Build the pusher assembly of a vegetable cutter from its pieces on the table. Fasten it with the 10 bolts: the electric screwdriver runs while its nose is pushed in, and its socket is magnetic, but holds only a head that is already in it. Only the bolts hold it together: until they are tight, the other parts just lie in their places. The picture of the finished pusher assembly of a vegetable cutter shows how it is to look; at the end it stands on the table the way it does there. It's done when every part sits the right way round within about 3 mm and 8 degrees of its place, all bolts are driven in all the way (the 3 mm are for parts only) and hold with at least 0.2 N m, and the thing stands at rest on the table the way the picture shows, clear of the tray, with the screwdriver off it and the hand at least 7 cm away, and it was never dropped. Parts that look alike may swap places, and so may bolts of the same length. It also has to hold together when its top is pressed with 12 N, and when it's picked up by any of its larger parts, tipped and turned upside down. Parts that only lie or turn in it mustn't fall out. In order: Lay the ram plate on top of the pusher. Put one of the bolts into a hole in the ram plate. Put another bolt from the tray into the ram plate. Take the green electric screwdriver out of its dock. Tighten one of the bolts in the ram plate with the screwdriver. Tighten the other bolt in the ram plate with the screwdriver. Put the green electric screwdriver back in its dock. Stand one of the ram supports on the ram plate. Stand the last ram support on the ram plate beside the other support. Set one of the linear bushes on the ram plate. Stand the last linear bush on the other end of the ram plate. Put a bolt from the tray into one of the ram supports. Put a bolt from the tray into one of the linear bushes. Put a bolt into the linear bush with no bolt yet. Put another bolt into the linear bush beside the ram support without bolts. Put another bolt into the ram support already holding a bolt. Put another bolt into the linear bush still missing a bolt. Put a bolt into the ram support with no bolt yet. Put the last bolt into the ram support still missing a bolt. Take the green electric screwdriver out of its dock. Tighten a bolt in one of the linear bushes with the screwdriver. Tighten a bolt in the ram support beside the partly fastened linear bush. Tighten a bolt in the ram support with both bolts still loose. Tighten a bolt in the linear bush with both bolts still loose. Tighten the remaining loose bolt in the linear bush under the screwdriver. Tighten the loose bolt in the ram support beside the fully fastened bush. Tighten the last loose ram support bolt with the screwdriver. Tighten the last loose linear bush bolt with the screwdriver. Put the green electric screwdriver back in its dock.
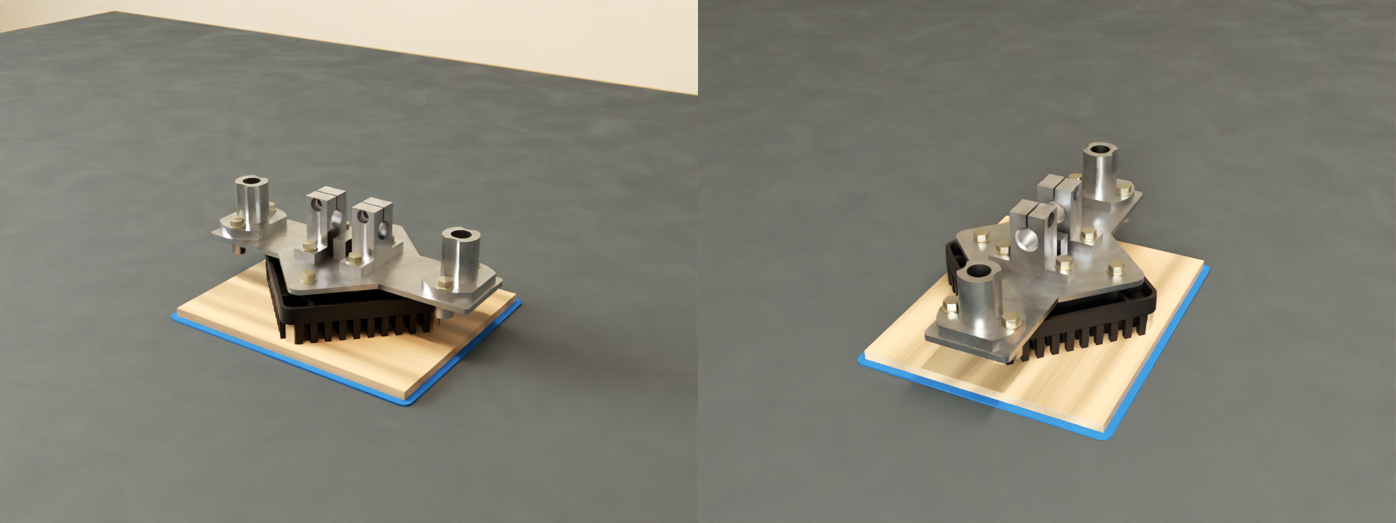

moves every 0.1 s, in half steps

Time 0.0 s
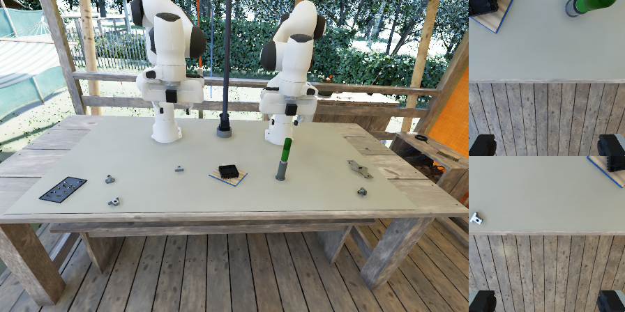C532 R452579438500600500600500509080e410508549 L551587446500600501600500509080e578509560

hold
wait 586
L506502501500498500460
L516506502500494500460
L532512505500490500460
L549520509500484500460
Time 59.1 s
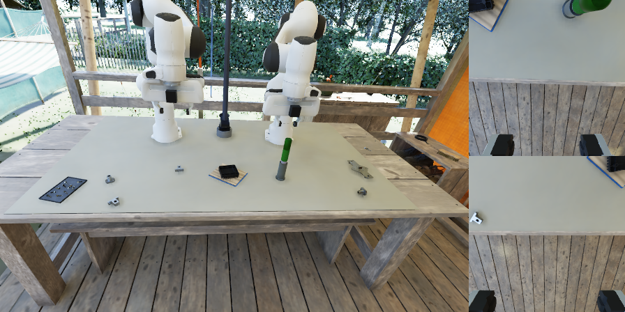C532 R452579438500600500600500509080e410508549 L555588446500600501599500514044e579508561

L571528511500476500473
L591536513500470500500
L599542518500470500500
L602546524500468500500
L597544530500468500500
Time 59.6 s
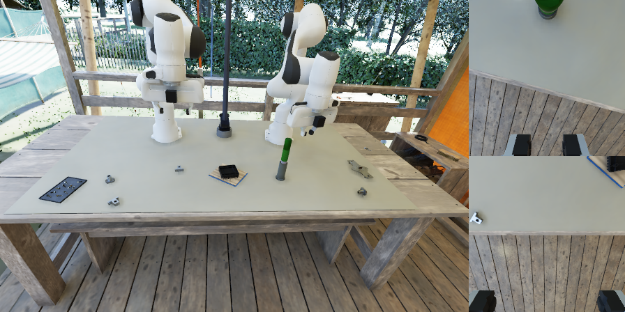C532 R452579438500600500600500509080e410508549 L580599451500600501591500540024e582508564

L597540532500468500500
L595540532500468500500
L595542532500468498500
L595542534500470498500
L595540534500470500500
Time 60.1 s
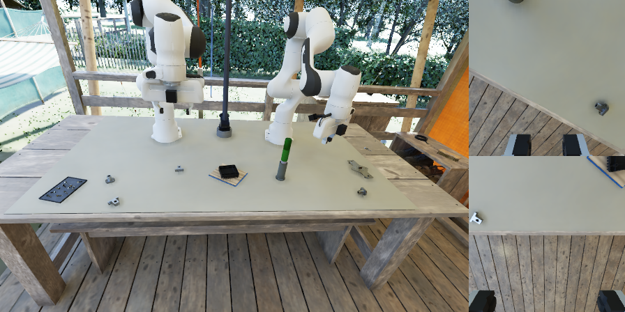C532 R452579438500600500600500509080e410508549 L605610460500600501576500565024e586507566

L595540536500468500500
L590544539500468498500
L586546543500468498500
L584542545500468500500
L586540547500468500500
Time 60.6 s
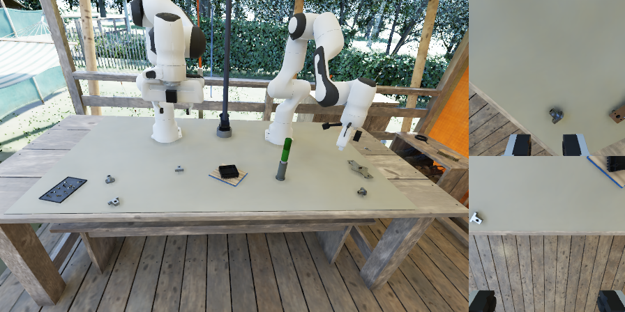C532 R452579438500600500600500509080e410508549 L626620469499600501556500583024e590508564

L585542549500468498500
L583546551500468498500
L581542550500468498500
L581542552500468500500
L581542556500468500500
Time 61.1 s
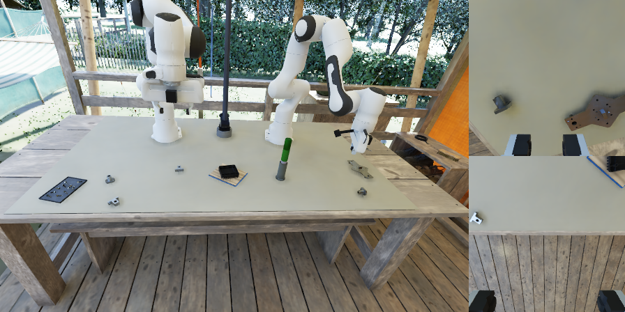C532 R452579438500600500600500509080e410508549 L651632484499600501526500596024e596510560

L582544559500468498500
L582546559500468498500
L582544559500468500500
L580540558500466500500
L571536557500468498500
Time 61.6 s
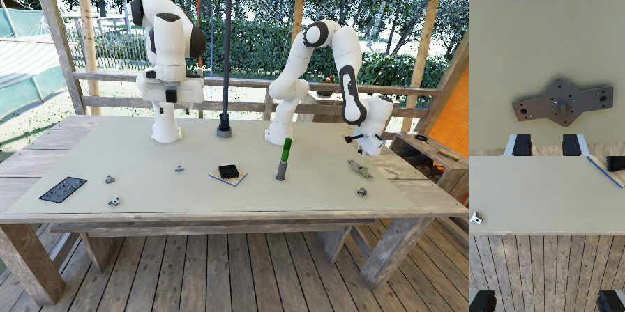C532 R452579438500600500600500509080e410508549 L670643498499600500499500600024e604514552

L561532552500472498500
L548526543500478498500
L535520530500484498500
L520512518500492500500
L509504507500496500500
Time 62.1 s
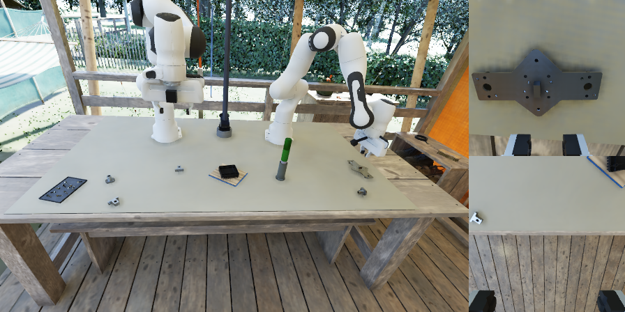C532 R452579438500600500600500509080e410508549 L682649508499600500481500598024e610517549

hold
hold
hold
L500500500
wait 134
L500504500
L498510498
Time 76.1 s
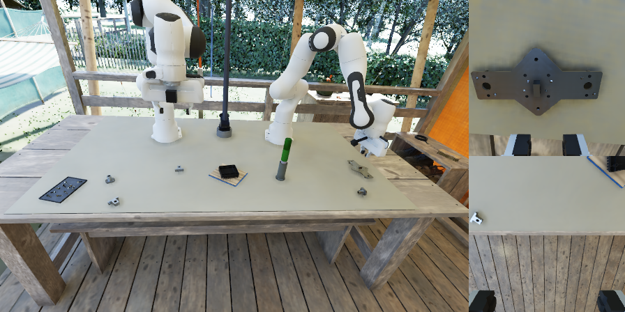C532 R452579438500600500600500509080e410508549 L682649508499600500481500598024e610517548

L499522494
L501534490
L499546490
L499548488
L501546490
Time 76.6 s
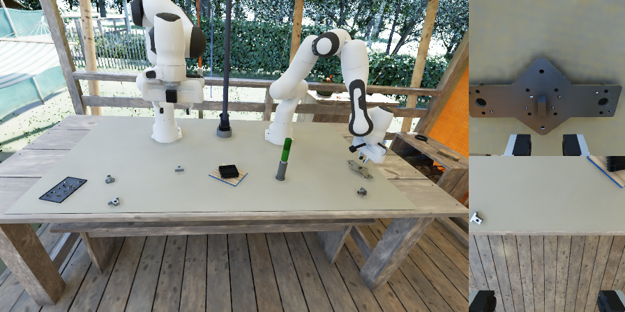C532 R452579438500600500600500509080e410508549 L682657506499600500480500598024e615522542

L499540494
L500530498
L500522498
L500518500
L498516500
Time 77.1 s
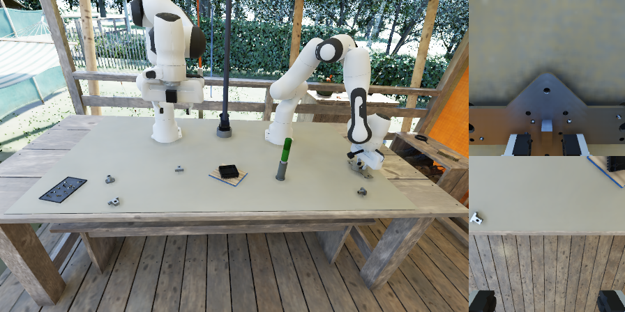C532 R452579438500600500600500509080e410508549 L682666504499600500481500598024e619527537

L500510500
L500506500
hold
L500502500
hold
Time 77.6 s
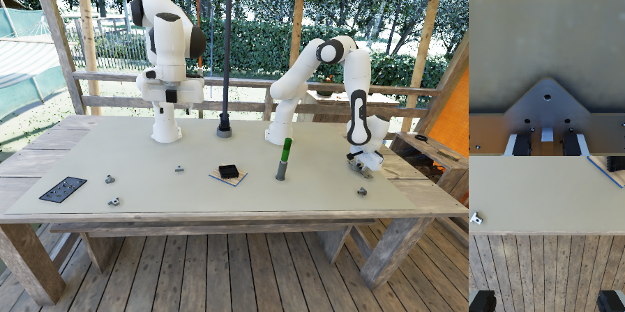C532 R452579438500600500600500509080e410508549 L682668504499600500481500598024e619528537

hold
hold
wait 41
L500500500500500500476
hold
hold
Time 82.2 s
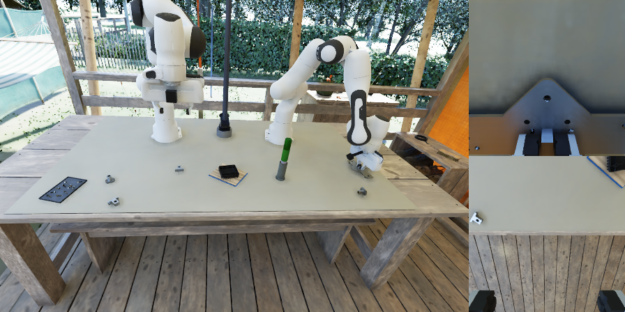C532 R452579438500600500600500509080e410508549 L682668504499600500481500598008e619528537

hold
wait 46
L502494500
L502486500
L498472496
L493460491500504500500
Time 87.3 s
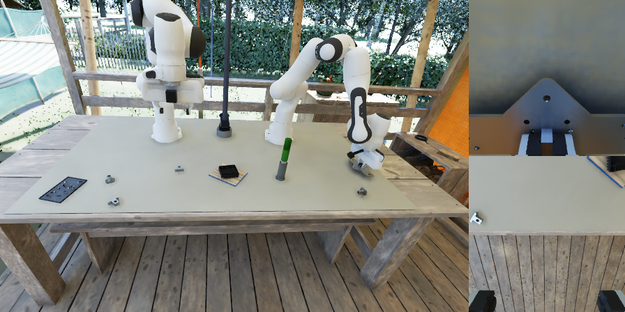C532 R452579438500600500600500509080e410508549 L682665504499600500481500598007e618527538

L484448478502510498500
L476440461504516498500
L461436446504520498500
L450436439504526498500
L441438432504530498500
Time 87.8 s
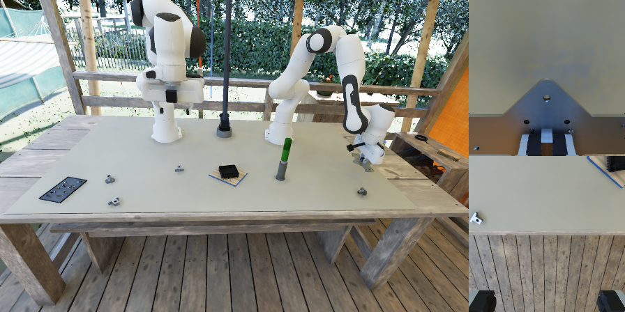C532 R452579438500600500600500509080e410508549 L672649492501600503499497600007e607519543

L435440429506530499500
L431446429506530499500
L427452428504530500500
L425458430504532500500
L423460432506532501500
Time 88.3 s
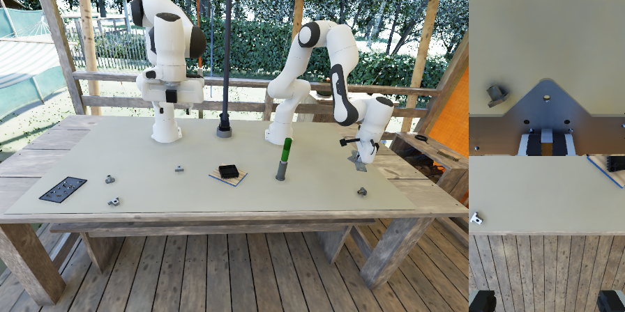C532 R452579438500600500600500509080e410508549 L653636474504600508527492596007e598514547

L420464440506530501500
L417468445504530502500
L413472451504532502500
L410476455504532502500
L406474456504530502500
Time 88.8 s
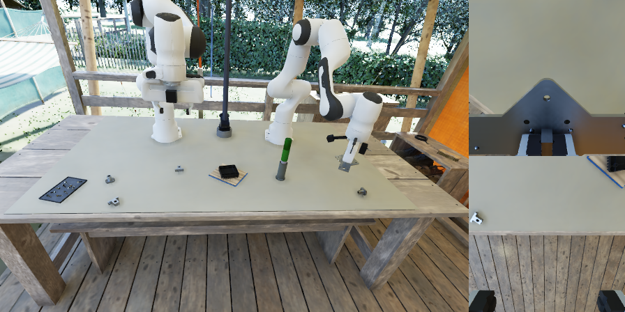C532 R452579438500600500600500509080e410508549 L630629460506599511553488584007e592513548

L406474458504530502500
L398478459504532502500
L393486465504532502500
L388490471504530504500
L388490477502530504500
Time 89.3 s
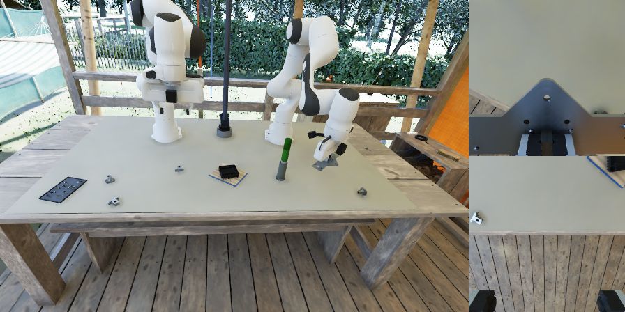C532 R452579438500600500600500509080e410508549 L605625452506599512573487567007e587513547

L387492482502532504500
L391494489502532504500
L392500493502532504500
L392504495499532506500
L391508501499534506500
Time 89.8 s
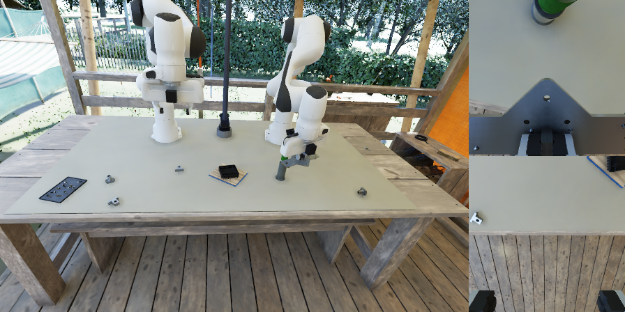C532 R452579438500600500600500509080e410508549 L573625449506599511591490539007e581513546

L393510507499534506500
L394512515500534504500
L393516521500532504500
L397520526499534506500
L400524530497536506500
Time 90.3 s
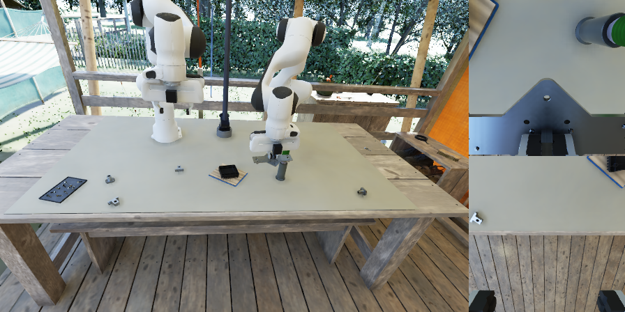C532 R452579438500600500600500509080e410508549 L545629454505599509599494508007e575514545

L406526537497536506500
L407528545497534506500
L411532549497534506500
L414534552495536506500
L419540550496536504500
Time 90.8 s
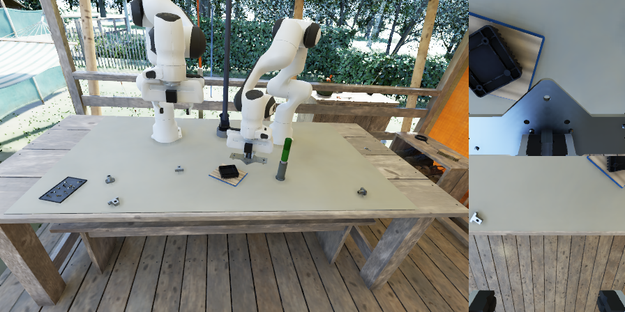C532 R452579438500600500600500509080e410508549 L522638466503600505597498476007e569515545

L419546550496536504500
L429548549496532504500
L443546546495528506500
L460536536498520504500
L472526523498514502500
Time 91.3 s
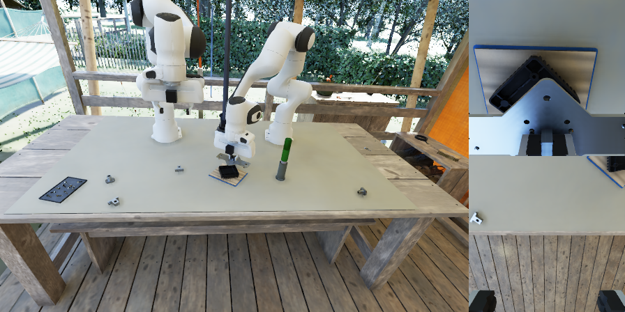C532 R452579438500600500600500509080e410508549 L506650478501600501588499452007e563519540

L483512510
L494504503500502502500
hold
hold
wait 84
L500500500
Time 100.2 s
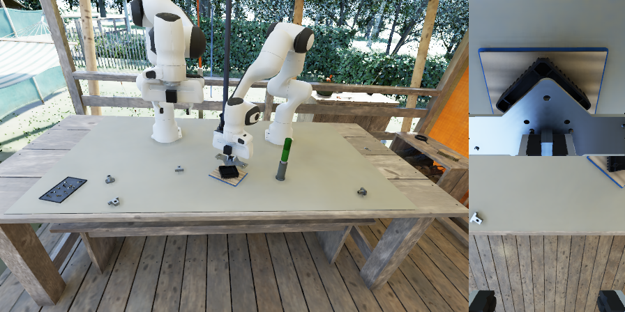C532 R452579438500600500600500509080e410508549 L505651479500600501587500451007e562520539

L498508498
L494516495
L491526493
L489530493
L492534495
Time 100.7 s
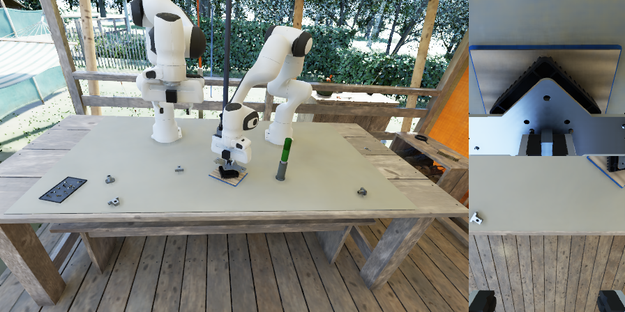C532 R452579438500600500600500509080e410508549 L503656477500600501587500451007e560523535

L494528497
L498520498
L500514500
L500508500
L500506502
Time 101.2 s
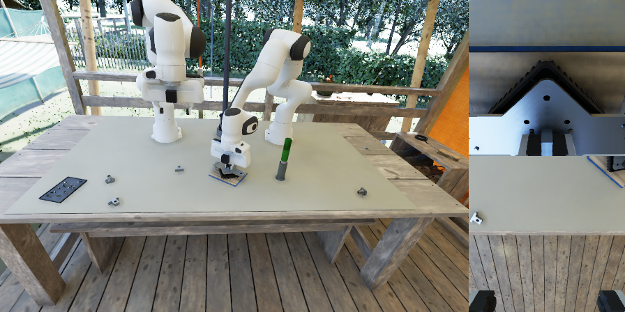C532 R452579438500600500600500509080e410508549 L503662477500600501587500451007e558526532

L500504500
L500502500
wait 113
R494504499500502500460 L500502500500500500514
R484512500502504498460 L500502500500500498510
R466524501505508494460 L500500500
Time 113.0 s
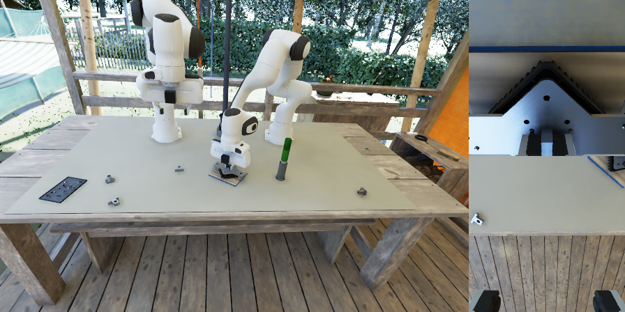C532 R450580438500600500600500507066e410508549 L503662477501600501587500451010e557526532

R445538502507514491460 L500496500
R425550502509518489463 L500484500
R415558503511522487500 L502468498
R409562503511524487500 L506454497500498502500
R407562503513522487500 L517442492500494502500
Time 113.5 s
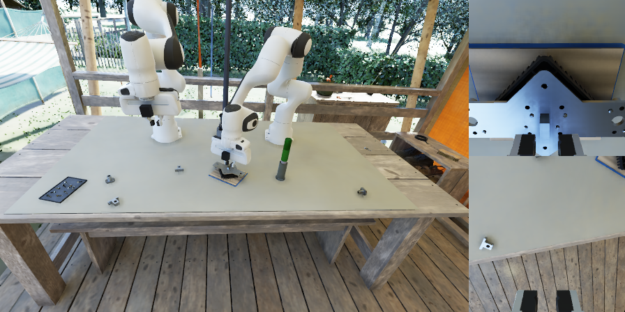C532 R431594438511599508599490490015e407508548 L503656477500600500587500451017e560523535

R407562501513522487500 L534432483500490500500
R409560503513524489500 L551426475500486498500
R411560505515524489500 L568428469502484498500
R413558505515522489500 L580432464502480500500
R411560505517522490500 L586436465502478500500
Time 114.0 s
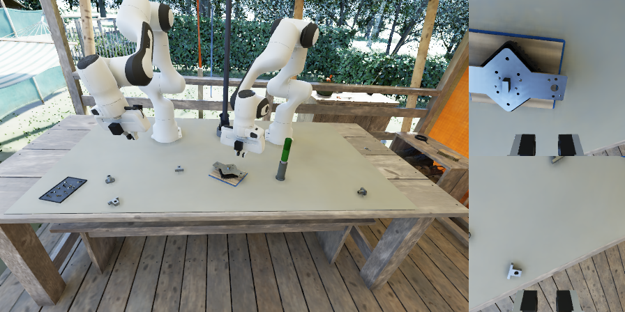C532 R407610440524595517593482468015e403510539 L518638470500600501593500463017e569514547

R409558503517522490500 L588440469500478500500
R407560503517522492500 L591442471500478500500
R407556505517520492500 L595442475500478498500
R409558505519520492500 L594442481500476498500
R411560503519520492500 L594442485500476498500
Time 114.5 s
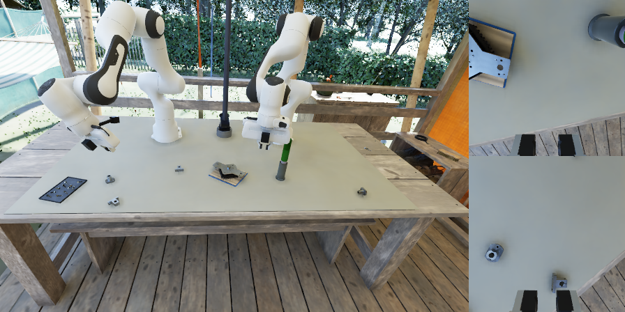C532 R386623441536590525584481450015e397516525 L539624464500600500598500480017e576509558

R411562501519520492500 L596446490502476500500
R409562501521520492500 L595450494502476500500
R409562501521520492500 L595452498500476498500
R411560501521520494500 L597452500500476498500
R407556503521520494500 L600456506500474500500
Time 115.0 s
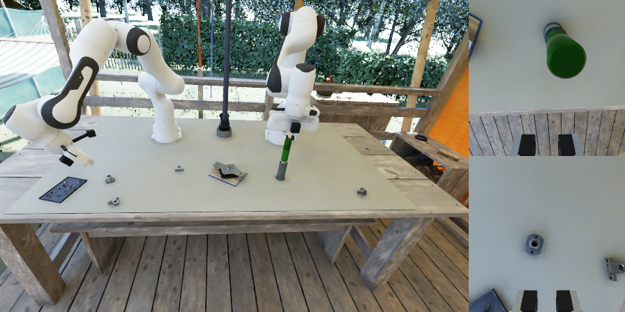C532 R359641441548581534570487430015e386531508 L567609462500600500600500505017e581507569

R407556503523518494500 L603464511500472500500
R409556505523516494500 L603470517500474498500
R417554506521514494500 L606476525502474498500
R431546505517514496500 L605478531502472500500
R452534501510510497500 L605480537500472500500
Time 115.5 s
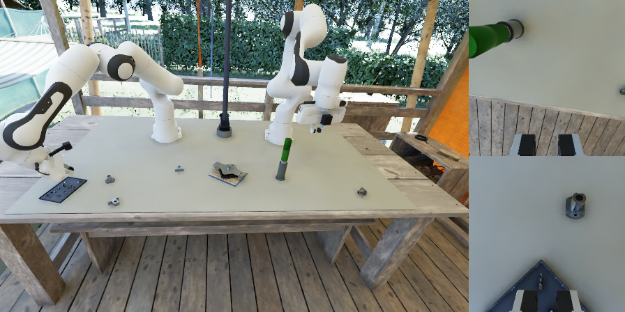C532 R338654443557571541560498420015e371553497 L591602466500600501596500527017e584506578

R472520497506504499500 L602482541500472500500
L602484545500470500500
R498502498 L600488548500470498500
L593492552500470498500e507502531
L587498557502470500500
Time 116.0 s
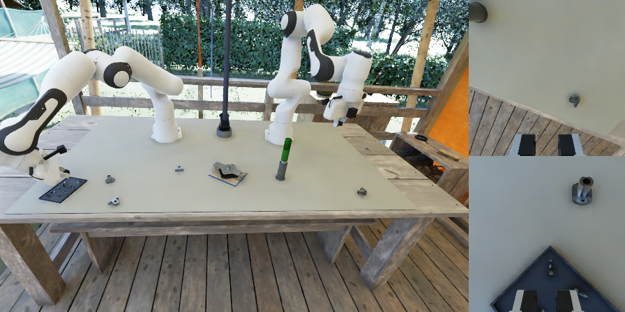C532 R333658442559569542558501418015e368559496 L621597479500600500584500554017e585507587

R500500500 L582506563502470500500
R500500502500502500500 L578510564500470498500
L570516563500472498500
R498500500500500500500 L557516554500478498500
L540516542500484500500
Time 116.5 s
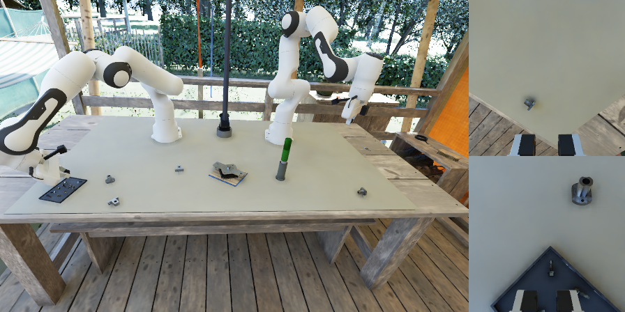C532 R333658443559569541557501418015e368558496 L640600495500600500568500574017e585507593

R500500500 L524510525500490500500
L511504511
hold
hold
hold
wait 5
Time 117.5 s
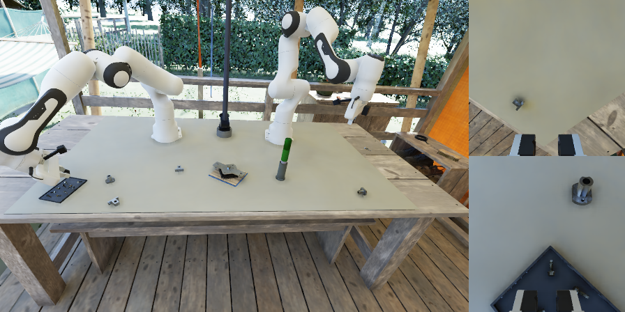C532 R333658443559569542557501418015e368558496 L643601498500600500564500577017e584507593

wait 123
R502502500
R508510503
R516520506
R523530510
R527536513500502500500
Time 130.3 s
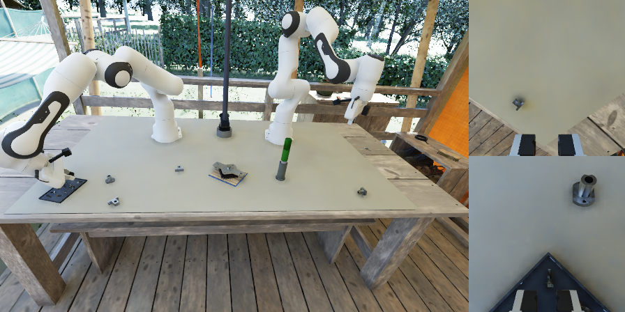C532 R337662444559569542557501418015e369558496 L643601498500600500564500577017e584507593

R523536510
R514530505
R506520503
R502512502
hold
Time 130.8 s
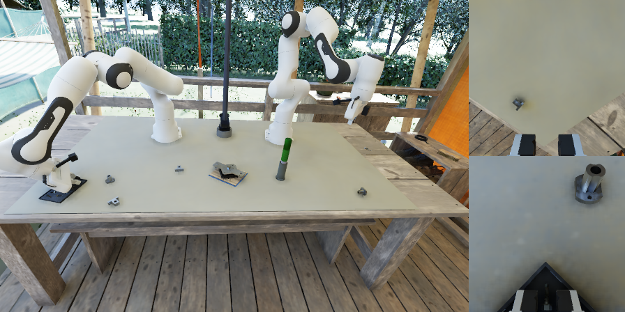C532 R339668445559569541556501417015e370559495 L643601498500600500564500577017e584507593

R500502500
hold
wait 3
Re491500505
hold
hold
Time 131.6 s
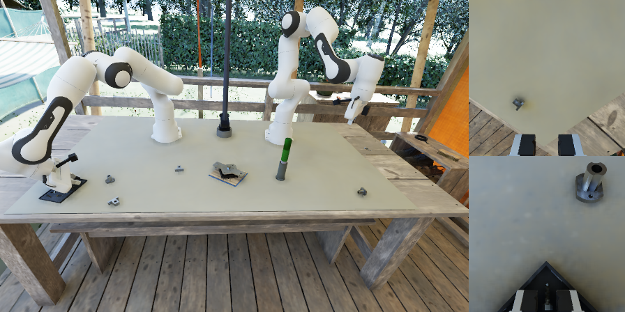C532 R339668445559569541556501417015e369559496 L643601498500600500564500577017e584507593

hold
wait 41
R500500500500500500497
hold
hold
R500500500500500500497
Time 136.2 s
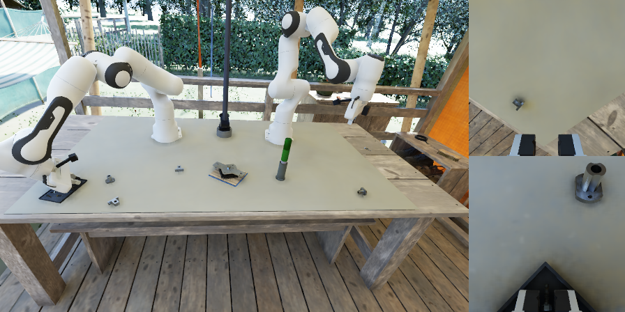C532 R339668445559569541556501417009e369559496 L643601498500600500564500577017e584507593

hold
R500500500500500500497
hold
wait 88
R498494500
R500486500
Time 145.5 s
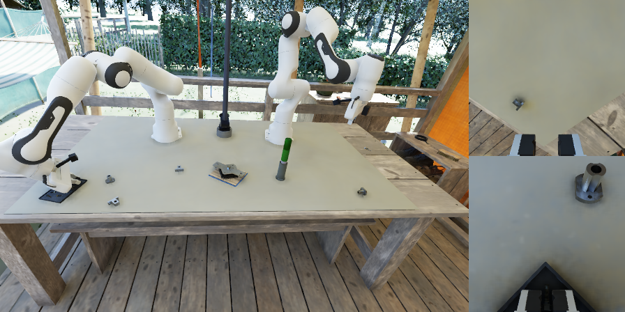C532 R339668445559569541556501417008e369559496 L643601498500600500564500577017e584507593

R512476501496494498500
R528470503490488495500
R548464505483478490500
R565462511475468487500
R583466512470460483500
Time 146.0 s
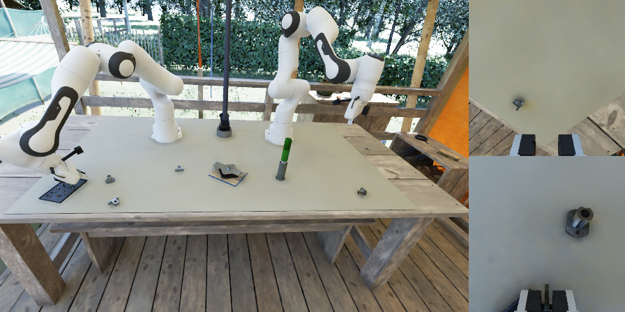C532 R349660447558570542568487428008e374548499 L643601498500600500564500577017e584507593

R591468513466456480500
R597474514466454480500
R599476514466452480500
R599478514466452480500
R597478514466452480500
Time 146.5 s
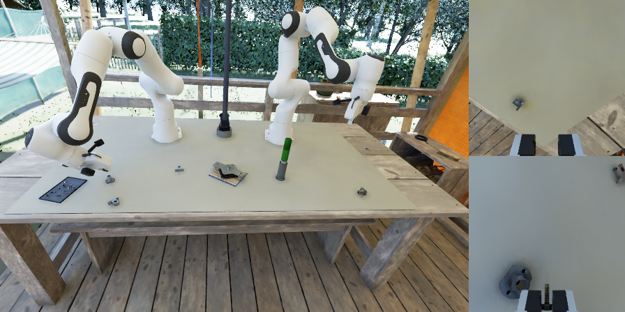C532 R374654450553573543585456471008e384533507 L643601498499600500564500577017e584507593

R597478514468452481500
R599480514468452479500
R597480512468450479500
R593482512470450479500
R595488516472450479500
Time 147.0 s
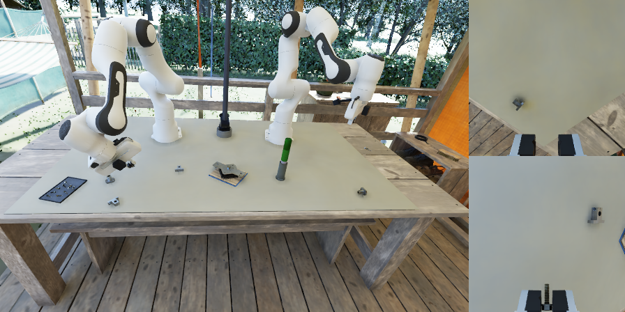C532 R397649453547576544577440521008e392524514 L643601498499600500564500577017e584507593

R594496520472450479500
R596498520472450477500
R599496518472450477500
R603492517472448477500
R603492515472448477500
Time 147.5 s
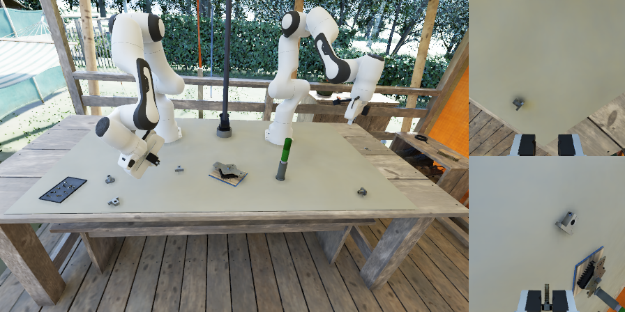C532 R423647458542579545543439567008e399520518 L643601498499600500564500577017e584507593

R599494514474448477500
R597494516476448477500
R599498514476448477500
R603502515476448477500
R603506515478446478500
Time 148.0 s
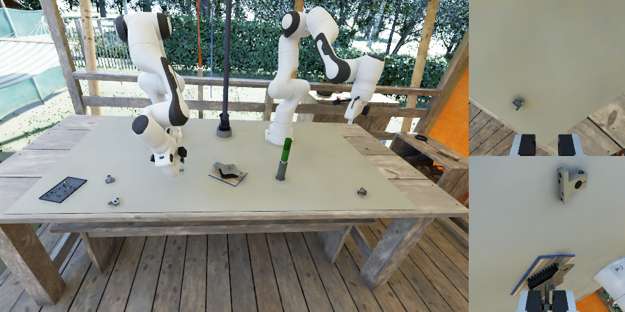C532 R453646462535582546486456589008e406520518 L643601498500600500564500577017e584507593

R601506514478446478500
R601508516478446476500
R601506516478446476500
R601510516480446476500
R599512514482448476500
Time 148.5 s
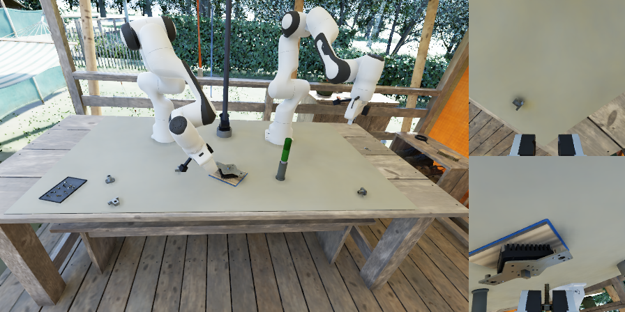C532 R480648465529584546435482574008e412525513 L643601498500600500564500577017e584507593

R587514515484452478500
R571512511486460482500
R552508507489472487500
R532504501493482491500
R516502502
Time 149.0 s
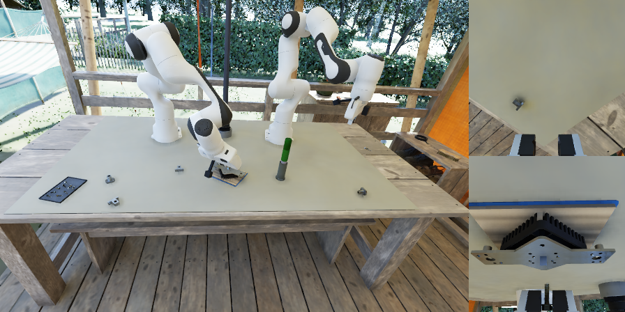C532 R497651468526585546413500549008e417531507 L643601498500600500564500577017e584507593

hold
R498500500500500500500
hold
hold
R500500500
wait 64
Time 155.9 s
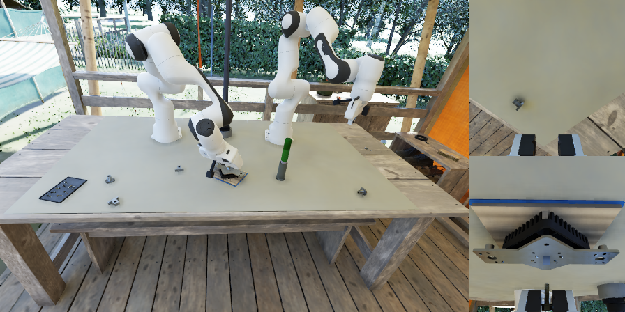C532 R497651468526585546412500548008e418531507 L643601498500600500564500577017e584507593

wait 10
R500504500
R500510500
R500518500
R502524500
R502528500
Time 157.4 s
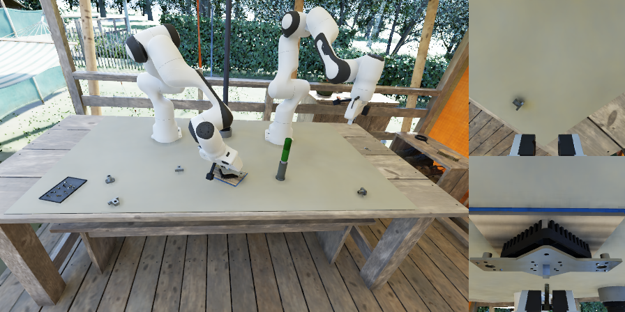C532 R497654468526585546412500548008e418533505 L643601498500600500564500577017e584507593

R502528500
R500524500
R500518500500502500500
R500514500
R500510500
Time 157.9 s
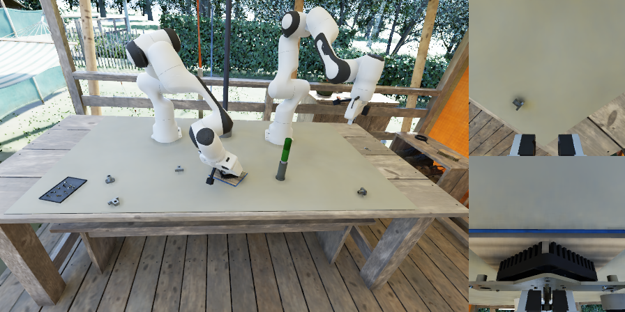C532 R497660468526585546413500549008e419536502 L643601498500600500564500577017e584507593

hold
R500504500
hold
R500502500
hold
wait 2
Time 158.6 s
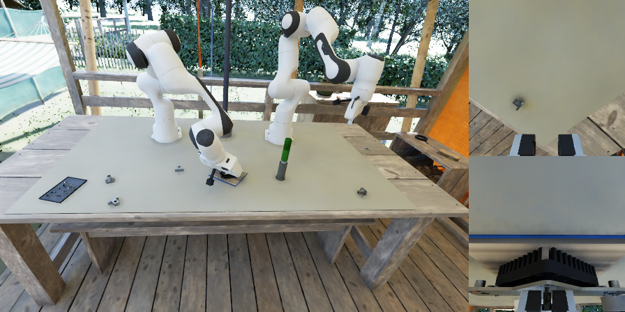C532 R497661468526585546413500549008e419537502 L643601498500600500564500577017e584507593

Re483508490
hold
hold
hold
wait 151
R500500500500500500506
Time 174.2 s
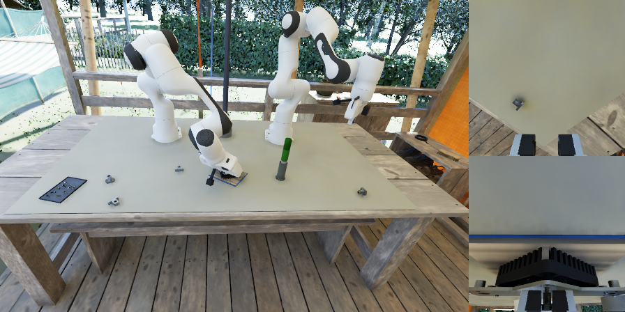C532 R497661468526585546413500549008e417538501 L643601498500600500564500577017e584507593

hold
hold
hold
R500498500
R498494498
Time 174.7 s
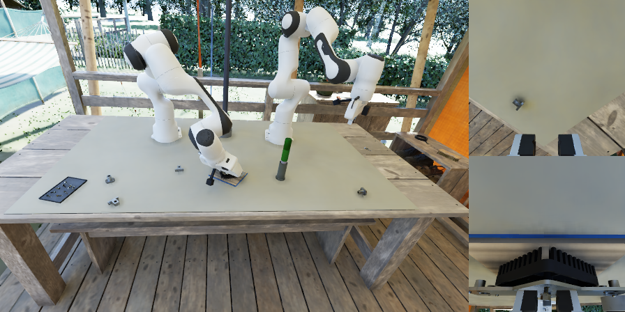C532 R497661468526585546413500549014e417538501 L643601498500600500564500577017e584507593

R498488496
R497478492
R489470489502500502500
R474464483501504506500
R456468477503508512500
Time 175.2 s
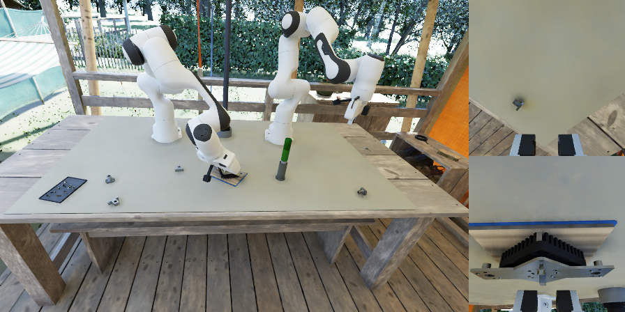C532 R493654465524585546414497551014e415534503 L643601498499600500564500577017e584507593

R439476472504514519500
R423488470504518524500
R409496469503520528500
R401502470505522531500
R395506469505524533500
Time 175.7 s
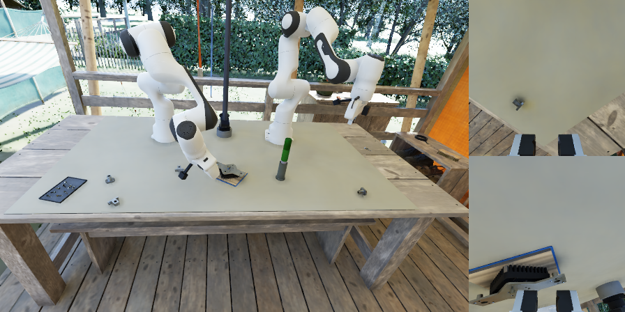C532 R471652457512588546428476565014e412529508 L643601498499600500564500577017e584507593

R395506469503522534500
R397504467501522534500
R397506465499522534500
R395508463499522532500
R395508461499522532500
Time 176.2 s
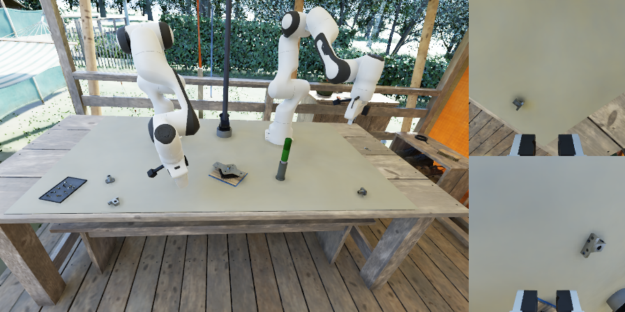C532 R443653448496589546453458578014e410528508 L643601498500600500564500577017e584507593

R393508463497524534500
R395506463497522534500
R397504465495522534500
R397506465495522534500
R397506467493522533500
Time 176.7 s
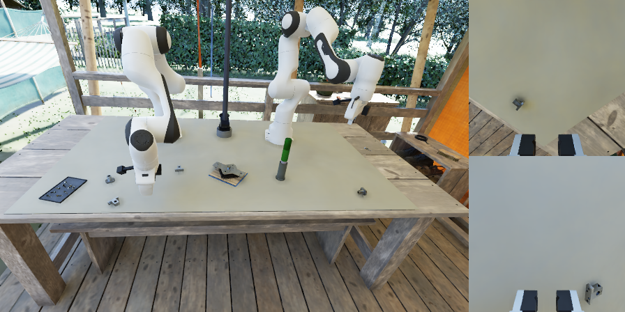C532 R416654439480587545485452586014e407531505 L643601498500600500564500577017e584507593

R395508467493522533500
R397506467491522533500
R395506467489520533500
R395504463489520533500
R393506461489520533500
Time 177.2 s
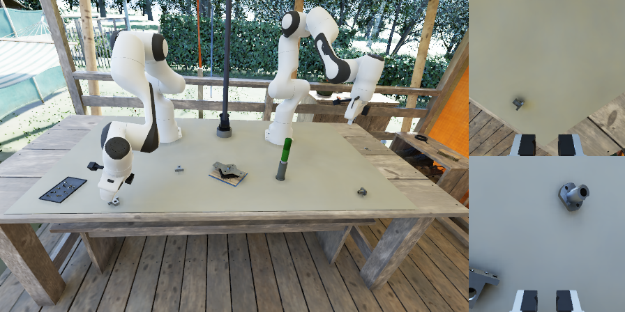C532 R388655430464583544517460590014e405535501 L643601498500600500564500577017e584507593

R398506459489520533500
R399508462487520533500
R400506460485518533500
R397508461485518533500
R397508463485518533500
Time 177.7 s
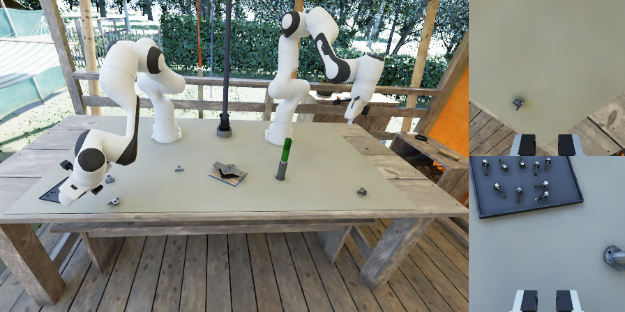C532 R361656420450575542543480588014e402545494 L643601498500600500564500577017e584507593

R401508468485516531500
R410504473485514529500
R428502479486510523500
R451504485490506515500
R469504491495504510500
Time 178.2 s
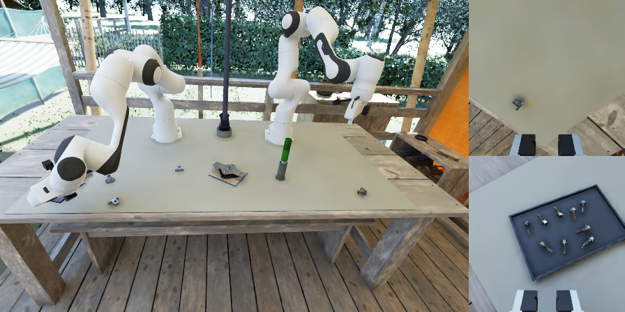C532 R342657415440569541555499583014e400554490 L643601498500600500564500577017e584507593

R486502497497502506500
hold
hold
hold
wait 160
R498502504498504500500
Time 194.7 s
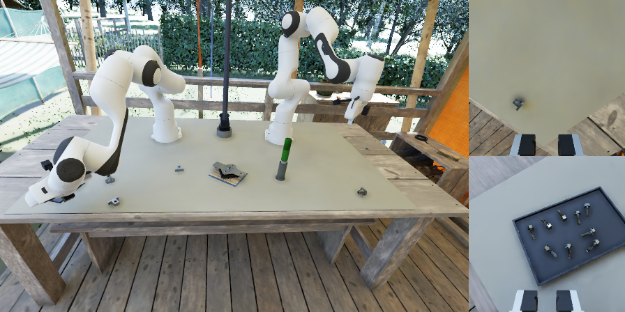C532 R341657415439568541556500583014e400555489 L643601498500600500564500577017e584507593

R493502509494512497500
R486502521486526495500
R479502530481538492500
R474506540475550491500
R473508546471560489500
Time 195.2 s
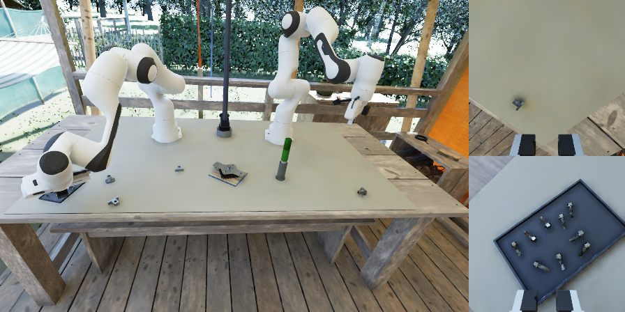C532 R337658421454577545576508564014e395551491 L643601498499600500564500577017e584507593

R471508547469568489500
R469510547471568489500
R471510545471568487500
R478508540473570487500
R480504536475570487500
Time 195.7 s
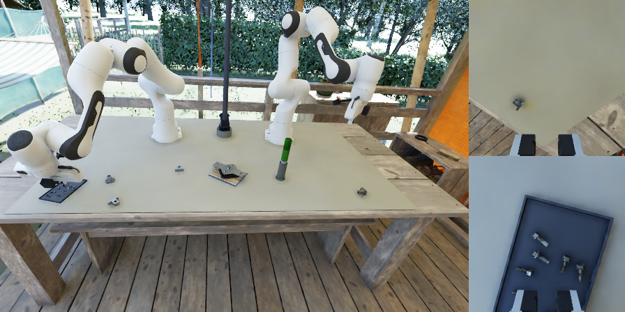C532 R330661433490591539600509504014e384545497 L643601498499600500564500577017e584507594

R484504535477570488500
R480502534479572486500
R481504530482572484500
R479502526486570482500
R482498522488570479500
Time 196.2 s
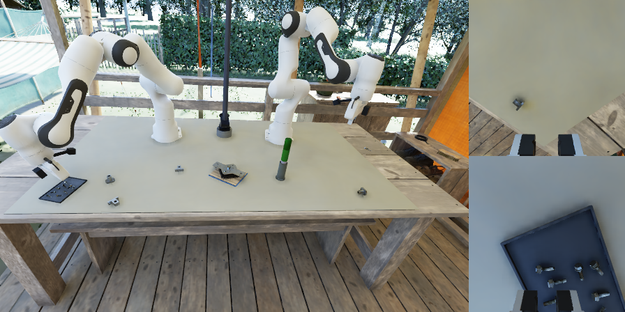C532 R326662441522596518581493442014e375540504 L643601498499600500564500577017e584507593

R484496518490570477500
R484494518494570477500
R486494517499570474500
R484492515501570472500
R486490515503568470500
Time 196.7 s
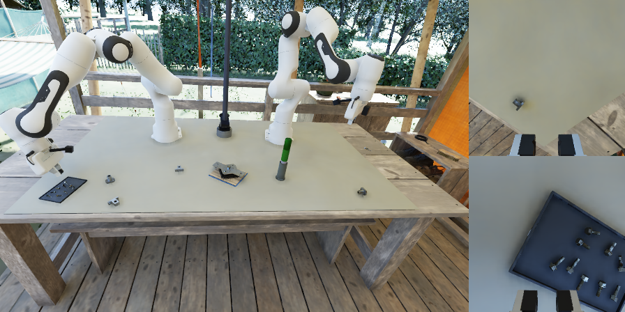C532 R321660446545589491525478406014e367538510 L643601498499600500564500577017e584507593

R491490513505566468500
R489488513509566467500
R489490511512564465500
R489492509512558465500
R491496509511552469500
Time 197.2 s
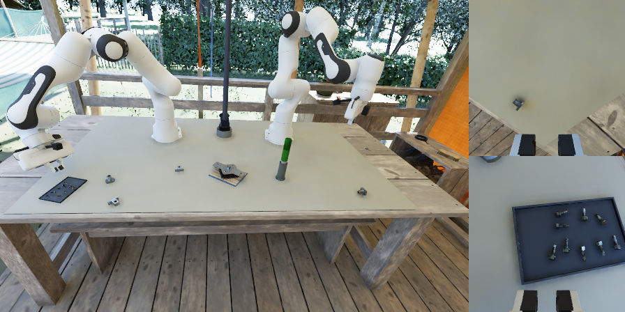C532 R319658449557575466461489409014e362538515 L643601498499600500564500577017e584507593

R493498507509540475500
R494496503506526484500
R496498504505514490500
hold
hold
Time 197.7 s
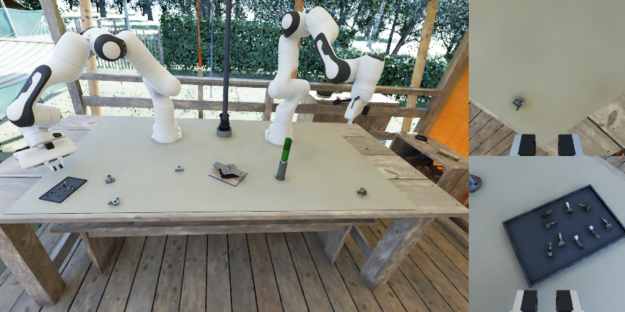C532 R318657450558569457440501420014e360538516 L643601498500600500564500577017e584507593

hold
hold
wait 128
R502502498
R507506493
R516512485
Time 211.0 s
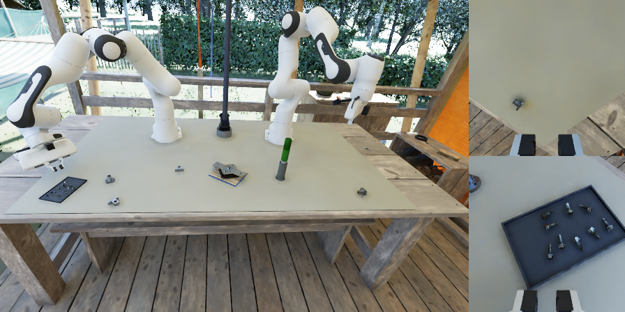C532 R319658449558569458441501419014e360538516 L643601498500600500564500577017e584507593

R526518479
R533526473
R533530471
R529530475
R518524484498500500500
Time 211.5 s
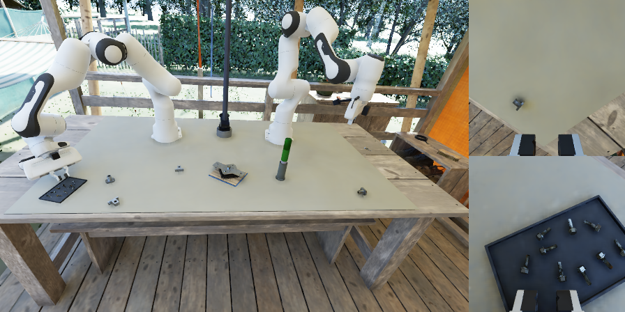C532 R326665442559569458441501419014e361541512 L643601498500600500564500576017e584507593

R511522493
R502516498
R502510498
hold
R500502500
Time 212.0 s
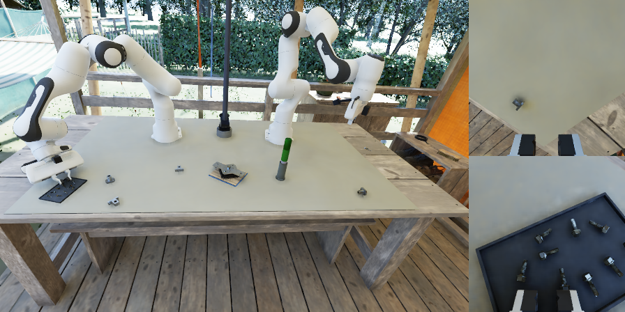C532 R327668442559569457441500419014e361544510 L643601498500600500564500577017e584507593

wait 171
R500496500
R498490500
R497480506500502500500
R496472518500506500500
R493466529500512502500
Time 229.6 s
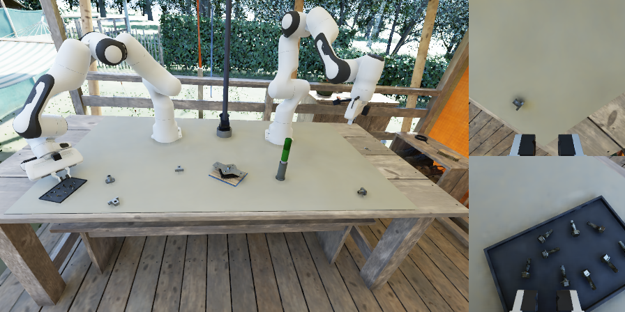C532 R327665443558569457440500420014e362541512 L643601498500600500564500577017e584507593

R492464535502516502500
R497468534502516500500
R499478528500514500500
R500488520500510500500
hold
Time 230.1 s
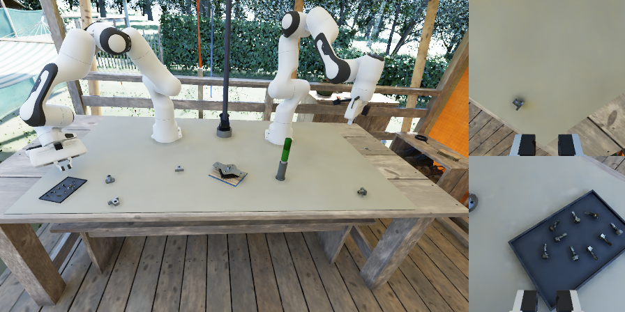C532 R326658451551569449429500429014e365532518 L643601498500600500564500577017e584507594

hold
hold
hold
R500500500
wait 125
R502502498
R507506493
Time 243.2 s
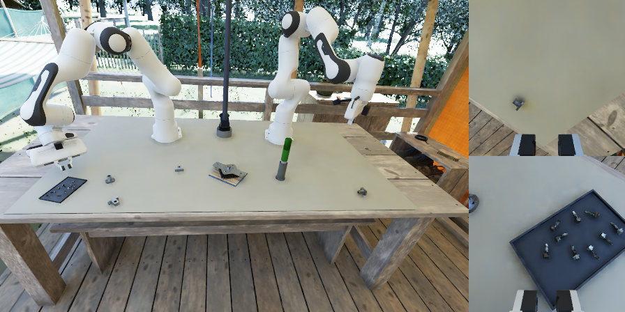C532 R326658451551569449429500429014e365532518 L643601498500600500564500577017e584507593

R516514484
R527520475
R531526471
R531530471
R524530478498500500500
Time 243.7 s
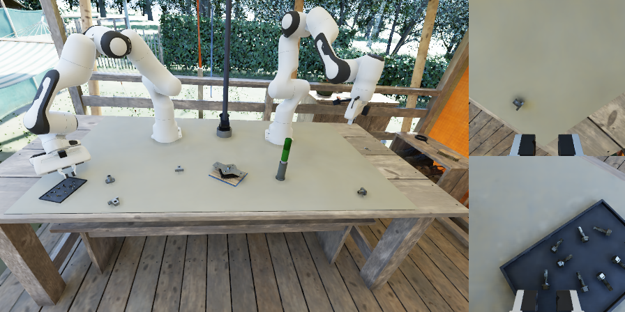C532 R333664444551569449429500429014e366535514 L643601498500600500564500576017e584507593

R518526486
R507520493
R502514496
R500508500
hold
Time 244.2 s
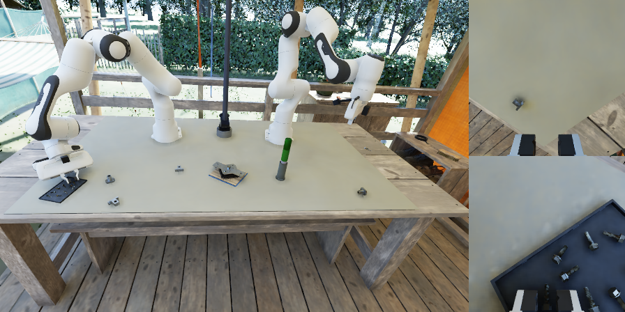C532 R334668443551569449429499429014e365538512 L643601498500600500564500577017e584507593

R498502500
R500502500
hold
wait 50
R500500500500500500497
hold
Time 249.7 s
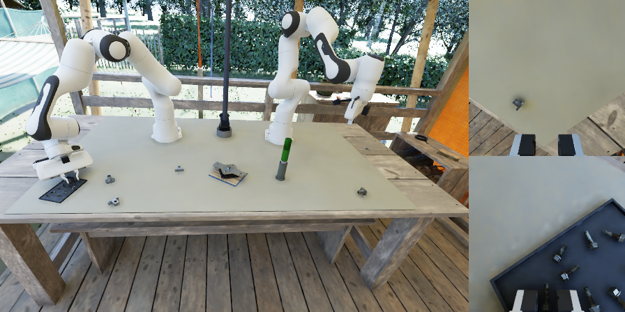C532 R334668443551569448429499429014e365538512 L643601498500600500564500577017e584507593

hold
R500500500500500500497
hold
R500500500500500500497
hold
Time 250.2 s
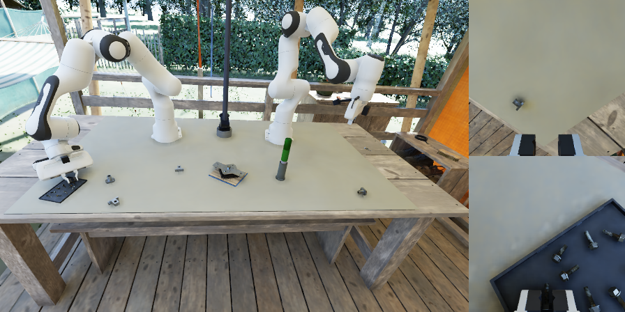C532 R334668443551569448429499429008e365538512 L643601498500600500564500577017e584507593

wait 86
R500496500
R500490500
R506480503500496502500
R517472508495490506500
R537466514491480511500
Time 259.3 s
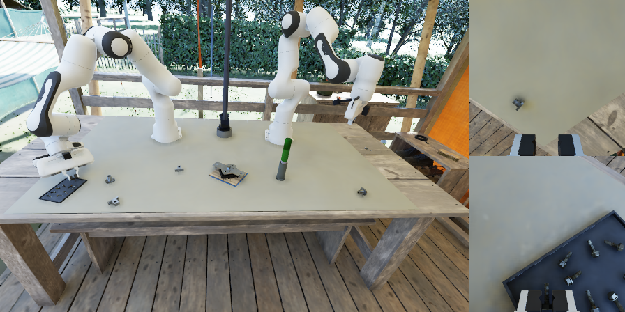C532 R337664444551569449433496426008e367535513 L643601498500600500564500577017e584507593

R558466524486468517500
R576468528482456522500
R584474529479448528500
R590478525477444530500
R590480523477442528500
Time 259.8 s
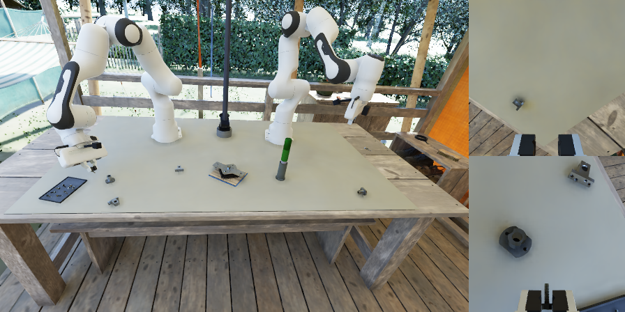C532 R357656451555573459474468409008e376525520 L643601498499600500564500577017e584507593

R590482525475440526500
R590484527475438524500
R590486527475438524500
R590486525474438521500
R590488523474438519500
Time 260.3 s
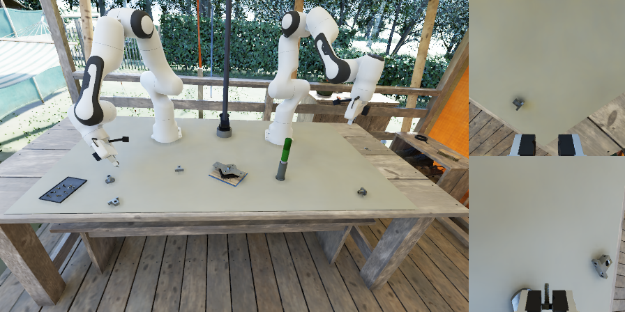C532 R378652457557577472528449419008e387517527 L643601498499600500564500577017e584507593

R588488521474438519500
R589486519474438517500
R588488521474438515500
R590490523475436513500
R590492523477436512500
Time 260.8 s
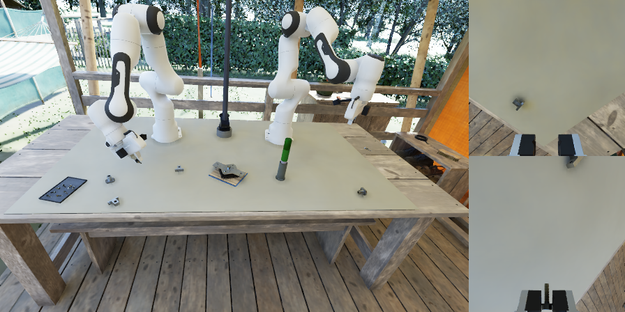C532 R402649462557581486573442463008e396513532 L643601498500600500564500577017e584507593

R590494521477436510500
R589498519475436508500
R585498517475436506500
R585494517475436506500
R589492517476436504500
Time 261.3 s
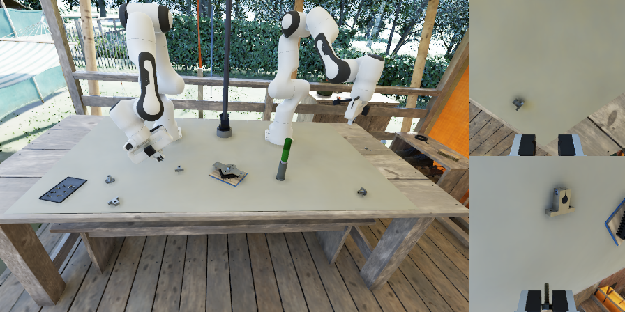C532 R427648467554584502579448531008e403512535 L643601498500600500564500577017e584507593

R591492519476434502500
R590496521478434500500
R588498521478434500500
R586502523478434498500
R586502523480434496500
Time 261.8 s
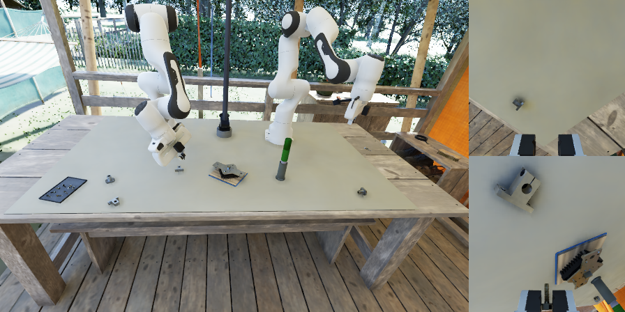C532 R451647473548586517543460581008e409512534 L643601498500600500564500577017e584507593

R588502521481434494500
R591498519481434492500
R591498519483434490500
R586500521483434488500
R584504521485434486500
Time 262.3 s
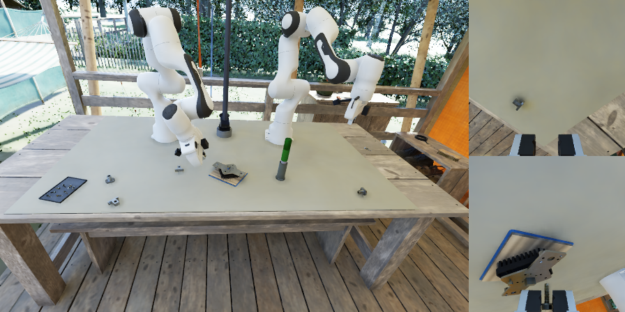C532 R474648478540586531483474595008e415515529 L643601498500600500564500577017e584507593

R583506518485434484500
R585508517488434483500
R589508519488434483500
R589508519490438483500
R581510516492442481500
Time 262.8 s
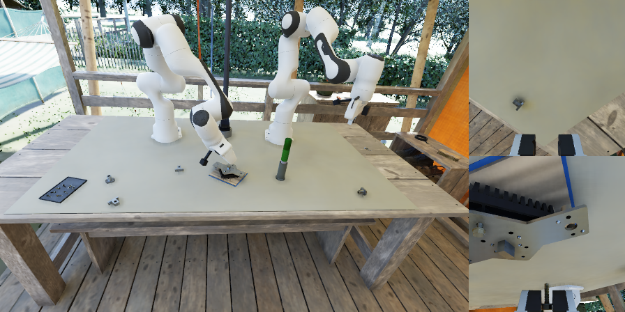C532 R495649482531585542432489573008e421522519 L643601498500600500564500577017e584507593

R565512509494454483500
R548508505495468487500
R528502503497482494500
R510500501
R502500500500500498500
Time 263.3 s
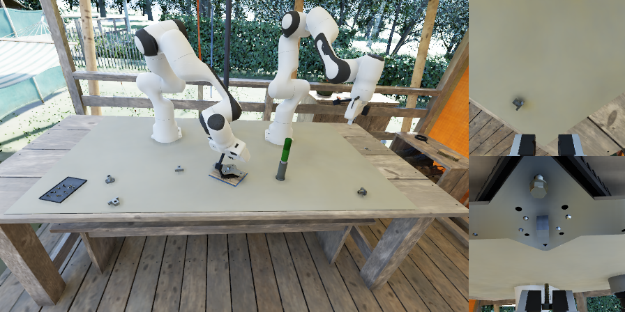C532 R506651484526584547414498551008e424527513 L643601498500600500564500577017e584507593

hold
R500500498500500500500
R500500500
hold
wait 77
R500502500
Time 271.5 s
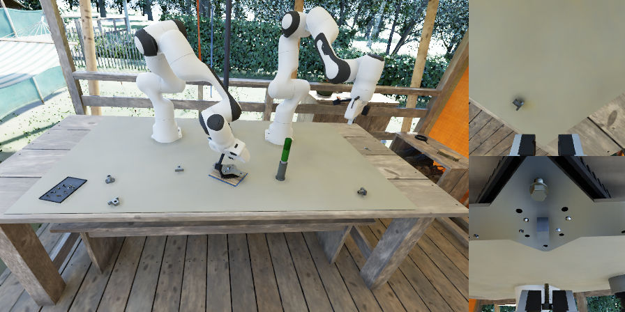C532 R506651484527584547414498552008e424527513 L643601498500600500564500577017e584507593

R502508500
R502516500500498500500
R502522502
R500526500
R500526500
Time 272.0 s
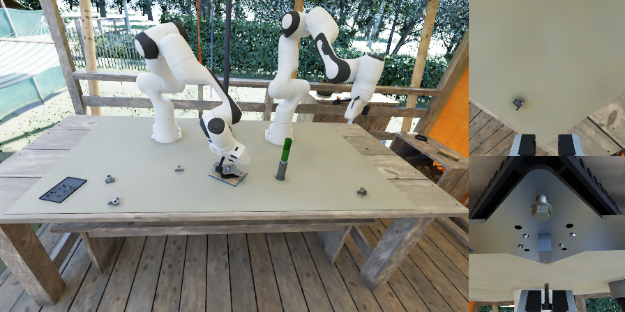C532 R506655484526584548414498551008e425530510 L643601498500600500564500577017e584507593

R500526500
R502518502
R500514502
R500510500
R500508500
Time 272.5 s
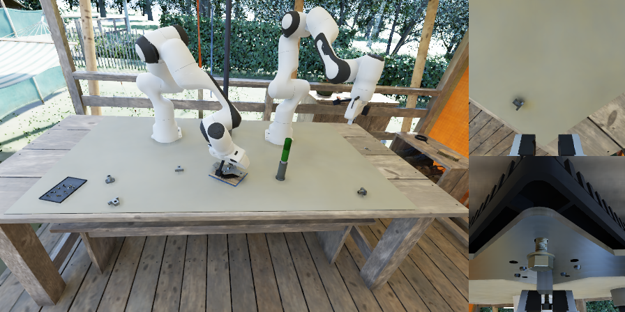C532 R506660484526584547414498551008e426533508 L643601498500600500564500577017e584507593

R500504500
hold
hold
hold
hold
hold
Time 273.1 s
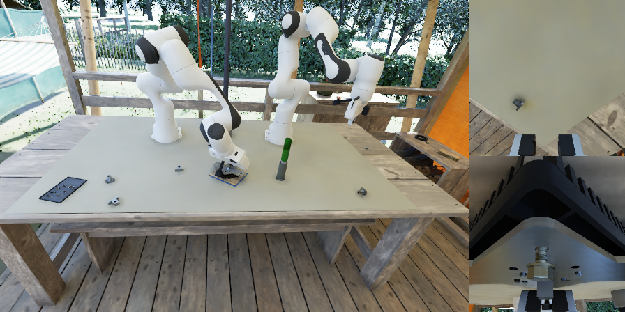C532 R506661484526584547414498551008e426533508 L643601498500600500564500577017e584507593

Re478510482
hold
hold
hold
R500502500
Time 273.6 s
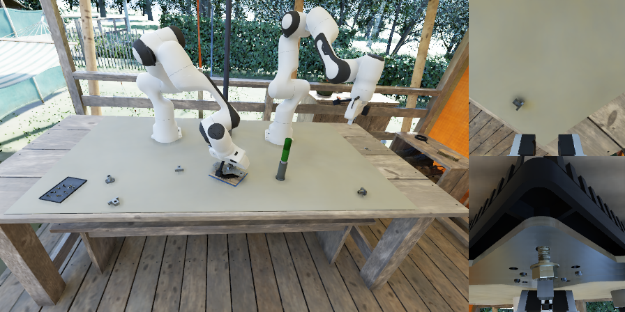C532 R506661484526584547414498551008e424534505 L643601498499600500564500577017e584507593

hold
hold
hold
hold
hold
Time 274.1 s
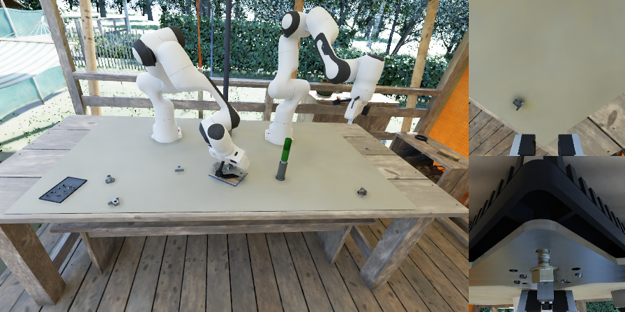C532 R506661484526584547414498551008e424534505 L643601498500600500564500577017e584507593

hold
hold
hold
hold
hold
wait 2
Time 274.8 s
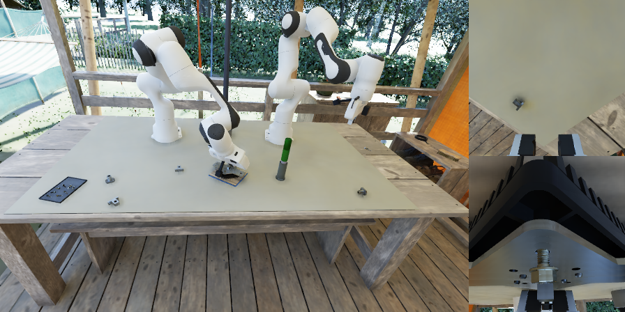C532 R506661484526584547414498551008e424534505 L643601498500600500564500577017e584507593

hold
hold
hold
hold
hold
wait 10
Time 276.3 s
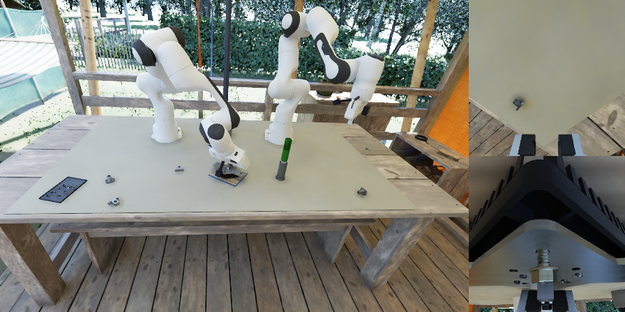C532 R506661484526584547414498551008e424534505 L643601498500600500564500577017e584507593

hold
hold
hold
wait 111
R500500500500500500506
hold
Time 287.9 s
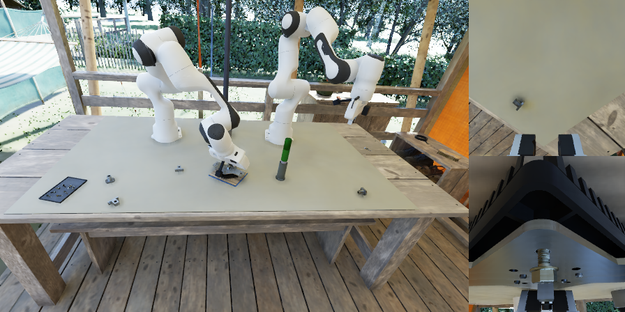C532 R506661484526584547414498551008e424534505 L643601498500600500564500577017e584507593

hold
hold
hold
hold
R500498500
R500496498
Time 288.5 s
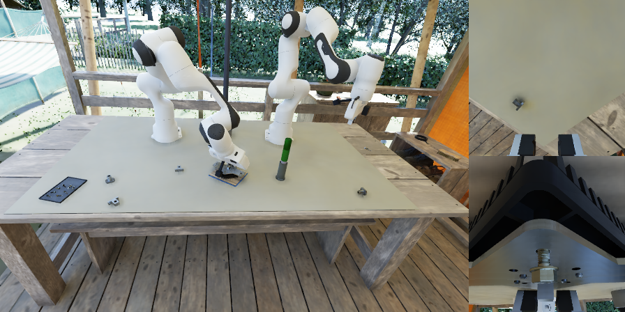C532 R506661484526584547414498551014e424534505 L643601498500600500564500577017e584507593

R498490496
R497478490
R499464486498500502500
R508448483496502504500
R520436482493504507538
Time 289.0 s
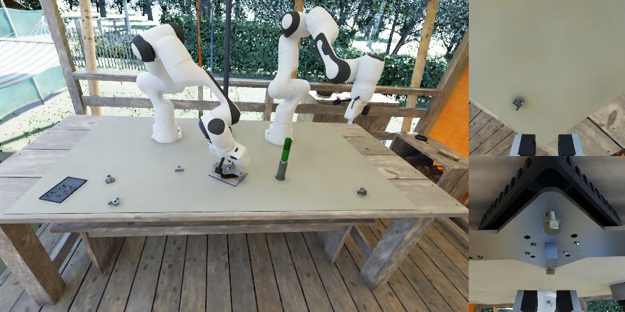C532 R507654481526585546414498552014e423530509 L643601498499600500564500577017e584507593

R536426478491508513500
R553422475488508515500
R567424475486508515500
R573426475486506515500
R578432482487504511500
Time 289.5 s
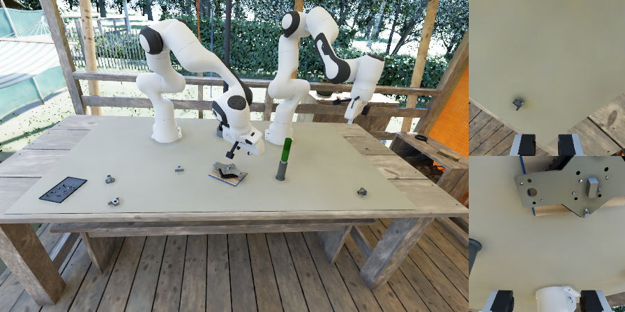C532 R521634475517592535419493558052e429526517 L643601498500600500564500577017e584507593

R580436486487502509500
R581438490487502507500
R585436493487500505500
R589436495488498503500
R592442501486498503500
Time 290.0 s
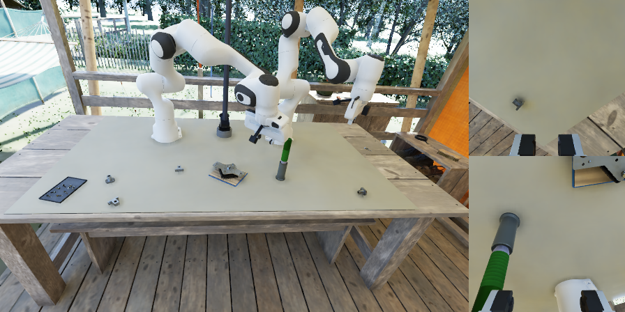C532 R543617472511596525420494560052e439530518 L643601498500600500564500577017e584507593

R596450510481500504500
R593464515479502508500
R579484518477504512500
R560500518475506511500
R539510514479506510500
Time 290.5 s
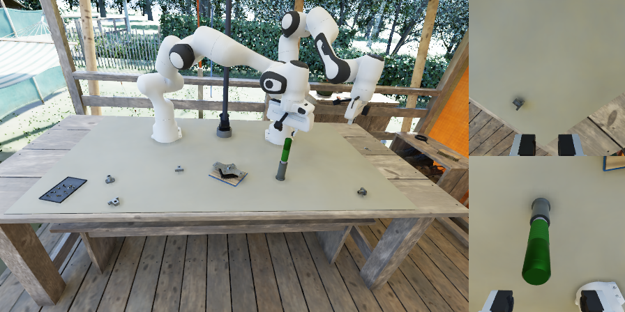C532 R564609475504600507422499563052e454540521 L643601498500600500564500577017e584507593

R521514506483504508500
R508512501491502505500
hold
hold
hold
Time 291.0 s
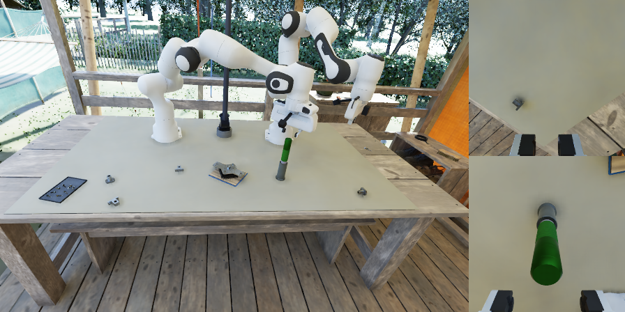C532 R567611476500600499423500564052e458542523 L643601498500600500564500577017e584507593

hold
R500500500
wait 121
R500506500
R502516498
R502528496
R502536498
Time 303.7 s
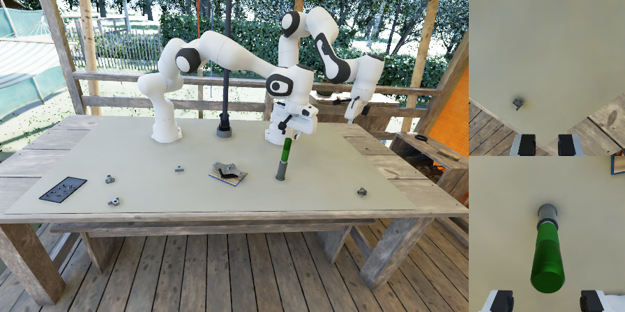C532 R568614476500600499423500564052e458543522 L643601498500600500564500577017e584507593

R500542500
R500544502
R500540500
R502528500
R502516498500502500500
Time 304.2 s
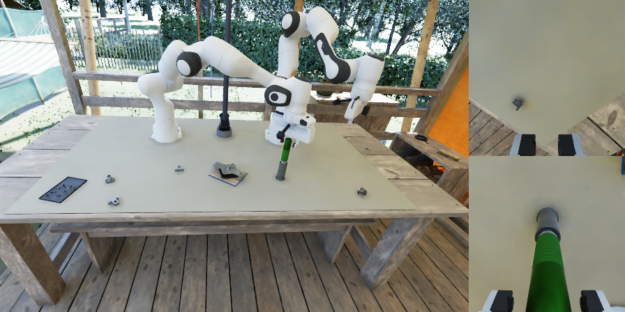C532 R568623476500600499423500564052e460546521 L643601498500600500564500577017e584507593

R502508500
hold
hold
R500500500500500500460
R500500500500500500460
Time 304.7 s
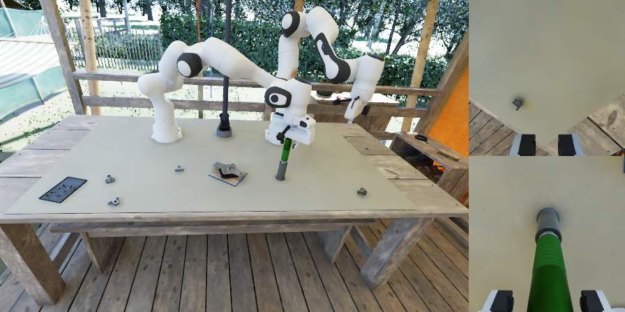C532 R568625476500600499424500565052e460547521 L643601498500600500564500577017e584507593

R500500500500500500460
R500500500500500500462
hold
R500500498
hold
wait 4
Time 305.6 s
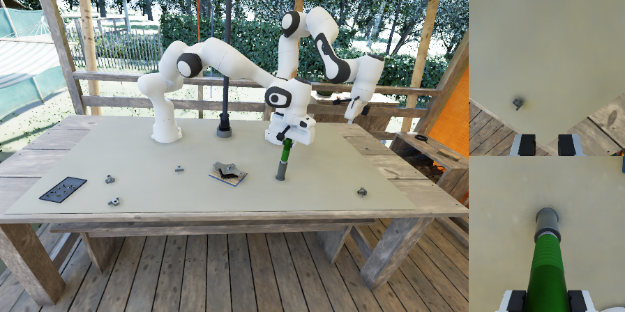C532 R568625476499600500424499565032e460547521 L643601498500600500564500577017e584507593

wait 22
R500498498
R500492498
R500480498
R502464498
R502448500
R502436502
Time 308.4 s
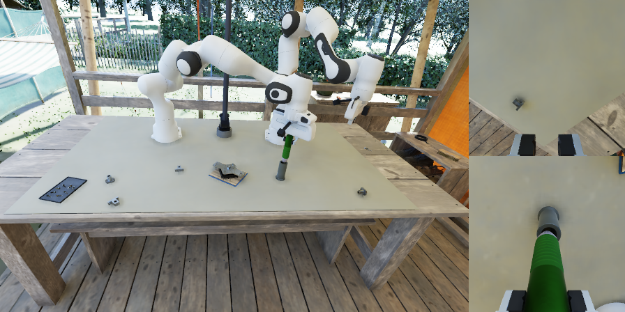C532 R568619475500600500424500565031e459545522 L643601498499600500564500577017e584507593

R500424500
R498416500
R492418497500502500500
R482430496500510500500
R464452496500518500500
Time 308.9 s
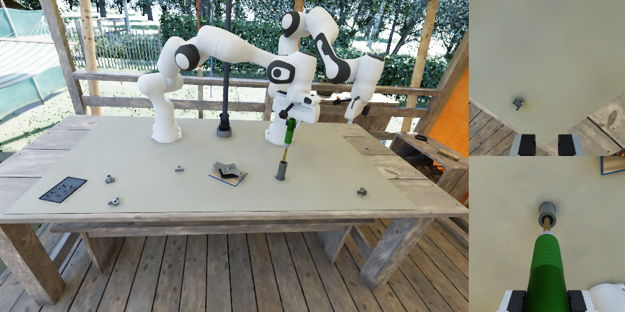C532 R566599475500600499426500567031e456540524 L643601498499600500564500577017e584507593

R444476494500528500500
R425494490500536500500
R407512488502544500500
R395518487502548502500
R393520485500548502500
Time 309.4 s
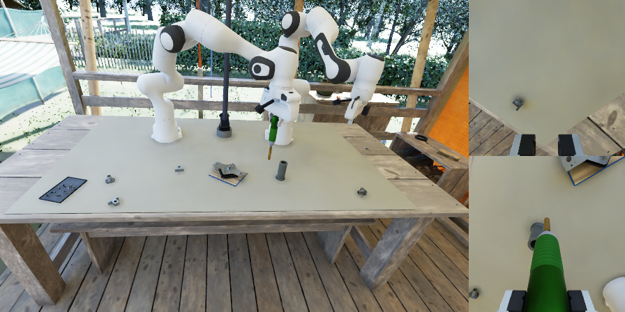C532 R548598473500600499449501586031e442524529 L643601498499600500564500577017e584507593

R395518485500548500500
R397516489502548500500
R395518487502548502500
R393520487500548502500
R395522487500546502500
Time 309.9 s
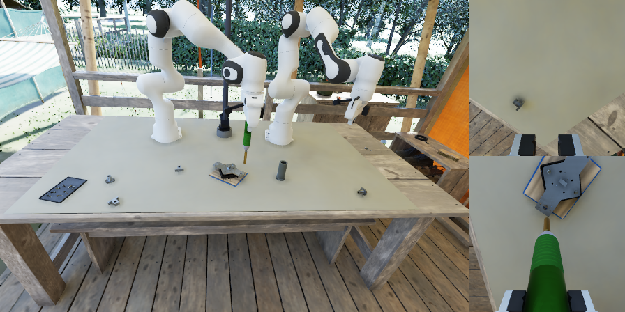C532 R517605470500600499497501600031e428514539 L643602498499600500564500577017e584507593

R404518490500540500500
R422512492502532500500
R448506493500524502500
R473502493500514502500
R490500497
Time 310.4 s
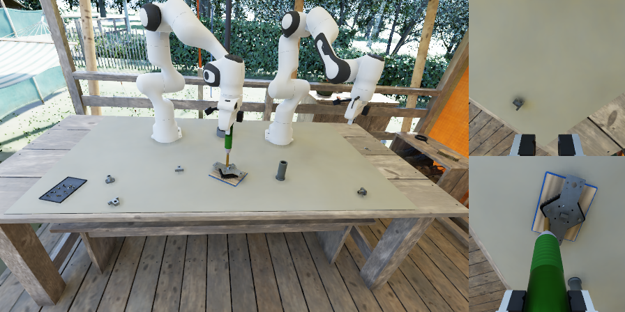C532 R500608468500600499523501597031e421510545 L643601498499600500564500577017e584507593

hold
hold
R500498500
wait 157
R500500502
R498504504
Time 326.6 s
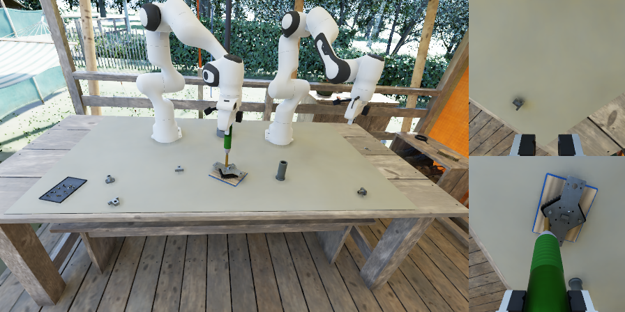C532 R499608468500600500524500597031e421510545 L643601498500600500564500577017e584507593

R498506504
R498506504
R498508504
R497508506
R497508506
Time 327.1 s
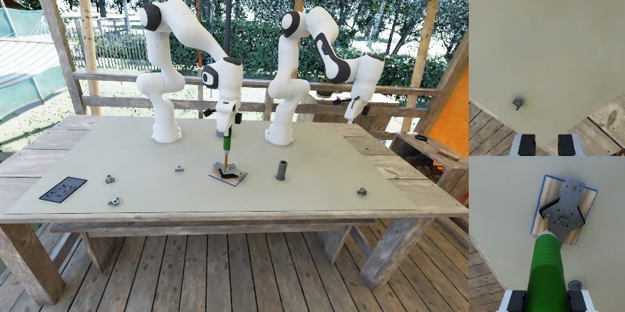C532 R499611469500600499524501597031e421510545 L643601498500600500564500577017e584507593

R497508506
R498510504
R498510502
R498508500
R498508500
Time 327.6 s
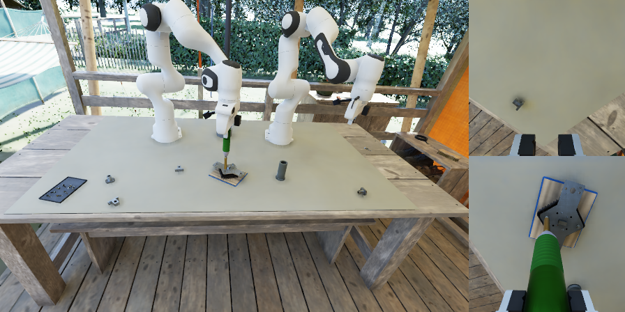C532 R498613470500600499524501597031e421510545 L643601498500600500564500577017e584507593

R500510500
R500508500
R500506500
R500504500
R500506500
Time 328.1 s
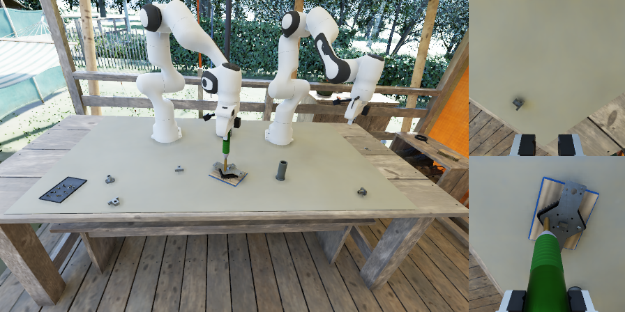C532 R498616470500600500524500597031e422511544 L643601498500600500564500577017e584507593

R500504498
R500504498
R500506500
R500508500
R500508500
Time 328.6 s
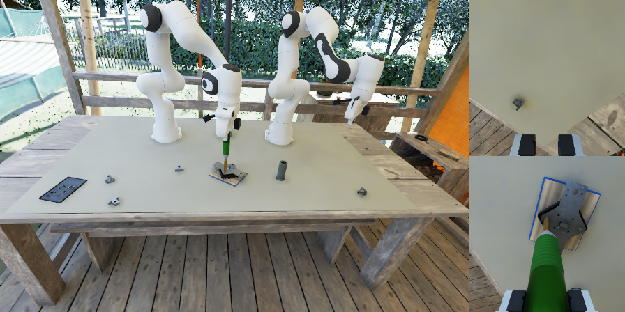C532 R498617469500600499524501597031e422511543 L643601498500600500564500577017e584507593

R500508500
R498510502
hold
hold
R500508500
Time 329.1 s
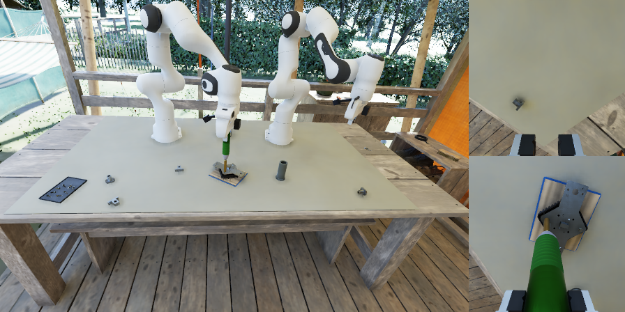C532 R498617469500600499524501597031e422511543 L643601498500600500564500577017e584507593

hold
R500510500
hold
hold
R498508502
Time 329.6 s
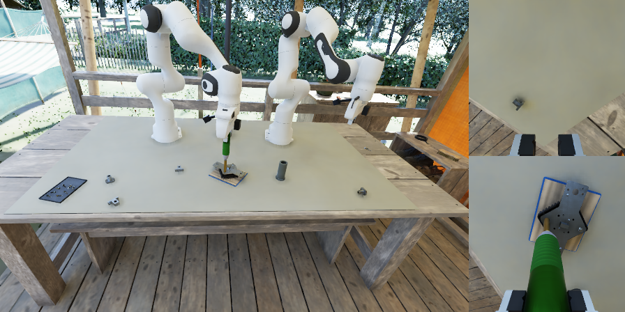C532 R498617469500600500524500597031e422511542 L643601498500600500564500577017e584507593

R498510502
hold
hold
R500510502
hold
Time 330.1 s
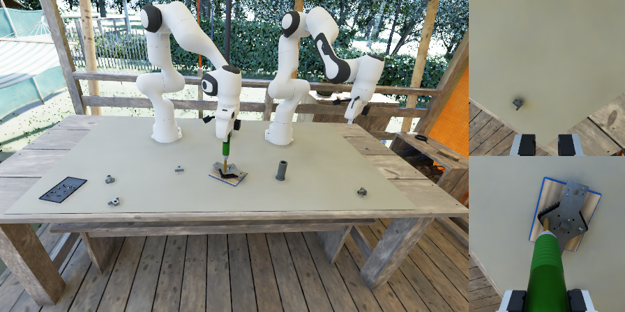C532 R498618469500600500524501597031e422511542 L643601498500600500564500577017e584507593

hold
R500510500
hold
hold
R498510502
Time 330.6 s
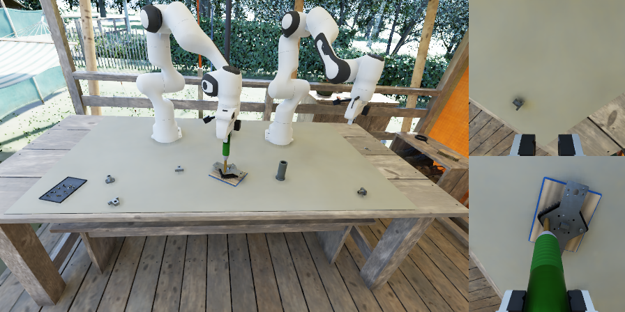C532 R498618469499600500524500597031e423511542 L643601498500600500564500577017e584507593

hold
hold
R500510502
hold
hold
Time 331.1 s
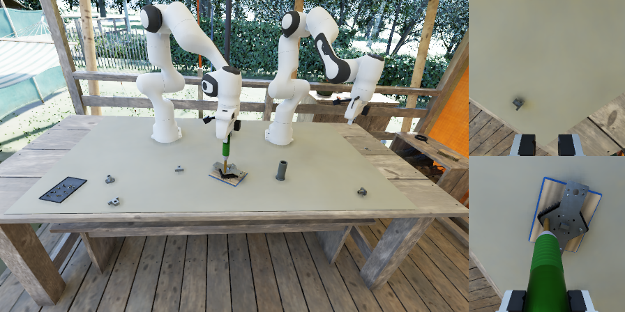C532 R498618469500600499524501597031e423511542 L643601498500600500564500577017e584507593

R498510500
hold
hold
hold
R500510502
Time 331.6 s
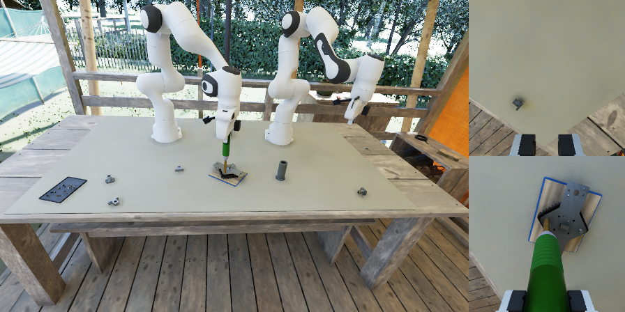C532 R498619469500600500523500597031e423511542 L643601498500600500564500577017e584507593

hold
hold
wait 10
R500508502
R500502502
R500496500
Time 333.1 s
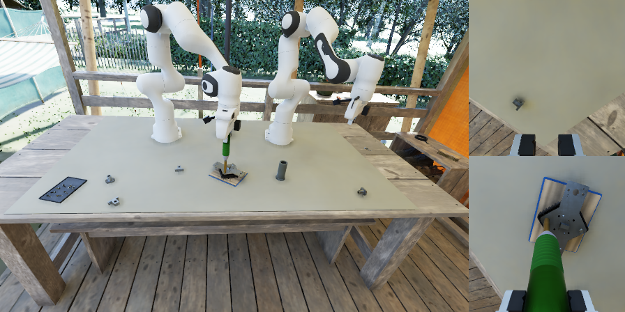C532 R498618469499600499524501597031e423511542 L643601498500600500564500577017e584507593

R500486500
R502474502
R507456513
R513452525
R524462539
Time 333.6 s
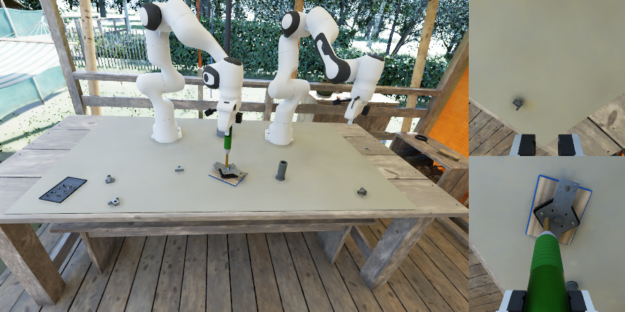C532 R500611472500600499524500597031e421510546 L643601498499600500564500577017e584507593

R531472547
R535484552
R533492548
R524498537502502502500
R516498522
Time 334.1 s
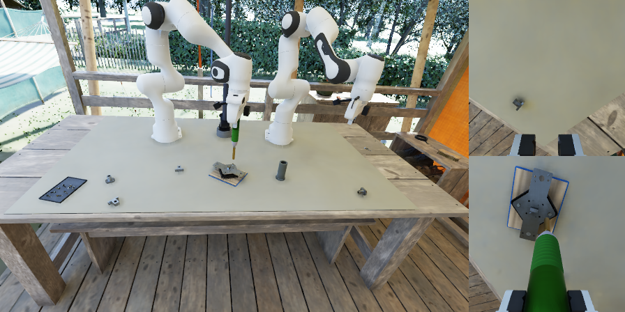C532 R508607484499600500525501597031e421509551 L643601498500600500564500577017e584507593

R507498509
hold
R500498500
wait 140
R500500500
R498504500
R498508502
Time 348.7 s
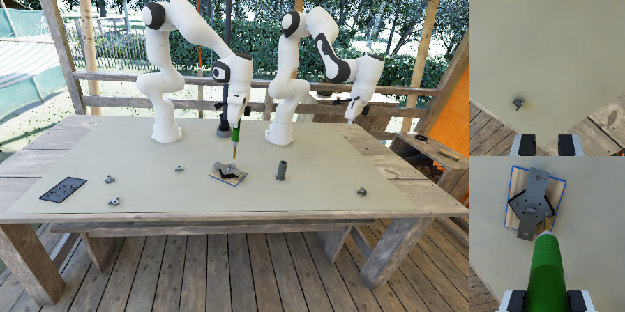C532 R508608485499600500525500597031e421509550 L643601498500600500564500577017e584507593

R498510502
R498510502
R498510500
R498508500
R498508500
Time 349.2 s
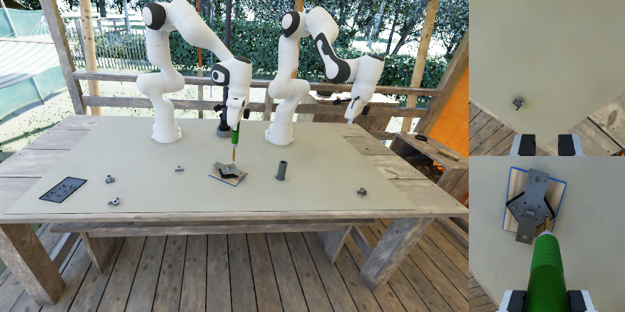C532 R508611485499600500525500597031e421509550 L643601498500600500564500577017e584507593

R498508500
R498510500
R500510500
R500510500
R500510502
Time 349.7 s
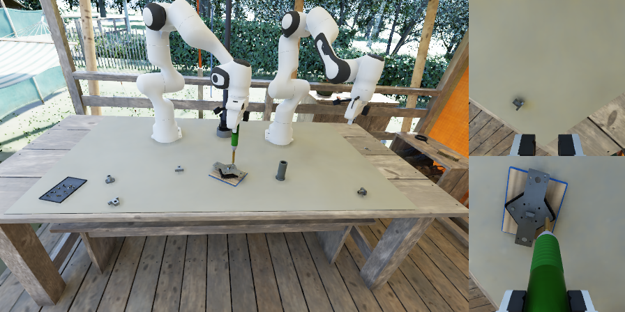C532 R508614485499600500525500597031e422510549 L643601498500600500564500577017e584507593

R500508502
R500506500
R500504500
R500506500
R498506500
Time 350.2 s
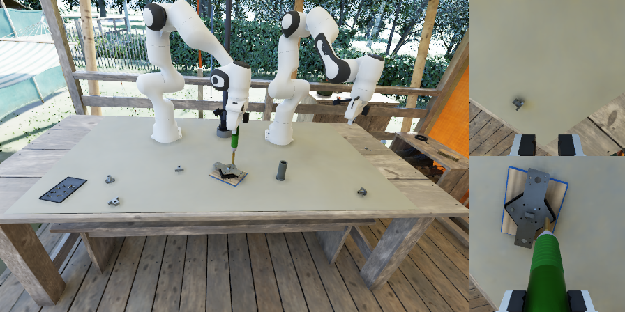C532 R508616485499600500525501597031e423510548 L643601498500600500564500577017e584507593

R498508500
R498510502
R498512502
hold
R498510500
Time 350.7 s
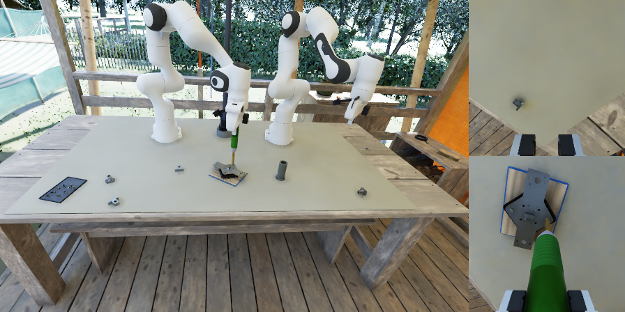C532 R507617485499600500525500597031e423510548 L643601498500600500564500577017e584507593

R500510500
hold
hold
R498510502
hold
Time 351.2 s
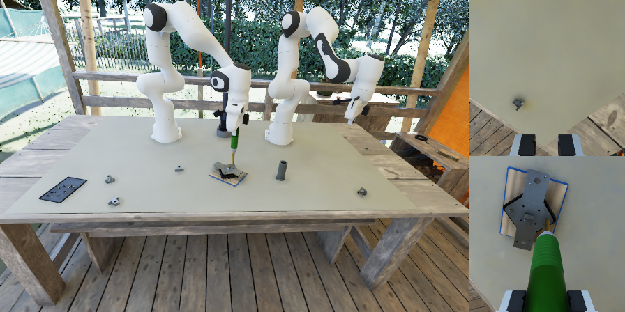C532 R508617485499600500525500597031e423510547 L643601498500600500564500577017e584507593

hold
hold
R498510500
hold
hold
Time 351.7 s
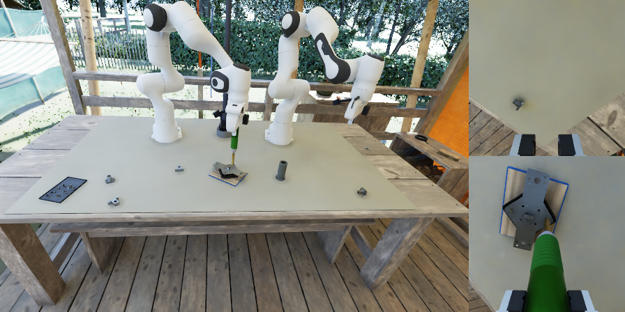C532 R507618485499600500525500597031e423510547 L643601498500600500564500577017e584507593

R500510502
hold
hold
R498510500
hold
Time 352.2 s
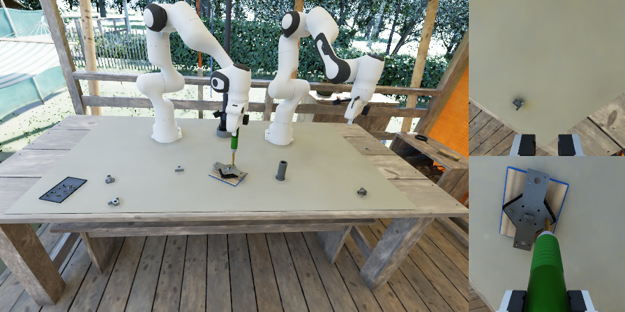C532 R508618485499600500525500597031e423510547 L643601498500600500564500577017e584507593

hold
R498510502
hold
R500510502
R500510500
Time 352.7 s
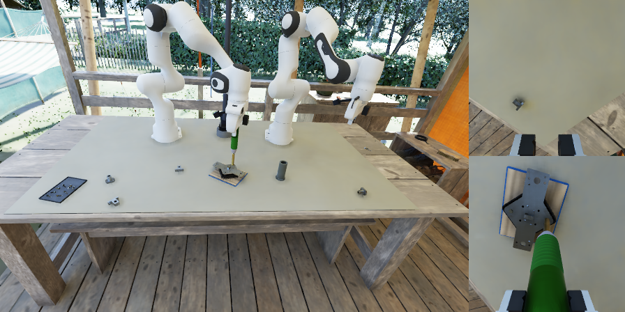C532 R508618485499600500525500597031e423510547 L643601498500600500564500577017e584507593

hold
R498510502
R498512502
hold
hold
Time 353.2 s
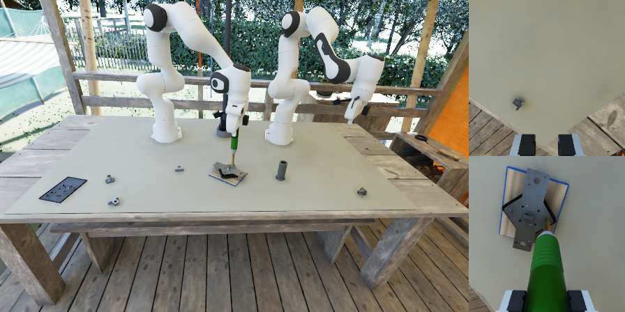C532 R508619485499600500525500597031e423510547 L643601498500600500564500577017e584507593

hold
hold
hold
hold
hold
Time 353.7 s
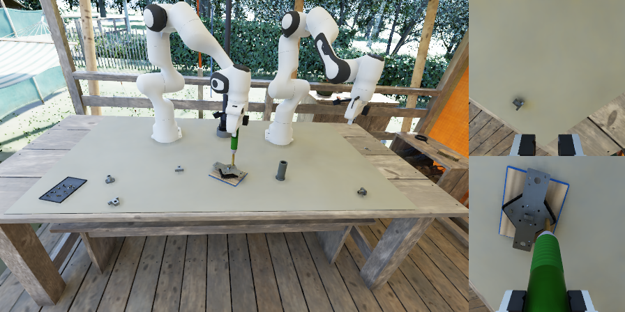C532 R508619485499600500525500597031e423510546 L643601498500600500564500577017e584507593

hold
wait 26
R500506502
R500500502
R498490502
R500478502
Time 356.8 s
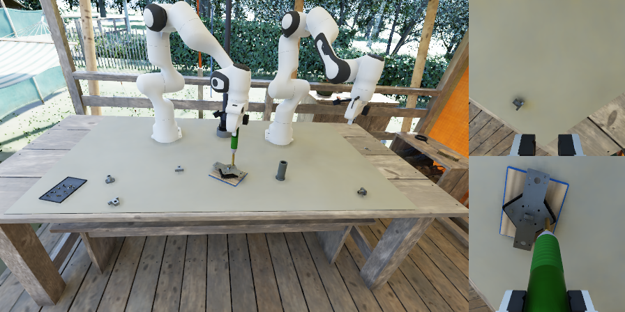C532 R508618485499600500525501597031e423510547 L643601498500600500564500577017e584507593

R510462499
R524446496
R545448495
R563456492
R583464490
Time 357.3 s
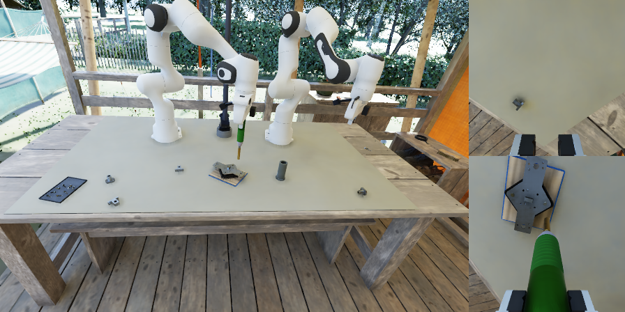C532 R516607484499600500525500597031e425511546 L643601498500600500564500577017e584507593

R598468490e541526448
R604472488
R604472484
R604472486
R604472488
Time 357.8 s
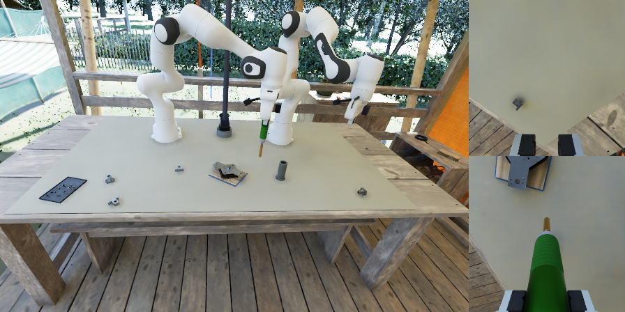C532 R543599481498600500525500597031e438521532 L643601498500600500564500577017e584507594

R602474488
R598480488
R582492488
R562508488
R537528490
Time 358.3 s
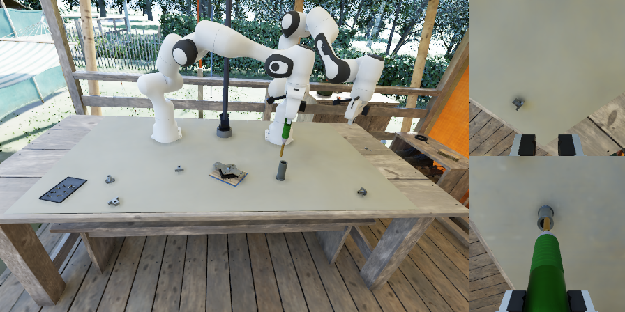C532 R565596477499600500525500597031e456538525 L643601498500600500564500577017e584507594

R517546492
R506554497
R502556498
R500556498
R498558498
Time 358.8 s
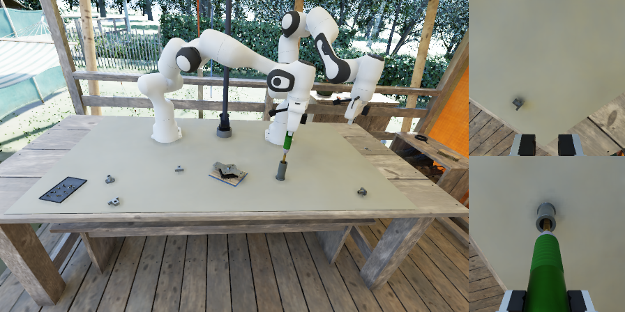C532 R568611476499600500525501597031e458543523 L643601498500600500564500577017e584507593

R498556500
R498550500
R500540498
R500530498
R500518500
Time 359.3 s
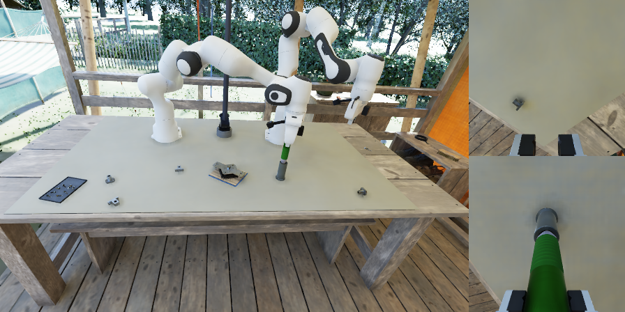C532 R567623476499600500525500597031e459546521 L643601498500600500564500577017e584507593

R500510500
R500506500
R500504502
R500504502
hold
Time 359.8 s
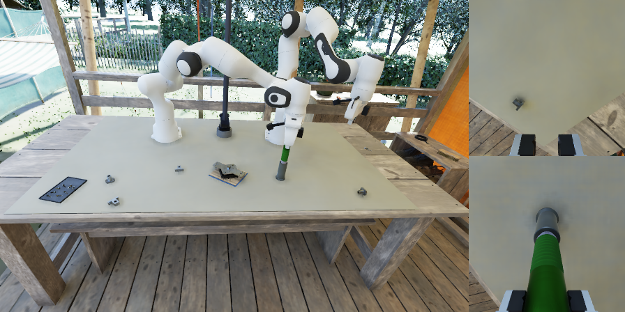C532 R568625476500600499525501597031e460546521 L643601498500600500564500577017e584507593

hold
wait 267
R498502502502500500521
hold
hold
hold
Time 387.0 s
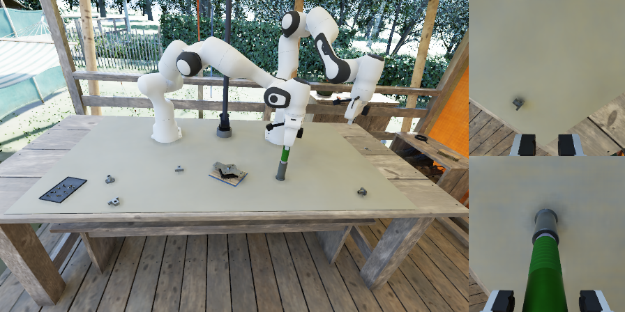C532 R567626476500600500525500597052e459546521 L643601498500600500564500577017e584507593

hold
R500494498
R500486498
R498472500
R492464499
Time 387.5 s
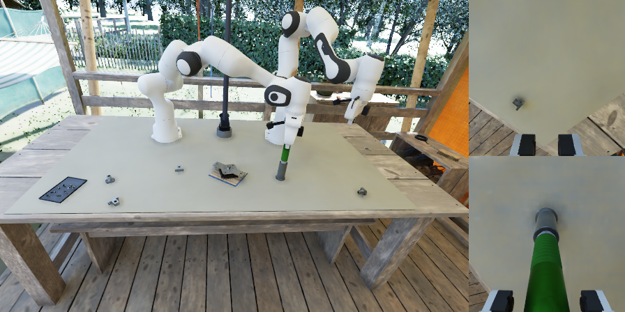C532 R567623476499600500525500597052e459545521 L643601498500600500564500577017e584507593

R479466492502500502500
R461478484503502506482
R438496476505504509500
R421508468505506509500
R405518466507506511500
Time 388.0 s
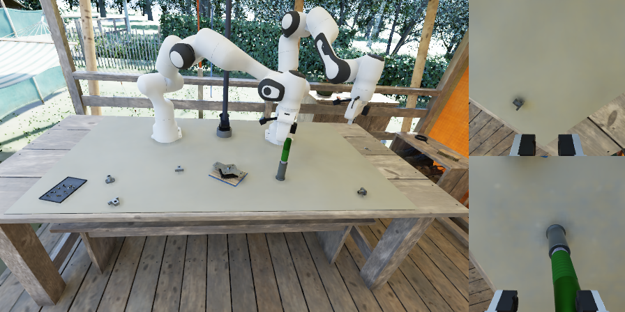C532 R555619471495600503527499596038e452538521 L643601498499600500564500577017e584507593

R399520470509506513500
R395520469509506513500
R393520465509506513500
R395520463507506513500
R397520465507506513500
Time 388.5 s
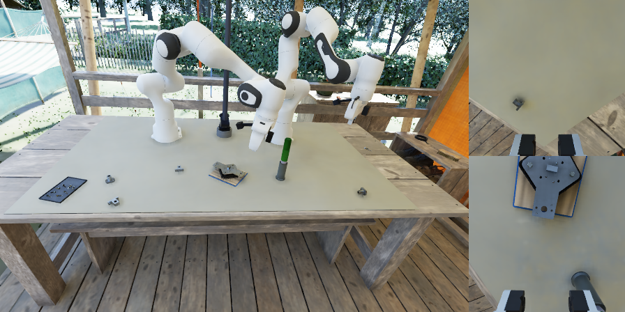C532 R527624463484598510533495594034e441530520 L643601498499600500564500577017e584507593

R397518465507506513500
R395518463507508513500
R395524463509506513500
R397528463509506513500
R399526462507506513500
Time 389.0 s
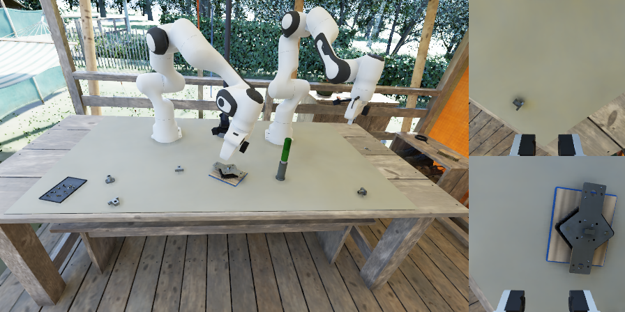C532 R502629455476595517538493592034e434527518 L643601498499600500564500577017e584507593

R401522464505506513500
R401522462505506515500
R399524462507506515500
R401524462507506515500
R401520464505506513500
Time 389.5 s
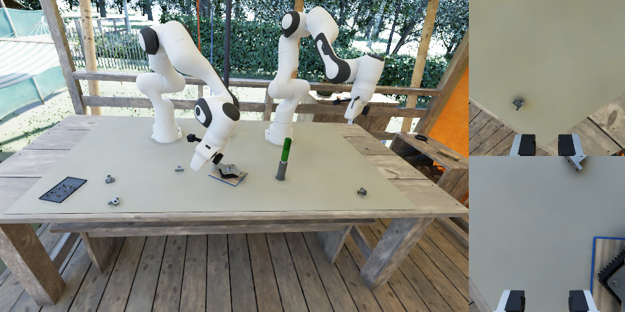C532 R473636444465590525544493589034e429529513 L643601498499600500564500577017e584507593

R401522466505504513500
R399524466507504515500
R401524466507506515500
R401520466505506515500
R399522466505504515500
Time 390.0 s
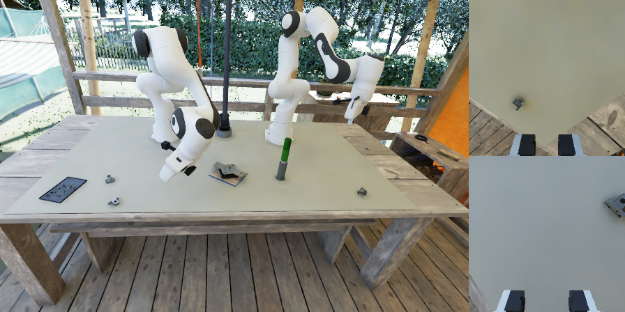C532 R447642435455584531549494587034e424532508 L643601498500600500564500577017e584507593

R397526465505504513500
R399526466505506513500
R401526466505506515500
R405528466505504515500
R403526464503504514500
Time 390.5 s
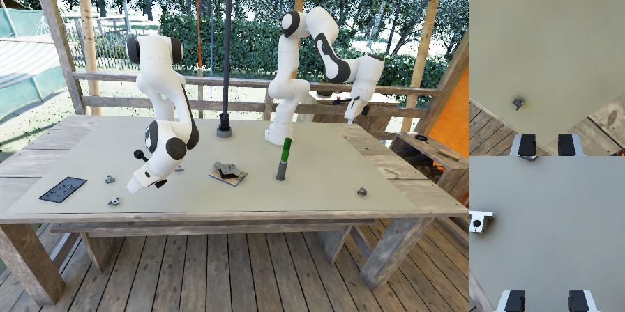C532 R420649426447576538554496584034e420539500 L643601498500600500564500577017e584507593

R401526464503504514500
R401524466505502515500
R409520469505502513500
R422514474503502510500
R446510482501502508500
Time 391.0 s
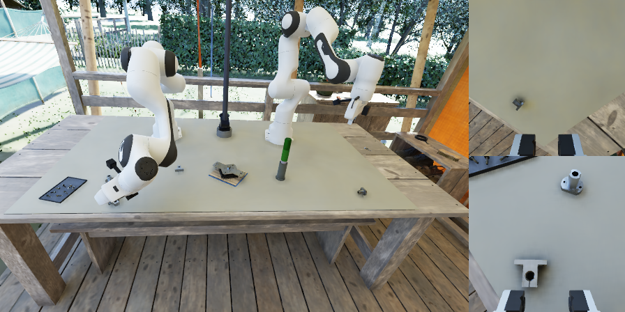C532 R397654418441569542557498582034e415549493 L643601498500600500564500577017e584507593

R467506491499502506500
R486504495
hold
hold
hold
hold
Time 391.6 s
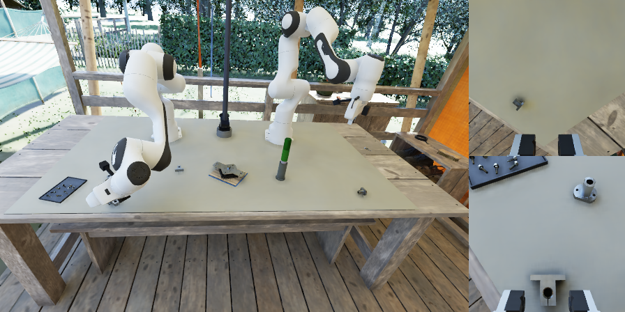C532 R391655416439567543558500582034e415551491 L643601498500600500564500577017e584507593

hold
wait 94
R500502500
R500510500
R500520500
R500532502
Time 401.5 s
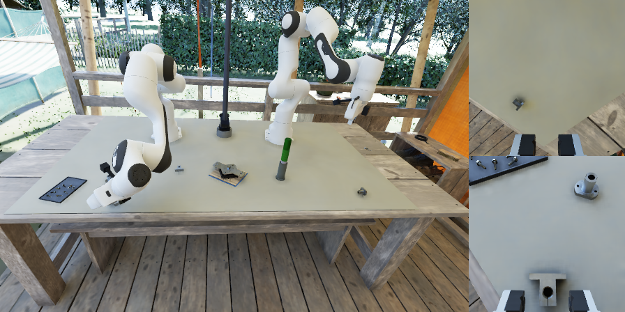C532 R391657416439567543558500582034e415552491 L643601498500600500564500577017e584507593

R500538502
R500536502
R500530500
R500526500
R500522500
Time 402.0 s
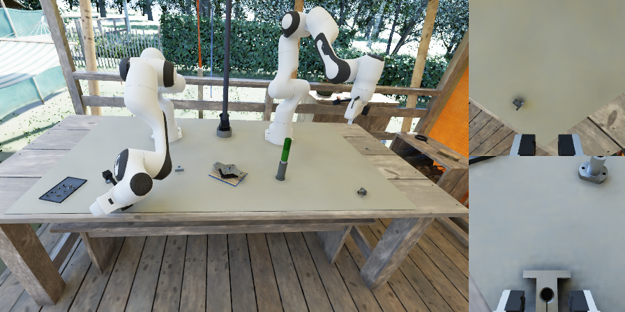C532 R391666417439567543558500582034e415558489 L643601498500600500564500577017e584507593

R500516500
R500512498
R500508500
hold
R500500500
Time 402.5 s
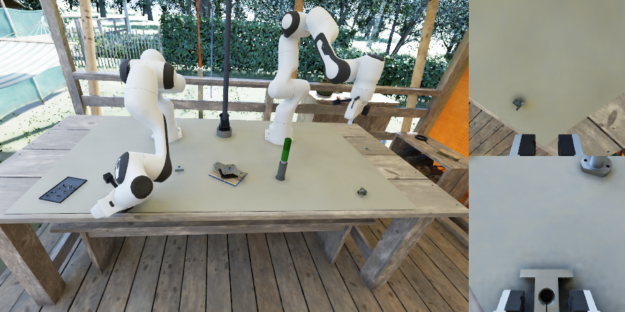C532 R391669417439567543558500582034e415560488 L643601498500600500564500577017e584507593

hold
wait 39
R500500500502500502466
hold
R502502500500500500500
R500500500
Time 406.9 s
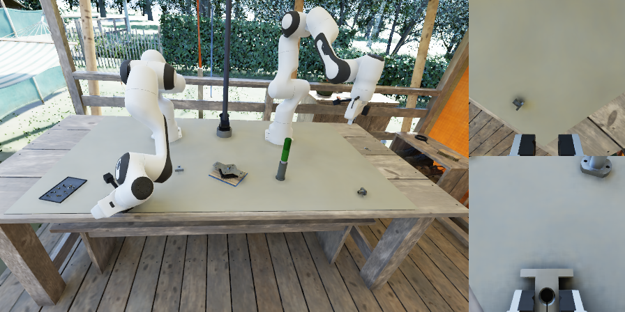C532 R391669416439566543558500582018e415560488 L643601498500600500564500577017e584507593

hold
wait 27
R500498500
R502490500
R506482501502498498500
R512474503504494496500
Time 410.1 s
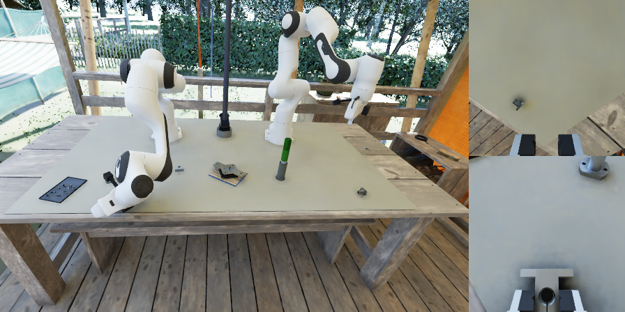C532 R391668417439566543558500582017e415559488 L643601498500600500564500577017e584507593

R521470510511488493500
R538466520517478488500
R555470530526470481500
R571476535533462475500
R579484538537458472500
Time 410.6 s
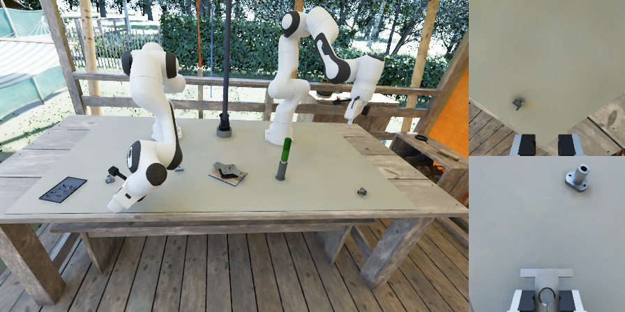C532 R401660421439567542540481590017e417550493 L643601498499600500564500577017e584507593

R584488541539456472500
R584490541539456472500
R586490541539454472500
R586488543539454472500
R588486543539454472500
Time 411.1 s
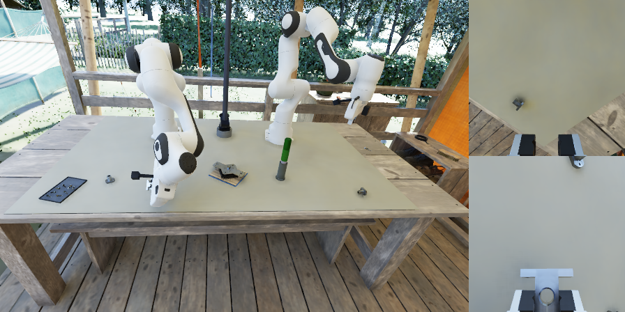C532 R426657433439569539486441580017e420544497 L643601498499600500564500577017e584507593

R586486543537454472500
R584488543537454472500
R582490545539454472500
R582488547539454474500
R582486547537454474500
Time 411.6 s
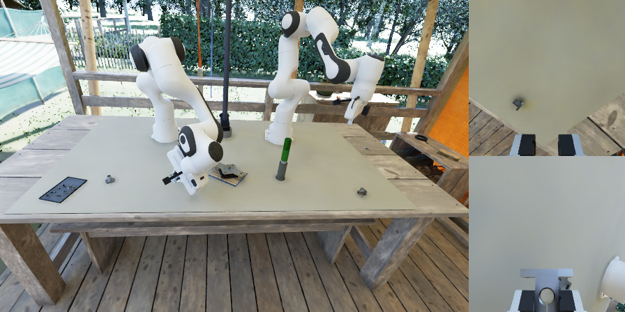C532 R446654444440570538445429544017e424541500 L643601498499600500564500577017e584507593

R582484547537454474500
R580486544539452474500
R580490542539452474500
R578492544539452476500
R582490545537452476500
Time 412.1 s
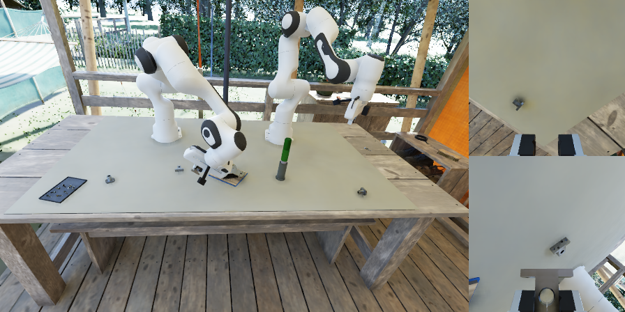C532 R469650456441572535420442483017e428542501 L643601498500600500564500577017e584507593

R586488545537452476500
R588490543537452476500
R588492543539452476500
R586492545539450476500
R580490540534454477500
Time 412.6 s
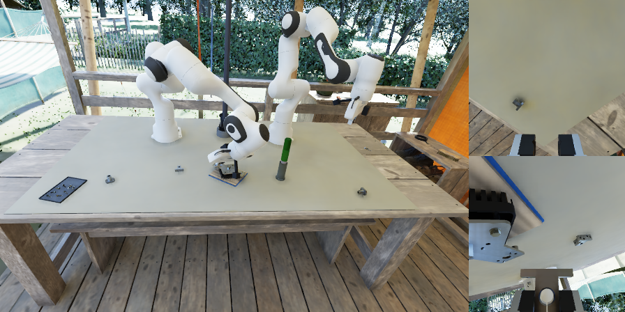C532 R490648467441574534428472437017e435547500 L643601498500600500564500577017e584507593

R573490536530460481500
R557492528524468484500
R540494520517476490500
R525496513511486493500
hold
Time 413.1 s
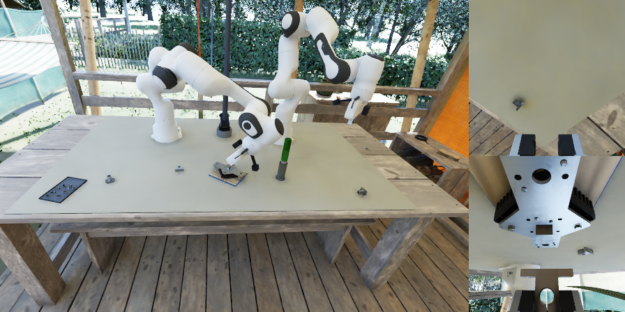C532 R506645475442575532450499413017e440552500 L643601498500600500564500577017e584507593

R502500500
R500500500
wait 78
R500504500
R500510500
R500518500
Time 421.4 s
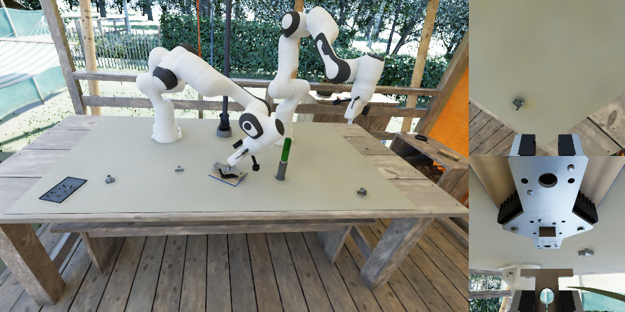C532 R507646475442575533450499413017e441552500 L643601498500600500564500577017e584507593

R498526500
R498534500498500500500
R498536500
R500532500
R500524500
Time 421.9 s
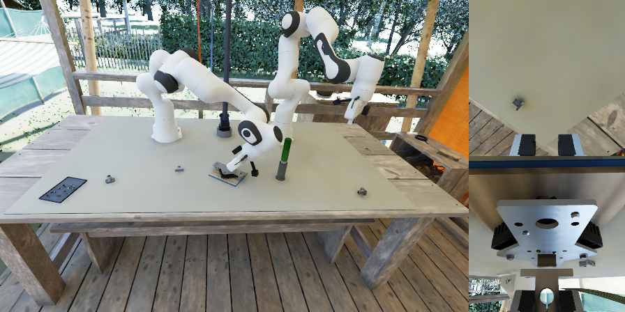C532 R506654475442575532450499413017e442556499 L643601498500600500564500577017e584507593

R500516500
R500512500
R500510500
R500508500
hold
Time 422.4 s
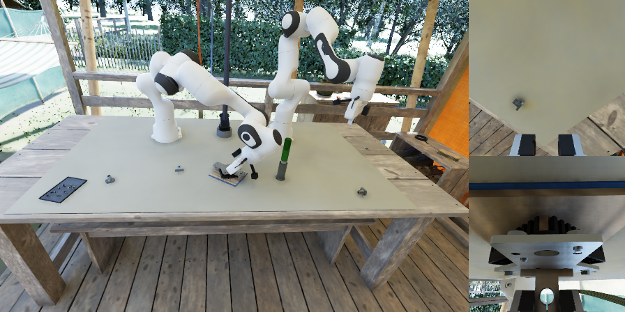C532 R506658475442575532450499413017e442558498 L643601498500600500564500577017e584507593

R500504500
hold
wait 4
Re508496505
hold
hold
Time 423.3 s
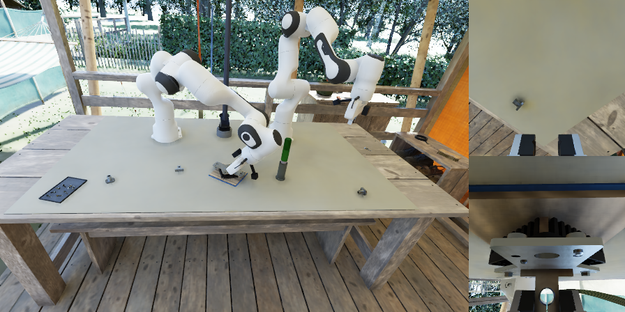C532 R506658475442575532450499413017e443558499 L643601498500600500564500577017e584507593

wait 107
R500504500500500500515 L498500498500502500517
R500504500500500500510 L491500491500506500500
L478500480502514502500
R502500500 L457500464501524506500
R504490498 L441498450501532508500
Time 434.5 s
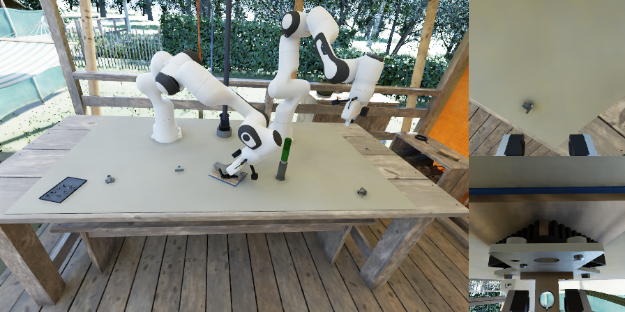C532 R506658475442575532450499413027e443558499 L640601495498600501570500572034e585507592

R508478497 L428496438501540508500
R507468493498502500500 L421496432501544510500
R493460489494506501500 L413496427501544510500
R473458485490512503500 L409496426501540510500
R449464483485522505500 L411500431499536510500
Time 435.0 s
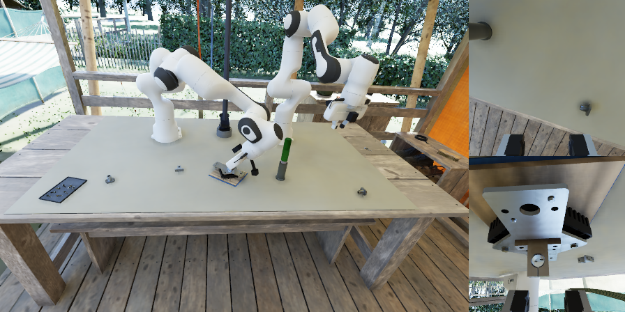C532 R506651473443575532448496415027e441552500 L619600478491600504591506541034e588506581

R428472481479528504500 L414504437495534510500
R407478481475532506500 L414506439493530509500
R397480483475536506500 L410504441493528509500
R391482483475538506500 L407502442493524509500
R391480481474538503500 L407500442491522507500
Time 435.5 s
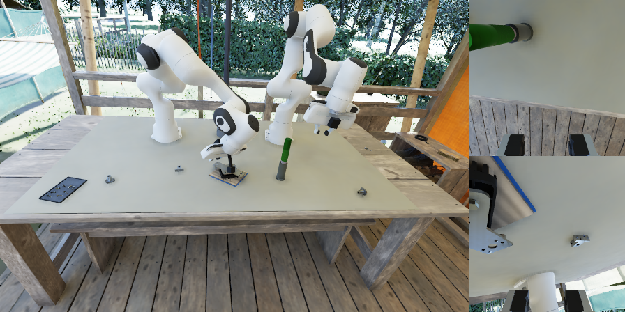C532 R481644468448580531425475438027e425535506 L593601460483599504598516510034e586507569

R393480483474536503500 L407504442489518507500
R393480485476536504500 L407506444487516507500
R393478487476536504500 L407504448485514507500
R391474487476536504500 L404504452485512507500
R391476487474538503500 L402510456485508507500
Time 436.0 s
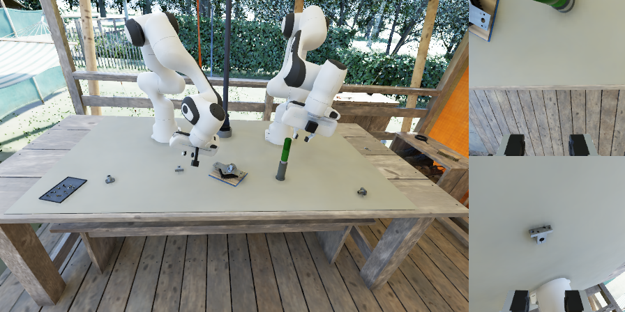C532 R453638464456585528411462474027e413519520 L568602446478597497597522493034e582509560

R393482487476538502500 L400516458485506505500
R395480485476536502500 L395516463483504504500
R395474485476536502500 L395514467483500504500
R395468489476538500500 L392512475484498502500
R392468493476538500500 L393514483484496502500
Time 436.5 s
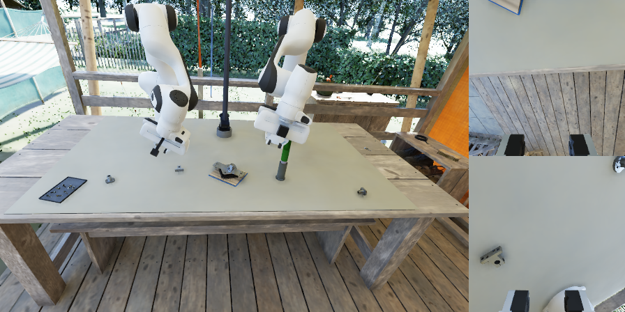C532 R424632461464591522410460515027e409511537 L540606437475596485596524488034e576511551

R396466497476538498500 L394518493482494502500
R401466502478538498500 L398524500482492500500
R401464508478538496500 L397530508484490498500
R400464512478538496500 L396538516484490498500
R402458516479538494500 L395540522484488498500
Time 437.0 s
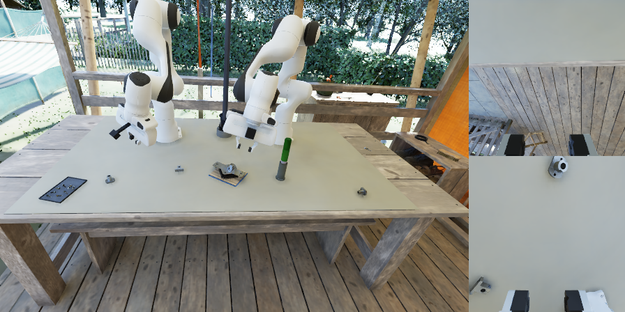C532 R397623463474595514421470553027e408507554 L512613438477593471597521491034e568515546

R408456519481538492500 L397542526486488497500
R407454521483538490500 L403540528486488497500
R405454523485540488500 L406542533486488497500
R407452527485540486500 L410544537488488495500
R413452529487540485500e510502535 L411548541488488495500e418530518
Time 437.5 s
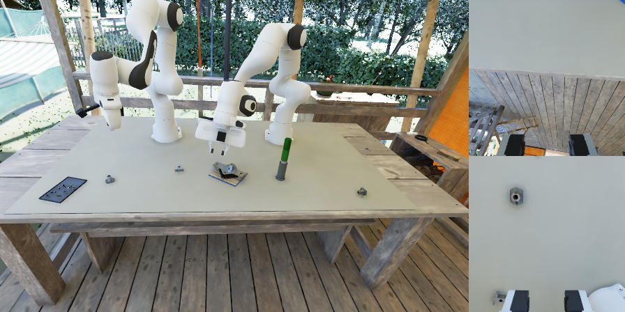C532 R373611469487599505444489582027e410506568 L487624446485590458599516501034e553520544

R425458531489536485500 L413550545491486493500
R437466528493530487500 L412550551491488493500
R456474520495522489500 L418548554491488491500
R473482511497514494500 L424550557493488491500
R487492505500506498500 L428550559493488491500
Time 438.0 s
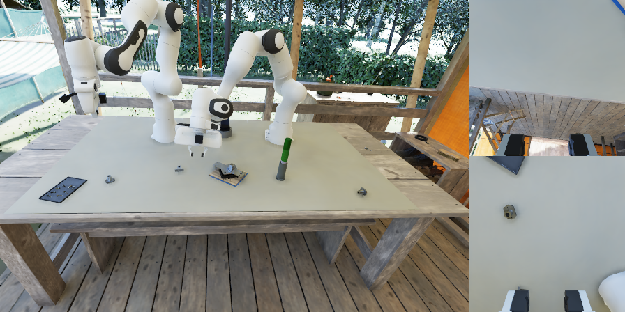C532 R358602475499600500465500594027e411507573 L465637460497587450599510512034e532530553

L431550561493488491500
L429554565495488489500
R500500500500500500500 L429556565495490489500
L435554562495492491500
L446544553497492494500
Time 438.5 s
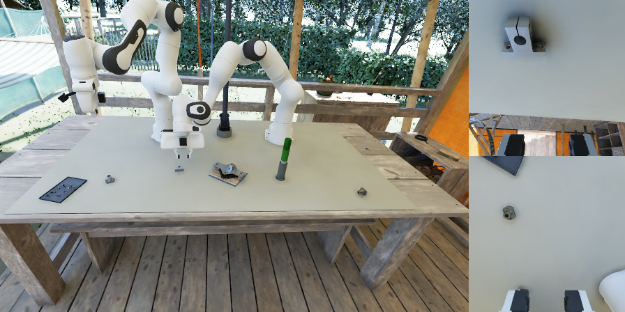C532 R358602475500600500466500594027e411507573 L447651476510584447597502522034e517543562

L462530536499494494500
L475520524498496496500
L489510511
hold
L500498498
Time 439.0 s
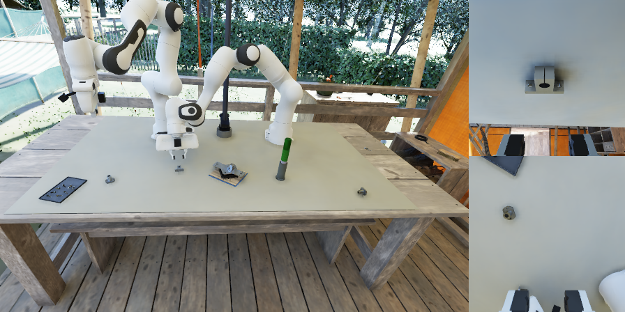C532 R357602475500600500466500594027e411507573 L441656482515583446597500526034e513548565

hold
hold
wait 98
L500506500
L498514500
L498526500
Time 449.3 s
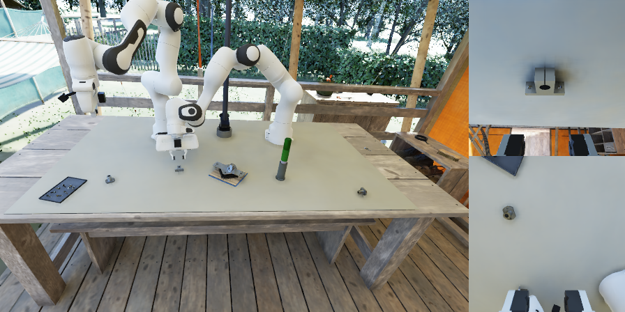C532 R357602475500600500466500594027e411507573 L441657482515583446597500526034e513549564

L498534500
L498536500
L498534500
L498528500502502502500
L500524500
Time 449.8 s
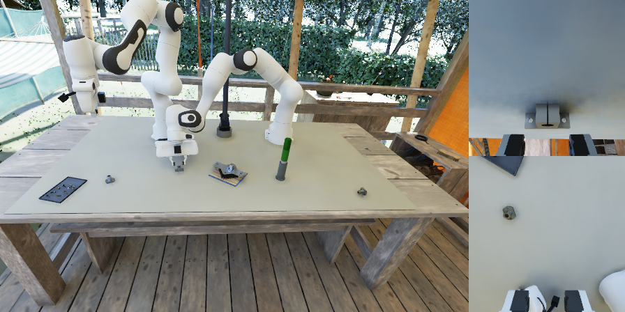C532 R358602475500600500466500594027e411507573 L440666482514583446597500525034e510554563

L500518500500500500500
L500514502
L500510500
L500506498
hold
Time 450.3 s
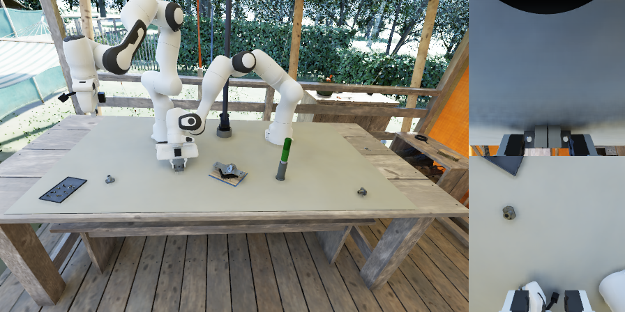C532 R358602475500600500466500594027e411507573 L440669482514583446597500525034e510557563

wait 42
L500500500500500500466
hold
hold
hold
hold
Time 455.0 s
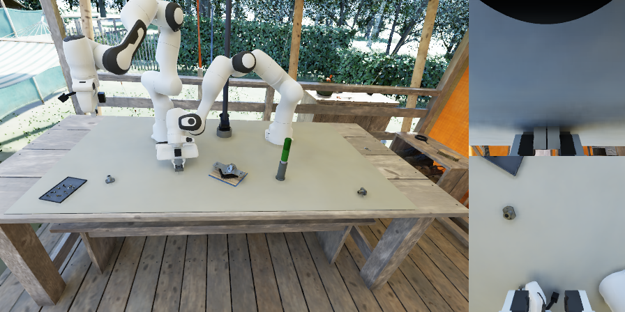C532 R358602475500600500466500594027e411507573 L440669482514583446597500525017e509557563

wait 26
L500496500
L498488500
L500478500500502498500
L504468502503506494500
L516460502504514484500
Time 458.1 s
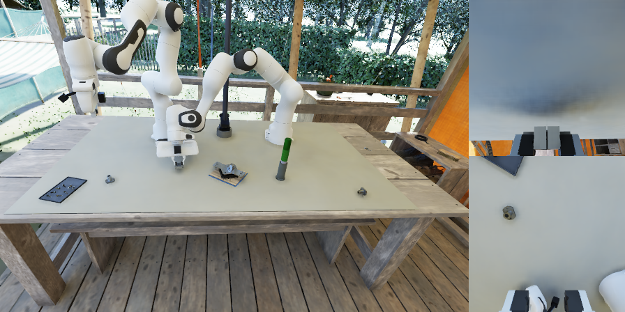C532 R358602475500600500466500594027e411507573 L441664482515583447598496522017e511554563

L526452501507522475500
L540452500512532465500
L550454499515540455500
L559460496517544449500
L559462496519544450500
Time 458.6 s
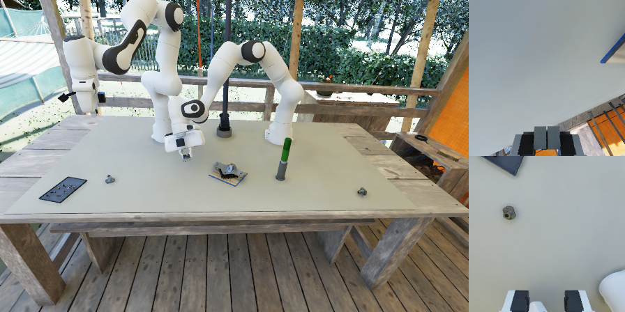C532 R357602475500600500466500594027e411507573 L453652482527581449590460485017e518542561

L557464496521544450500
L557466498523544448500
L557470498525544448500
L557476496527544449500
L557482496529542449500
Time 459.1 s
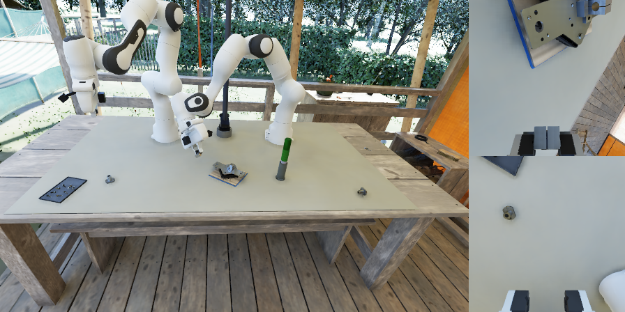C532 R358602475500600500466500594027e411507573 L468645481544576452549435442017e525534559

L559488498531540451500
L559488498531540451500
L559490496533540451500
L557496496537538452500
L557500494539536452500
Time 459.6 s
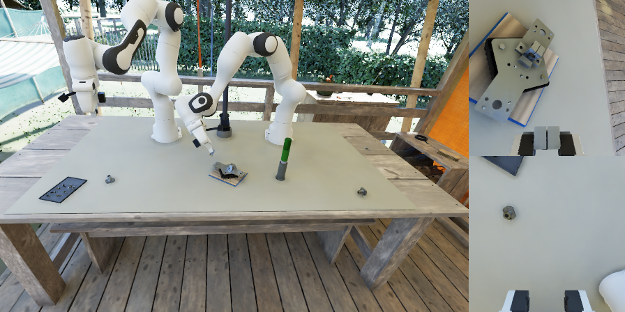C532 R357602475500600500466500594027e411507573 L483642480559568456494449414017e529531556

L559506496539536454500
L557506498541536454500
L553508497538532458500e499504494
L545512496536526463500
L534512497527520471500
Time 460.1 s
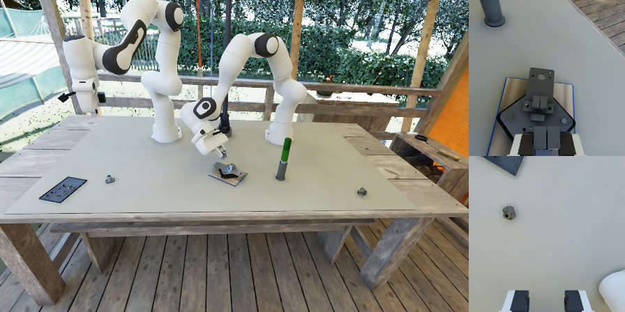C532 R358602475500600500466500594027e411507573 L497645479570558459455491411017e530532554

L524508498518514480500
L512504501509508489500
L504500500504502496500
hold
hold
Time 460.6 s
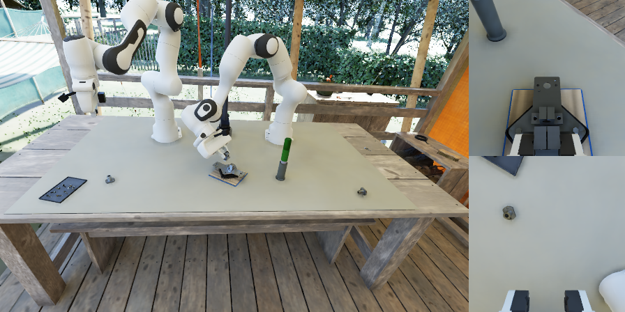C532 R358602475500600500466500594027e411507573 L499645479572556459450501413017e529532553

hold
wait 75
L500504500
L500510500
L502520500
L502528500
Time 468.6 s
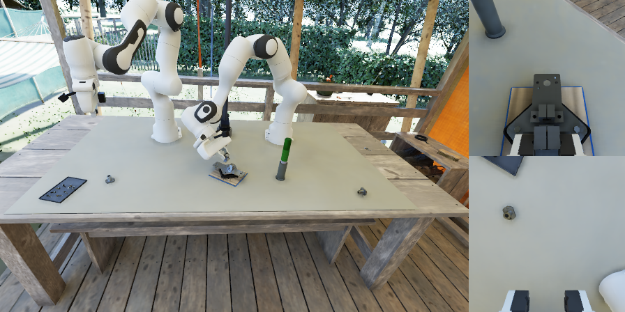C532 R358602475500600500466500594027e411507573 L499647479572556459451500413017e529533552

L502534500
L500536500500502502500
L500532500
L500524500
L500516500
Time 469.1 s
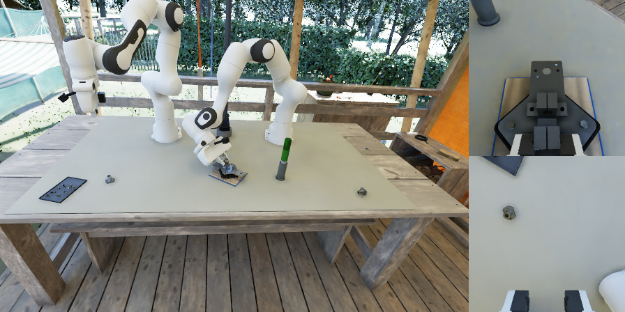C532 R358602475500600500466500594027e411507573 L499656479572556459450500414017e526538550

L500512500
L500508500
L500506500
L500506500
hold
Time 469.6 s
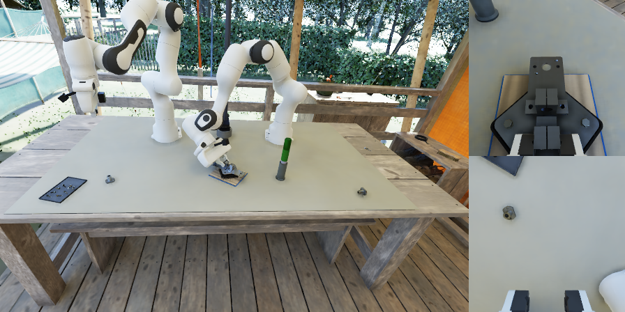C532 R358602475500600500466500594027e411507573 L499658479571556458450500414017e525539550

hold
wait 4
Le517498472
hold
hold
R500500500
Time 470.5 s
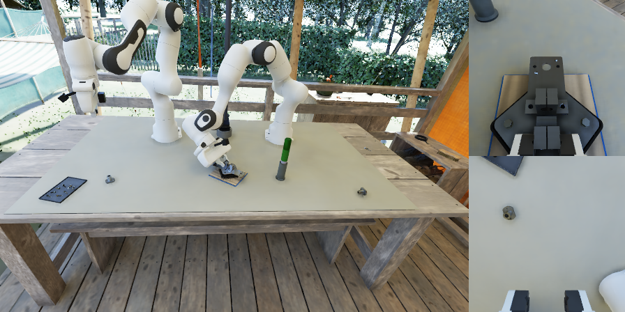C532 R358602475500600500466500594027e411507573 L499658479571556458450500414017e527539547

hold
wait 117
R500500498500502500506 L500502500500500500515
R499502490500506500500 L500502500500500500510
R496506479500514500500
R496514459500526500500 L498498502
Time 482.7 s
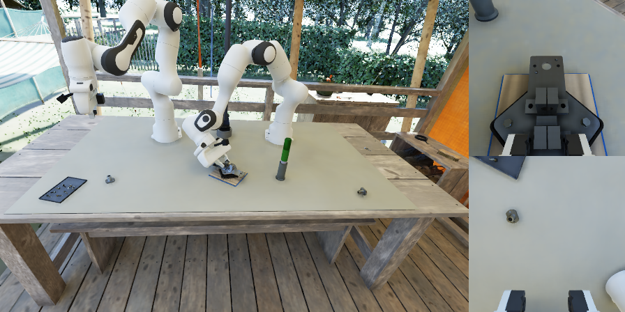C532 R357602473500600500470500596033e410507571 L499658479572556458450500414027e527539546

R496520441500536500500 L496492504
R495532427500544500500 L489482507
R494542423500552500500 L489472509
R501558428500556500500 L497458510500496504500
R510568439498556502500 L513446509499492506500
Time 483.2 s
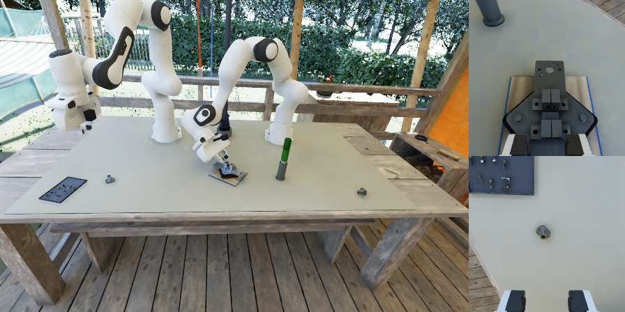C532 R356612455500600501513499599033e400507551 L498653481571557459450499413027e529535548

R521576456498556502500 L538434506497490512500
R525578470498556500500 L560432504494486516500
R526584485498554500500 L576432502494482518500
R527590495500550502500 L582436502496478518500
R529592507500546502500 L586440503496476520500
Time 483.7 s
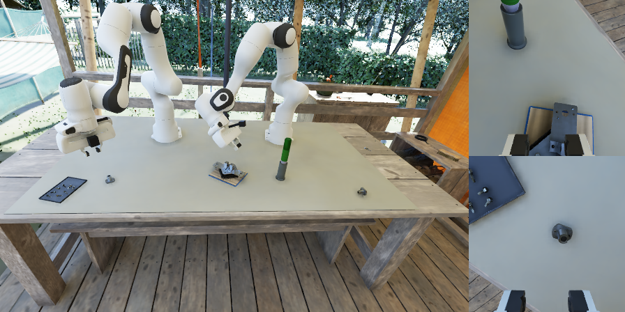C532 R363636448499600501564500577033e392512536 L515634482567566467465488407027e547519554

R535590514498544500500 L590442503496474520500
R530580517498538500500 L590442505496474518500
R526570517500530500500 L594442504494472518500
R517550514500522500500 L596446506494470518500
R511532509498512500500 L602448506494468518500
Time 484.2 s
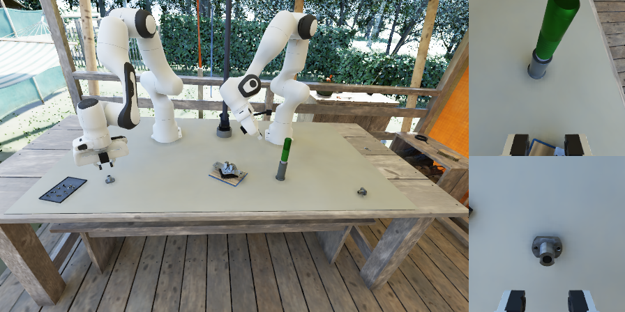C532 R369653451500600500583500555033e389517526 L540619483562576479492479403027e571509564

R504514502498506500500 L602452506494466518500
R502506502 L602452504494466518500
L602456506494466518500e583498553
L602460508492464517500
L601466512492462519500
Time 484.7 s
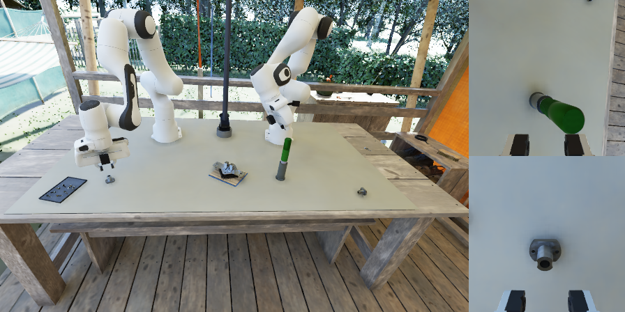C532 R370655452500600500584500554033e389518525 L564609485554584490522475406027e593507578

L603470515490462519500
L607474517490462517500
L607476519490460517500e550522565
L605478517490460519500
L601480516490460521500
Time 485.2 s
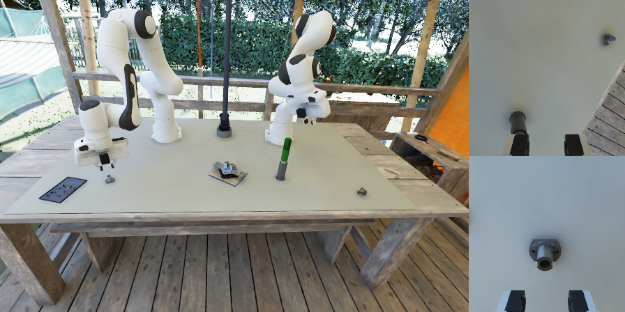C532 R370655452500600500584500554033e389518525 L594601490538593500561475425027e608512596

L601482516492460521500
L603484517492460521500e517522548
L604490521490460521500
L608498525490460521500
L608504525492460521500e505514531
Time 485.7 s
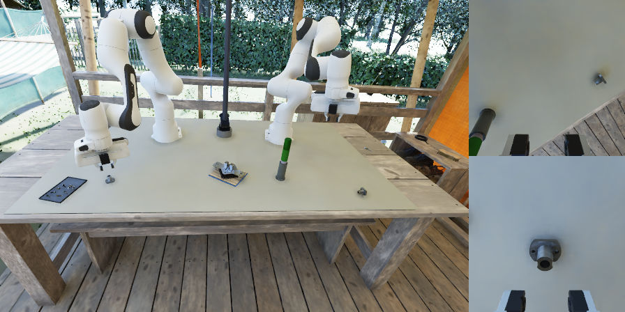C532 R370655452500600500584500554033e389518525 L619599494519598502586484452027e611518610

L604510523494462521500
L592510521494466519500
L578510520496470516500
L555510512497478512500
L536508506497486508500e509500495
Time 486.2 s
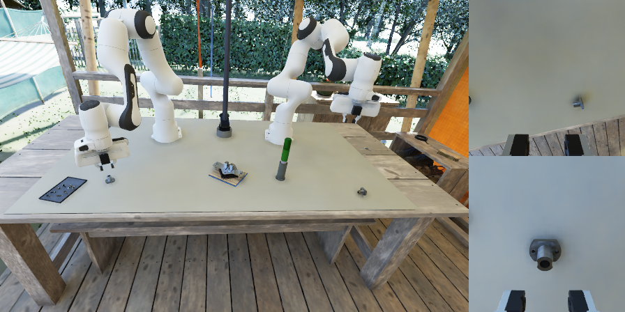C532 R370655452500600500584500554033e389518525 L642601499501600501598499480027e612519611

L518504502
hold
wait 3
R500500500
hold
hold
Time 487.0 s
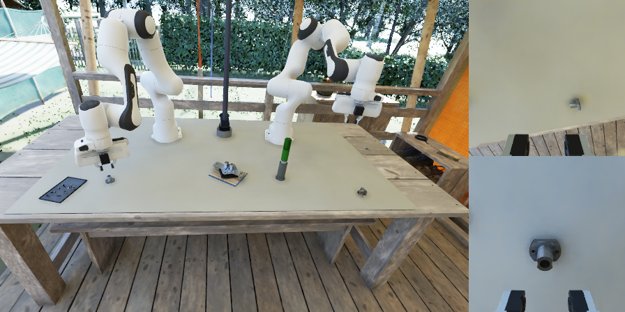C532 R370655452500600500584500554033e389518525 L644602500500600500598500482027e613519611

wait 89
R500504500
R500510500
R500520498
R498528498
R498534500
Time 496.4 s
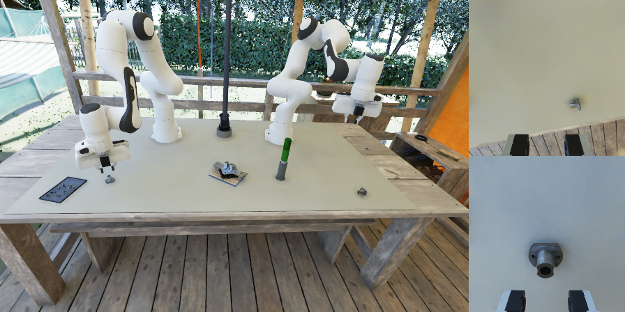C532 R370658451500600500584500554033e388520522 L644602500500600500598500482027e613519611

R498534500500502500500
R500532498
R500526500
R500520500
R500516500
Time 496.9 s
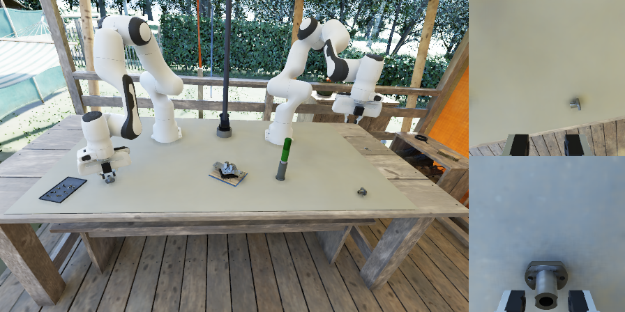C532 R369666451500600500584500553033e386524516 L644602500500600500598500482027e613519611

R500514500
R500512500
R500508500
R500504500
R500502500
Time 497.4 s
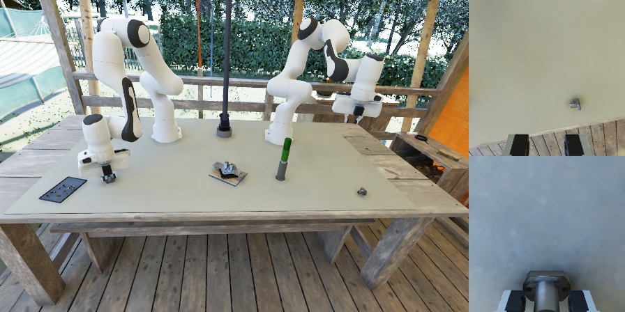C532 R369668451500600500584500553033e385526514 L644602500500600500598500482027e613519611

hold
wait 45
R500500500500500500467
hold
hold
hold
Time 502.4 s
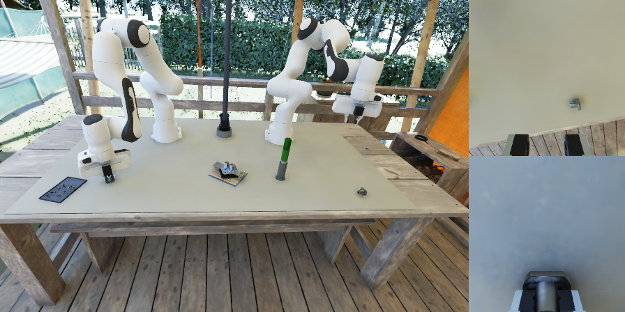C532 R369669451500600500584500554016e385526514 L644602500500600500598500482027e613519611

hold
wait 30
R500496500
R500486502
R506472499
R515460495500498500500
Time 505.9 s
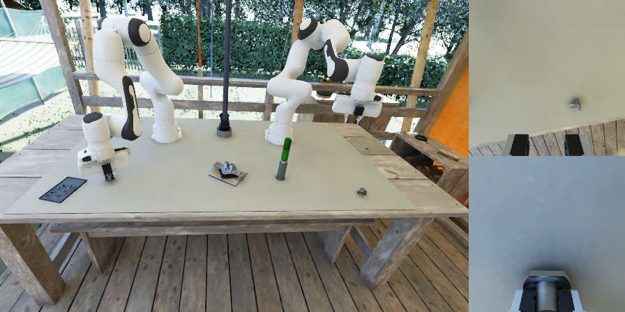C532 R370666451500600500585500553016e386524516 L644602500500600500598500482027e613519611

R537454492502496500500
R559454490502494500500
R584458486500490500500
R596464484500490500500
R604468486500490500500
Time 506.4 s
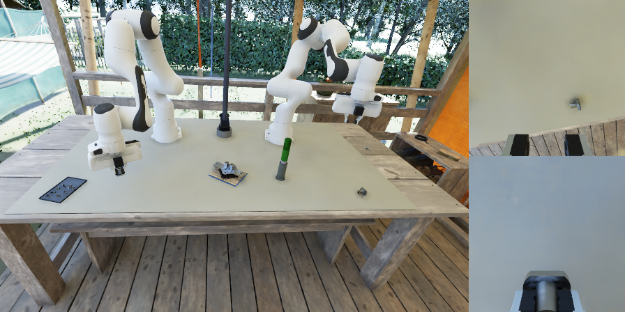C532 R387655448500600500581500558016e394518523 L644602500500600500598500482027e613519611

R607470493500488500500
R609472495500488500500
R611476495500490500500
R611480497500490498500
R610480501500488498500
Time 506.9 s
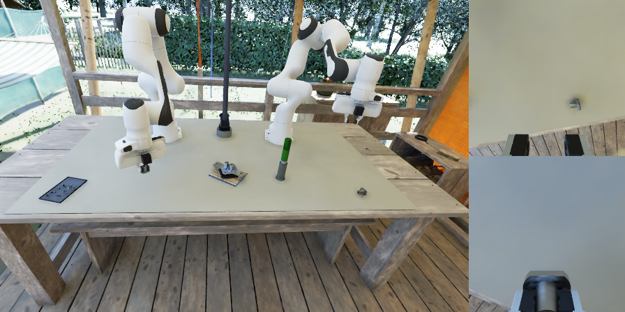C532 R413649447499600500576501565016e403515527 L644602500500600500598500482027e613519611

R610482505500490500500
R610484507500490500500
R612488509500490498500
R614490508500488498500
R615494512500488500500
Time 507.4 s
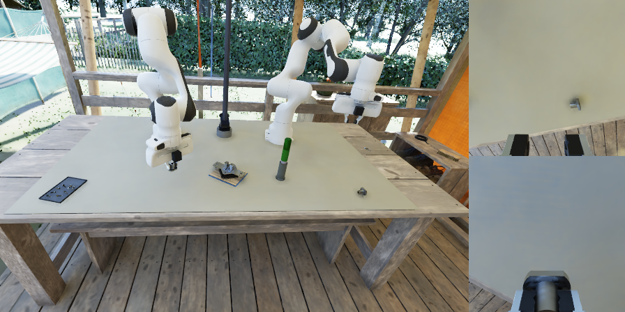C532 R445644448500600500569500573016e411515527 L644602500500600500598500482027e613519611

R613496516500490500500
R610496521500490498500
R604496525500490498500
R602498528500490500500
R603502531500490500500
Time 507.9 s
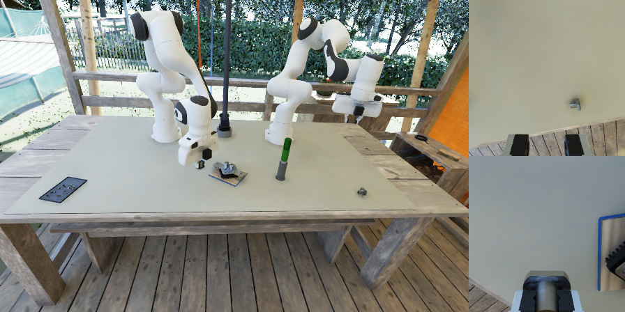C532 R474644454500600500562500579016e419518524 L644602500500600500598500482027e613519611

R605502531498490500500
R603502531498490498500
R603504533500490498500
R603508537500490498500
R599510536500490500500e536526482
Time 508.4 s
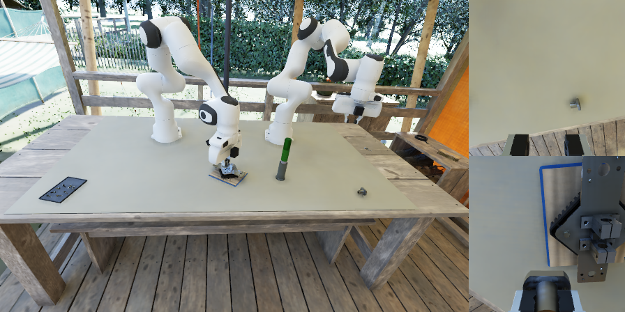C532 R501645462500600500555500584016e428523521 L644602500500600500598500482027e613519611

R591512533498490500500
R570512527
R548508521500496498500
R523502508
hold
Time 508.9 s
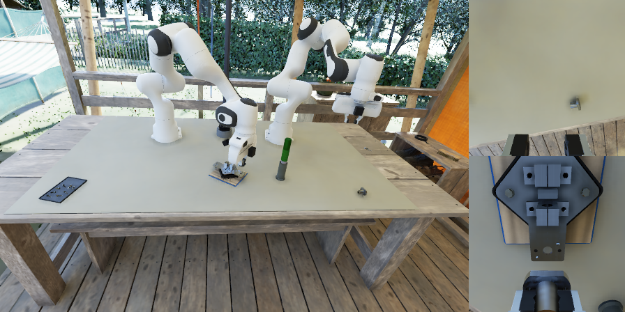C532 R518647468500600500550500587016e435528518 L644602500500600500598500482027e613519611

R500500500500498500500
hold
R500500500500500500500
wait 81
R500502500
R498508500
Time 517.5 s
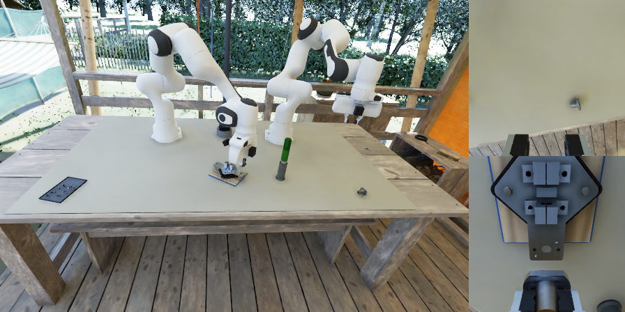C532 R518647468500600500550500587016e435528518 L644602500500600500598500482027e613519611

R498518500
R498528502
R500534502
R500536500
R498532500
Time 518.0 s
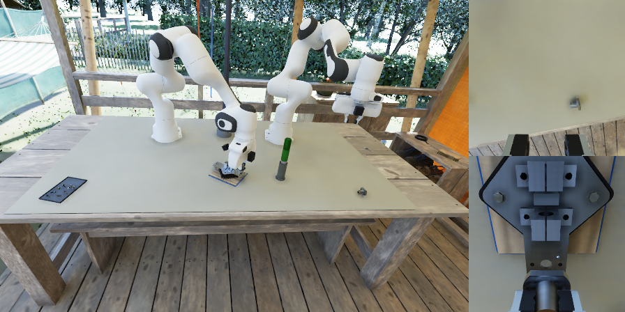C532 R518655469500600500549500587016e437532515 L644602500500600500598500482027e613519611

R498524500
R500516500
R502512500
R502508500
R500508500
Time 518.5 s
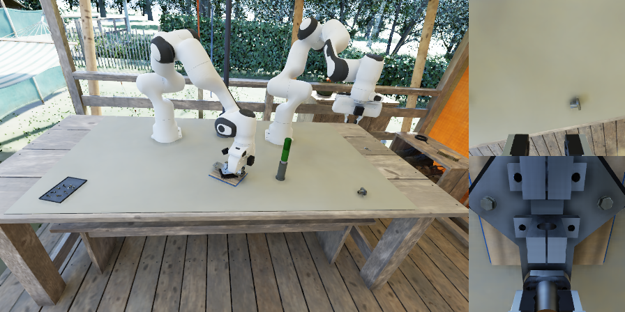C532 R518659469500600500549500587016e439534513 L644602500500600500598500482027e613519611

hold
R500504500
hold
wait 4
Re507500507
hold
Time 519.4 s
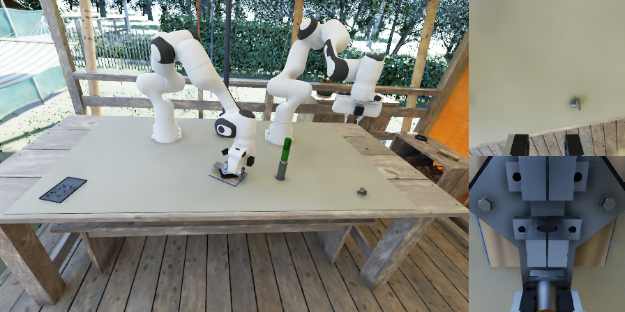C532 R517660468500600500549500587016e439534513 L644602500500600500598500482027e613519611

hold
hold
hold
hold
hold
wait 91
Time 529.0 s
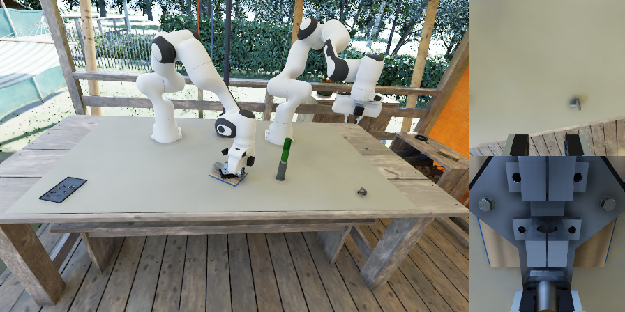C532 R517660468500600500550500587016e440534514 L644602500500600500598500482027e613519611

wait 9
R500504500500500500515 L500504496502496500506
R500504500500500500510 L501510488502488500500
R500500500 L504520478502474498500
R502492500 L507530469504460496500
R500480500 L508540459507448493500
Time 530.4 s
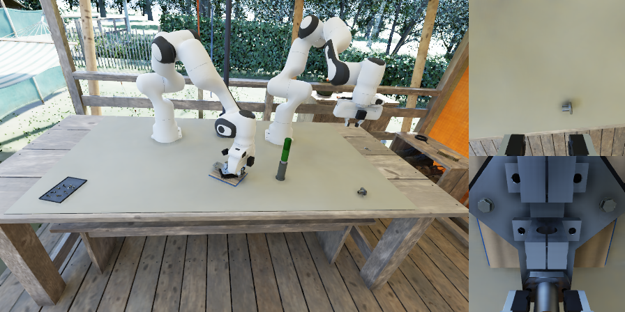C532 R517660468500600500550500587026e440534514 L645606495501600503600499500033e611515602

R498470500 L511548449505438488500
R490456499500502500500 L514556445503434486500
R476448500500506500500 L516560443502434484500
R454444499500512500500 L520562446500434480500
R436444501500518500500 L520562446496434476500
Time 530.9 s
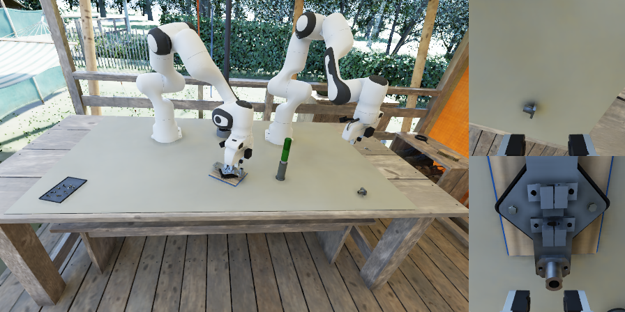C532 R512648469501600499553500585026e434526520 L648620481510599510581486556033e597508567

R417446502500524502500 L520564446495436473500e416528357
R401448502502526502500 L518566444491438471500
R393450501502526500500 L518568442487440469500
R393452503502526500500 L520570444483440466500
R395454505502526502500 L520570446482444464500
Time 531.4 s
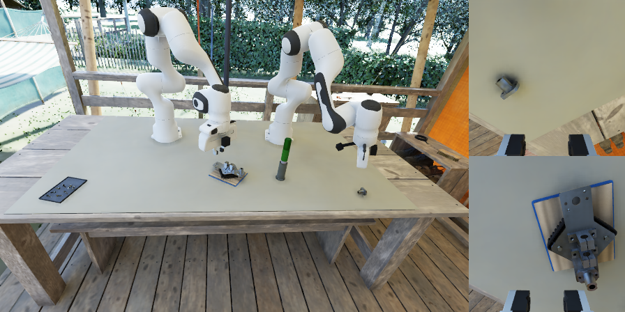C532 R487635469501600499571500570026e421513536 L653638466529595513531478593033e577521533

R395458505502528502500 L519568448478448462500
R397460504500528502500 L519564454476452463500
R399462504500528502500 L518558460475460467500
R399462506502528502500 L515546469481470474500
R397464504502528502500 L508532481486482480500
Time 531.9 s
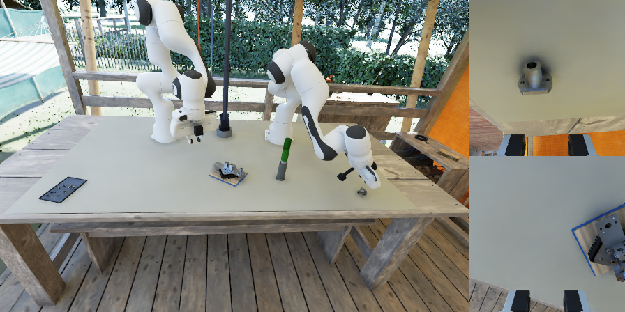C532 R460624471501600499586500550026e413507556 L658653455551585512485495599033e563544513

R393466501502528502500 L505518488491490489500
R393466501502528502500
R393466501502528500500 L502502498498500498500
R393468501500530500500 L500500500
R393468501500530502500
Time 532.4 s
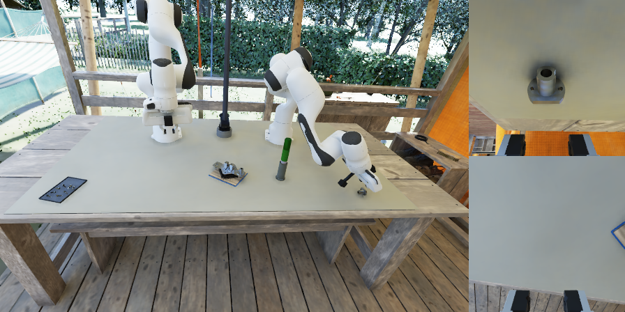C532 R433615472501600499596499526026e407507573 L659656454555582511481500598033e560549511

R395466505502528502500
R395468503502528502500
R393472501502530502500
R391474501500530502500
R389476501500530502500
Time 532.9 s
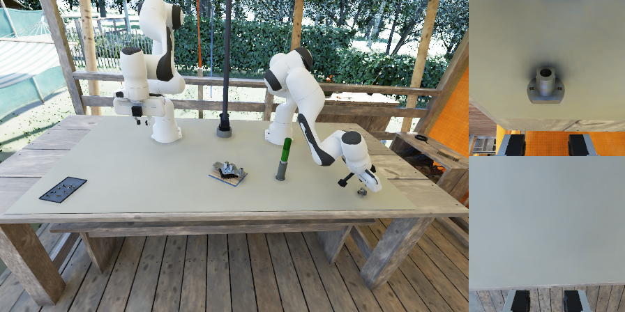C532 R405608473500600500600500500026e406508582 L659656454555583511481500598033e560549511

R387480501500530502500
R385484500502530502500
R383486500502530502500
R383486504500530500500
R389486505500528500500
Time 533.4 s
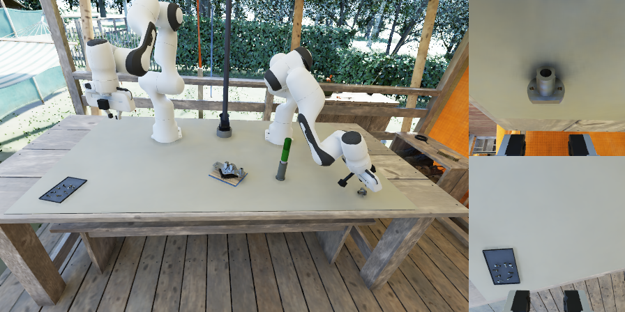C532 R375603473501600500596499473026e407508580 L659656454555583511481500598033e560549511

R401488504500526502500
R421494504502520502500
R445498504502514502500
R470502503500508502500
R486500499500504502500
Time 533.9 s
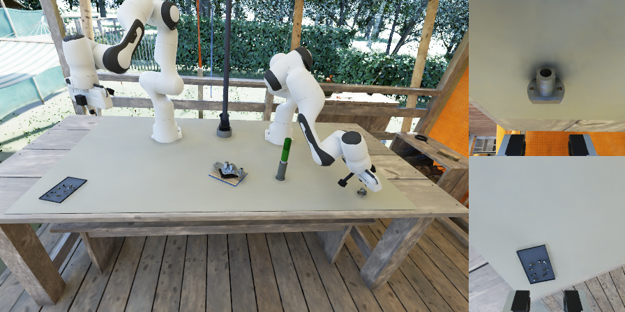C532 R358602475500600500591500459026e405507576 L659656454555583511481500598033e560549511

hold
hold
hold
hold
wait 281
L500508500
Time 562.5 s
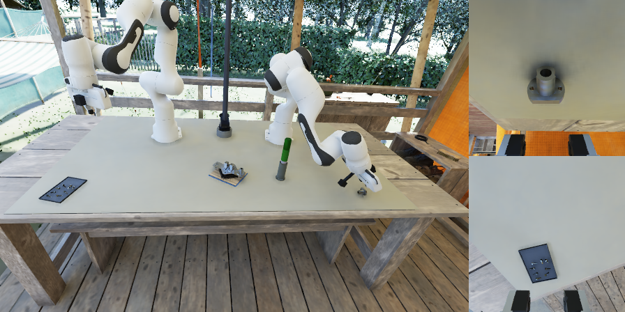C532 R357602475500600500591500458026e405507575 L659656454555583511481500598033e560549511

L498518500
L498530500
L500536498
L500538500
L500532500
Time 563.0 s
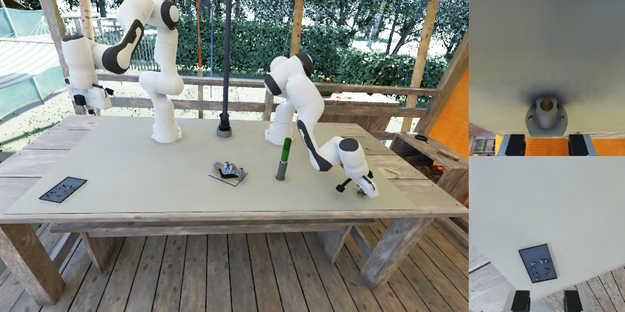C532 R357602475500600500591500458026e405507575 L659664453555582511481500598033e561554508

L498526500
L500520500
L500516500
L500514500
L500508500
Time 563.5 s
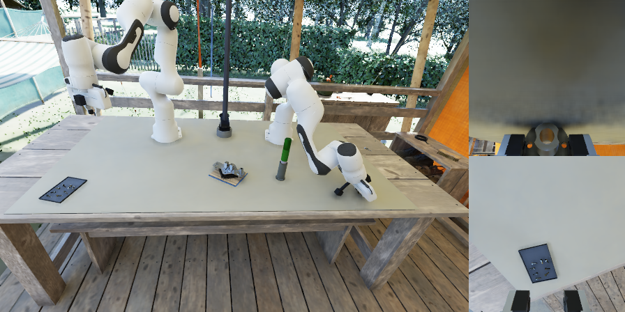C532 R357602475500600500591500458026e405507575 L659669453555582511481500598033e562557506

L500504500
hold
hold
hold
L500500500
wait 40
L500500500500500500467
hold
hold
hold
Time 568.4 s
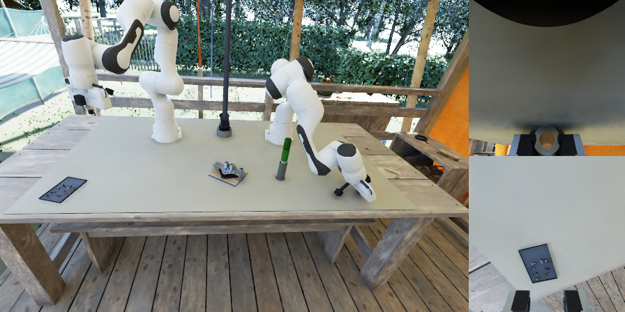C532 R357602475500600500591500458026e405507575 L659669453555583511481500598016e562558506

hold
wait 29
L500494500
L500486500
L494472497504504500500
L488462495508510503500
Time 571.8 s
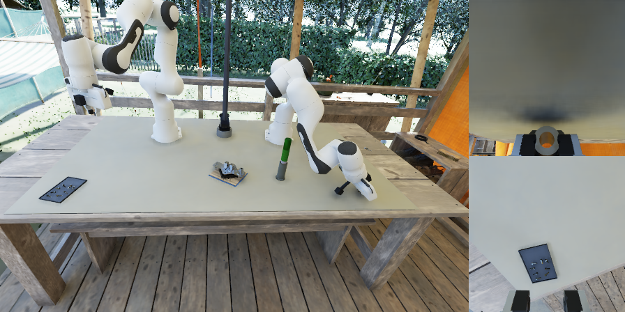C532 R357602475500600500591500458026e405507575 L658666453555583511482499598016e561556507

L475454489516522506500
L467448489523534508500
L456450481533546511500
L450456479539552514500
L440460478541556514500e497458530
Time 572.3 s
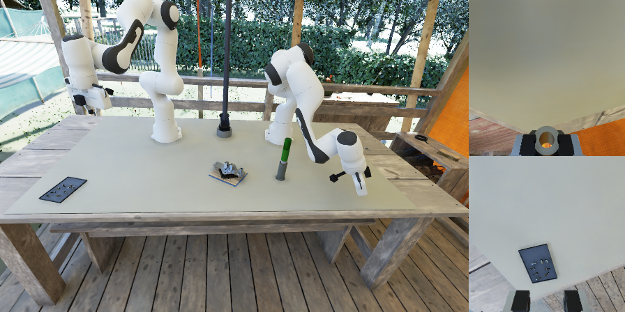C532 R357602475500600500591500458026e405507575 L649654450552584513517475595016e561543514

L432460479539556514500
L423462482539556512500
L419462486539556512500
L411464487537556510500
L409466487535556510500
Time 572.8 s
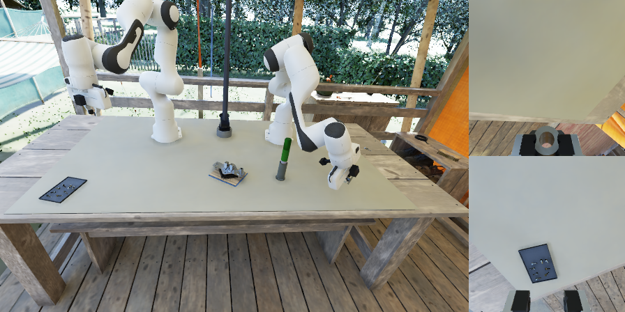C532 R357602475500600500591500458026e405507575 L628644445551585516564450558016e560533524

L409468489535556508500
L410472493536554506500
L404474494534554505500
L402476496534554505500
L400478496532554503500
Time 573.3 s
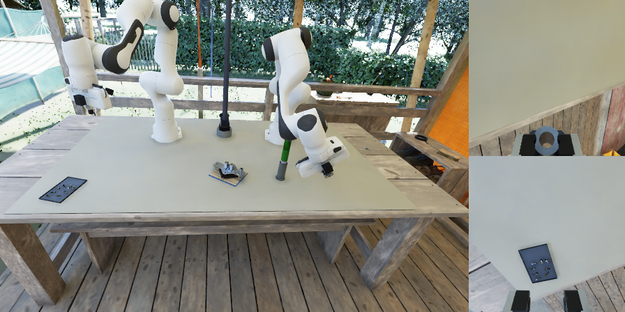C532 R357602475500600500591500458026e405507575 L606637444554582516583444507016e558526532

L398482498530552501500
L399484502528550499500
L401488508526550499500e477494524
L400490512526550497500
L398490514525550494500
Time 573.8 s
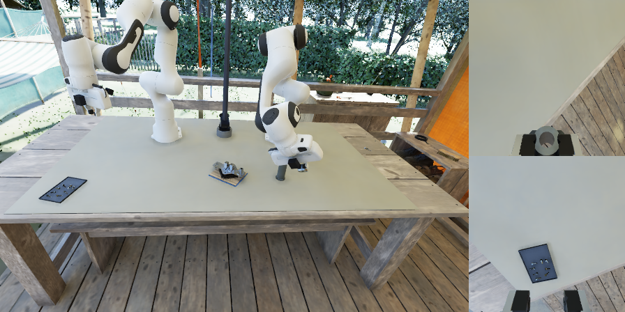C532 R357602475500600500591500458026e405507575 L580633445561579510573450453016e554524538

L398490518523548492500
L397492524523546492500
L397496528523544490500
L397498528521544488500
L396502532520544486500
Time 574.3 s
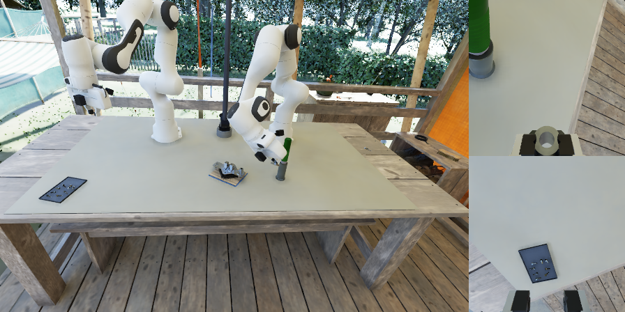C532 R357602475500600500591500458026e405507575 L550631451569572496536461415016e548523544

L396508534518542484500
L398514538516540484500
L399518540516538482500e452522519
L403518542516538480500
L403518544514536477500
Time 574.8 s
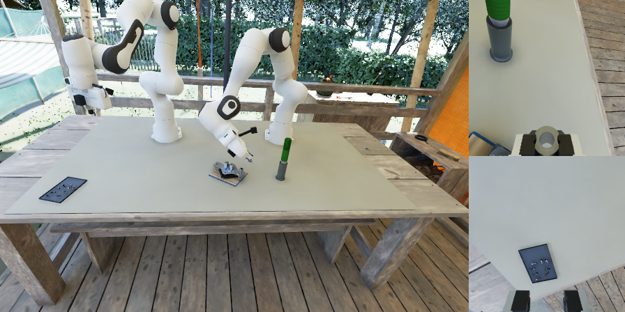C532 R357602475500600500591500458026e405507575 L526634460575563482500472404016e538527549

L406516551513534475500
L408518559513534473500
L411526561513532473500
L416532558511530471500
L426534555509526473500
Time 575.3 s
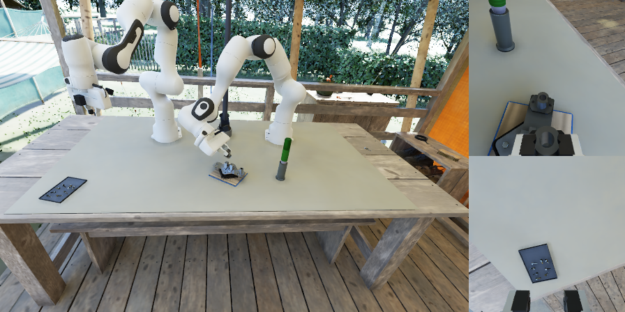C532 R357602475500600500591500458026e405507575 L499640476580547463463490408016e525536555

L439532550508522477500
L456524536506516482500
L472516521503510488500
L485506509
hold
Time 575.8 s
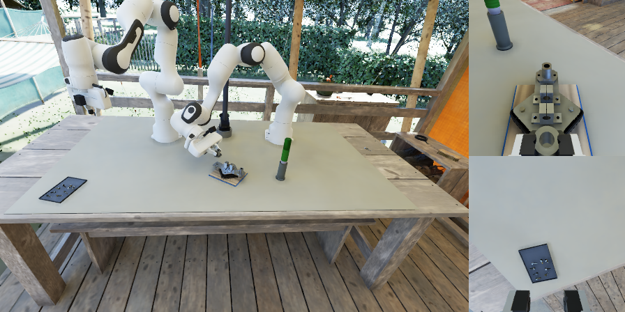C532 R357602475500600500591500458026e405507575 L489646485581537454451500413016e518544559

hold
hold
L500500500
Le497502508
hold
hold
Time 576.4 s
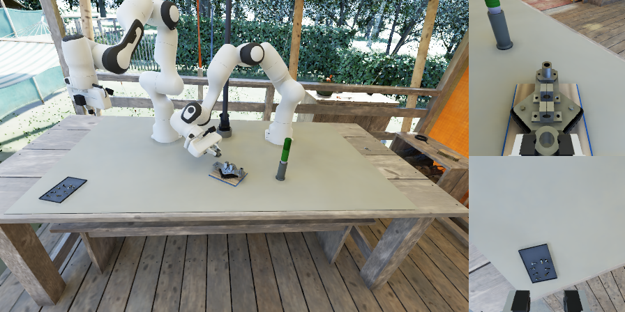C532 R357602475500600500591500458026e405507575 L489646485581537454451500413016e517544560

hold
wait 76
L500504500
L500512500
L500522500
L500530502
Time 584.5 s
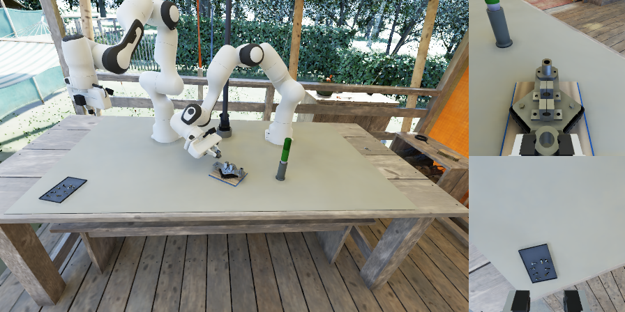C532 R357602475500600500591500458026e405507575 L489647485581537454451500413016e516545559

L500534502
L500534500
L500530500
L500522500
L500516500
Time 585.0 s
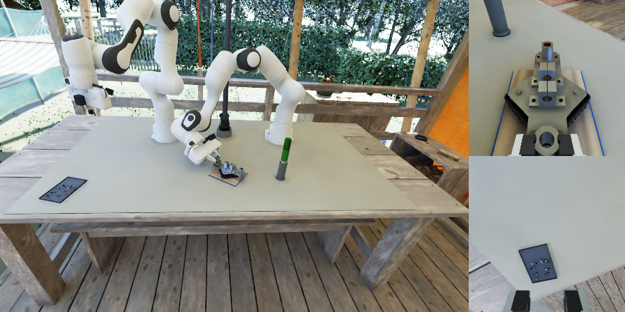C532 R357602475500600500591500458026e405507575 L488656485581537454451500413016e514550558

L500512500
L500508500
L500506500
L500506500
hold
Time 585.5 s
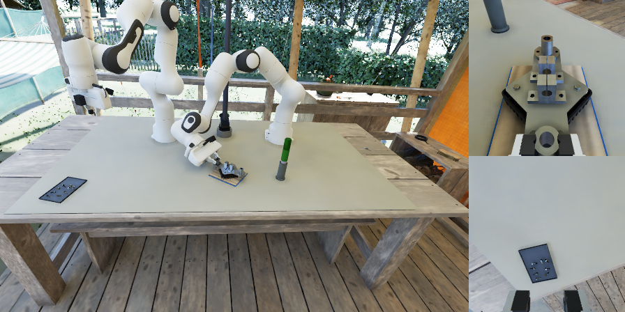C532 R357602475500600500591500458026e405507575 L488658485581537454451500413016e513552557

hold
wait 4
Le516496465
hold
hold
hold
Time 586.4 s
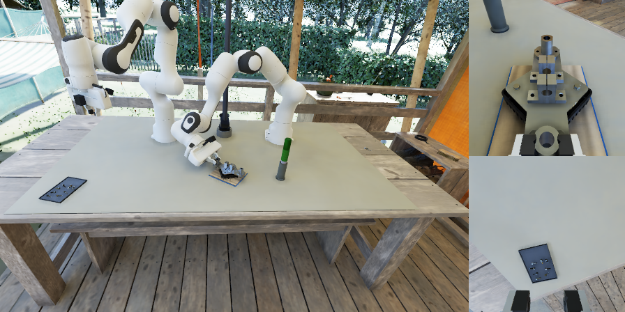C532 R357602475500600500591500458026e405507575 L488658485581537454451500413016e515551553

hold
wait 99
R498506498500504498488 L500502500500500500514
R493514491501512494500 L500502500500500500510
R486530478503524488500 L500500502
R477546466506536482500 L496496504
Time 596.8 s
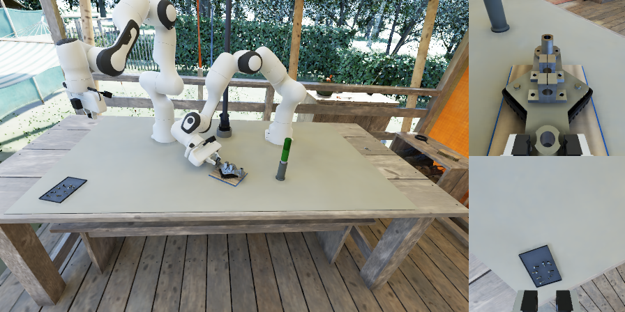C532 R355606471506600501585496447014e403506570 L488659485581537454451500413026e515551553

R471564453506548479500 L489488505
R465574446507554475500 L485480509
R465578444509556473500 L491468507500498504500
R461574446509558471500 L504454504497496508500
R459572446507558471500 L524444496495492514500
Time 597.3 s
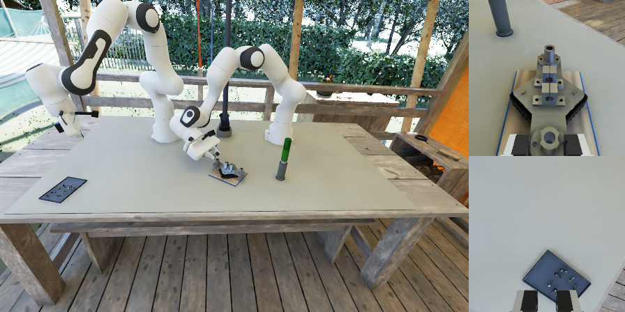C532 R346625458531595500545486412014e391510541 L487650487580540455452497412026e517547554

R457574447507558471500 L545440491492488519500
R459574448507556469500 L564438486491484525500
R455572447507556467500 L577440490491480529500
R453570445507556467500 L585440491491478531500
R453568447508556465500 L592440489491474531500
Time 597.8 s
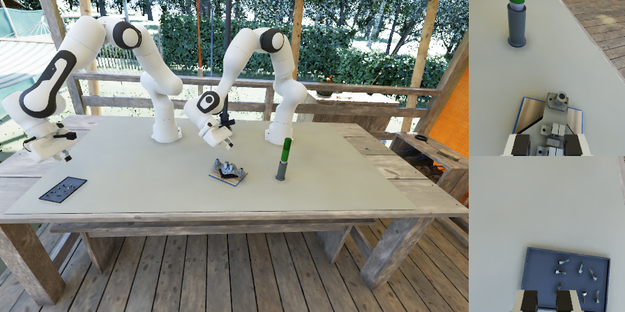C532 R334644444553583486491489401014e376526518 L506634484575556463470479407026e535526556

R457564449506554464500 L594440487493472531500
R461560452505550466500 L598444490495470532500
R470548459503540472500 L599448494495470532500
R477532472502530480500 L599452500493468529500
R484514484499518490500 L596452502493466529500
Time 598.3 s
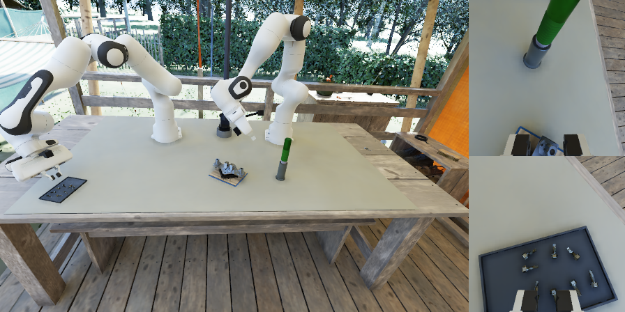C532 R326657434564570468455501411014e363543509 L532621482564573478504468405026e563511561

R495504493 L596456504495464528500
L598458506497464528500
R500498498 L602460506497462526500
L606462509495462526500e601498551
L607466513496462524500
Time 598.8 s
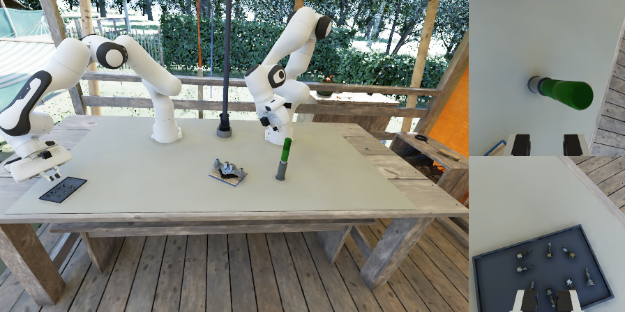C532 R325657433564569467454500411014e362544509 L559610484548587493542470415026e590507573

L605470517496462522500
L601472514496462520500
L601474514496462520500
L601476516496464520500e558524562
L603478517496464518500
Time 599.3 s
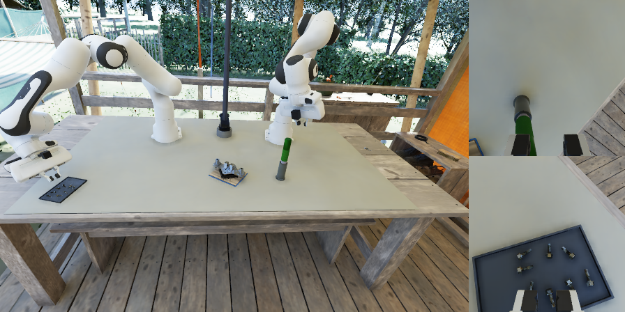C532 R325657433564569467454500411014e362544509 L586603488531595503574478436026e609511590

L607480517496466516500
L609484519494468516500
L608486521494468516500e524528559
L606488523495470514500
L604490523493472513500
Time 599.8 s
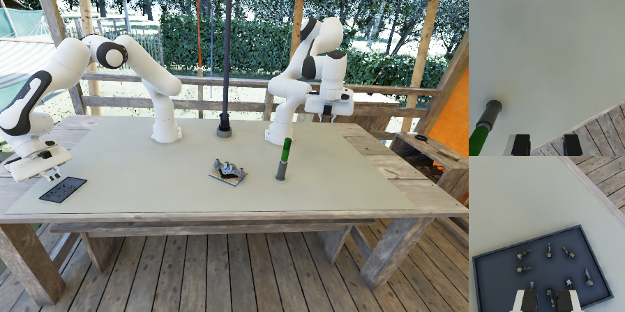C532 R325657433564569467454500411014e362544509 L614599493515599506591488461026e616518605

L602494522493474513500
L602498520493476513500e507518533
L598502520495480512500
L589508519495484510500
L569510515495488508500
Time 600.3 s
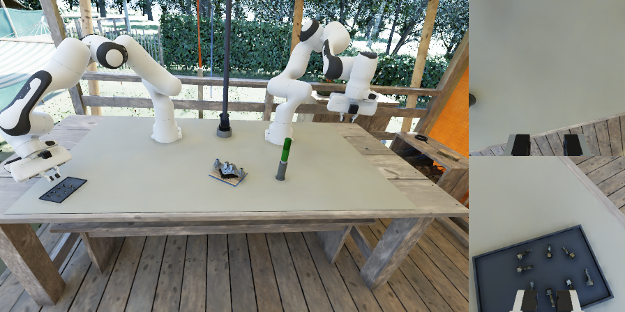C532 R325657433564569467454500411014e362544509 L639600499502600502598498479026e617522613

L547510509497492506500
L526506505498494502500e506504501
L510504501
hold
hold
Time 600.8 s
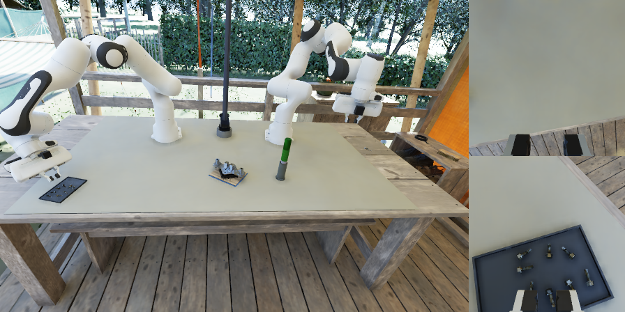C532 R325657433564569467454500411014e362544509 L644601500500600500598500483026e618523614

hold
hold
L500500500
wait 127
R502500500
R506504497
R515510491500500498500
R528520485
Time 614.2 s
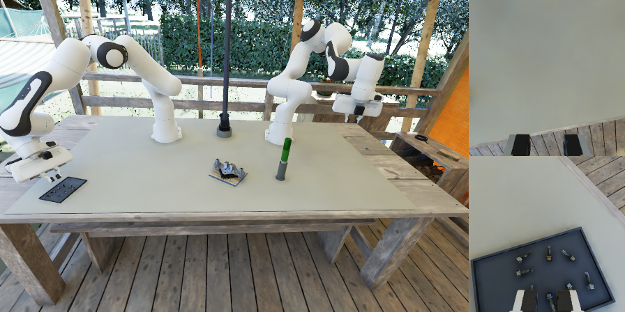C532 R326658433564569466454500411014e363544508 L644601500500600500598500483026e618523614

R536526480
R539530476
R532532479
R522528486500502500500
R513522493
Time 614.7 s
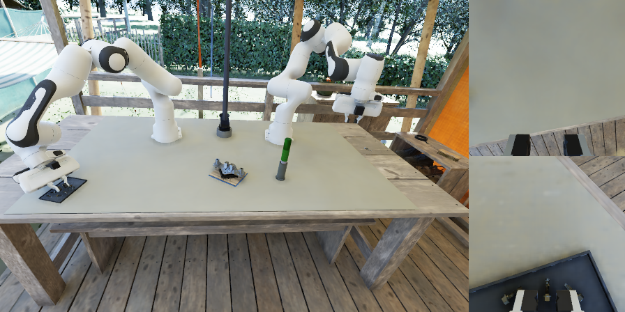C532 R335666427564569466453500412014e364548505 L644601500500600500598500483026e618523614

R506516499
R504510498
R500504498
R500504500
hold
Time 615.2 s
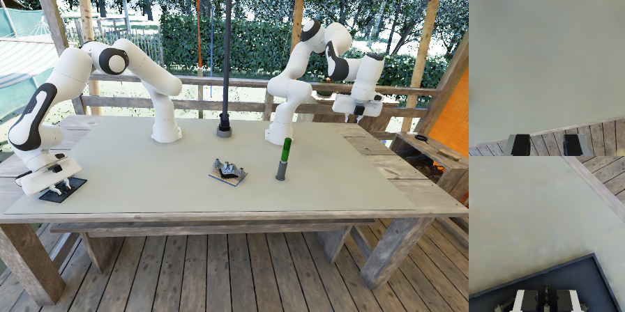C532 R336668427564569466453500412014e364549504 L644601500500600500598500483026e618523614

hold
hold
hold
Re491498507
hold
hold
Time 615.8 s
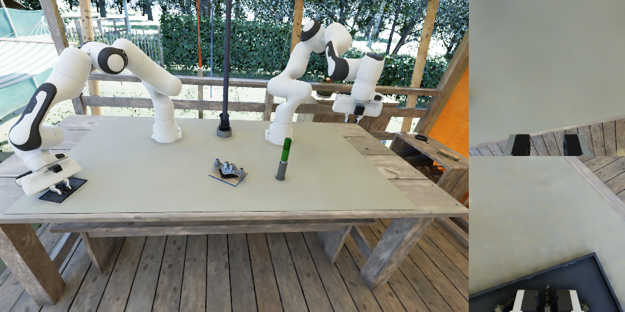C532 R336668427564569466453500412014e363549505 L644601500500600500598500483026e618523614

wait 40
R500500500500500500497
hold
hold
R500500500500500500497
hold
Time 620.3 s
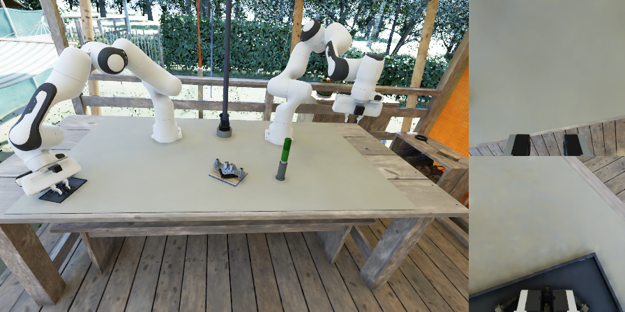C532 R336668427564569466453500412009e363549505 L644601500500600500598500483026e618523614

hold
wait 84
R500494500
R500488500
R508474499498498500500
R522464496498496502500
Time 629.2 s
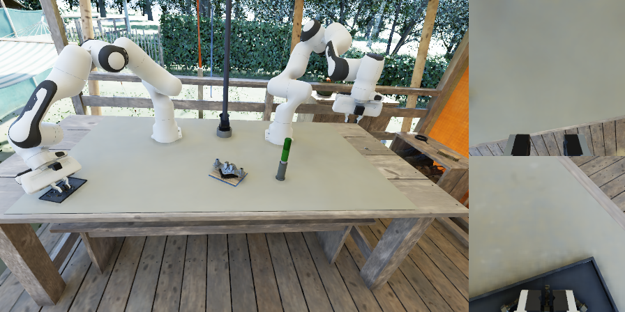C532 R337665427564569466454500411009e363547505 L644601500500600500598500483026e618523614

R543454488496494502500
R562452482496490502500
R576454482494488501500
R588456481492486503500
R596460482491484505500
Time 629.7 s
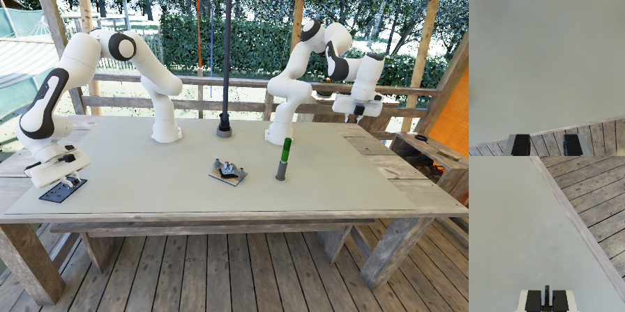C532 R356653422566568468463493408009e372537508 L644601500500600500598500483026e618523614

R601462478491482507500
R601464480491482509500
R600466484491482509500
R600468490489482511500
R599474496488482515500
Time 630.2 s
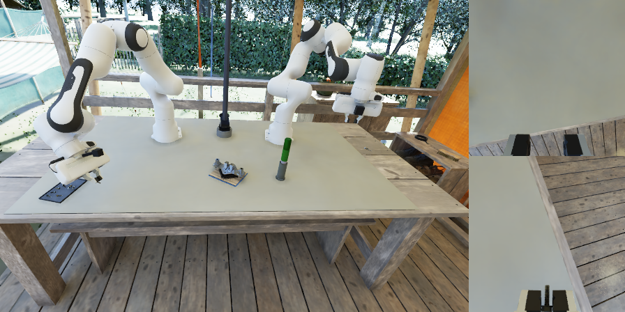C532 R382644418564571472479481404009e384528511 L644601500500600500598500483026e618523614

R601474498488482517500
R603472498490482517500
R602472502490482519500
R606472507488482521500
R605476513488482523500
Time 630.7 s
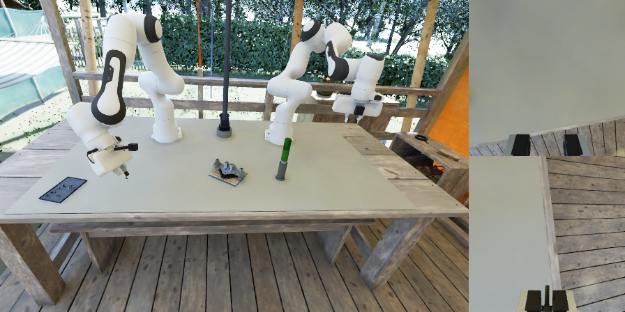C532 R409637418556579474499469405009e396521517 L644601500500600500598500483026e618523614

R605482519487482525500
R604488523487482525500
R606490523485482527500
R602494524485482527500
R600496528487482529500
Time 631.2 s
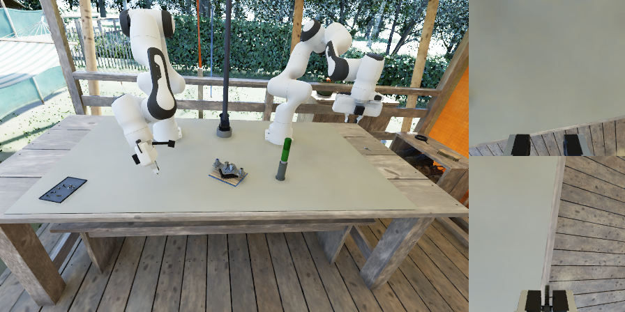C532 R436634424540587472523460411009e408517524 L644601500500600500598500483026e618523614

R595502534487482531500
R599504536485482531500
R594506542485482529500
R590506545487482529500
R580506544487484529500
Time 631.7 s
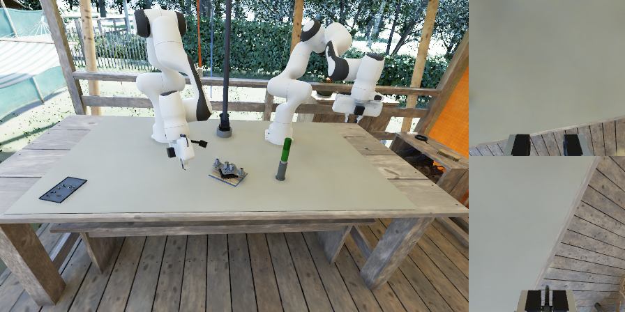C532 R461635435521592466548460422009e420516528 L644601500500600500598500483026e618523614

R570506543489486525500
R564508543490486523500
R564508545490484523500
R561508548492484523500
R563510553492484523500
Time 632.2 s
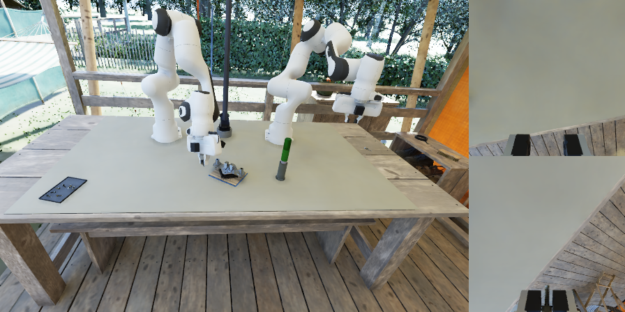C532 R478636446506592460566466433009e436517539 L644601500500600500598500483026e618523614

R572516560491482527500
R579524568491480531500
R579526572491478533500
R573530576493478533500
R567532577495478532500
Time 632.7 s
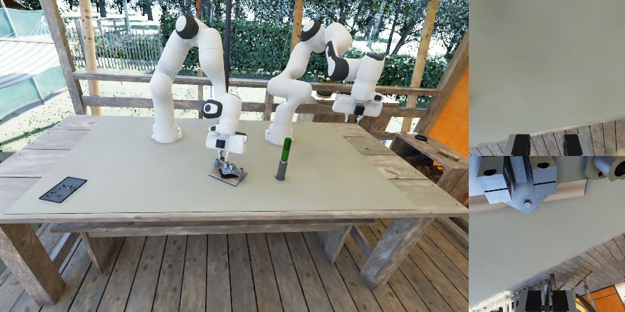C532 R495642462490588454583482447009e454524557 L644601500500600500598500483026e618523614

R559532574497478532500
R549528567497482528500
R540524556498484522500
R526518541501488514500
R515514526501494510500
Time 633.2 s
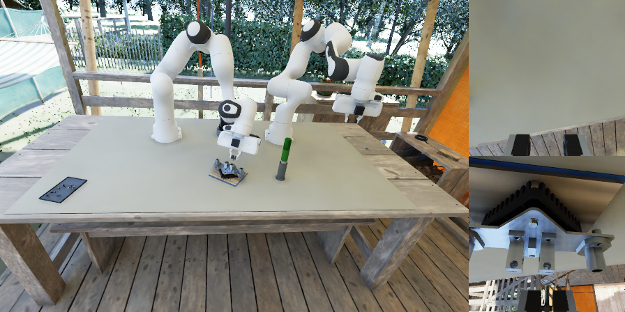C532 R508649479478584450592501462009e462530569 L644601500500600500598500483026e618523614

R507508511
hold
hold
hold
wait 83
R500506500
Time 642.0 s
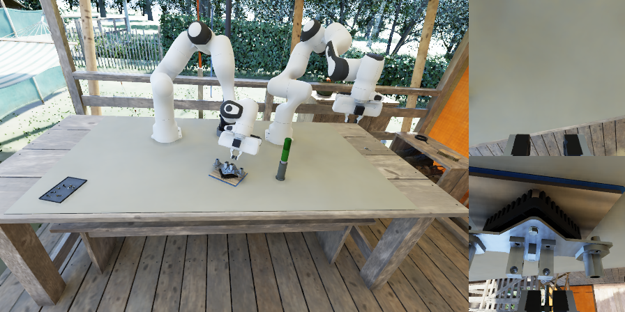C532 R508650480477583450592503462009e462531569 L644601500500600500598500483026e618523614

R500514500
R498524500
R500528500
R500528500
R500524500
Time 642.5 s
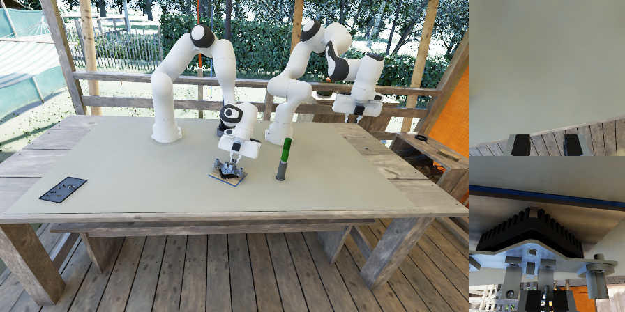C532 R509656480477583450592503462009e466535569 L644601500500600500598500483026e618523614

R498518500
R500512500
R502510500
R500508500
hold
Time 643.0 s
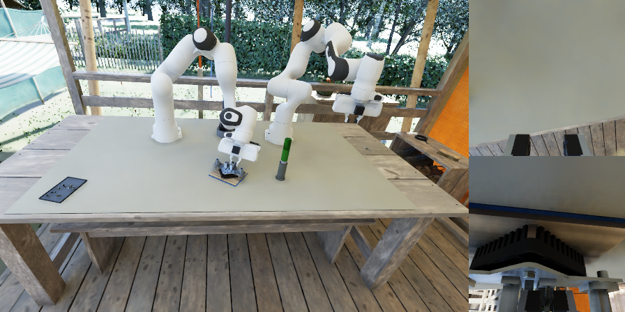C532 R508660480477583450592503462009e468537568 L644601500500600500598500483026e618523614

R500502500
R500502500
hold
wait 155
R500502500
R498504500
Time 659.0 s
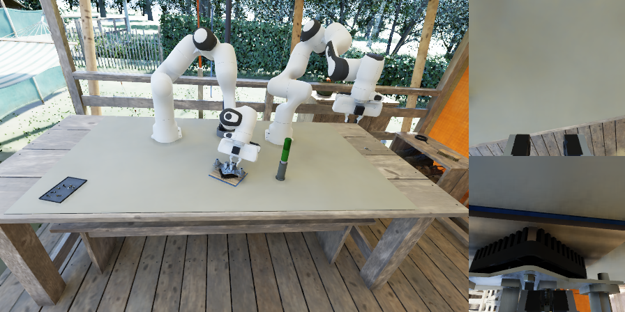C532 R508660480477583450592503462009e468537568 L644601500500600500598500483026e618523614

Re505508509
R500502500498502500505
hold
R500500500500500500500
hold
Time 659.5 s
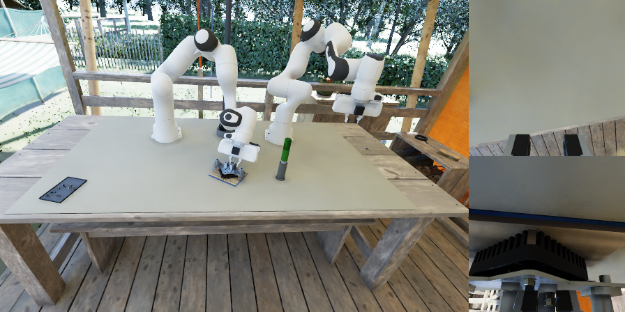C532 R508660480477583449592502461014e469539570 L644601500500600500598500483026e618523614

hold
R500498502
R500494502
R503484506
R505472509
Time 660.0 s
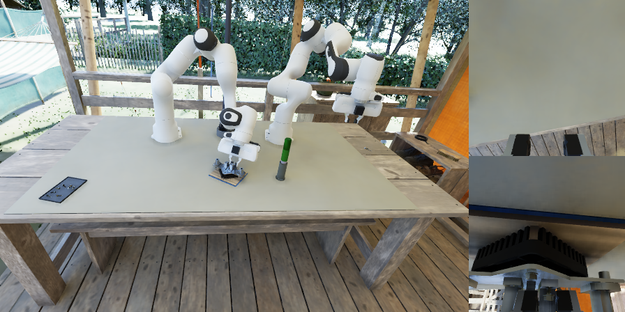C532 R508659480477583449592502462014e468537570 L644601500500600500598500483026e618523614

R495464506502496504500
R478464498505490509500
R455468485509484515500
R437474471512478519500
R419482462517472526500
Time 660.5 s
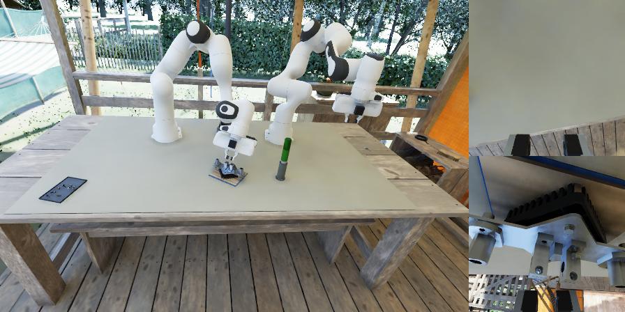C532 R502651479475583451595511471014e460529568 L644601500500600500598500483026e618523614

R408488454519466528500
R404492452521464530500
R406494452521464530500
R407496450523464530500
R403498448523462530500
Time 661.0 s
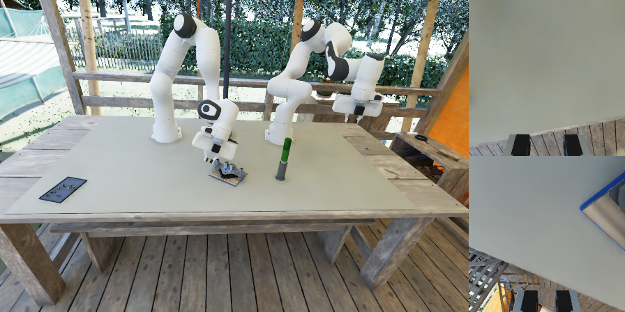C532 R476648466466584458590541511014e452522555 L644601500500600500598500483026e618523614

R401498446523462530500
R401498450523462530500
R402500452523464530500
R408504454525464529500
R408506454525466529500
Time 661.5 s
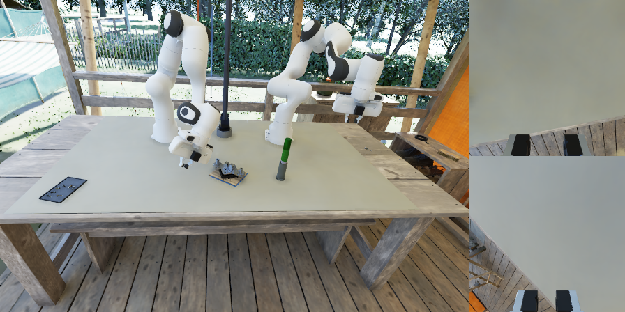C532 R450648453457583463565556551014e446521543 L644601500500600500598500483026e618523614

R404506456523466528500
R402508458523468528500
R400508458523470527500
R398504459524472525500
R397500461524474523500
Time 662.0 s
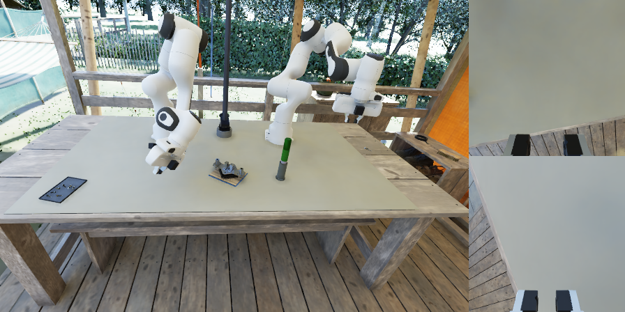C532 R424650442447578468531554579014e443524532 L644601500500600500598500483026e618523614

R399500464524476523500
R399504466522478520500
R397506469522480518500e492522457
R394508477520484518500
R391508483520486516500
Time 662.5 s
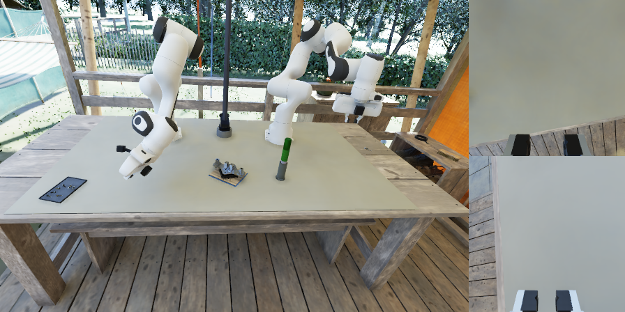C532 R399651434439574473507539592014e440529520 L644601500500600500598500483026e618523614

R391506487521488514500
R391506489519490512500
R395506489517490512500
R393508489517492510500
R393508489519494510500
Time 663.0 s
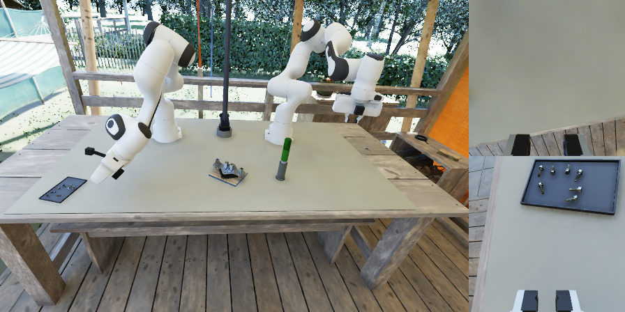C532 R367653431432571480492520598014e432534509 L644601500500600500598500483026e618523614

R388510493517496508500
R388512495518498506500
R396512495516498506500
R414510493514498503500
R438508494510498503500
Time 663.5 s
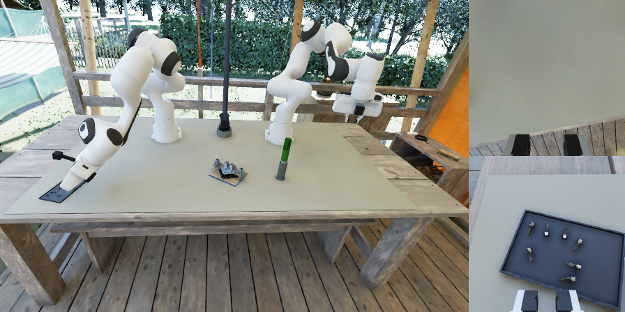C532 R342656429428569489488504599014e418540499 L644601500500600500598500483026e618523614

R456506494504500502500
R480506496502500500500
R492502499
R500498498
hold
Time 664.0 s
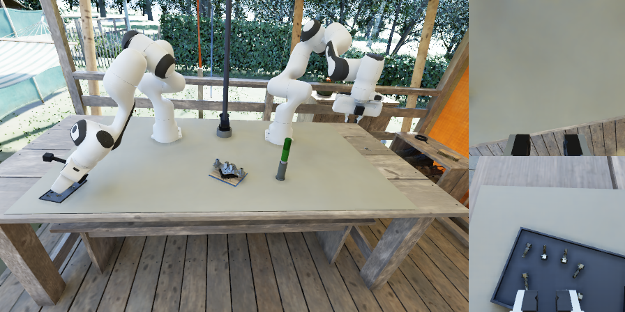C532 R334657428428569492488500599014e415542497 L644601500500600500598500483026e618523614

hold
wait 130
R494504499
R488508497
R474516495500504500500
R462524494500506500500
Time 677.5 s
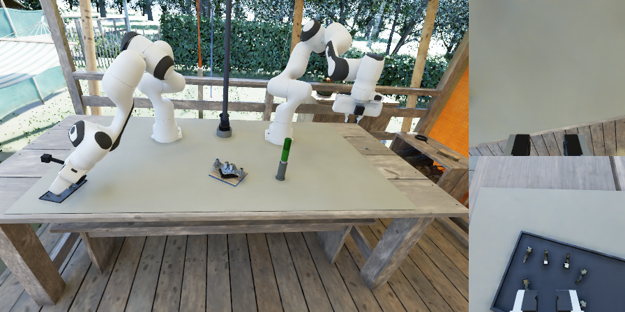C532 R332658428428569492488500599014e413544495 L644601500500600500598500483026e618523614

R456532496500506500500
R463532492
R472528495498502502500
R484526498
R494520499500500500500
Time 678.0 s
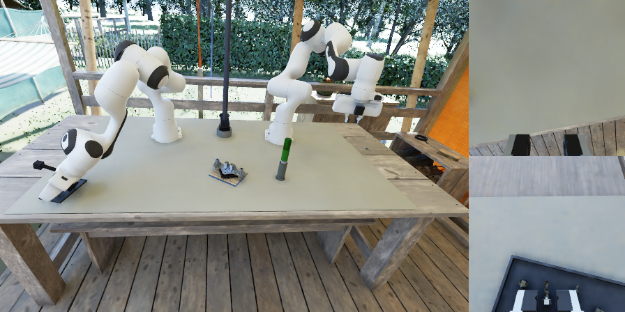C532 R323667427427568495493500600014e409552490 L644601500500600500598500483026e618523614

R496512500
R498506500
R500504500
hold
hold
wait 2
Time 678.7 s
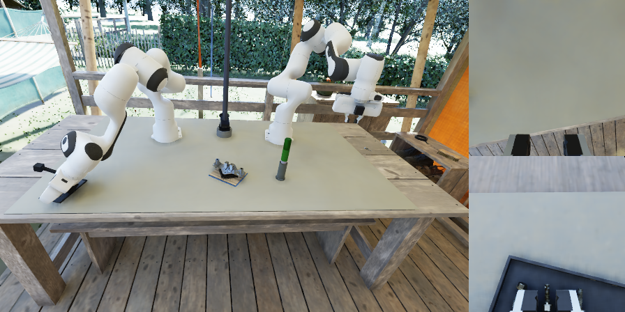C532 R323668426427568495493500600014e408554490 L644601500500600500598500483026e618523614

hold
Re488494503
hold
hold
hold
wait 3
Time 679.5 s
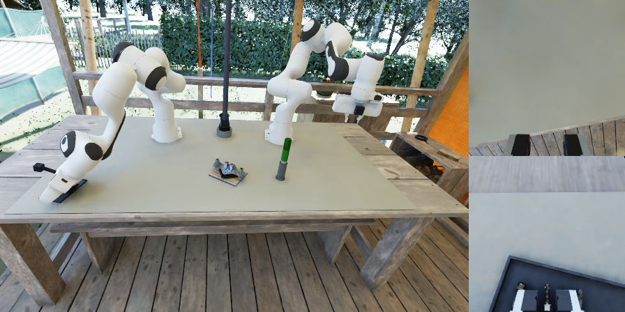C532 R323668426427568495493500600014e407553490 L644601500500600500598500483026e618523614

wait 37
R500500500500500500497
hold
hold
R500500500500500500497
hold
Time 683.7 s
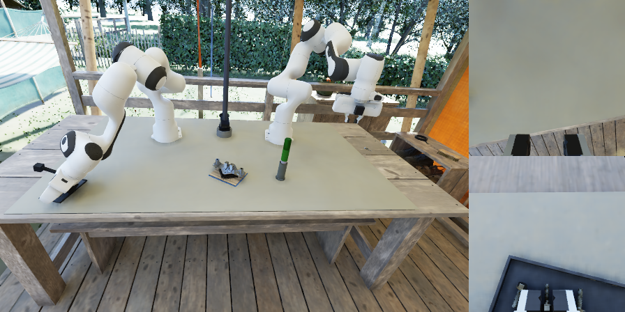C532 R323668426427568495493500600009e407553490 L644601500500600500598500483026e618523614

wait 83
R500498500
R500492502
R504482502
R516472504502500498500
R534466505507498495500
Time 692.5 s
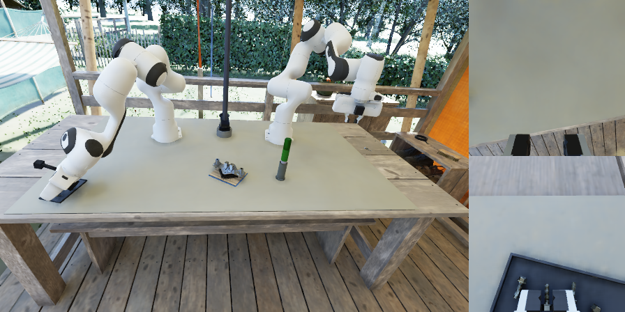C532 R324665427428569495493499600009e407550492 L644601500500600500598500483026e618523614

R553464509511496491500
R571466513513494487500
R591468517516494485500
R602474520518492484500
R610478521518492482500
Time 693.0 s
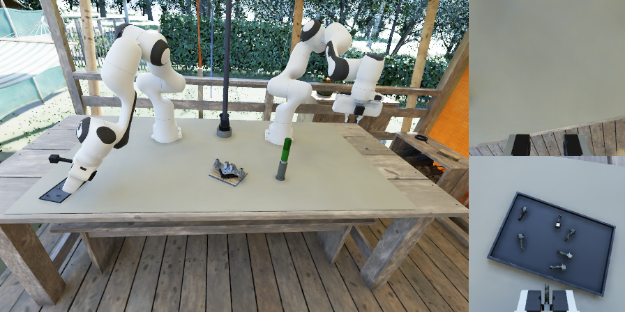C532 R347656431437578500484487598009e408534502 L644601500500600500598500483026e618523614

R608480523518492482500
R606478523518492482500
R604480525520490480500
R606482525518490480500
R608484523518490480500
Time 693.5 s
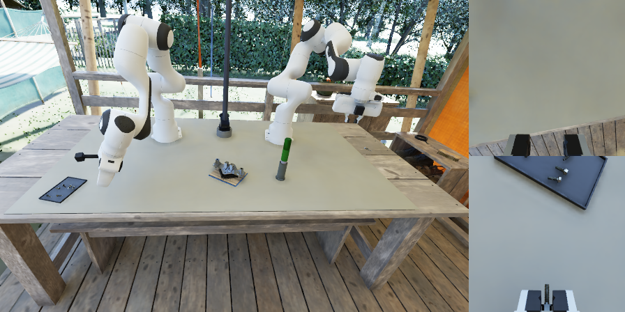C532 R375651437450586508473476593009e409524513 L644601500500600500598500483026e618523614

R607486519516492480500
R605488519516492480500
R605490519516490480500
R605488519516488480500
R606488521516490480500
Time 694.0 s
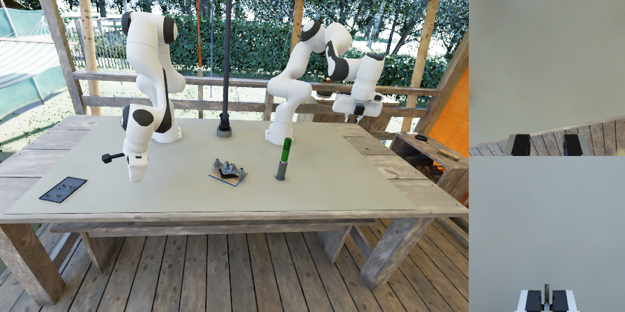C532 R402648442465592516459469586009e411520519 L644601500500600500598500483026e618523614

R608488523514490477500
R608492523514490477500
R608492523514490477500
R610494523514488477500
R610494521512488477500
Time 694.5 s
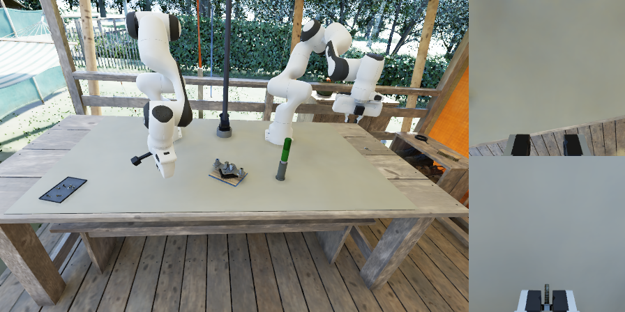C532 R431645448481595525444469577009e415519522 L644601500500600500598500483026e618523614

R611496519512490477500e524506496
R611498519512490477500
R613500520510488477500
R610502521510488477500
R610504525511490475500
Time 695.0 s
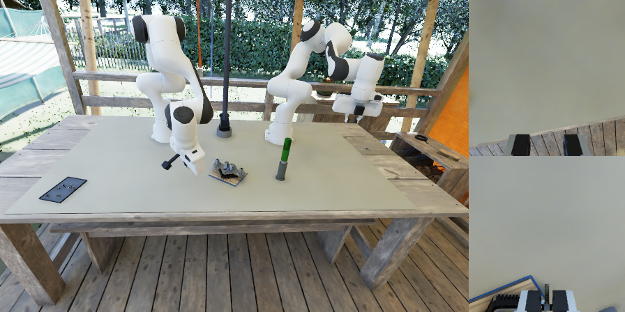C532 R460645453496594533430474567009e420521520 L644601500500600500598500483026e618523614

R610506525511490475500
R608506523509490475500
R609508519509488475500
R607510515509490475500
R607512517509490475500
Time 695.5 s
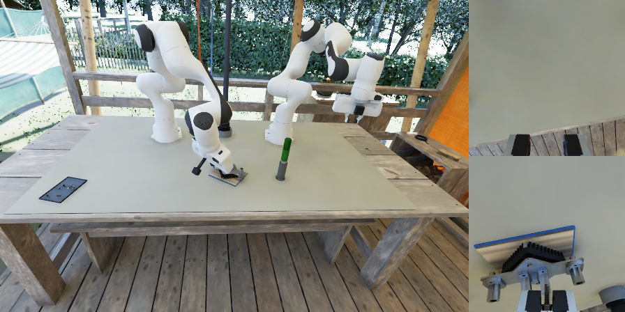C532 R488647459512590541419485557009e425526515 L644601500500600500598500483026e618523614

R605510519507490475500
R600508520506490477500
R591508517506492479500
R577510514504494480500
R555510512501496486500
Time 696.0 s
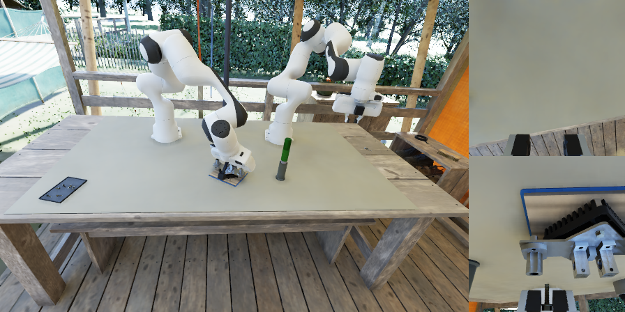C532 R512649463525585546413498550009e431534508 L644601500500600500598500483026e618523614

R533506507501498492500
hold
R502502498500502498500
hold
hold
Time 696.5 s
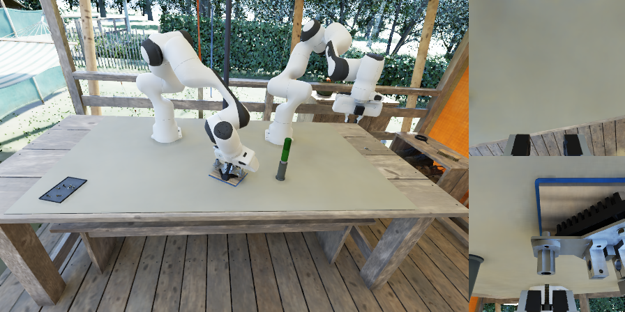C532 R514650464527584547413500550009e432536507 L644601500500600500598500483026e618523614

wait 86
R502504500
R502510502
R502520502
R502526502502498500500
R502528502
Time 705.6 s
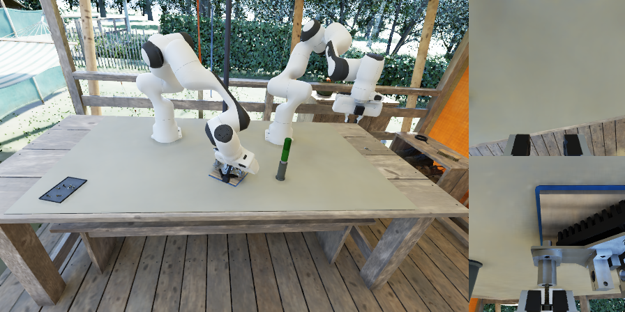C532 R515653464527584547413500549009e432538506 L644601500500600500598500483026e618523614

R500526502
R500522500
R500516500
R500512500
R500508500
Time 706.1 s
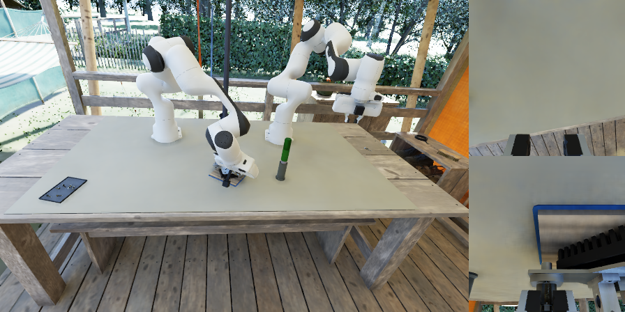C532 R515659464527584548413500549009e433541504 L644601500500600500598500483026e618523614

R500506500
R500504500
hold
hold
hold
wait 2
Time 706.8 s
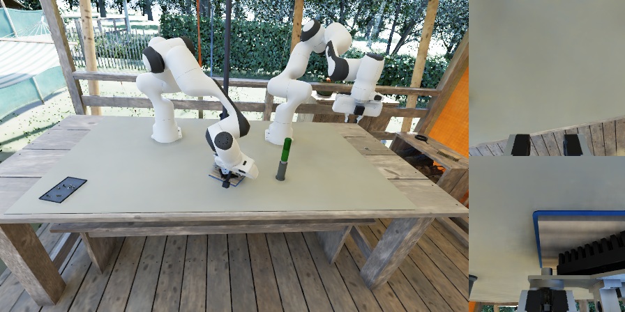C532 R515660464527584548413500549009e434542503 L644601500500600500598500483026e618523614

Re479506486
hold
hold
hold
hold
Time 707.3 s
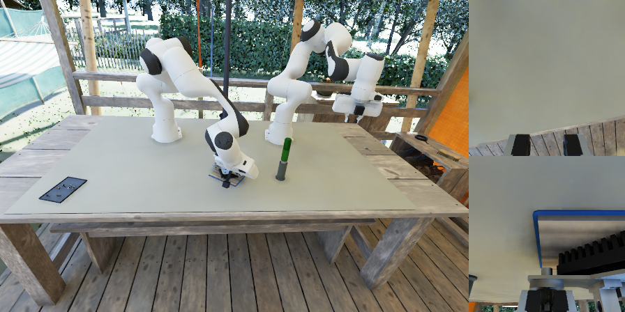C532 R515660464527584548413500549009e431543502 L644601500500600500598500483026e618523614

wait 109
R500502500
R500504500
R500504500
R500502500500500500505
hold
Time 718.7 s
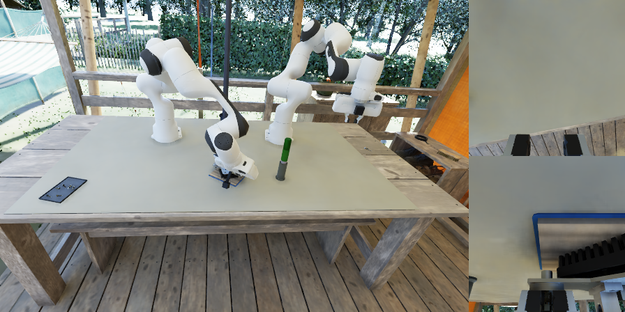C532 R515660464527584548413500549009e431543501 L644601500500600500598500483026e618523614

hold
hold
hold
R498496496
R497490494
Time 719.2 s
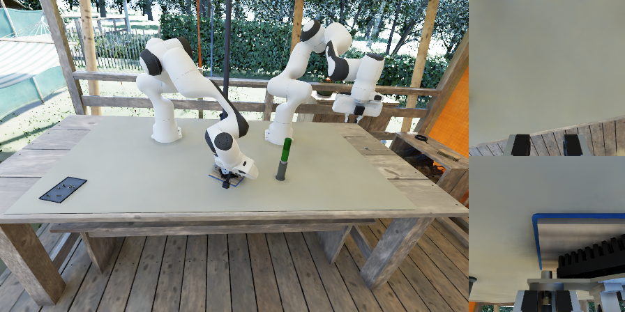C532 R515660464527584548413500549014e431543501 L644601500500600500598500483026e618523614

R493478491
R489470491500502500500
R477464488502508502500
R459464486505516507500
R433470485507528511500
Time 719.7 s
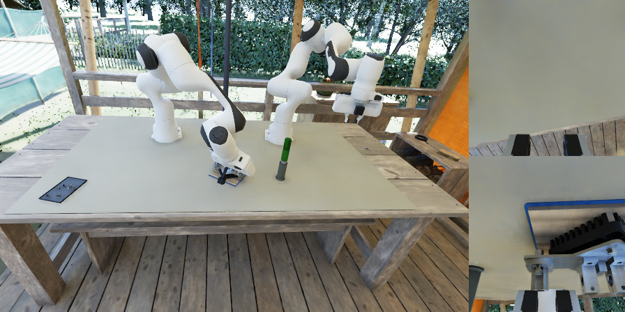C532 R510652461528584547416497554014e427537504 L644601500500600500598500483026e618523614

R415478485511536513500
R401484486512542517500
R395488483514546520500
R395494483516548520500
R395500483518548522500
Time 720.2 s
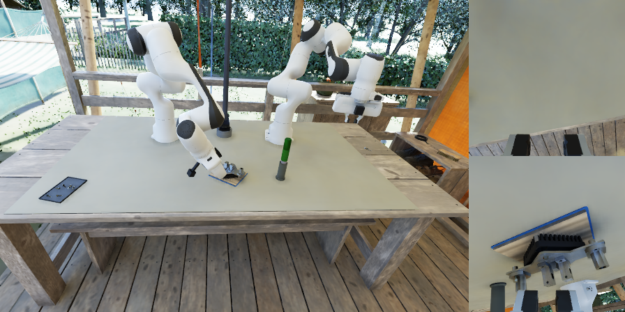C532 R484648457533583544445479581014e418528510 L644601500500600500598500483026e618523614

R395500483518548522500
R393498483516550522500
R393498483516550522500
R395498485518550522500
R397498487518550522500
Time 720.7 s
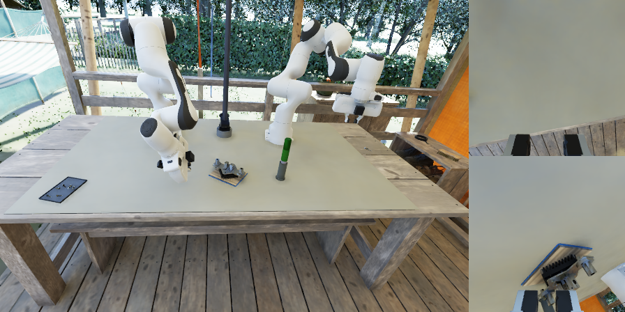C532 R456648454537583541493459591014e410523515 L644601500500600500598500483026e618523614

R397496485518550520500
R397498483520550520500
R392502479520550520500
R395502481520550520500
R397504483520550520500
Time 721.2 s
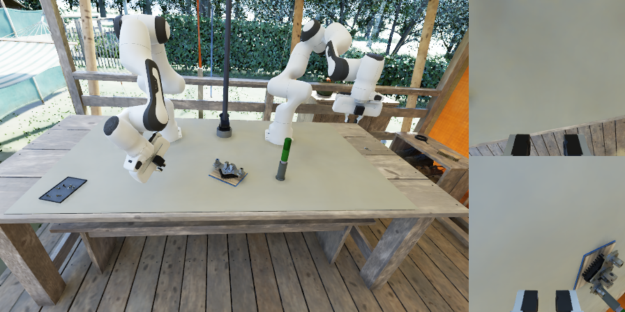C532 R428648449541584537542447574014e404522516 L644601500500600500598500483026e618523614

R399504482520552520500
R398504480520552520500
R400504478520552518500
R402504476520552518500
R398508476520552516500e482518478
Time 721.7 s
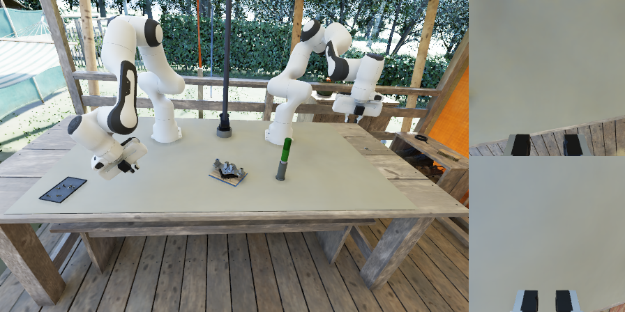C532 R404649445543584533576447537014e397524513 L644601500500600500598500483026e618523614

R398506474520552516500
R398508474522552516500
R400504472522552516500
R400504472523552514500
R399506470523554514500
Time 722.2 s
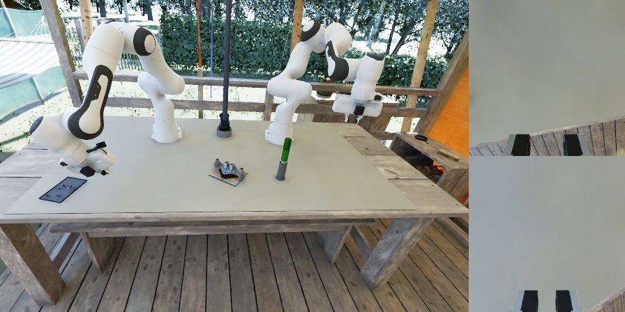C532 R375650437546584528589459480014e391531507 L644601500500600500598500483026e618523614

R397510467523554512500
R399512466523552512500
R399514466525552511500
R399514466525552511500
R399514468525554511500
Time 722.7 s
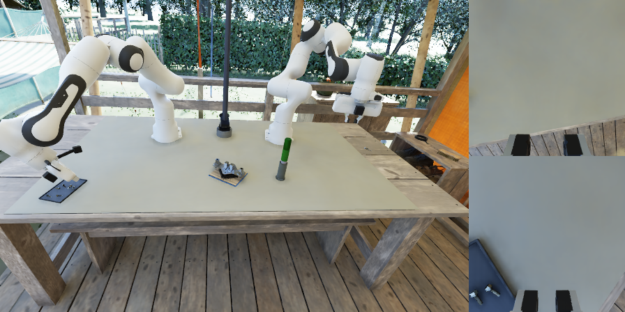C532 R347653428549584524570479432014e381545498 L644601500500600500598500483026e618523614

R405510466523552510500
R417510469521548508500
R428508473519542506500
R446506478514530503500
R463504484508520503500
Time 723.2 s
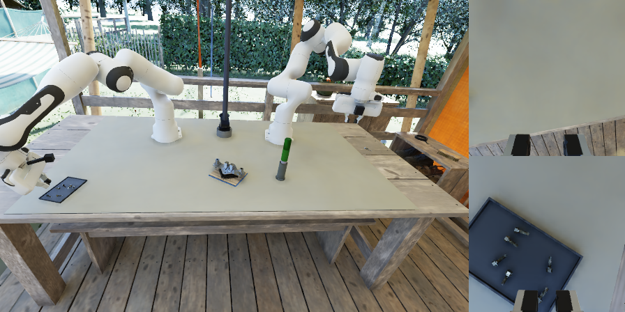C532 R327655421551584519537499407014e369562494 L644601500500600500598500483026e618523614

R483502492504510500500
R494500497
R498500500
hold
hold
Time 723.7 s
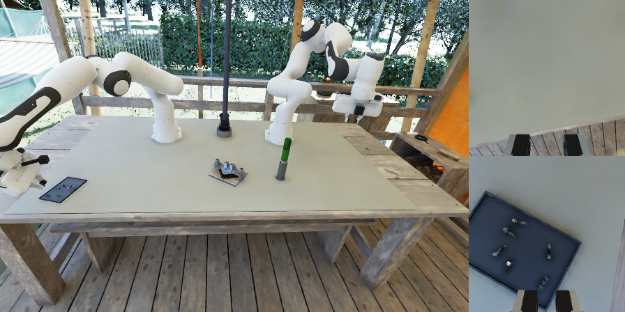C532 R324655420552583519533501406014e368565494 L644601500500600500598500483026e618523614

hold
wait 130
R504504500
R508510503
R518520504500502500500
R525530507500504500500
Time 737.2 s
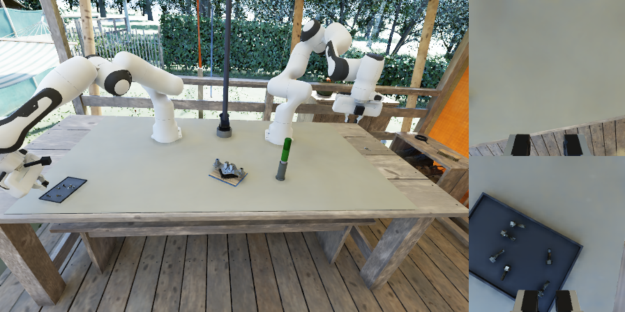C532 R326658420552583518532500405014e369564494 L644601500500600500598500483026e618523614

R533538507500504500500
R531540509500504502500
R523536506
R514528505
R506520503
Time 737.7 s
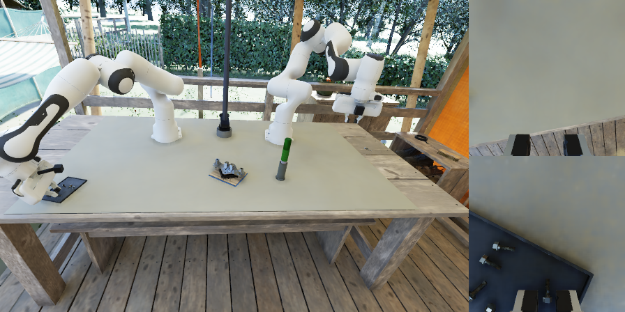C532 R332667422552584517530501405014e372563493 L644601500500600500598500483026e618523614

R504514500
R500508498
hold
R500500500
hold
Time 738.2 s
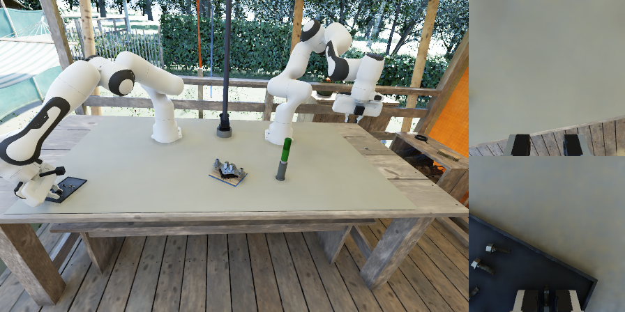C532 R333669422552584517530501405014e372564492 L644601500500600500598500483026e618523614

hold
hold
hold
Re485496509
hold
R498500500500502500500
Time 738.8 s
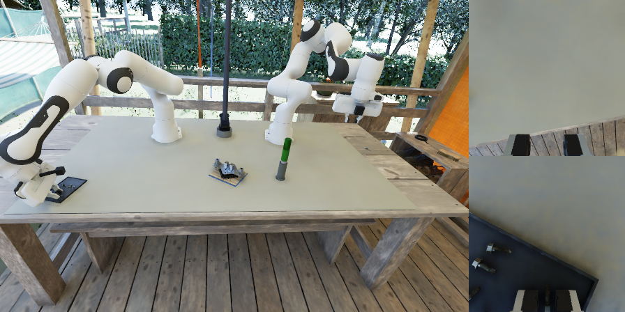C532 R333669422552584517530501405014e370563493 L644601500500600500598500483026e618523614

hold
hold
hold
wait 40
R500500500500500500497
hold
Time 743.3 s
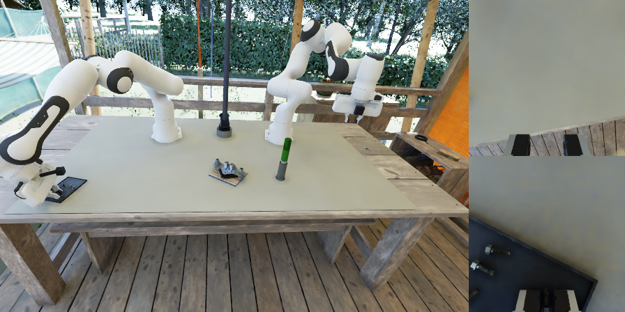C532 R333669422552584517529501404011e370564493 L644601500500600500598500483026e618523614

R500500500500500500497
hold
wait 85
R500496500
R500488502
R506478503498496500500
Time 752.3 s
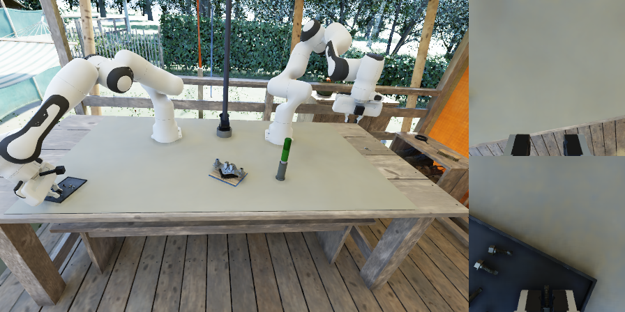C532 R333667422552584517530501404009e370563494 L644601500500600500598500483026e618523614

R516472506494490497500
R531466511490480495500
R546466519486468495500
R566468525482458494500
R581472534479450492500
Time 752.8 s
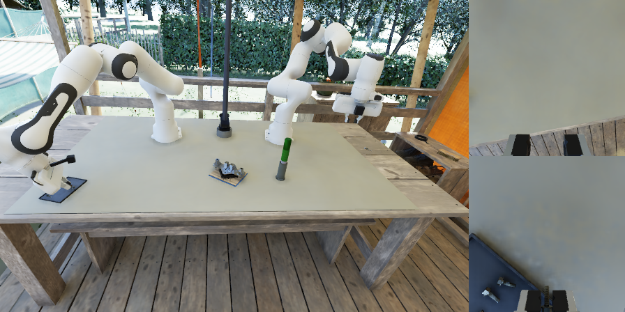C532 R345659427551583520554487417009e376551497 L644601500500600500598500483026e618523614

R587474537477446490500
R589474535477444488500
R587476535477444486500
R587476533477444486500
R587480535477444486500
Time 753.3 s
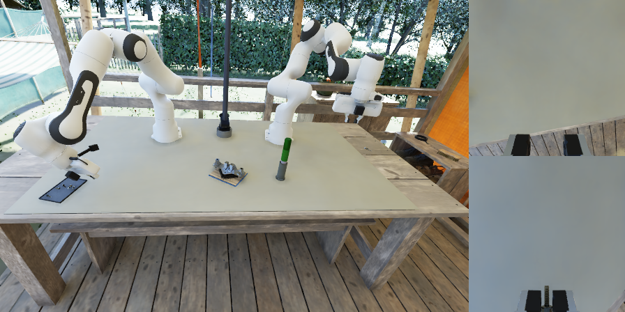C532 R368653436549583528584464459009e384536504 L644601500500600500598500483026e618523614

R591482535478444484500
R593482538478446482500
R591480535478446482500
R589484533478446482500
R589490533480444480500
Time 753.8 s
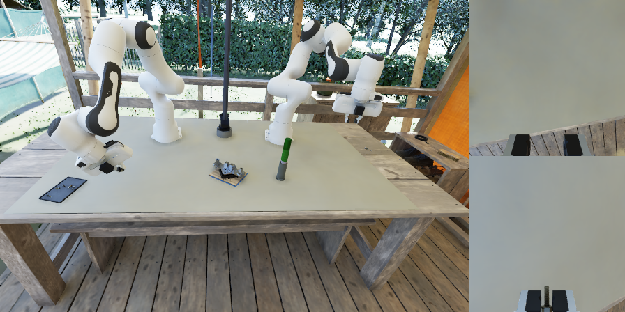C532 R393649445546581535583447514009e391526512 L644601500500600500598500483026e618523614

R589490535480444478500
R589488535480446476500
R591490535480448476500
R591494535480448476500
R589496535481446474500
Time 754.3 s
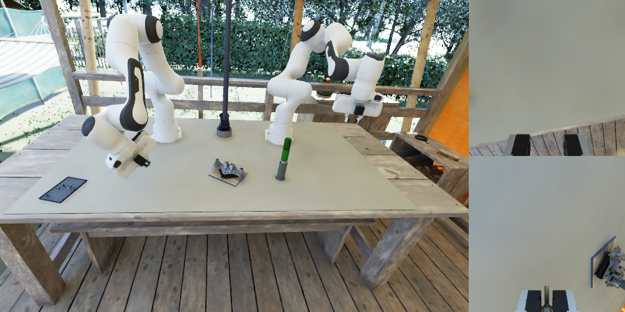C532 R416647455544579543551439561009e397521517 L644601500500600500598500483026e618523614

R587496535481446474500
R589496535481448472500
R593496534481448470500
R593498536481448470500
R591498537483448470500
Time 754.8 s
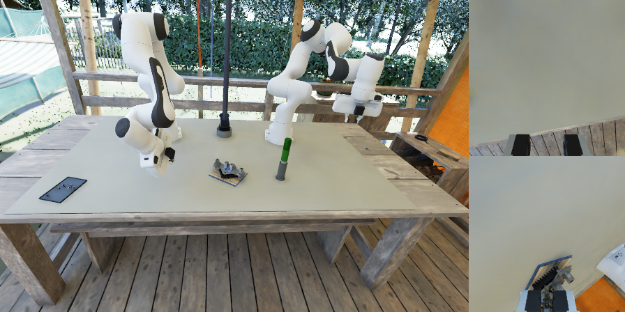C532 R441646464541576550497446584009e402520519 L644601500500600500598500483026e618523614

R587500537483450468500
R587504537483450468500
R587506537483450466500
R591506537483452466500
R590508539484452464500
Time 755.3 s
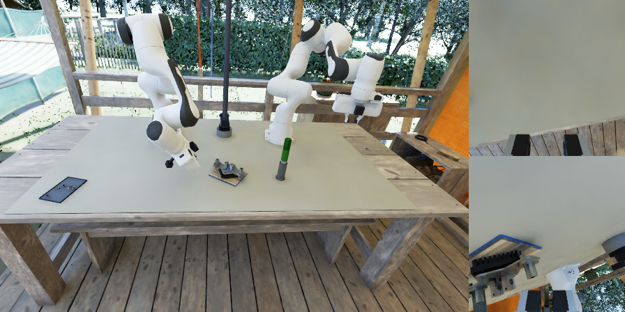C532 R464647474538573557445468577009e407521517 L644601500500600500598500483026e618523614

R592512542484452464500
R585514537485456466500e524518478
R575512530489462469500
R558508520490470475500
R539506514494480483500
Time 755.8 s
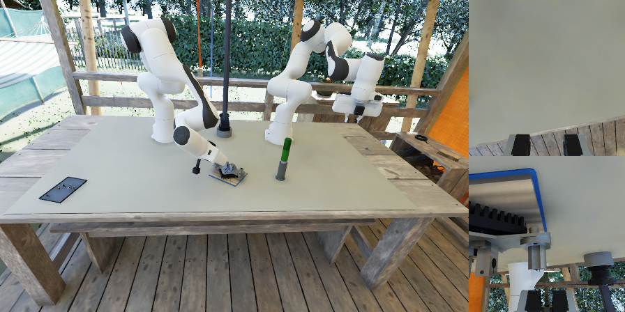C532 R484650482535570562415496553009e412526511 L644601500500600500598500483026e618523614

R521504506497490492500
R508502503498496496500
hold
R500500500500502500500
hold
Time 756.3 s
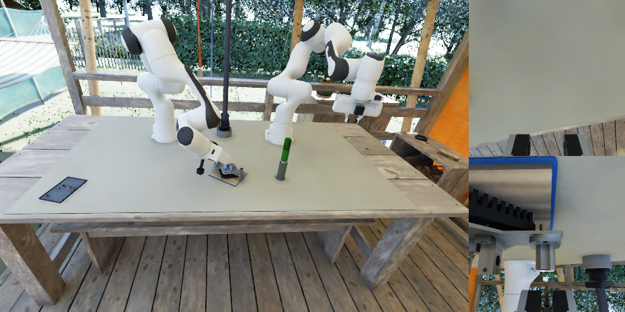C532 R486650482536569563414499550009e413527510 L644601500500600500598500483026e618523614

hold
hold
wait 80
R500504498
R500510498
R500520498
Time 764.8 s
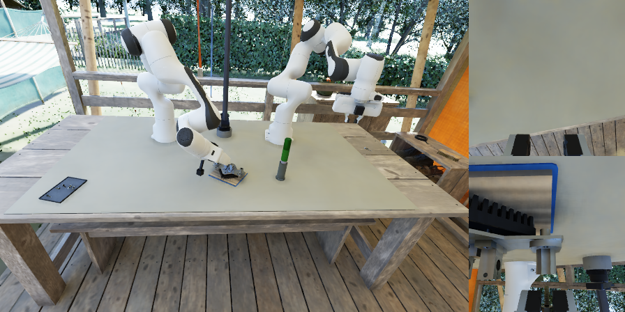C532 R486652482536569563414499551009e413527509 L644601500500600500598500483026e618523614

R500526498
R498528498500498500500
R500524496
R500520498
R500516500
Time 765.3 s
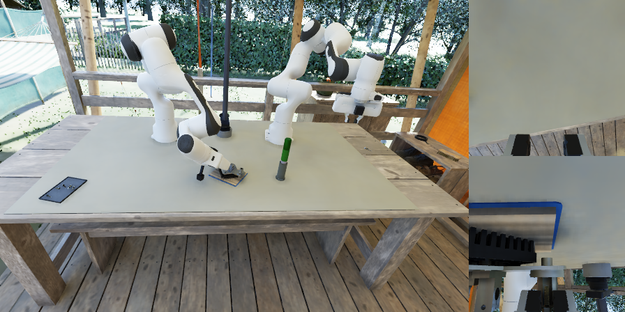C532 R485658481535569563413499550009e414532505 L644601500500600500598500483026e618523614

R500512502
R500508500
R500506500
R500504500
hold
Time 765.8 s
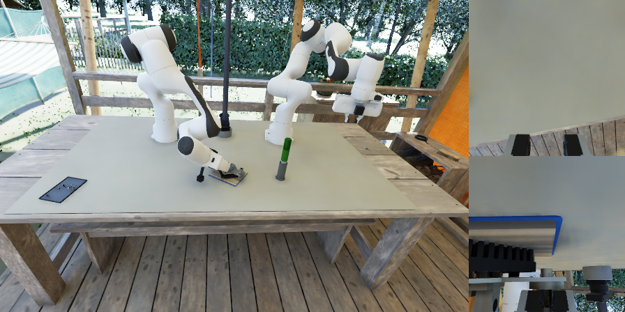C532 R485660481535569563413499550009e414533504 L644601500500600500598500483026e618523614

hold
hold
hold
hold
Re479508490
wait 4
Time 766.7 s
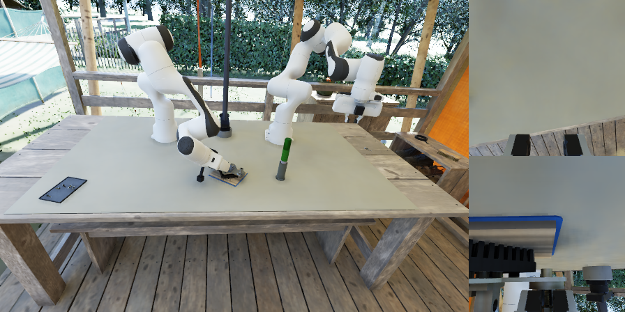C532 R485660481535569563413499550009e411534503 L644601500500600500598500483026e618523614

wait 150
R500502500
hold
R498502500
R498500498500500500505
hold
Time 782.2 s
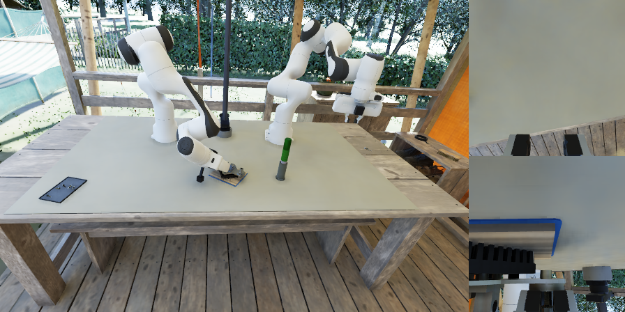C532 R485660481535569563413499550014e411534503 L644601500500600500598500483026e618523614

R500500500
hold
hold
R500498498
R498492496
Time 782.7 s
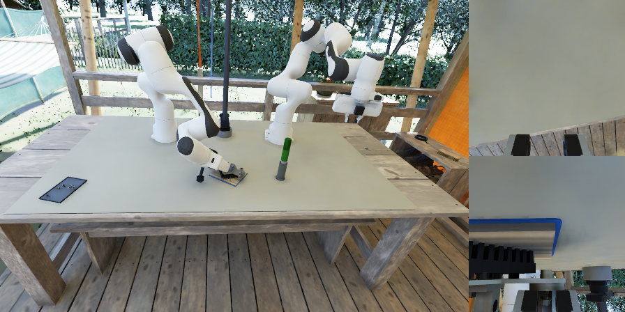C532 R485660481535569563413499550014e411534503 L644601500500600500598500483026e618523614

R493482491
R489472489500502500500
R480468482502508504500
R468466477503518510500
R449472471506532519500
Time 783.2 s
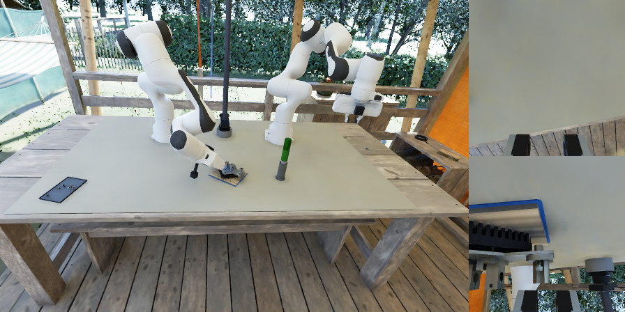C532 R480653477537571560419494558014e409529507 L644601500500600500598500483026e618523614

R433482469510544525500
R419492468513554527500
R417494467515558530500
R413496467517558528500
R411498467517558526500
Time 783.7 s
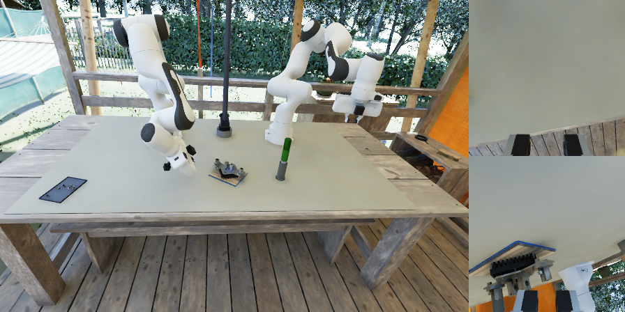C532 R461650469546574550456470585014e404522515 L644601500500600500598500483026e618523614

R405500466520560524500
R407498470522560522500
R407498470522560518500
R409498471522560516500
R408498475524560517500
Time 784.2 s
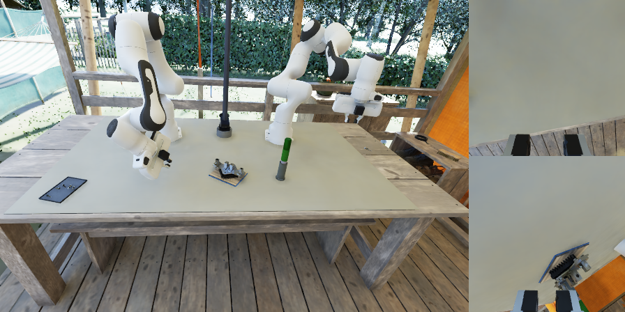C532 R433650461557575534520447583014e398520519 L644601500500600500598500483026e618523614

R412496479527560515500
R411500481527562513500
R409506481529562511500
R409506481529560509500
R409504483531560507500
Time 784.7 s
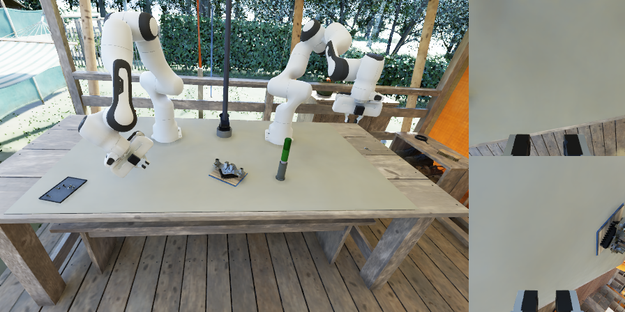C532 R409650456564574519563435541014e392520520 L644601500500600500598500483026e618523614

R409500483531560507500
R407500481532560505500
R410500477532560503500
R410502475532562501500
R412502477532562501500
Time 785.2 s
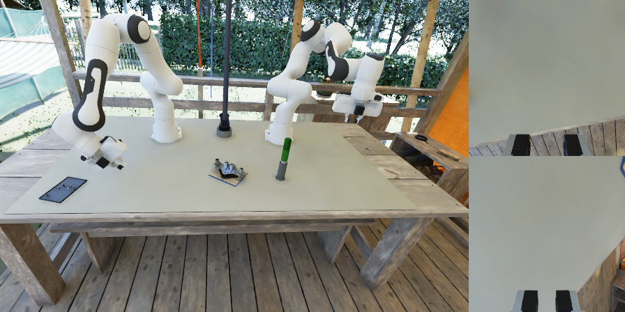C532 R385651450568573503572433480014e385522519 L644601500500600500598500483026e618523614

R411504481532562499500
R413506487534562497500
R415506489533562495500
R414506491533562495500
R412508491533562493500
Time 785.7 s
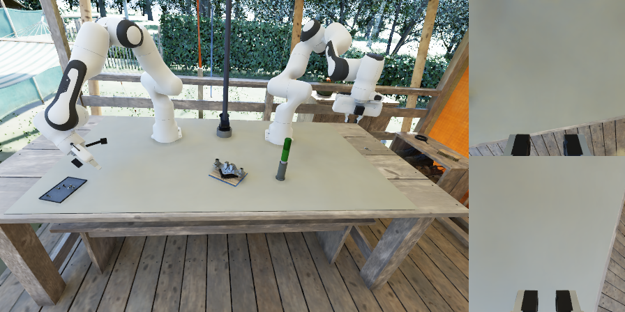C532 R362652447567573486541447426014e378526518 L644601500500600500598500483026e618523614

R413508487531562491500
R413510487531562489500
R417510488529562487500
R421512488530562485500
R420512492530562483500
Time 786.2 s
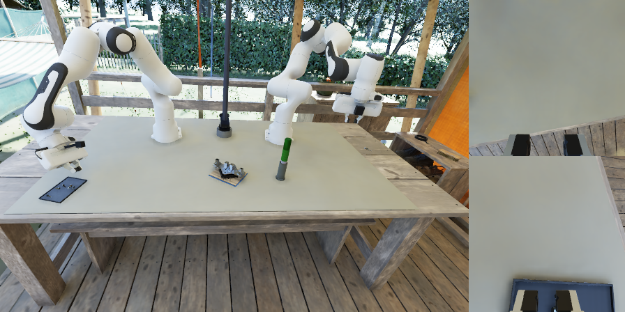C532 R340655444563571469485472405014e371531515 L644601500500600500598500483026e618523614

R416508497528562481500
R418504500526560481500
R426504500522556480500
R444504498518544484500
R458504502511530489500
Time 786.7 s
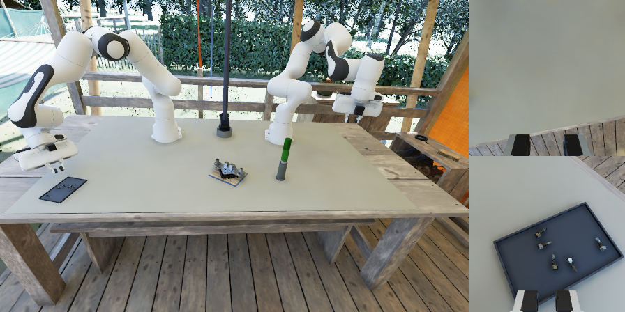C532 R321656444556570455439498421014e364537514 L644601500500600500598500483026e618523614

R478502500505516494500
R492502501
R500500498500502500500
hold
hold
hold
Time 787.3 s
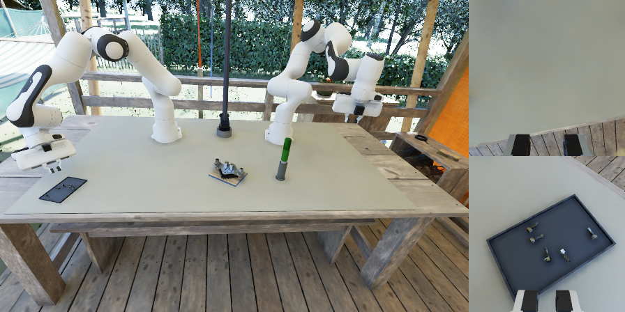C532 R319656444555569453435500424014e363537514 L644601500500600500598500483026e618522614

R500500500
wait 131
R504504496
R511510491500498500500
R522520480
R531530471
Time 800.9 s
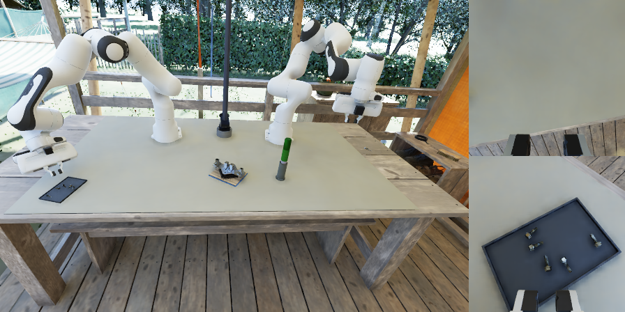C532 R322659441555569453436500424014e363538513 L644601500500600500598500483026e618522614

R535536469500498500500
R528536477
R518528486
R511522493
R504512500
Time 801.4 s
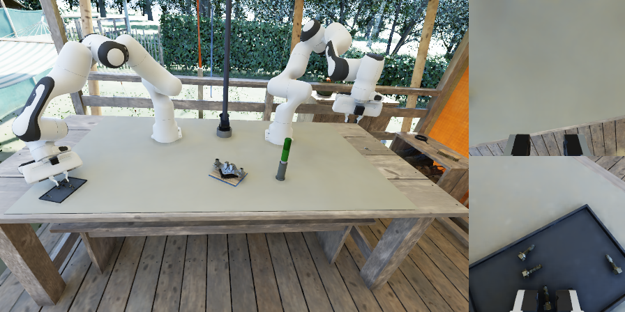C532 R328666437556569454436500423014e364543508 L644601500500600500598500483026e618522614

R502508504
R502504504
R502506504
hold
R500504500
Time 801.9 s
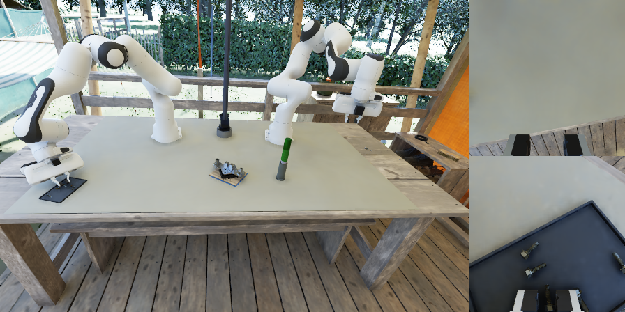C532 R328668437556569454436500423014e363544508 L644601500500600500598500483026e618523614

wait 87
R500500500500500500497
hold
hold
hold
hold
hold
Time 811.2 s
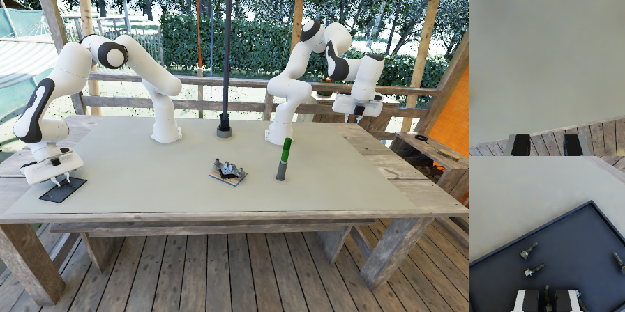C532 R328668437556569454436500423011e363544508 L644601500500600500598500483026e618522614

R500500500500500500497
R500500500500500500497
hold
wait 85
R500496500
R500488500
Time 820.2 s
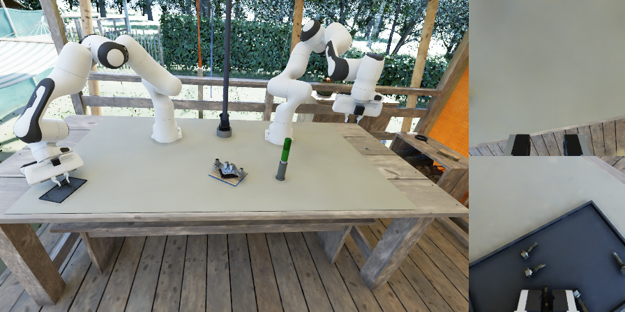C532 R328668437556569454436500423009e363544508 L644601500500600500598500483026e618522614

R504474498
R514460497500498504500
R527444491497496506500
R540432486495494510500
R552424485493492511500
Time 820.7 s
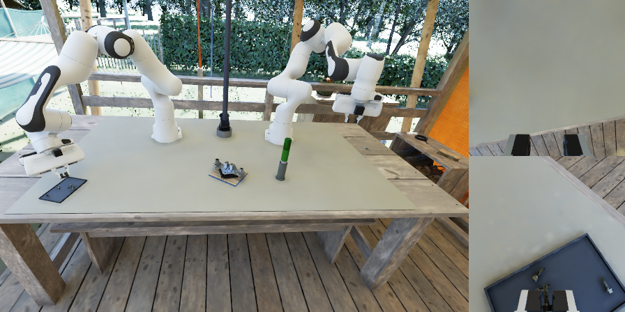C532 R335654435553571453439494421009e369535512 L644601500500600500598500483026e618522614

R562420484493490513500
R566422483492490515500
R568424479492488517500
R570426479492488517500
R574426483492488517500
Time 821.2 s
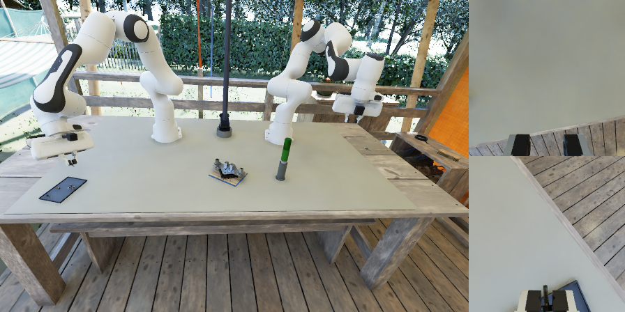C532 R352634430547574452448480417009e383520523 L644601500500600500598500483026e618522614

R582428484492486519500
R586432483492486519500
R590436485492486519500
R590438489492486521500
R593440493490484521500
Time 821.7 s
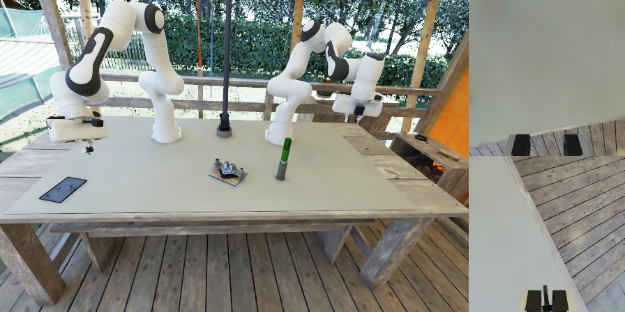C532 R375616427539578451464464414009e395511536 L644601500500600500598500483026e618522614

R597444500492484521500
R596448504492484523500
R598450506492484523500
R596456508492484523500
R596458510494482523500
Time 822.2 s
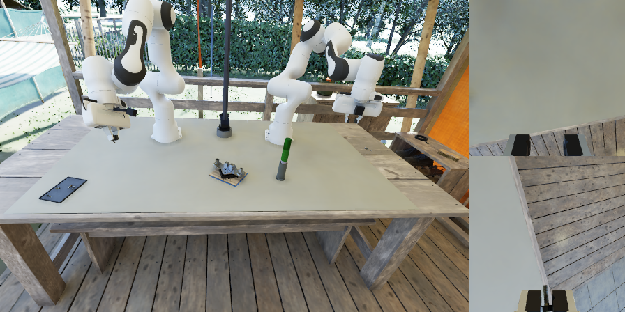C532 R401603428529582450486452413009e404507550 L644601500500600500598500483026e618522614

R597464514493482525500
R600468520493482525500
R604476529493480525500
R601484532493480527500
R601494538493480527500
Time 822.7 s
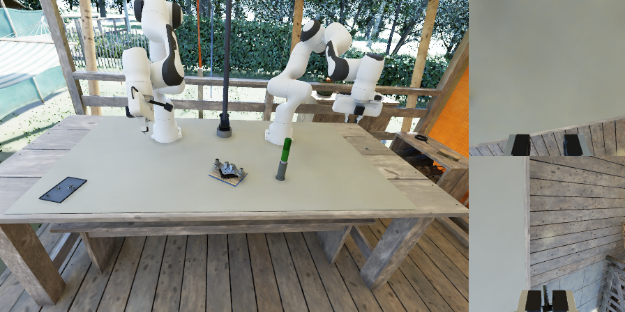C532 R428596434517585449513447416009e410506561 L644601500500600500598500483026e618522614

R602500543493480527500e539504536
R600508546495478528500
R596518548495478528500
R589528551497480526500
R585534553497480526500
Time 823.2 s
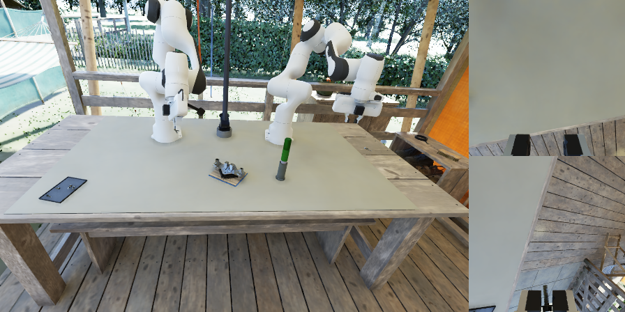C532 R453600447505585448541451423009e420508569 L644601500500600500598500483026e618522614

R581542556499480526500
R576550560499480526500
R572554564499480526500
R564556565500480524500
R560558562502480524500
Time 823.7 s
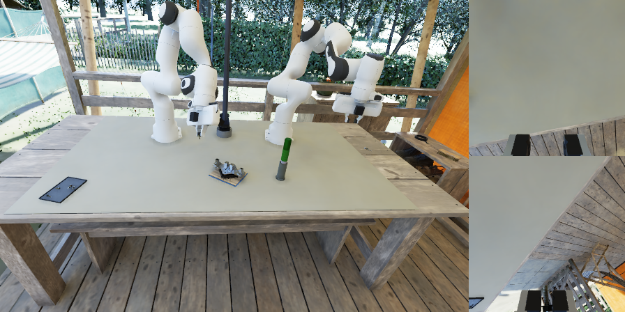C532 R472614463494585448565463433009e433512576 L644601500500600500598500483026e618523614

R556564560502480522500
R554568560502482522500e552530523
R546572561502484522500
R544576563504484521500e553538528
R542582565504484519500e555546530
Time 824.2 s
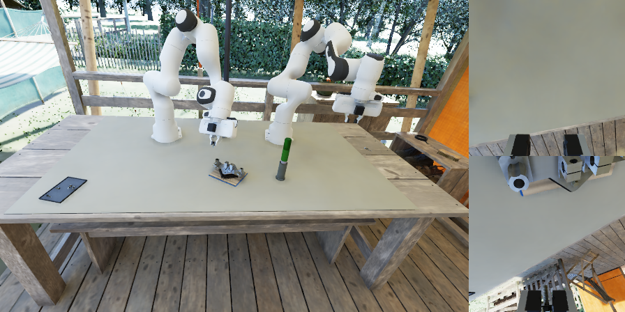C532 R484631477485584447579478443009e447521583 L644601500501600500598500483026e618523614

R536580558502486516500
R525572547503488514500
R517554534503490510500
R514536524503494506500
R507520513
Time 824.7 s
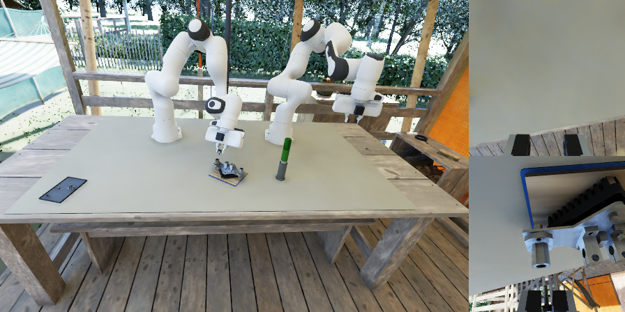C532 R491649489479582447586490450009e457531587 L644601500500600500598500483026e618522614

R504506504502498500500
hold
hold
R500500500
hold
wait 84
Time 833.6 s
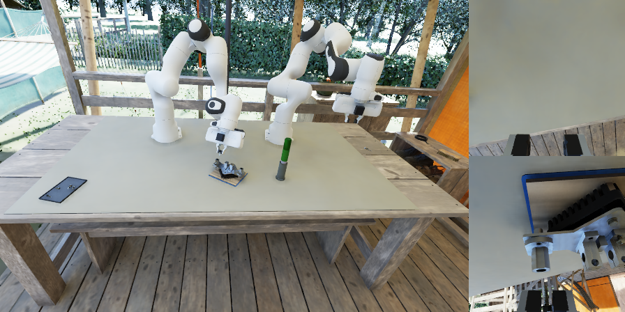C532 R491649489480583448587490451009e458531587 L644601500500600500598500483026e618522614

R498506500
R498516502500502500500
R498526502
R498530500
R498530500
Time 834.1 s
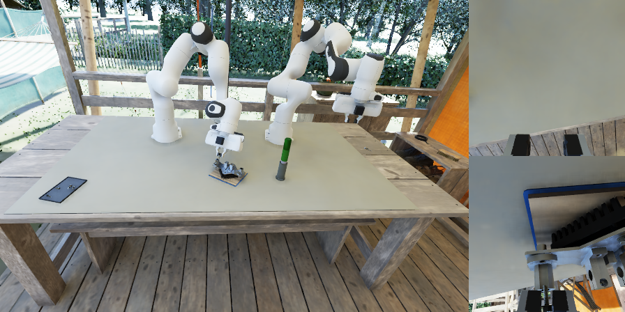C532 R491654489479583448586490450009e461534586 L644601500500600500598500483026e618522614

R498526500
R500520502
R500514500
R500510500500500500500
R498508500
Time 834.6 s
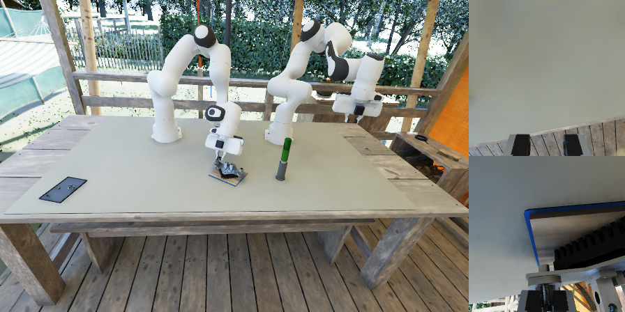C532 R490659490479583448586490450009e464537585 L644601500500600500598500483026e618522614

R500506500
R500504500
hold
hold
hold
hold
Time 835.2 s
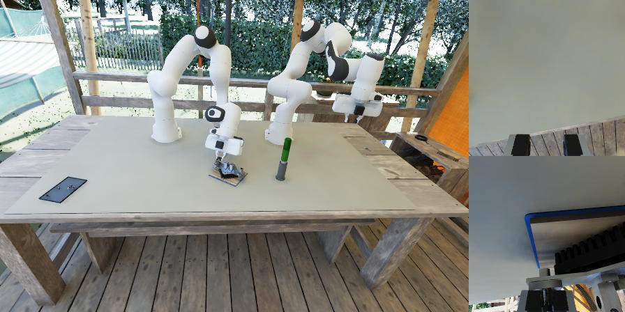C532 R490660490479583448586490450009e465537584 L644601500500600500598500483026e618522614

Re506518525
hold
hold
hold
hold
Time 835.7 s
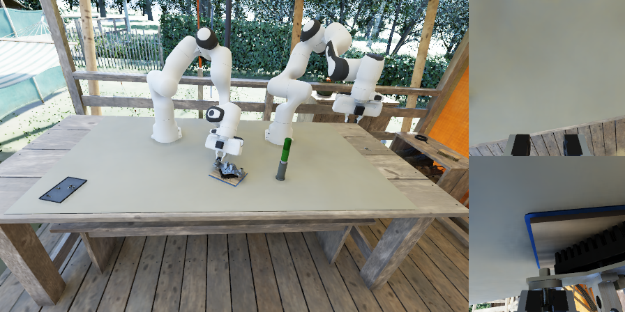C532 R490660490479583448586490450009e465540587 L644601500500600500598500483026e618522614

hold
hold
hold
hold
hold
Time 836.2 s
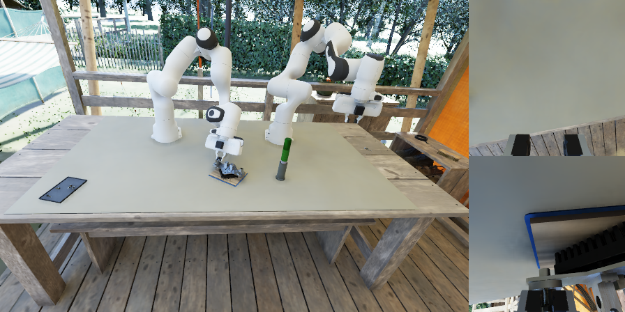C532 R490660490479583448586490450009e465540587 L644601500500600500598500483026e618522614

hold
hold
hold
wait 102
R500502500
R502504500
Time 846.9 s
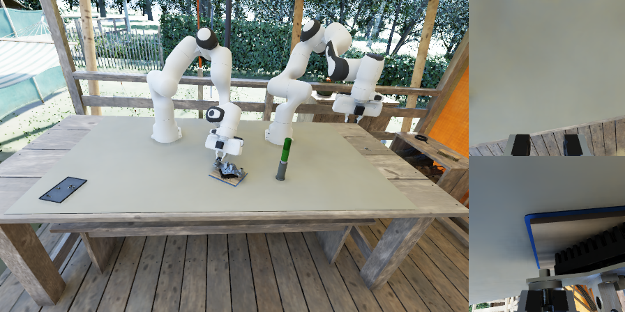C532 R490660490479583448586490450009e465540587 L644601500500600500598500483026e618522614

R502504500
R500502500500500500506
hold
hold
hold
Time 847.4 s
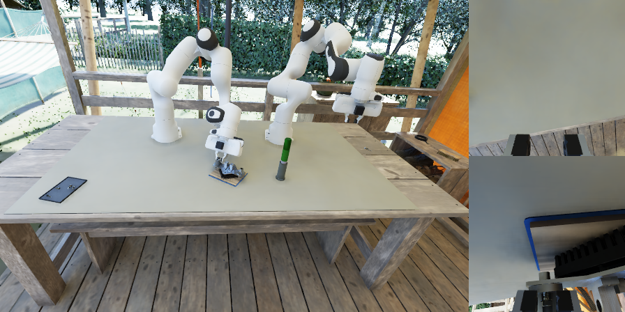C532 R491660490479583448586490450015e466540587 L644601500500600500598500483026e618522614

hold
R500498500
R500492502
R501482506
R503470508
R493458505502496504500
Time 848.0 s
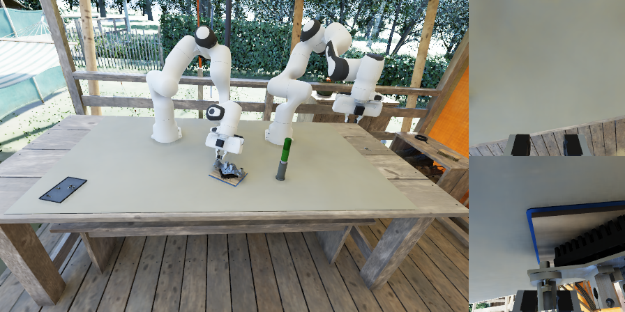C532 R491657491479583448586490450015e463538589 L644601500500600500598500483026e618522614

R478450500505492509500
R457446488511486515500
R436446475516480522500
R421446468519476526500
R413448467521472528500
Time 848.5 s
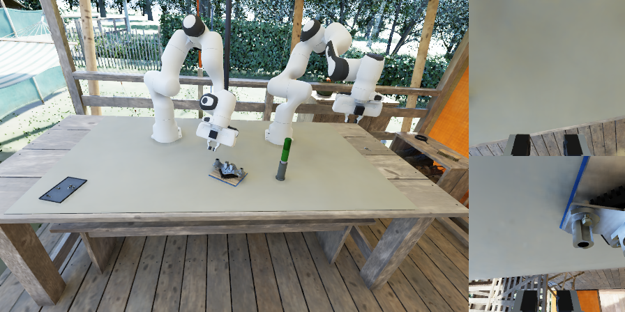C532 R480644488475585453592505461015e451525586 L644601500500600500598500483026e618522614

R405456464521472530500
R397466461523472530500
R398470457525470531500
R402472454525470531500
R404472452525470529500
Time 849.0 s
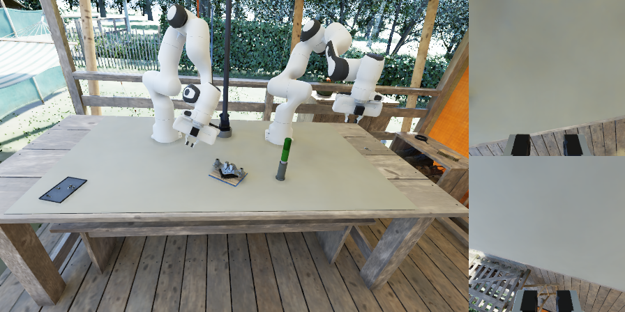C532 R452634477463586465592538496015e440516577 L644601500500600500598500483026e618522614

R402472452525470529500
R400476456527470527500
R400482460527470527500
R400488460528472525500
R400488458530472525500
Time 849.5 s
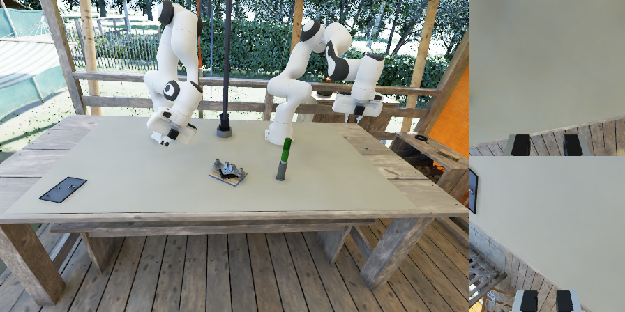C532 R427628466451584475577555533015e433512567 L644601500500600500598500483026e618522614

R396492455530474523500
R396496455530474521500
R396504457530474519500
R398510459530476519500
R405514462527480515500e333498419
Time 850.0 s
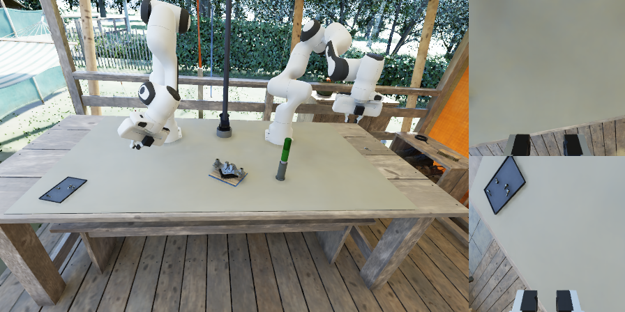C532 R399629455441579486554552566015e417509547 L644601500500600500598500483026e618523614

R415514461521482512500
R419520464521484512500
R415526465525482513500
R407534466527482511500
R403538466529482511500
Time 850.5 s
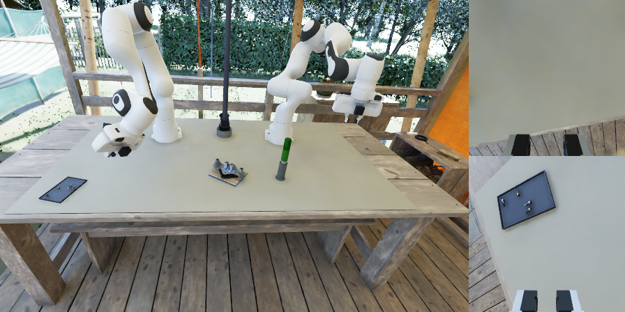C532 R376635446435576493536539585015e380516533 L644601500500600500598500483026e618522614

R405538464529482511500e428550458
R407540464527484509500
R409544467527486507500
R411548467527486507500e448558462
R411552467526486505500
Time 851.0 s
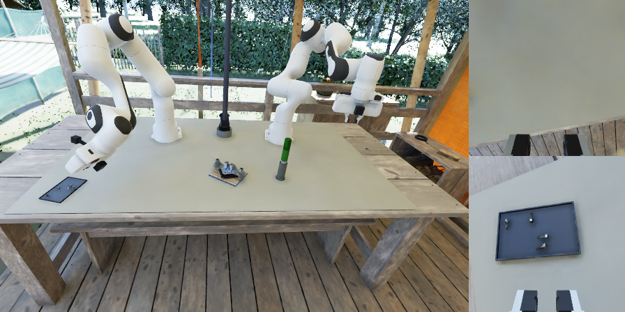C532 R352646437430571503521516597015e364530522 L644601500500600500598500483026e618522614

R417550469522488504500
R429544471518490504500
R450532479514492503500
R469522489508494501500
R487508493
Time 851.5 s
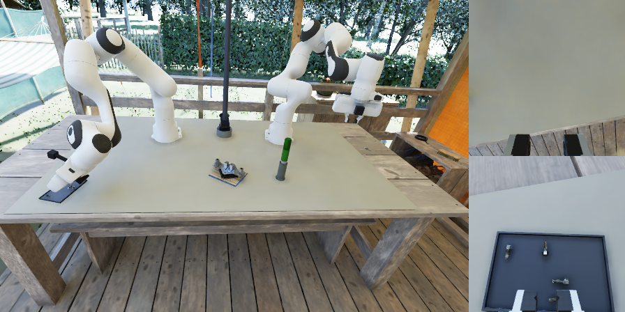C532 R336657432428569509512500599015e357542515 L644601500500600500598500483026e618522614

hold
hold
hold
hold
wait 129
R496504502
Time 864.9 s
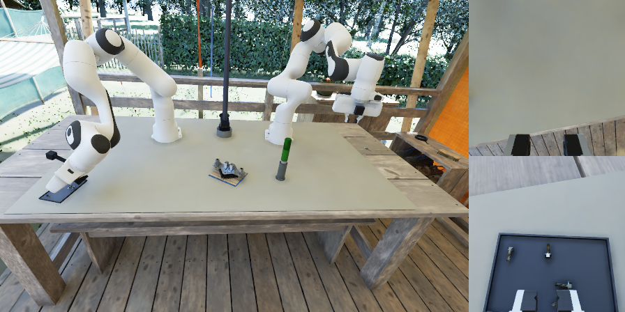C532 R335657431428569508512500599015e357542515 L644601500500600500598500483026e618522614

R488508503
R473518505500502502500
R461524506
R457530506502502500500
R459530506
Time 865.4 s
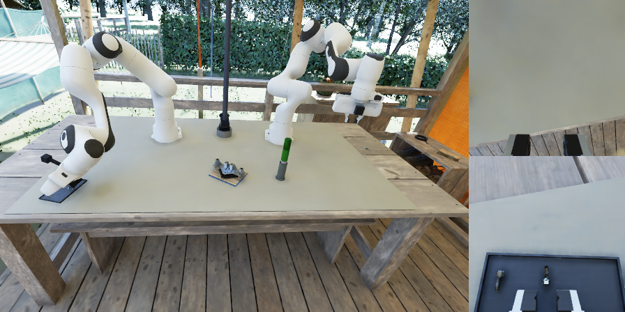C532 R326663433428569510514500599015e354546514 L644601500500600500598500483026e618522614

R472530503
R481526504
R492518501
R496512500
R500508500
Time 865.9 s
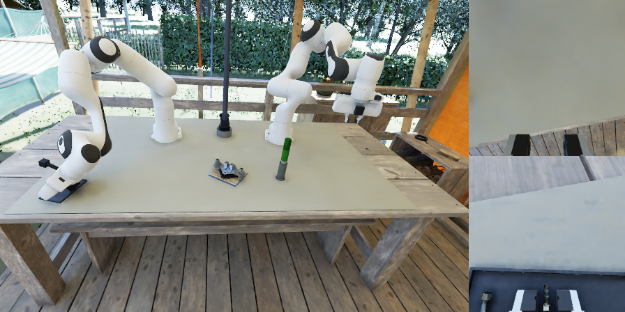C532 R323668433428569510514499599015e352550513 L644601500500600500598500483026e618522614

hold
hold
hold
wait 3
Re566470463
R500500500500502500500
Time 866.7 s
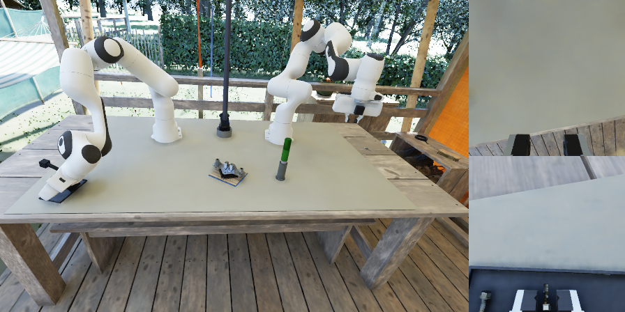C532 R323669433428569510513499599014e357548510 L644601500501600500599500483026e618522614

hold
R493504507500502500500 L500500500
hold
R500500500
hold
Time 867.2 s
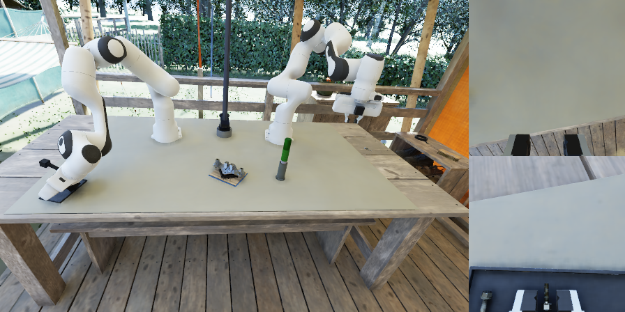C532 R323668433428568510514500599015e361546508 L644601500500600500598500483026e618522614

hold
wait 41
R500500500500500500497
hold
R500500500500500500497
R500500500500500500497
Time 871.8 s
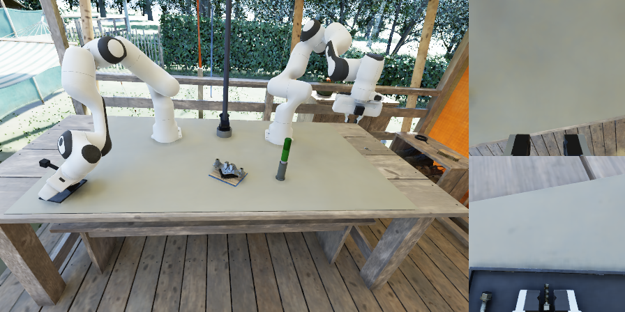C532 R323668433428568510514500599011e361546508 L644601499500600500598500483026e618522614

hold
hold
hold
R500500500500500500497
R500500500500500500507
hold
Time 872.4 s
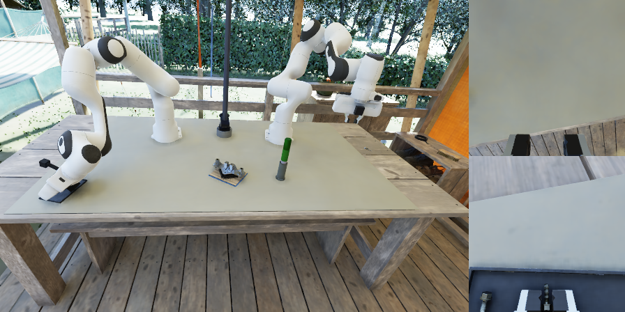C532 R323668433428568510514500599008e361546508 L644601499500600500598500483026e618522614

hold
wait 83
R500498500
R500490502
R506476505
R515462510502500498500
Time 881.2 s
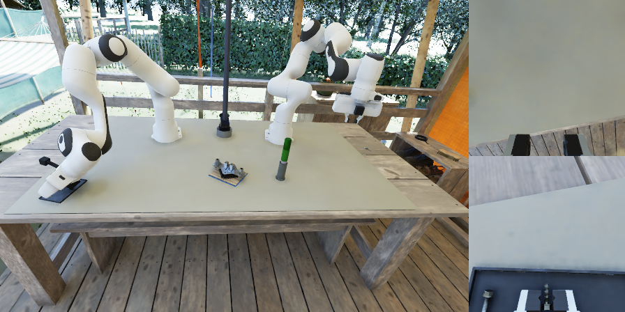C532 R324665434428568510514500599009e361544509 L644601499500600500598500483026e618522614

R535452516505500494500
R556450526509502493500
R575450532511502491500
R591452537513500487500e535448532
R597454538514498485500 L500500502
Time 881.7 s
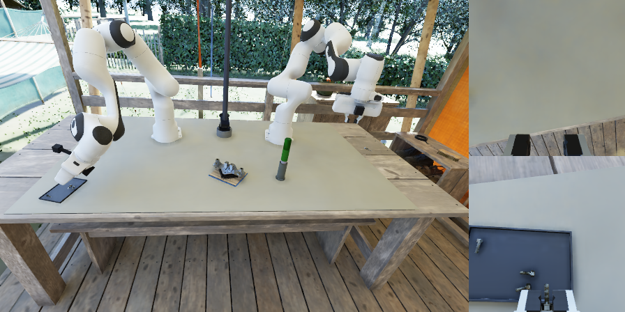C532 R341652442434573515513491599009e369531516 L644601499500600500598500483026e618522614

R601456532514498483500
R601458530512496481500
R601460532512496479500
R599464532512494477500e537464536
R604464529512492477500
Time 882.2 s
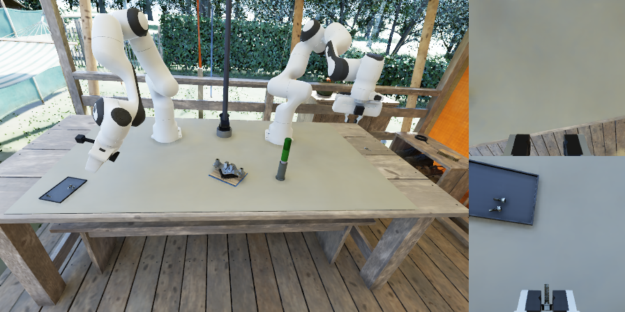C532 R368642450446582520505479598009e380520525 L644601500500600500598500483026e618522614

R604466527513492475500
R610466525511490475500
R610470525511488473500
R610470521511488473500
R609474517511488473500
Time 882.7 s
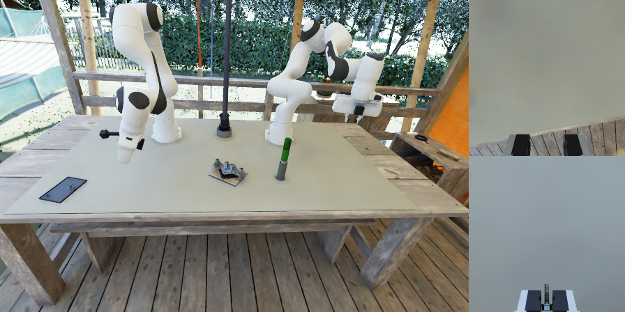C532 R393634455461589523491471595009e393513534 L644601500500600500598500483026e618522614

R607478515511486473500e528490519
R607484515511484473500
R609488517509484471500
R613492518509482471500
R613496520509480471500e497504492
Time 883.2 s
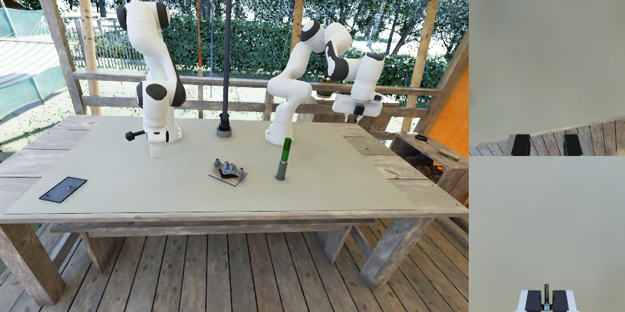C532 R424630460481594527467468589009e400511537 L644601500500600500598500483026e618522614

R613502520509480471500
R615506518509482471500
R617512516509480469500
R617516516509478469500
R617518518509478471500
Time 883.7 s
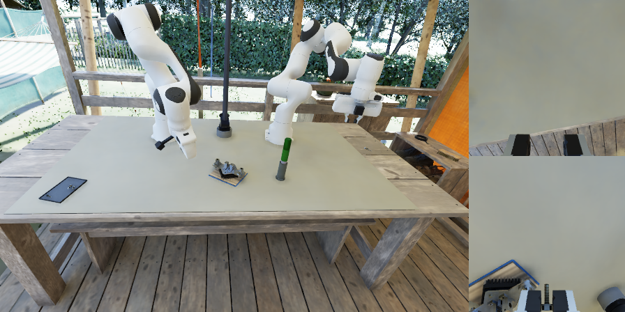C532 R451632464498595531445473579009e393516527 L644601500500600500598500483026e618522614

R615518518509480471500
R611524517507480471500
R607530515507478471500
R603536515507478471500
R603540513505480470500
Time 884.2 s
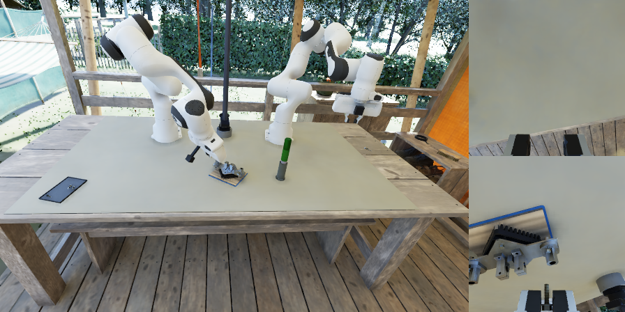C532 R480639468514591540425484565009e391529508 L644601500501600500598500483026e618522614

R601540512505482472500
R597540510505482474500
R580534506504486478500
R556526506503490486500
R532516503501496492500
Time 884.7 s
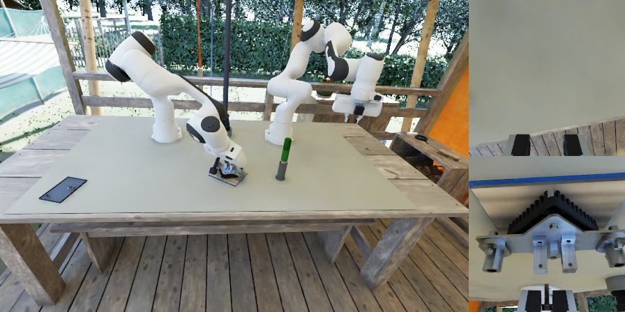C532 R501648470525585547415497552009e397545494 L644601500501600500598500483026e618522614

hold
R502502498498500498500
hold
hold
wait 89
R500506500
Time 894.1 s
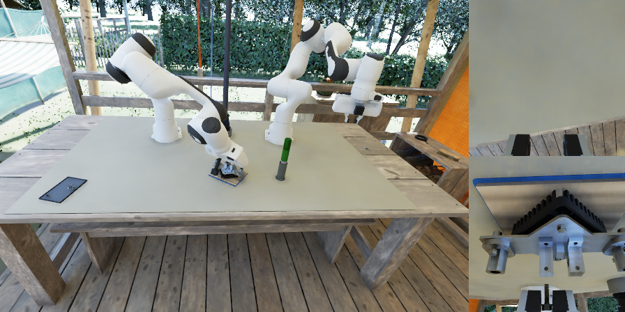C532 R503649470527585546414499552009e397547494 L644601500500600500598500483026e618522614

R500514500
R500522502
R502528500
R502530500
R500528500
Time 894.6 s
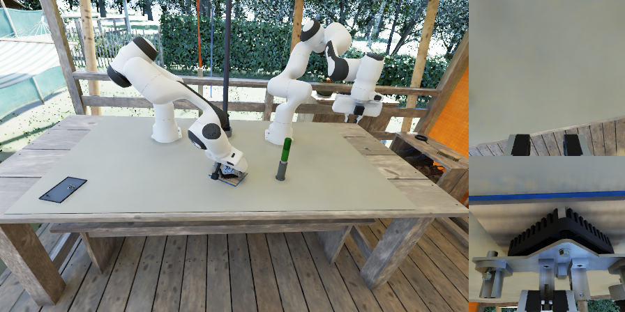C532 R503656471527584547414498552009e399550492 L644601500500600500598500483026e618522614

R500520500500500498500
R500516500
R500512500500500500500
R500508500
R500504500
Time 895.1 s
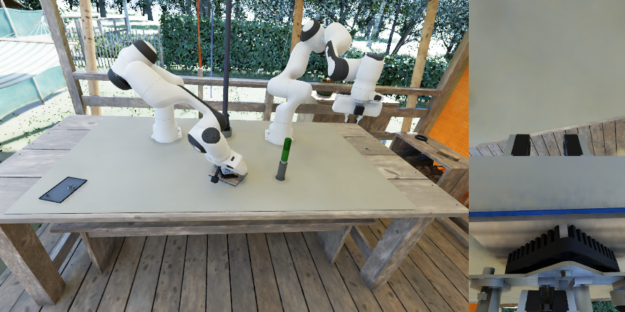C532 R503659470527584547414499552009e399552490 L644601500500600500598500483026e618522614

R500504500
hold
hold
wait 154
R500502500
R500504500
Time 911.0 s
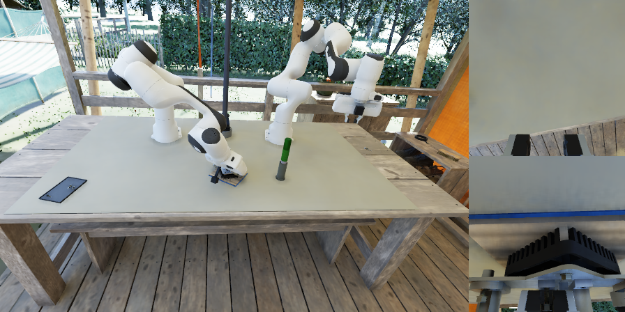C532 R503660470527584547414499552009e399553490 L644601500500600500598500483026e618522614

R502504500
R500502500500500500514
R500500500500500500505
hold
R500500500500500500497
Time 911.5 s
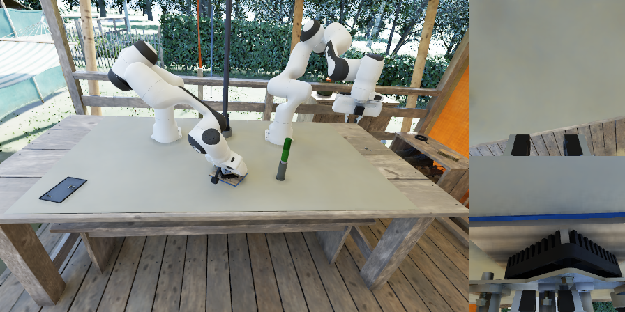C532 R503660470527584547414499552014e399553490 L644601500500600500598500483026e618522614

hold
hold
R500498500500500500497
R500496498
R498490496
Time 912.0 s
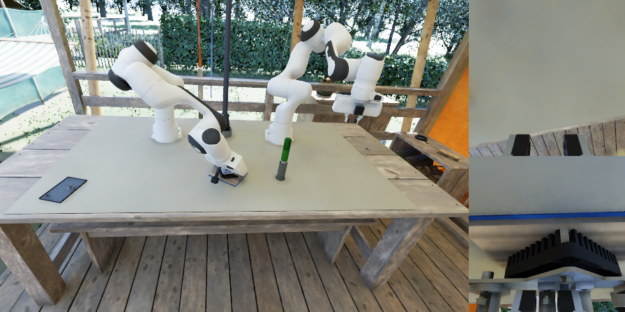C532 R503660471527584547414499551017e399553490 L644601500500600500598500483026e618522614

R495478493
R489468491500504502500
R475466487501514506500
R457472486503524510500
R436480481507538515503
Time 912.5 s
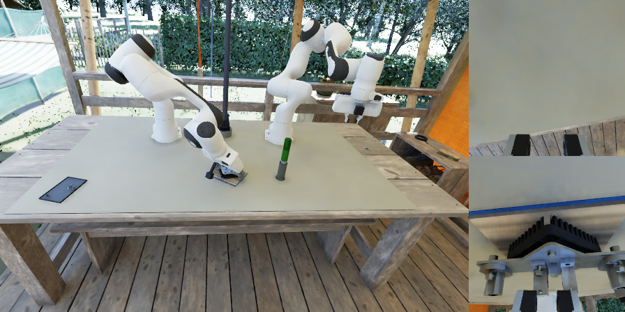C532 R499654468528585545418496557015e395546494 L644601500500600500598500483026e618522614

R420486480508548517500
R406494476508556519500
R402500478510560521497
R402506476510562519500
R406506474510562517500
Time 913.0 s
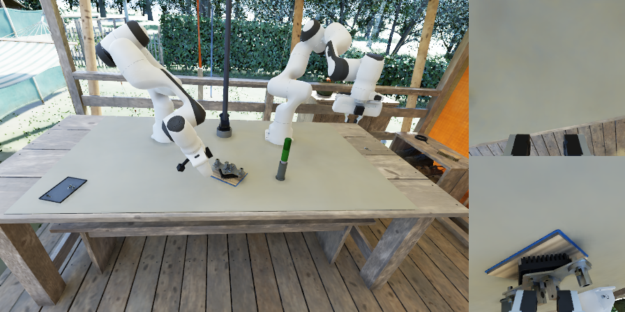C532 R474651462534587535462479590015e386534505 L644601500500600500598500483026e618522614

R404504476512562517500
R404502476515562516500
R406504476515562514500
R408504479515560514500
R406502474515562512503
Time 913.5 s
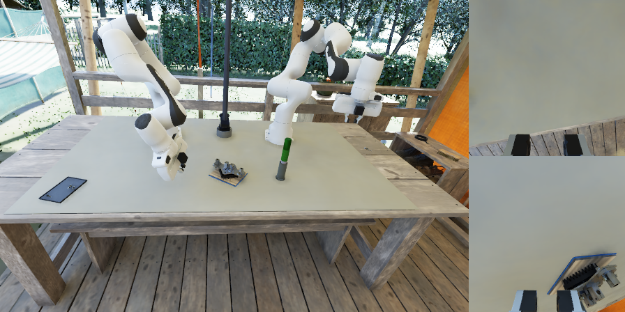C532 R449652456540588525521465591015e381527514 L644601500500600500598500483026e618522614

R402500474515562510500
R398500476517562508500
R400502480518562506497
R402506480518562504500
R406506478518562504500
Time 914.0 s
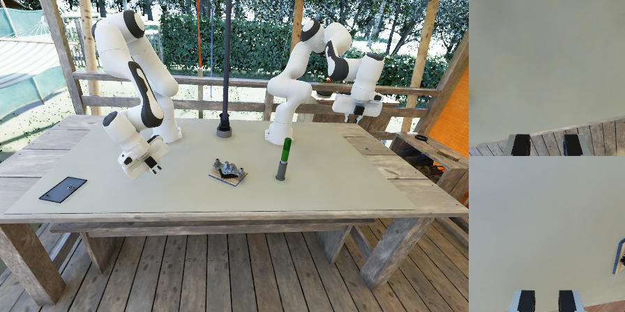C532 R425653451545588514565456562018e377524521 L644601500500600500598500483026e618522614

R404506476520562502500
R404504476520562500500
R402504476522562498500
R404500474522560498500
R400502474522560496500
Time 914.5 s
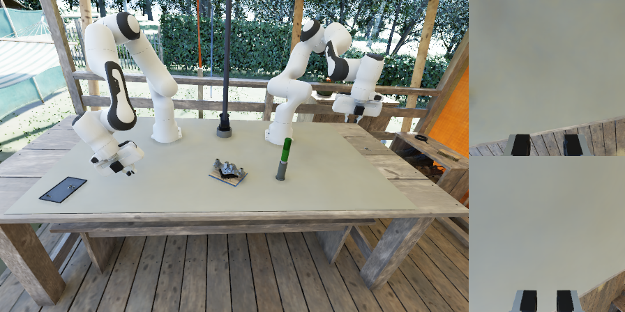C532 R397654444551586502586449501015e372525523 L644601500500600500598500483026e618522614

R402502474523560494503
R400502476523560492500
R402500476523560490497
R404502478525558489500
R406504480525558487497
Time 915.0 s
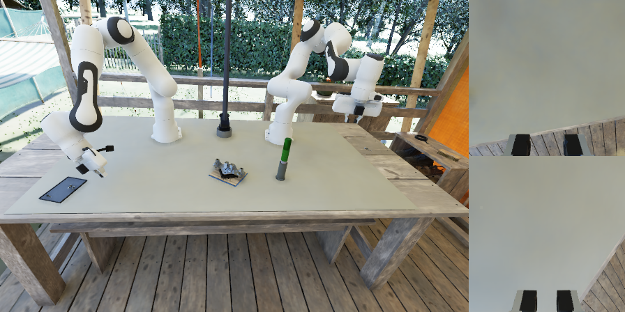C532 R371654438556582491566449445015e365529523 L644601500500600500598500483026e618522614

R404504480525558487500
R402502478528558485500
R402502478528556483500e464532496
R402502480528554483500
R401504482528554481500
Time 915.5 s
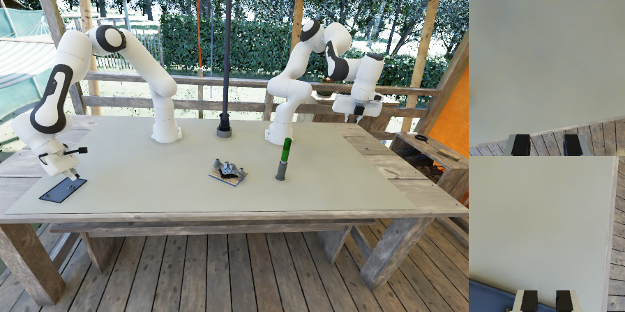C532 R345655432560578481520462409014e357537521 L644601500500600500598500483026e618522614

R406504480528554479500
R405506482528554477500
R409502481528552477500
R419504482526546479500
R433504485522538480500
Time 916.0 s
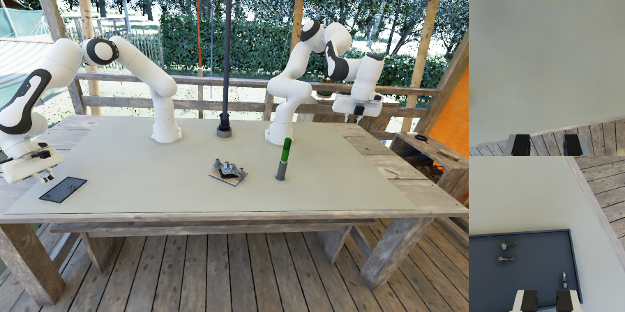C532 R321656428564572471469490406014e349549518 L644601500500600500598500483026e618522614

R451504489516526485500
R469500493509516493500
R486500497502508496500
R496500500
hold
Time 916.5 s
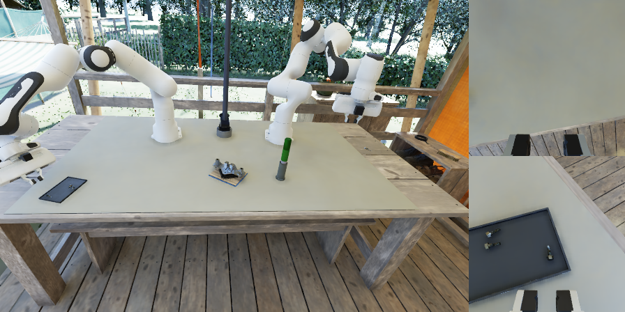C532 R313657426565569468455501411014e346554517 L644601500500600500598500483026e618522614

hold
hold
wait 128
R507504495
R515512491
R530522483
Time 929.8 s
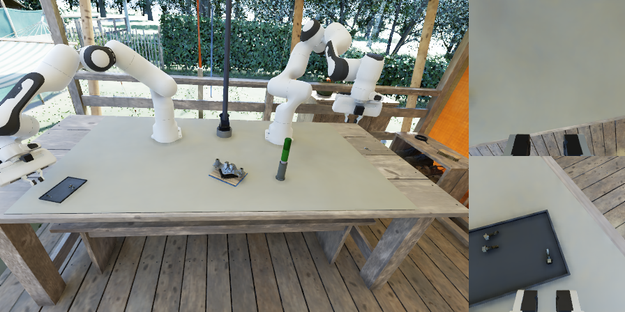C532 R314657425565569468455500411014e346554517 L644601500500600500598500483026e618522614

R536528480500502500500
R538532478
R532534481
R521528488
R511520495
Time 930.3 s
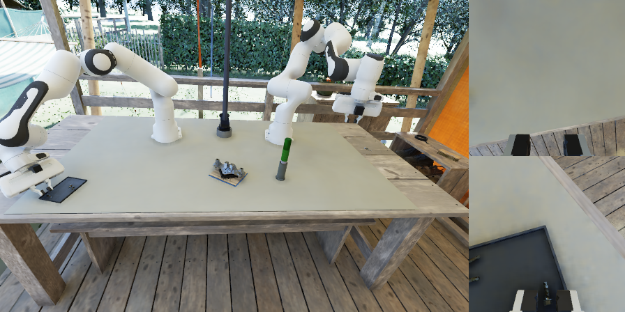C532 R323666420565569467455500411014e348558513 L644601500500600500598500483026e618522614

R502512500500502502500
R504508502
R502506502
R500504502
R500504500
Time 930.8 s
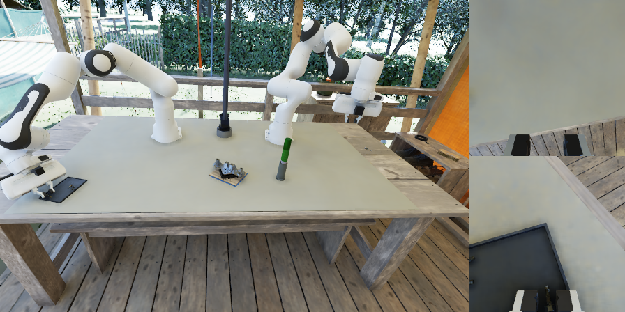C532 R324668421564569467454500411014e348558513 L644601500500600500598500483026e618522614

R500504500
hold
hold
hold
hold
Re513498489
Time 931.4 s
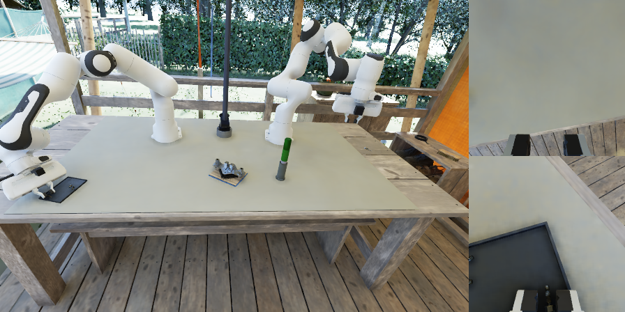C532 R324668421564569467454500411014e348558512 L644601500500600500598500483026e618522614

hold
hold
hold
hold
hold
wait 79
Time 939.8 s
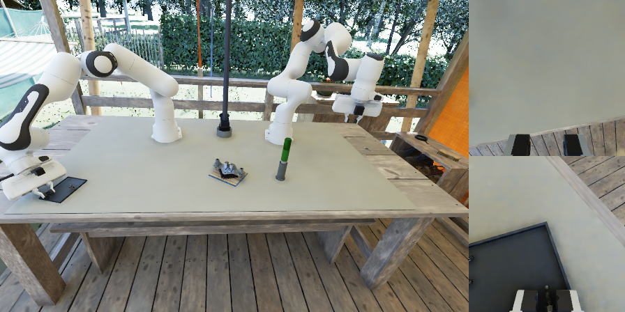C532 R324668421564569467454500411014e349558511 L644601500500600500598500483026e618522614

R500500500500500500497
hold
R500500500500500500497
hold
R500500500500500500497
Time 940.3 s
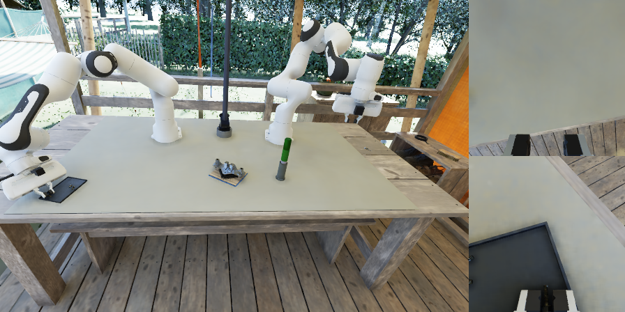C532 R324668421564569467454500411009e349558511 L644601500500600500598500483026e618522614

hold
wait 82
R500494500
R500486498
R507474491498498502500
R520466486498496504500
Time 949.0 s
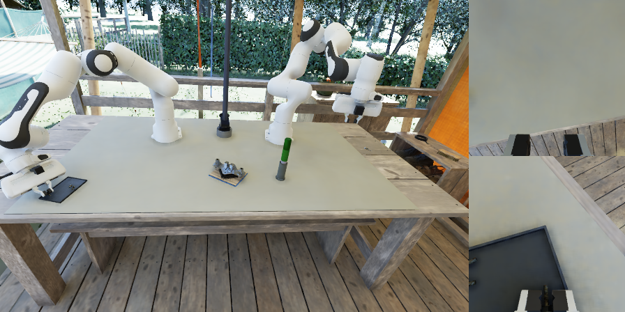C532 R324666420564569467454499411008e350556511 L644601500500600500598500483026e618522614

R539460476495496508500
R554460467493494511500
R571458455491490513500
R584456448488490517500
R590460449488490519500
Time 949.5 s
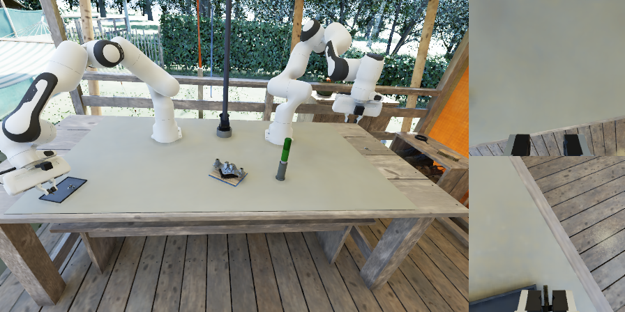C532 R337656412560573466460490409008e359546510 L644601500500600500598500483026e618522614

R593466453488488519500
R595472457488488517500
R597470458488488519500
R600472462490488519500
R606472467490488519500
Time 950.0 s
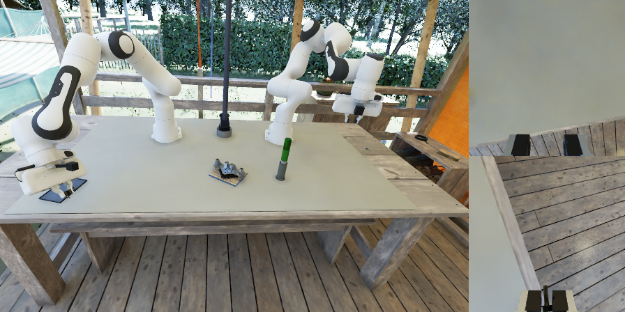C532 R365646399550578463474472407008e371539507 L644601500500600500598500483026e618522614

R605474473490488519500
R605476475490488519500
R605480478490488519500
R606480485490488519500
R606480489490488519500
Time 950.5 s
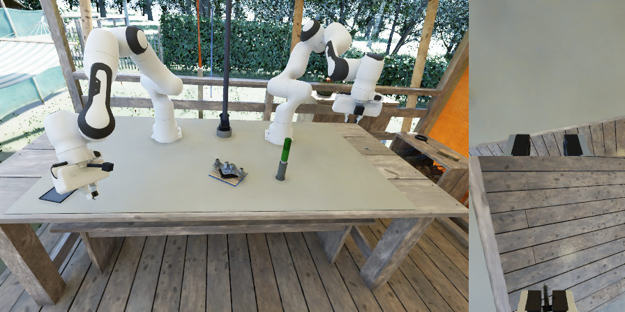C532 R392640392540583460490460409008e385534506 L644601500500600500598500483026e618522614

R605484491490486519500
R605486497492486519500
R608486505492486519500
R608484509492488521500
R605486513492488521500
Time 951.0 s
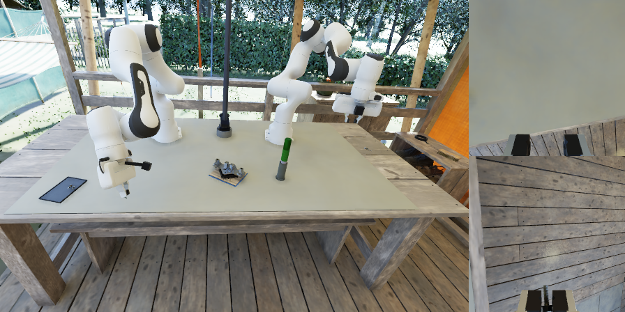C532 R417636391531585458507454412008e400530506 L644601500500600500598500483026e618522614

R604490521492486519500
R602490526492486519500
R605494533494486521500
R607496537494486521500
R598498540494486521500
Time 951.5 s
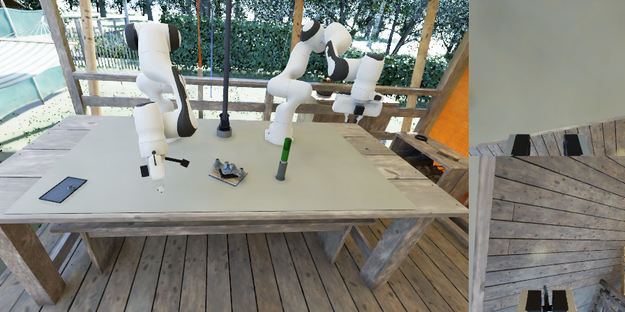C532 R448633399520587455529451418008e419527511 L644601500500600500598500483026e618522614

R592502544494486521500
R592502548494486521500
R595504554496486522500
R592506562496486522500
R588510567496486522500
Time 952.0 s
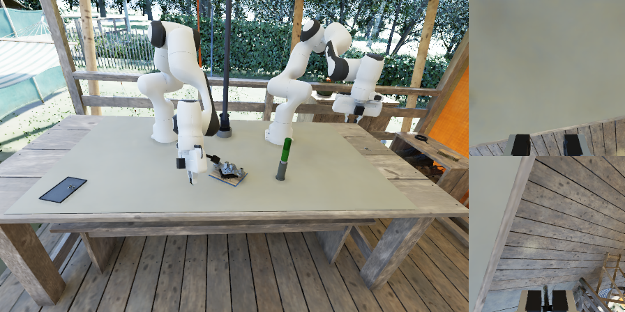C532 R473634412509588453549455425008e438527522 L644601500500600500598500483026e618522614

R585514569496486522500
R587514571496484522500
R587516577496484522500
R582520583498486522500
R576518586498486522500
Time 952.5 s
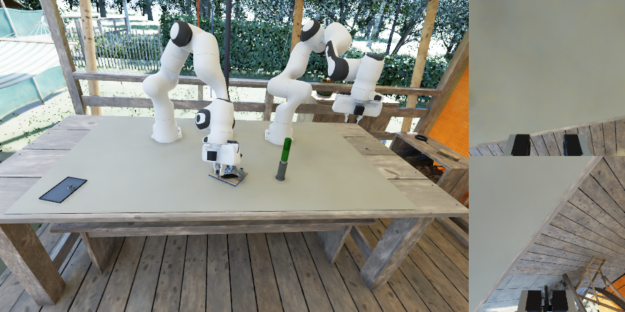C532 R495638432499587451566464434008e456530539 L644601500500600500598500483026e618522614

R566514587498486524500
R559516588498486524500
R557524588500486522500e526514561
R553530590500486522500
R549530589500486522500e529526569
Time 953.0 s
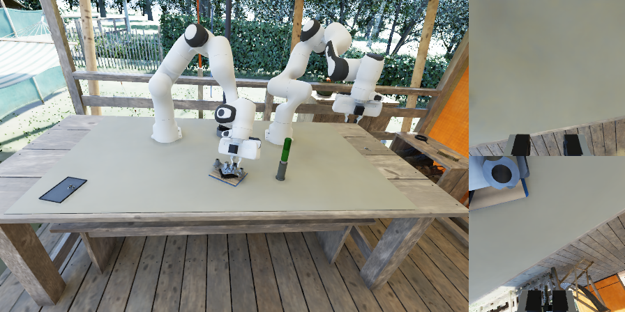C532 R511643455487585449580478444008e464533556 L644601500500600500598500483026e618522614

R542530585502486522500
R533526574502488518500
R523518553501492512500
R520512538499494508500
R510504519
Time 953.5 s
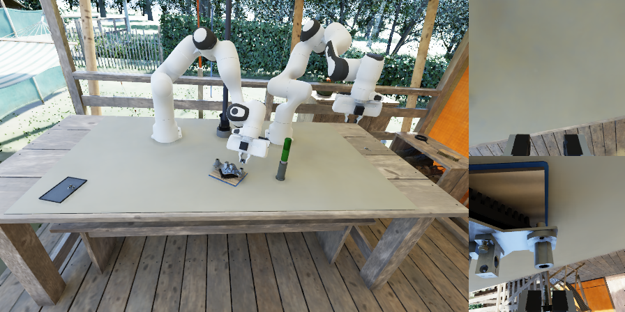C532 R519649472480583448587491452008e468538568 L644601500500600500598500483026e618522614

R503502508500500502500
hold
hold
hold
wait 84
R500506500
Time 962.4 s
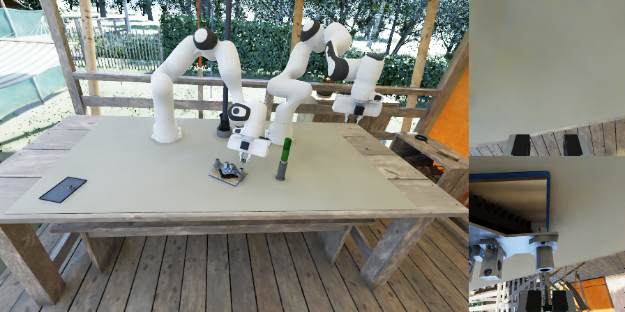C532 R520649473479583448587491452008e469538569 L644601500500600500598500483026e618522614

R502514500
R502524500500502500500
R502530500500502498500
R502530500
R500526498
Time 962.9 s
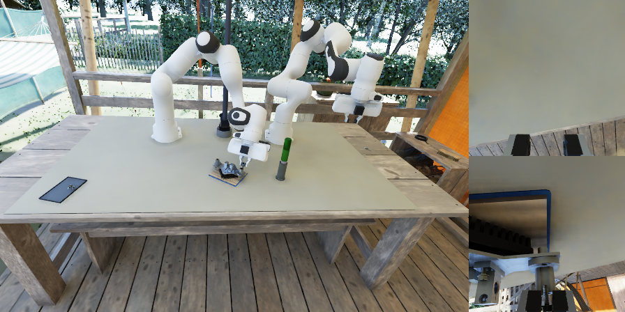C532 R520655473479583448587491451008e471542568 L644601500500600500598500483026e618522614

R502520500
R500516500
R500510500
R498508500
R500506500
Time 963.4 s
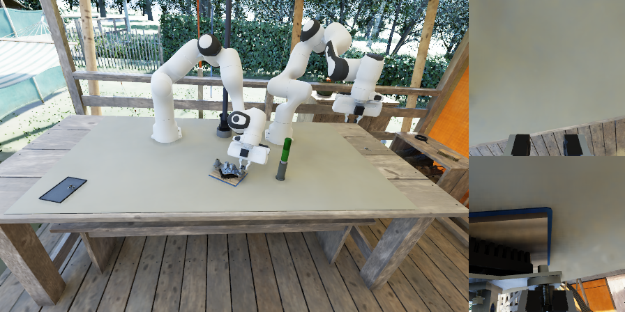C532 R520659473480583448587491451008e473545567 L644601500500600500598500483026e618522614

R500504500
R500502500
hold
hold
hold
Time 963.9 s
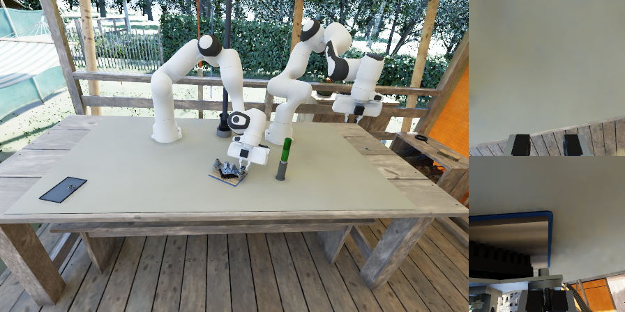C532 R520660473480583448587491451008e473545567 L644601500500600500598500483026e618522614

hold
hold
hold
hold
hold
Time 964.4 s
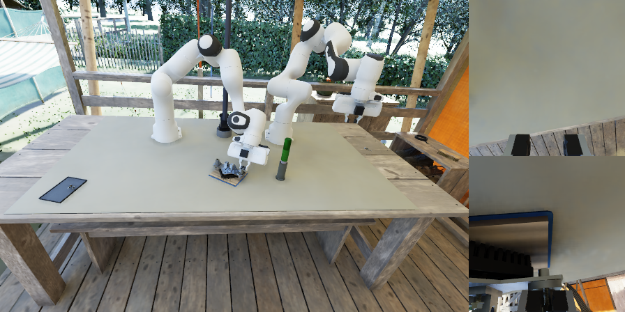C532 R520660473480583448587491451008e473545567 L644601500500600500598500483026e618522614

hold
hold
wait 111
R500504500
R500506502e505510511
hold
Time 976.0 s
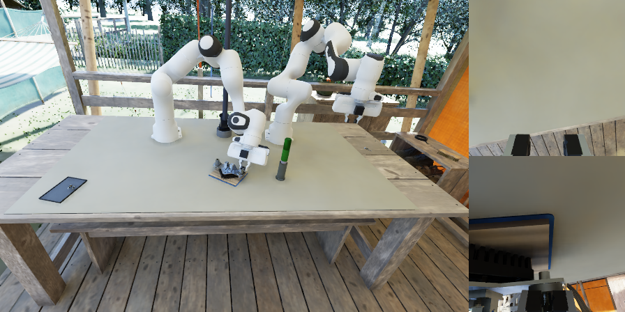C532 R520661473479583448587491451008e474546568 L644601500500600500598500483026e618522614

R500502502500500500506
hold
hold
hold
R500498500
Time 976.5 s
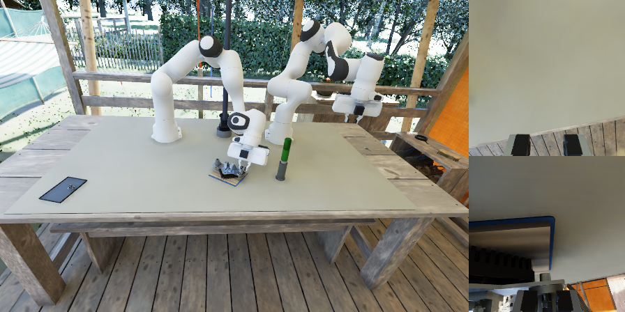C532 R520661473479583448587491451014e474546569 L644601500500600500598500483026e618522614

R502496502
R502492504
R501482506
R501470508500502500500
R494460501502504498500
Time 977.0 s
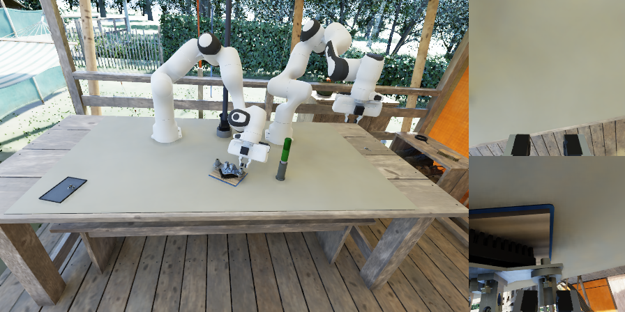C532 R520656474479583449586491450014e472544570 L644601500500600500598500483026e618522614

R483456488504508498500
R463458468504514496500
R448464457507520495500
R432472441509524493500
R424480434511526491500
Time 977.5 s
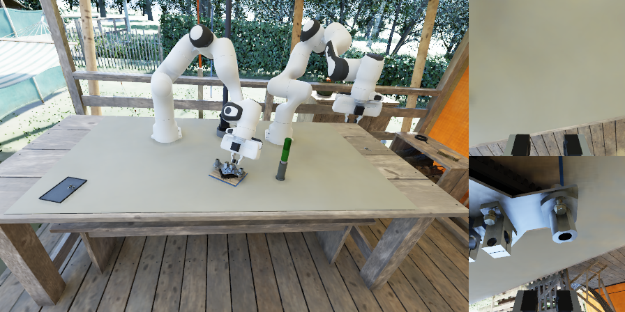C532 R507647464476587457577490437014e466535564 L644601500500600500598500483026e618522614

R416486433509526491500
R412486435507526489500
R410486439507526487500
R410486441508528485500
R409488445506526484500
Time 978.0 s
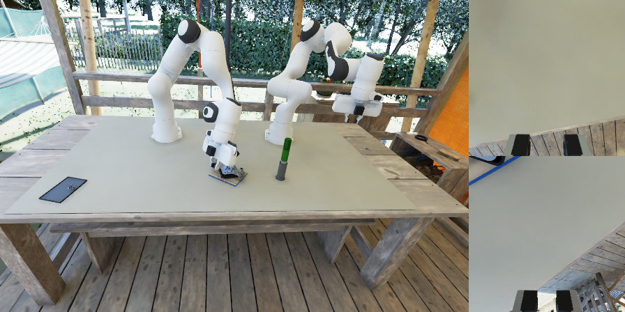C532 R484643447478593469558487419014e458529550 L644601500500600500598500483026e618522614

R407490446504526482500
R405490448504528480500
R402490452502528478500
R400492458500528478500
R400492460500528476500
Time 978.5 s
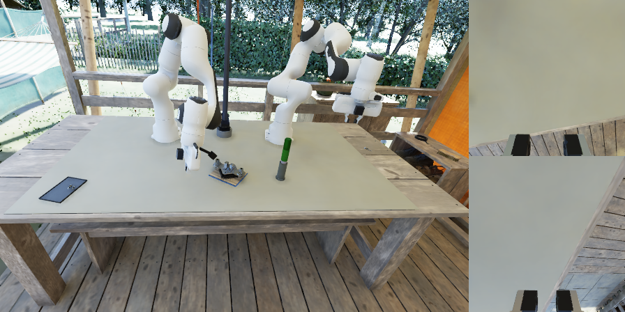C532 R458641435489596475533480408014e446523538 L644601500500600500598500483026e618522614

R399496464500528476500
R397498467499528474500
R396500473499530474500
R392500473497532472500
R394502479495532471500
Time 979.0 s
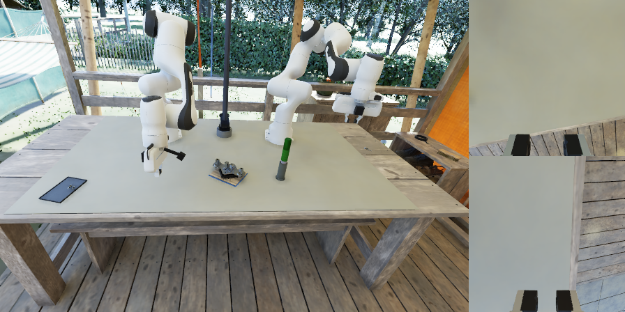C532 R430640427506596474501474403014e430520527 L644601500500600500598500483026e618522614

R389502483495532469500
R393504489495534469500e450498477
R394508493493536469500
R400512500493538469500
R397512504493540469500
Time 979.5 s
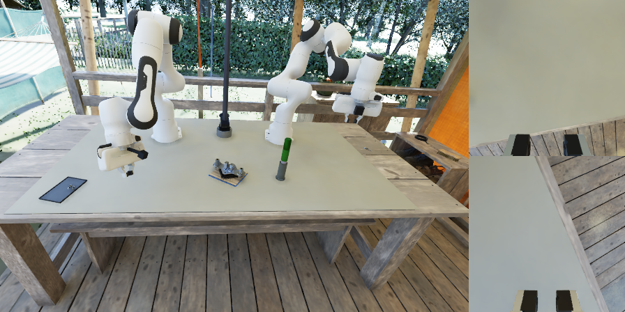C532 R402642426523590463462473411014e416519521 L644601500500600500598500483026e618522614

R396514510491542471500
R392514513491544471500
R392514517491546471500
R395512522491548473500
R397514524490550475500
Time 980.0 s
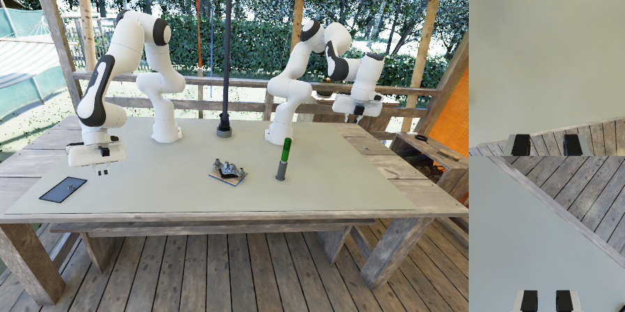C532 R375646430525580445424481438014e406520518 L644601500500600500598500483026e618522614

R399516526490552477500
R400518532490552479500
R404516536490554481500
R403522544492556483500e481510486
R411530549493556485500
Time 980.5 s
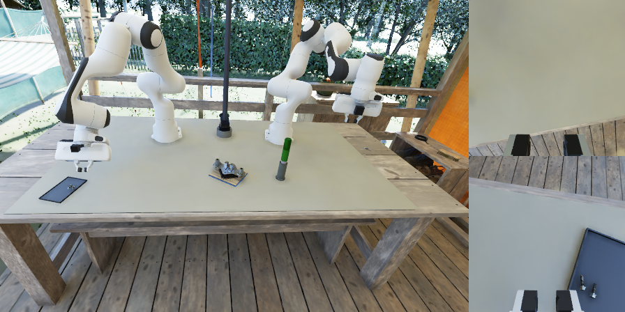C532 R351651439509571431402492479014e398522515 L644601500500600500598500483026e618522614

R421534550495550489500
R435530546497544492500
R454522534499532494500
R468512521498522496500
R483506508
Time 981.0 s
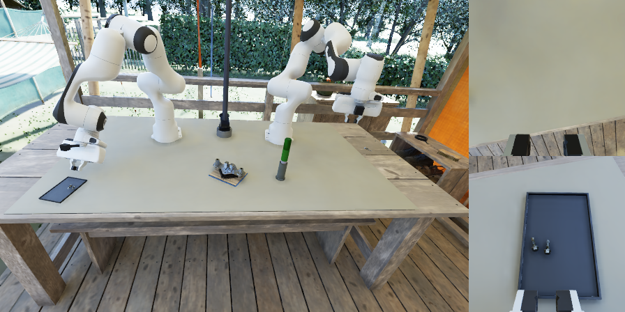C532 R336657449488569429401500516014e394526511 L644601500500600500598500483026e618522614

R494502503
hold
hold
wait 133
R501504494
R499510486
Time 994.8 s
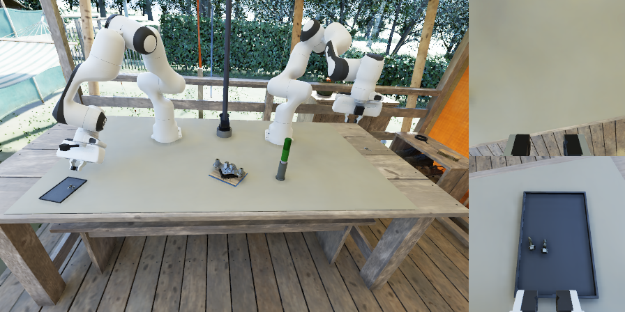C532 R335658449488569429401500516014e394526511 L644601500500600500598500483026e618522614

R497518472
R494522461
R496528457
R496528461
R499528474
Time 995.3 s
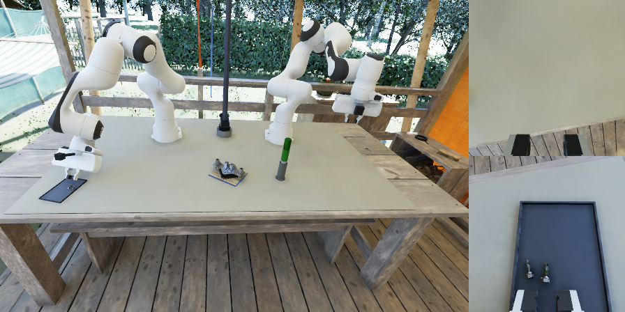C532 R334664440489569429401500516014e394534503 L644601500500600500598500483026e618522614

R497524486
R499516494498498502500
R500510496
R498506496500500500500
R501504494
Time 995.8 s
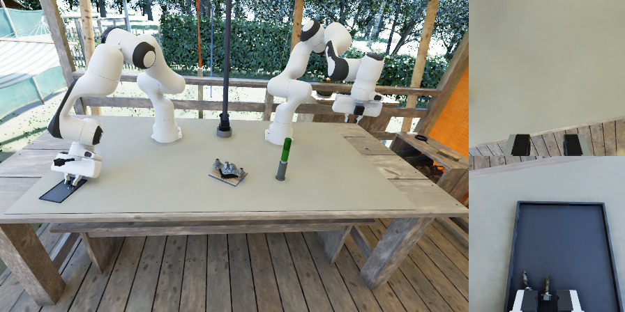C532 R334668437489569428401500515014e394538500 L644601500500600500598500483026e618522614

R499502494
R499502494
R499500494
R500500496
R500500498
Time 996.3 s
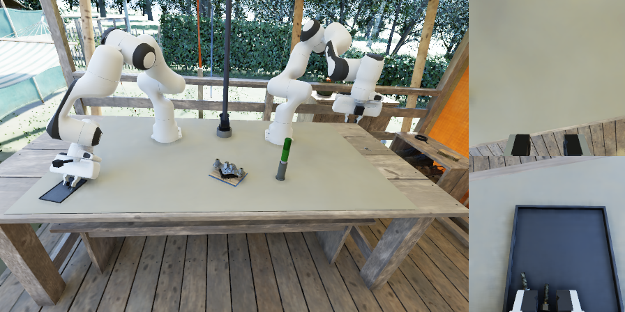C532 R334668436489569428401500515014e394539499 L644601500500600500598500483026e618522614

hold
hold
hold
Re475492510
hold
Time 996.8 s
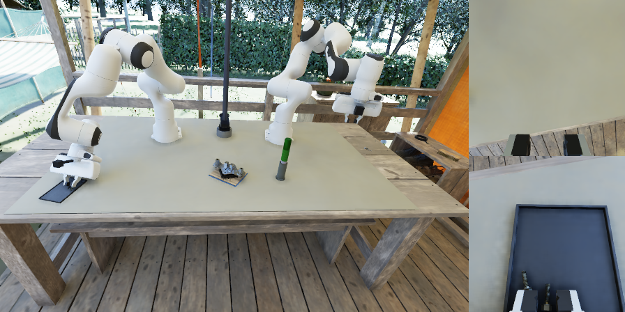C532 R334669436489569428401500515014e392538500 L644601500500600500598500483026e618522614

hold
hold
R498500502
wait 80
R500500500500500500497
hold
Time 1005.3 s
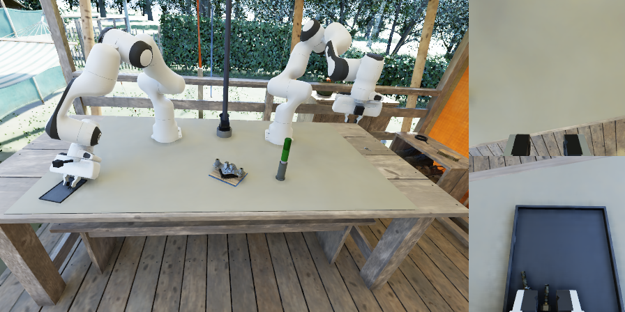C532 R334668436489569428401500515014e391538500 L644601500500600500598500483026e618522614

hold
R500500500500500500497
hold
hold
hold
R500500500500500500497
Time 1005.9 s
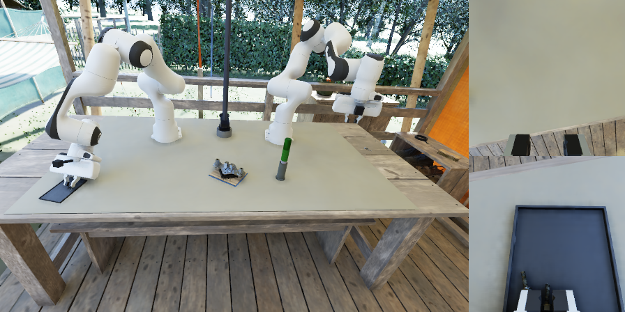C532 R334668436489569428401500515009e391538501 L644601500500600500598500483026e618522614

hold
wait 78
R500498500
R500492500
R504482498500498500500
R517474494502494502500
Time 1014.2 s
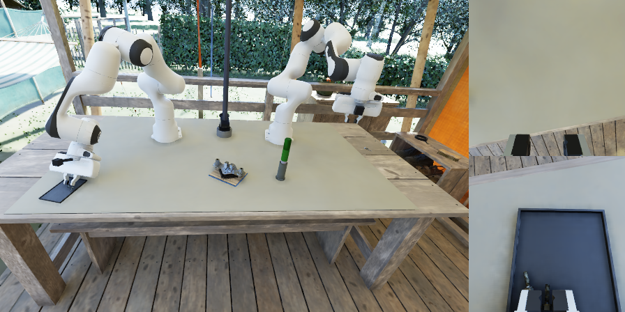C532 R334666436489569428401499514008e391537501 L644601500500600500598500483026e618522614

R536470486506486503500
R561474478510476505500
R581478474511470507500
R597482472513464507500
R606486471513462509500
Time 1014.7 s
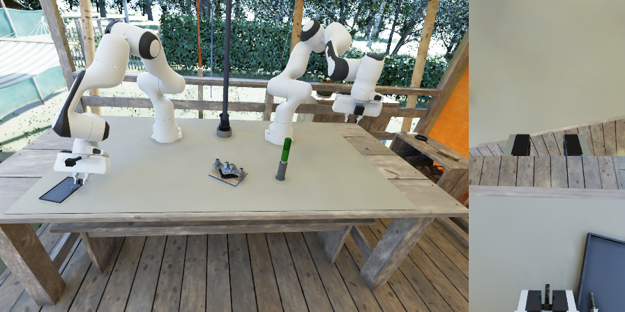C532 R353660429503575434401494488008e397531505 L644601500500600500598500483026e618522614

R608488471513462511500
R611492473513462511500
R611490477513462511500
R612488481513460513500
R610486485511460513500
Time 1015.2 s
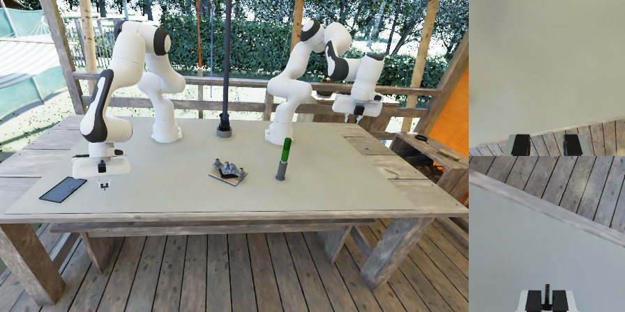C532 R383657423516583447413486453008e407529508 L644601500500600500598500483026e618522614

R608486489511462515500
R609486491510462517500
R611486493510460517500
R609488497510460519500
R606488501510460521500
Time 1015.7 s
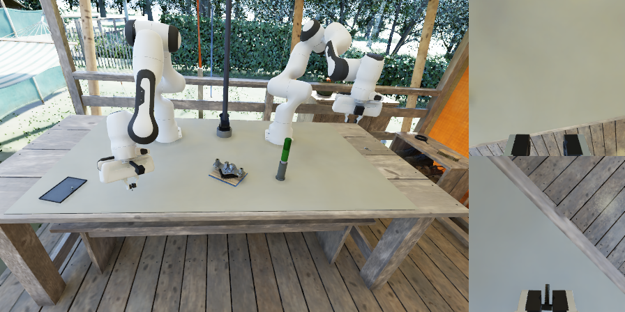C532 R411653421518591462438481424008e416527511 L644601500500600500598500483026e618522614

R608488505508460523500
R606488509508460523500
R605488515508460525500
R605486519505458527500
R606486525505456527500
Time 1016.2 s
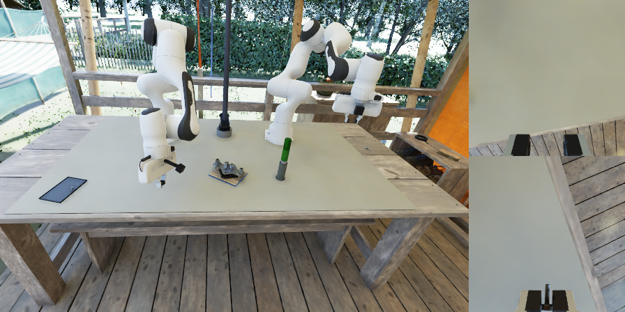C532 R437650424511596474471478407008e431526518 L644601500500600500598500483026e618522614

R606488529505458529500e566502545
R603490535505458529500
R599492538503456528500
R592492544503456530500
R591496553503456532500
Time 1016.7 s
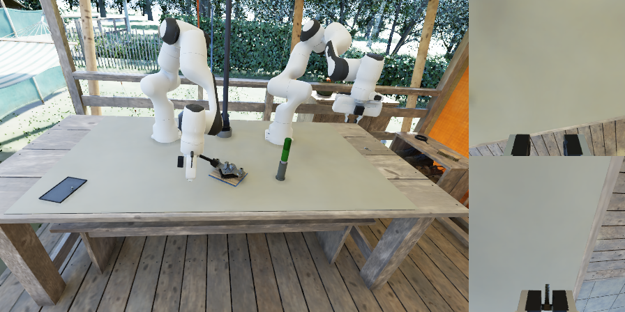C532 R466647434492597479521481404008e446526530 L644601500500600500598500483026e618522614

R584494561501456530500
R576494566499456530500
R571496570497456528500
R569500577497456528500
R566506583495458526500
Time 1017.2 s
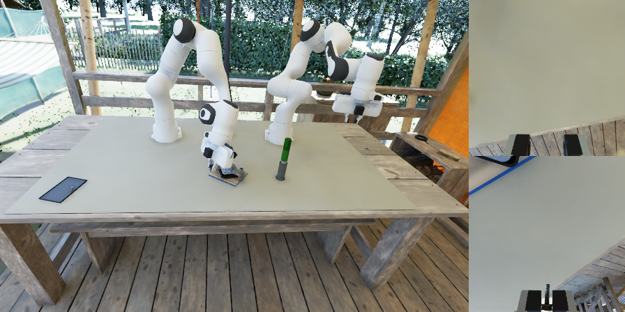C532 R486646453476593471561491421008e455527546 L644601500500600500598500483026e618522614

R565510591495458526500e527508573
R559510594494460523500
R555506596492460521500
R543506591492464517500
R534506578495470514500
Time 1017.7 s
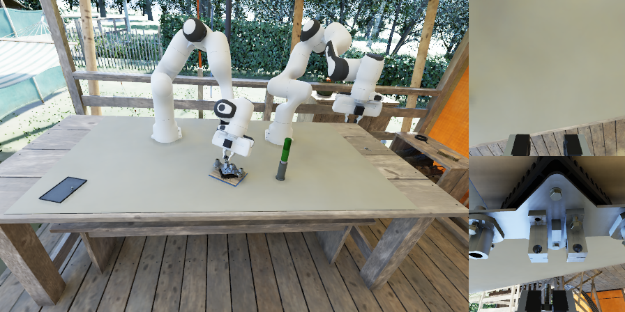C532 R500648477473585456585501448008e459528565 L644601500500600500598500483026e618522614

R521504554495478510500e503506551
R512504535497486508500e506510543
R504502517
hold
hold
hold
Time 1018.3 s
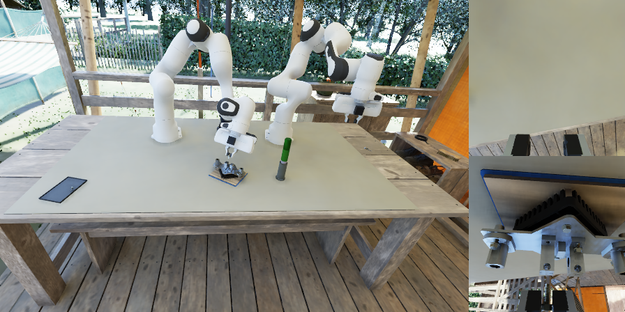C532 R502649483473584452589504456008e460529573 L644601500500600500598500483026e618522614

hold
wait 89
R500504500
R500510500
R500520500
R500530500
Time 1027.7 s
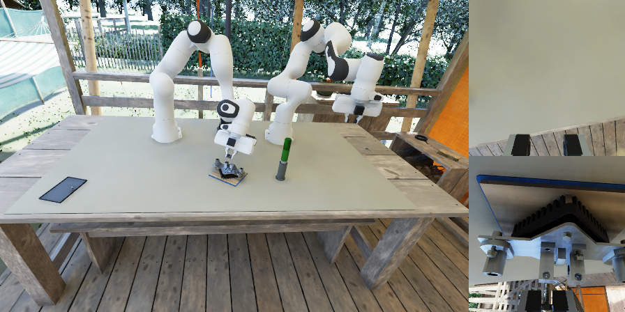C532 R502652483473584452589504455008e461530572 L644601500500600500598500483026e618522614

R498534502
R498530500498500498500
R500522500
R500516500
R500512500
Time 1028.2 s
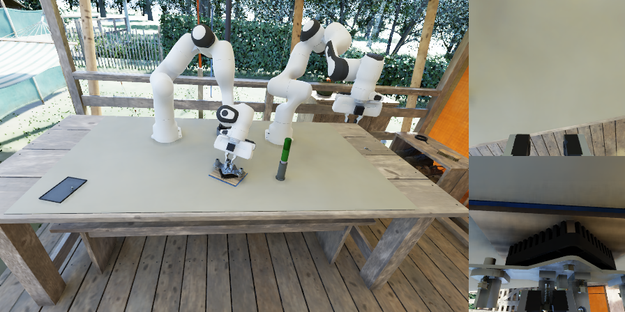C532 R502658483473583452589503455008e465535572 L644601500500600500598500483026e618522614

R500510500
R500506500
R500504500
hold
R500502500
hold
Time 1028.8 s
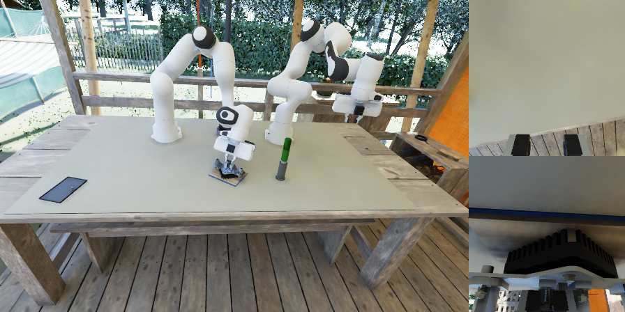C532 R502660483473583452590503456008e466536572 L644601500500600500598500483026e618522614

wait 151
R500502500
R500504500
hold
R500502500500500500506
hold
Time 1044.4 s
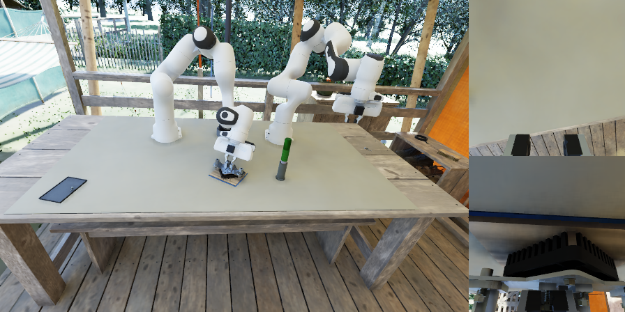C532 R502660483473583452590503456008e467536572 L644601500500600500598500483026e618522614

hold
hold
R500498502
R500494504
R502486504
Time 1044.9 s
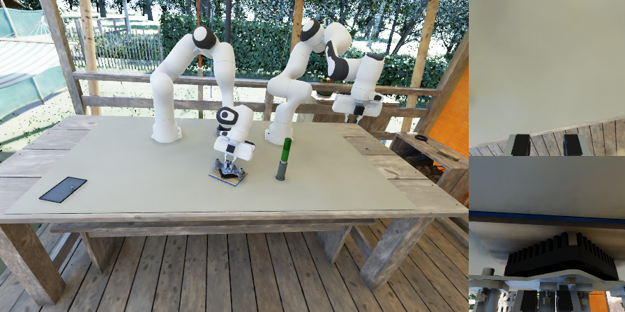C532 R502660484473583452590503456014e466536572 L644601500500600500598500483026e618522614

R506474505
R504462502502502500500
R493458491
R479460474504504502500
R460468454506506503500
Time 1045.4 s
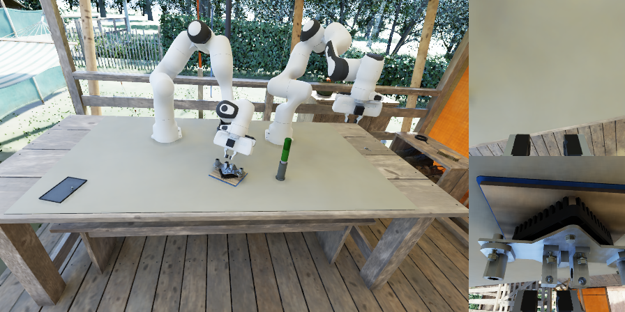C532 R501652483473584453589504455014e461530571 L644601500500600500598500483026e618522614

R446472434508510501500
R433478429510516497500
R425482426511520495500
R419488429509526491500
R414490433509528487500
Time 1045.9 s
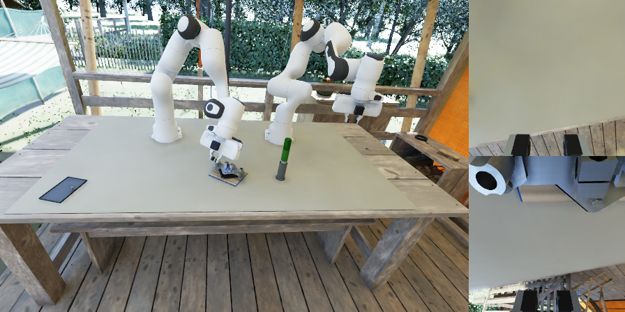C532 R483645464469588465581506442014e455524557 L644601500500600500598500483026e617522614

R410494437512532483500
R405496442512534481500
R403498448512534479500
R402496452511534475500
R404496454511538471500
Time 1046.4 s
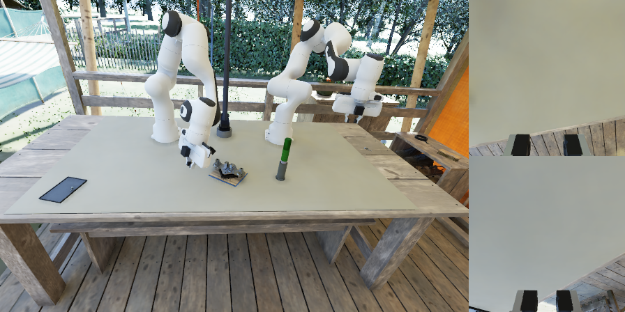C532 R460645450476595482563501422014e443520541 L644601500500600500598500483026e617522614

R406500456509538469500
R404504460509540467500
R401506464509540467500
R399506468508540465500e454502459
R398508474506542462500
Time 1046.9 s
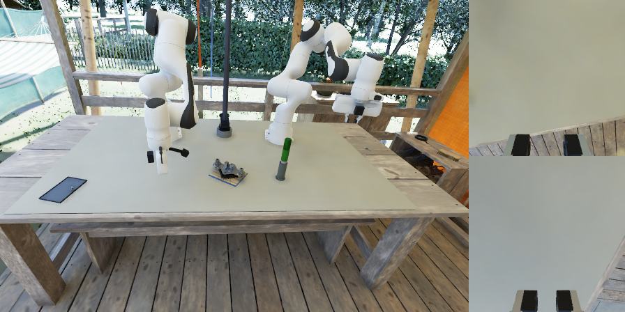C532 R432645439504600495527494404014e429519529 L644601500500600500598500483026e617522614

R396508475504544462500
R398506478504544462500
R399506482502542464500
R399504484499544466500
R397506489499544466500
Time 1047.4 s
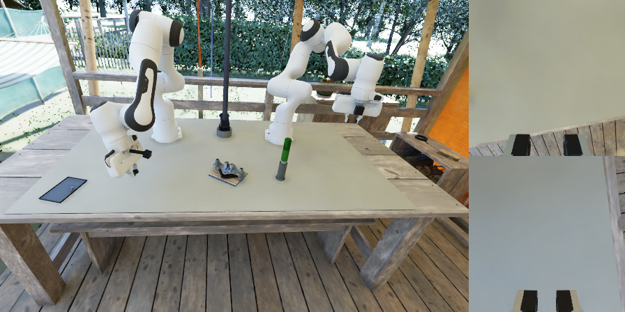C532 R407647435532594490490493401014e417520520 L644601500500600500598500483026e617522614

R392506493497546468500
R392508497495546471500
R393510501494546475500e464516474
R393510505494546477500
R391512507492544481500
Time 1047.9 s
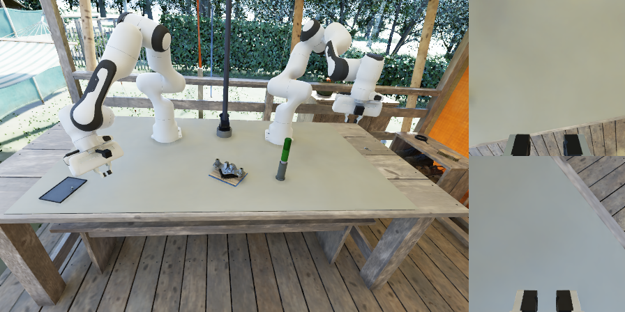C532 R379650434547583470449498414014e406524513 L644601500500600500598500483026e618522614

R390514511492544483500
R396516516491544487500
R395514522489544491500
R397516526489544493500
R403518528490540495500
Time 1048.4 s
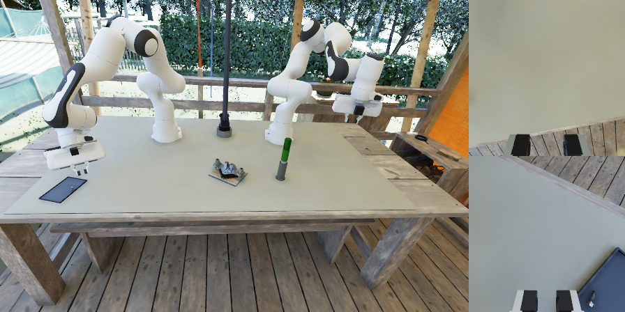C532 R351653438540573445419500442014e395528509 L644601500500600500598500483026e617522614

R419516526492532497500
R442510518494524499500e485514490
R463508512496516500500
R483504504
hold
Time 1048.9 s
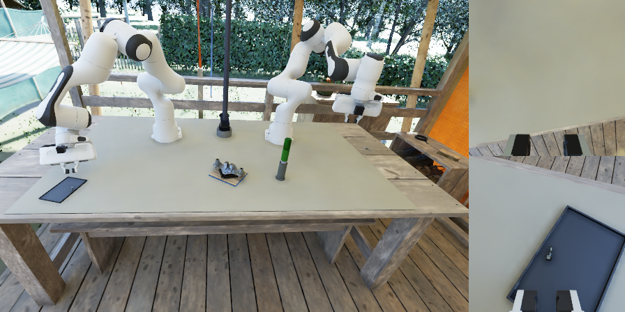C532 R334657444527569433407500463014e390531507 L644601500500600500598500483026e617522614

hold
hold
hold
hold
R500500500
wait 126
R502502496
R505506488500502500500
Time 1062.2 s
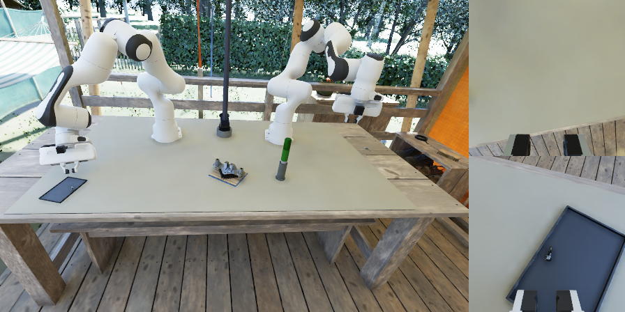C532 R335657443527569433407500462014e390531507 L644601500500600500598500483026e617522614

R508516479
R511524467500504500500
R514528461
R516530461498504500500
R509530471
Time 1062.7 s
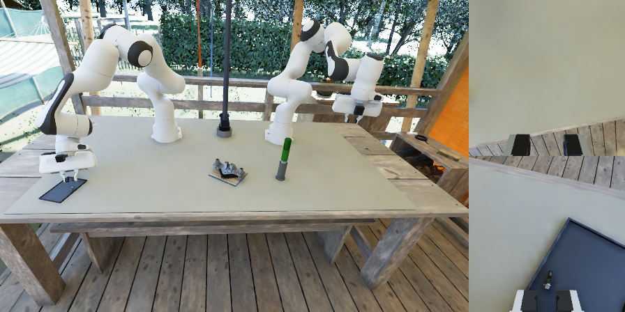C532 R338663435525569432406500465014e392537501 L644601500500600500598500483026e617522614

R506526482500502500500
R501518490
R496512496
R494506499
R494502499
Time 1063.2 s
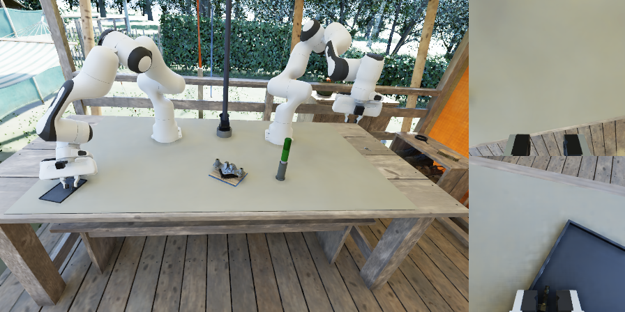C532 R338667432525569432406500466014e391541498 L644601500500600500598500483026e617522614

R496504500
R498506500
hold
R500502500
hold
hold
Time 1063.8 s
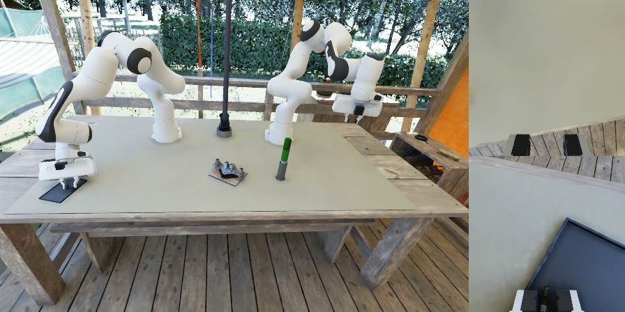C532 R337668432525569432406500466014e391542498 L644601500500600500598500483026e617522614

hold
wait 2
Re453484523
hold
hold
R506502499 L500500500
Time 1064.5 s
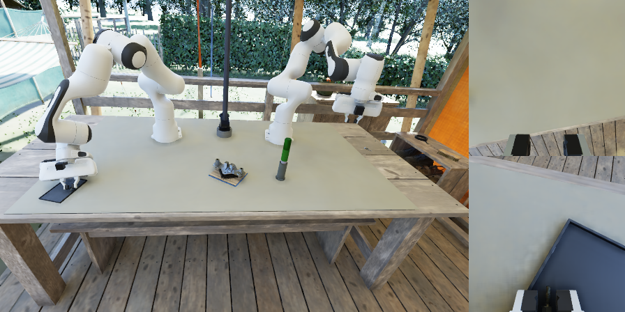C532 R337668432525569432406500466014e385540501 L644601500500600500598500483026e617522614

R498500502
hold
L500500500
R500500500
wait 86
R500500500500500500497
hold
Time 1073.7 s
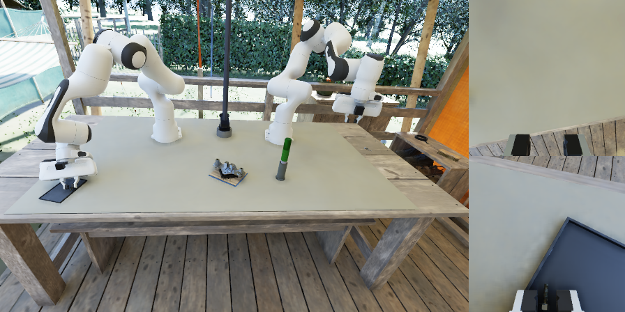C532 R337668432525569432406500466014e385540501 L644601500500600500598500483026e617522614

hold
R500500500500500500497
hold
hold
hold
R500500500500500500497
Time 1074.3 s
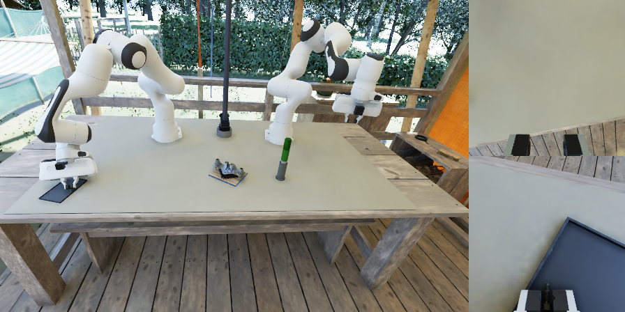C532 R337668432525569432406500466009e385540501 L644601500500600500598500483026e617522614

hold
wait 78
R500496500
R500490500
R502480500500498502500
R510472499501490506500
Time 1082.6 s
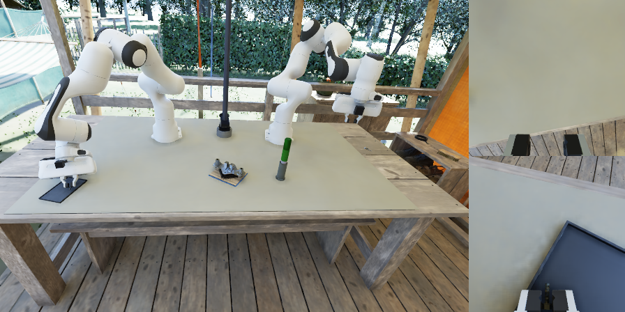C532 R338665432525569432407499464008e385538502 L644601500500600500598500483026e617522614

R524468500503480514500
R544470504506468525500
R557476508507456531500
R568482505507446535500
R570488505507440535500
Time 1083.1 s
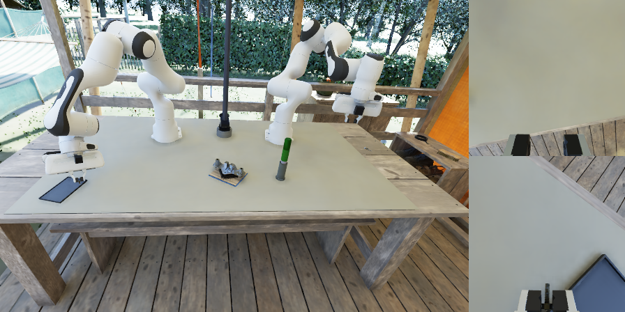C532 R351659433529579446429480433008e393531506 L644601500500600500598500483026e617522614

R574490507507436533500
R573492511507434531500
R577490510503432526500
R577490510502430522500
R577494510502430518500
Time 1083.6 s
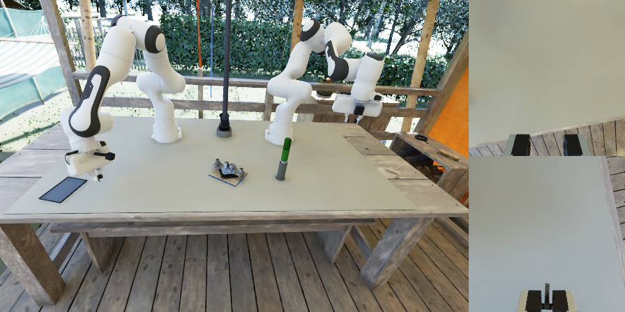C532 R370656436535588469489471405008e401526511 L644601500500600500598500483026e617522614

R577496510500430516500
R575498516499428512500
R573496517497428510500
R573496517495428506500e523494510
R572496519496428504500
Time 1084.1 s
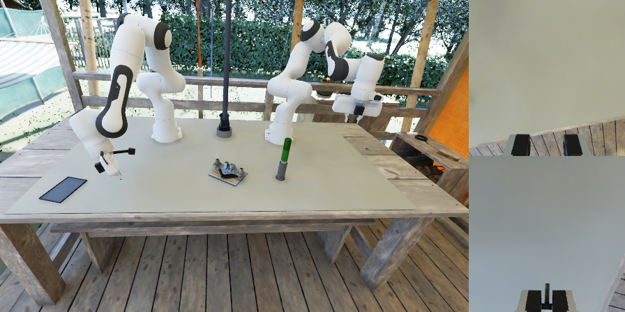C532 R390655440539592492553470420008e407523514 L644601500500600500598500483026e617522614

R568498521494430501500
R570498519492430497500
R571496517492428495500
R571496515491430493500
R573498517491430489500
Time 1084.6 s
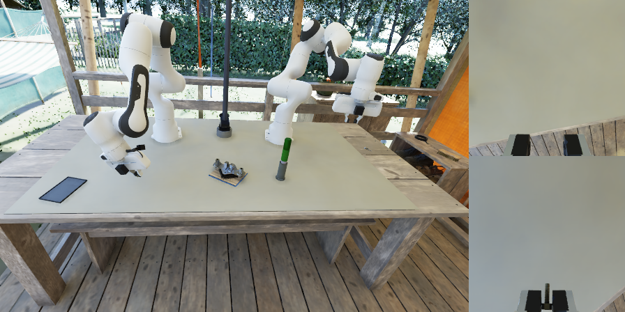C532 R409655444541590512589463472008e411522516 L644601500500600500598500483026e617522614

R574500522489430487500
R576496522487432487500
R576494524487432485500
R574494526488432483500
R574494526486434480500
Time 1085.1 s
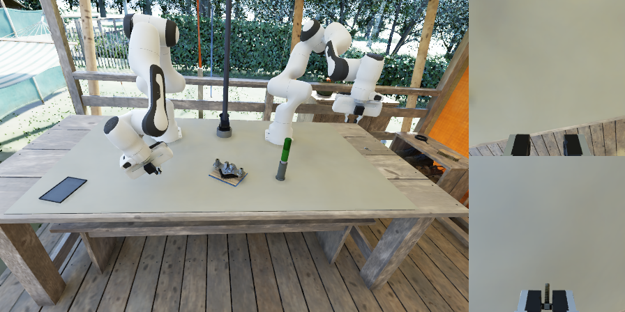C532 R427654450540588527583453529008e414522517 L644601500500600500598500483026e617522614

R576494524484434480500
R576494526484434478500
R574494524484434476500
R574494522482436476500
R576492524482438476500
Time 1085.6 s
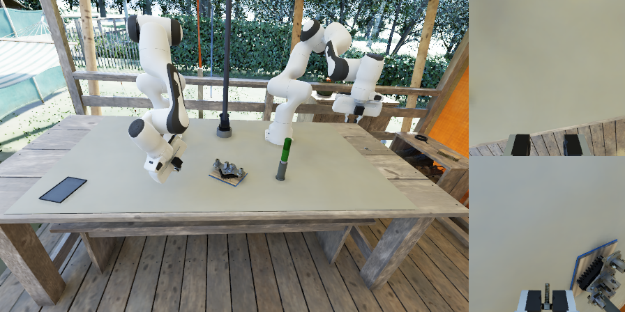C532 R449652457537585539533449580008e417522517 L644601500500600500598500483026e617522614

R578492526483438474500e521500506
R576492528481438472500
R577496530481438472500
R577496530481438474500
R579496530481438474500
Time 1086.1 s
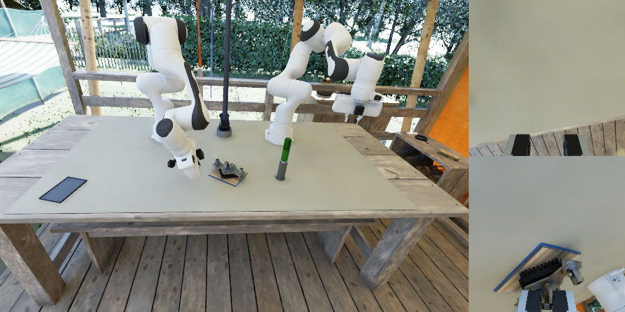C532 R469651464532583544470464589008e422522519 L644601500500600500598500483026e617522614

R576496528481440472500
R574496528481440470500
R577496530481440470500
R573498532483442472500
R563498529484448476500
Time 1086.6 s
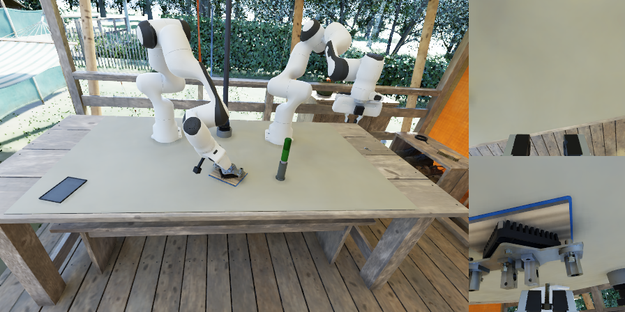C532 R489650472528583547421492561008e427524518 L644601500500600500598500483026e617522614

R550498523488460481500
R537498516491474485500
R521500508495484491500
hold
hold
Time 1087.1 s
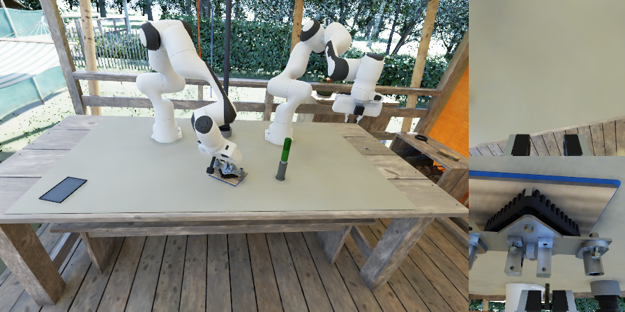C532 R496650474527584548411503545008e429525518 L644601500500600500598500483026e617522614

R500500500
hold
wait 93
R500504500
R502510498
R502518498
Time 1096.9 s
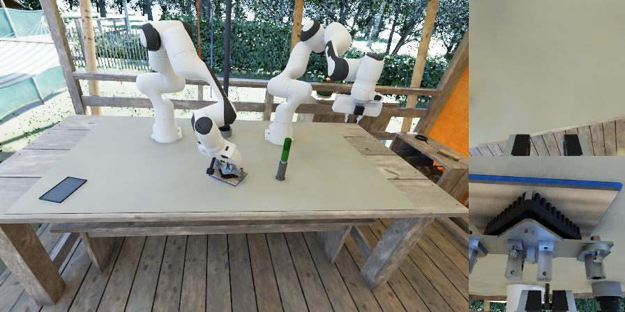C532 R496651474527584548411503545008e429525518 L644601500500600500598500483026e617522614

R502526498
R502530500
R502528500
R502522500
R500516500
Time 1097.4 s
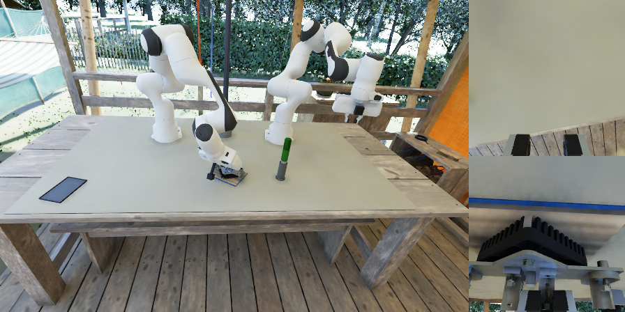C532 R497658474527584548411503545008e431529514 L644601500500600500598500483026e617522614

R500512500
R500510500
R500506500
R500504500
hold
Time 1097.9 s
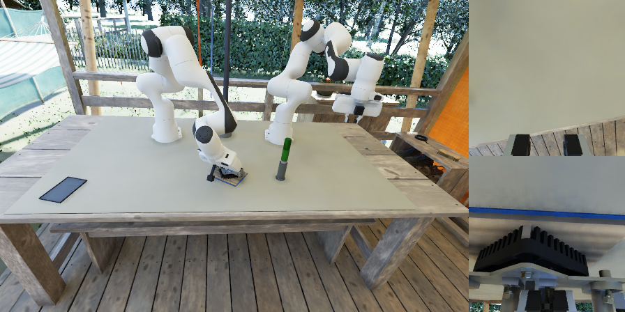C532 R497660474527584548411503545008e431530513 L644601500500600500598500483026e617522614

hold
hold
hold
hold
Re478504484
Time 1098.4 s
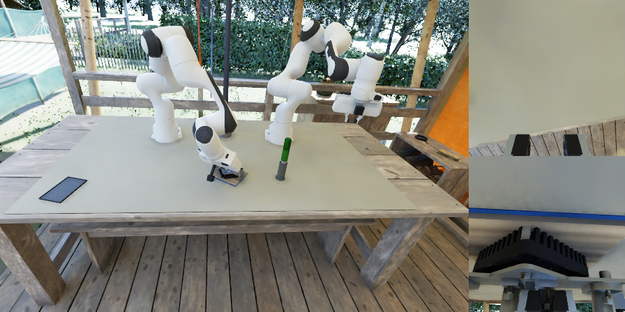C532 R497660474527584548411503545008e431530513 L644601500500600500598500483026e617522614

hold
hold
hold
hold
hold
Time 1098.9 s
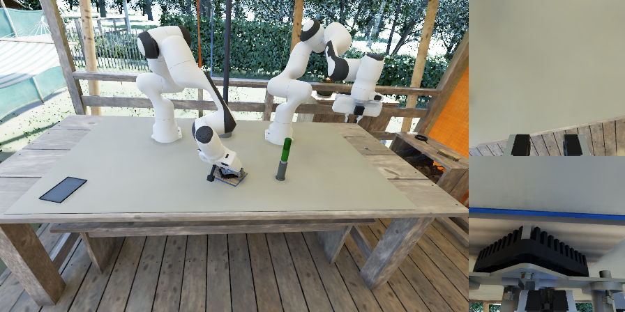C532 R497660474527584548411503545008e428531511 L644601500500600500598500483026e617522614

hold
hold
hold
hold
hold
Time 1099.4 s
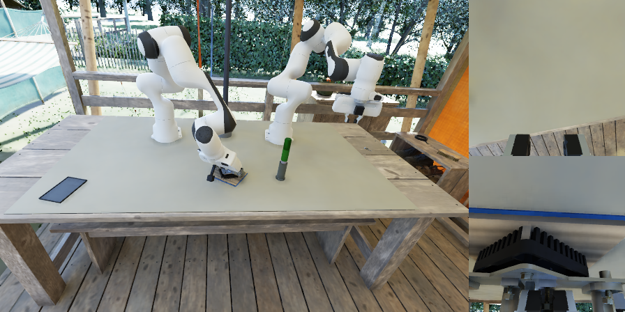C532 R497660474527584548411503545008e428531511 L644601500500600500598500483026e617522614

hold
hold
hold
hold
hold
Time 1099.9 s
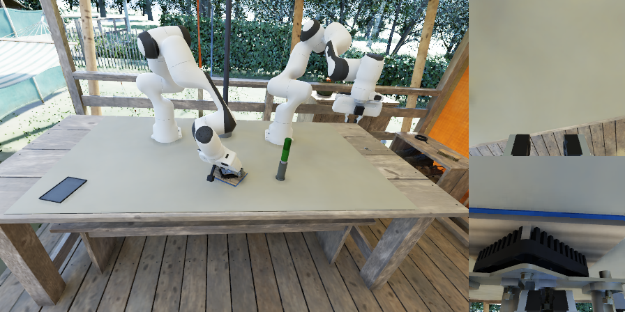C532 R497660474527584548411503545008e428531511 L644601500500600500598500483026e617522614

hold
hold
hold
hold
hold
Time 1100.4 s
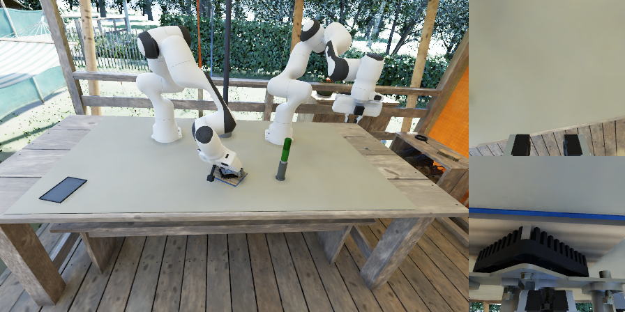C532 R497660474527584548411503545008e428531511 L644601500500600500598500483026e617522614

hold
hold
hold
hold
hold
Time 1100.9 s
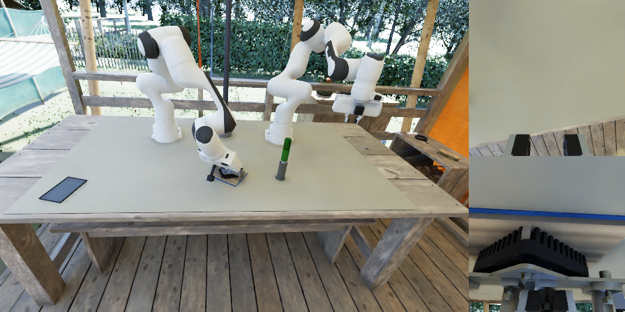C532 R497660474527584548411503545008e428531511 L644601500500600500598500483026e617522614

hold
hold
hold
hold
hold
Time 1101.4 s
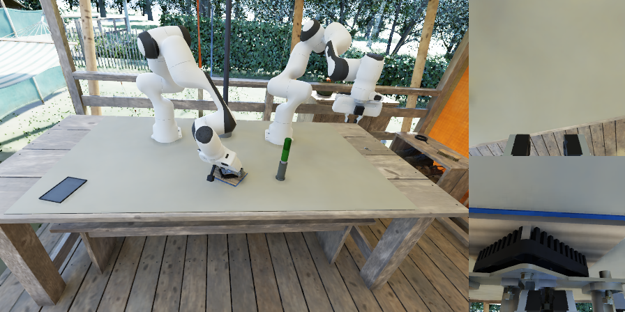C532 R497660474527584548411503545008e428531511 L644601500500600500598500483026e617522614

hold
hold
hold
hold
hold
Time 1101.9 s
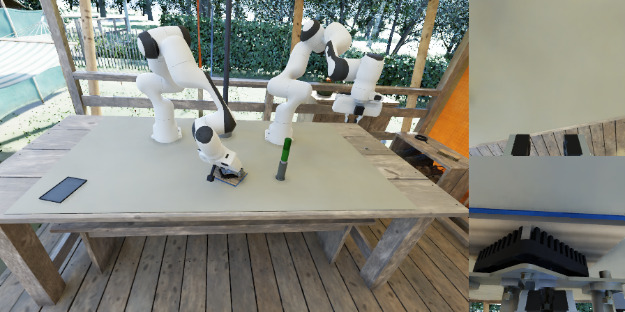C532 R497660474527584548411503545008e428531511 L644601500500600500598500483026e617522614

hold
hold
hold
hold
hold
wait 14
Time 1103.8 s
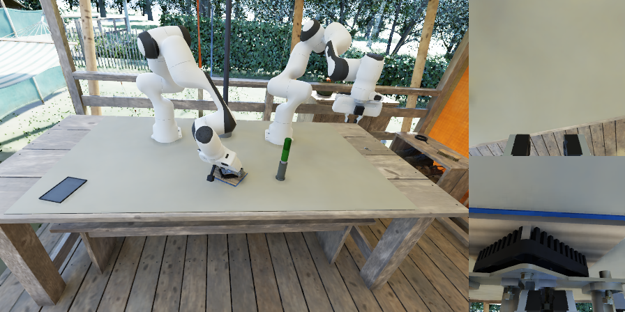C532 R497660474527584548411503545008e428531511 L644601500500600500598500483026e617522614

hold
hold
hold
hold
hold
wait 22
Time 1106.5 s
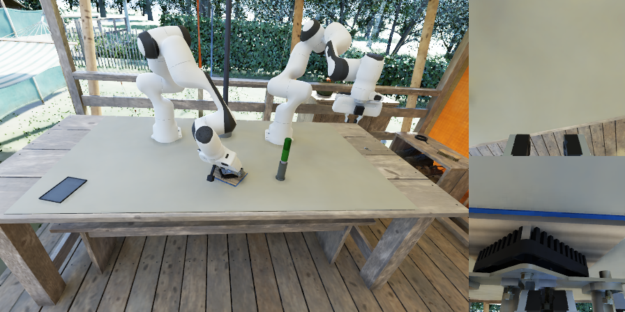C532 R497660474527584548411503545008e428531511 L644601500500600500598500483026e617522614

hold
hold
hold
hold
hold
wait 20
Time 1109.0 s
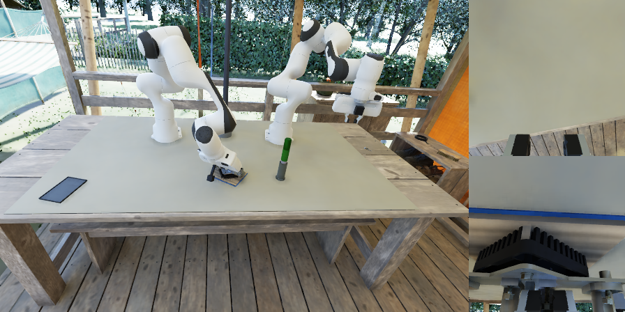C532 R497660474527584548411503545008e428531511 L644601500500600500598500483026e617522614

hold
hold
hold
hold
hold
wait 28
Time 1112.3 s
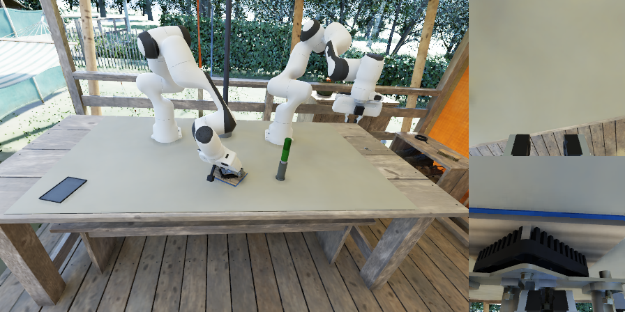C532 R497660474527584548411503545008e428531511 L644601500500600500598500483026e617522614

hold
hold
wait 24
L500500500500500500526
R500502500 L490496497500502500500
R500504500 L479492492500506500500
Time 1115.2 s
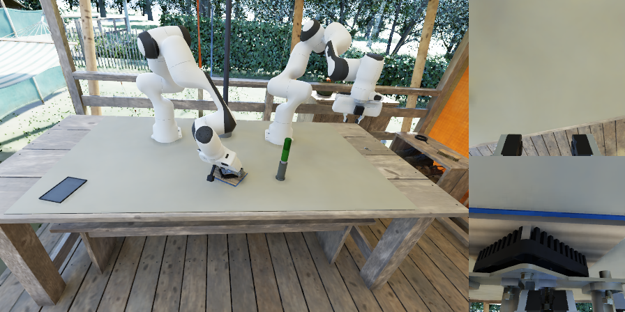C532 R497660474527584548411503545008e428531511 L644601500500600500598500483038e617522614

R500504502 L455486485500510500500e508504499
R500502502500498500506 L434482479500512500500
L414480473500516500500
R500500500500500500500 L403482468502520500500e510494479
R500496498 L395488467502520500500
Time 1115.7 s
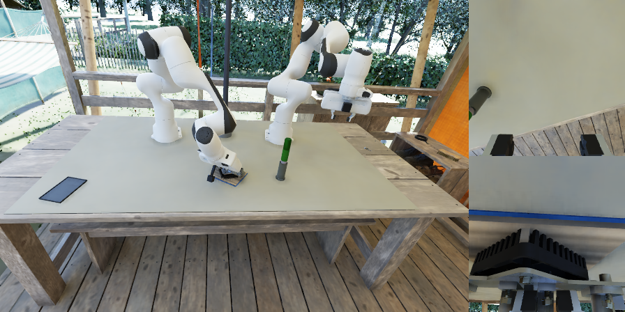C532 R497660474527584548411503545014e428531510 L625597494501600500595499470052e619522612

R500490496 L391496467500520502500
R497478492 L393504467500522502500e506486456
R493466489 L395512465500522502500
R480456482 L397518465500520500500
R464450478500500502500 L401524468500520500500e490478437
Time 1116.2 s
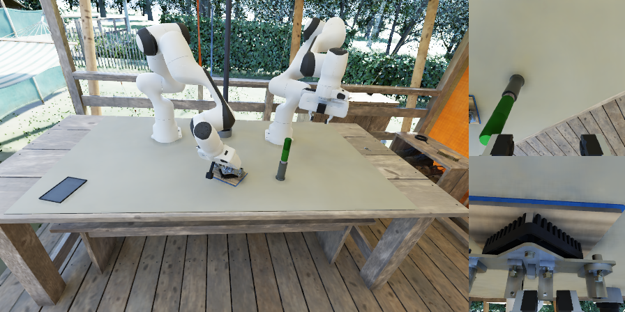C532 R495654472527584547411503545014e426528513 L597598485501600501588499452052e619517599

R440450474500504504500 L401532468500520502500
R420452476497506506500 L399540468500520502500
R403454482497510508500 L407542470500518502500
R399454490495510512500 L424540476498516502500
R396458495493512513500 L446530482498512502500e474490455
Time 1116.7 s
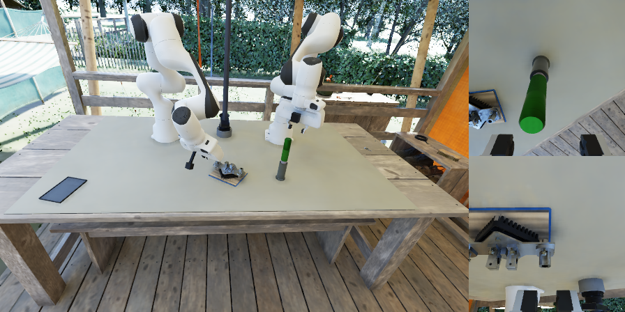C532 R476642467526586544413500550014e418518524 L574607478501600501579500439052e611511581

R396458497493514513500 L465522488
R396460499493516513500 L483510492498502502500
R396462499493516513500
R398464500493516513500
R398464500493516513500 L502500500500500500500
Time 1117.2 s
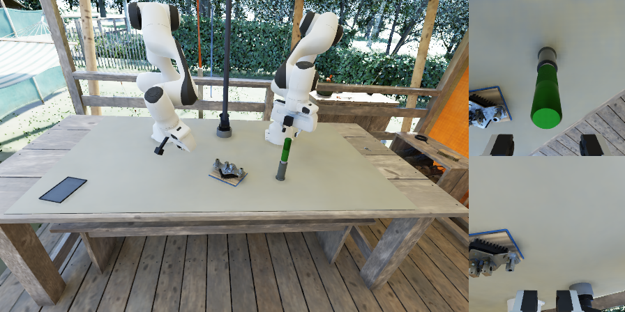C532 R446630467521592533422495563014e410510541 L567610476500600500577500436052e608510577

R397466504491516513500
R395466507491516511500
R395466509491518511500
R393464507493518513500
R395462507493518513500
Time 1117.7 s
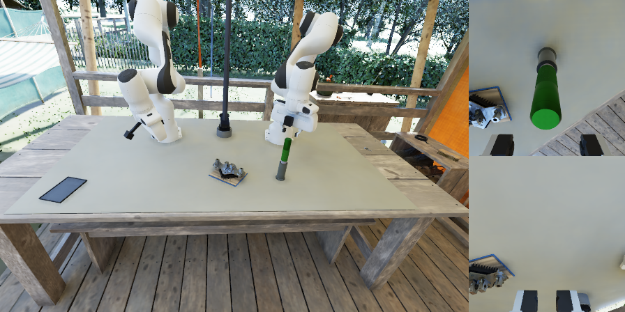C532 R421622468516596523433494574014e406506557 L568610476500600500577500436052e608510577

R396462510491518513500
R396466512491518511500
R394472511491518511500
R391472509491518511500
R391466507491518511500
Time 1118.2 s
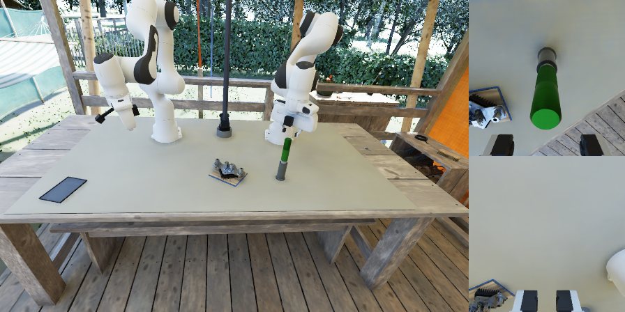C532 R394613471510599513447494584014e404506570 L568610476500600500577500436052e608510577

R391462507491518511500
R391464509489518511500
R396470512489516511500
R406474513491516509500
R431480509493512507500
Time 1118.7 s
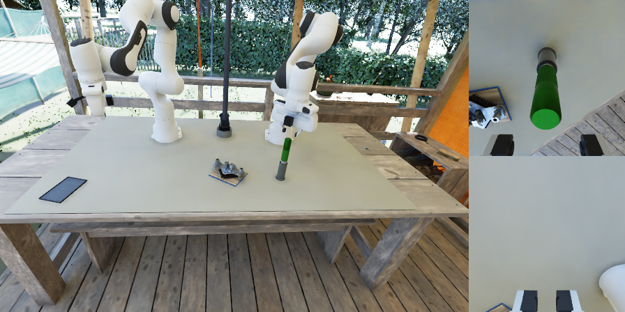C532 R366604474503600503461498592014e404507576 L568610476500600500577500436052e608510577

R453484503495508506500
R476492498
R490496497
R498500498500500502500
R500500500
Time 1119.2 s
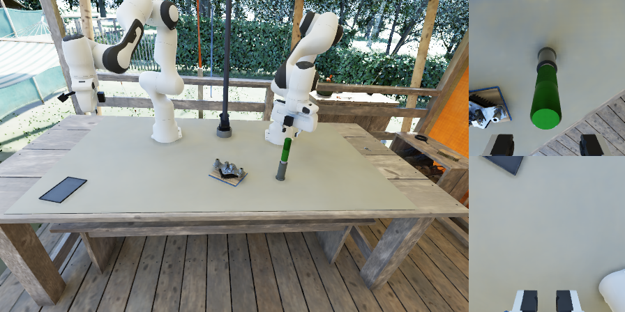C532 R357602475500600500466500594014e404507576 L568610476500600500577500436052e608510577

hold
hold
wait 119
L500504500
L500510500
L500520500
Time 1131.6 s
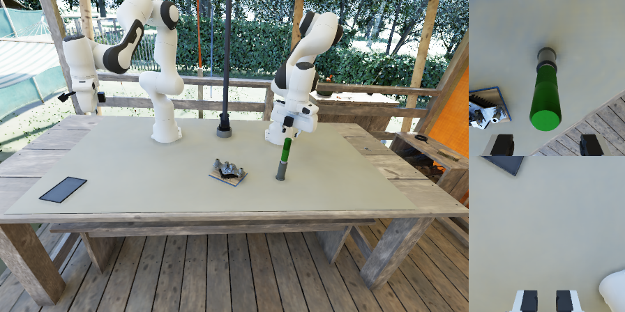C532 R357602475500600500466500594014e404507576 L568611476500600500577500436052e608510577

L498532498500500498500
L498540498
L498546500498502498500
L500542500
L502534500
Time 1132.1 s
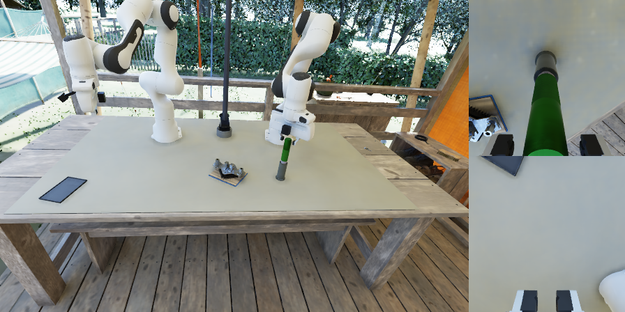C532 R357602475500600500466500594014e404507576 L567621476502600500576499435052e601509571

L502522500
L500512500
hold
L500502500
L500502500500500500460
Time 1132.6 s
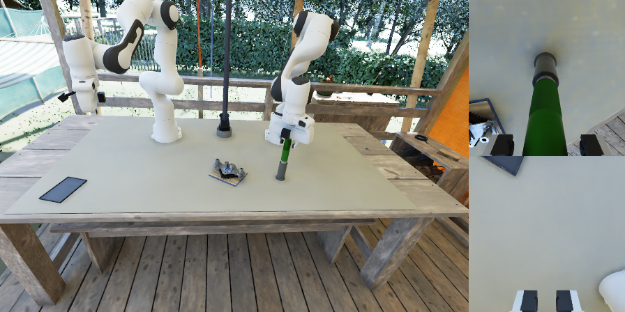C532 R357602475500600500466500594014e404507576 L567625476502600500576498435052e598508569

L500500500500500500460
L500500500500500500460
L500500500500500500460
L500500500500500500469
hold
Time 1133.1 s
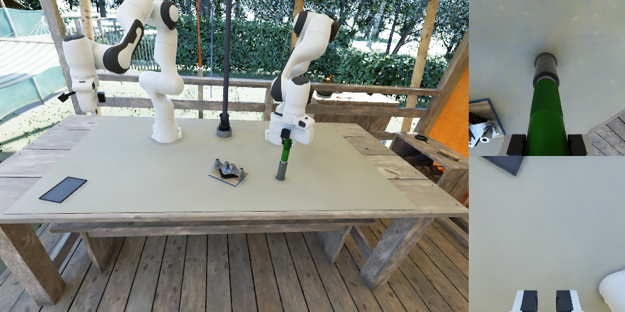C532 R357602475500600500466500594014e404507576 L567625476501600500576499435032e598508569

hold
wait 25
L500494500
L500486500
L500474500
L500460500
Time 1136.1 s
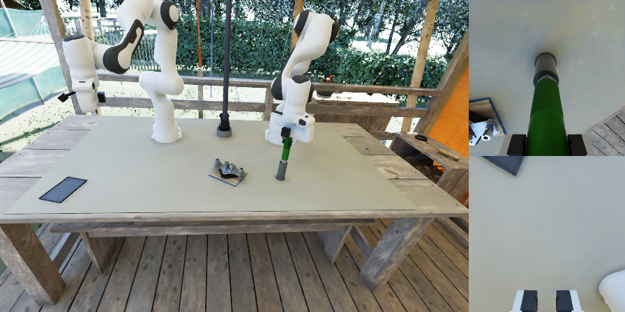C532 R357602475500600500466500594014e404507576 L567623476502600500576499435031e600508571

L500444500e541508530
L498434502
L496424502
L496416502
L484424498502508500500
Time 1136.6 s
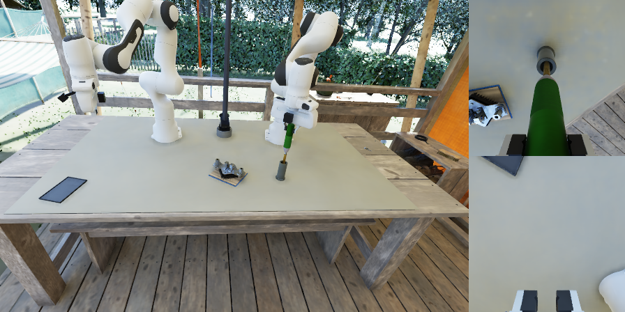C532 R357602475500600500466500594014e404507576 L567607476502600499576498435031e610511580

L466442495502518500500
L441470492502530500500e494498477
L420494492500540500500
L406514490500548500500
L401520488500552502500
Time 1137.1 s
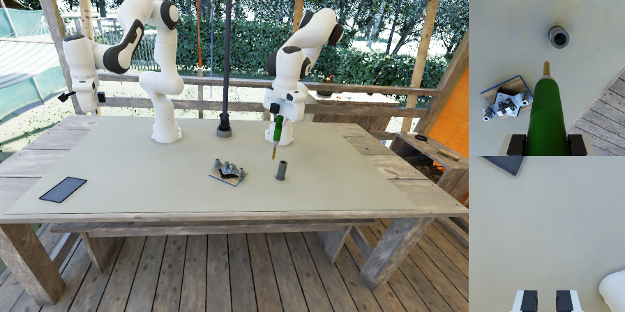C532 R357602475499600500466500594014e404507576 L551599474502600500554499416031e606510574

L401524490500552502500
L400526492500552502500
R500500500 L406526494500548502500
L416522495500544502500
L438516496498532502500
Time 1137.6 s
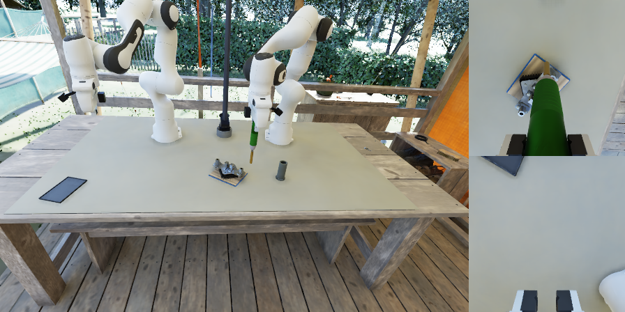C532 R357602475499600500466500594014e404507576 L526605473500600501510501401031e587508564

L458512498498522500500
L480506498
L492502499500504502500
L500498498500500502500
hold
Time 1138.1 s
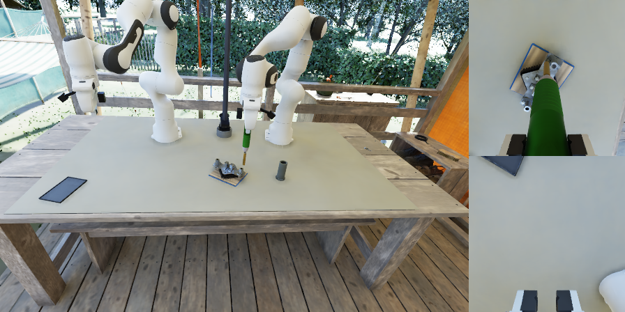C532 R357602475500600500466500594014e404507576 L520607472500600500500500400031e581508563

hold
hold
hold
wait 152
L500502500
L498506500
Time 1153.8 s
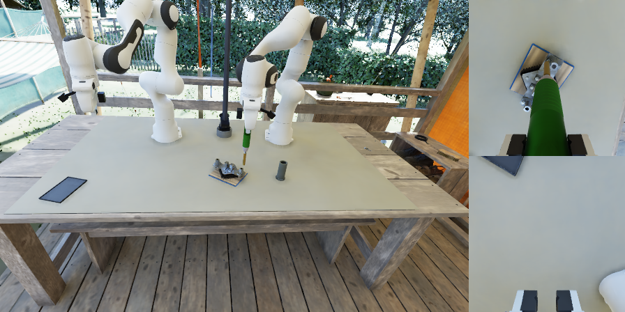C532 R357602475500600500466500594014e404507576 L520607472500600500500500400031e581508563

L498508498
L498508498
L498508498
L498510498
L498510498
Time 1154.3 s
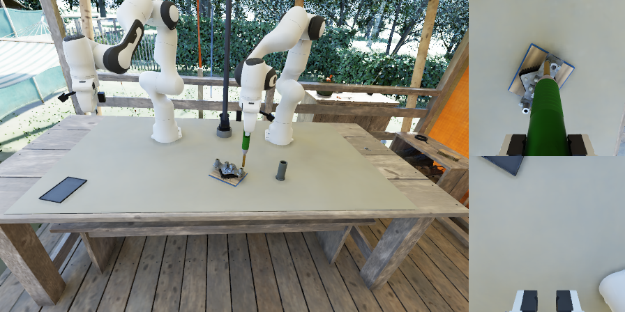C532 R357602475500600500466500594014e404507576 L519610472500600500500500400031e578508562

L498510498
L498510498
L498510498
L500508500
L500506500
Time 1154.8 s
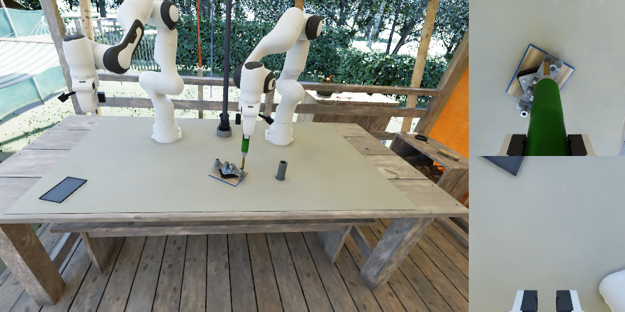C532 R357602475500600500466500594014e404507576 L519613471500600500500500400031e575508562

L500504500
L500504500
L502506500
L502508502
L502510502
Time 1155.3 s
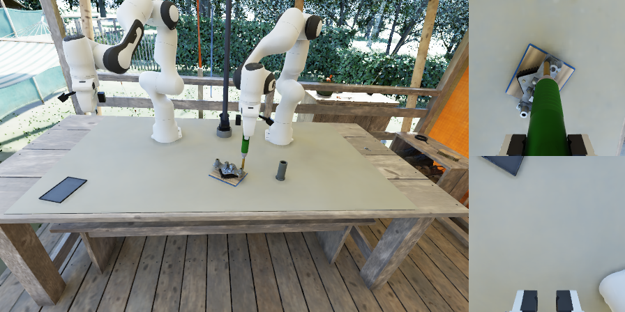C532 R357602475500600500466500594014e404507576 L519614471500600500500500400031e575508562

L500510502
L500510500
L500510500
hold
L500508502
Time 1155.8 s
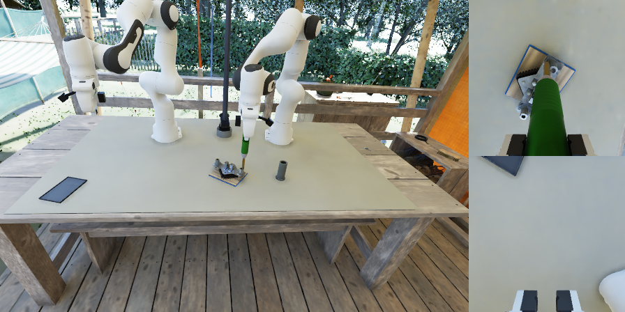C532 R357602475500600500466500594014e404507576 L519615471500600500500500400031e574509562

hold
L500508500
L502508500
hold
L500508502
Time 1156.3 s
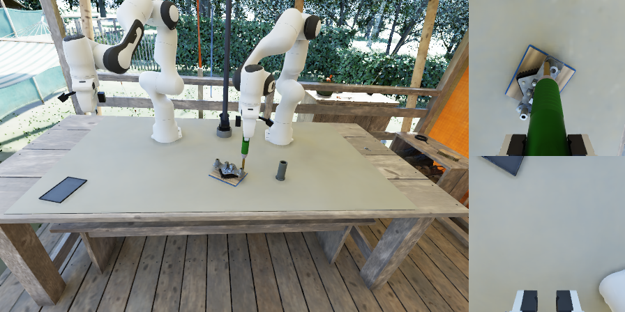C532 R357602475500600500466500594014e404507576 L519616471500600500500500400031e573509561

L500508502
hold
L500508500
L500510500
hold
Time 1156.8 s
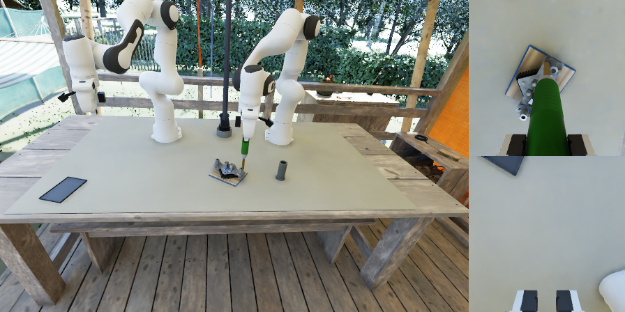C532 R357602475500600500466500594014e404507576 L519616471500600501500500400031e573509561

hold
L500508502
hold
L500508502
L500510502
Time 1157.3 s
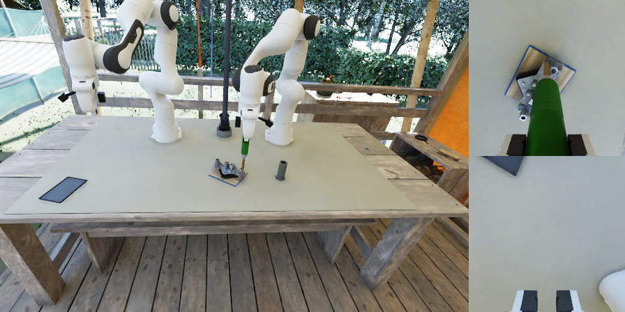C532 R357602475500600500466500594014e404507576 L519616471500600500500500400031e573509561

hold
hold
L502510500
hold
hold
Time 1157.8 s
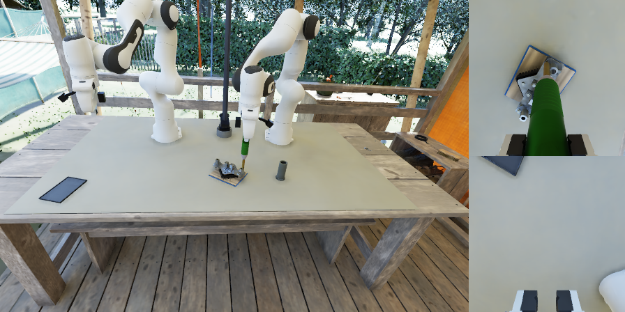C532 R357602475500600500466500594014e404507576 L519617471500600501500501400031e572509561

L500510502
hold
hold
hold
hold
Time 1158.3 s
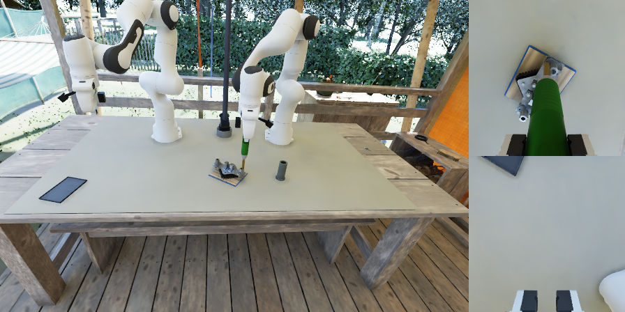C532 R357602475500600500466500594014e404507576 L519617471500600500500500400031e572509561

hold
hold
hold
hold
hold
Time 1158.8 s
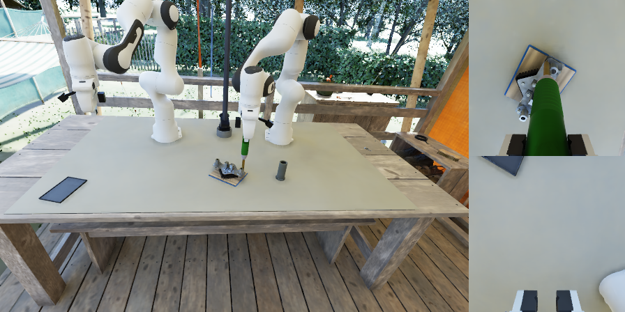C532 R357602475500600500466500594014e404507576 L519617471500600500500500400031e572509561

hold
hold
hold
hold
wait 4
L502506502
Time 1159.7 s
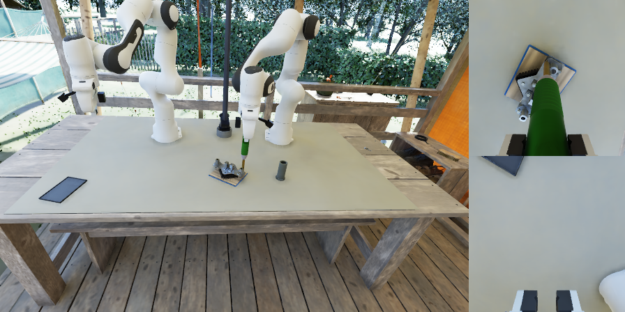C532 R357602475500600500466500594014e404507576 L519617471500600500500500400031e572509561

L502500502
L502490502
L500478500
L494468503
L483458510
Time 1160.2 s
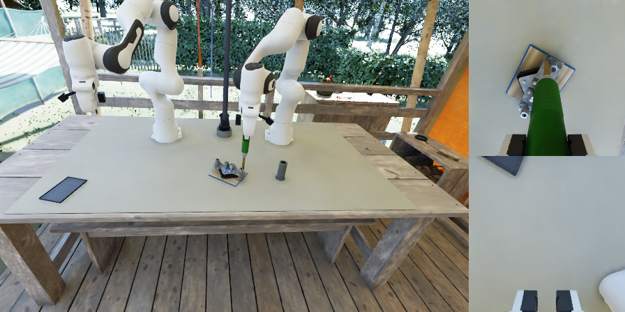C532 R357602475500600500466500594014e404507576 L519613472500600500500500400031e576508562

L468462519
L453472527
L451484527
L460492522
L476498514
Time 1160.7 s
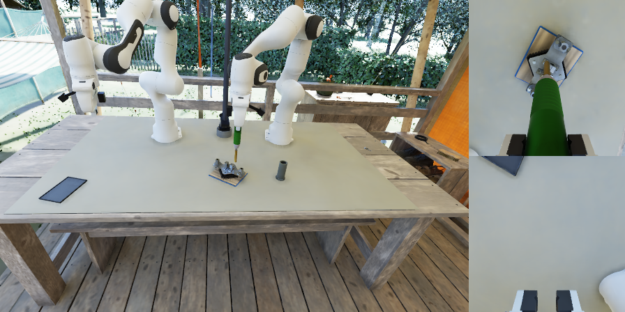C532 R357602475500600500466500594014e404507576 L509607478500600500500500400031e577508564

hold
hold
hold
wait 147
L500500500
L500502500
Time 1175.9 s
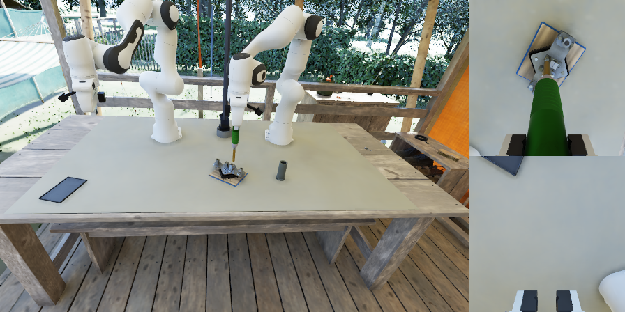C532 R357602475500600500466500594014e404507576 L507607479500600500500500400031e576508564

L500506500
L502510500
L502510502
L502510500
L500508500
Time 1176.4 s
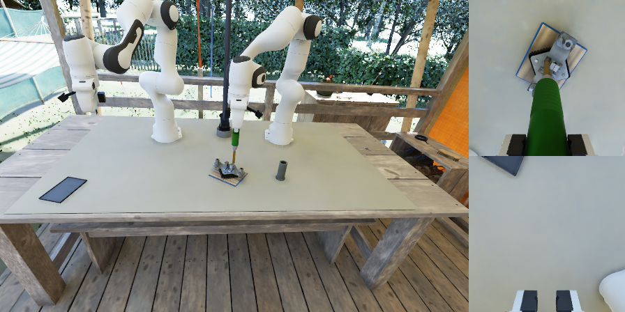C532 R357602475500600500466500594014e404507576 L508610479500600500500500400031e575508563

L500510500
L500510498
L500510498
L498508498
L498506500
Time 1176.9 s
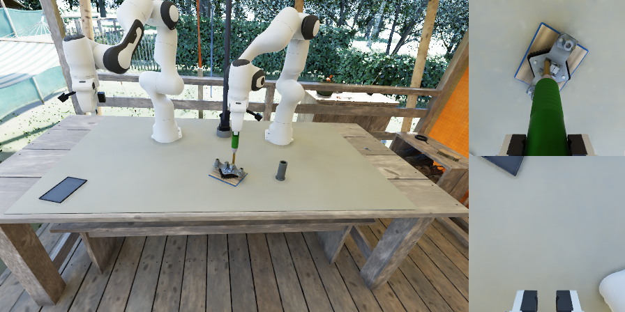C532 R357602475500600500466500594014e404507576 L507613478500600500500500400031e573508563

L500506500
L502506500
L500506500
L500506500
L500510500
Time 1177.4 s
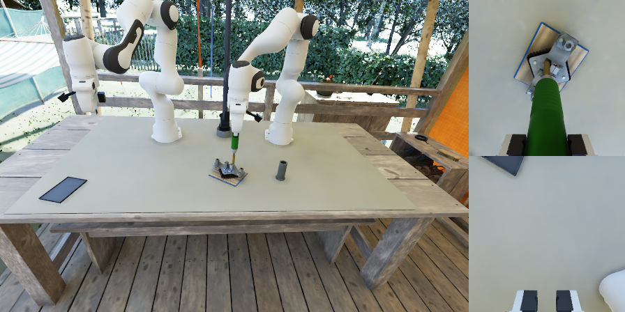C532 R357602475500600500466500594014e404507576 L507614478500600500500500400031e572509563

L502510500
L502510502
L502510502
L500508500
L500508500
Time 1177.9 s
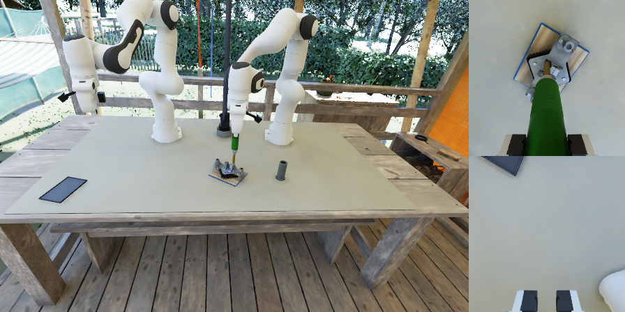C532 R357602475500600500466500594014e404507576 L507615478500600500500500400031e571509563

hold
hold
L500508502
hold
L500508500
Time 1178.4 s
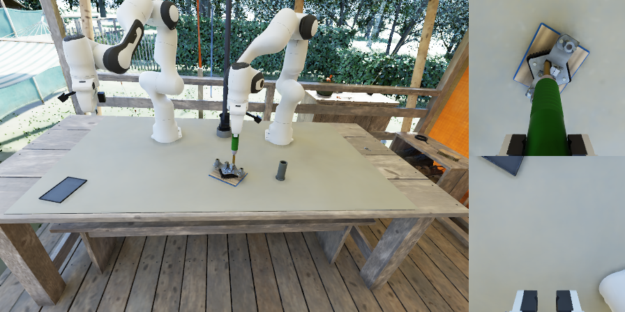C532 R357602475500600500466500594014e404507576 L507616478501600500500500400031e570509563

L502508500
hold
L502508502
L500508502
hold
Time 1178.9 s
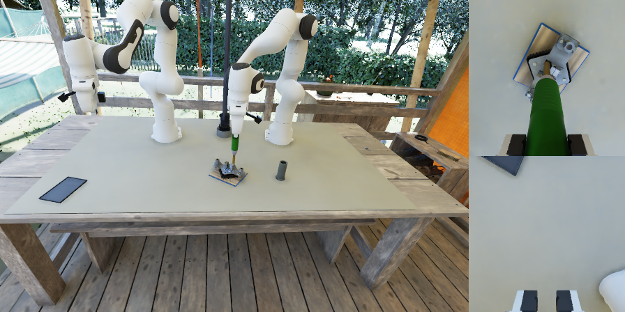C532 R357602475500600500466500594014e404507576 L508616478500600500500500400031e570509563

L500508500
hold
L500510500
hold
hold
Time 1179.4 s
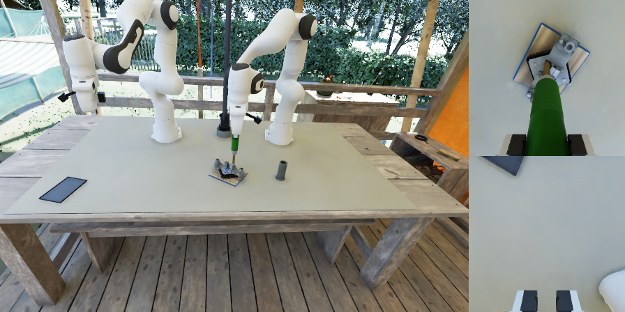C532 R357602475500600500466500594014e404507576 L507616478500600501500501400031e570509562

hold
L502510502
hold
hold
L500510500
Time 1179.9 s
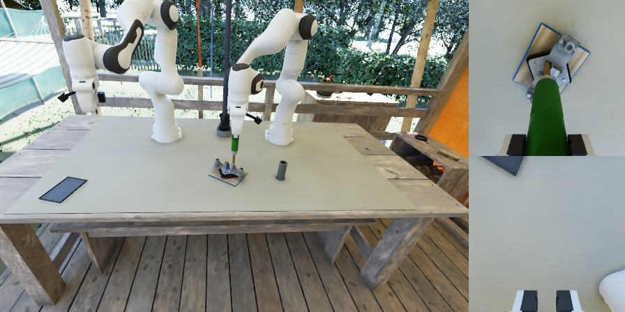C532 R357602475500600500466500594014e404507576 L508617478500600500500500400031e570509562

hold
hold
hold
hold
hold
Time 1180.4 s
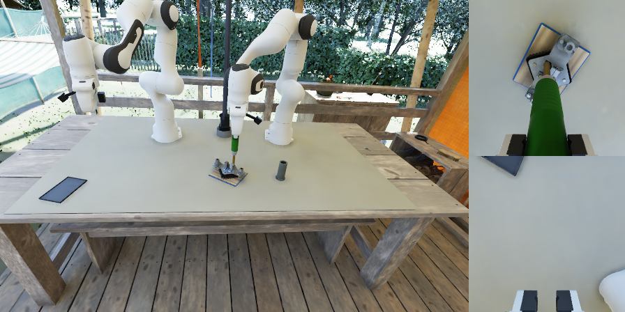C532 R357602475500600500466500594014e404507576 L507617478500600501500501400031e569509562

hold
hold
hold
hold
hold
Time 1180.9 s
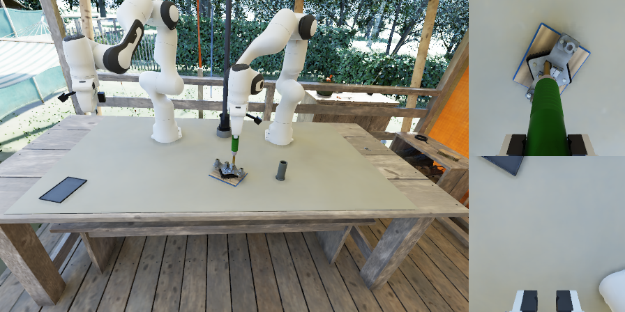C532 R357602475500600500466500594014e404507576 L507617478500600501500501400031e569509562

hold
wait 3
Le505500492
hold
hold
hold
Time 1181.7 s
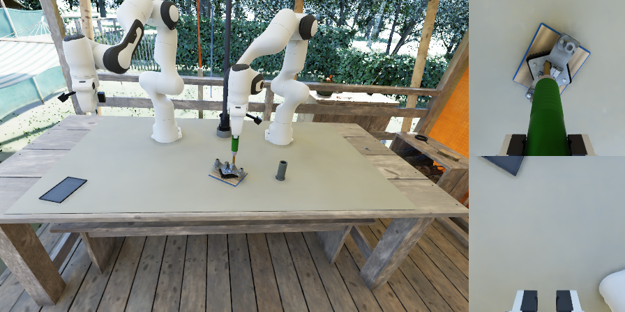C532 R357602475500600500466500594014e404507576 L507617478500600501500501400031e570509562

hold
L502506502
L502500502
L502490502
L500480502
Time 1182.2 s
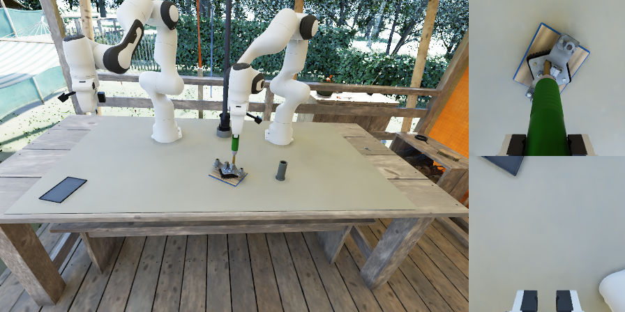C532 R357602475500600500466500594014e404507576 L508616478500600500500500400031e571509563

L493468505
L483458510
L474462515
L472472517
L475482513
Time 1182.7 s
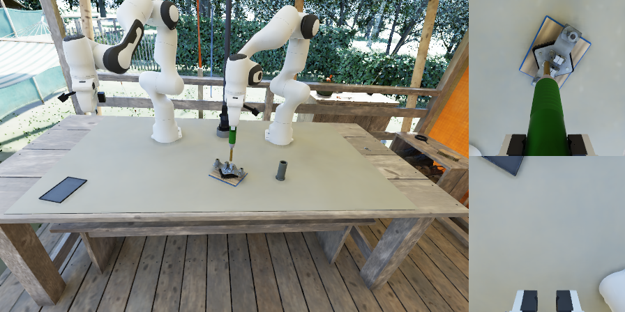C532 R357602475500600500466500594014e404507576 L504609481500600500500500400031e573508566

L479492512
hold
hold
hold
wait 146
L500500500
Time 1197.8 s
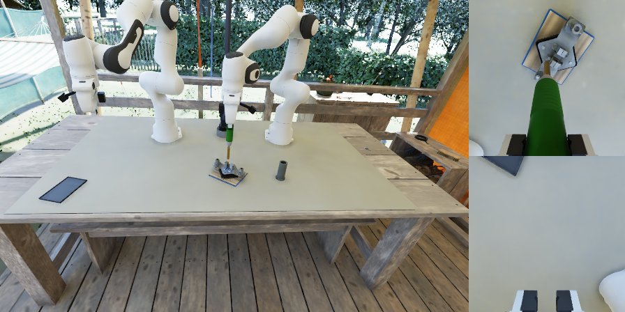C532 R357602475500600500466500594014e404507576 L501607483500600500500500400031e573508566

L500504500
L502508498
L504508498
L504508498
L502508498
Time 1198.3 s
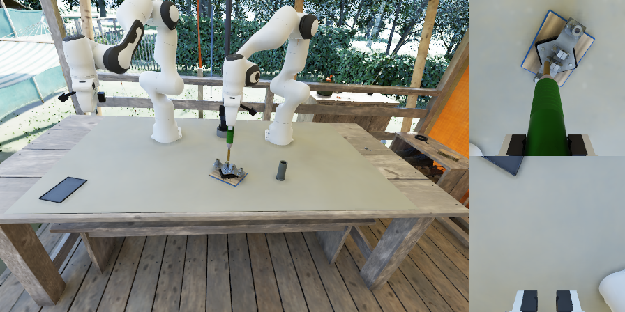C532 R357602475500600500466500594014e404507576 L501610483500600500500500400031e572508565

L502510498
L502510496
L500510498
L498508498
L498508498
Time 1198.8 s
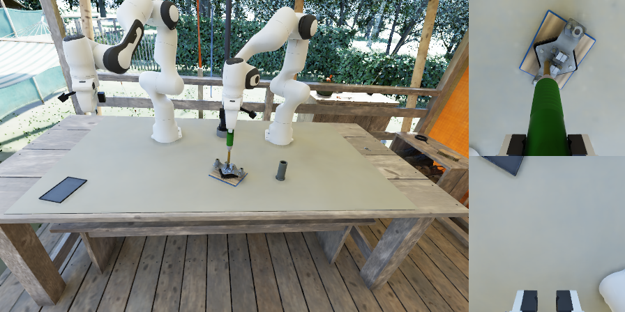C532 R357602475500600500466500594014e404507576 L501613482500600500500500400031e571509564

L500508498
L500506500
L500504500
L498504502
L498506502
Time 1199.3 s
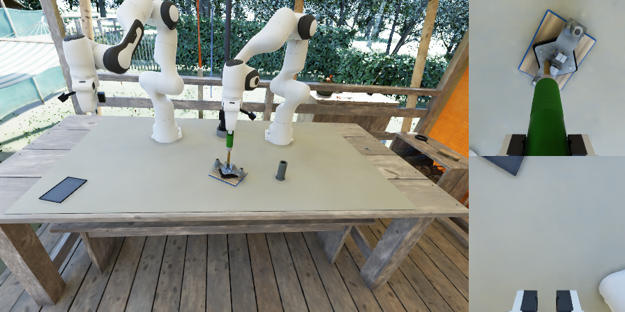C532 R357602475500600500466500594014e404507576 L501614482500600500500500400031e570509563

L498508502
L498510502
L500510502
L500510502
L500512502
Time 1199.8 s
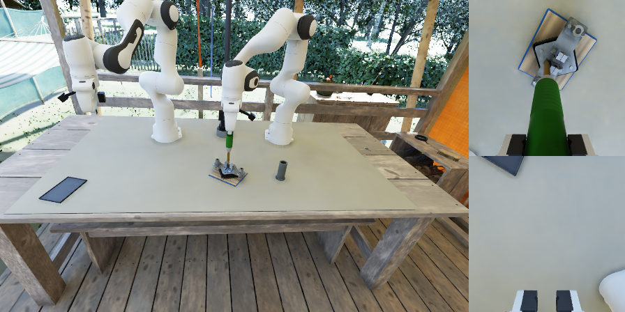C532 R357602475500600500466500594014e404507576 L501615482500600500500500400031e569509563

hold
L502512502
hold
hold
hold
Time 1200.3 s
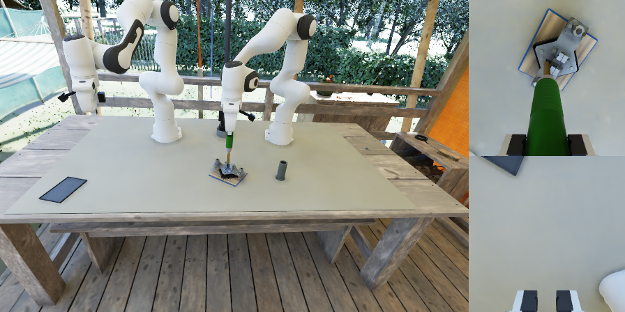C532 R357602475500600500466500594014e404507576 L501615482500600500500500400031e569509563

L500510500
hold
hold
L502510502500500502500
hold
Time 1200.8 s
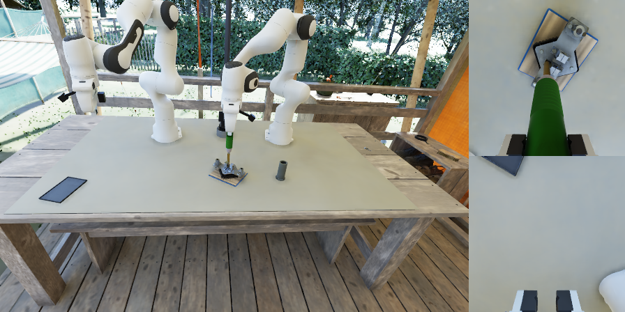C532 R357602475500600500466500594014e404507576 L501616482500600500500500400031e569509562

hold
L500510500
hold
hold
L500510502
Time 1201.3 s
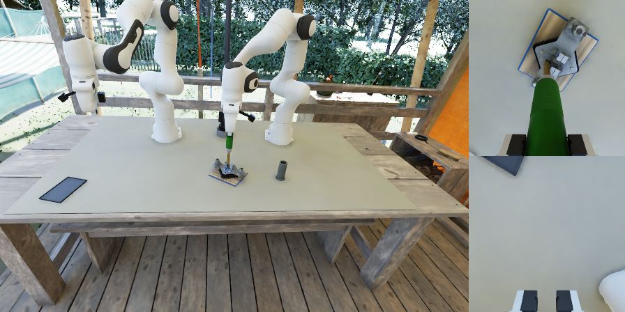C532 R357602475500600500466500594014e404507576 L501616482500600500500500400031e569509562

hold
L500510502
hold
L500512502
hold
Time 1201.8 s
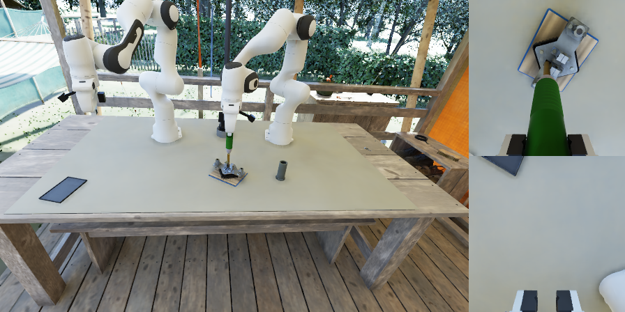C532 R357602475500600500466500594014e404507576 L501616482500600500500500400031e569509562

hold
hold
L502512500
hold
hold
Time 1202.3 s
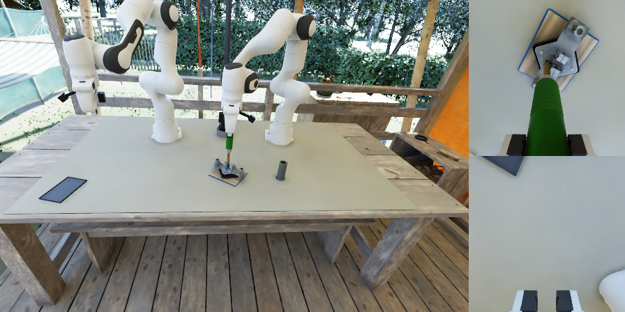C532 R357602475500600500466500594014e404507576 L501617482500600501500501400031e568509562

L500510502
hold
hold
hold
hold
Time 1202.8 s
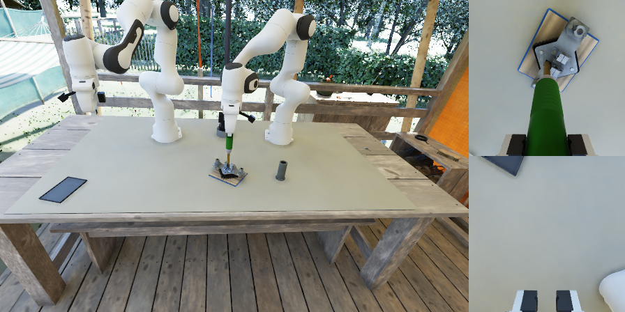C532 R357602475500600500466500594014e404507576 L501617482500600500500500400031e568509562

hold
hold
hold
hold
hold
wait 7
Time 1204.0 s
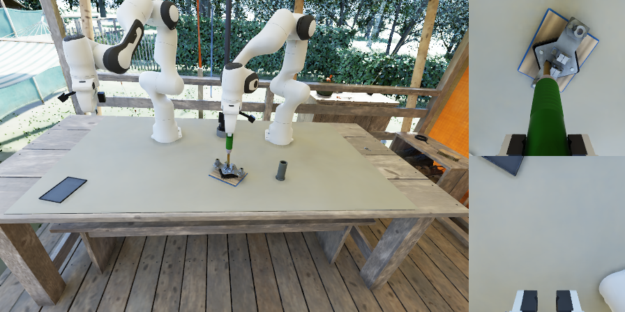C532 R357602475500600500466500594014e404507576 L501617482500600500500500400031e568509562

L502504502
L502498502
L500486502
L497474506
L487460511
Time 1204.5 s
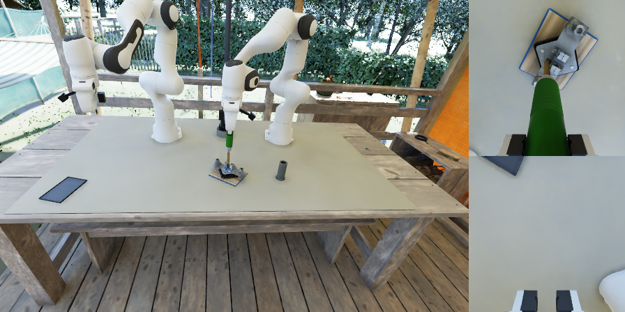C532 R357602475500600500466500594014e404507576 L501613483500600500500500400031e570509563

L474458515
L458470522
L449480525
L453490523
L468496515
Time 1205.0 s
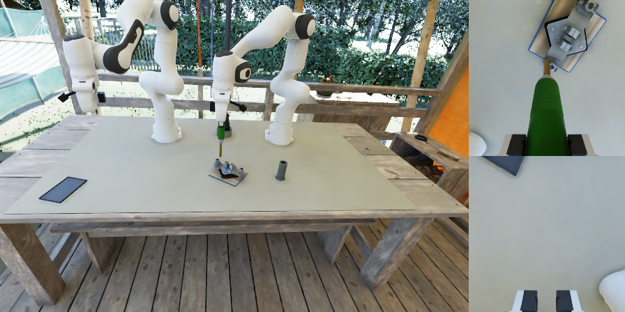C532 R358602475500600500466500594014e404507576 L490608488500600500500500400031e569509565

L485498509
hold
L500498500
hold
hold
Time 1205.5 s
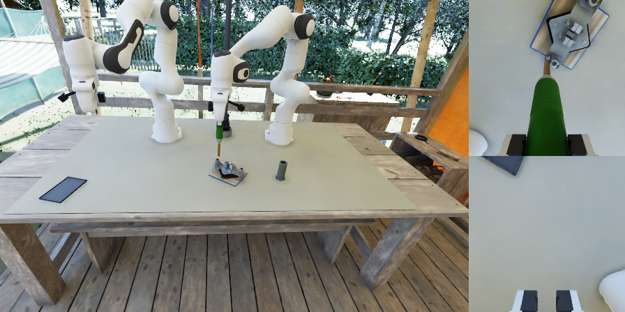C532 R357602475500600500466500594014e404507576 L489608489500600500500500400031e568509565

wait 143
L500500500
L502504498
L504508498
L504508498
L502508500
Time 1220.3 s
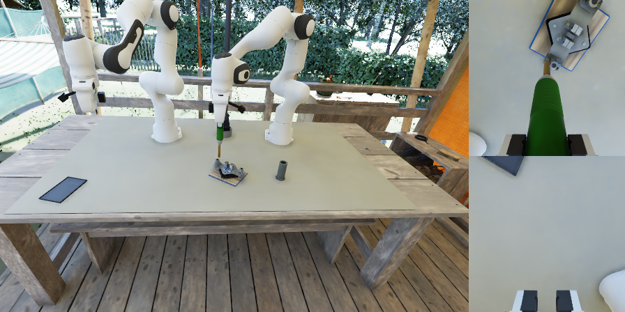C532 R357602475500600500466500594014e404507576 L489609489500600500500500400031e568509565

L502510500
L502510498
L500510498
L500510498
L500510500
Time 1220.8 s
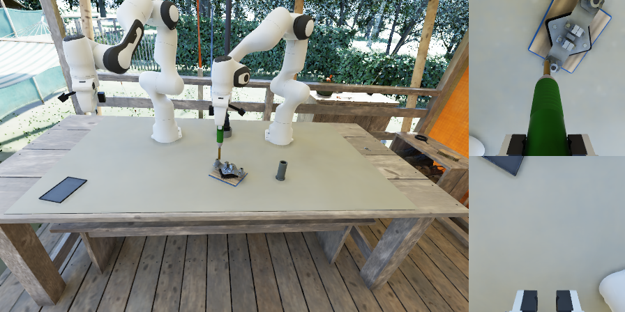C532 R357602475500600500466500594014e404507576 L490612488500600500500500400031e567509564

L500506500
L500506500
L498504498
L498504498
L500506500
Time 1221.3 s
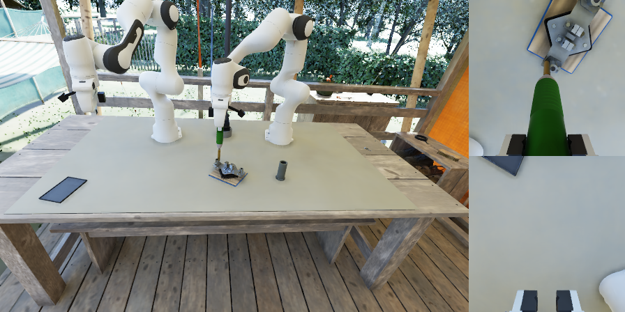C532 R357602475500600500466500594014e404507576 L489614488499600500500500400031e566510563

L502508500
L502510500
L500510500
L500510502
L500510502
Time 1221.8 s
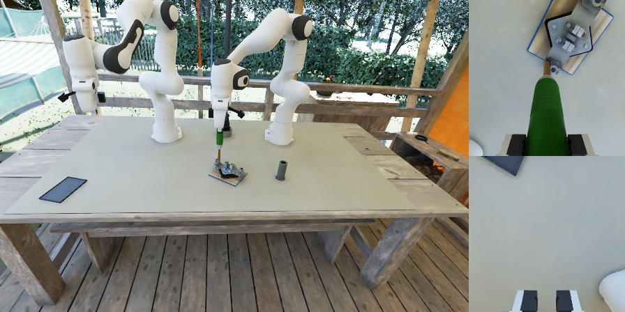C532 R357602475500600500466500594014e404507576 L489615488500600500500500400031e565510562

hold
L502508500
L502508500
hold
L500510502
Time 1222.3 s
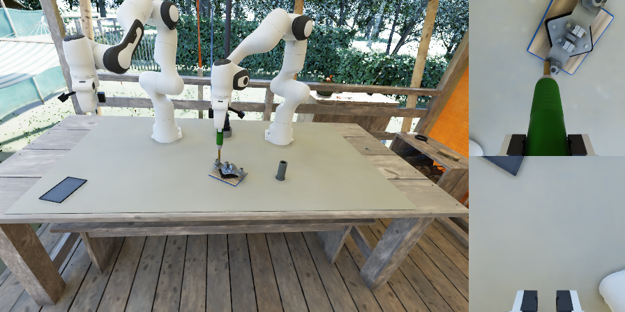C532 R357602475500600500466500594014e404507576 L489615488500600501500501400031e565510562

hold
hold
hold
L502510500
hold
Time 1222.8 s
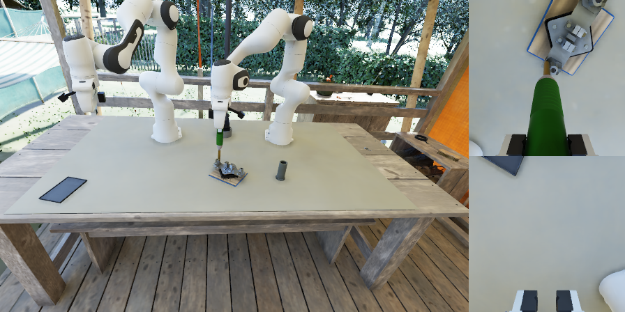C532 R357602475500600500466500594014e404507576 L489616488500600501500501400031e565510562

hold
hold
L500510500
hold
hold
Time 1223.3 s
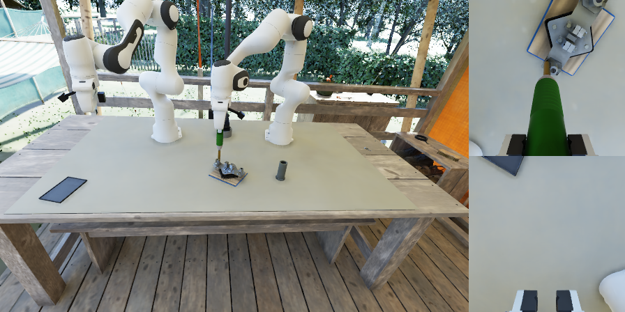C532 R357602475500600500466500594014e404507576 L489616488500600501500501400031e565510562

L502510502
hold
hold
L500510500
hold
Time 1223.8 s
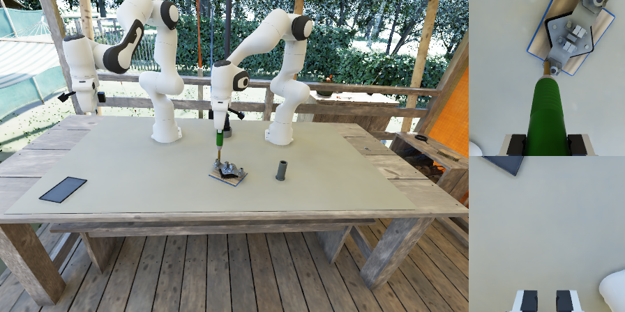C532 R357602475500600500466500594014e404507576 L489617488500600501500501400031e565510562

hold
hold
L500510502
hold
hold
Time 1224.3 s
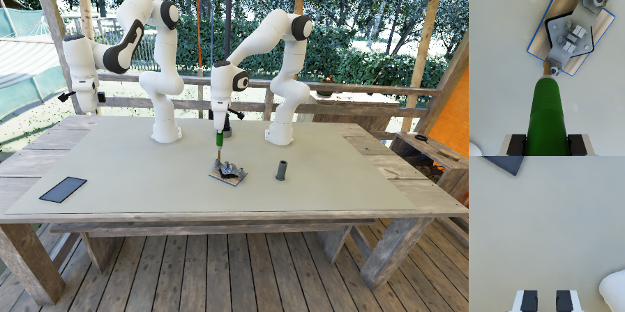C532 R357602475500600500466500594014e404507576 L489617488500600500500500400031e565510562

hold
hold
hold
L502508500
hold
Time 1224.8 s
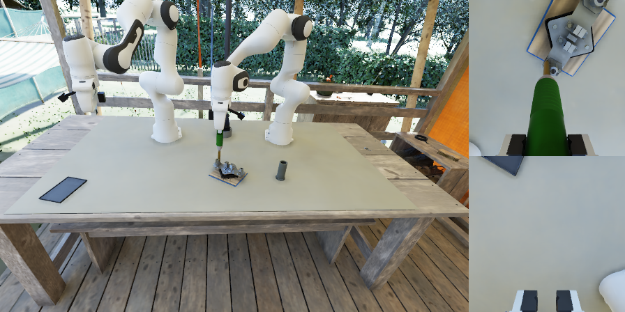C532 R357602475500600500466500594014e404507576 L489617488500600500501500400032e565510562

hold
hold
hold
hold
hold
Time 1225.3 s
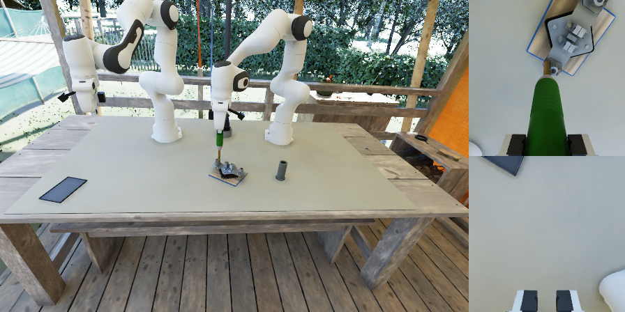C532 R357602475500600500466500594014e404507576 L489617488500600500500500400032e565510562

hold
Le507502487
hold
hold
hold
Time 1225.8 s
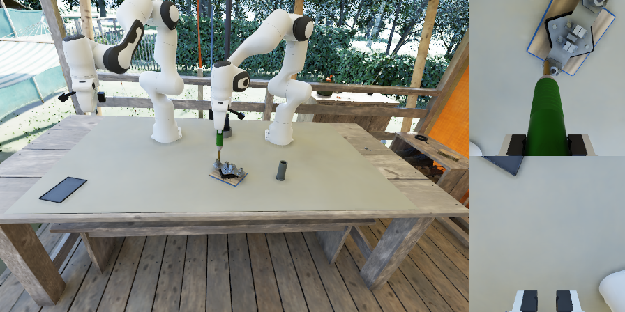C532 R357602475500600500466500594014e404507576 L489617488500600500500500400032e566510561

L500506502
L500504502
L502496502
L502486502
L500474498
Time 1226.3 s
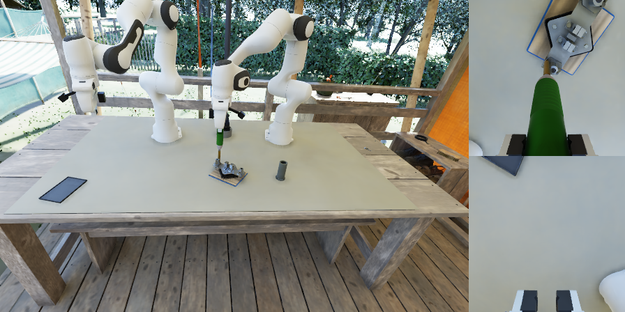C532 R357602475500600500466500594014e404507576 L490615488499600500500500400032e567510562

L493460489
L486458478
L481466470
L479478468
L485490474
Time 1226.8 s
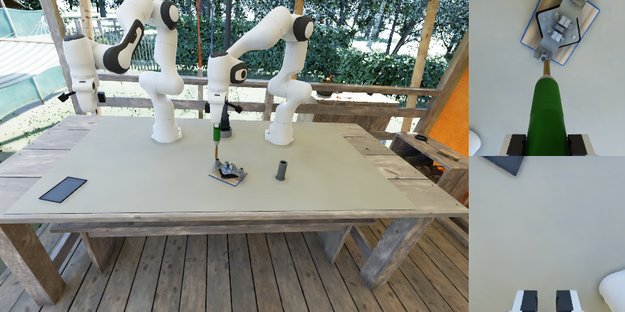C532 R357602475500600500466500594014e404507576 L486608483500600501500501400032e566510560

L490496483
L495498491
hold
hold
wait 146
L500502500
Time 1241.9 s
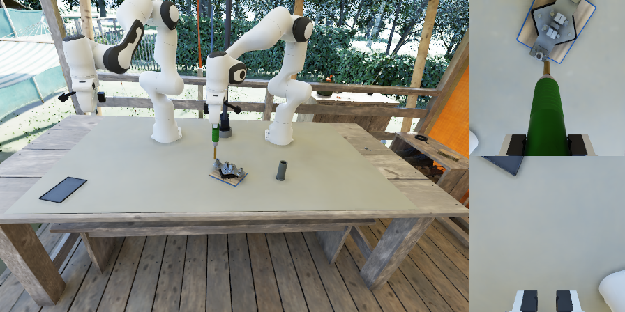C532 R357602475500600500466500594014e404507576 L485607481500600500500500400032e565511558

L502504502
L504508502
L504508502
L506510503
L506510503
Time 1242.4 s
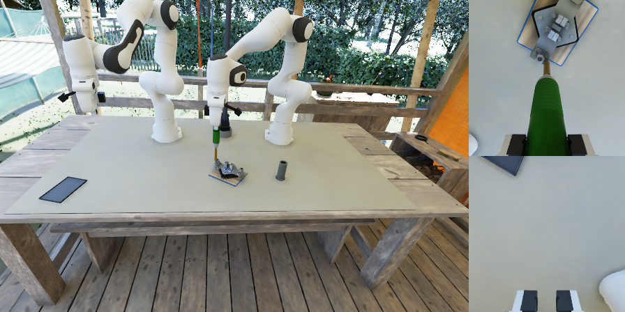C532 R357602475500600500466500594014e404507576 L486610482500600500500500400032e565511558

L504508500
L502508500
L500510502
L500510502
L500508502
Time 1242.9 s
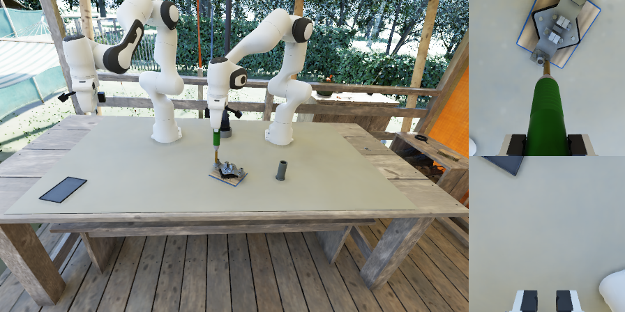C532 R357602475500600500466500594014e404507576 L486613482500600500500500400032e564511557

L500506500
L500504500
L500504502
L498504502
L498506502
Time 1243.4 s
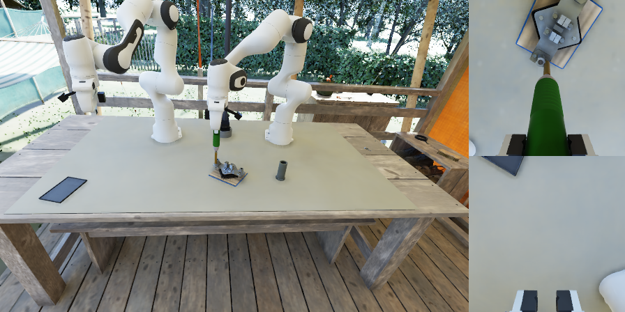C532 R357602475500600500466500594014e404507576 L486615482500600500500500400032e564512556

L498504500
L498506500
L500508500
hold
L502508500
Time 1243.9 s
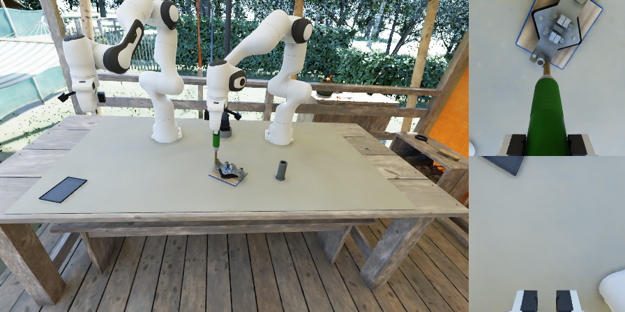C532 R357602475500600500466500594014e404507576 L486615482500600500500500400032e564512556

hold
L500508500
hold
L500508502
hold
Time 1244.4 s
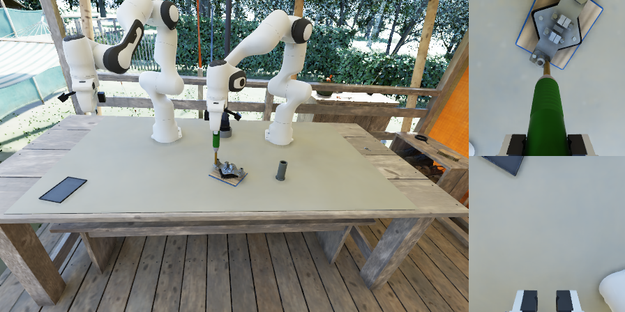C532 R357602475500600500466500594014e404507576 L485615482500600500500500400032e563512556

L500508502
L502508500
L502510500
hold
hold
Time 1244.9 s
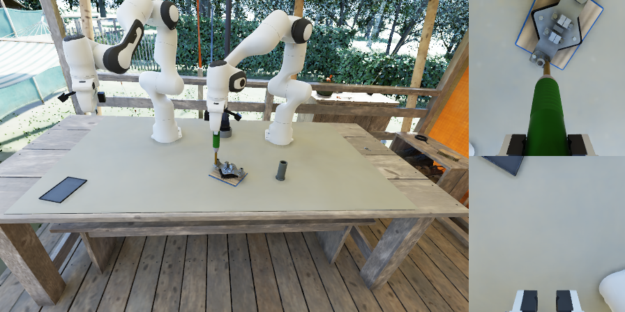C532 R357602475500600500466500594014e404507576 L486616482500600500500500400032e563512556

L500508500
L500510500
hold
hold
hold
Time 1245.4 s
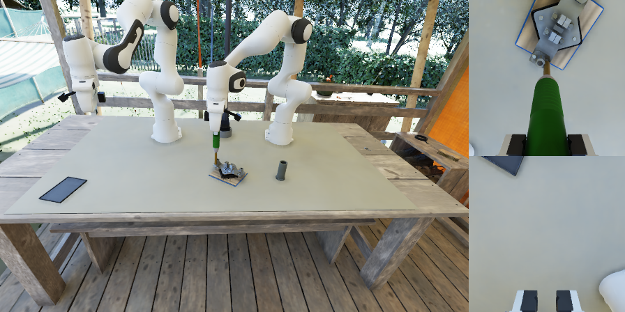C532 R357602475500600500466500594014e404507576 L485616482500600501500501400032e563512555

L500510502
hold
hold
L502510500
hold
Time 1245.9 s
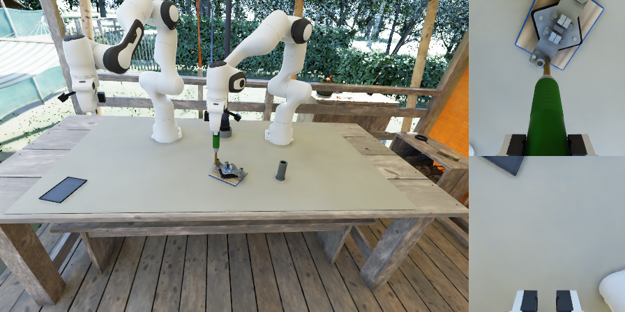C532 R357602475500600500466500594014e404507576 L485616482500600500500500400032e563512555

hold
hold
L500510502
hold
hold
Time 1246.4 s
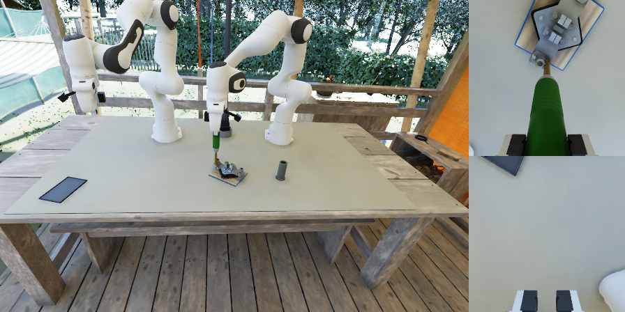C532 R357602475500600500466500594014e404507576 L485617482500600500500500400032e563512555

hold
hold
hold
hold
hold
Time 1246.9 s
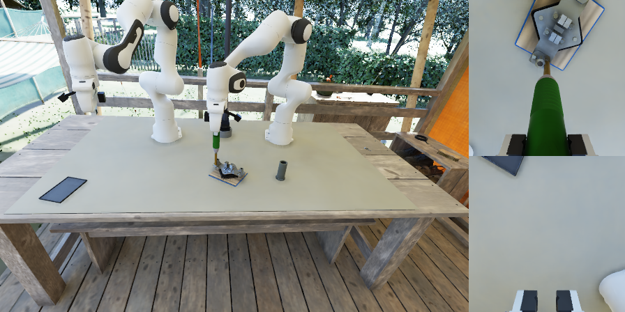C532 R357602475500600500466500594014e404507576 L485617482500600500500500400032e563512555

hold
hold
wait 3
Le507502489
hold
hold
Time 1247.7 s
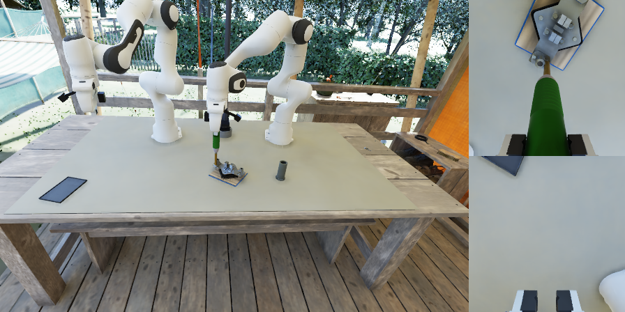C532 R357602475500600500466500594014e404507576 L485617482500600500500500400032e564512554

hold
L500506500
L500502500
L502496500
L502484498
L506472497
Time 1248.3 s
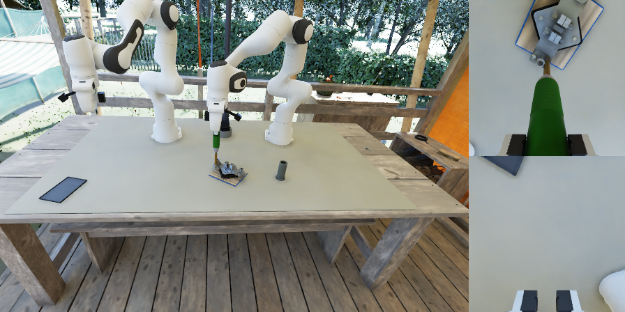C532 R357602475500600500466500594014e404507576 L486616482499600500500500400032e565512555

L513456487
L524456480
L537468472
L541480470
L535490475
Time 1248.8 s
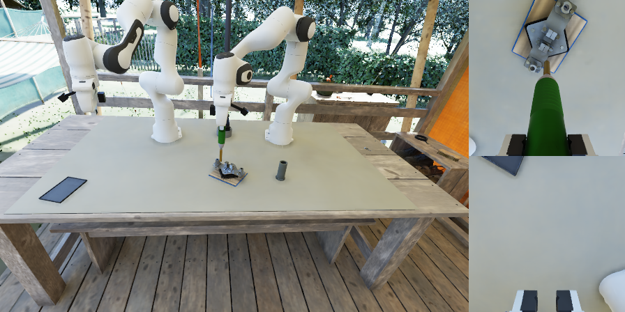C532 R357602475500600500466500594014e404507576 L493607476499600500500500400032e568510558

L522496484
hold
hold
hold
L500498500
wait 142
L500502500
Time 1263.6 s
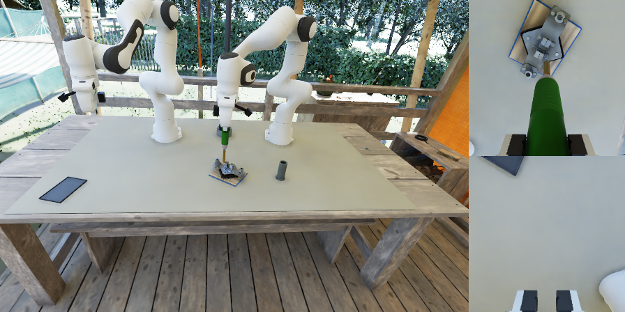C532 R357602475500600500466500594014e404507576 L496607474500600500500500400032e568510558

L502504500
L504508500
L504508500
L504510500
L504508500
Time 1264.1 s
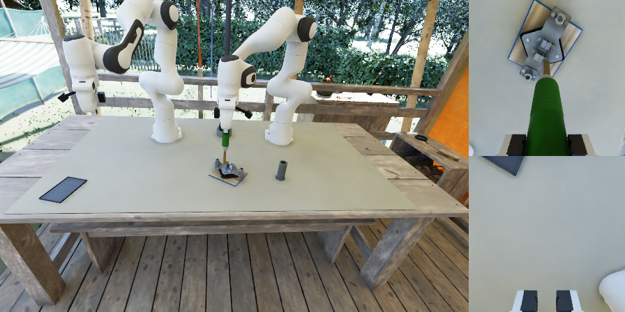C532 R357602475500600500466500594014e404507576 L497609474500600500500500400032e568510558

L504508500
L502508502
L502510502
L500510502
L500510502
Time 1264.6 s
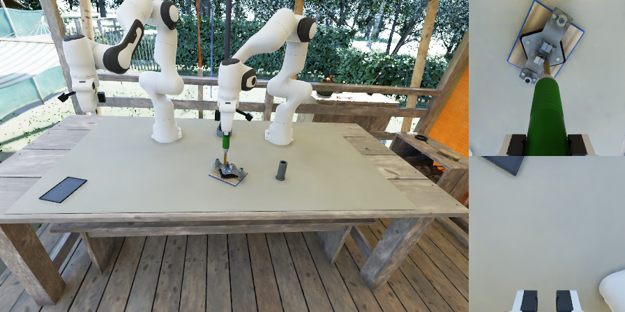C532 R357602475500600500466500594014e404507576 L497612475500600500500500400032e568511557

L500508502
L502506500
L502504500
L500504500
L498504502
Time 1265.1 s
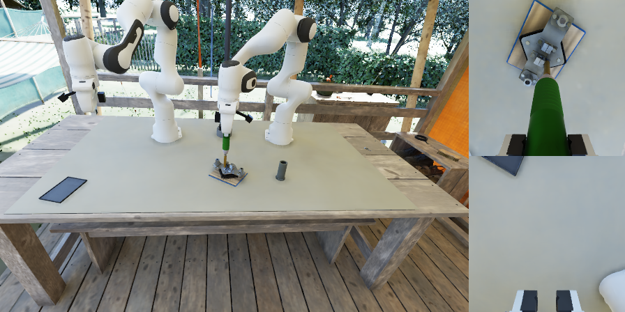C532 R357602475500600500466500594014e404507576 L497614475499600500500500400032e568511556

L500508502
L500510502
L500510500
L500510500
L500512500
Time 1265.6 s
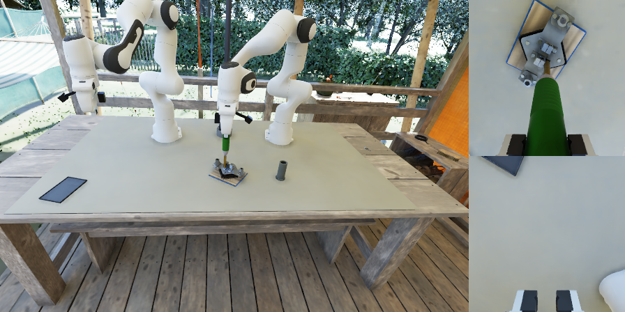C532 R357602475500600500466500594014e404507576 L497615475500600500500500400032e567511556

hold
L502508500500500502500
L502508502
hold
L498508502
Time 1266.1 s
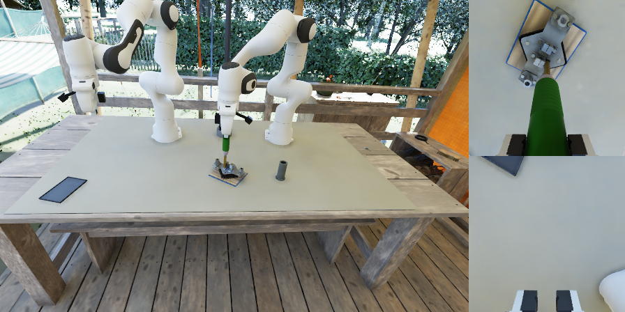C532 R357602475500600500466500594014e404507576 L497615475499600500500500400032e568511556

L500508500
L500508500
L500508500
hold
L500508502
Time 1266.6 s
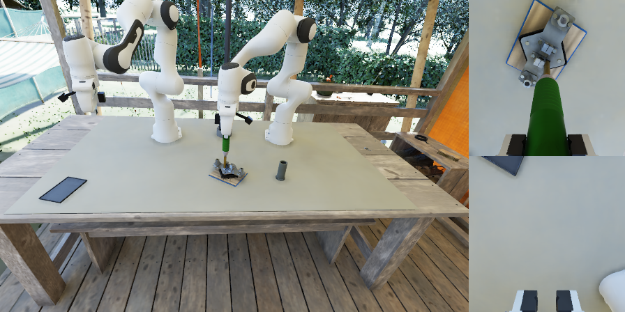C532 R357602475500600500466500594014e404507576 L497616475500600501500501400032e567511555

L500510502
hold
hold
L500508500
hold
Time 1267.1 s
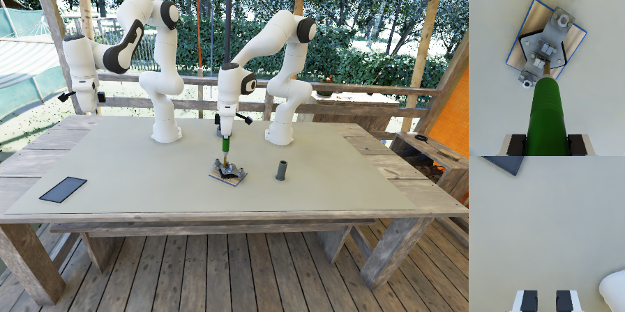C532 R357602475500600500466500594014e404507576 L497616475500600501500501400032e567511555

L500510500
hold
hold
hold
L500510502
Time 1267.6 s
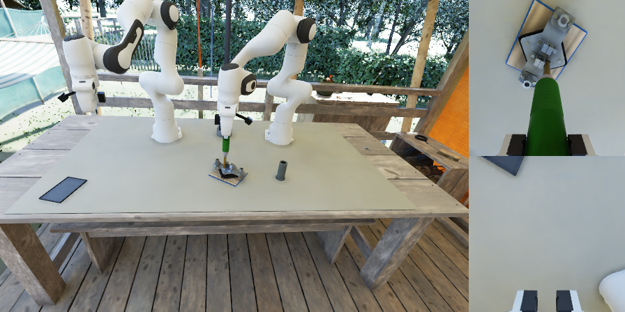C532 R357602475500600500466500594014e404507576 L497616475500600501500501400032e567512555

hold
hold
L500510500
hold
hold
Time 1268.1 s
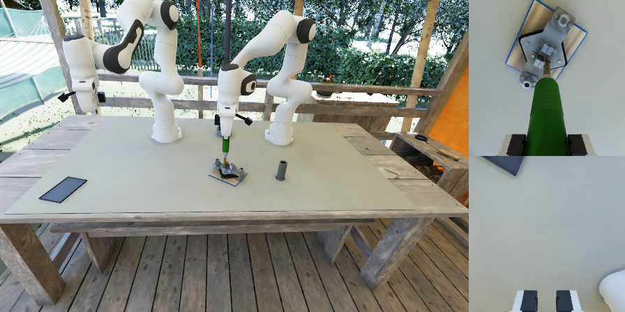C532 R357602475500600500466500594014e404507576 L497617475500600501500501400032e567512555

hold
hold
hold
hold
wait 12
L500506502
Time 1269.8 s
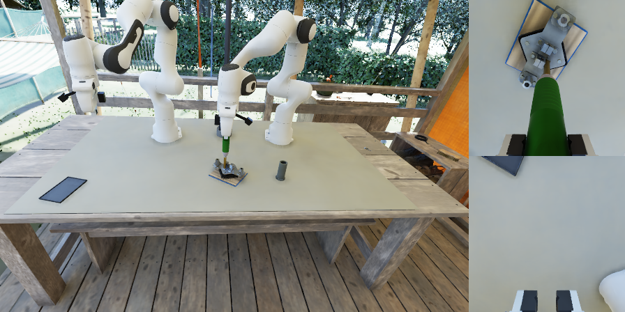C532 R357602475500600500466500594014e404507576 L497617475499600501500501400032e567512555

L500504502
L500496500
L502488498
L504478496
L509464493
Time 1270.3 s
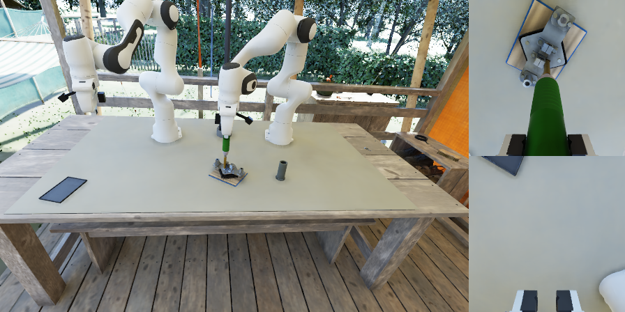C532 R357602475500600500466500594014e404507576 L497615475498600501500501400032e568511556

L514458485
L518464482
L520476484
L518484486
L513494491
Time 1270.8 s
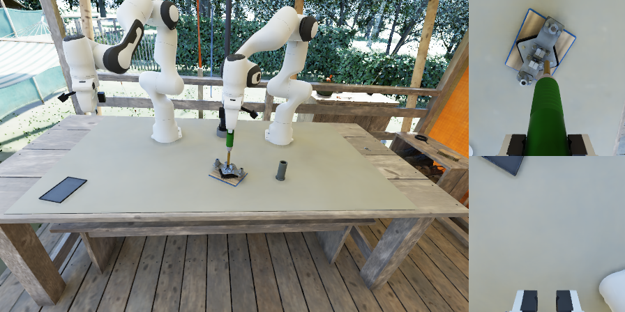C532 R357602475500600500466500594014e404507576 L502607471499600501500501400032e570510558

hold
hold
hold
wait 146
L500502500
L502504500
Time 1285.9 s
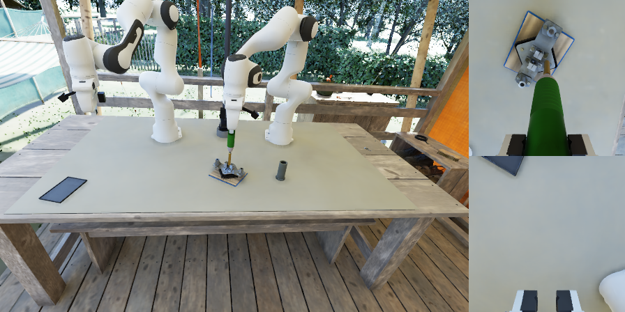C532 R357602475500600500466500594014e404507576 L502607470499600500500500400032e570510558

L504508502
L504508502
L504508502
L504508500
L504510500
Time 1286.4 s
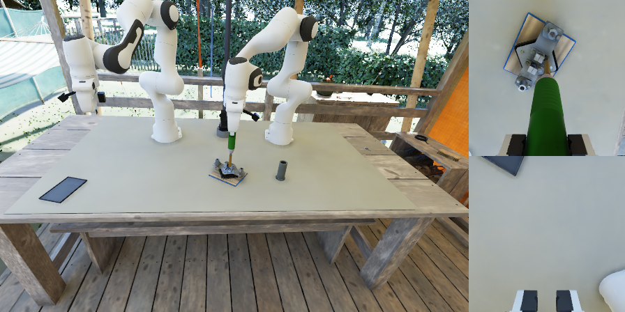C532 R357602475500600500466500594014e404507576 L503610471499600500500500400032e570510558

L502510502
L502508502
L502508502
L500508502
L500508500
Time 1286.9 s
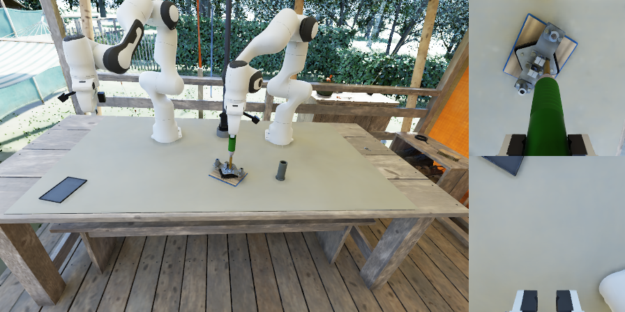C532 R357602475500600500466500594014e404507576 L504613471499600501500501400032e569510557

L500506500
L500504500
L500504500
L498506500
L498508502
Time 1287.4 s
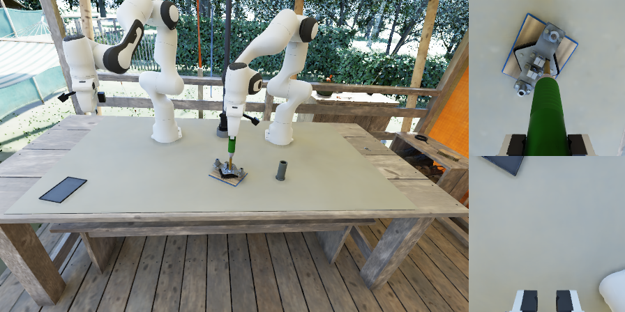C532 R357602475500600500466500594014e404507576 L504615471499600500500500400032e569511556

L500506500
L500508500
L500508500
L500508502
hold
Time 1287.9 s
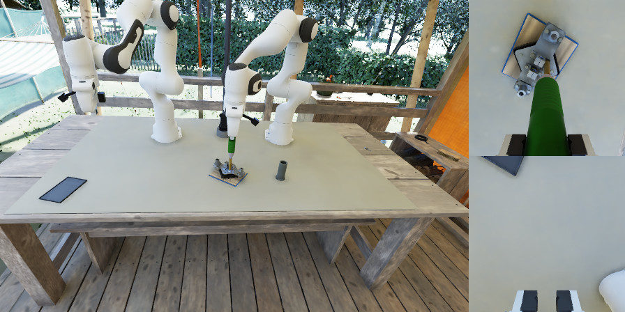C532 R357602475500600500466500594014e404507576 L504615471499600501500501400032e569511556

L500508500
L500508500
hold
L502508502
hold
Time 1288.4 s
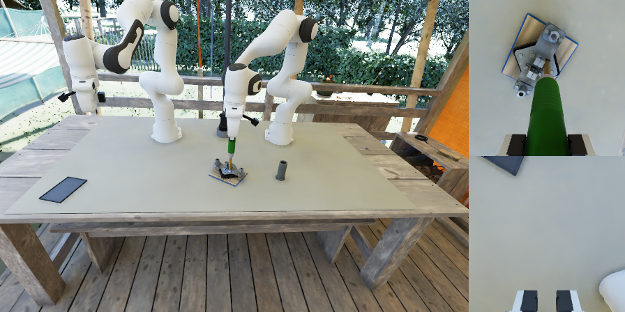C532 R357602475500600500466500594014e404507576 L504616471499600500500500400032e569511556

hold
L500508500
L500510500
hold
hold
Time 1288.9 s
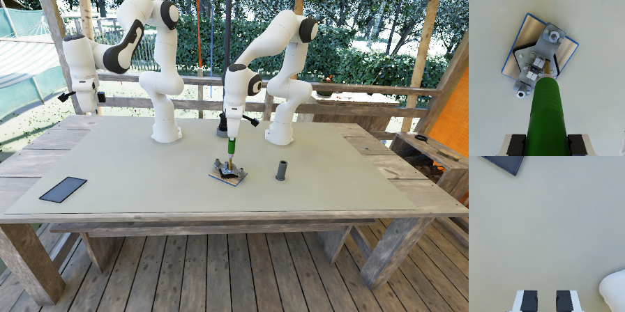C532 R357602475500600500466500594014e404507576 L503616471499600501500501400032e569511555

L502508502
L502510502
hold
hold
hold
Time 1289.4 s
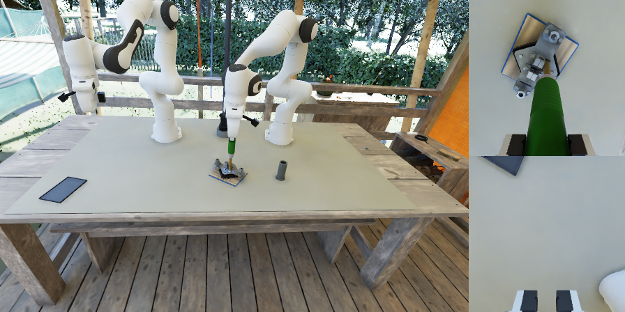C532 R357602475500600500466500594014e404507576 L504616471499600501500501400032e569511555

L500510500
hold
hold
L502510502
hold
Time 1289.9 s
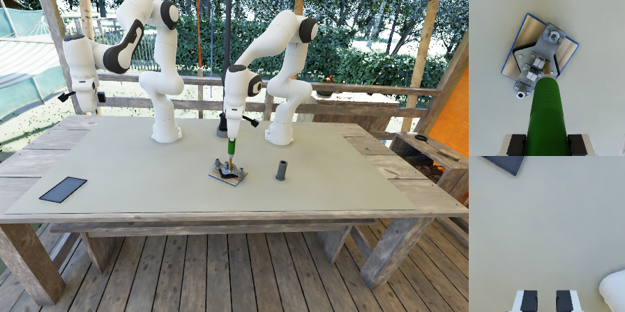C532 R357602475500600500466500594014e404507576 L504617471499600501500501400032e569511555

hold
hold
hold
hold
hold
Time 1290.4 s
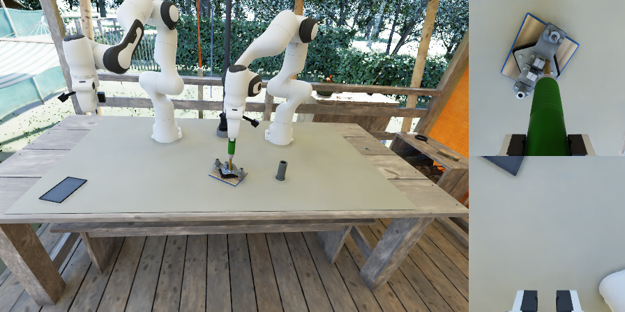C532 R357602475500600500466500594014e404507576 L504617471499600501501501400032e569511555

hold
hold
hold
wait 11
L500502502
L502494502
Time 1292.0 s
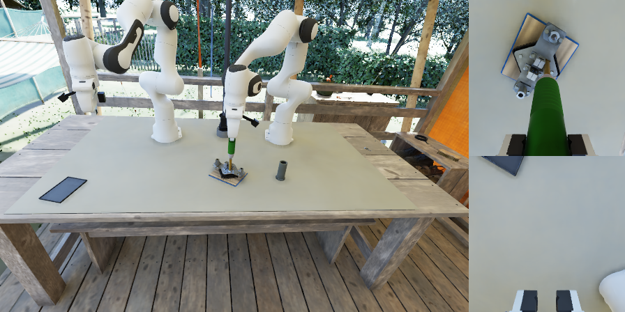C532 R357602475500600500466500594014e404507576 L504616471499600500500500400032e569511555

L502482500
L506470497
L515454487
L526458479
L537470474
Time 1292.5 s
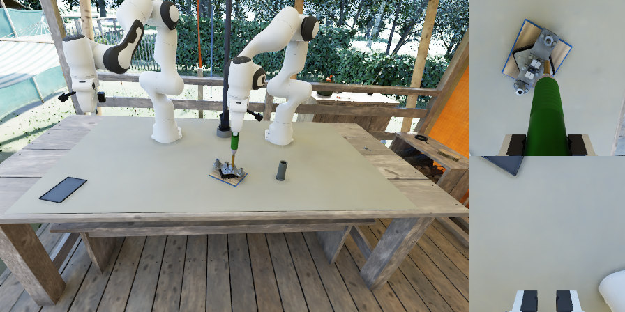C532 R357602475500600500466500594014e404507576 L508608468499600500500500400032e570510559

L541482474
L534492479
L524496486
hold
hold
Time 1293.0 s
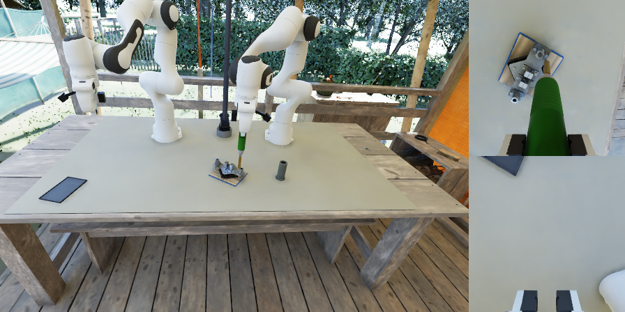C532 R357602475500600500466500594014e404507576 L514607464499600501500501400032e572510559

hold
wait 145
L500500500
L502502500
L502504500
L504506498
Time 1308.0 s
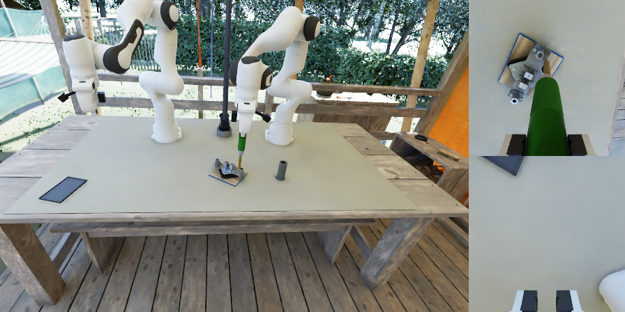C532 R357602475500600500466500594014e404507576 L514608465499600501500501400032e572510559

L504508500
L504510500
L502510500
L504510500
L504508500
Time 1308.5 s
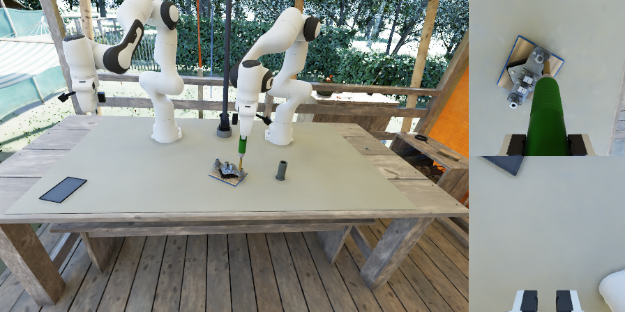C532 R357602475500600500466500594014e404507576 L515611465499600501500501400032e572510558

L502508502
L500508502
L500508502
L500508502
L500508500
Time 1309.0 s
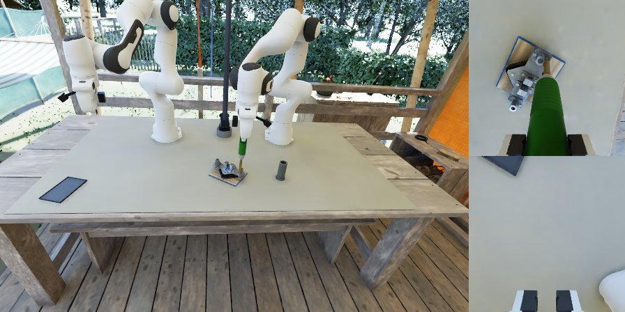C532 R357602475500600500466500594014e404507576 L515613465499600501500501400032e572510557

L500506500
L500504500
L500506500
L500506500
L500504500
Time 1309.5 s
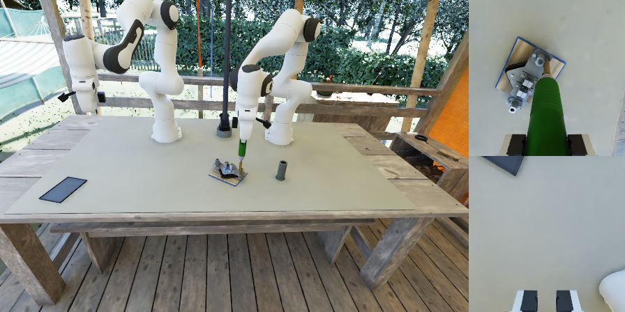C532 R357602475500600500466500594014e404507576 L515615465499600501500501400032e571510556

L502508500
hold
L500508500
L500508502
L500510502
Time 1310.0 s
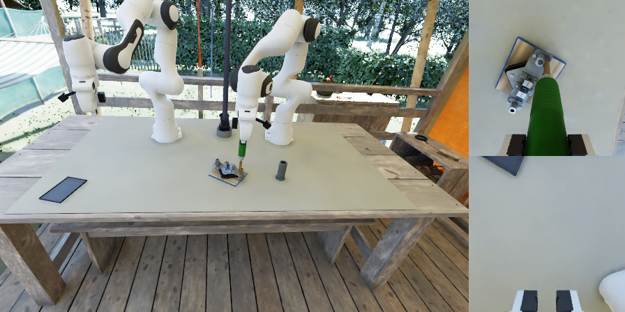C532 R357602475500600500466500594014e404507576 L515615465499600501500501400032e571511556

hold
hold
L502508500
hold
L502510500
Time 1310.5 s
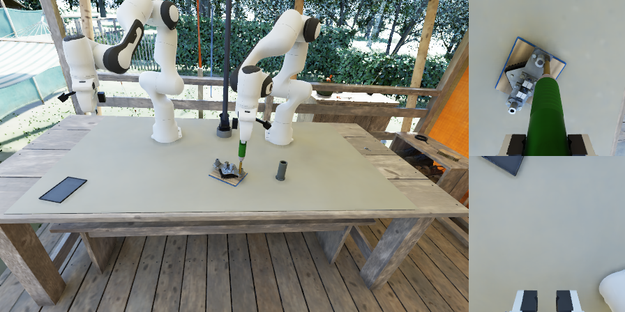C532 R357602475500600500466500594014e404507576 L515616465499600501500501400032e571511555

hold
hold
hold
L500510502
hold
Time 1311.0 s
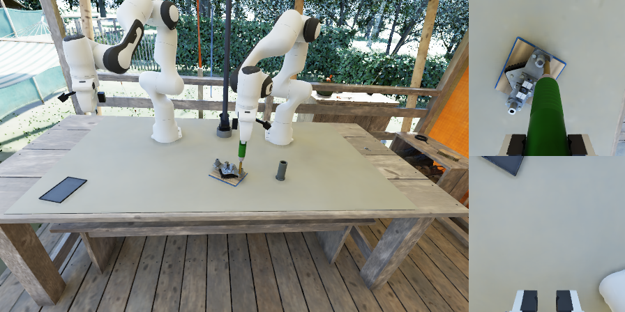C532 R357602475500600500466500594014e404507576 L515616465499600501500501400032e571511555

hold
L502508500
L502510500
hold
hold
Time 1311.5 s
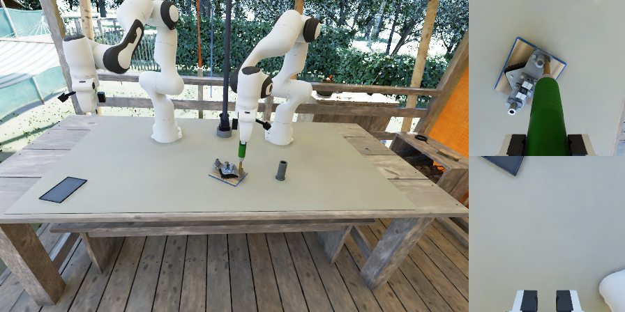C532 R357602475500600500466500594014e404507576 L515616465499600501500501400032e571511555

hold
L500510502
hold
L500510500
L502510500
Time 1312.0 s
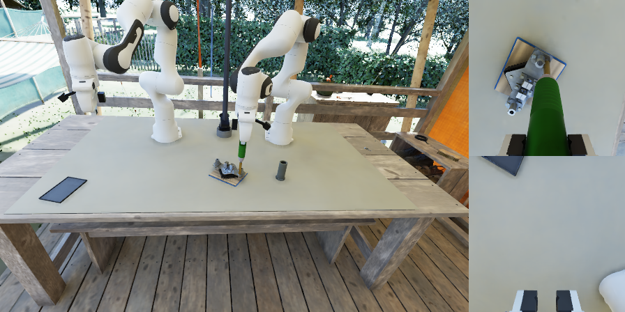C532 R357602475500600500466500594014e404507576 L515617465499600501500501400032e571511555

hold
hold
hold
hold
hold
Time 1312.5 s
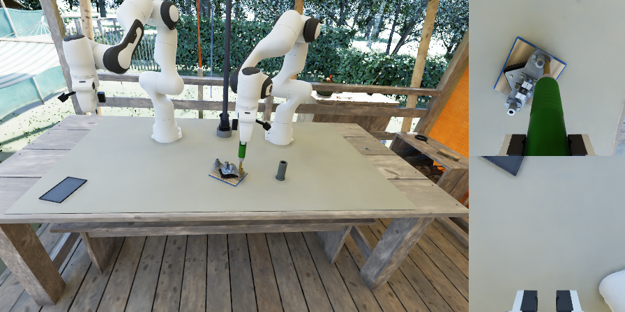C532 R357602475500600500466500594014e404507576 L515617465499600501501501400032e571511555

hold
hold
hold
hold
hold
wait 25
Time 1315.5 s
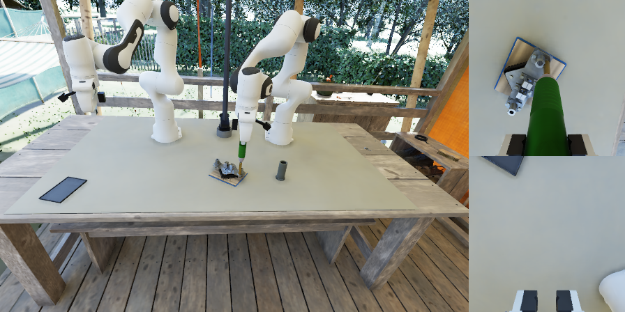C532 R357602475500600500466500594014e404507576 L515617465499600501500501400032e571511555

hold
hold
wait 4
L500506500
L500500502
L500490502
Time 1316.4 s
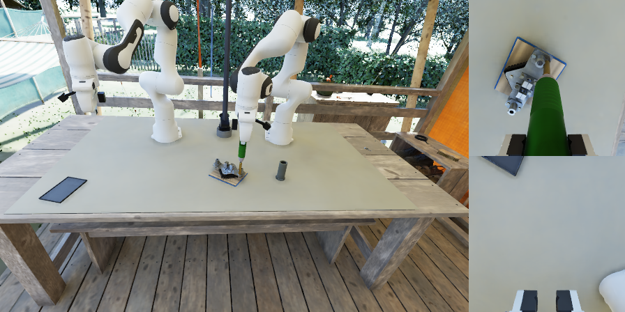C532 R357602475500600500466500594014e404507576 L515616465499600501500501400032e571511555

L504480502
L514466501500498500500
L530452501502494500500
L554452505502492498500
L573454509502490498500
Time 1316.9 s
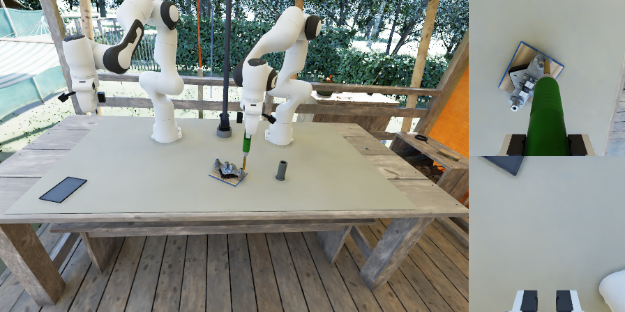C532 R357602475500600500466500594014e404507576 L521608466499600501503501400032e574509562

L589456511500486500500
L599464514500484500500
L605468519500486498500
L606468521500486498500
L604470523502484500500e508500559
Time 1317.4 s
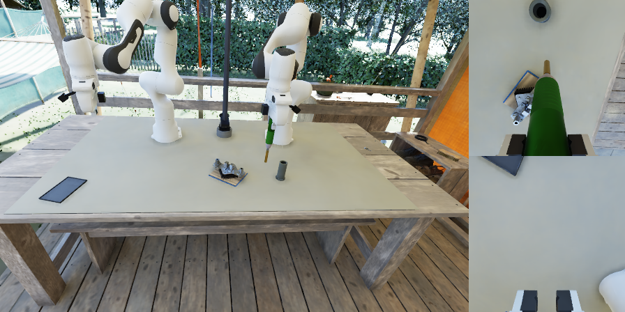C532 R357602475500600500466500594014e404507576 L544600469499600500514500401032e579506578

L596474526502484500500
L580488522500488498500
L562504518500492498500
L541528512502494498500
L523542506500496500500
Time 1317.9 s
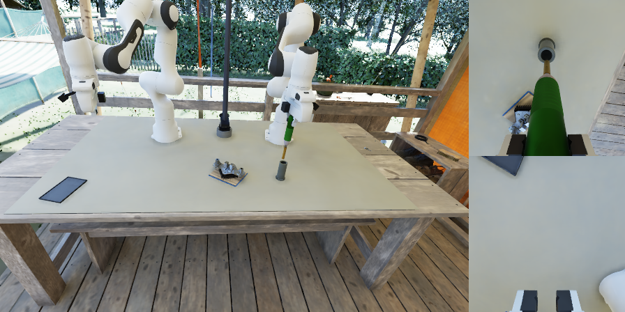C532 R357602475500600500466500594014e404507576 L566598475498600500526501403032e580507587

L508556505
L500558502
L498558502
L498556500
L500554502
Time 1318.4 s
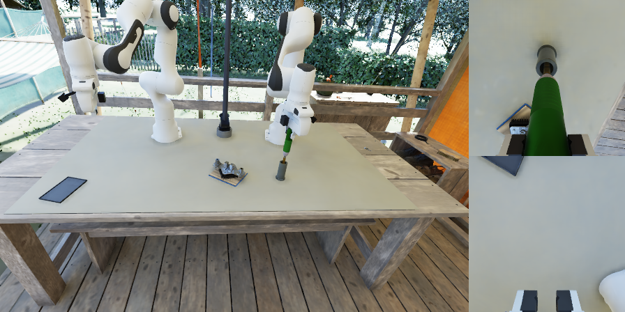C532 R357602475500600500466500594014e404507576 L567614475498600500526501404032e580506579

L500550500
L500540500
L500532500
L500520498
L500514500
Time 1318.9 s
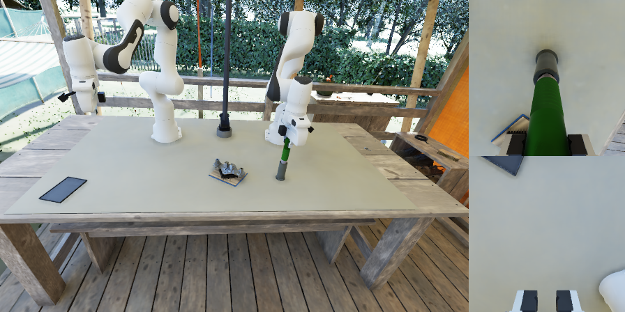C532 R357602475500600500466500594014e404507576 L567624475498600500526501404032e580507572

L500508500
L500504500
hold
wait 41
L500506500498500500520
hold
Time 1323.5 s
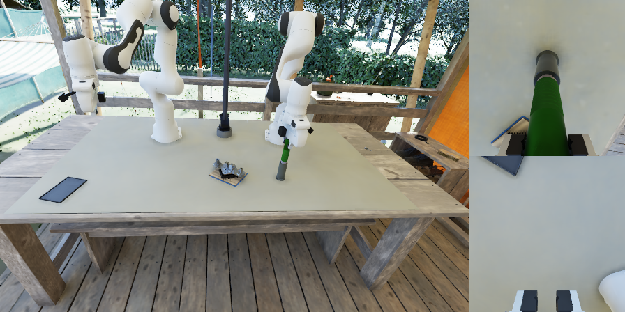C532 R357602475500600500466500594014e404507576 L567625475499600501526501404040e580507571

hold
hold
L500498500
L500492500
L500484500
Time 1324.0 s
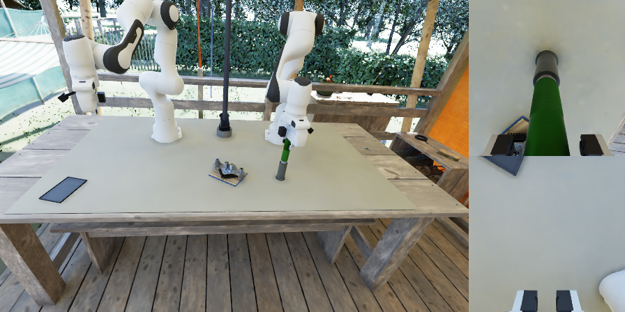C532 R357602475500600500466500594014e404507576 L567625475499600500526500404052e580507571

L500474500
L500464502
L498452502
L498444502
L498444500
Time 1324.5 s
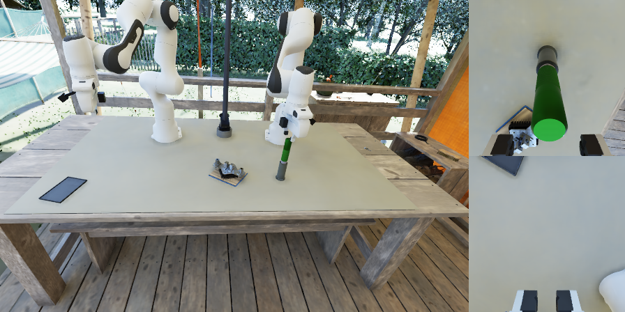C532 R357602475500600500466500594014e404507576 L567613476498600500526500404052e580506579

L498452498
L498466498
L500478498
hold
hold
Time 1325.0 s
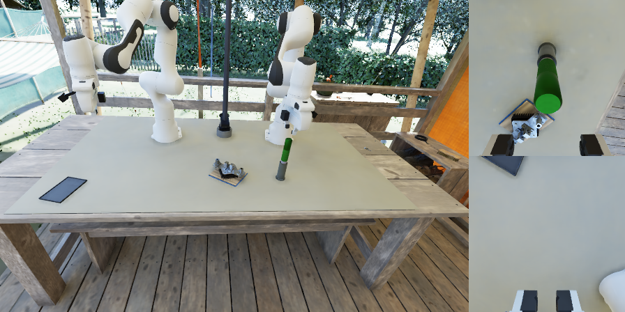C532 R357602475500600500466500594014e404507576 L567606475498600500526500403052e581506584

L500500500
hold
hold
hold
hold
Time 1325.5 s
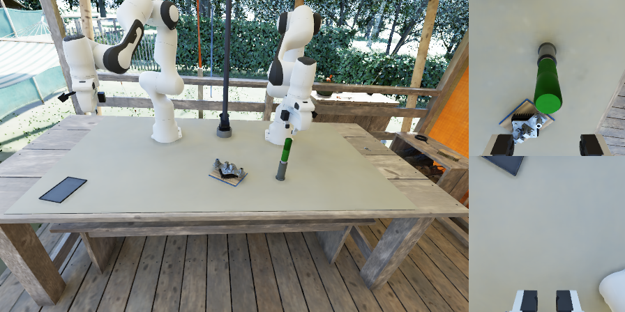C532 R357602475500600500466500594014e404507576 L567606475498600500526501404052e581506584

hold
hold
hold
hold
hold
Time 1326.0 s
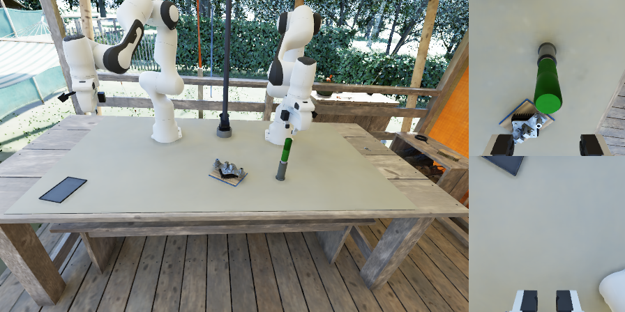C532 R357602475500600500466500594014e404507576 L567606475498600500526501404052e581506584

done
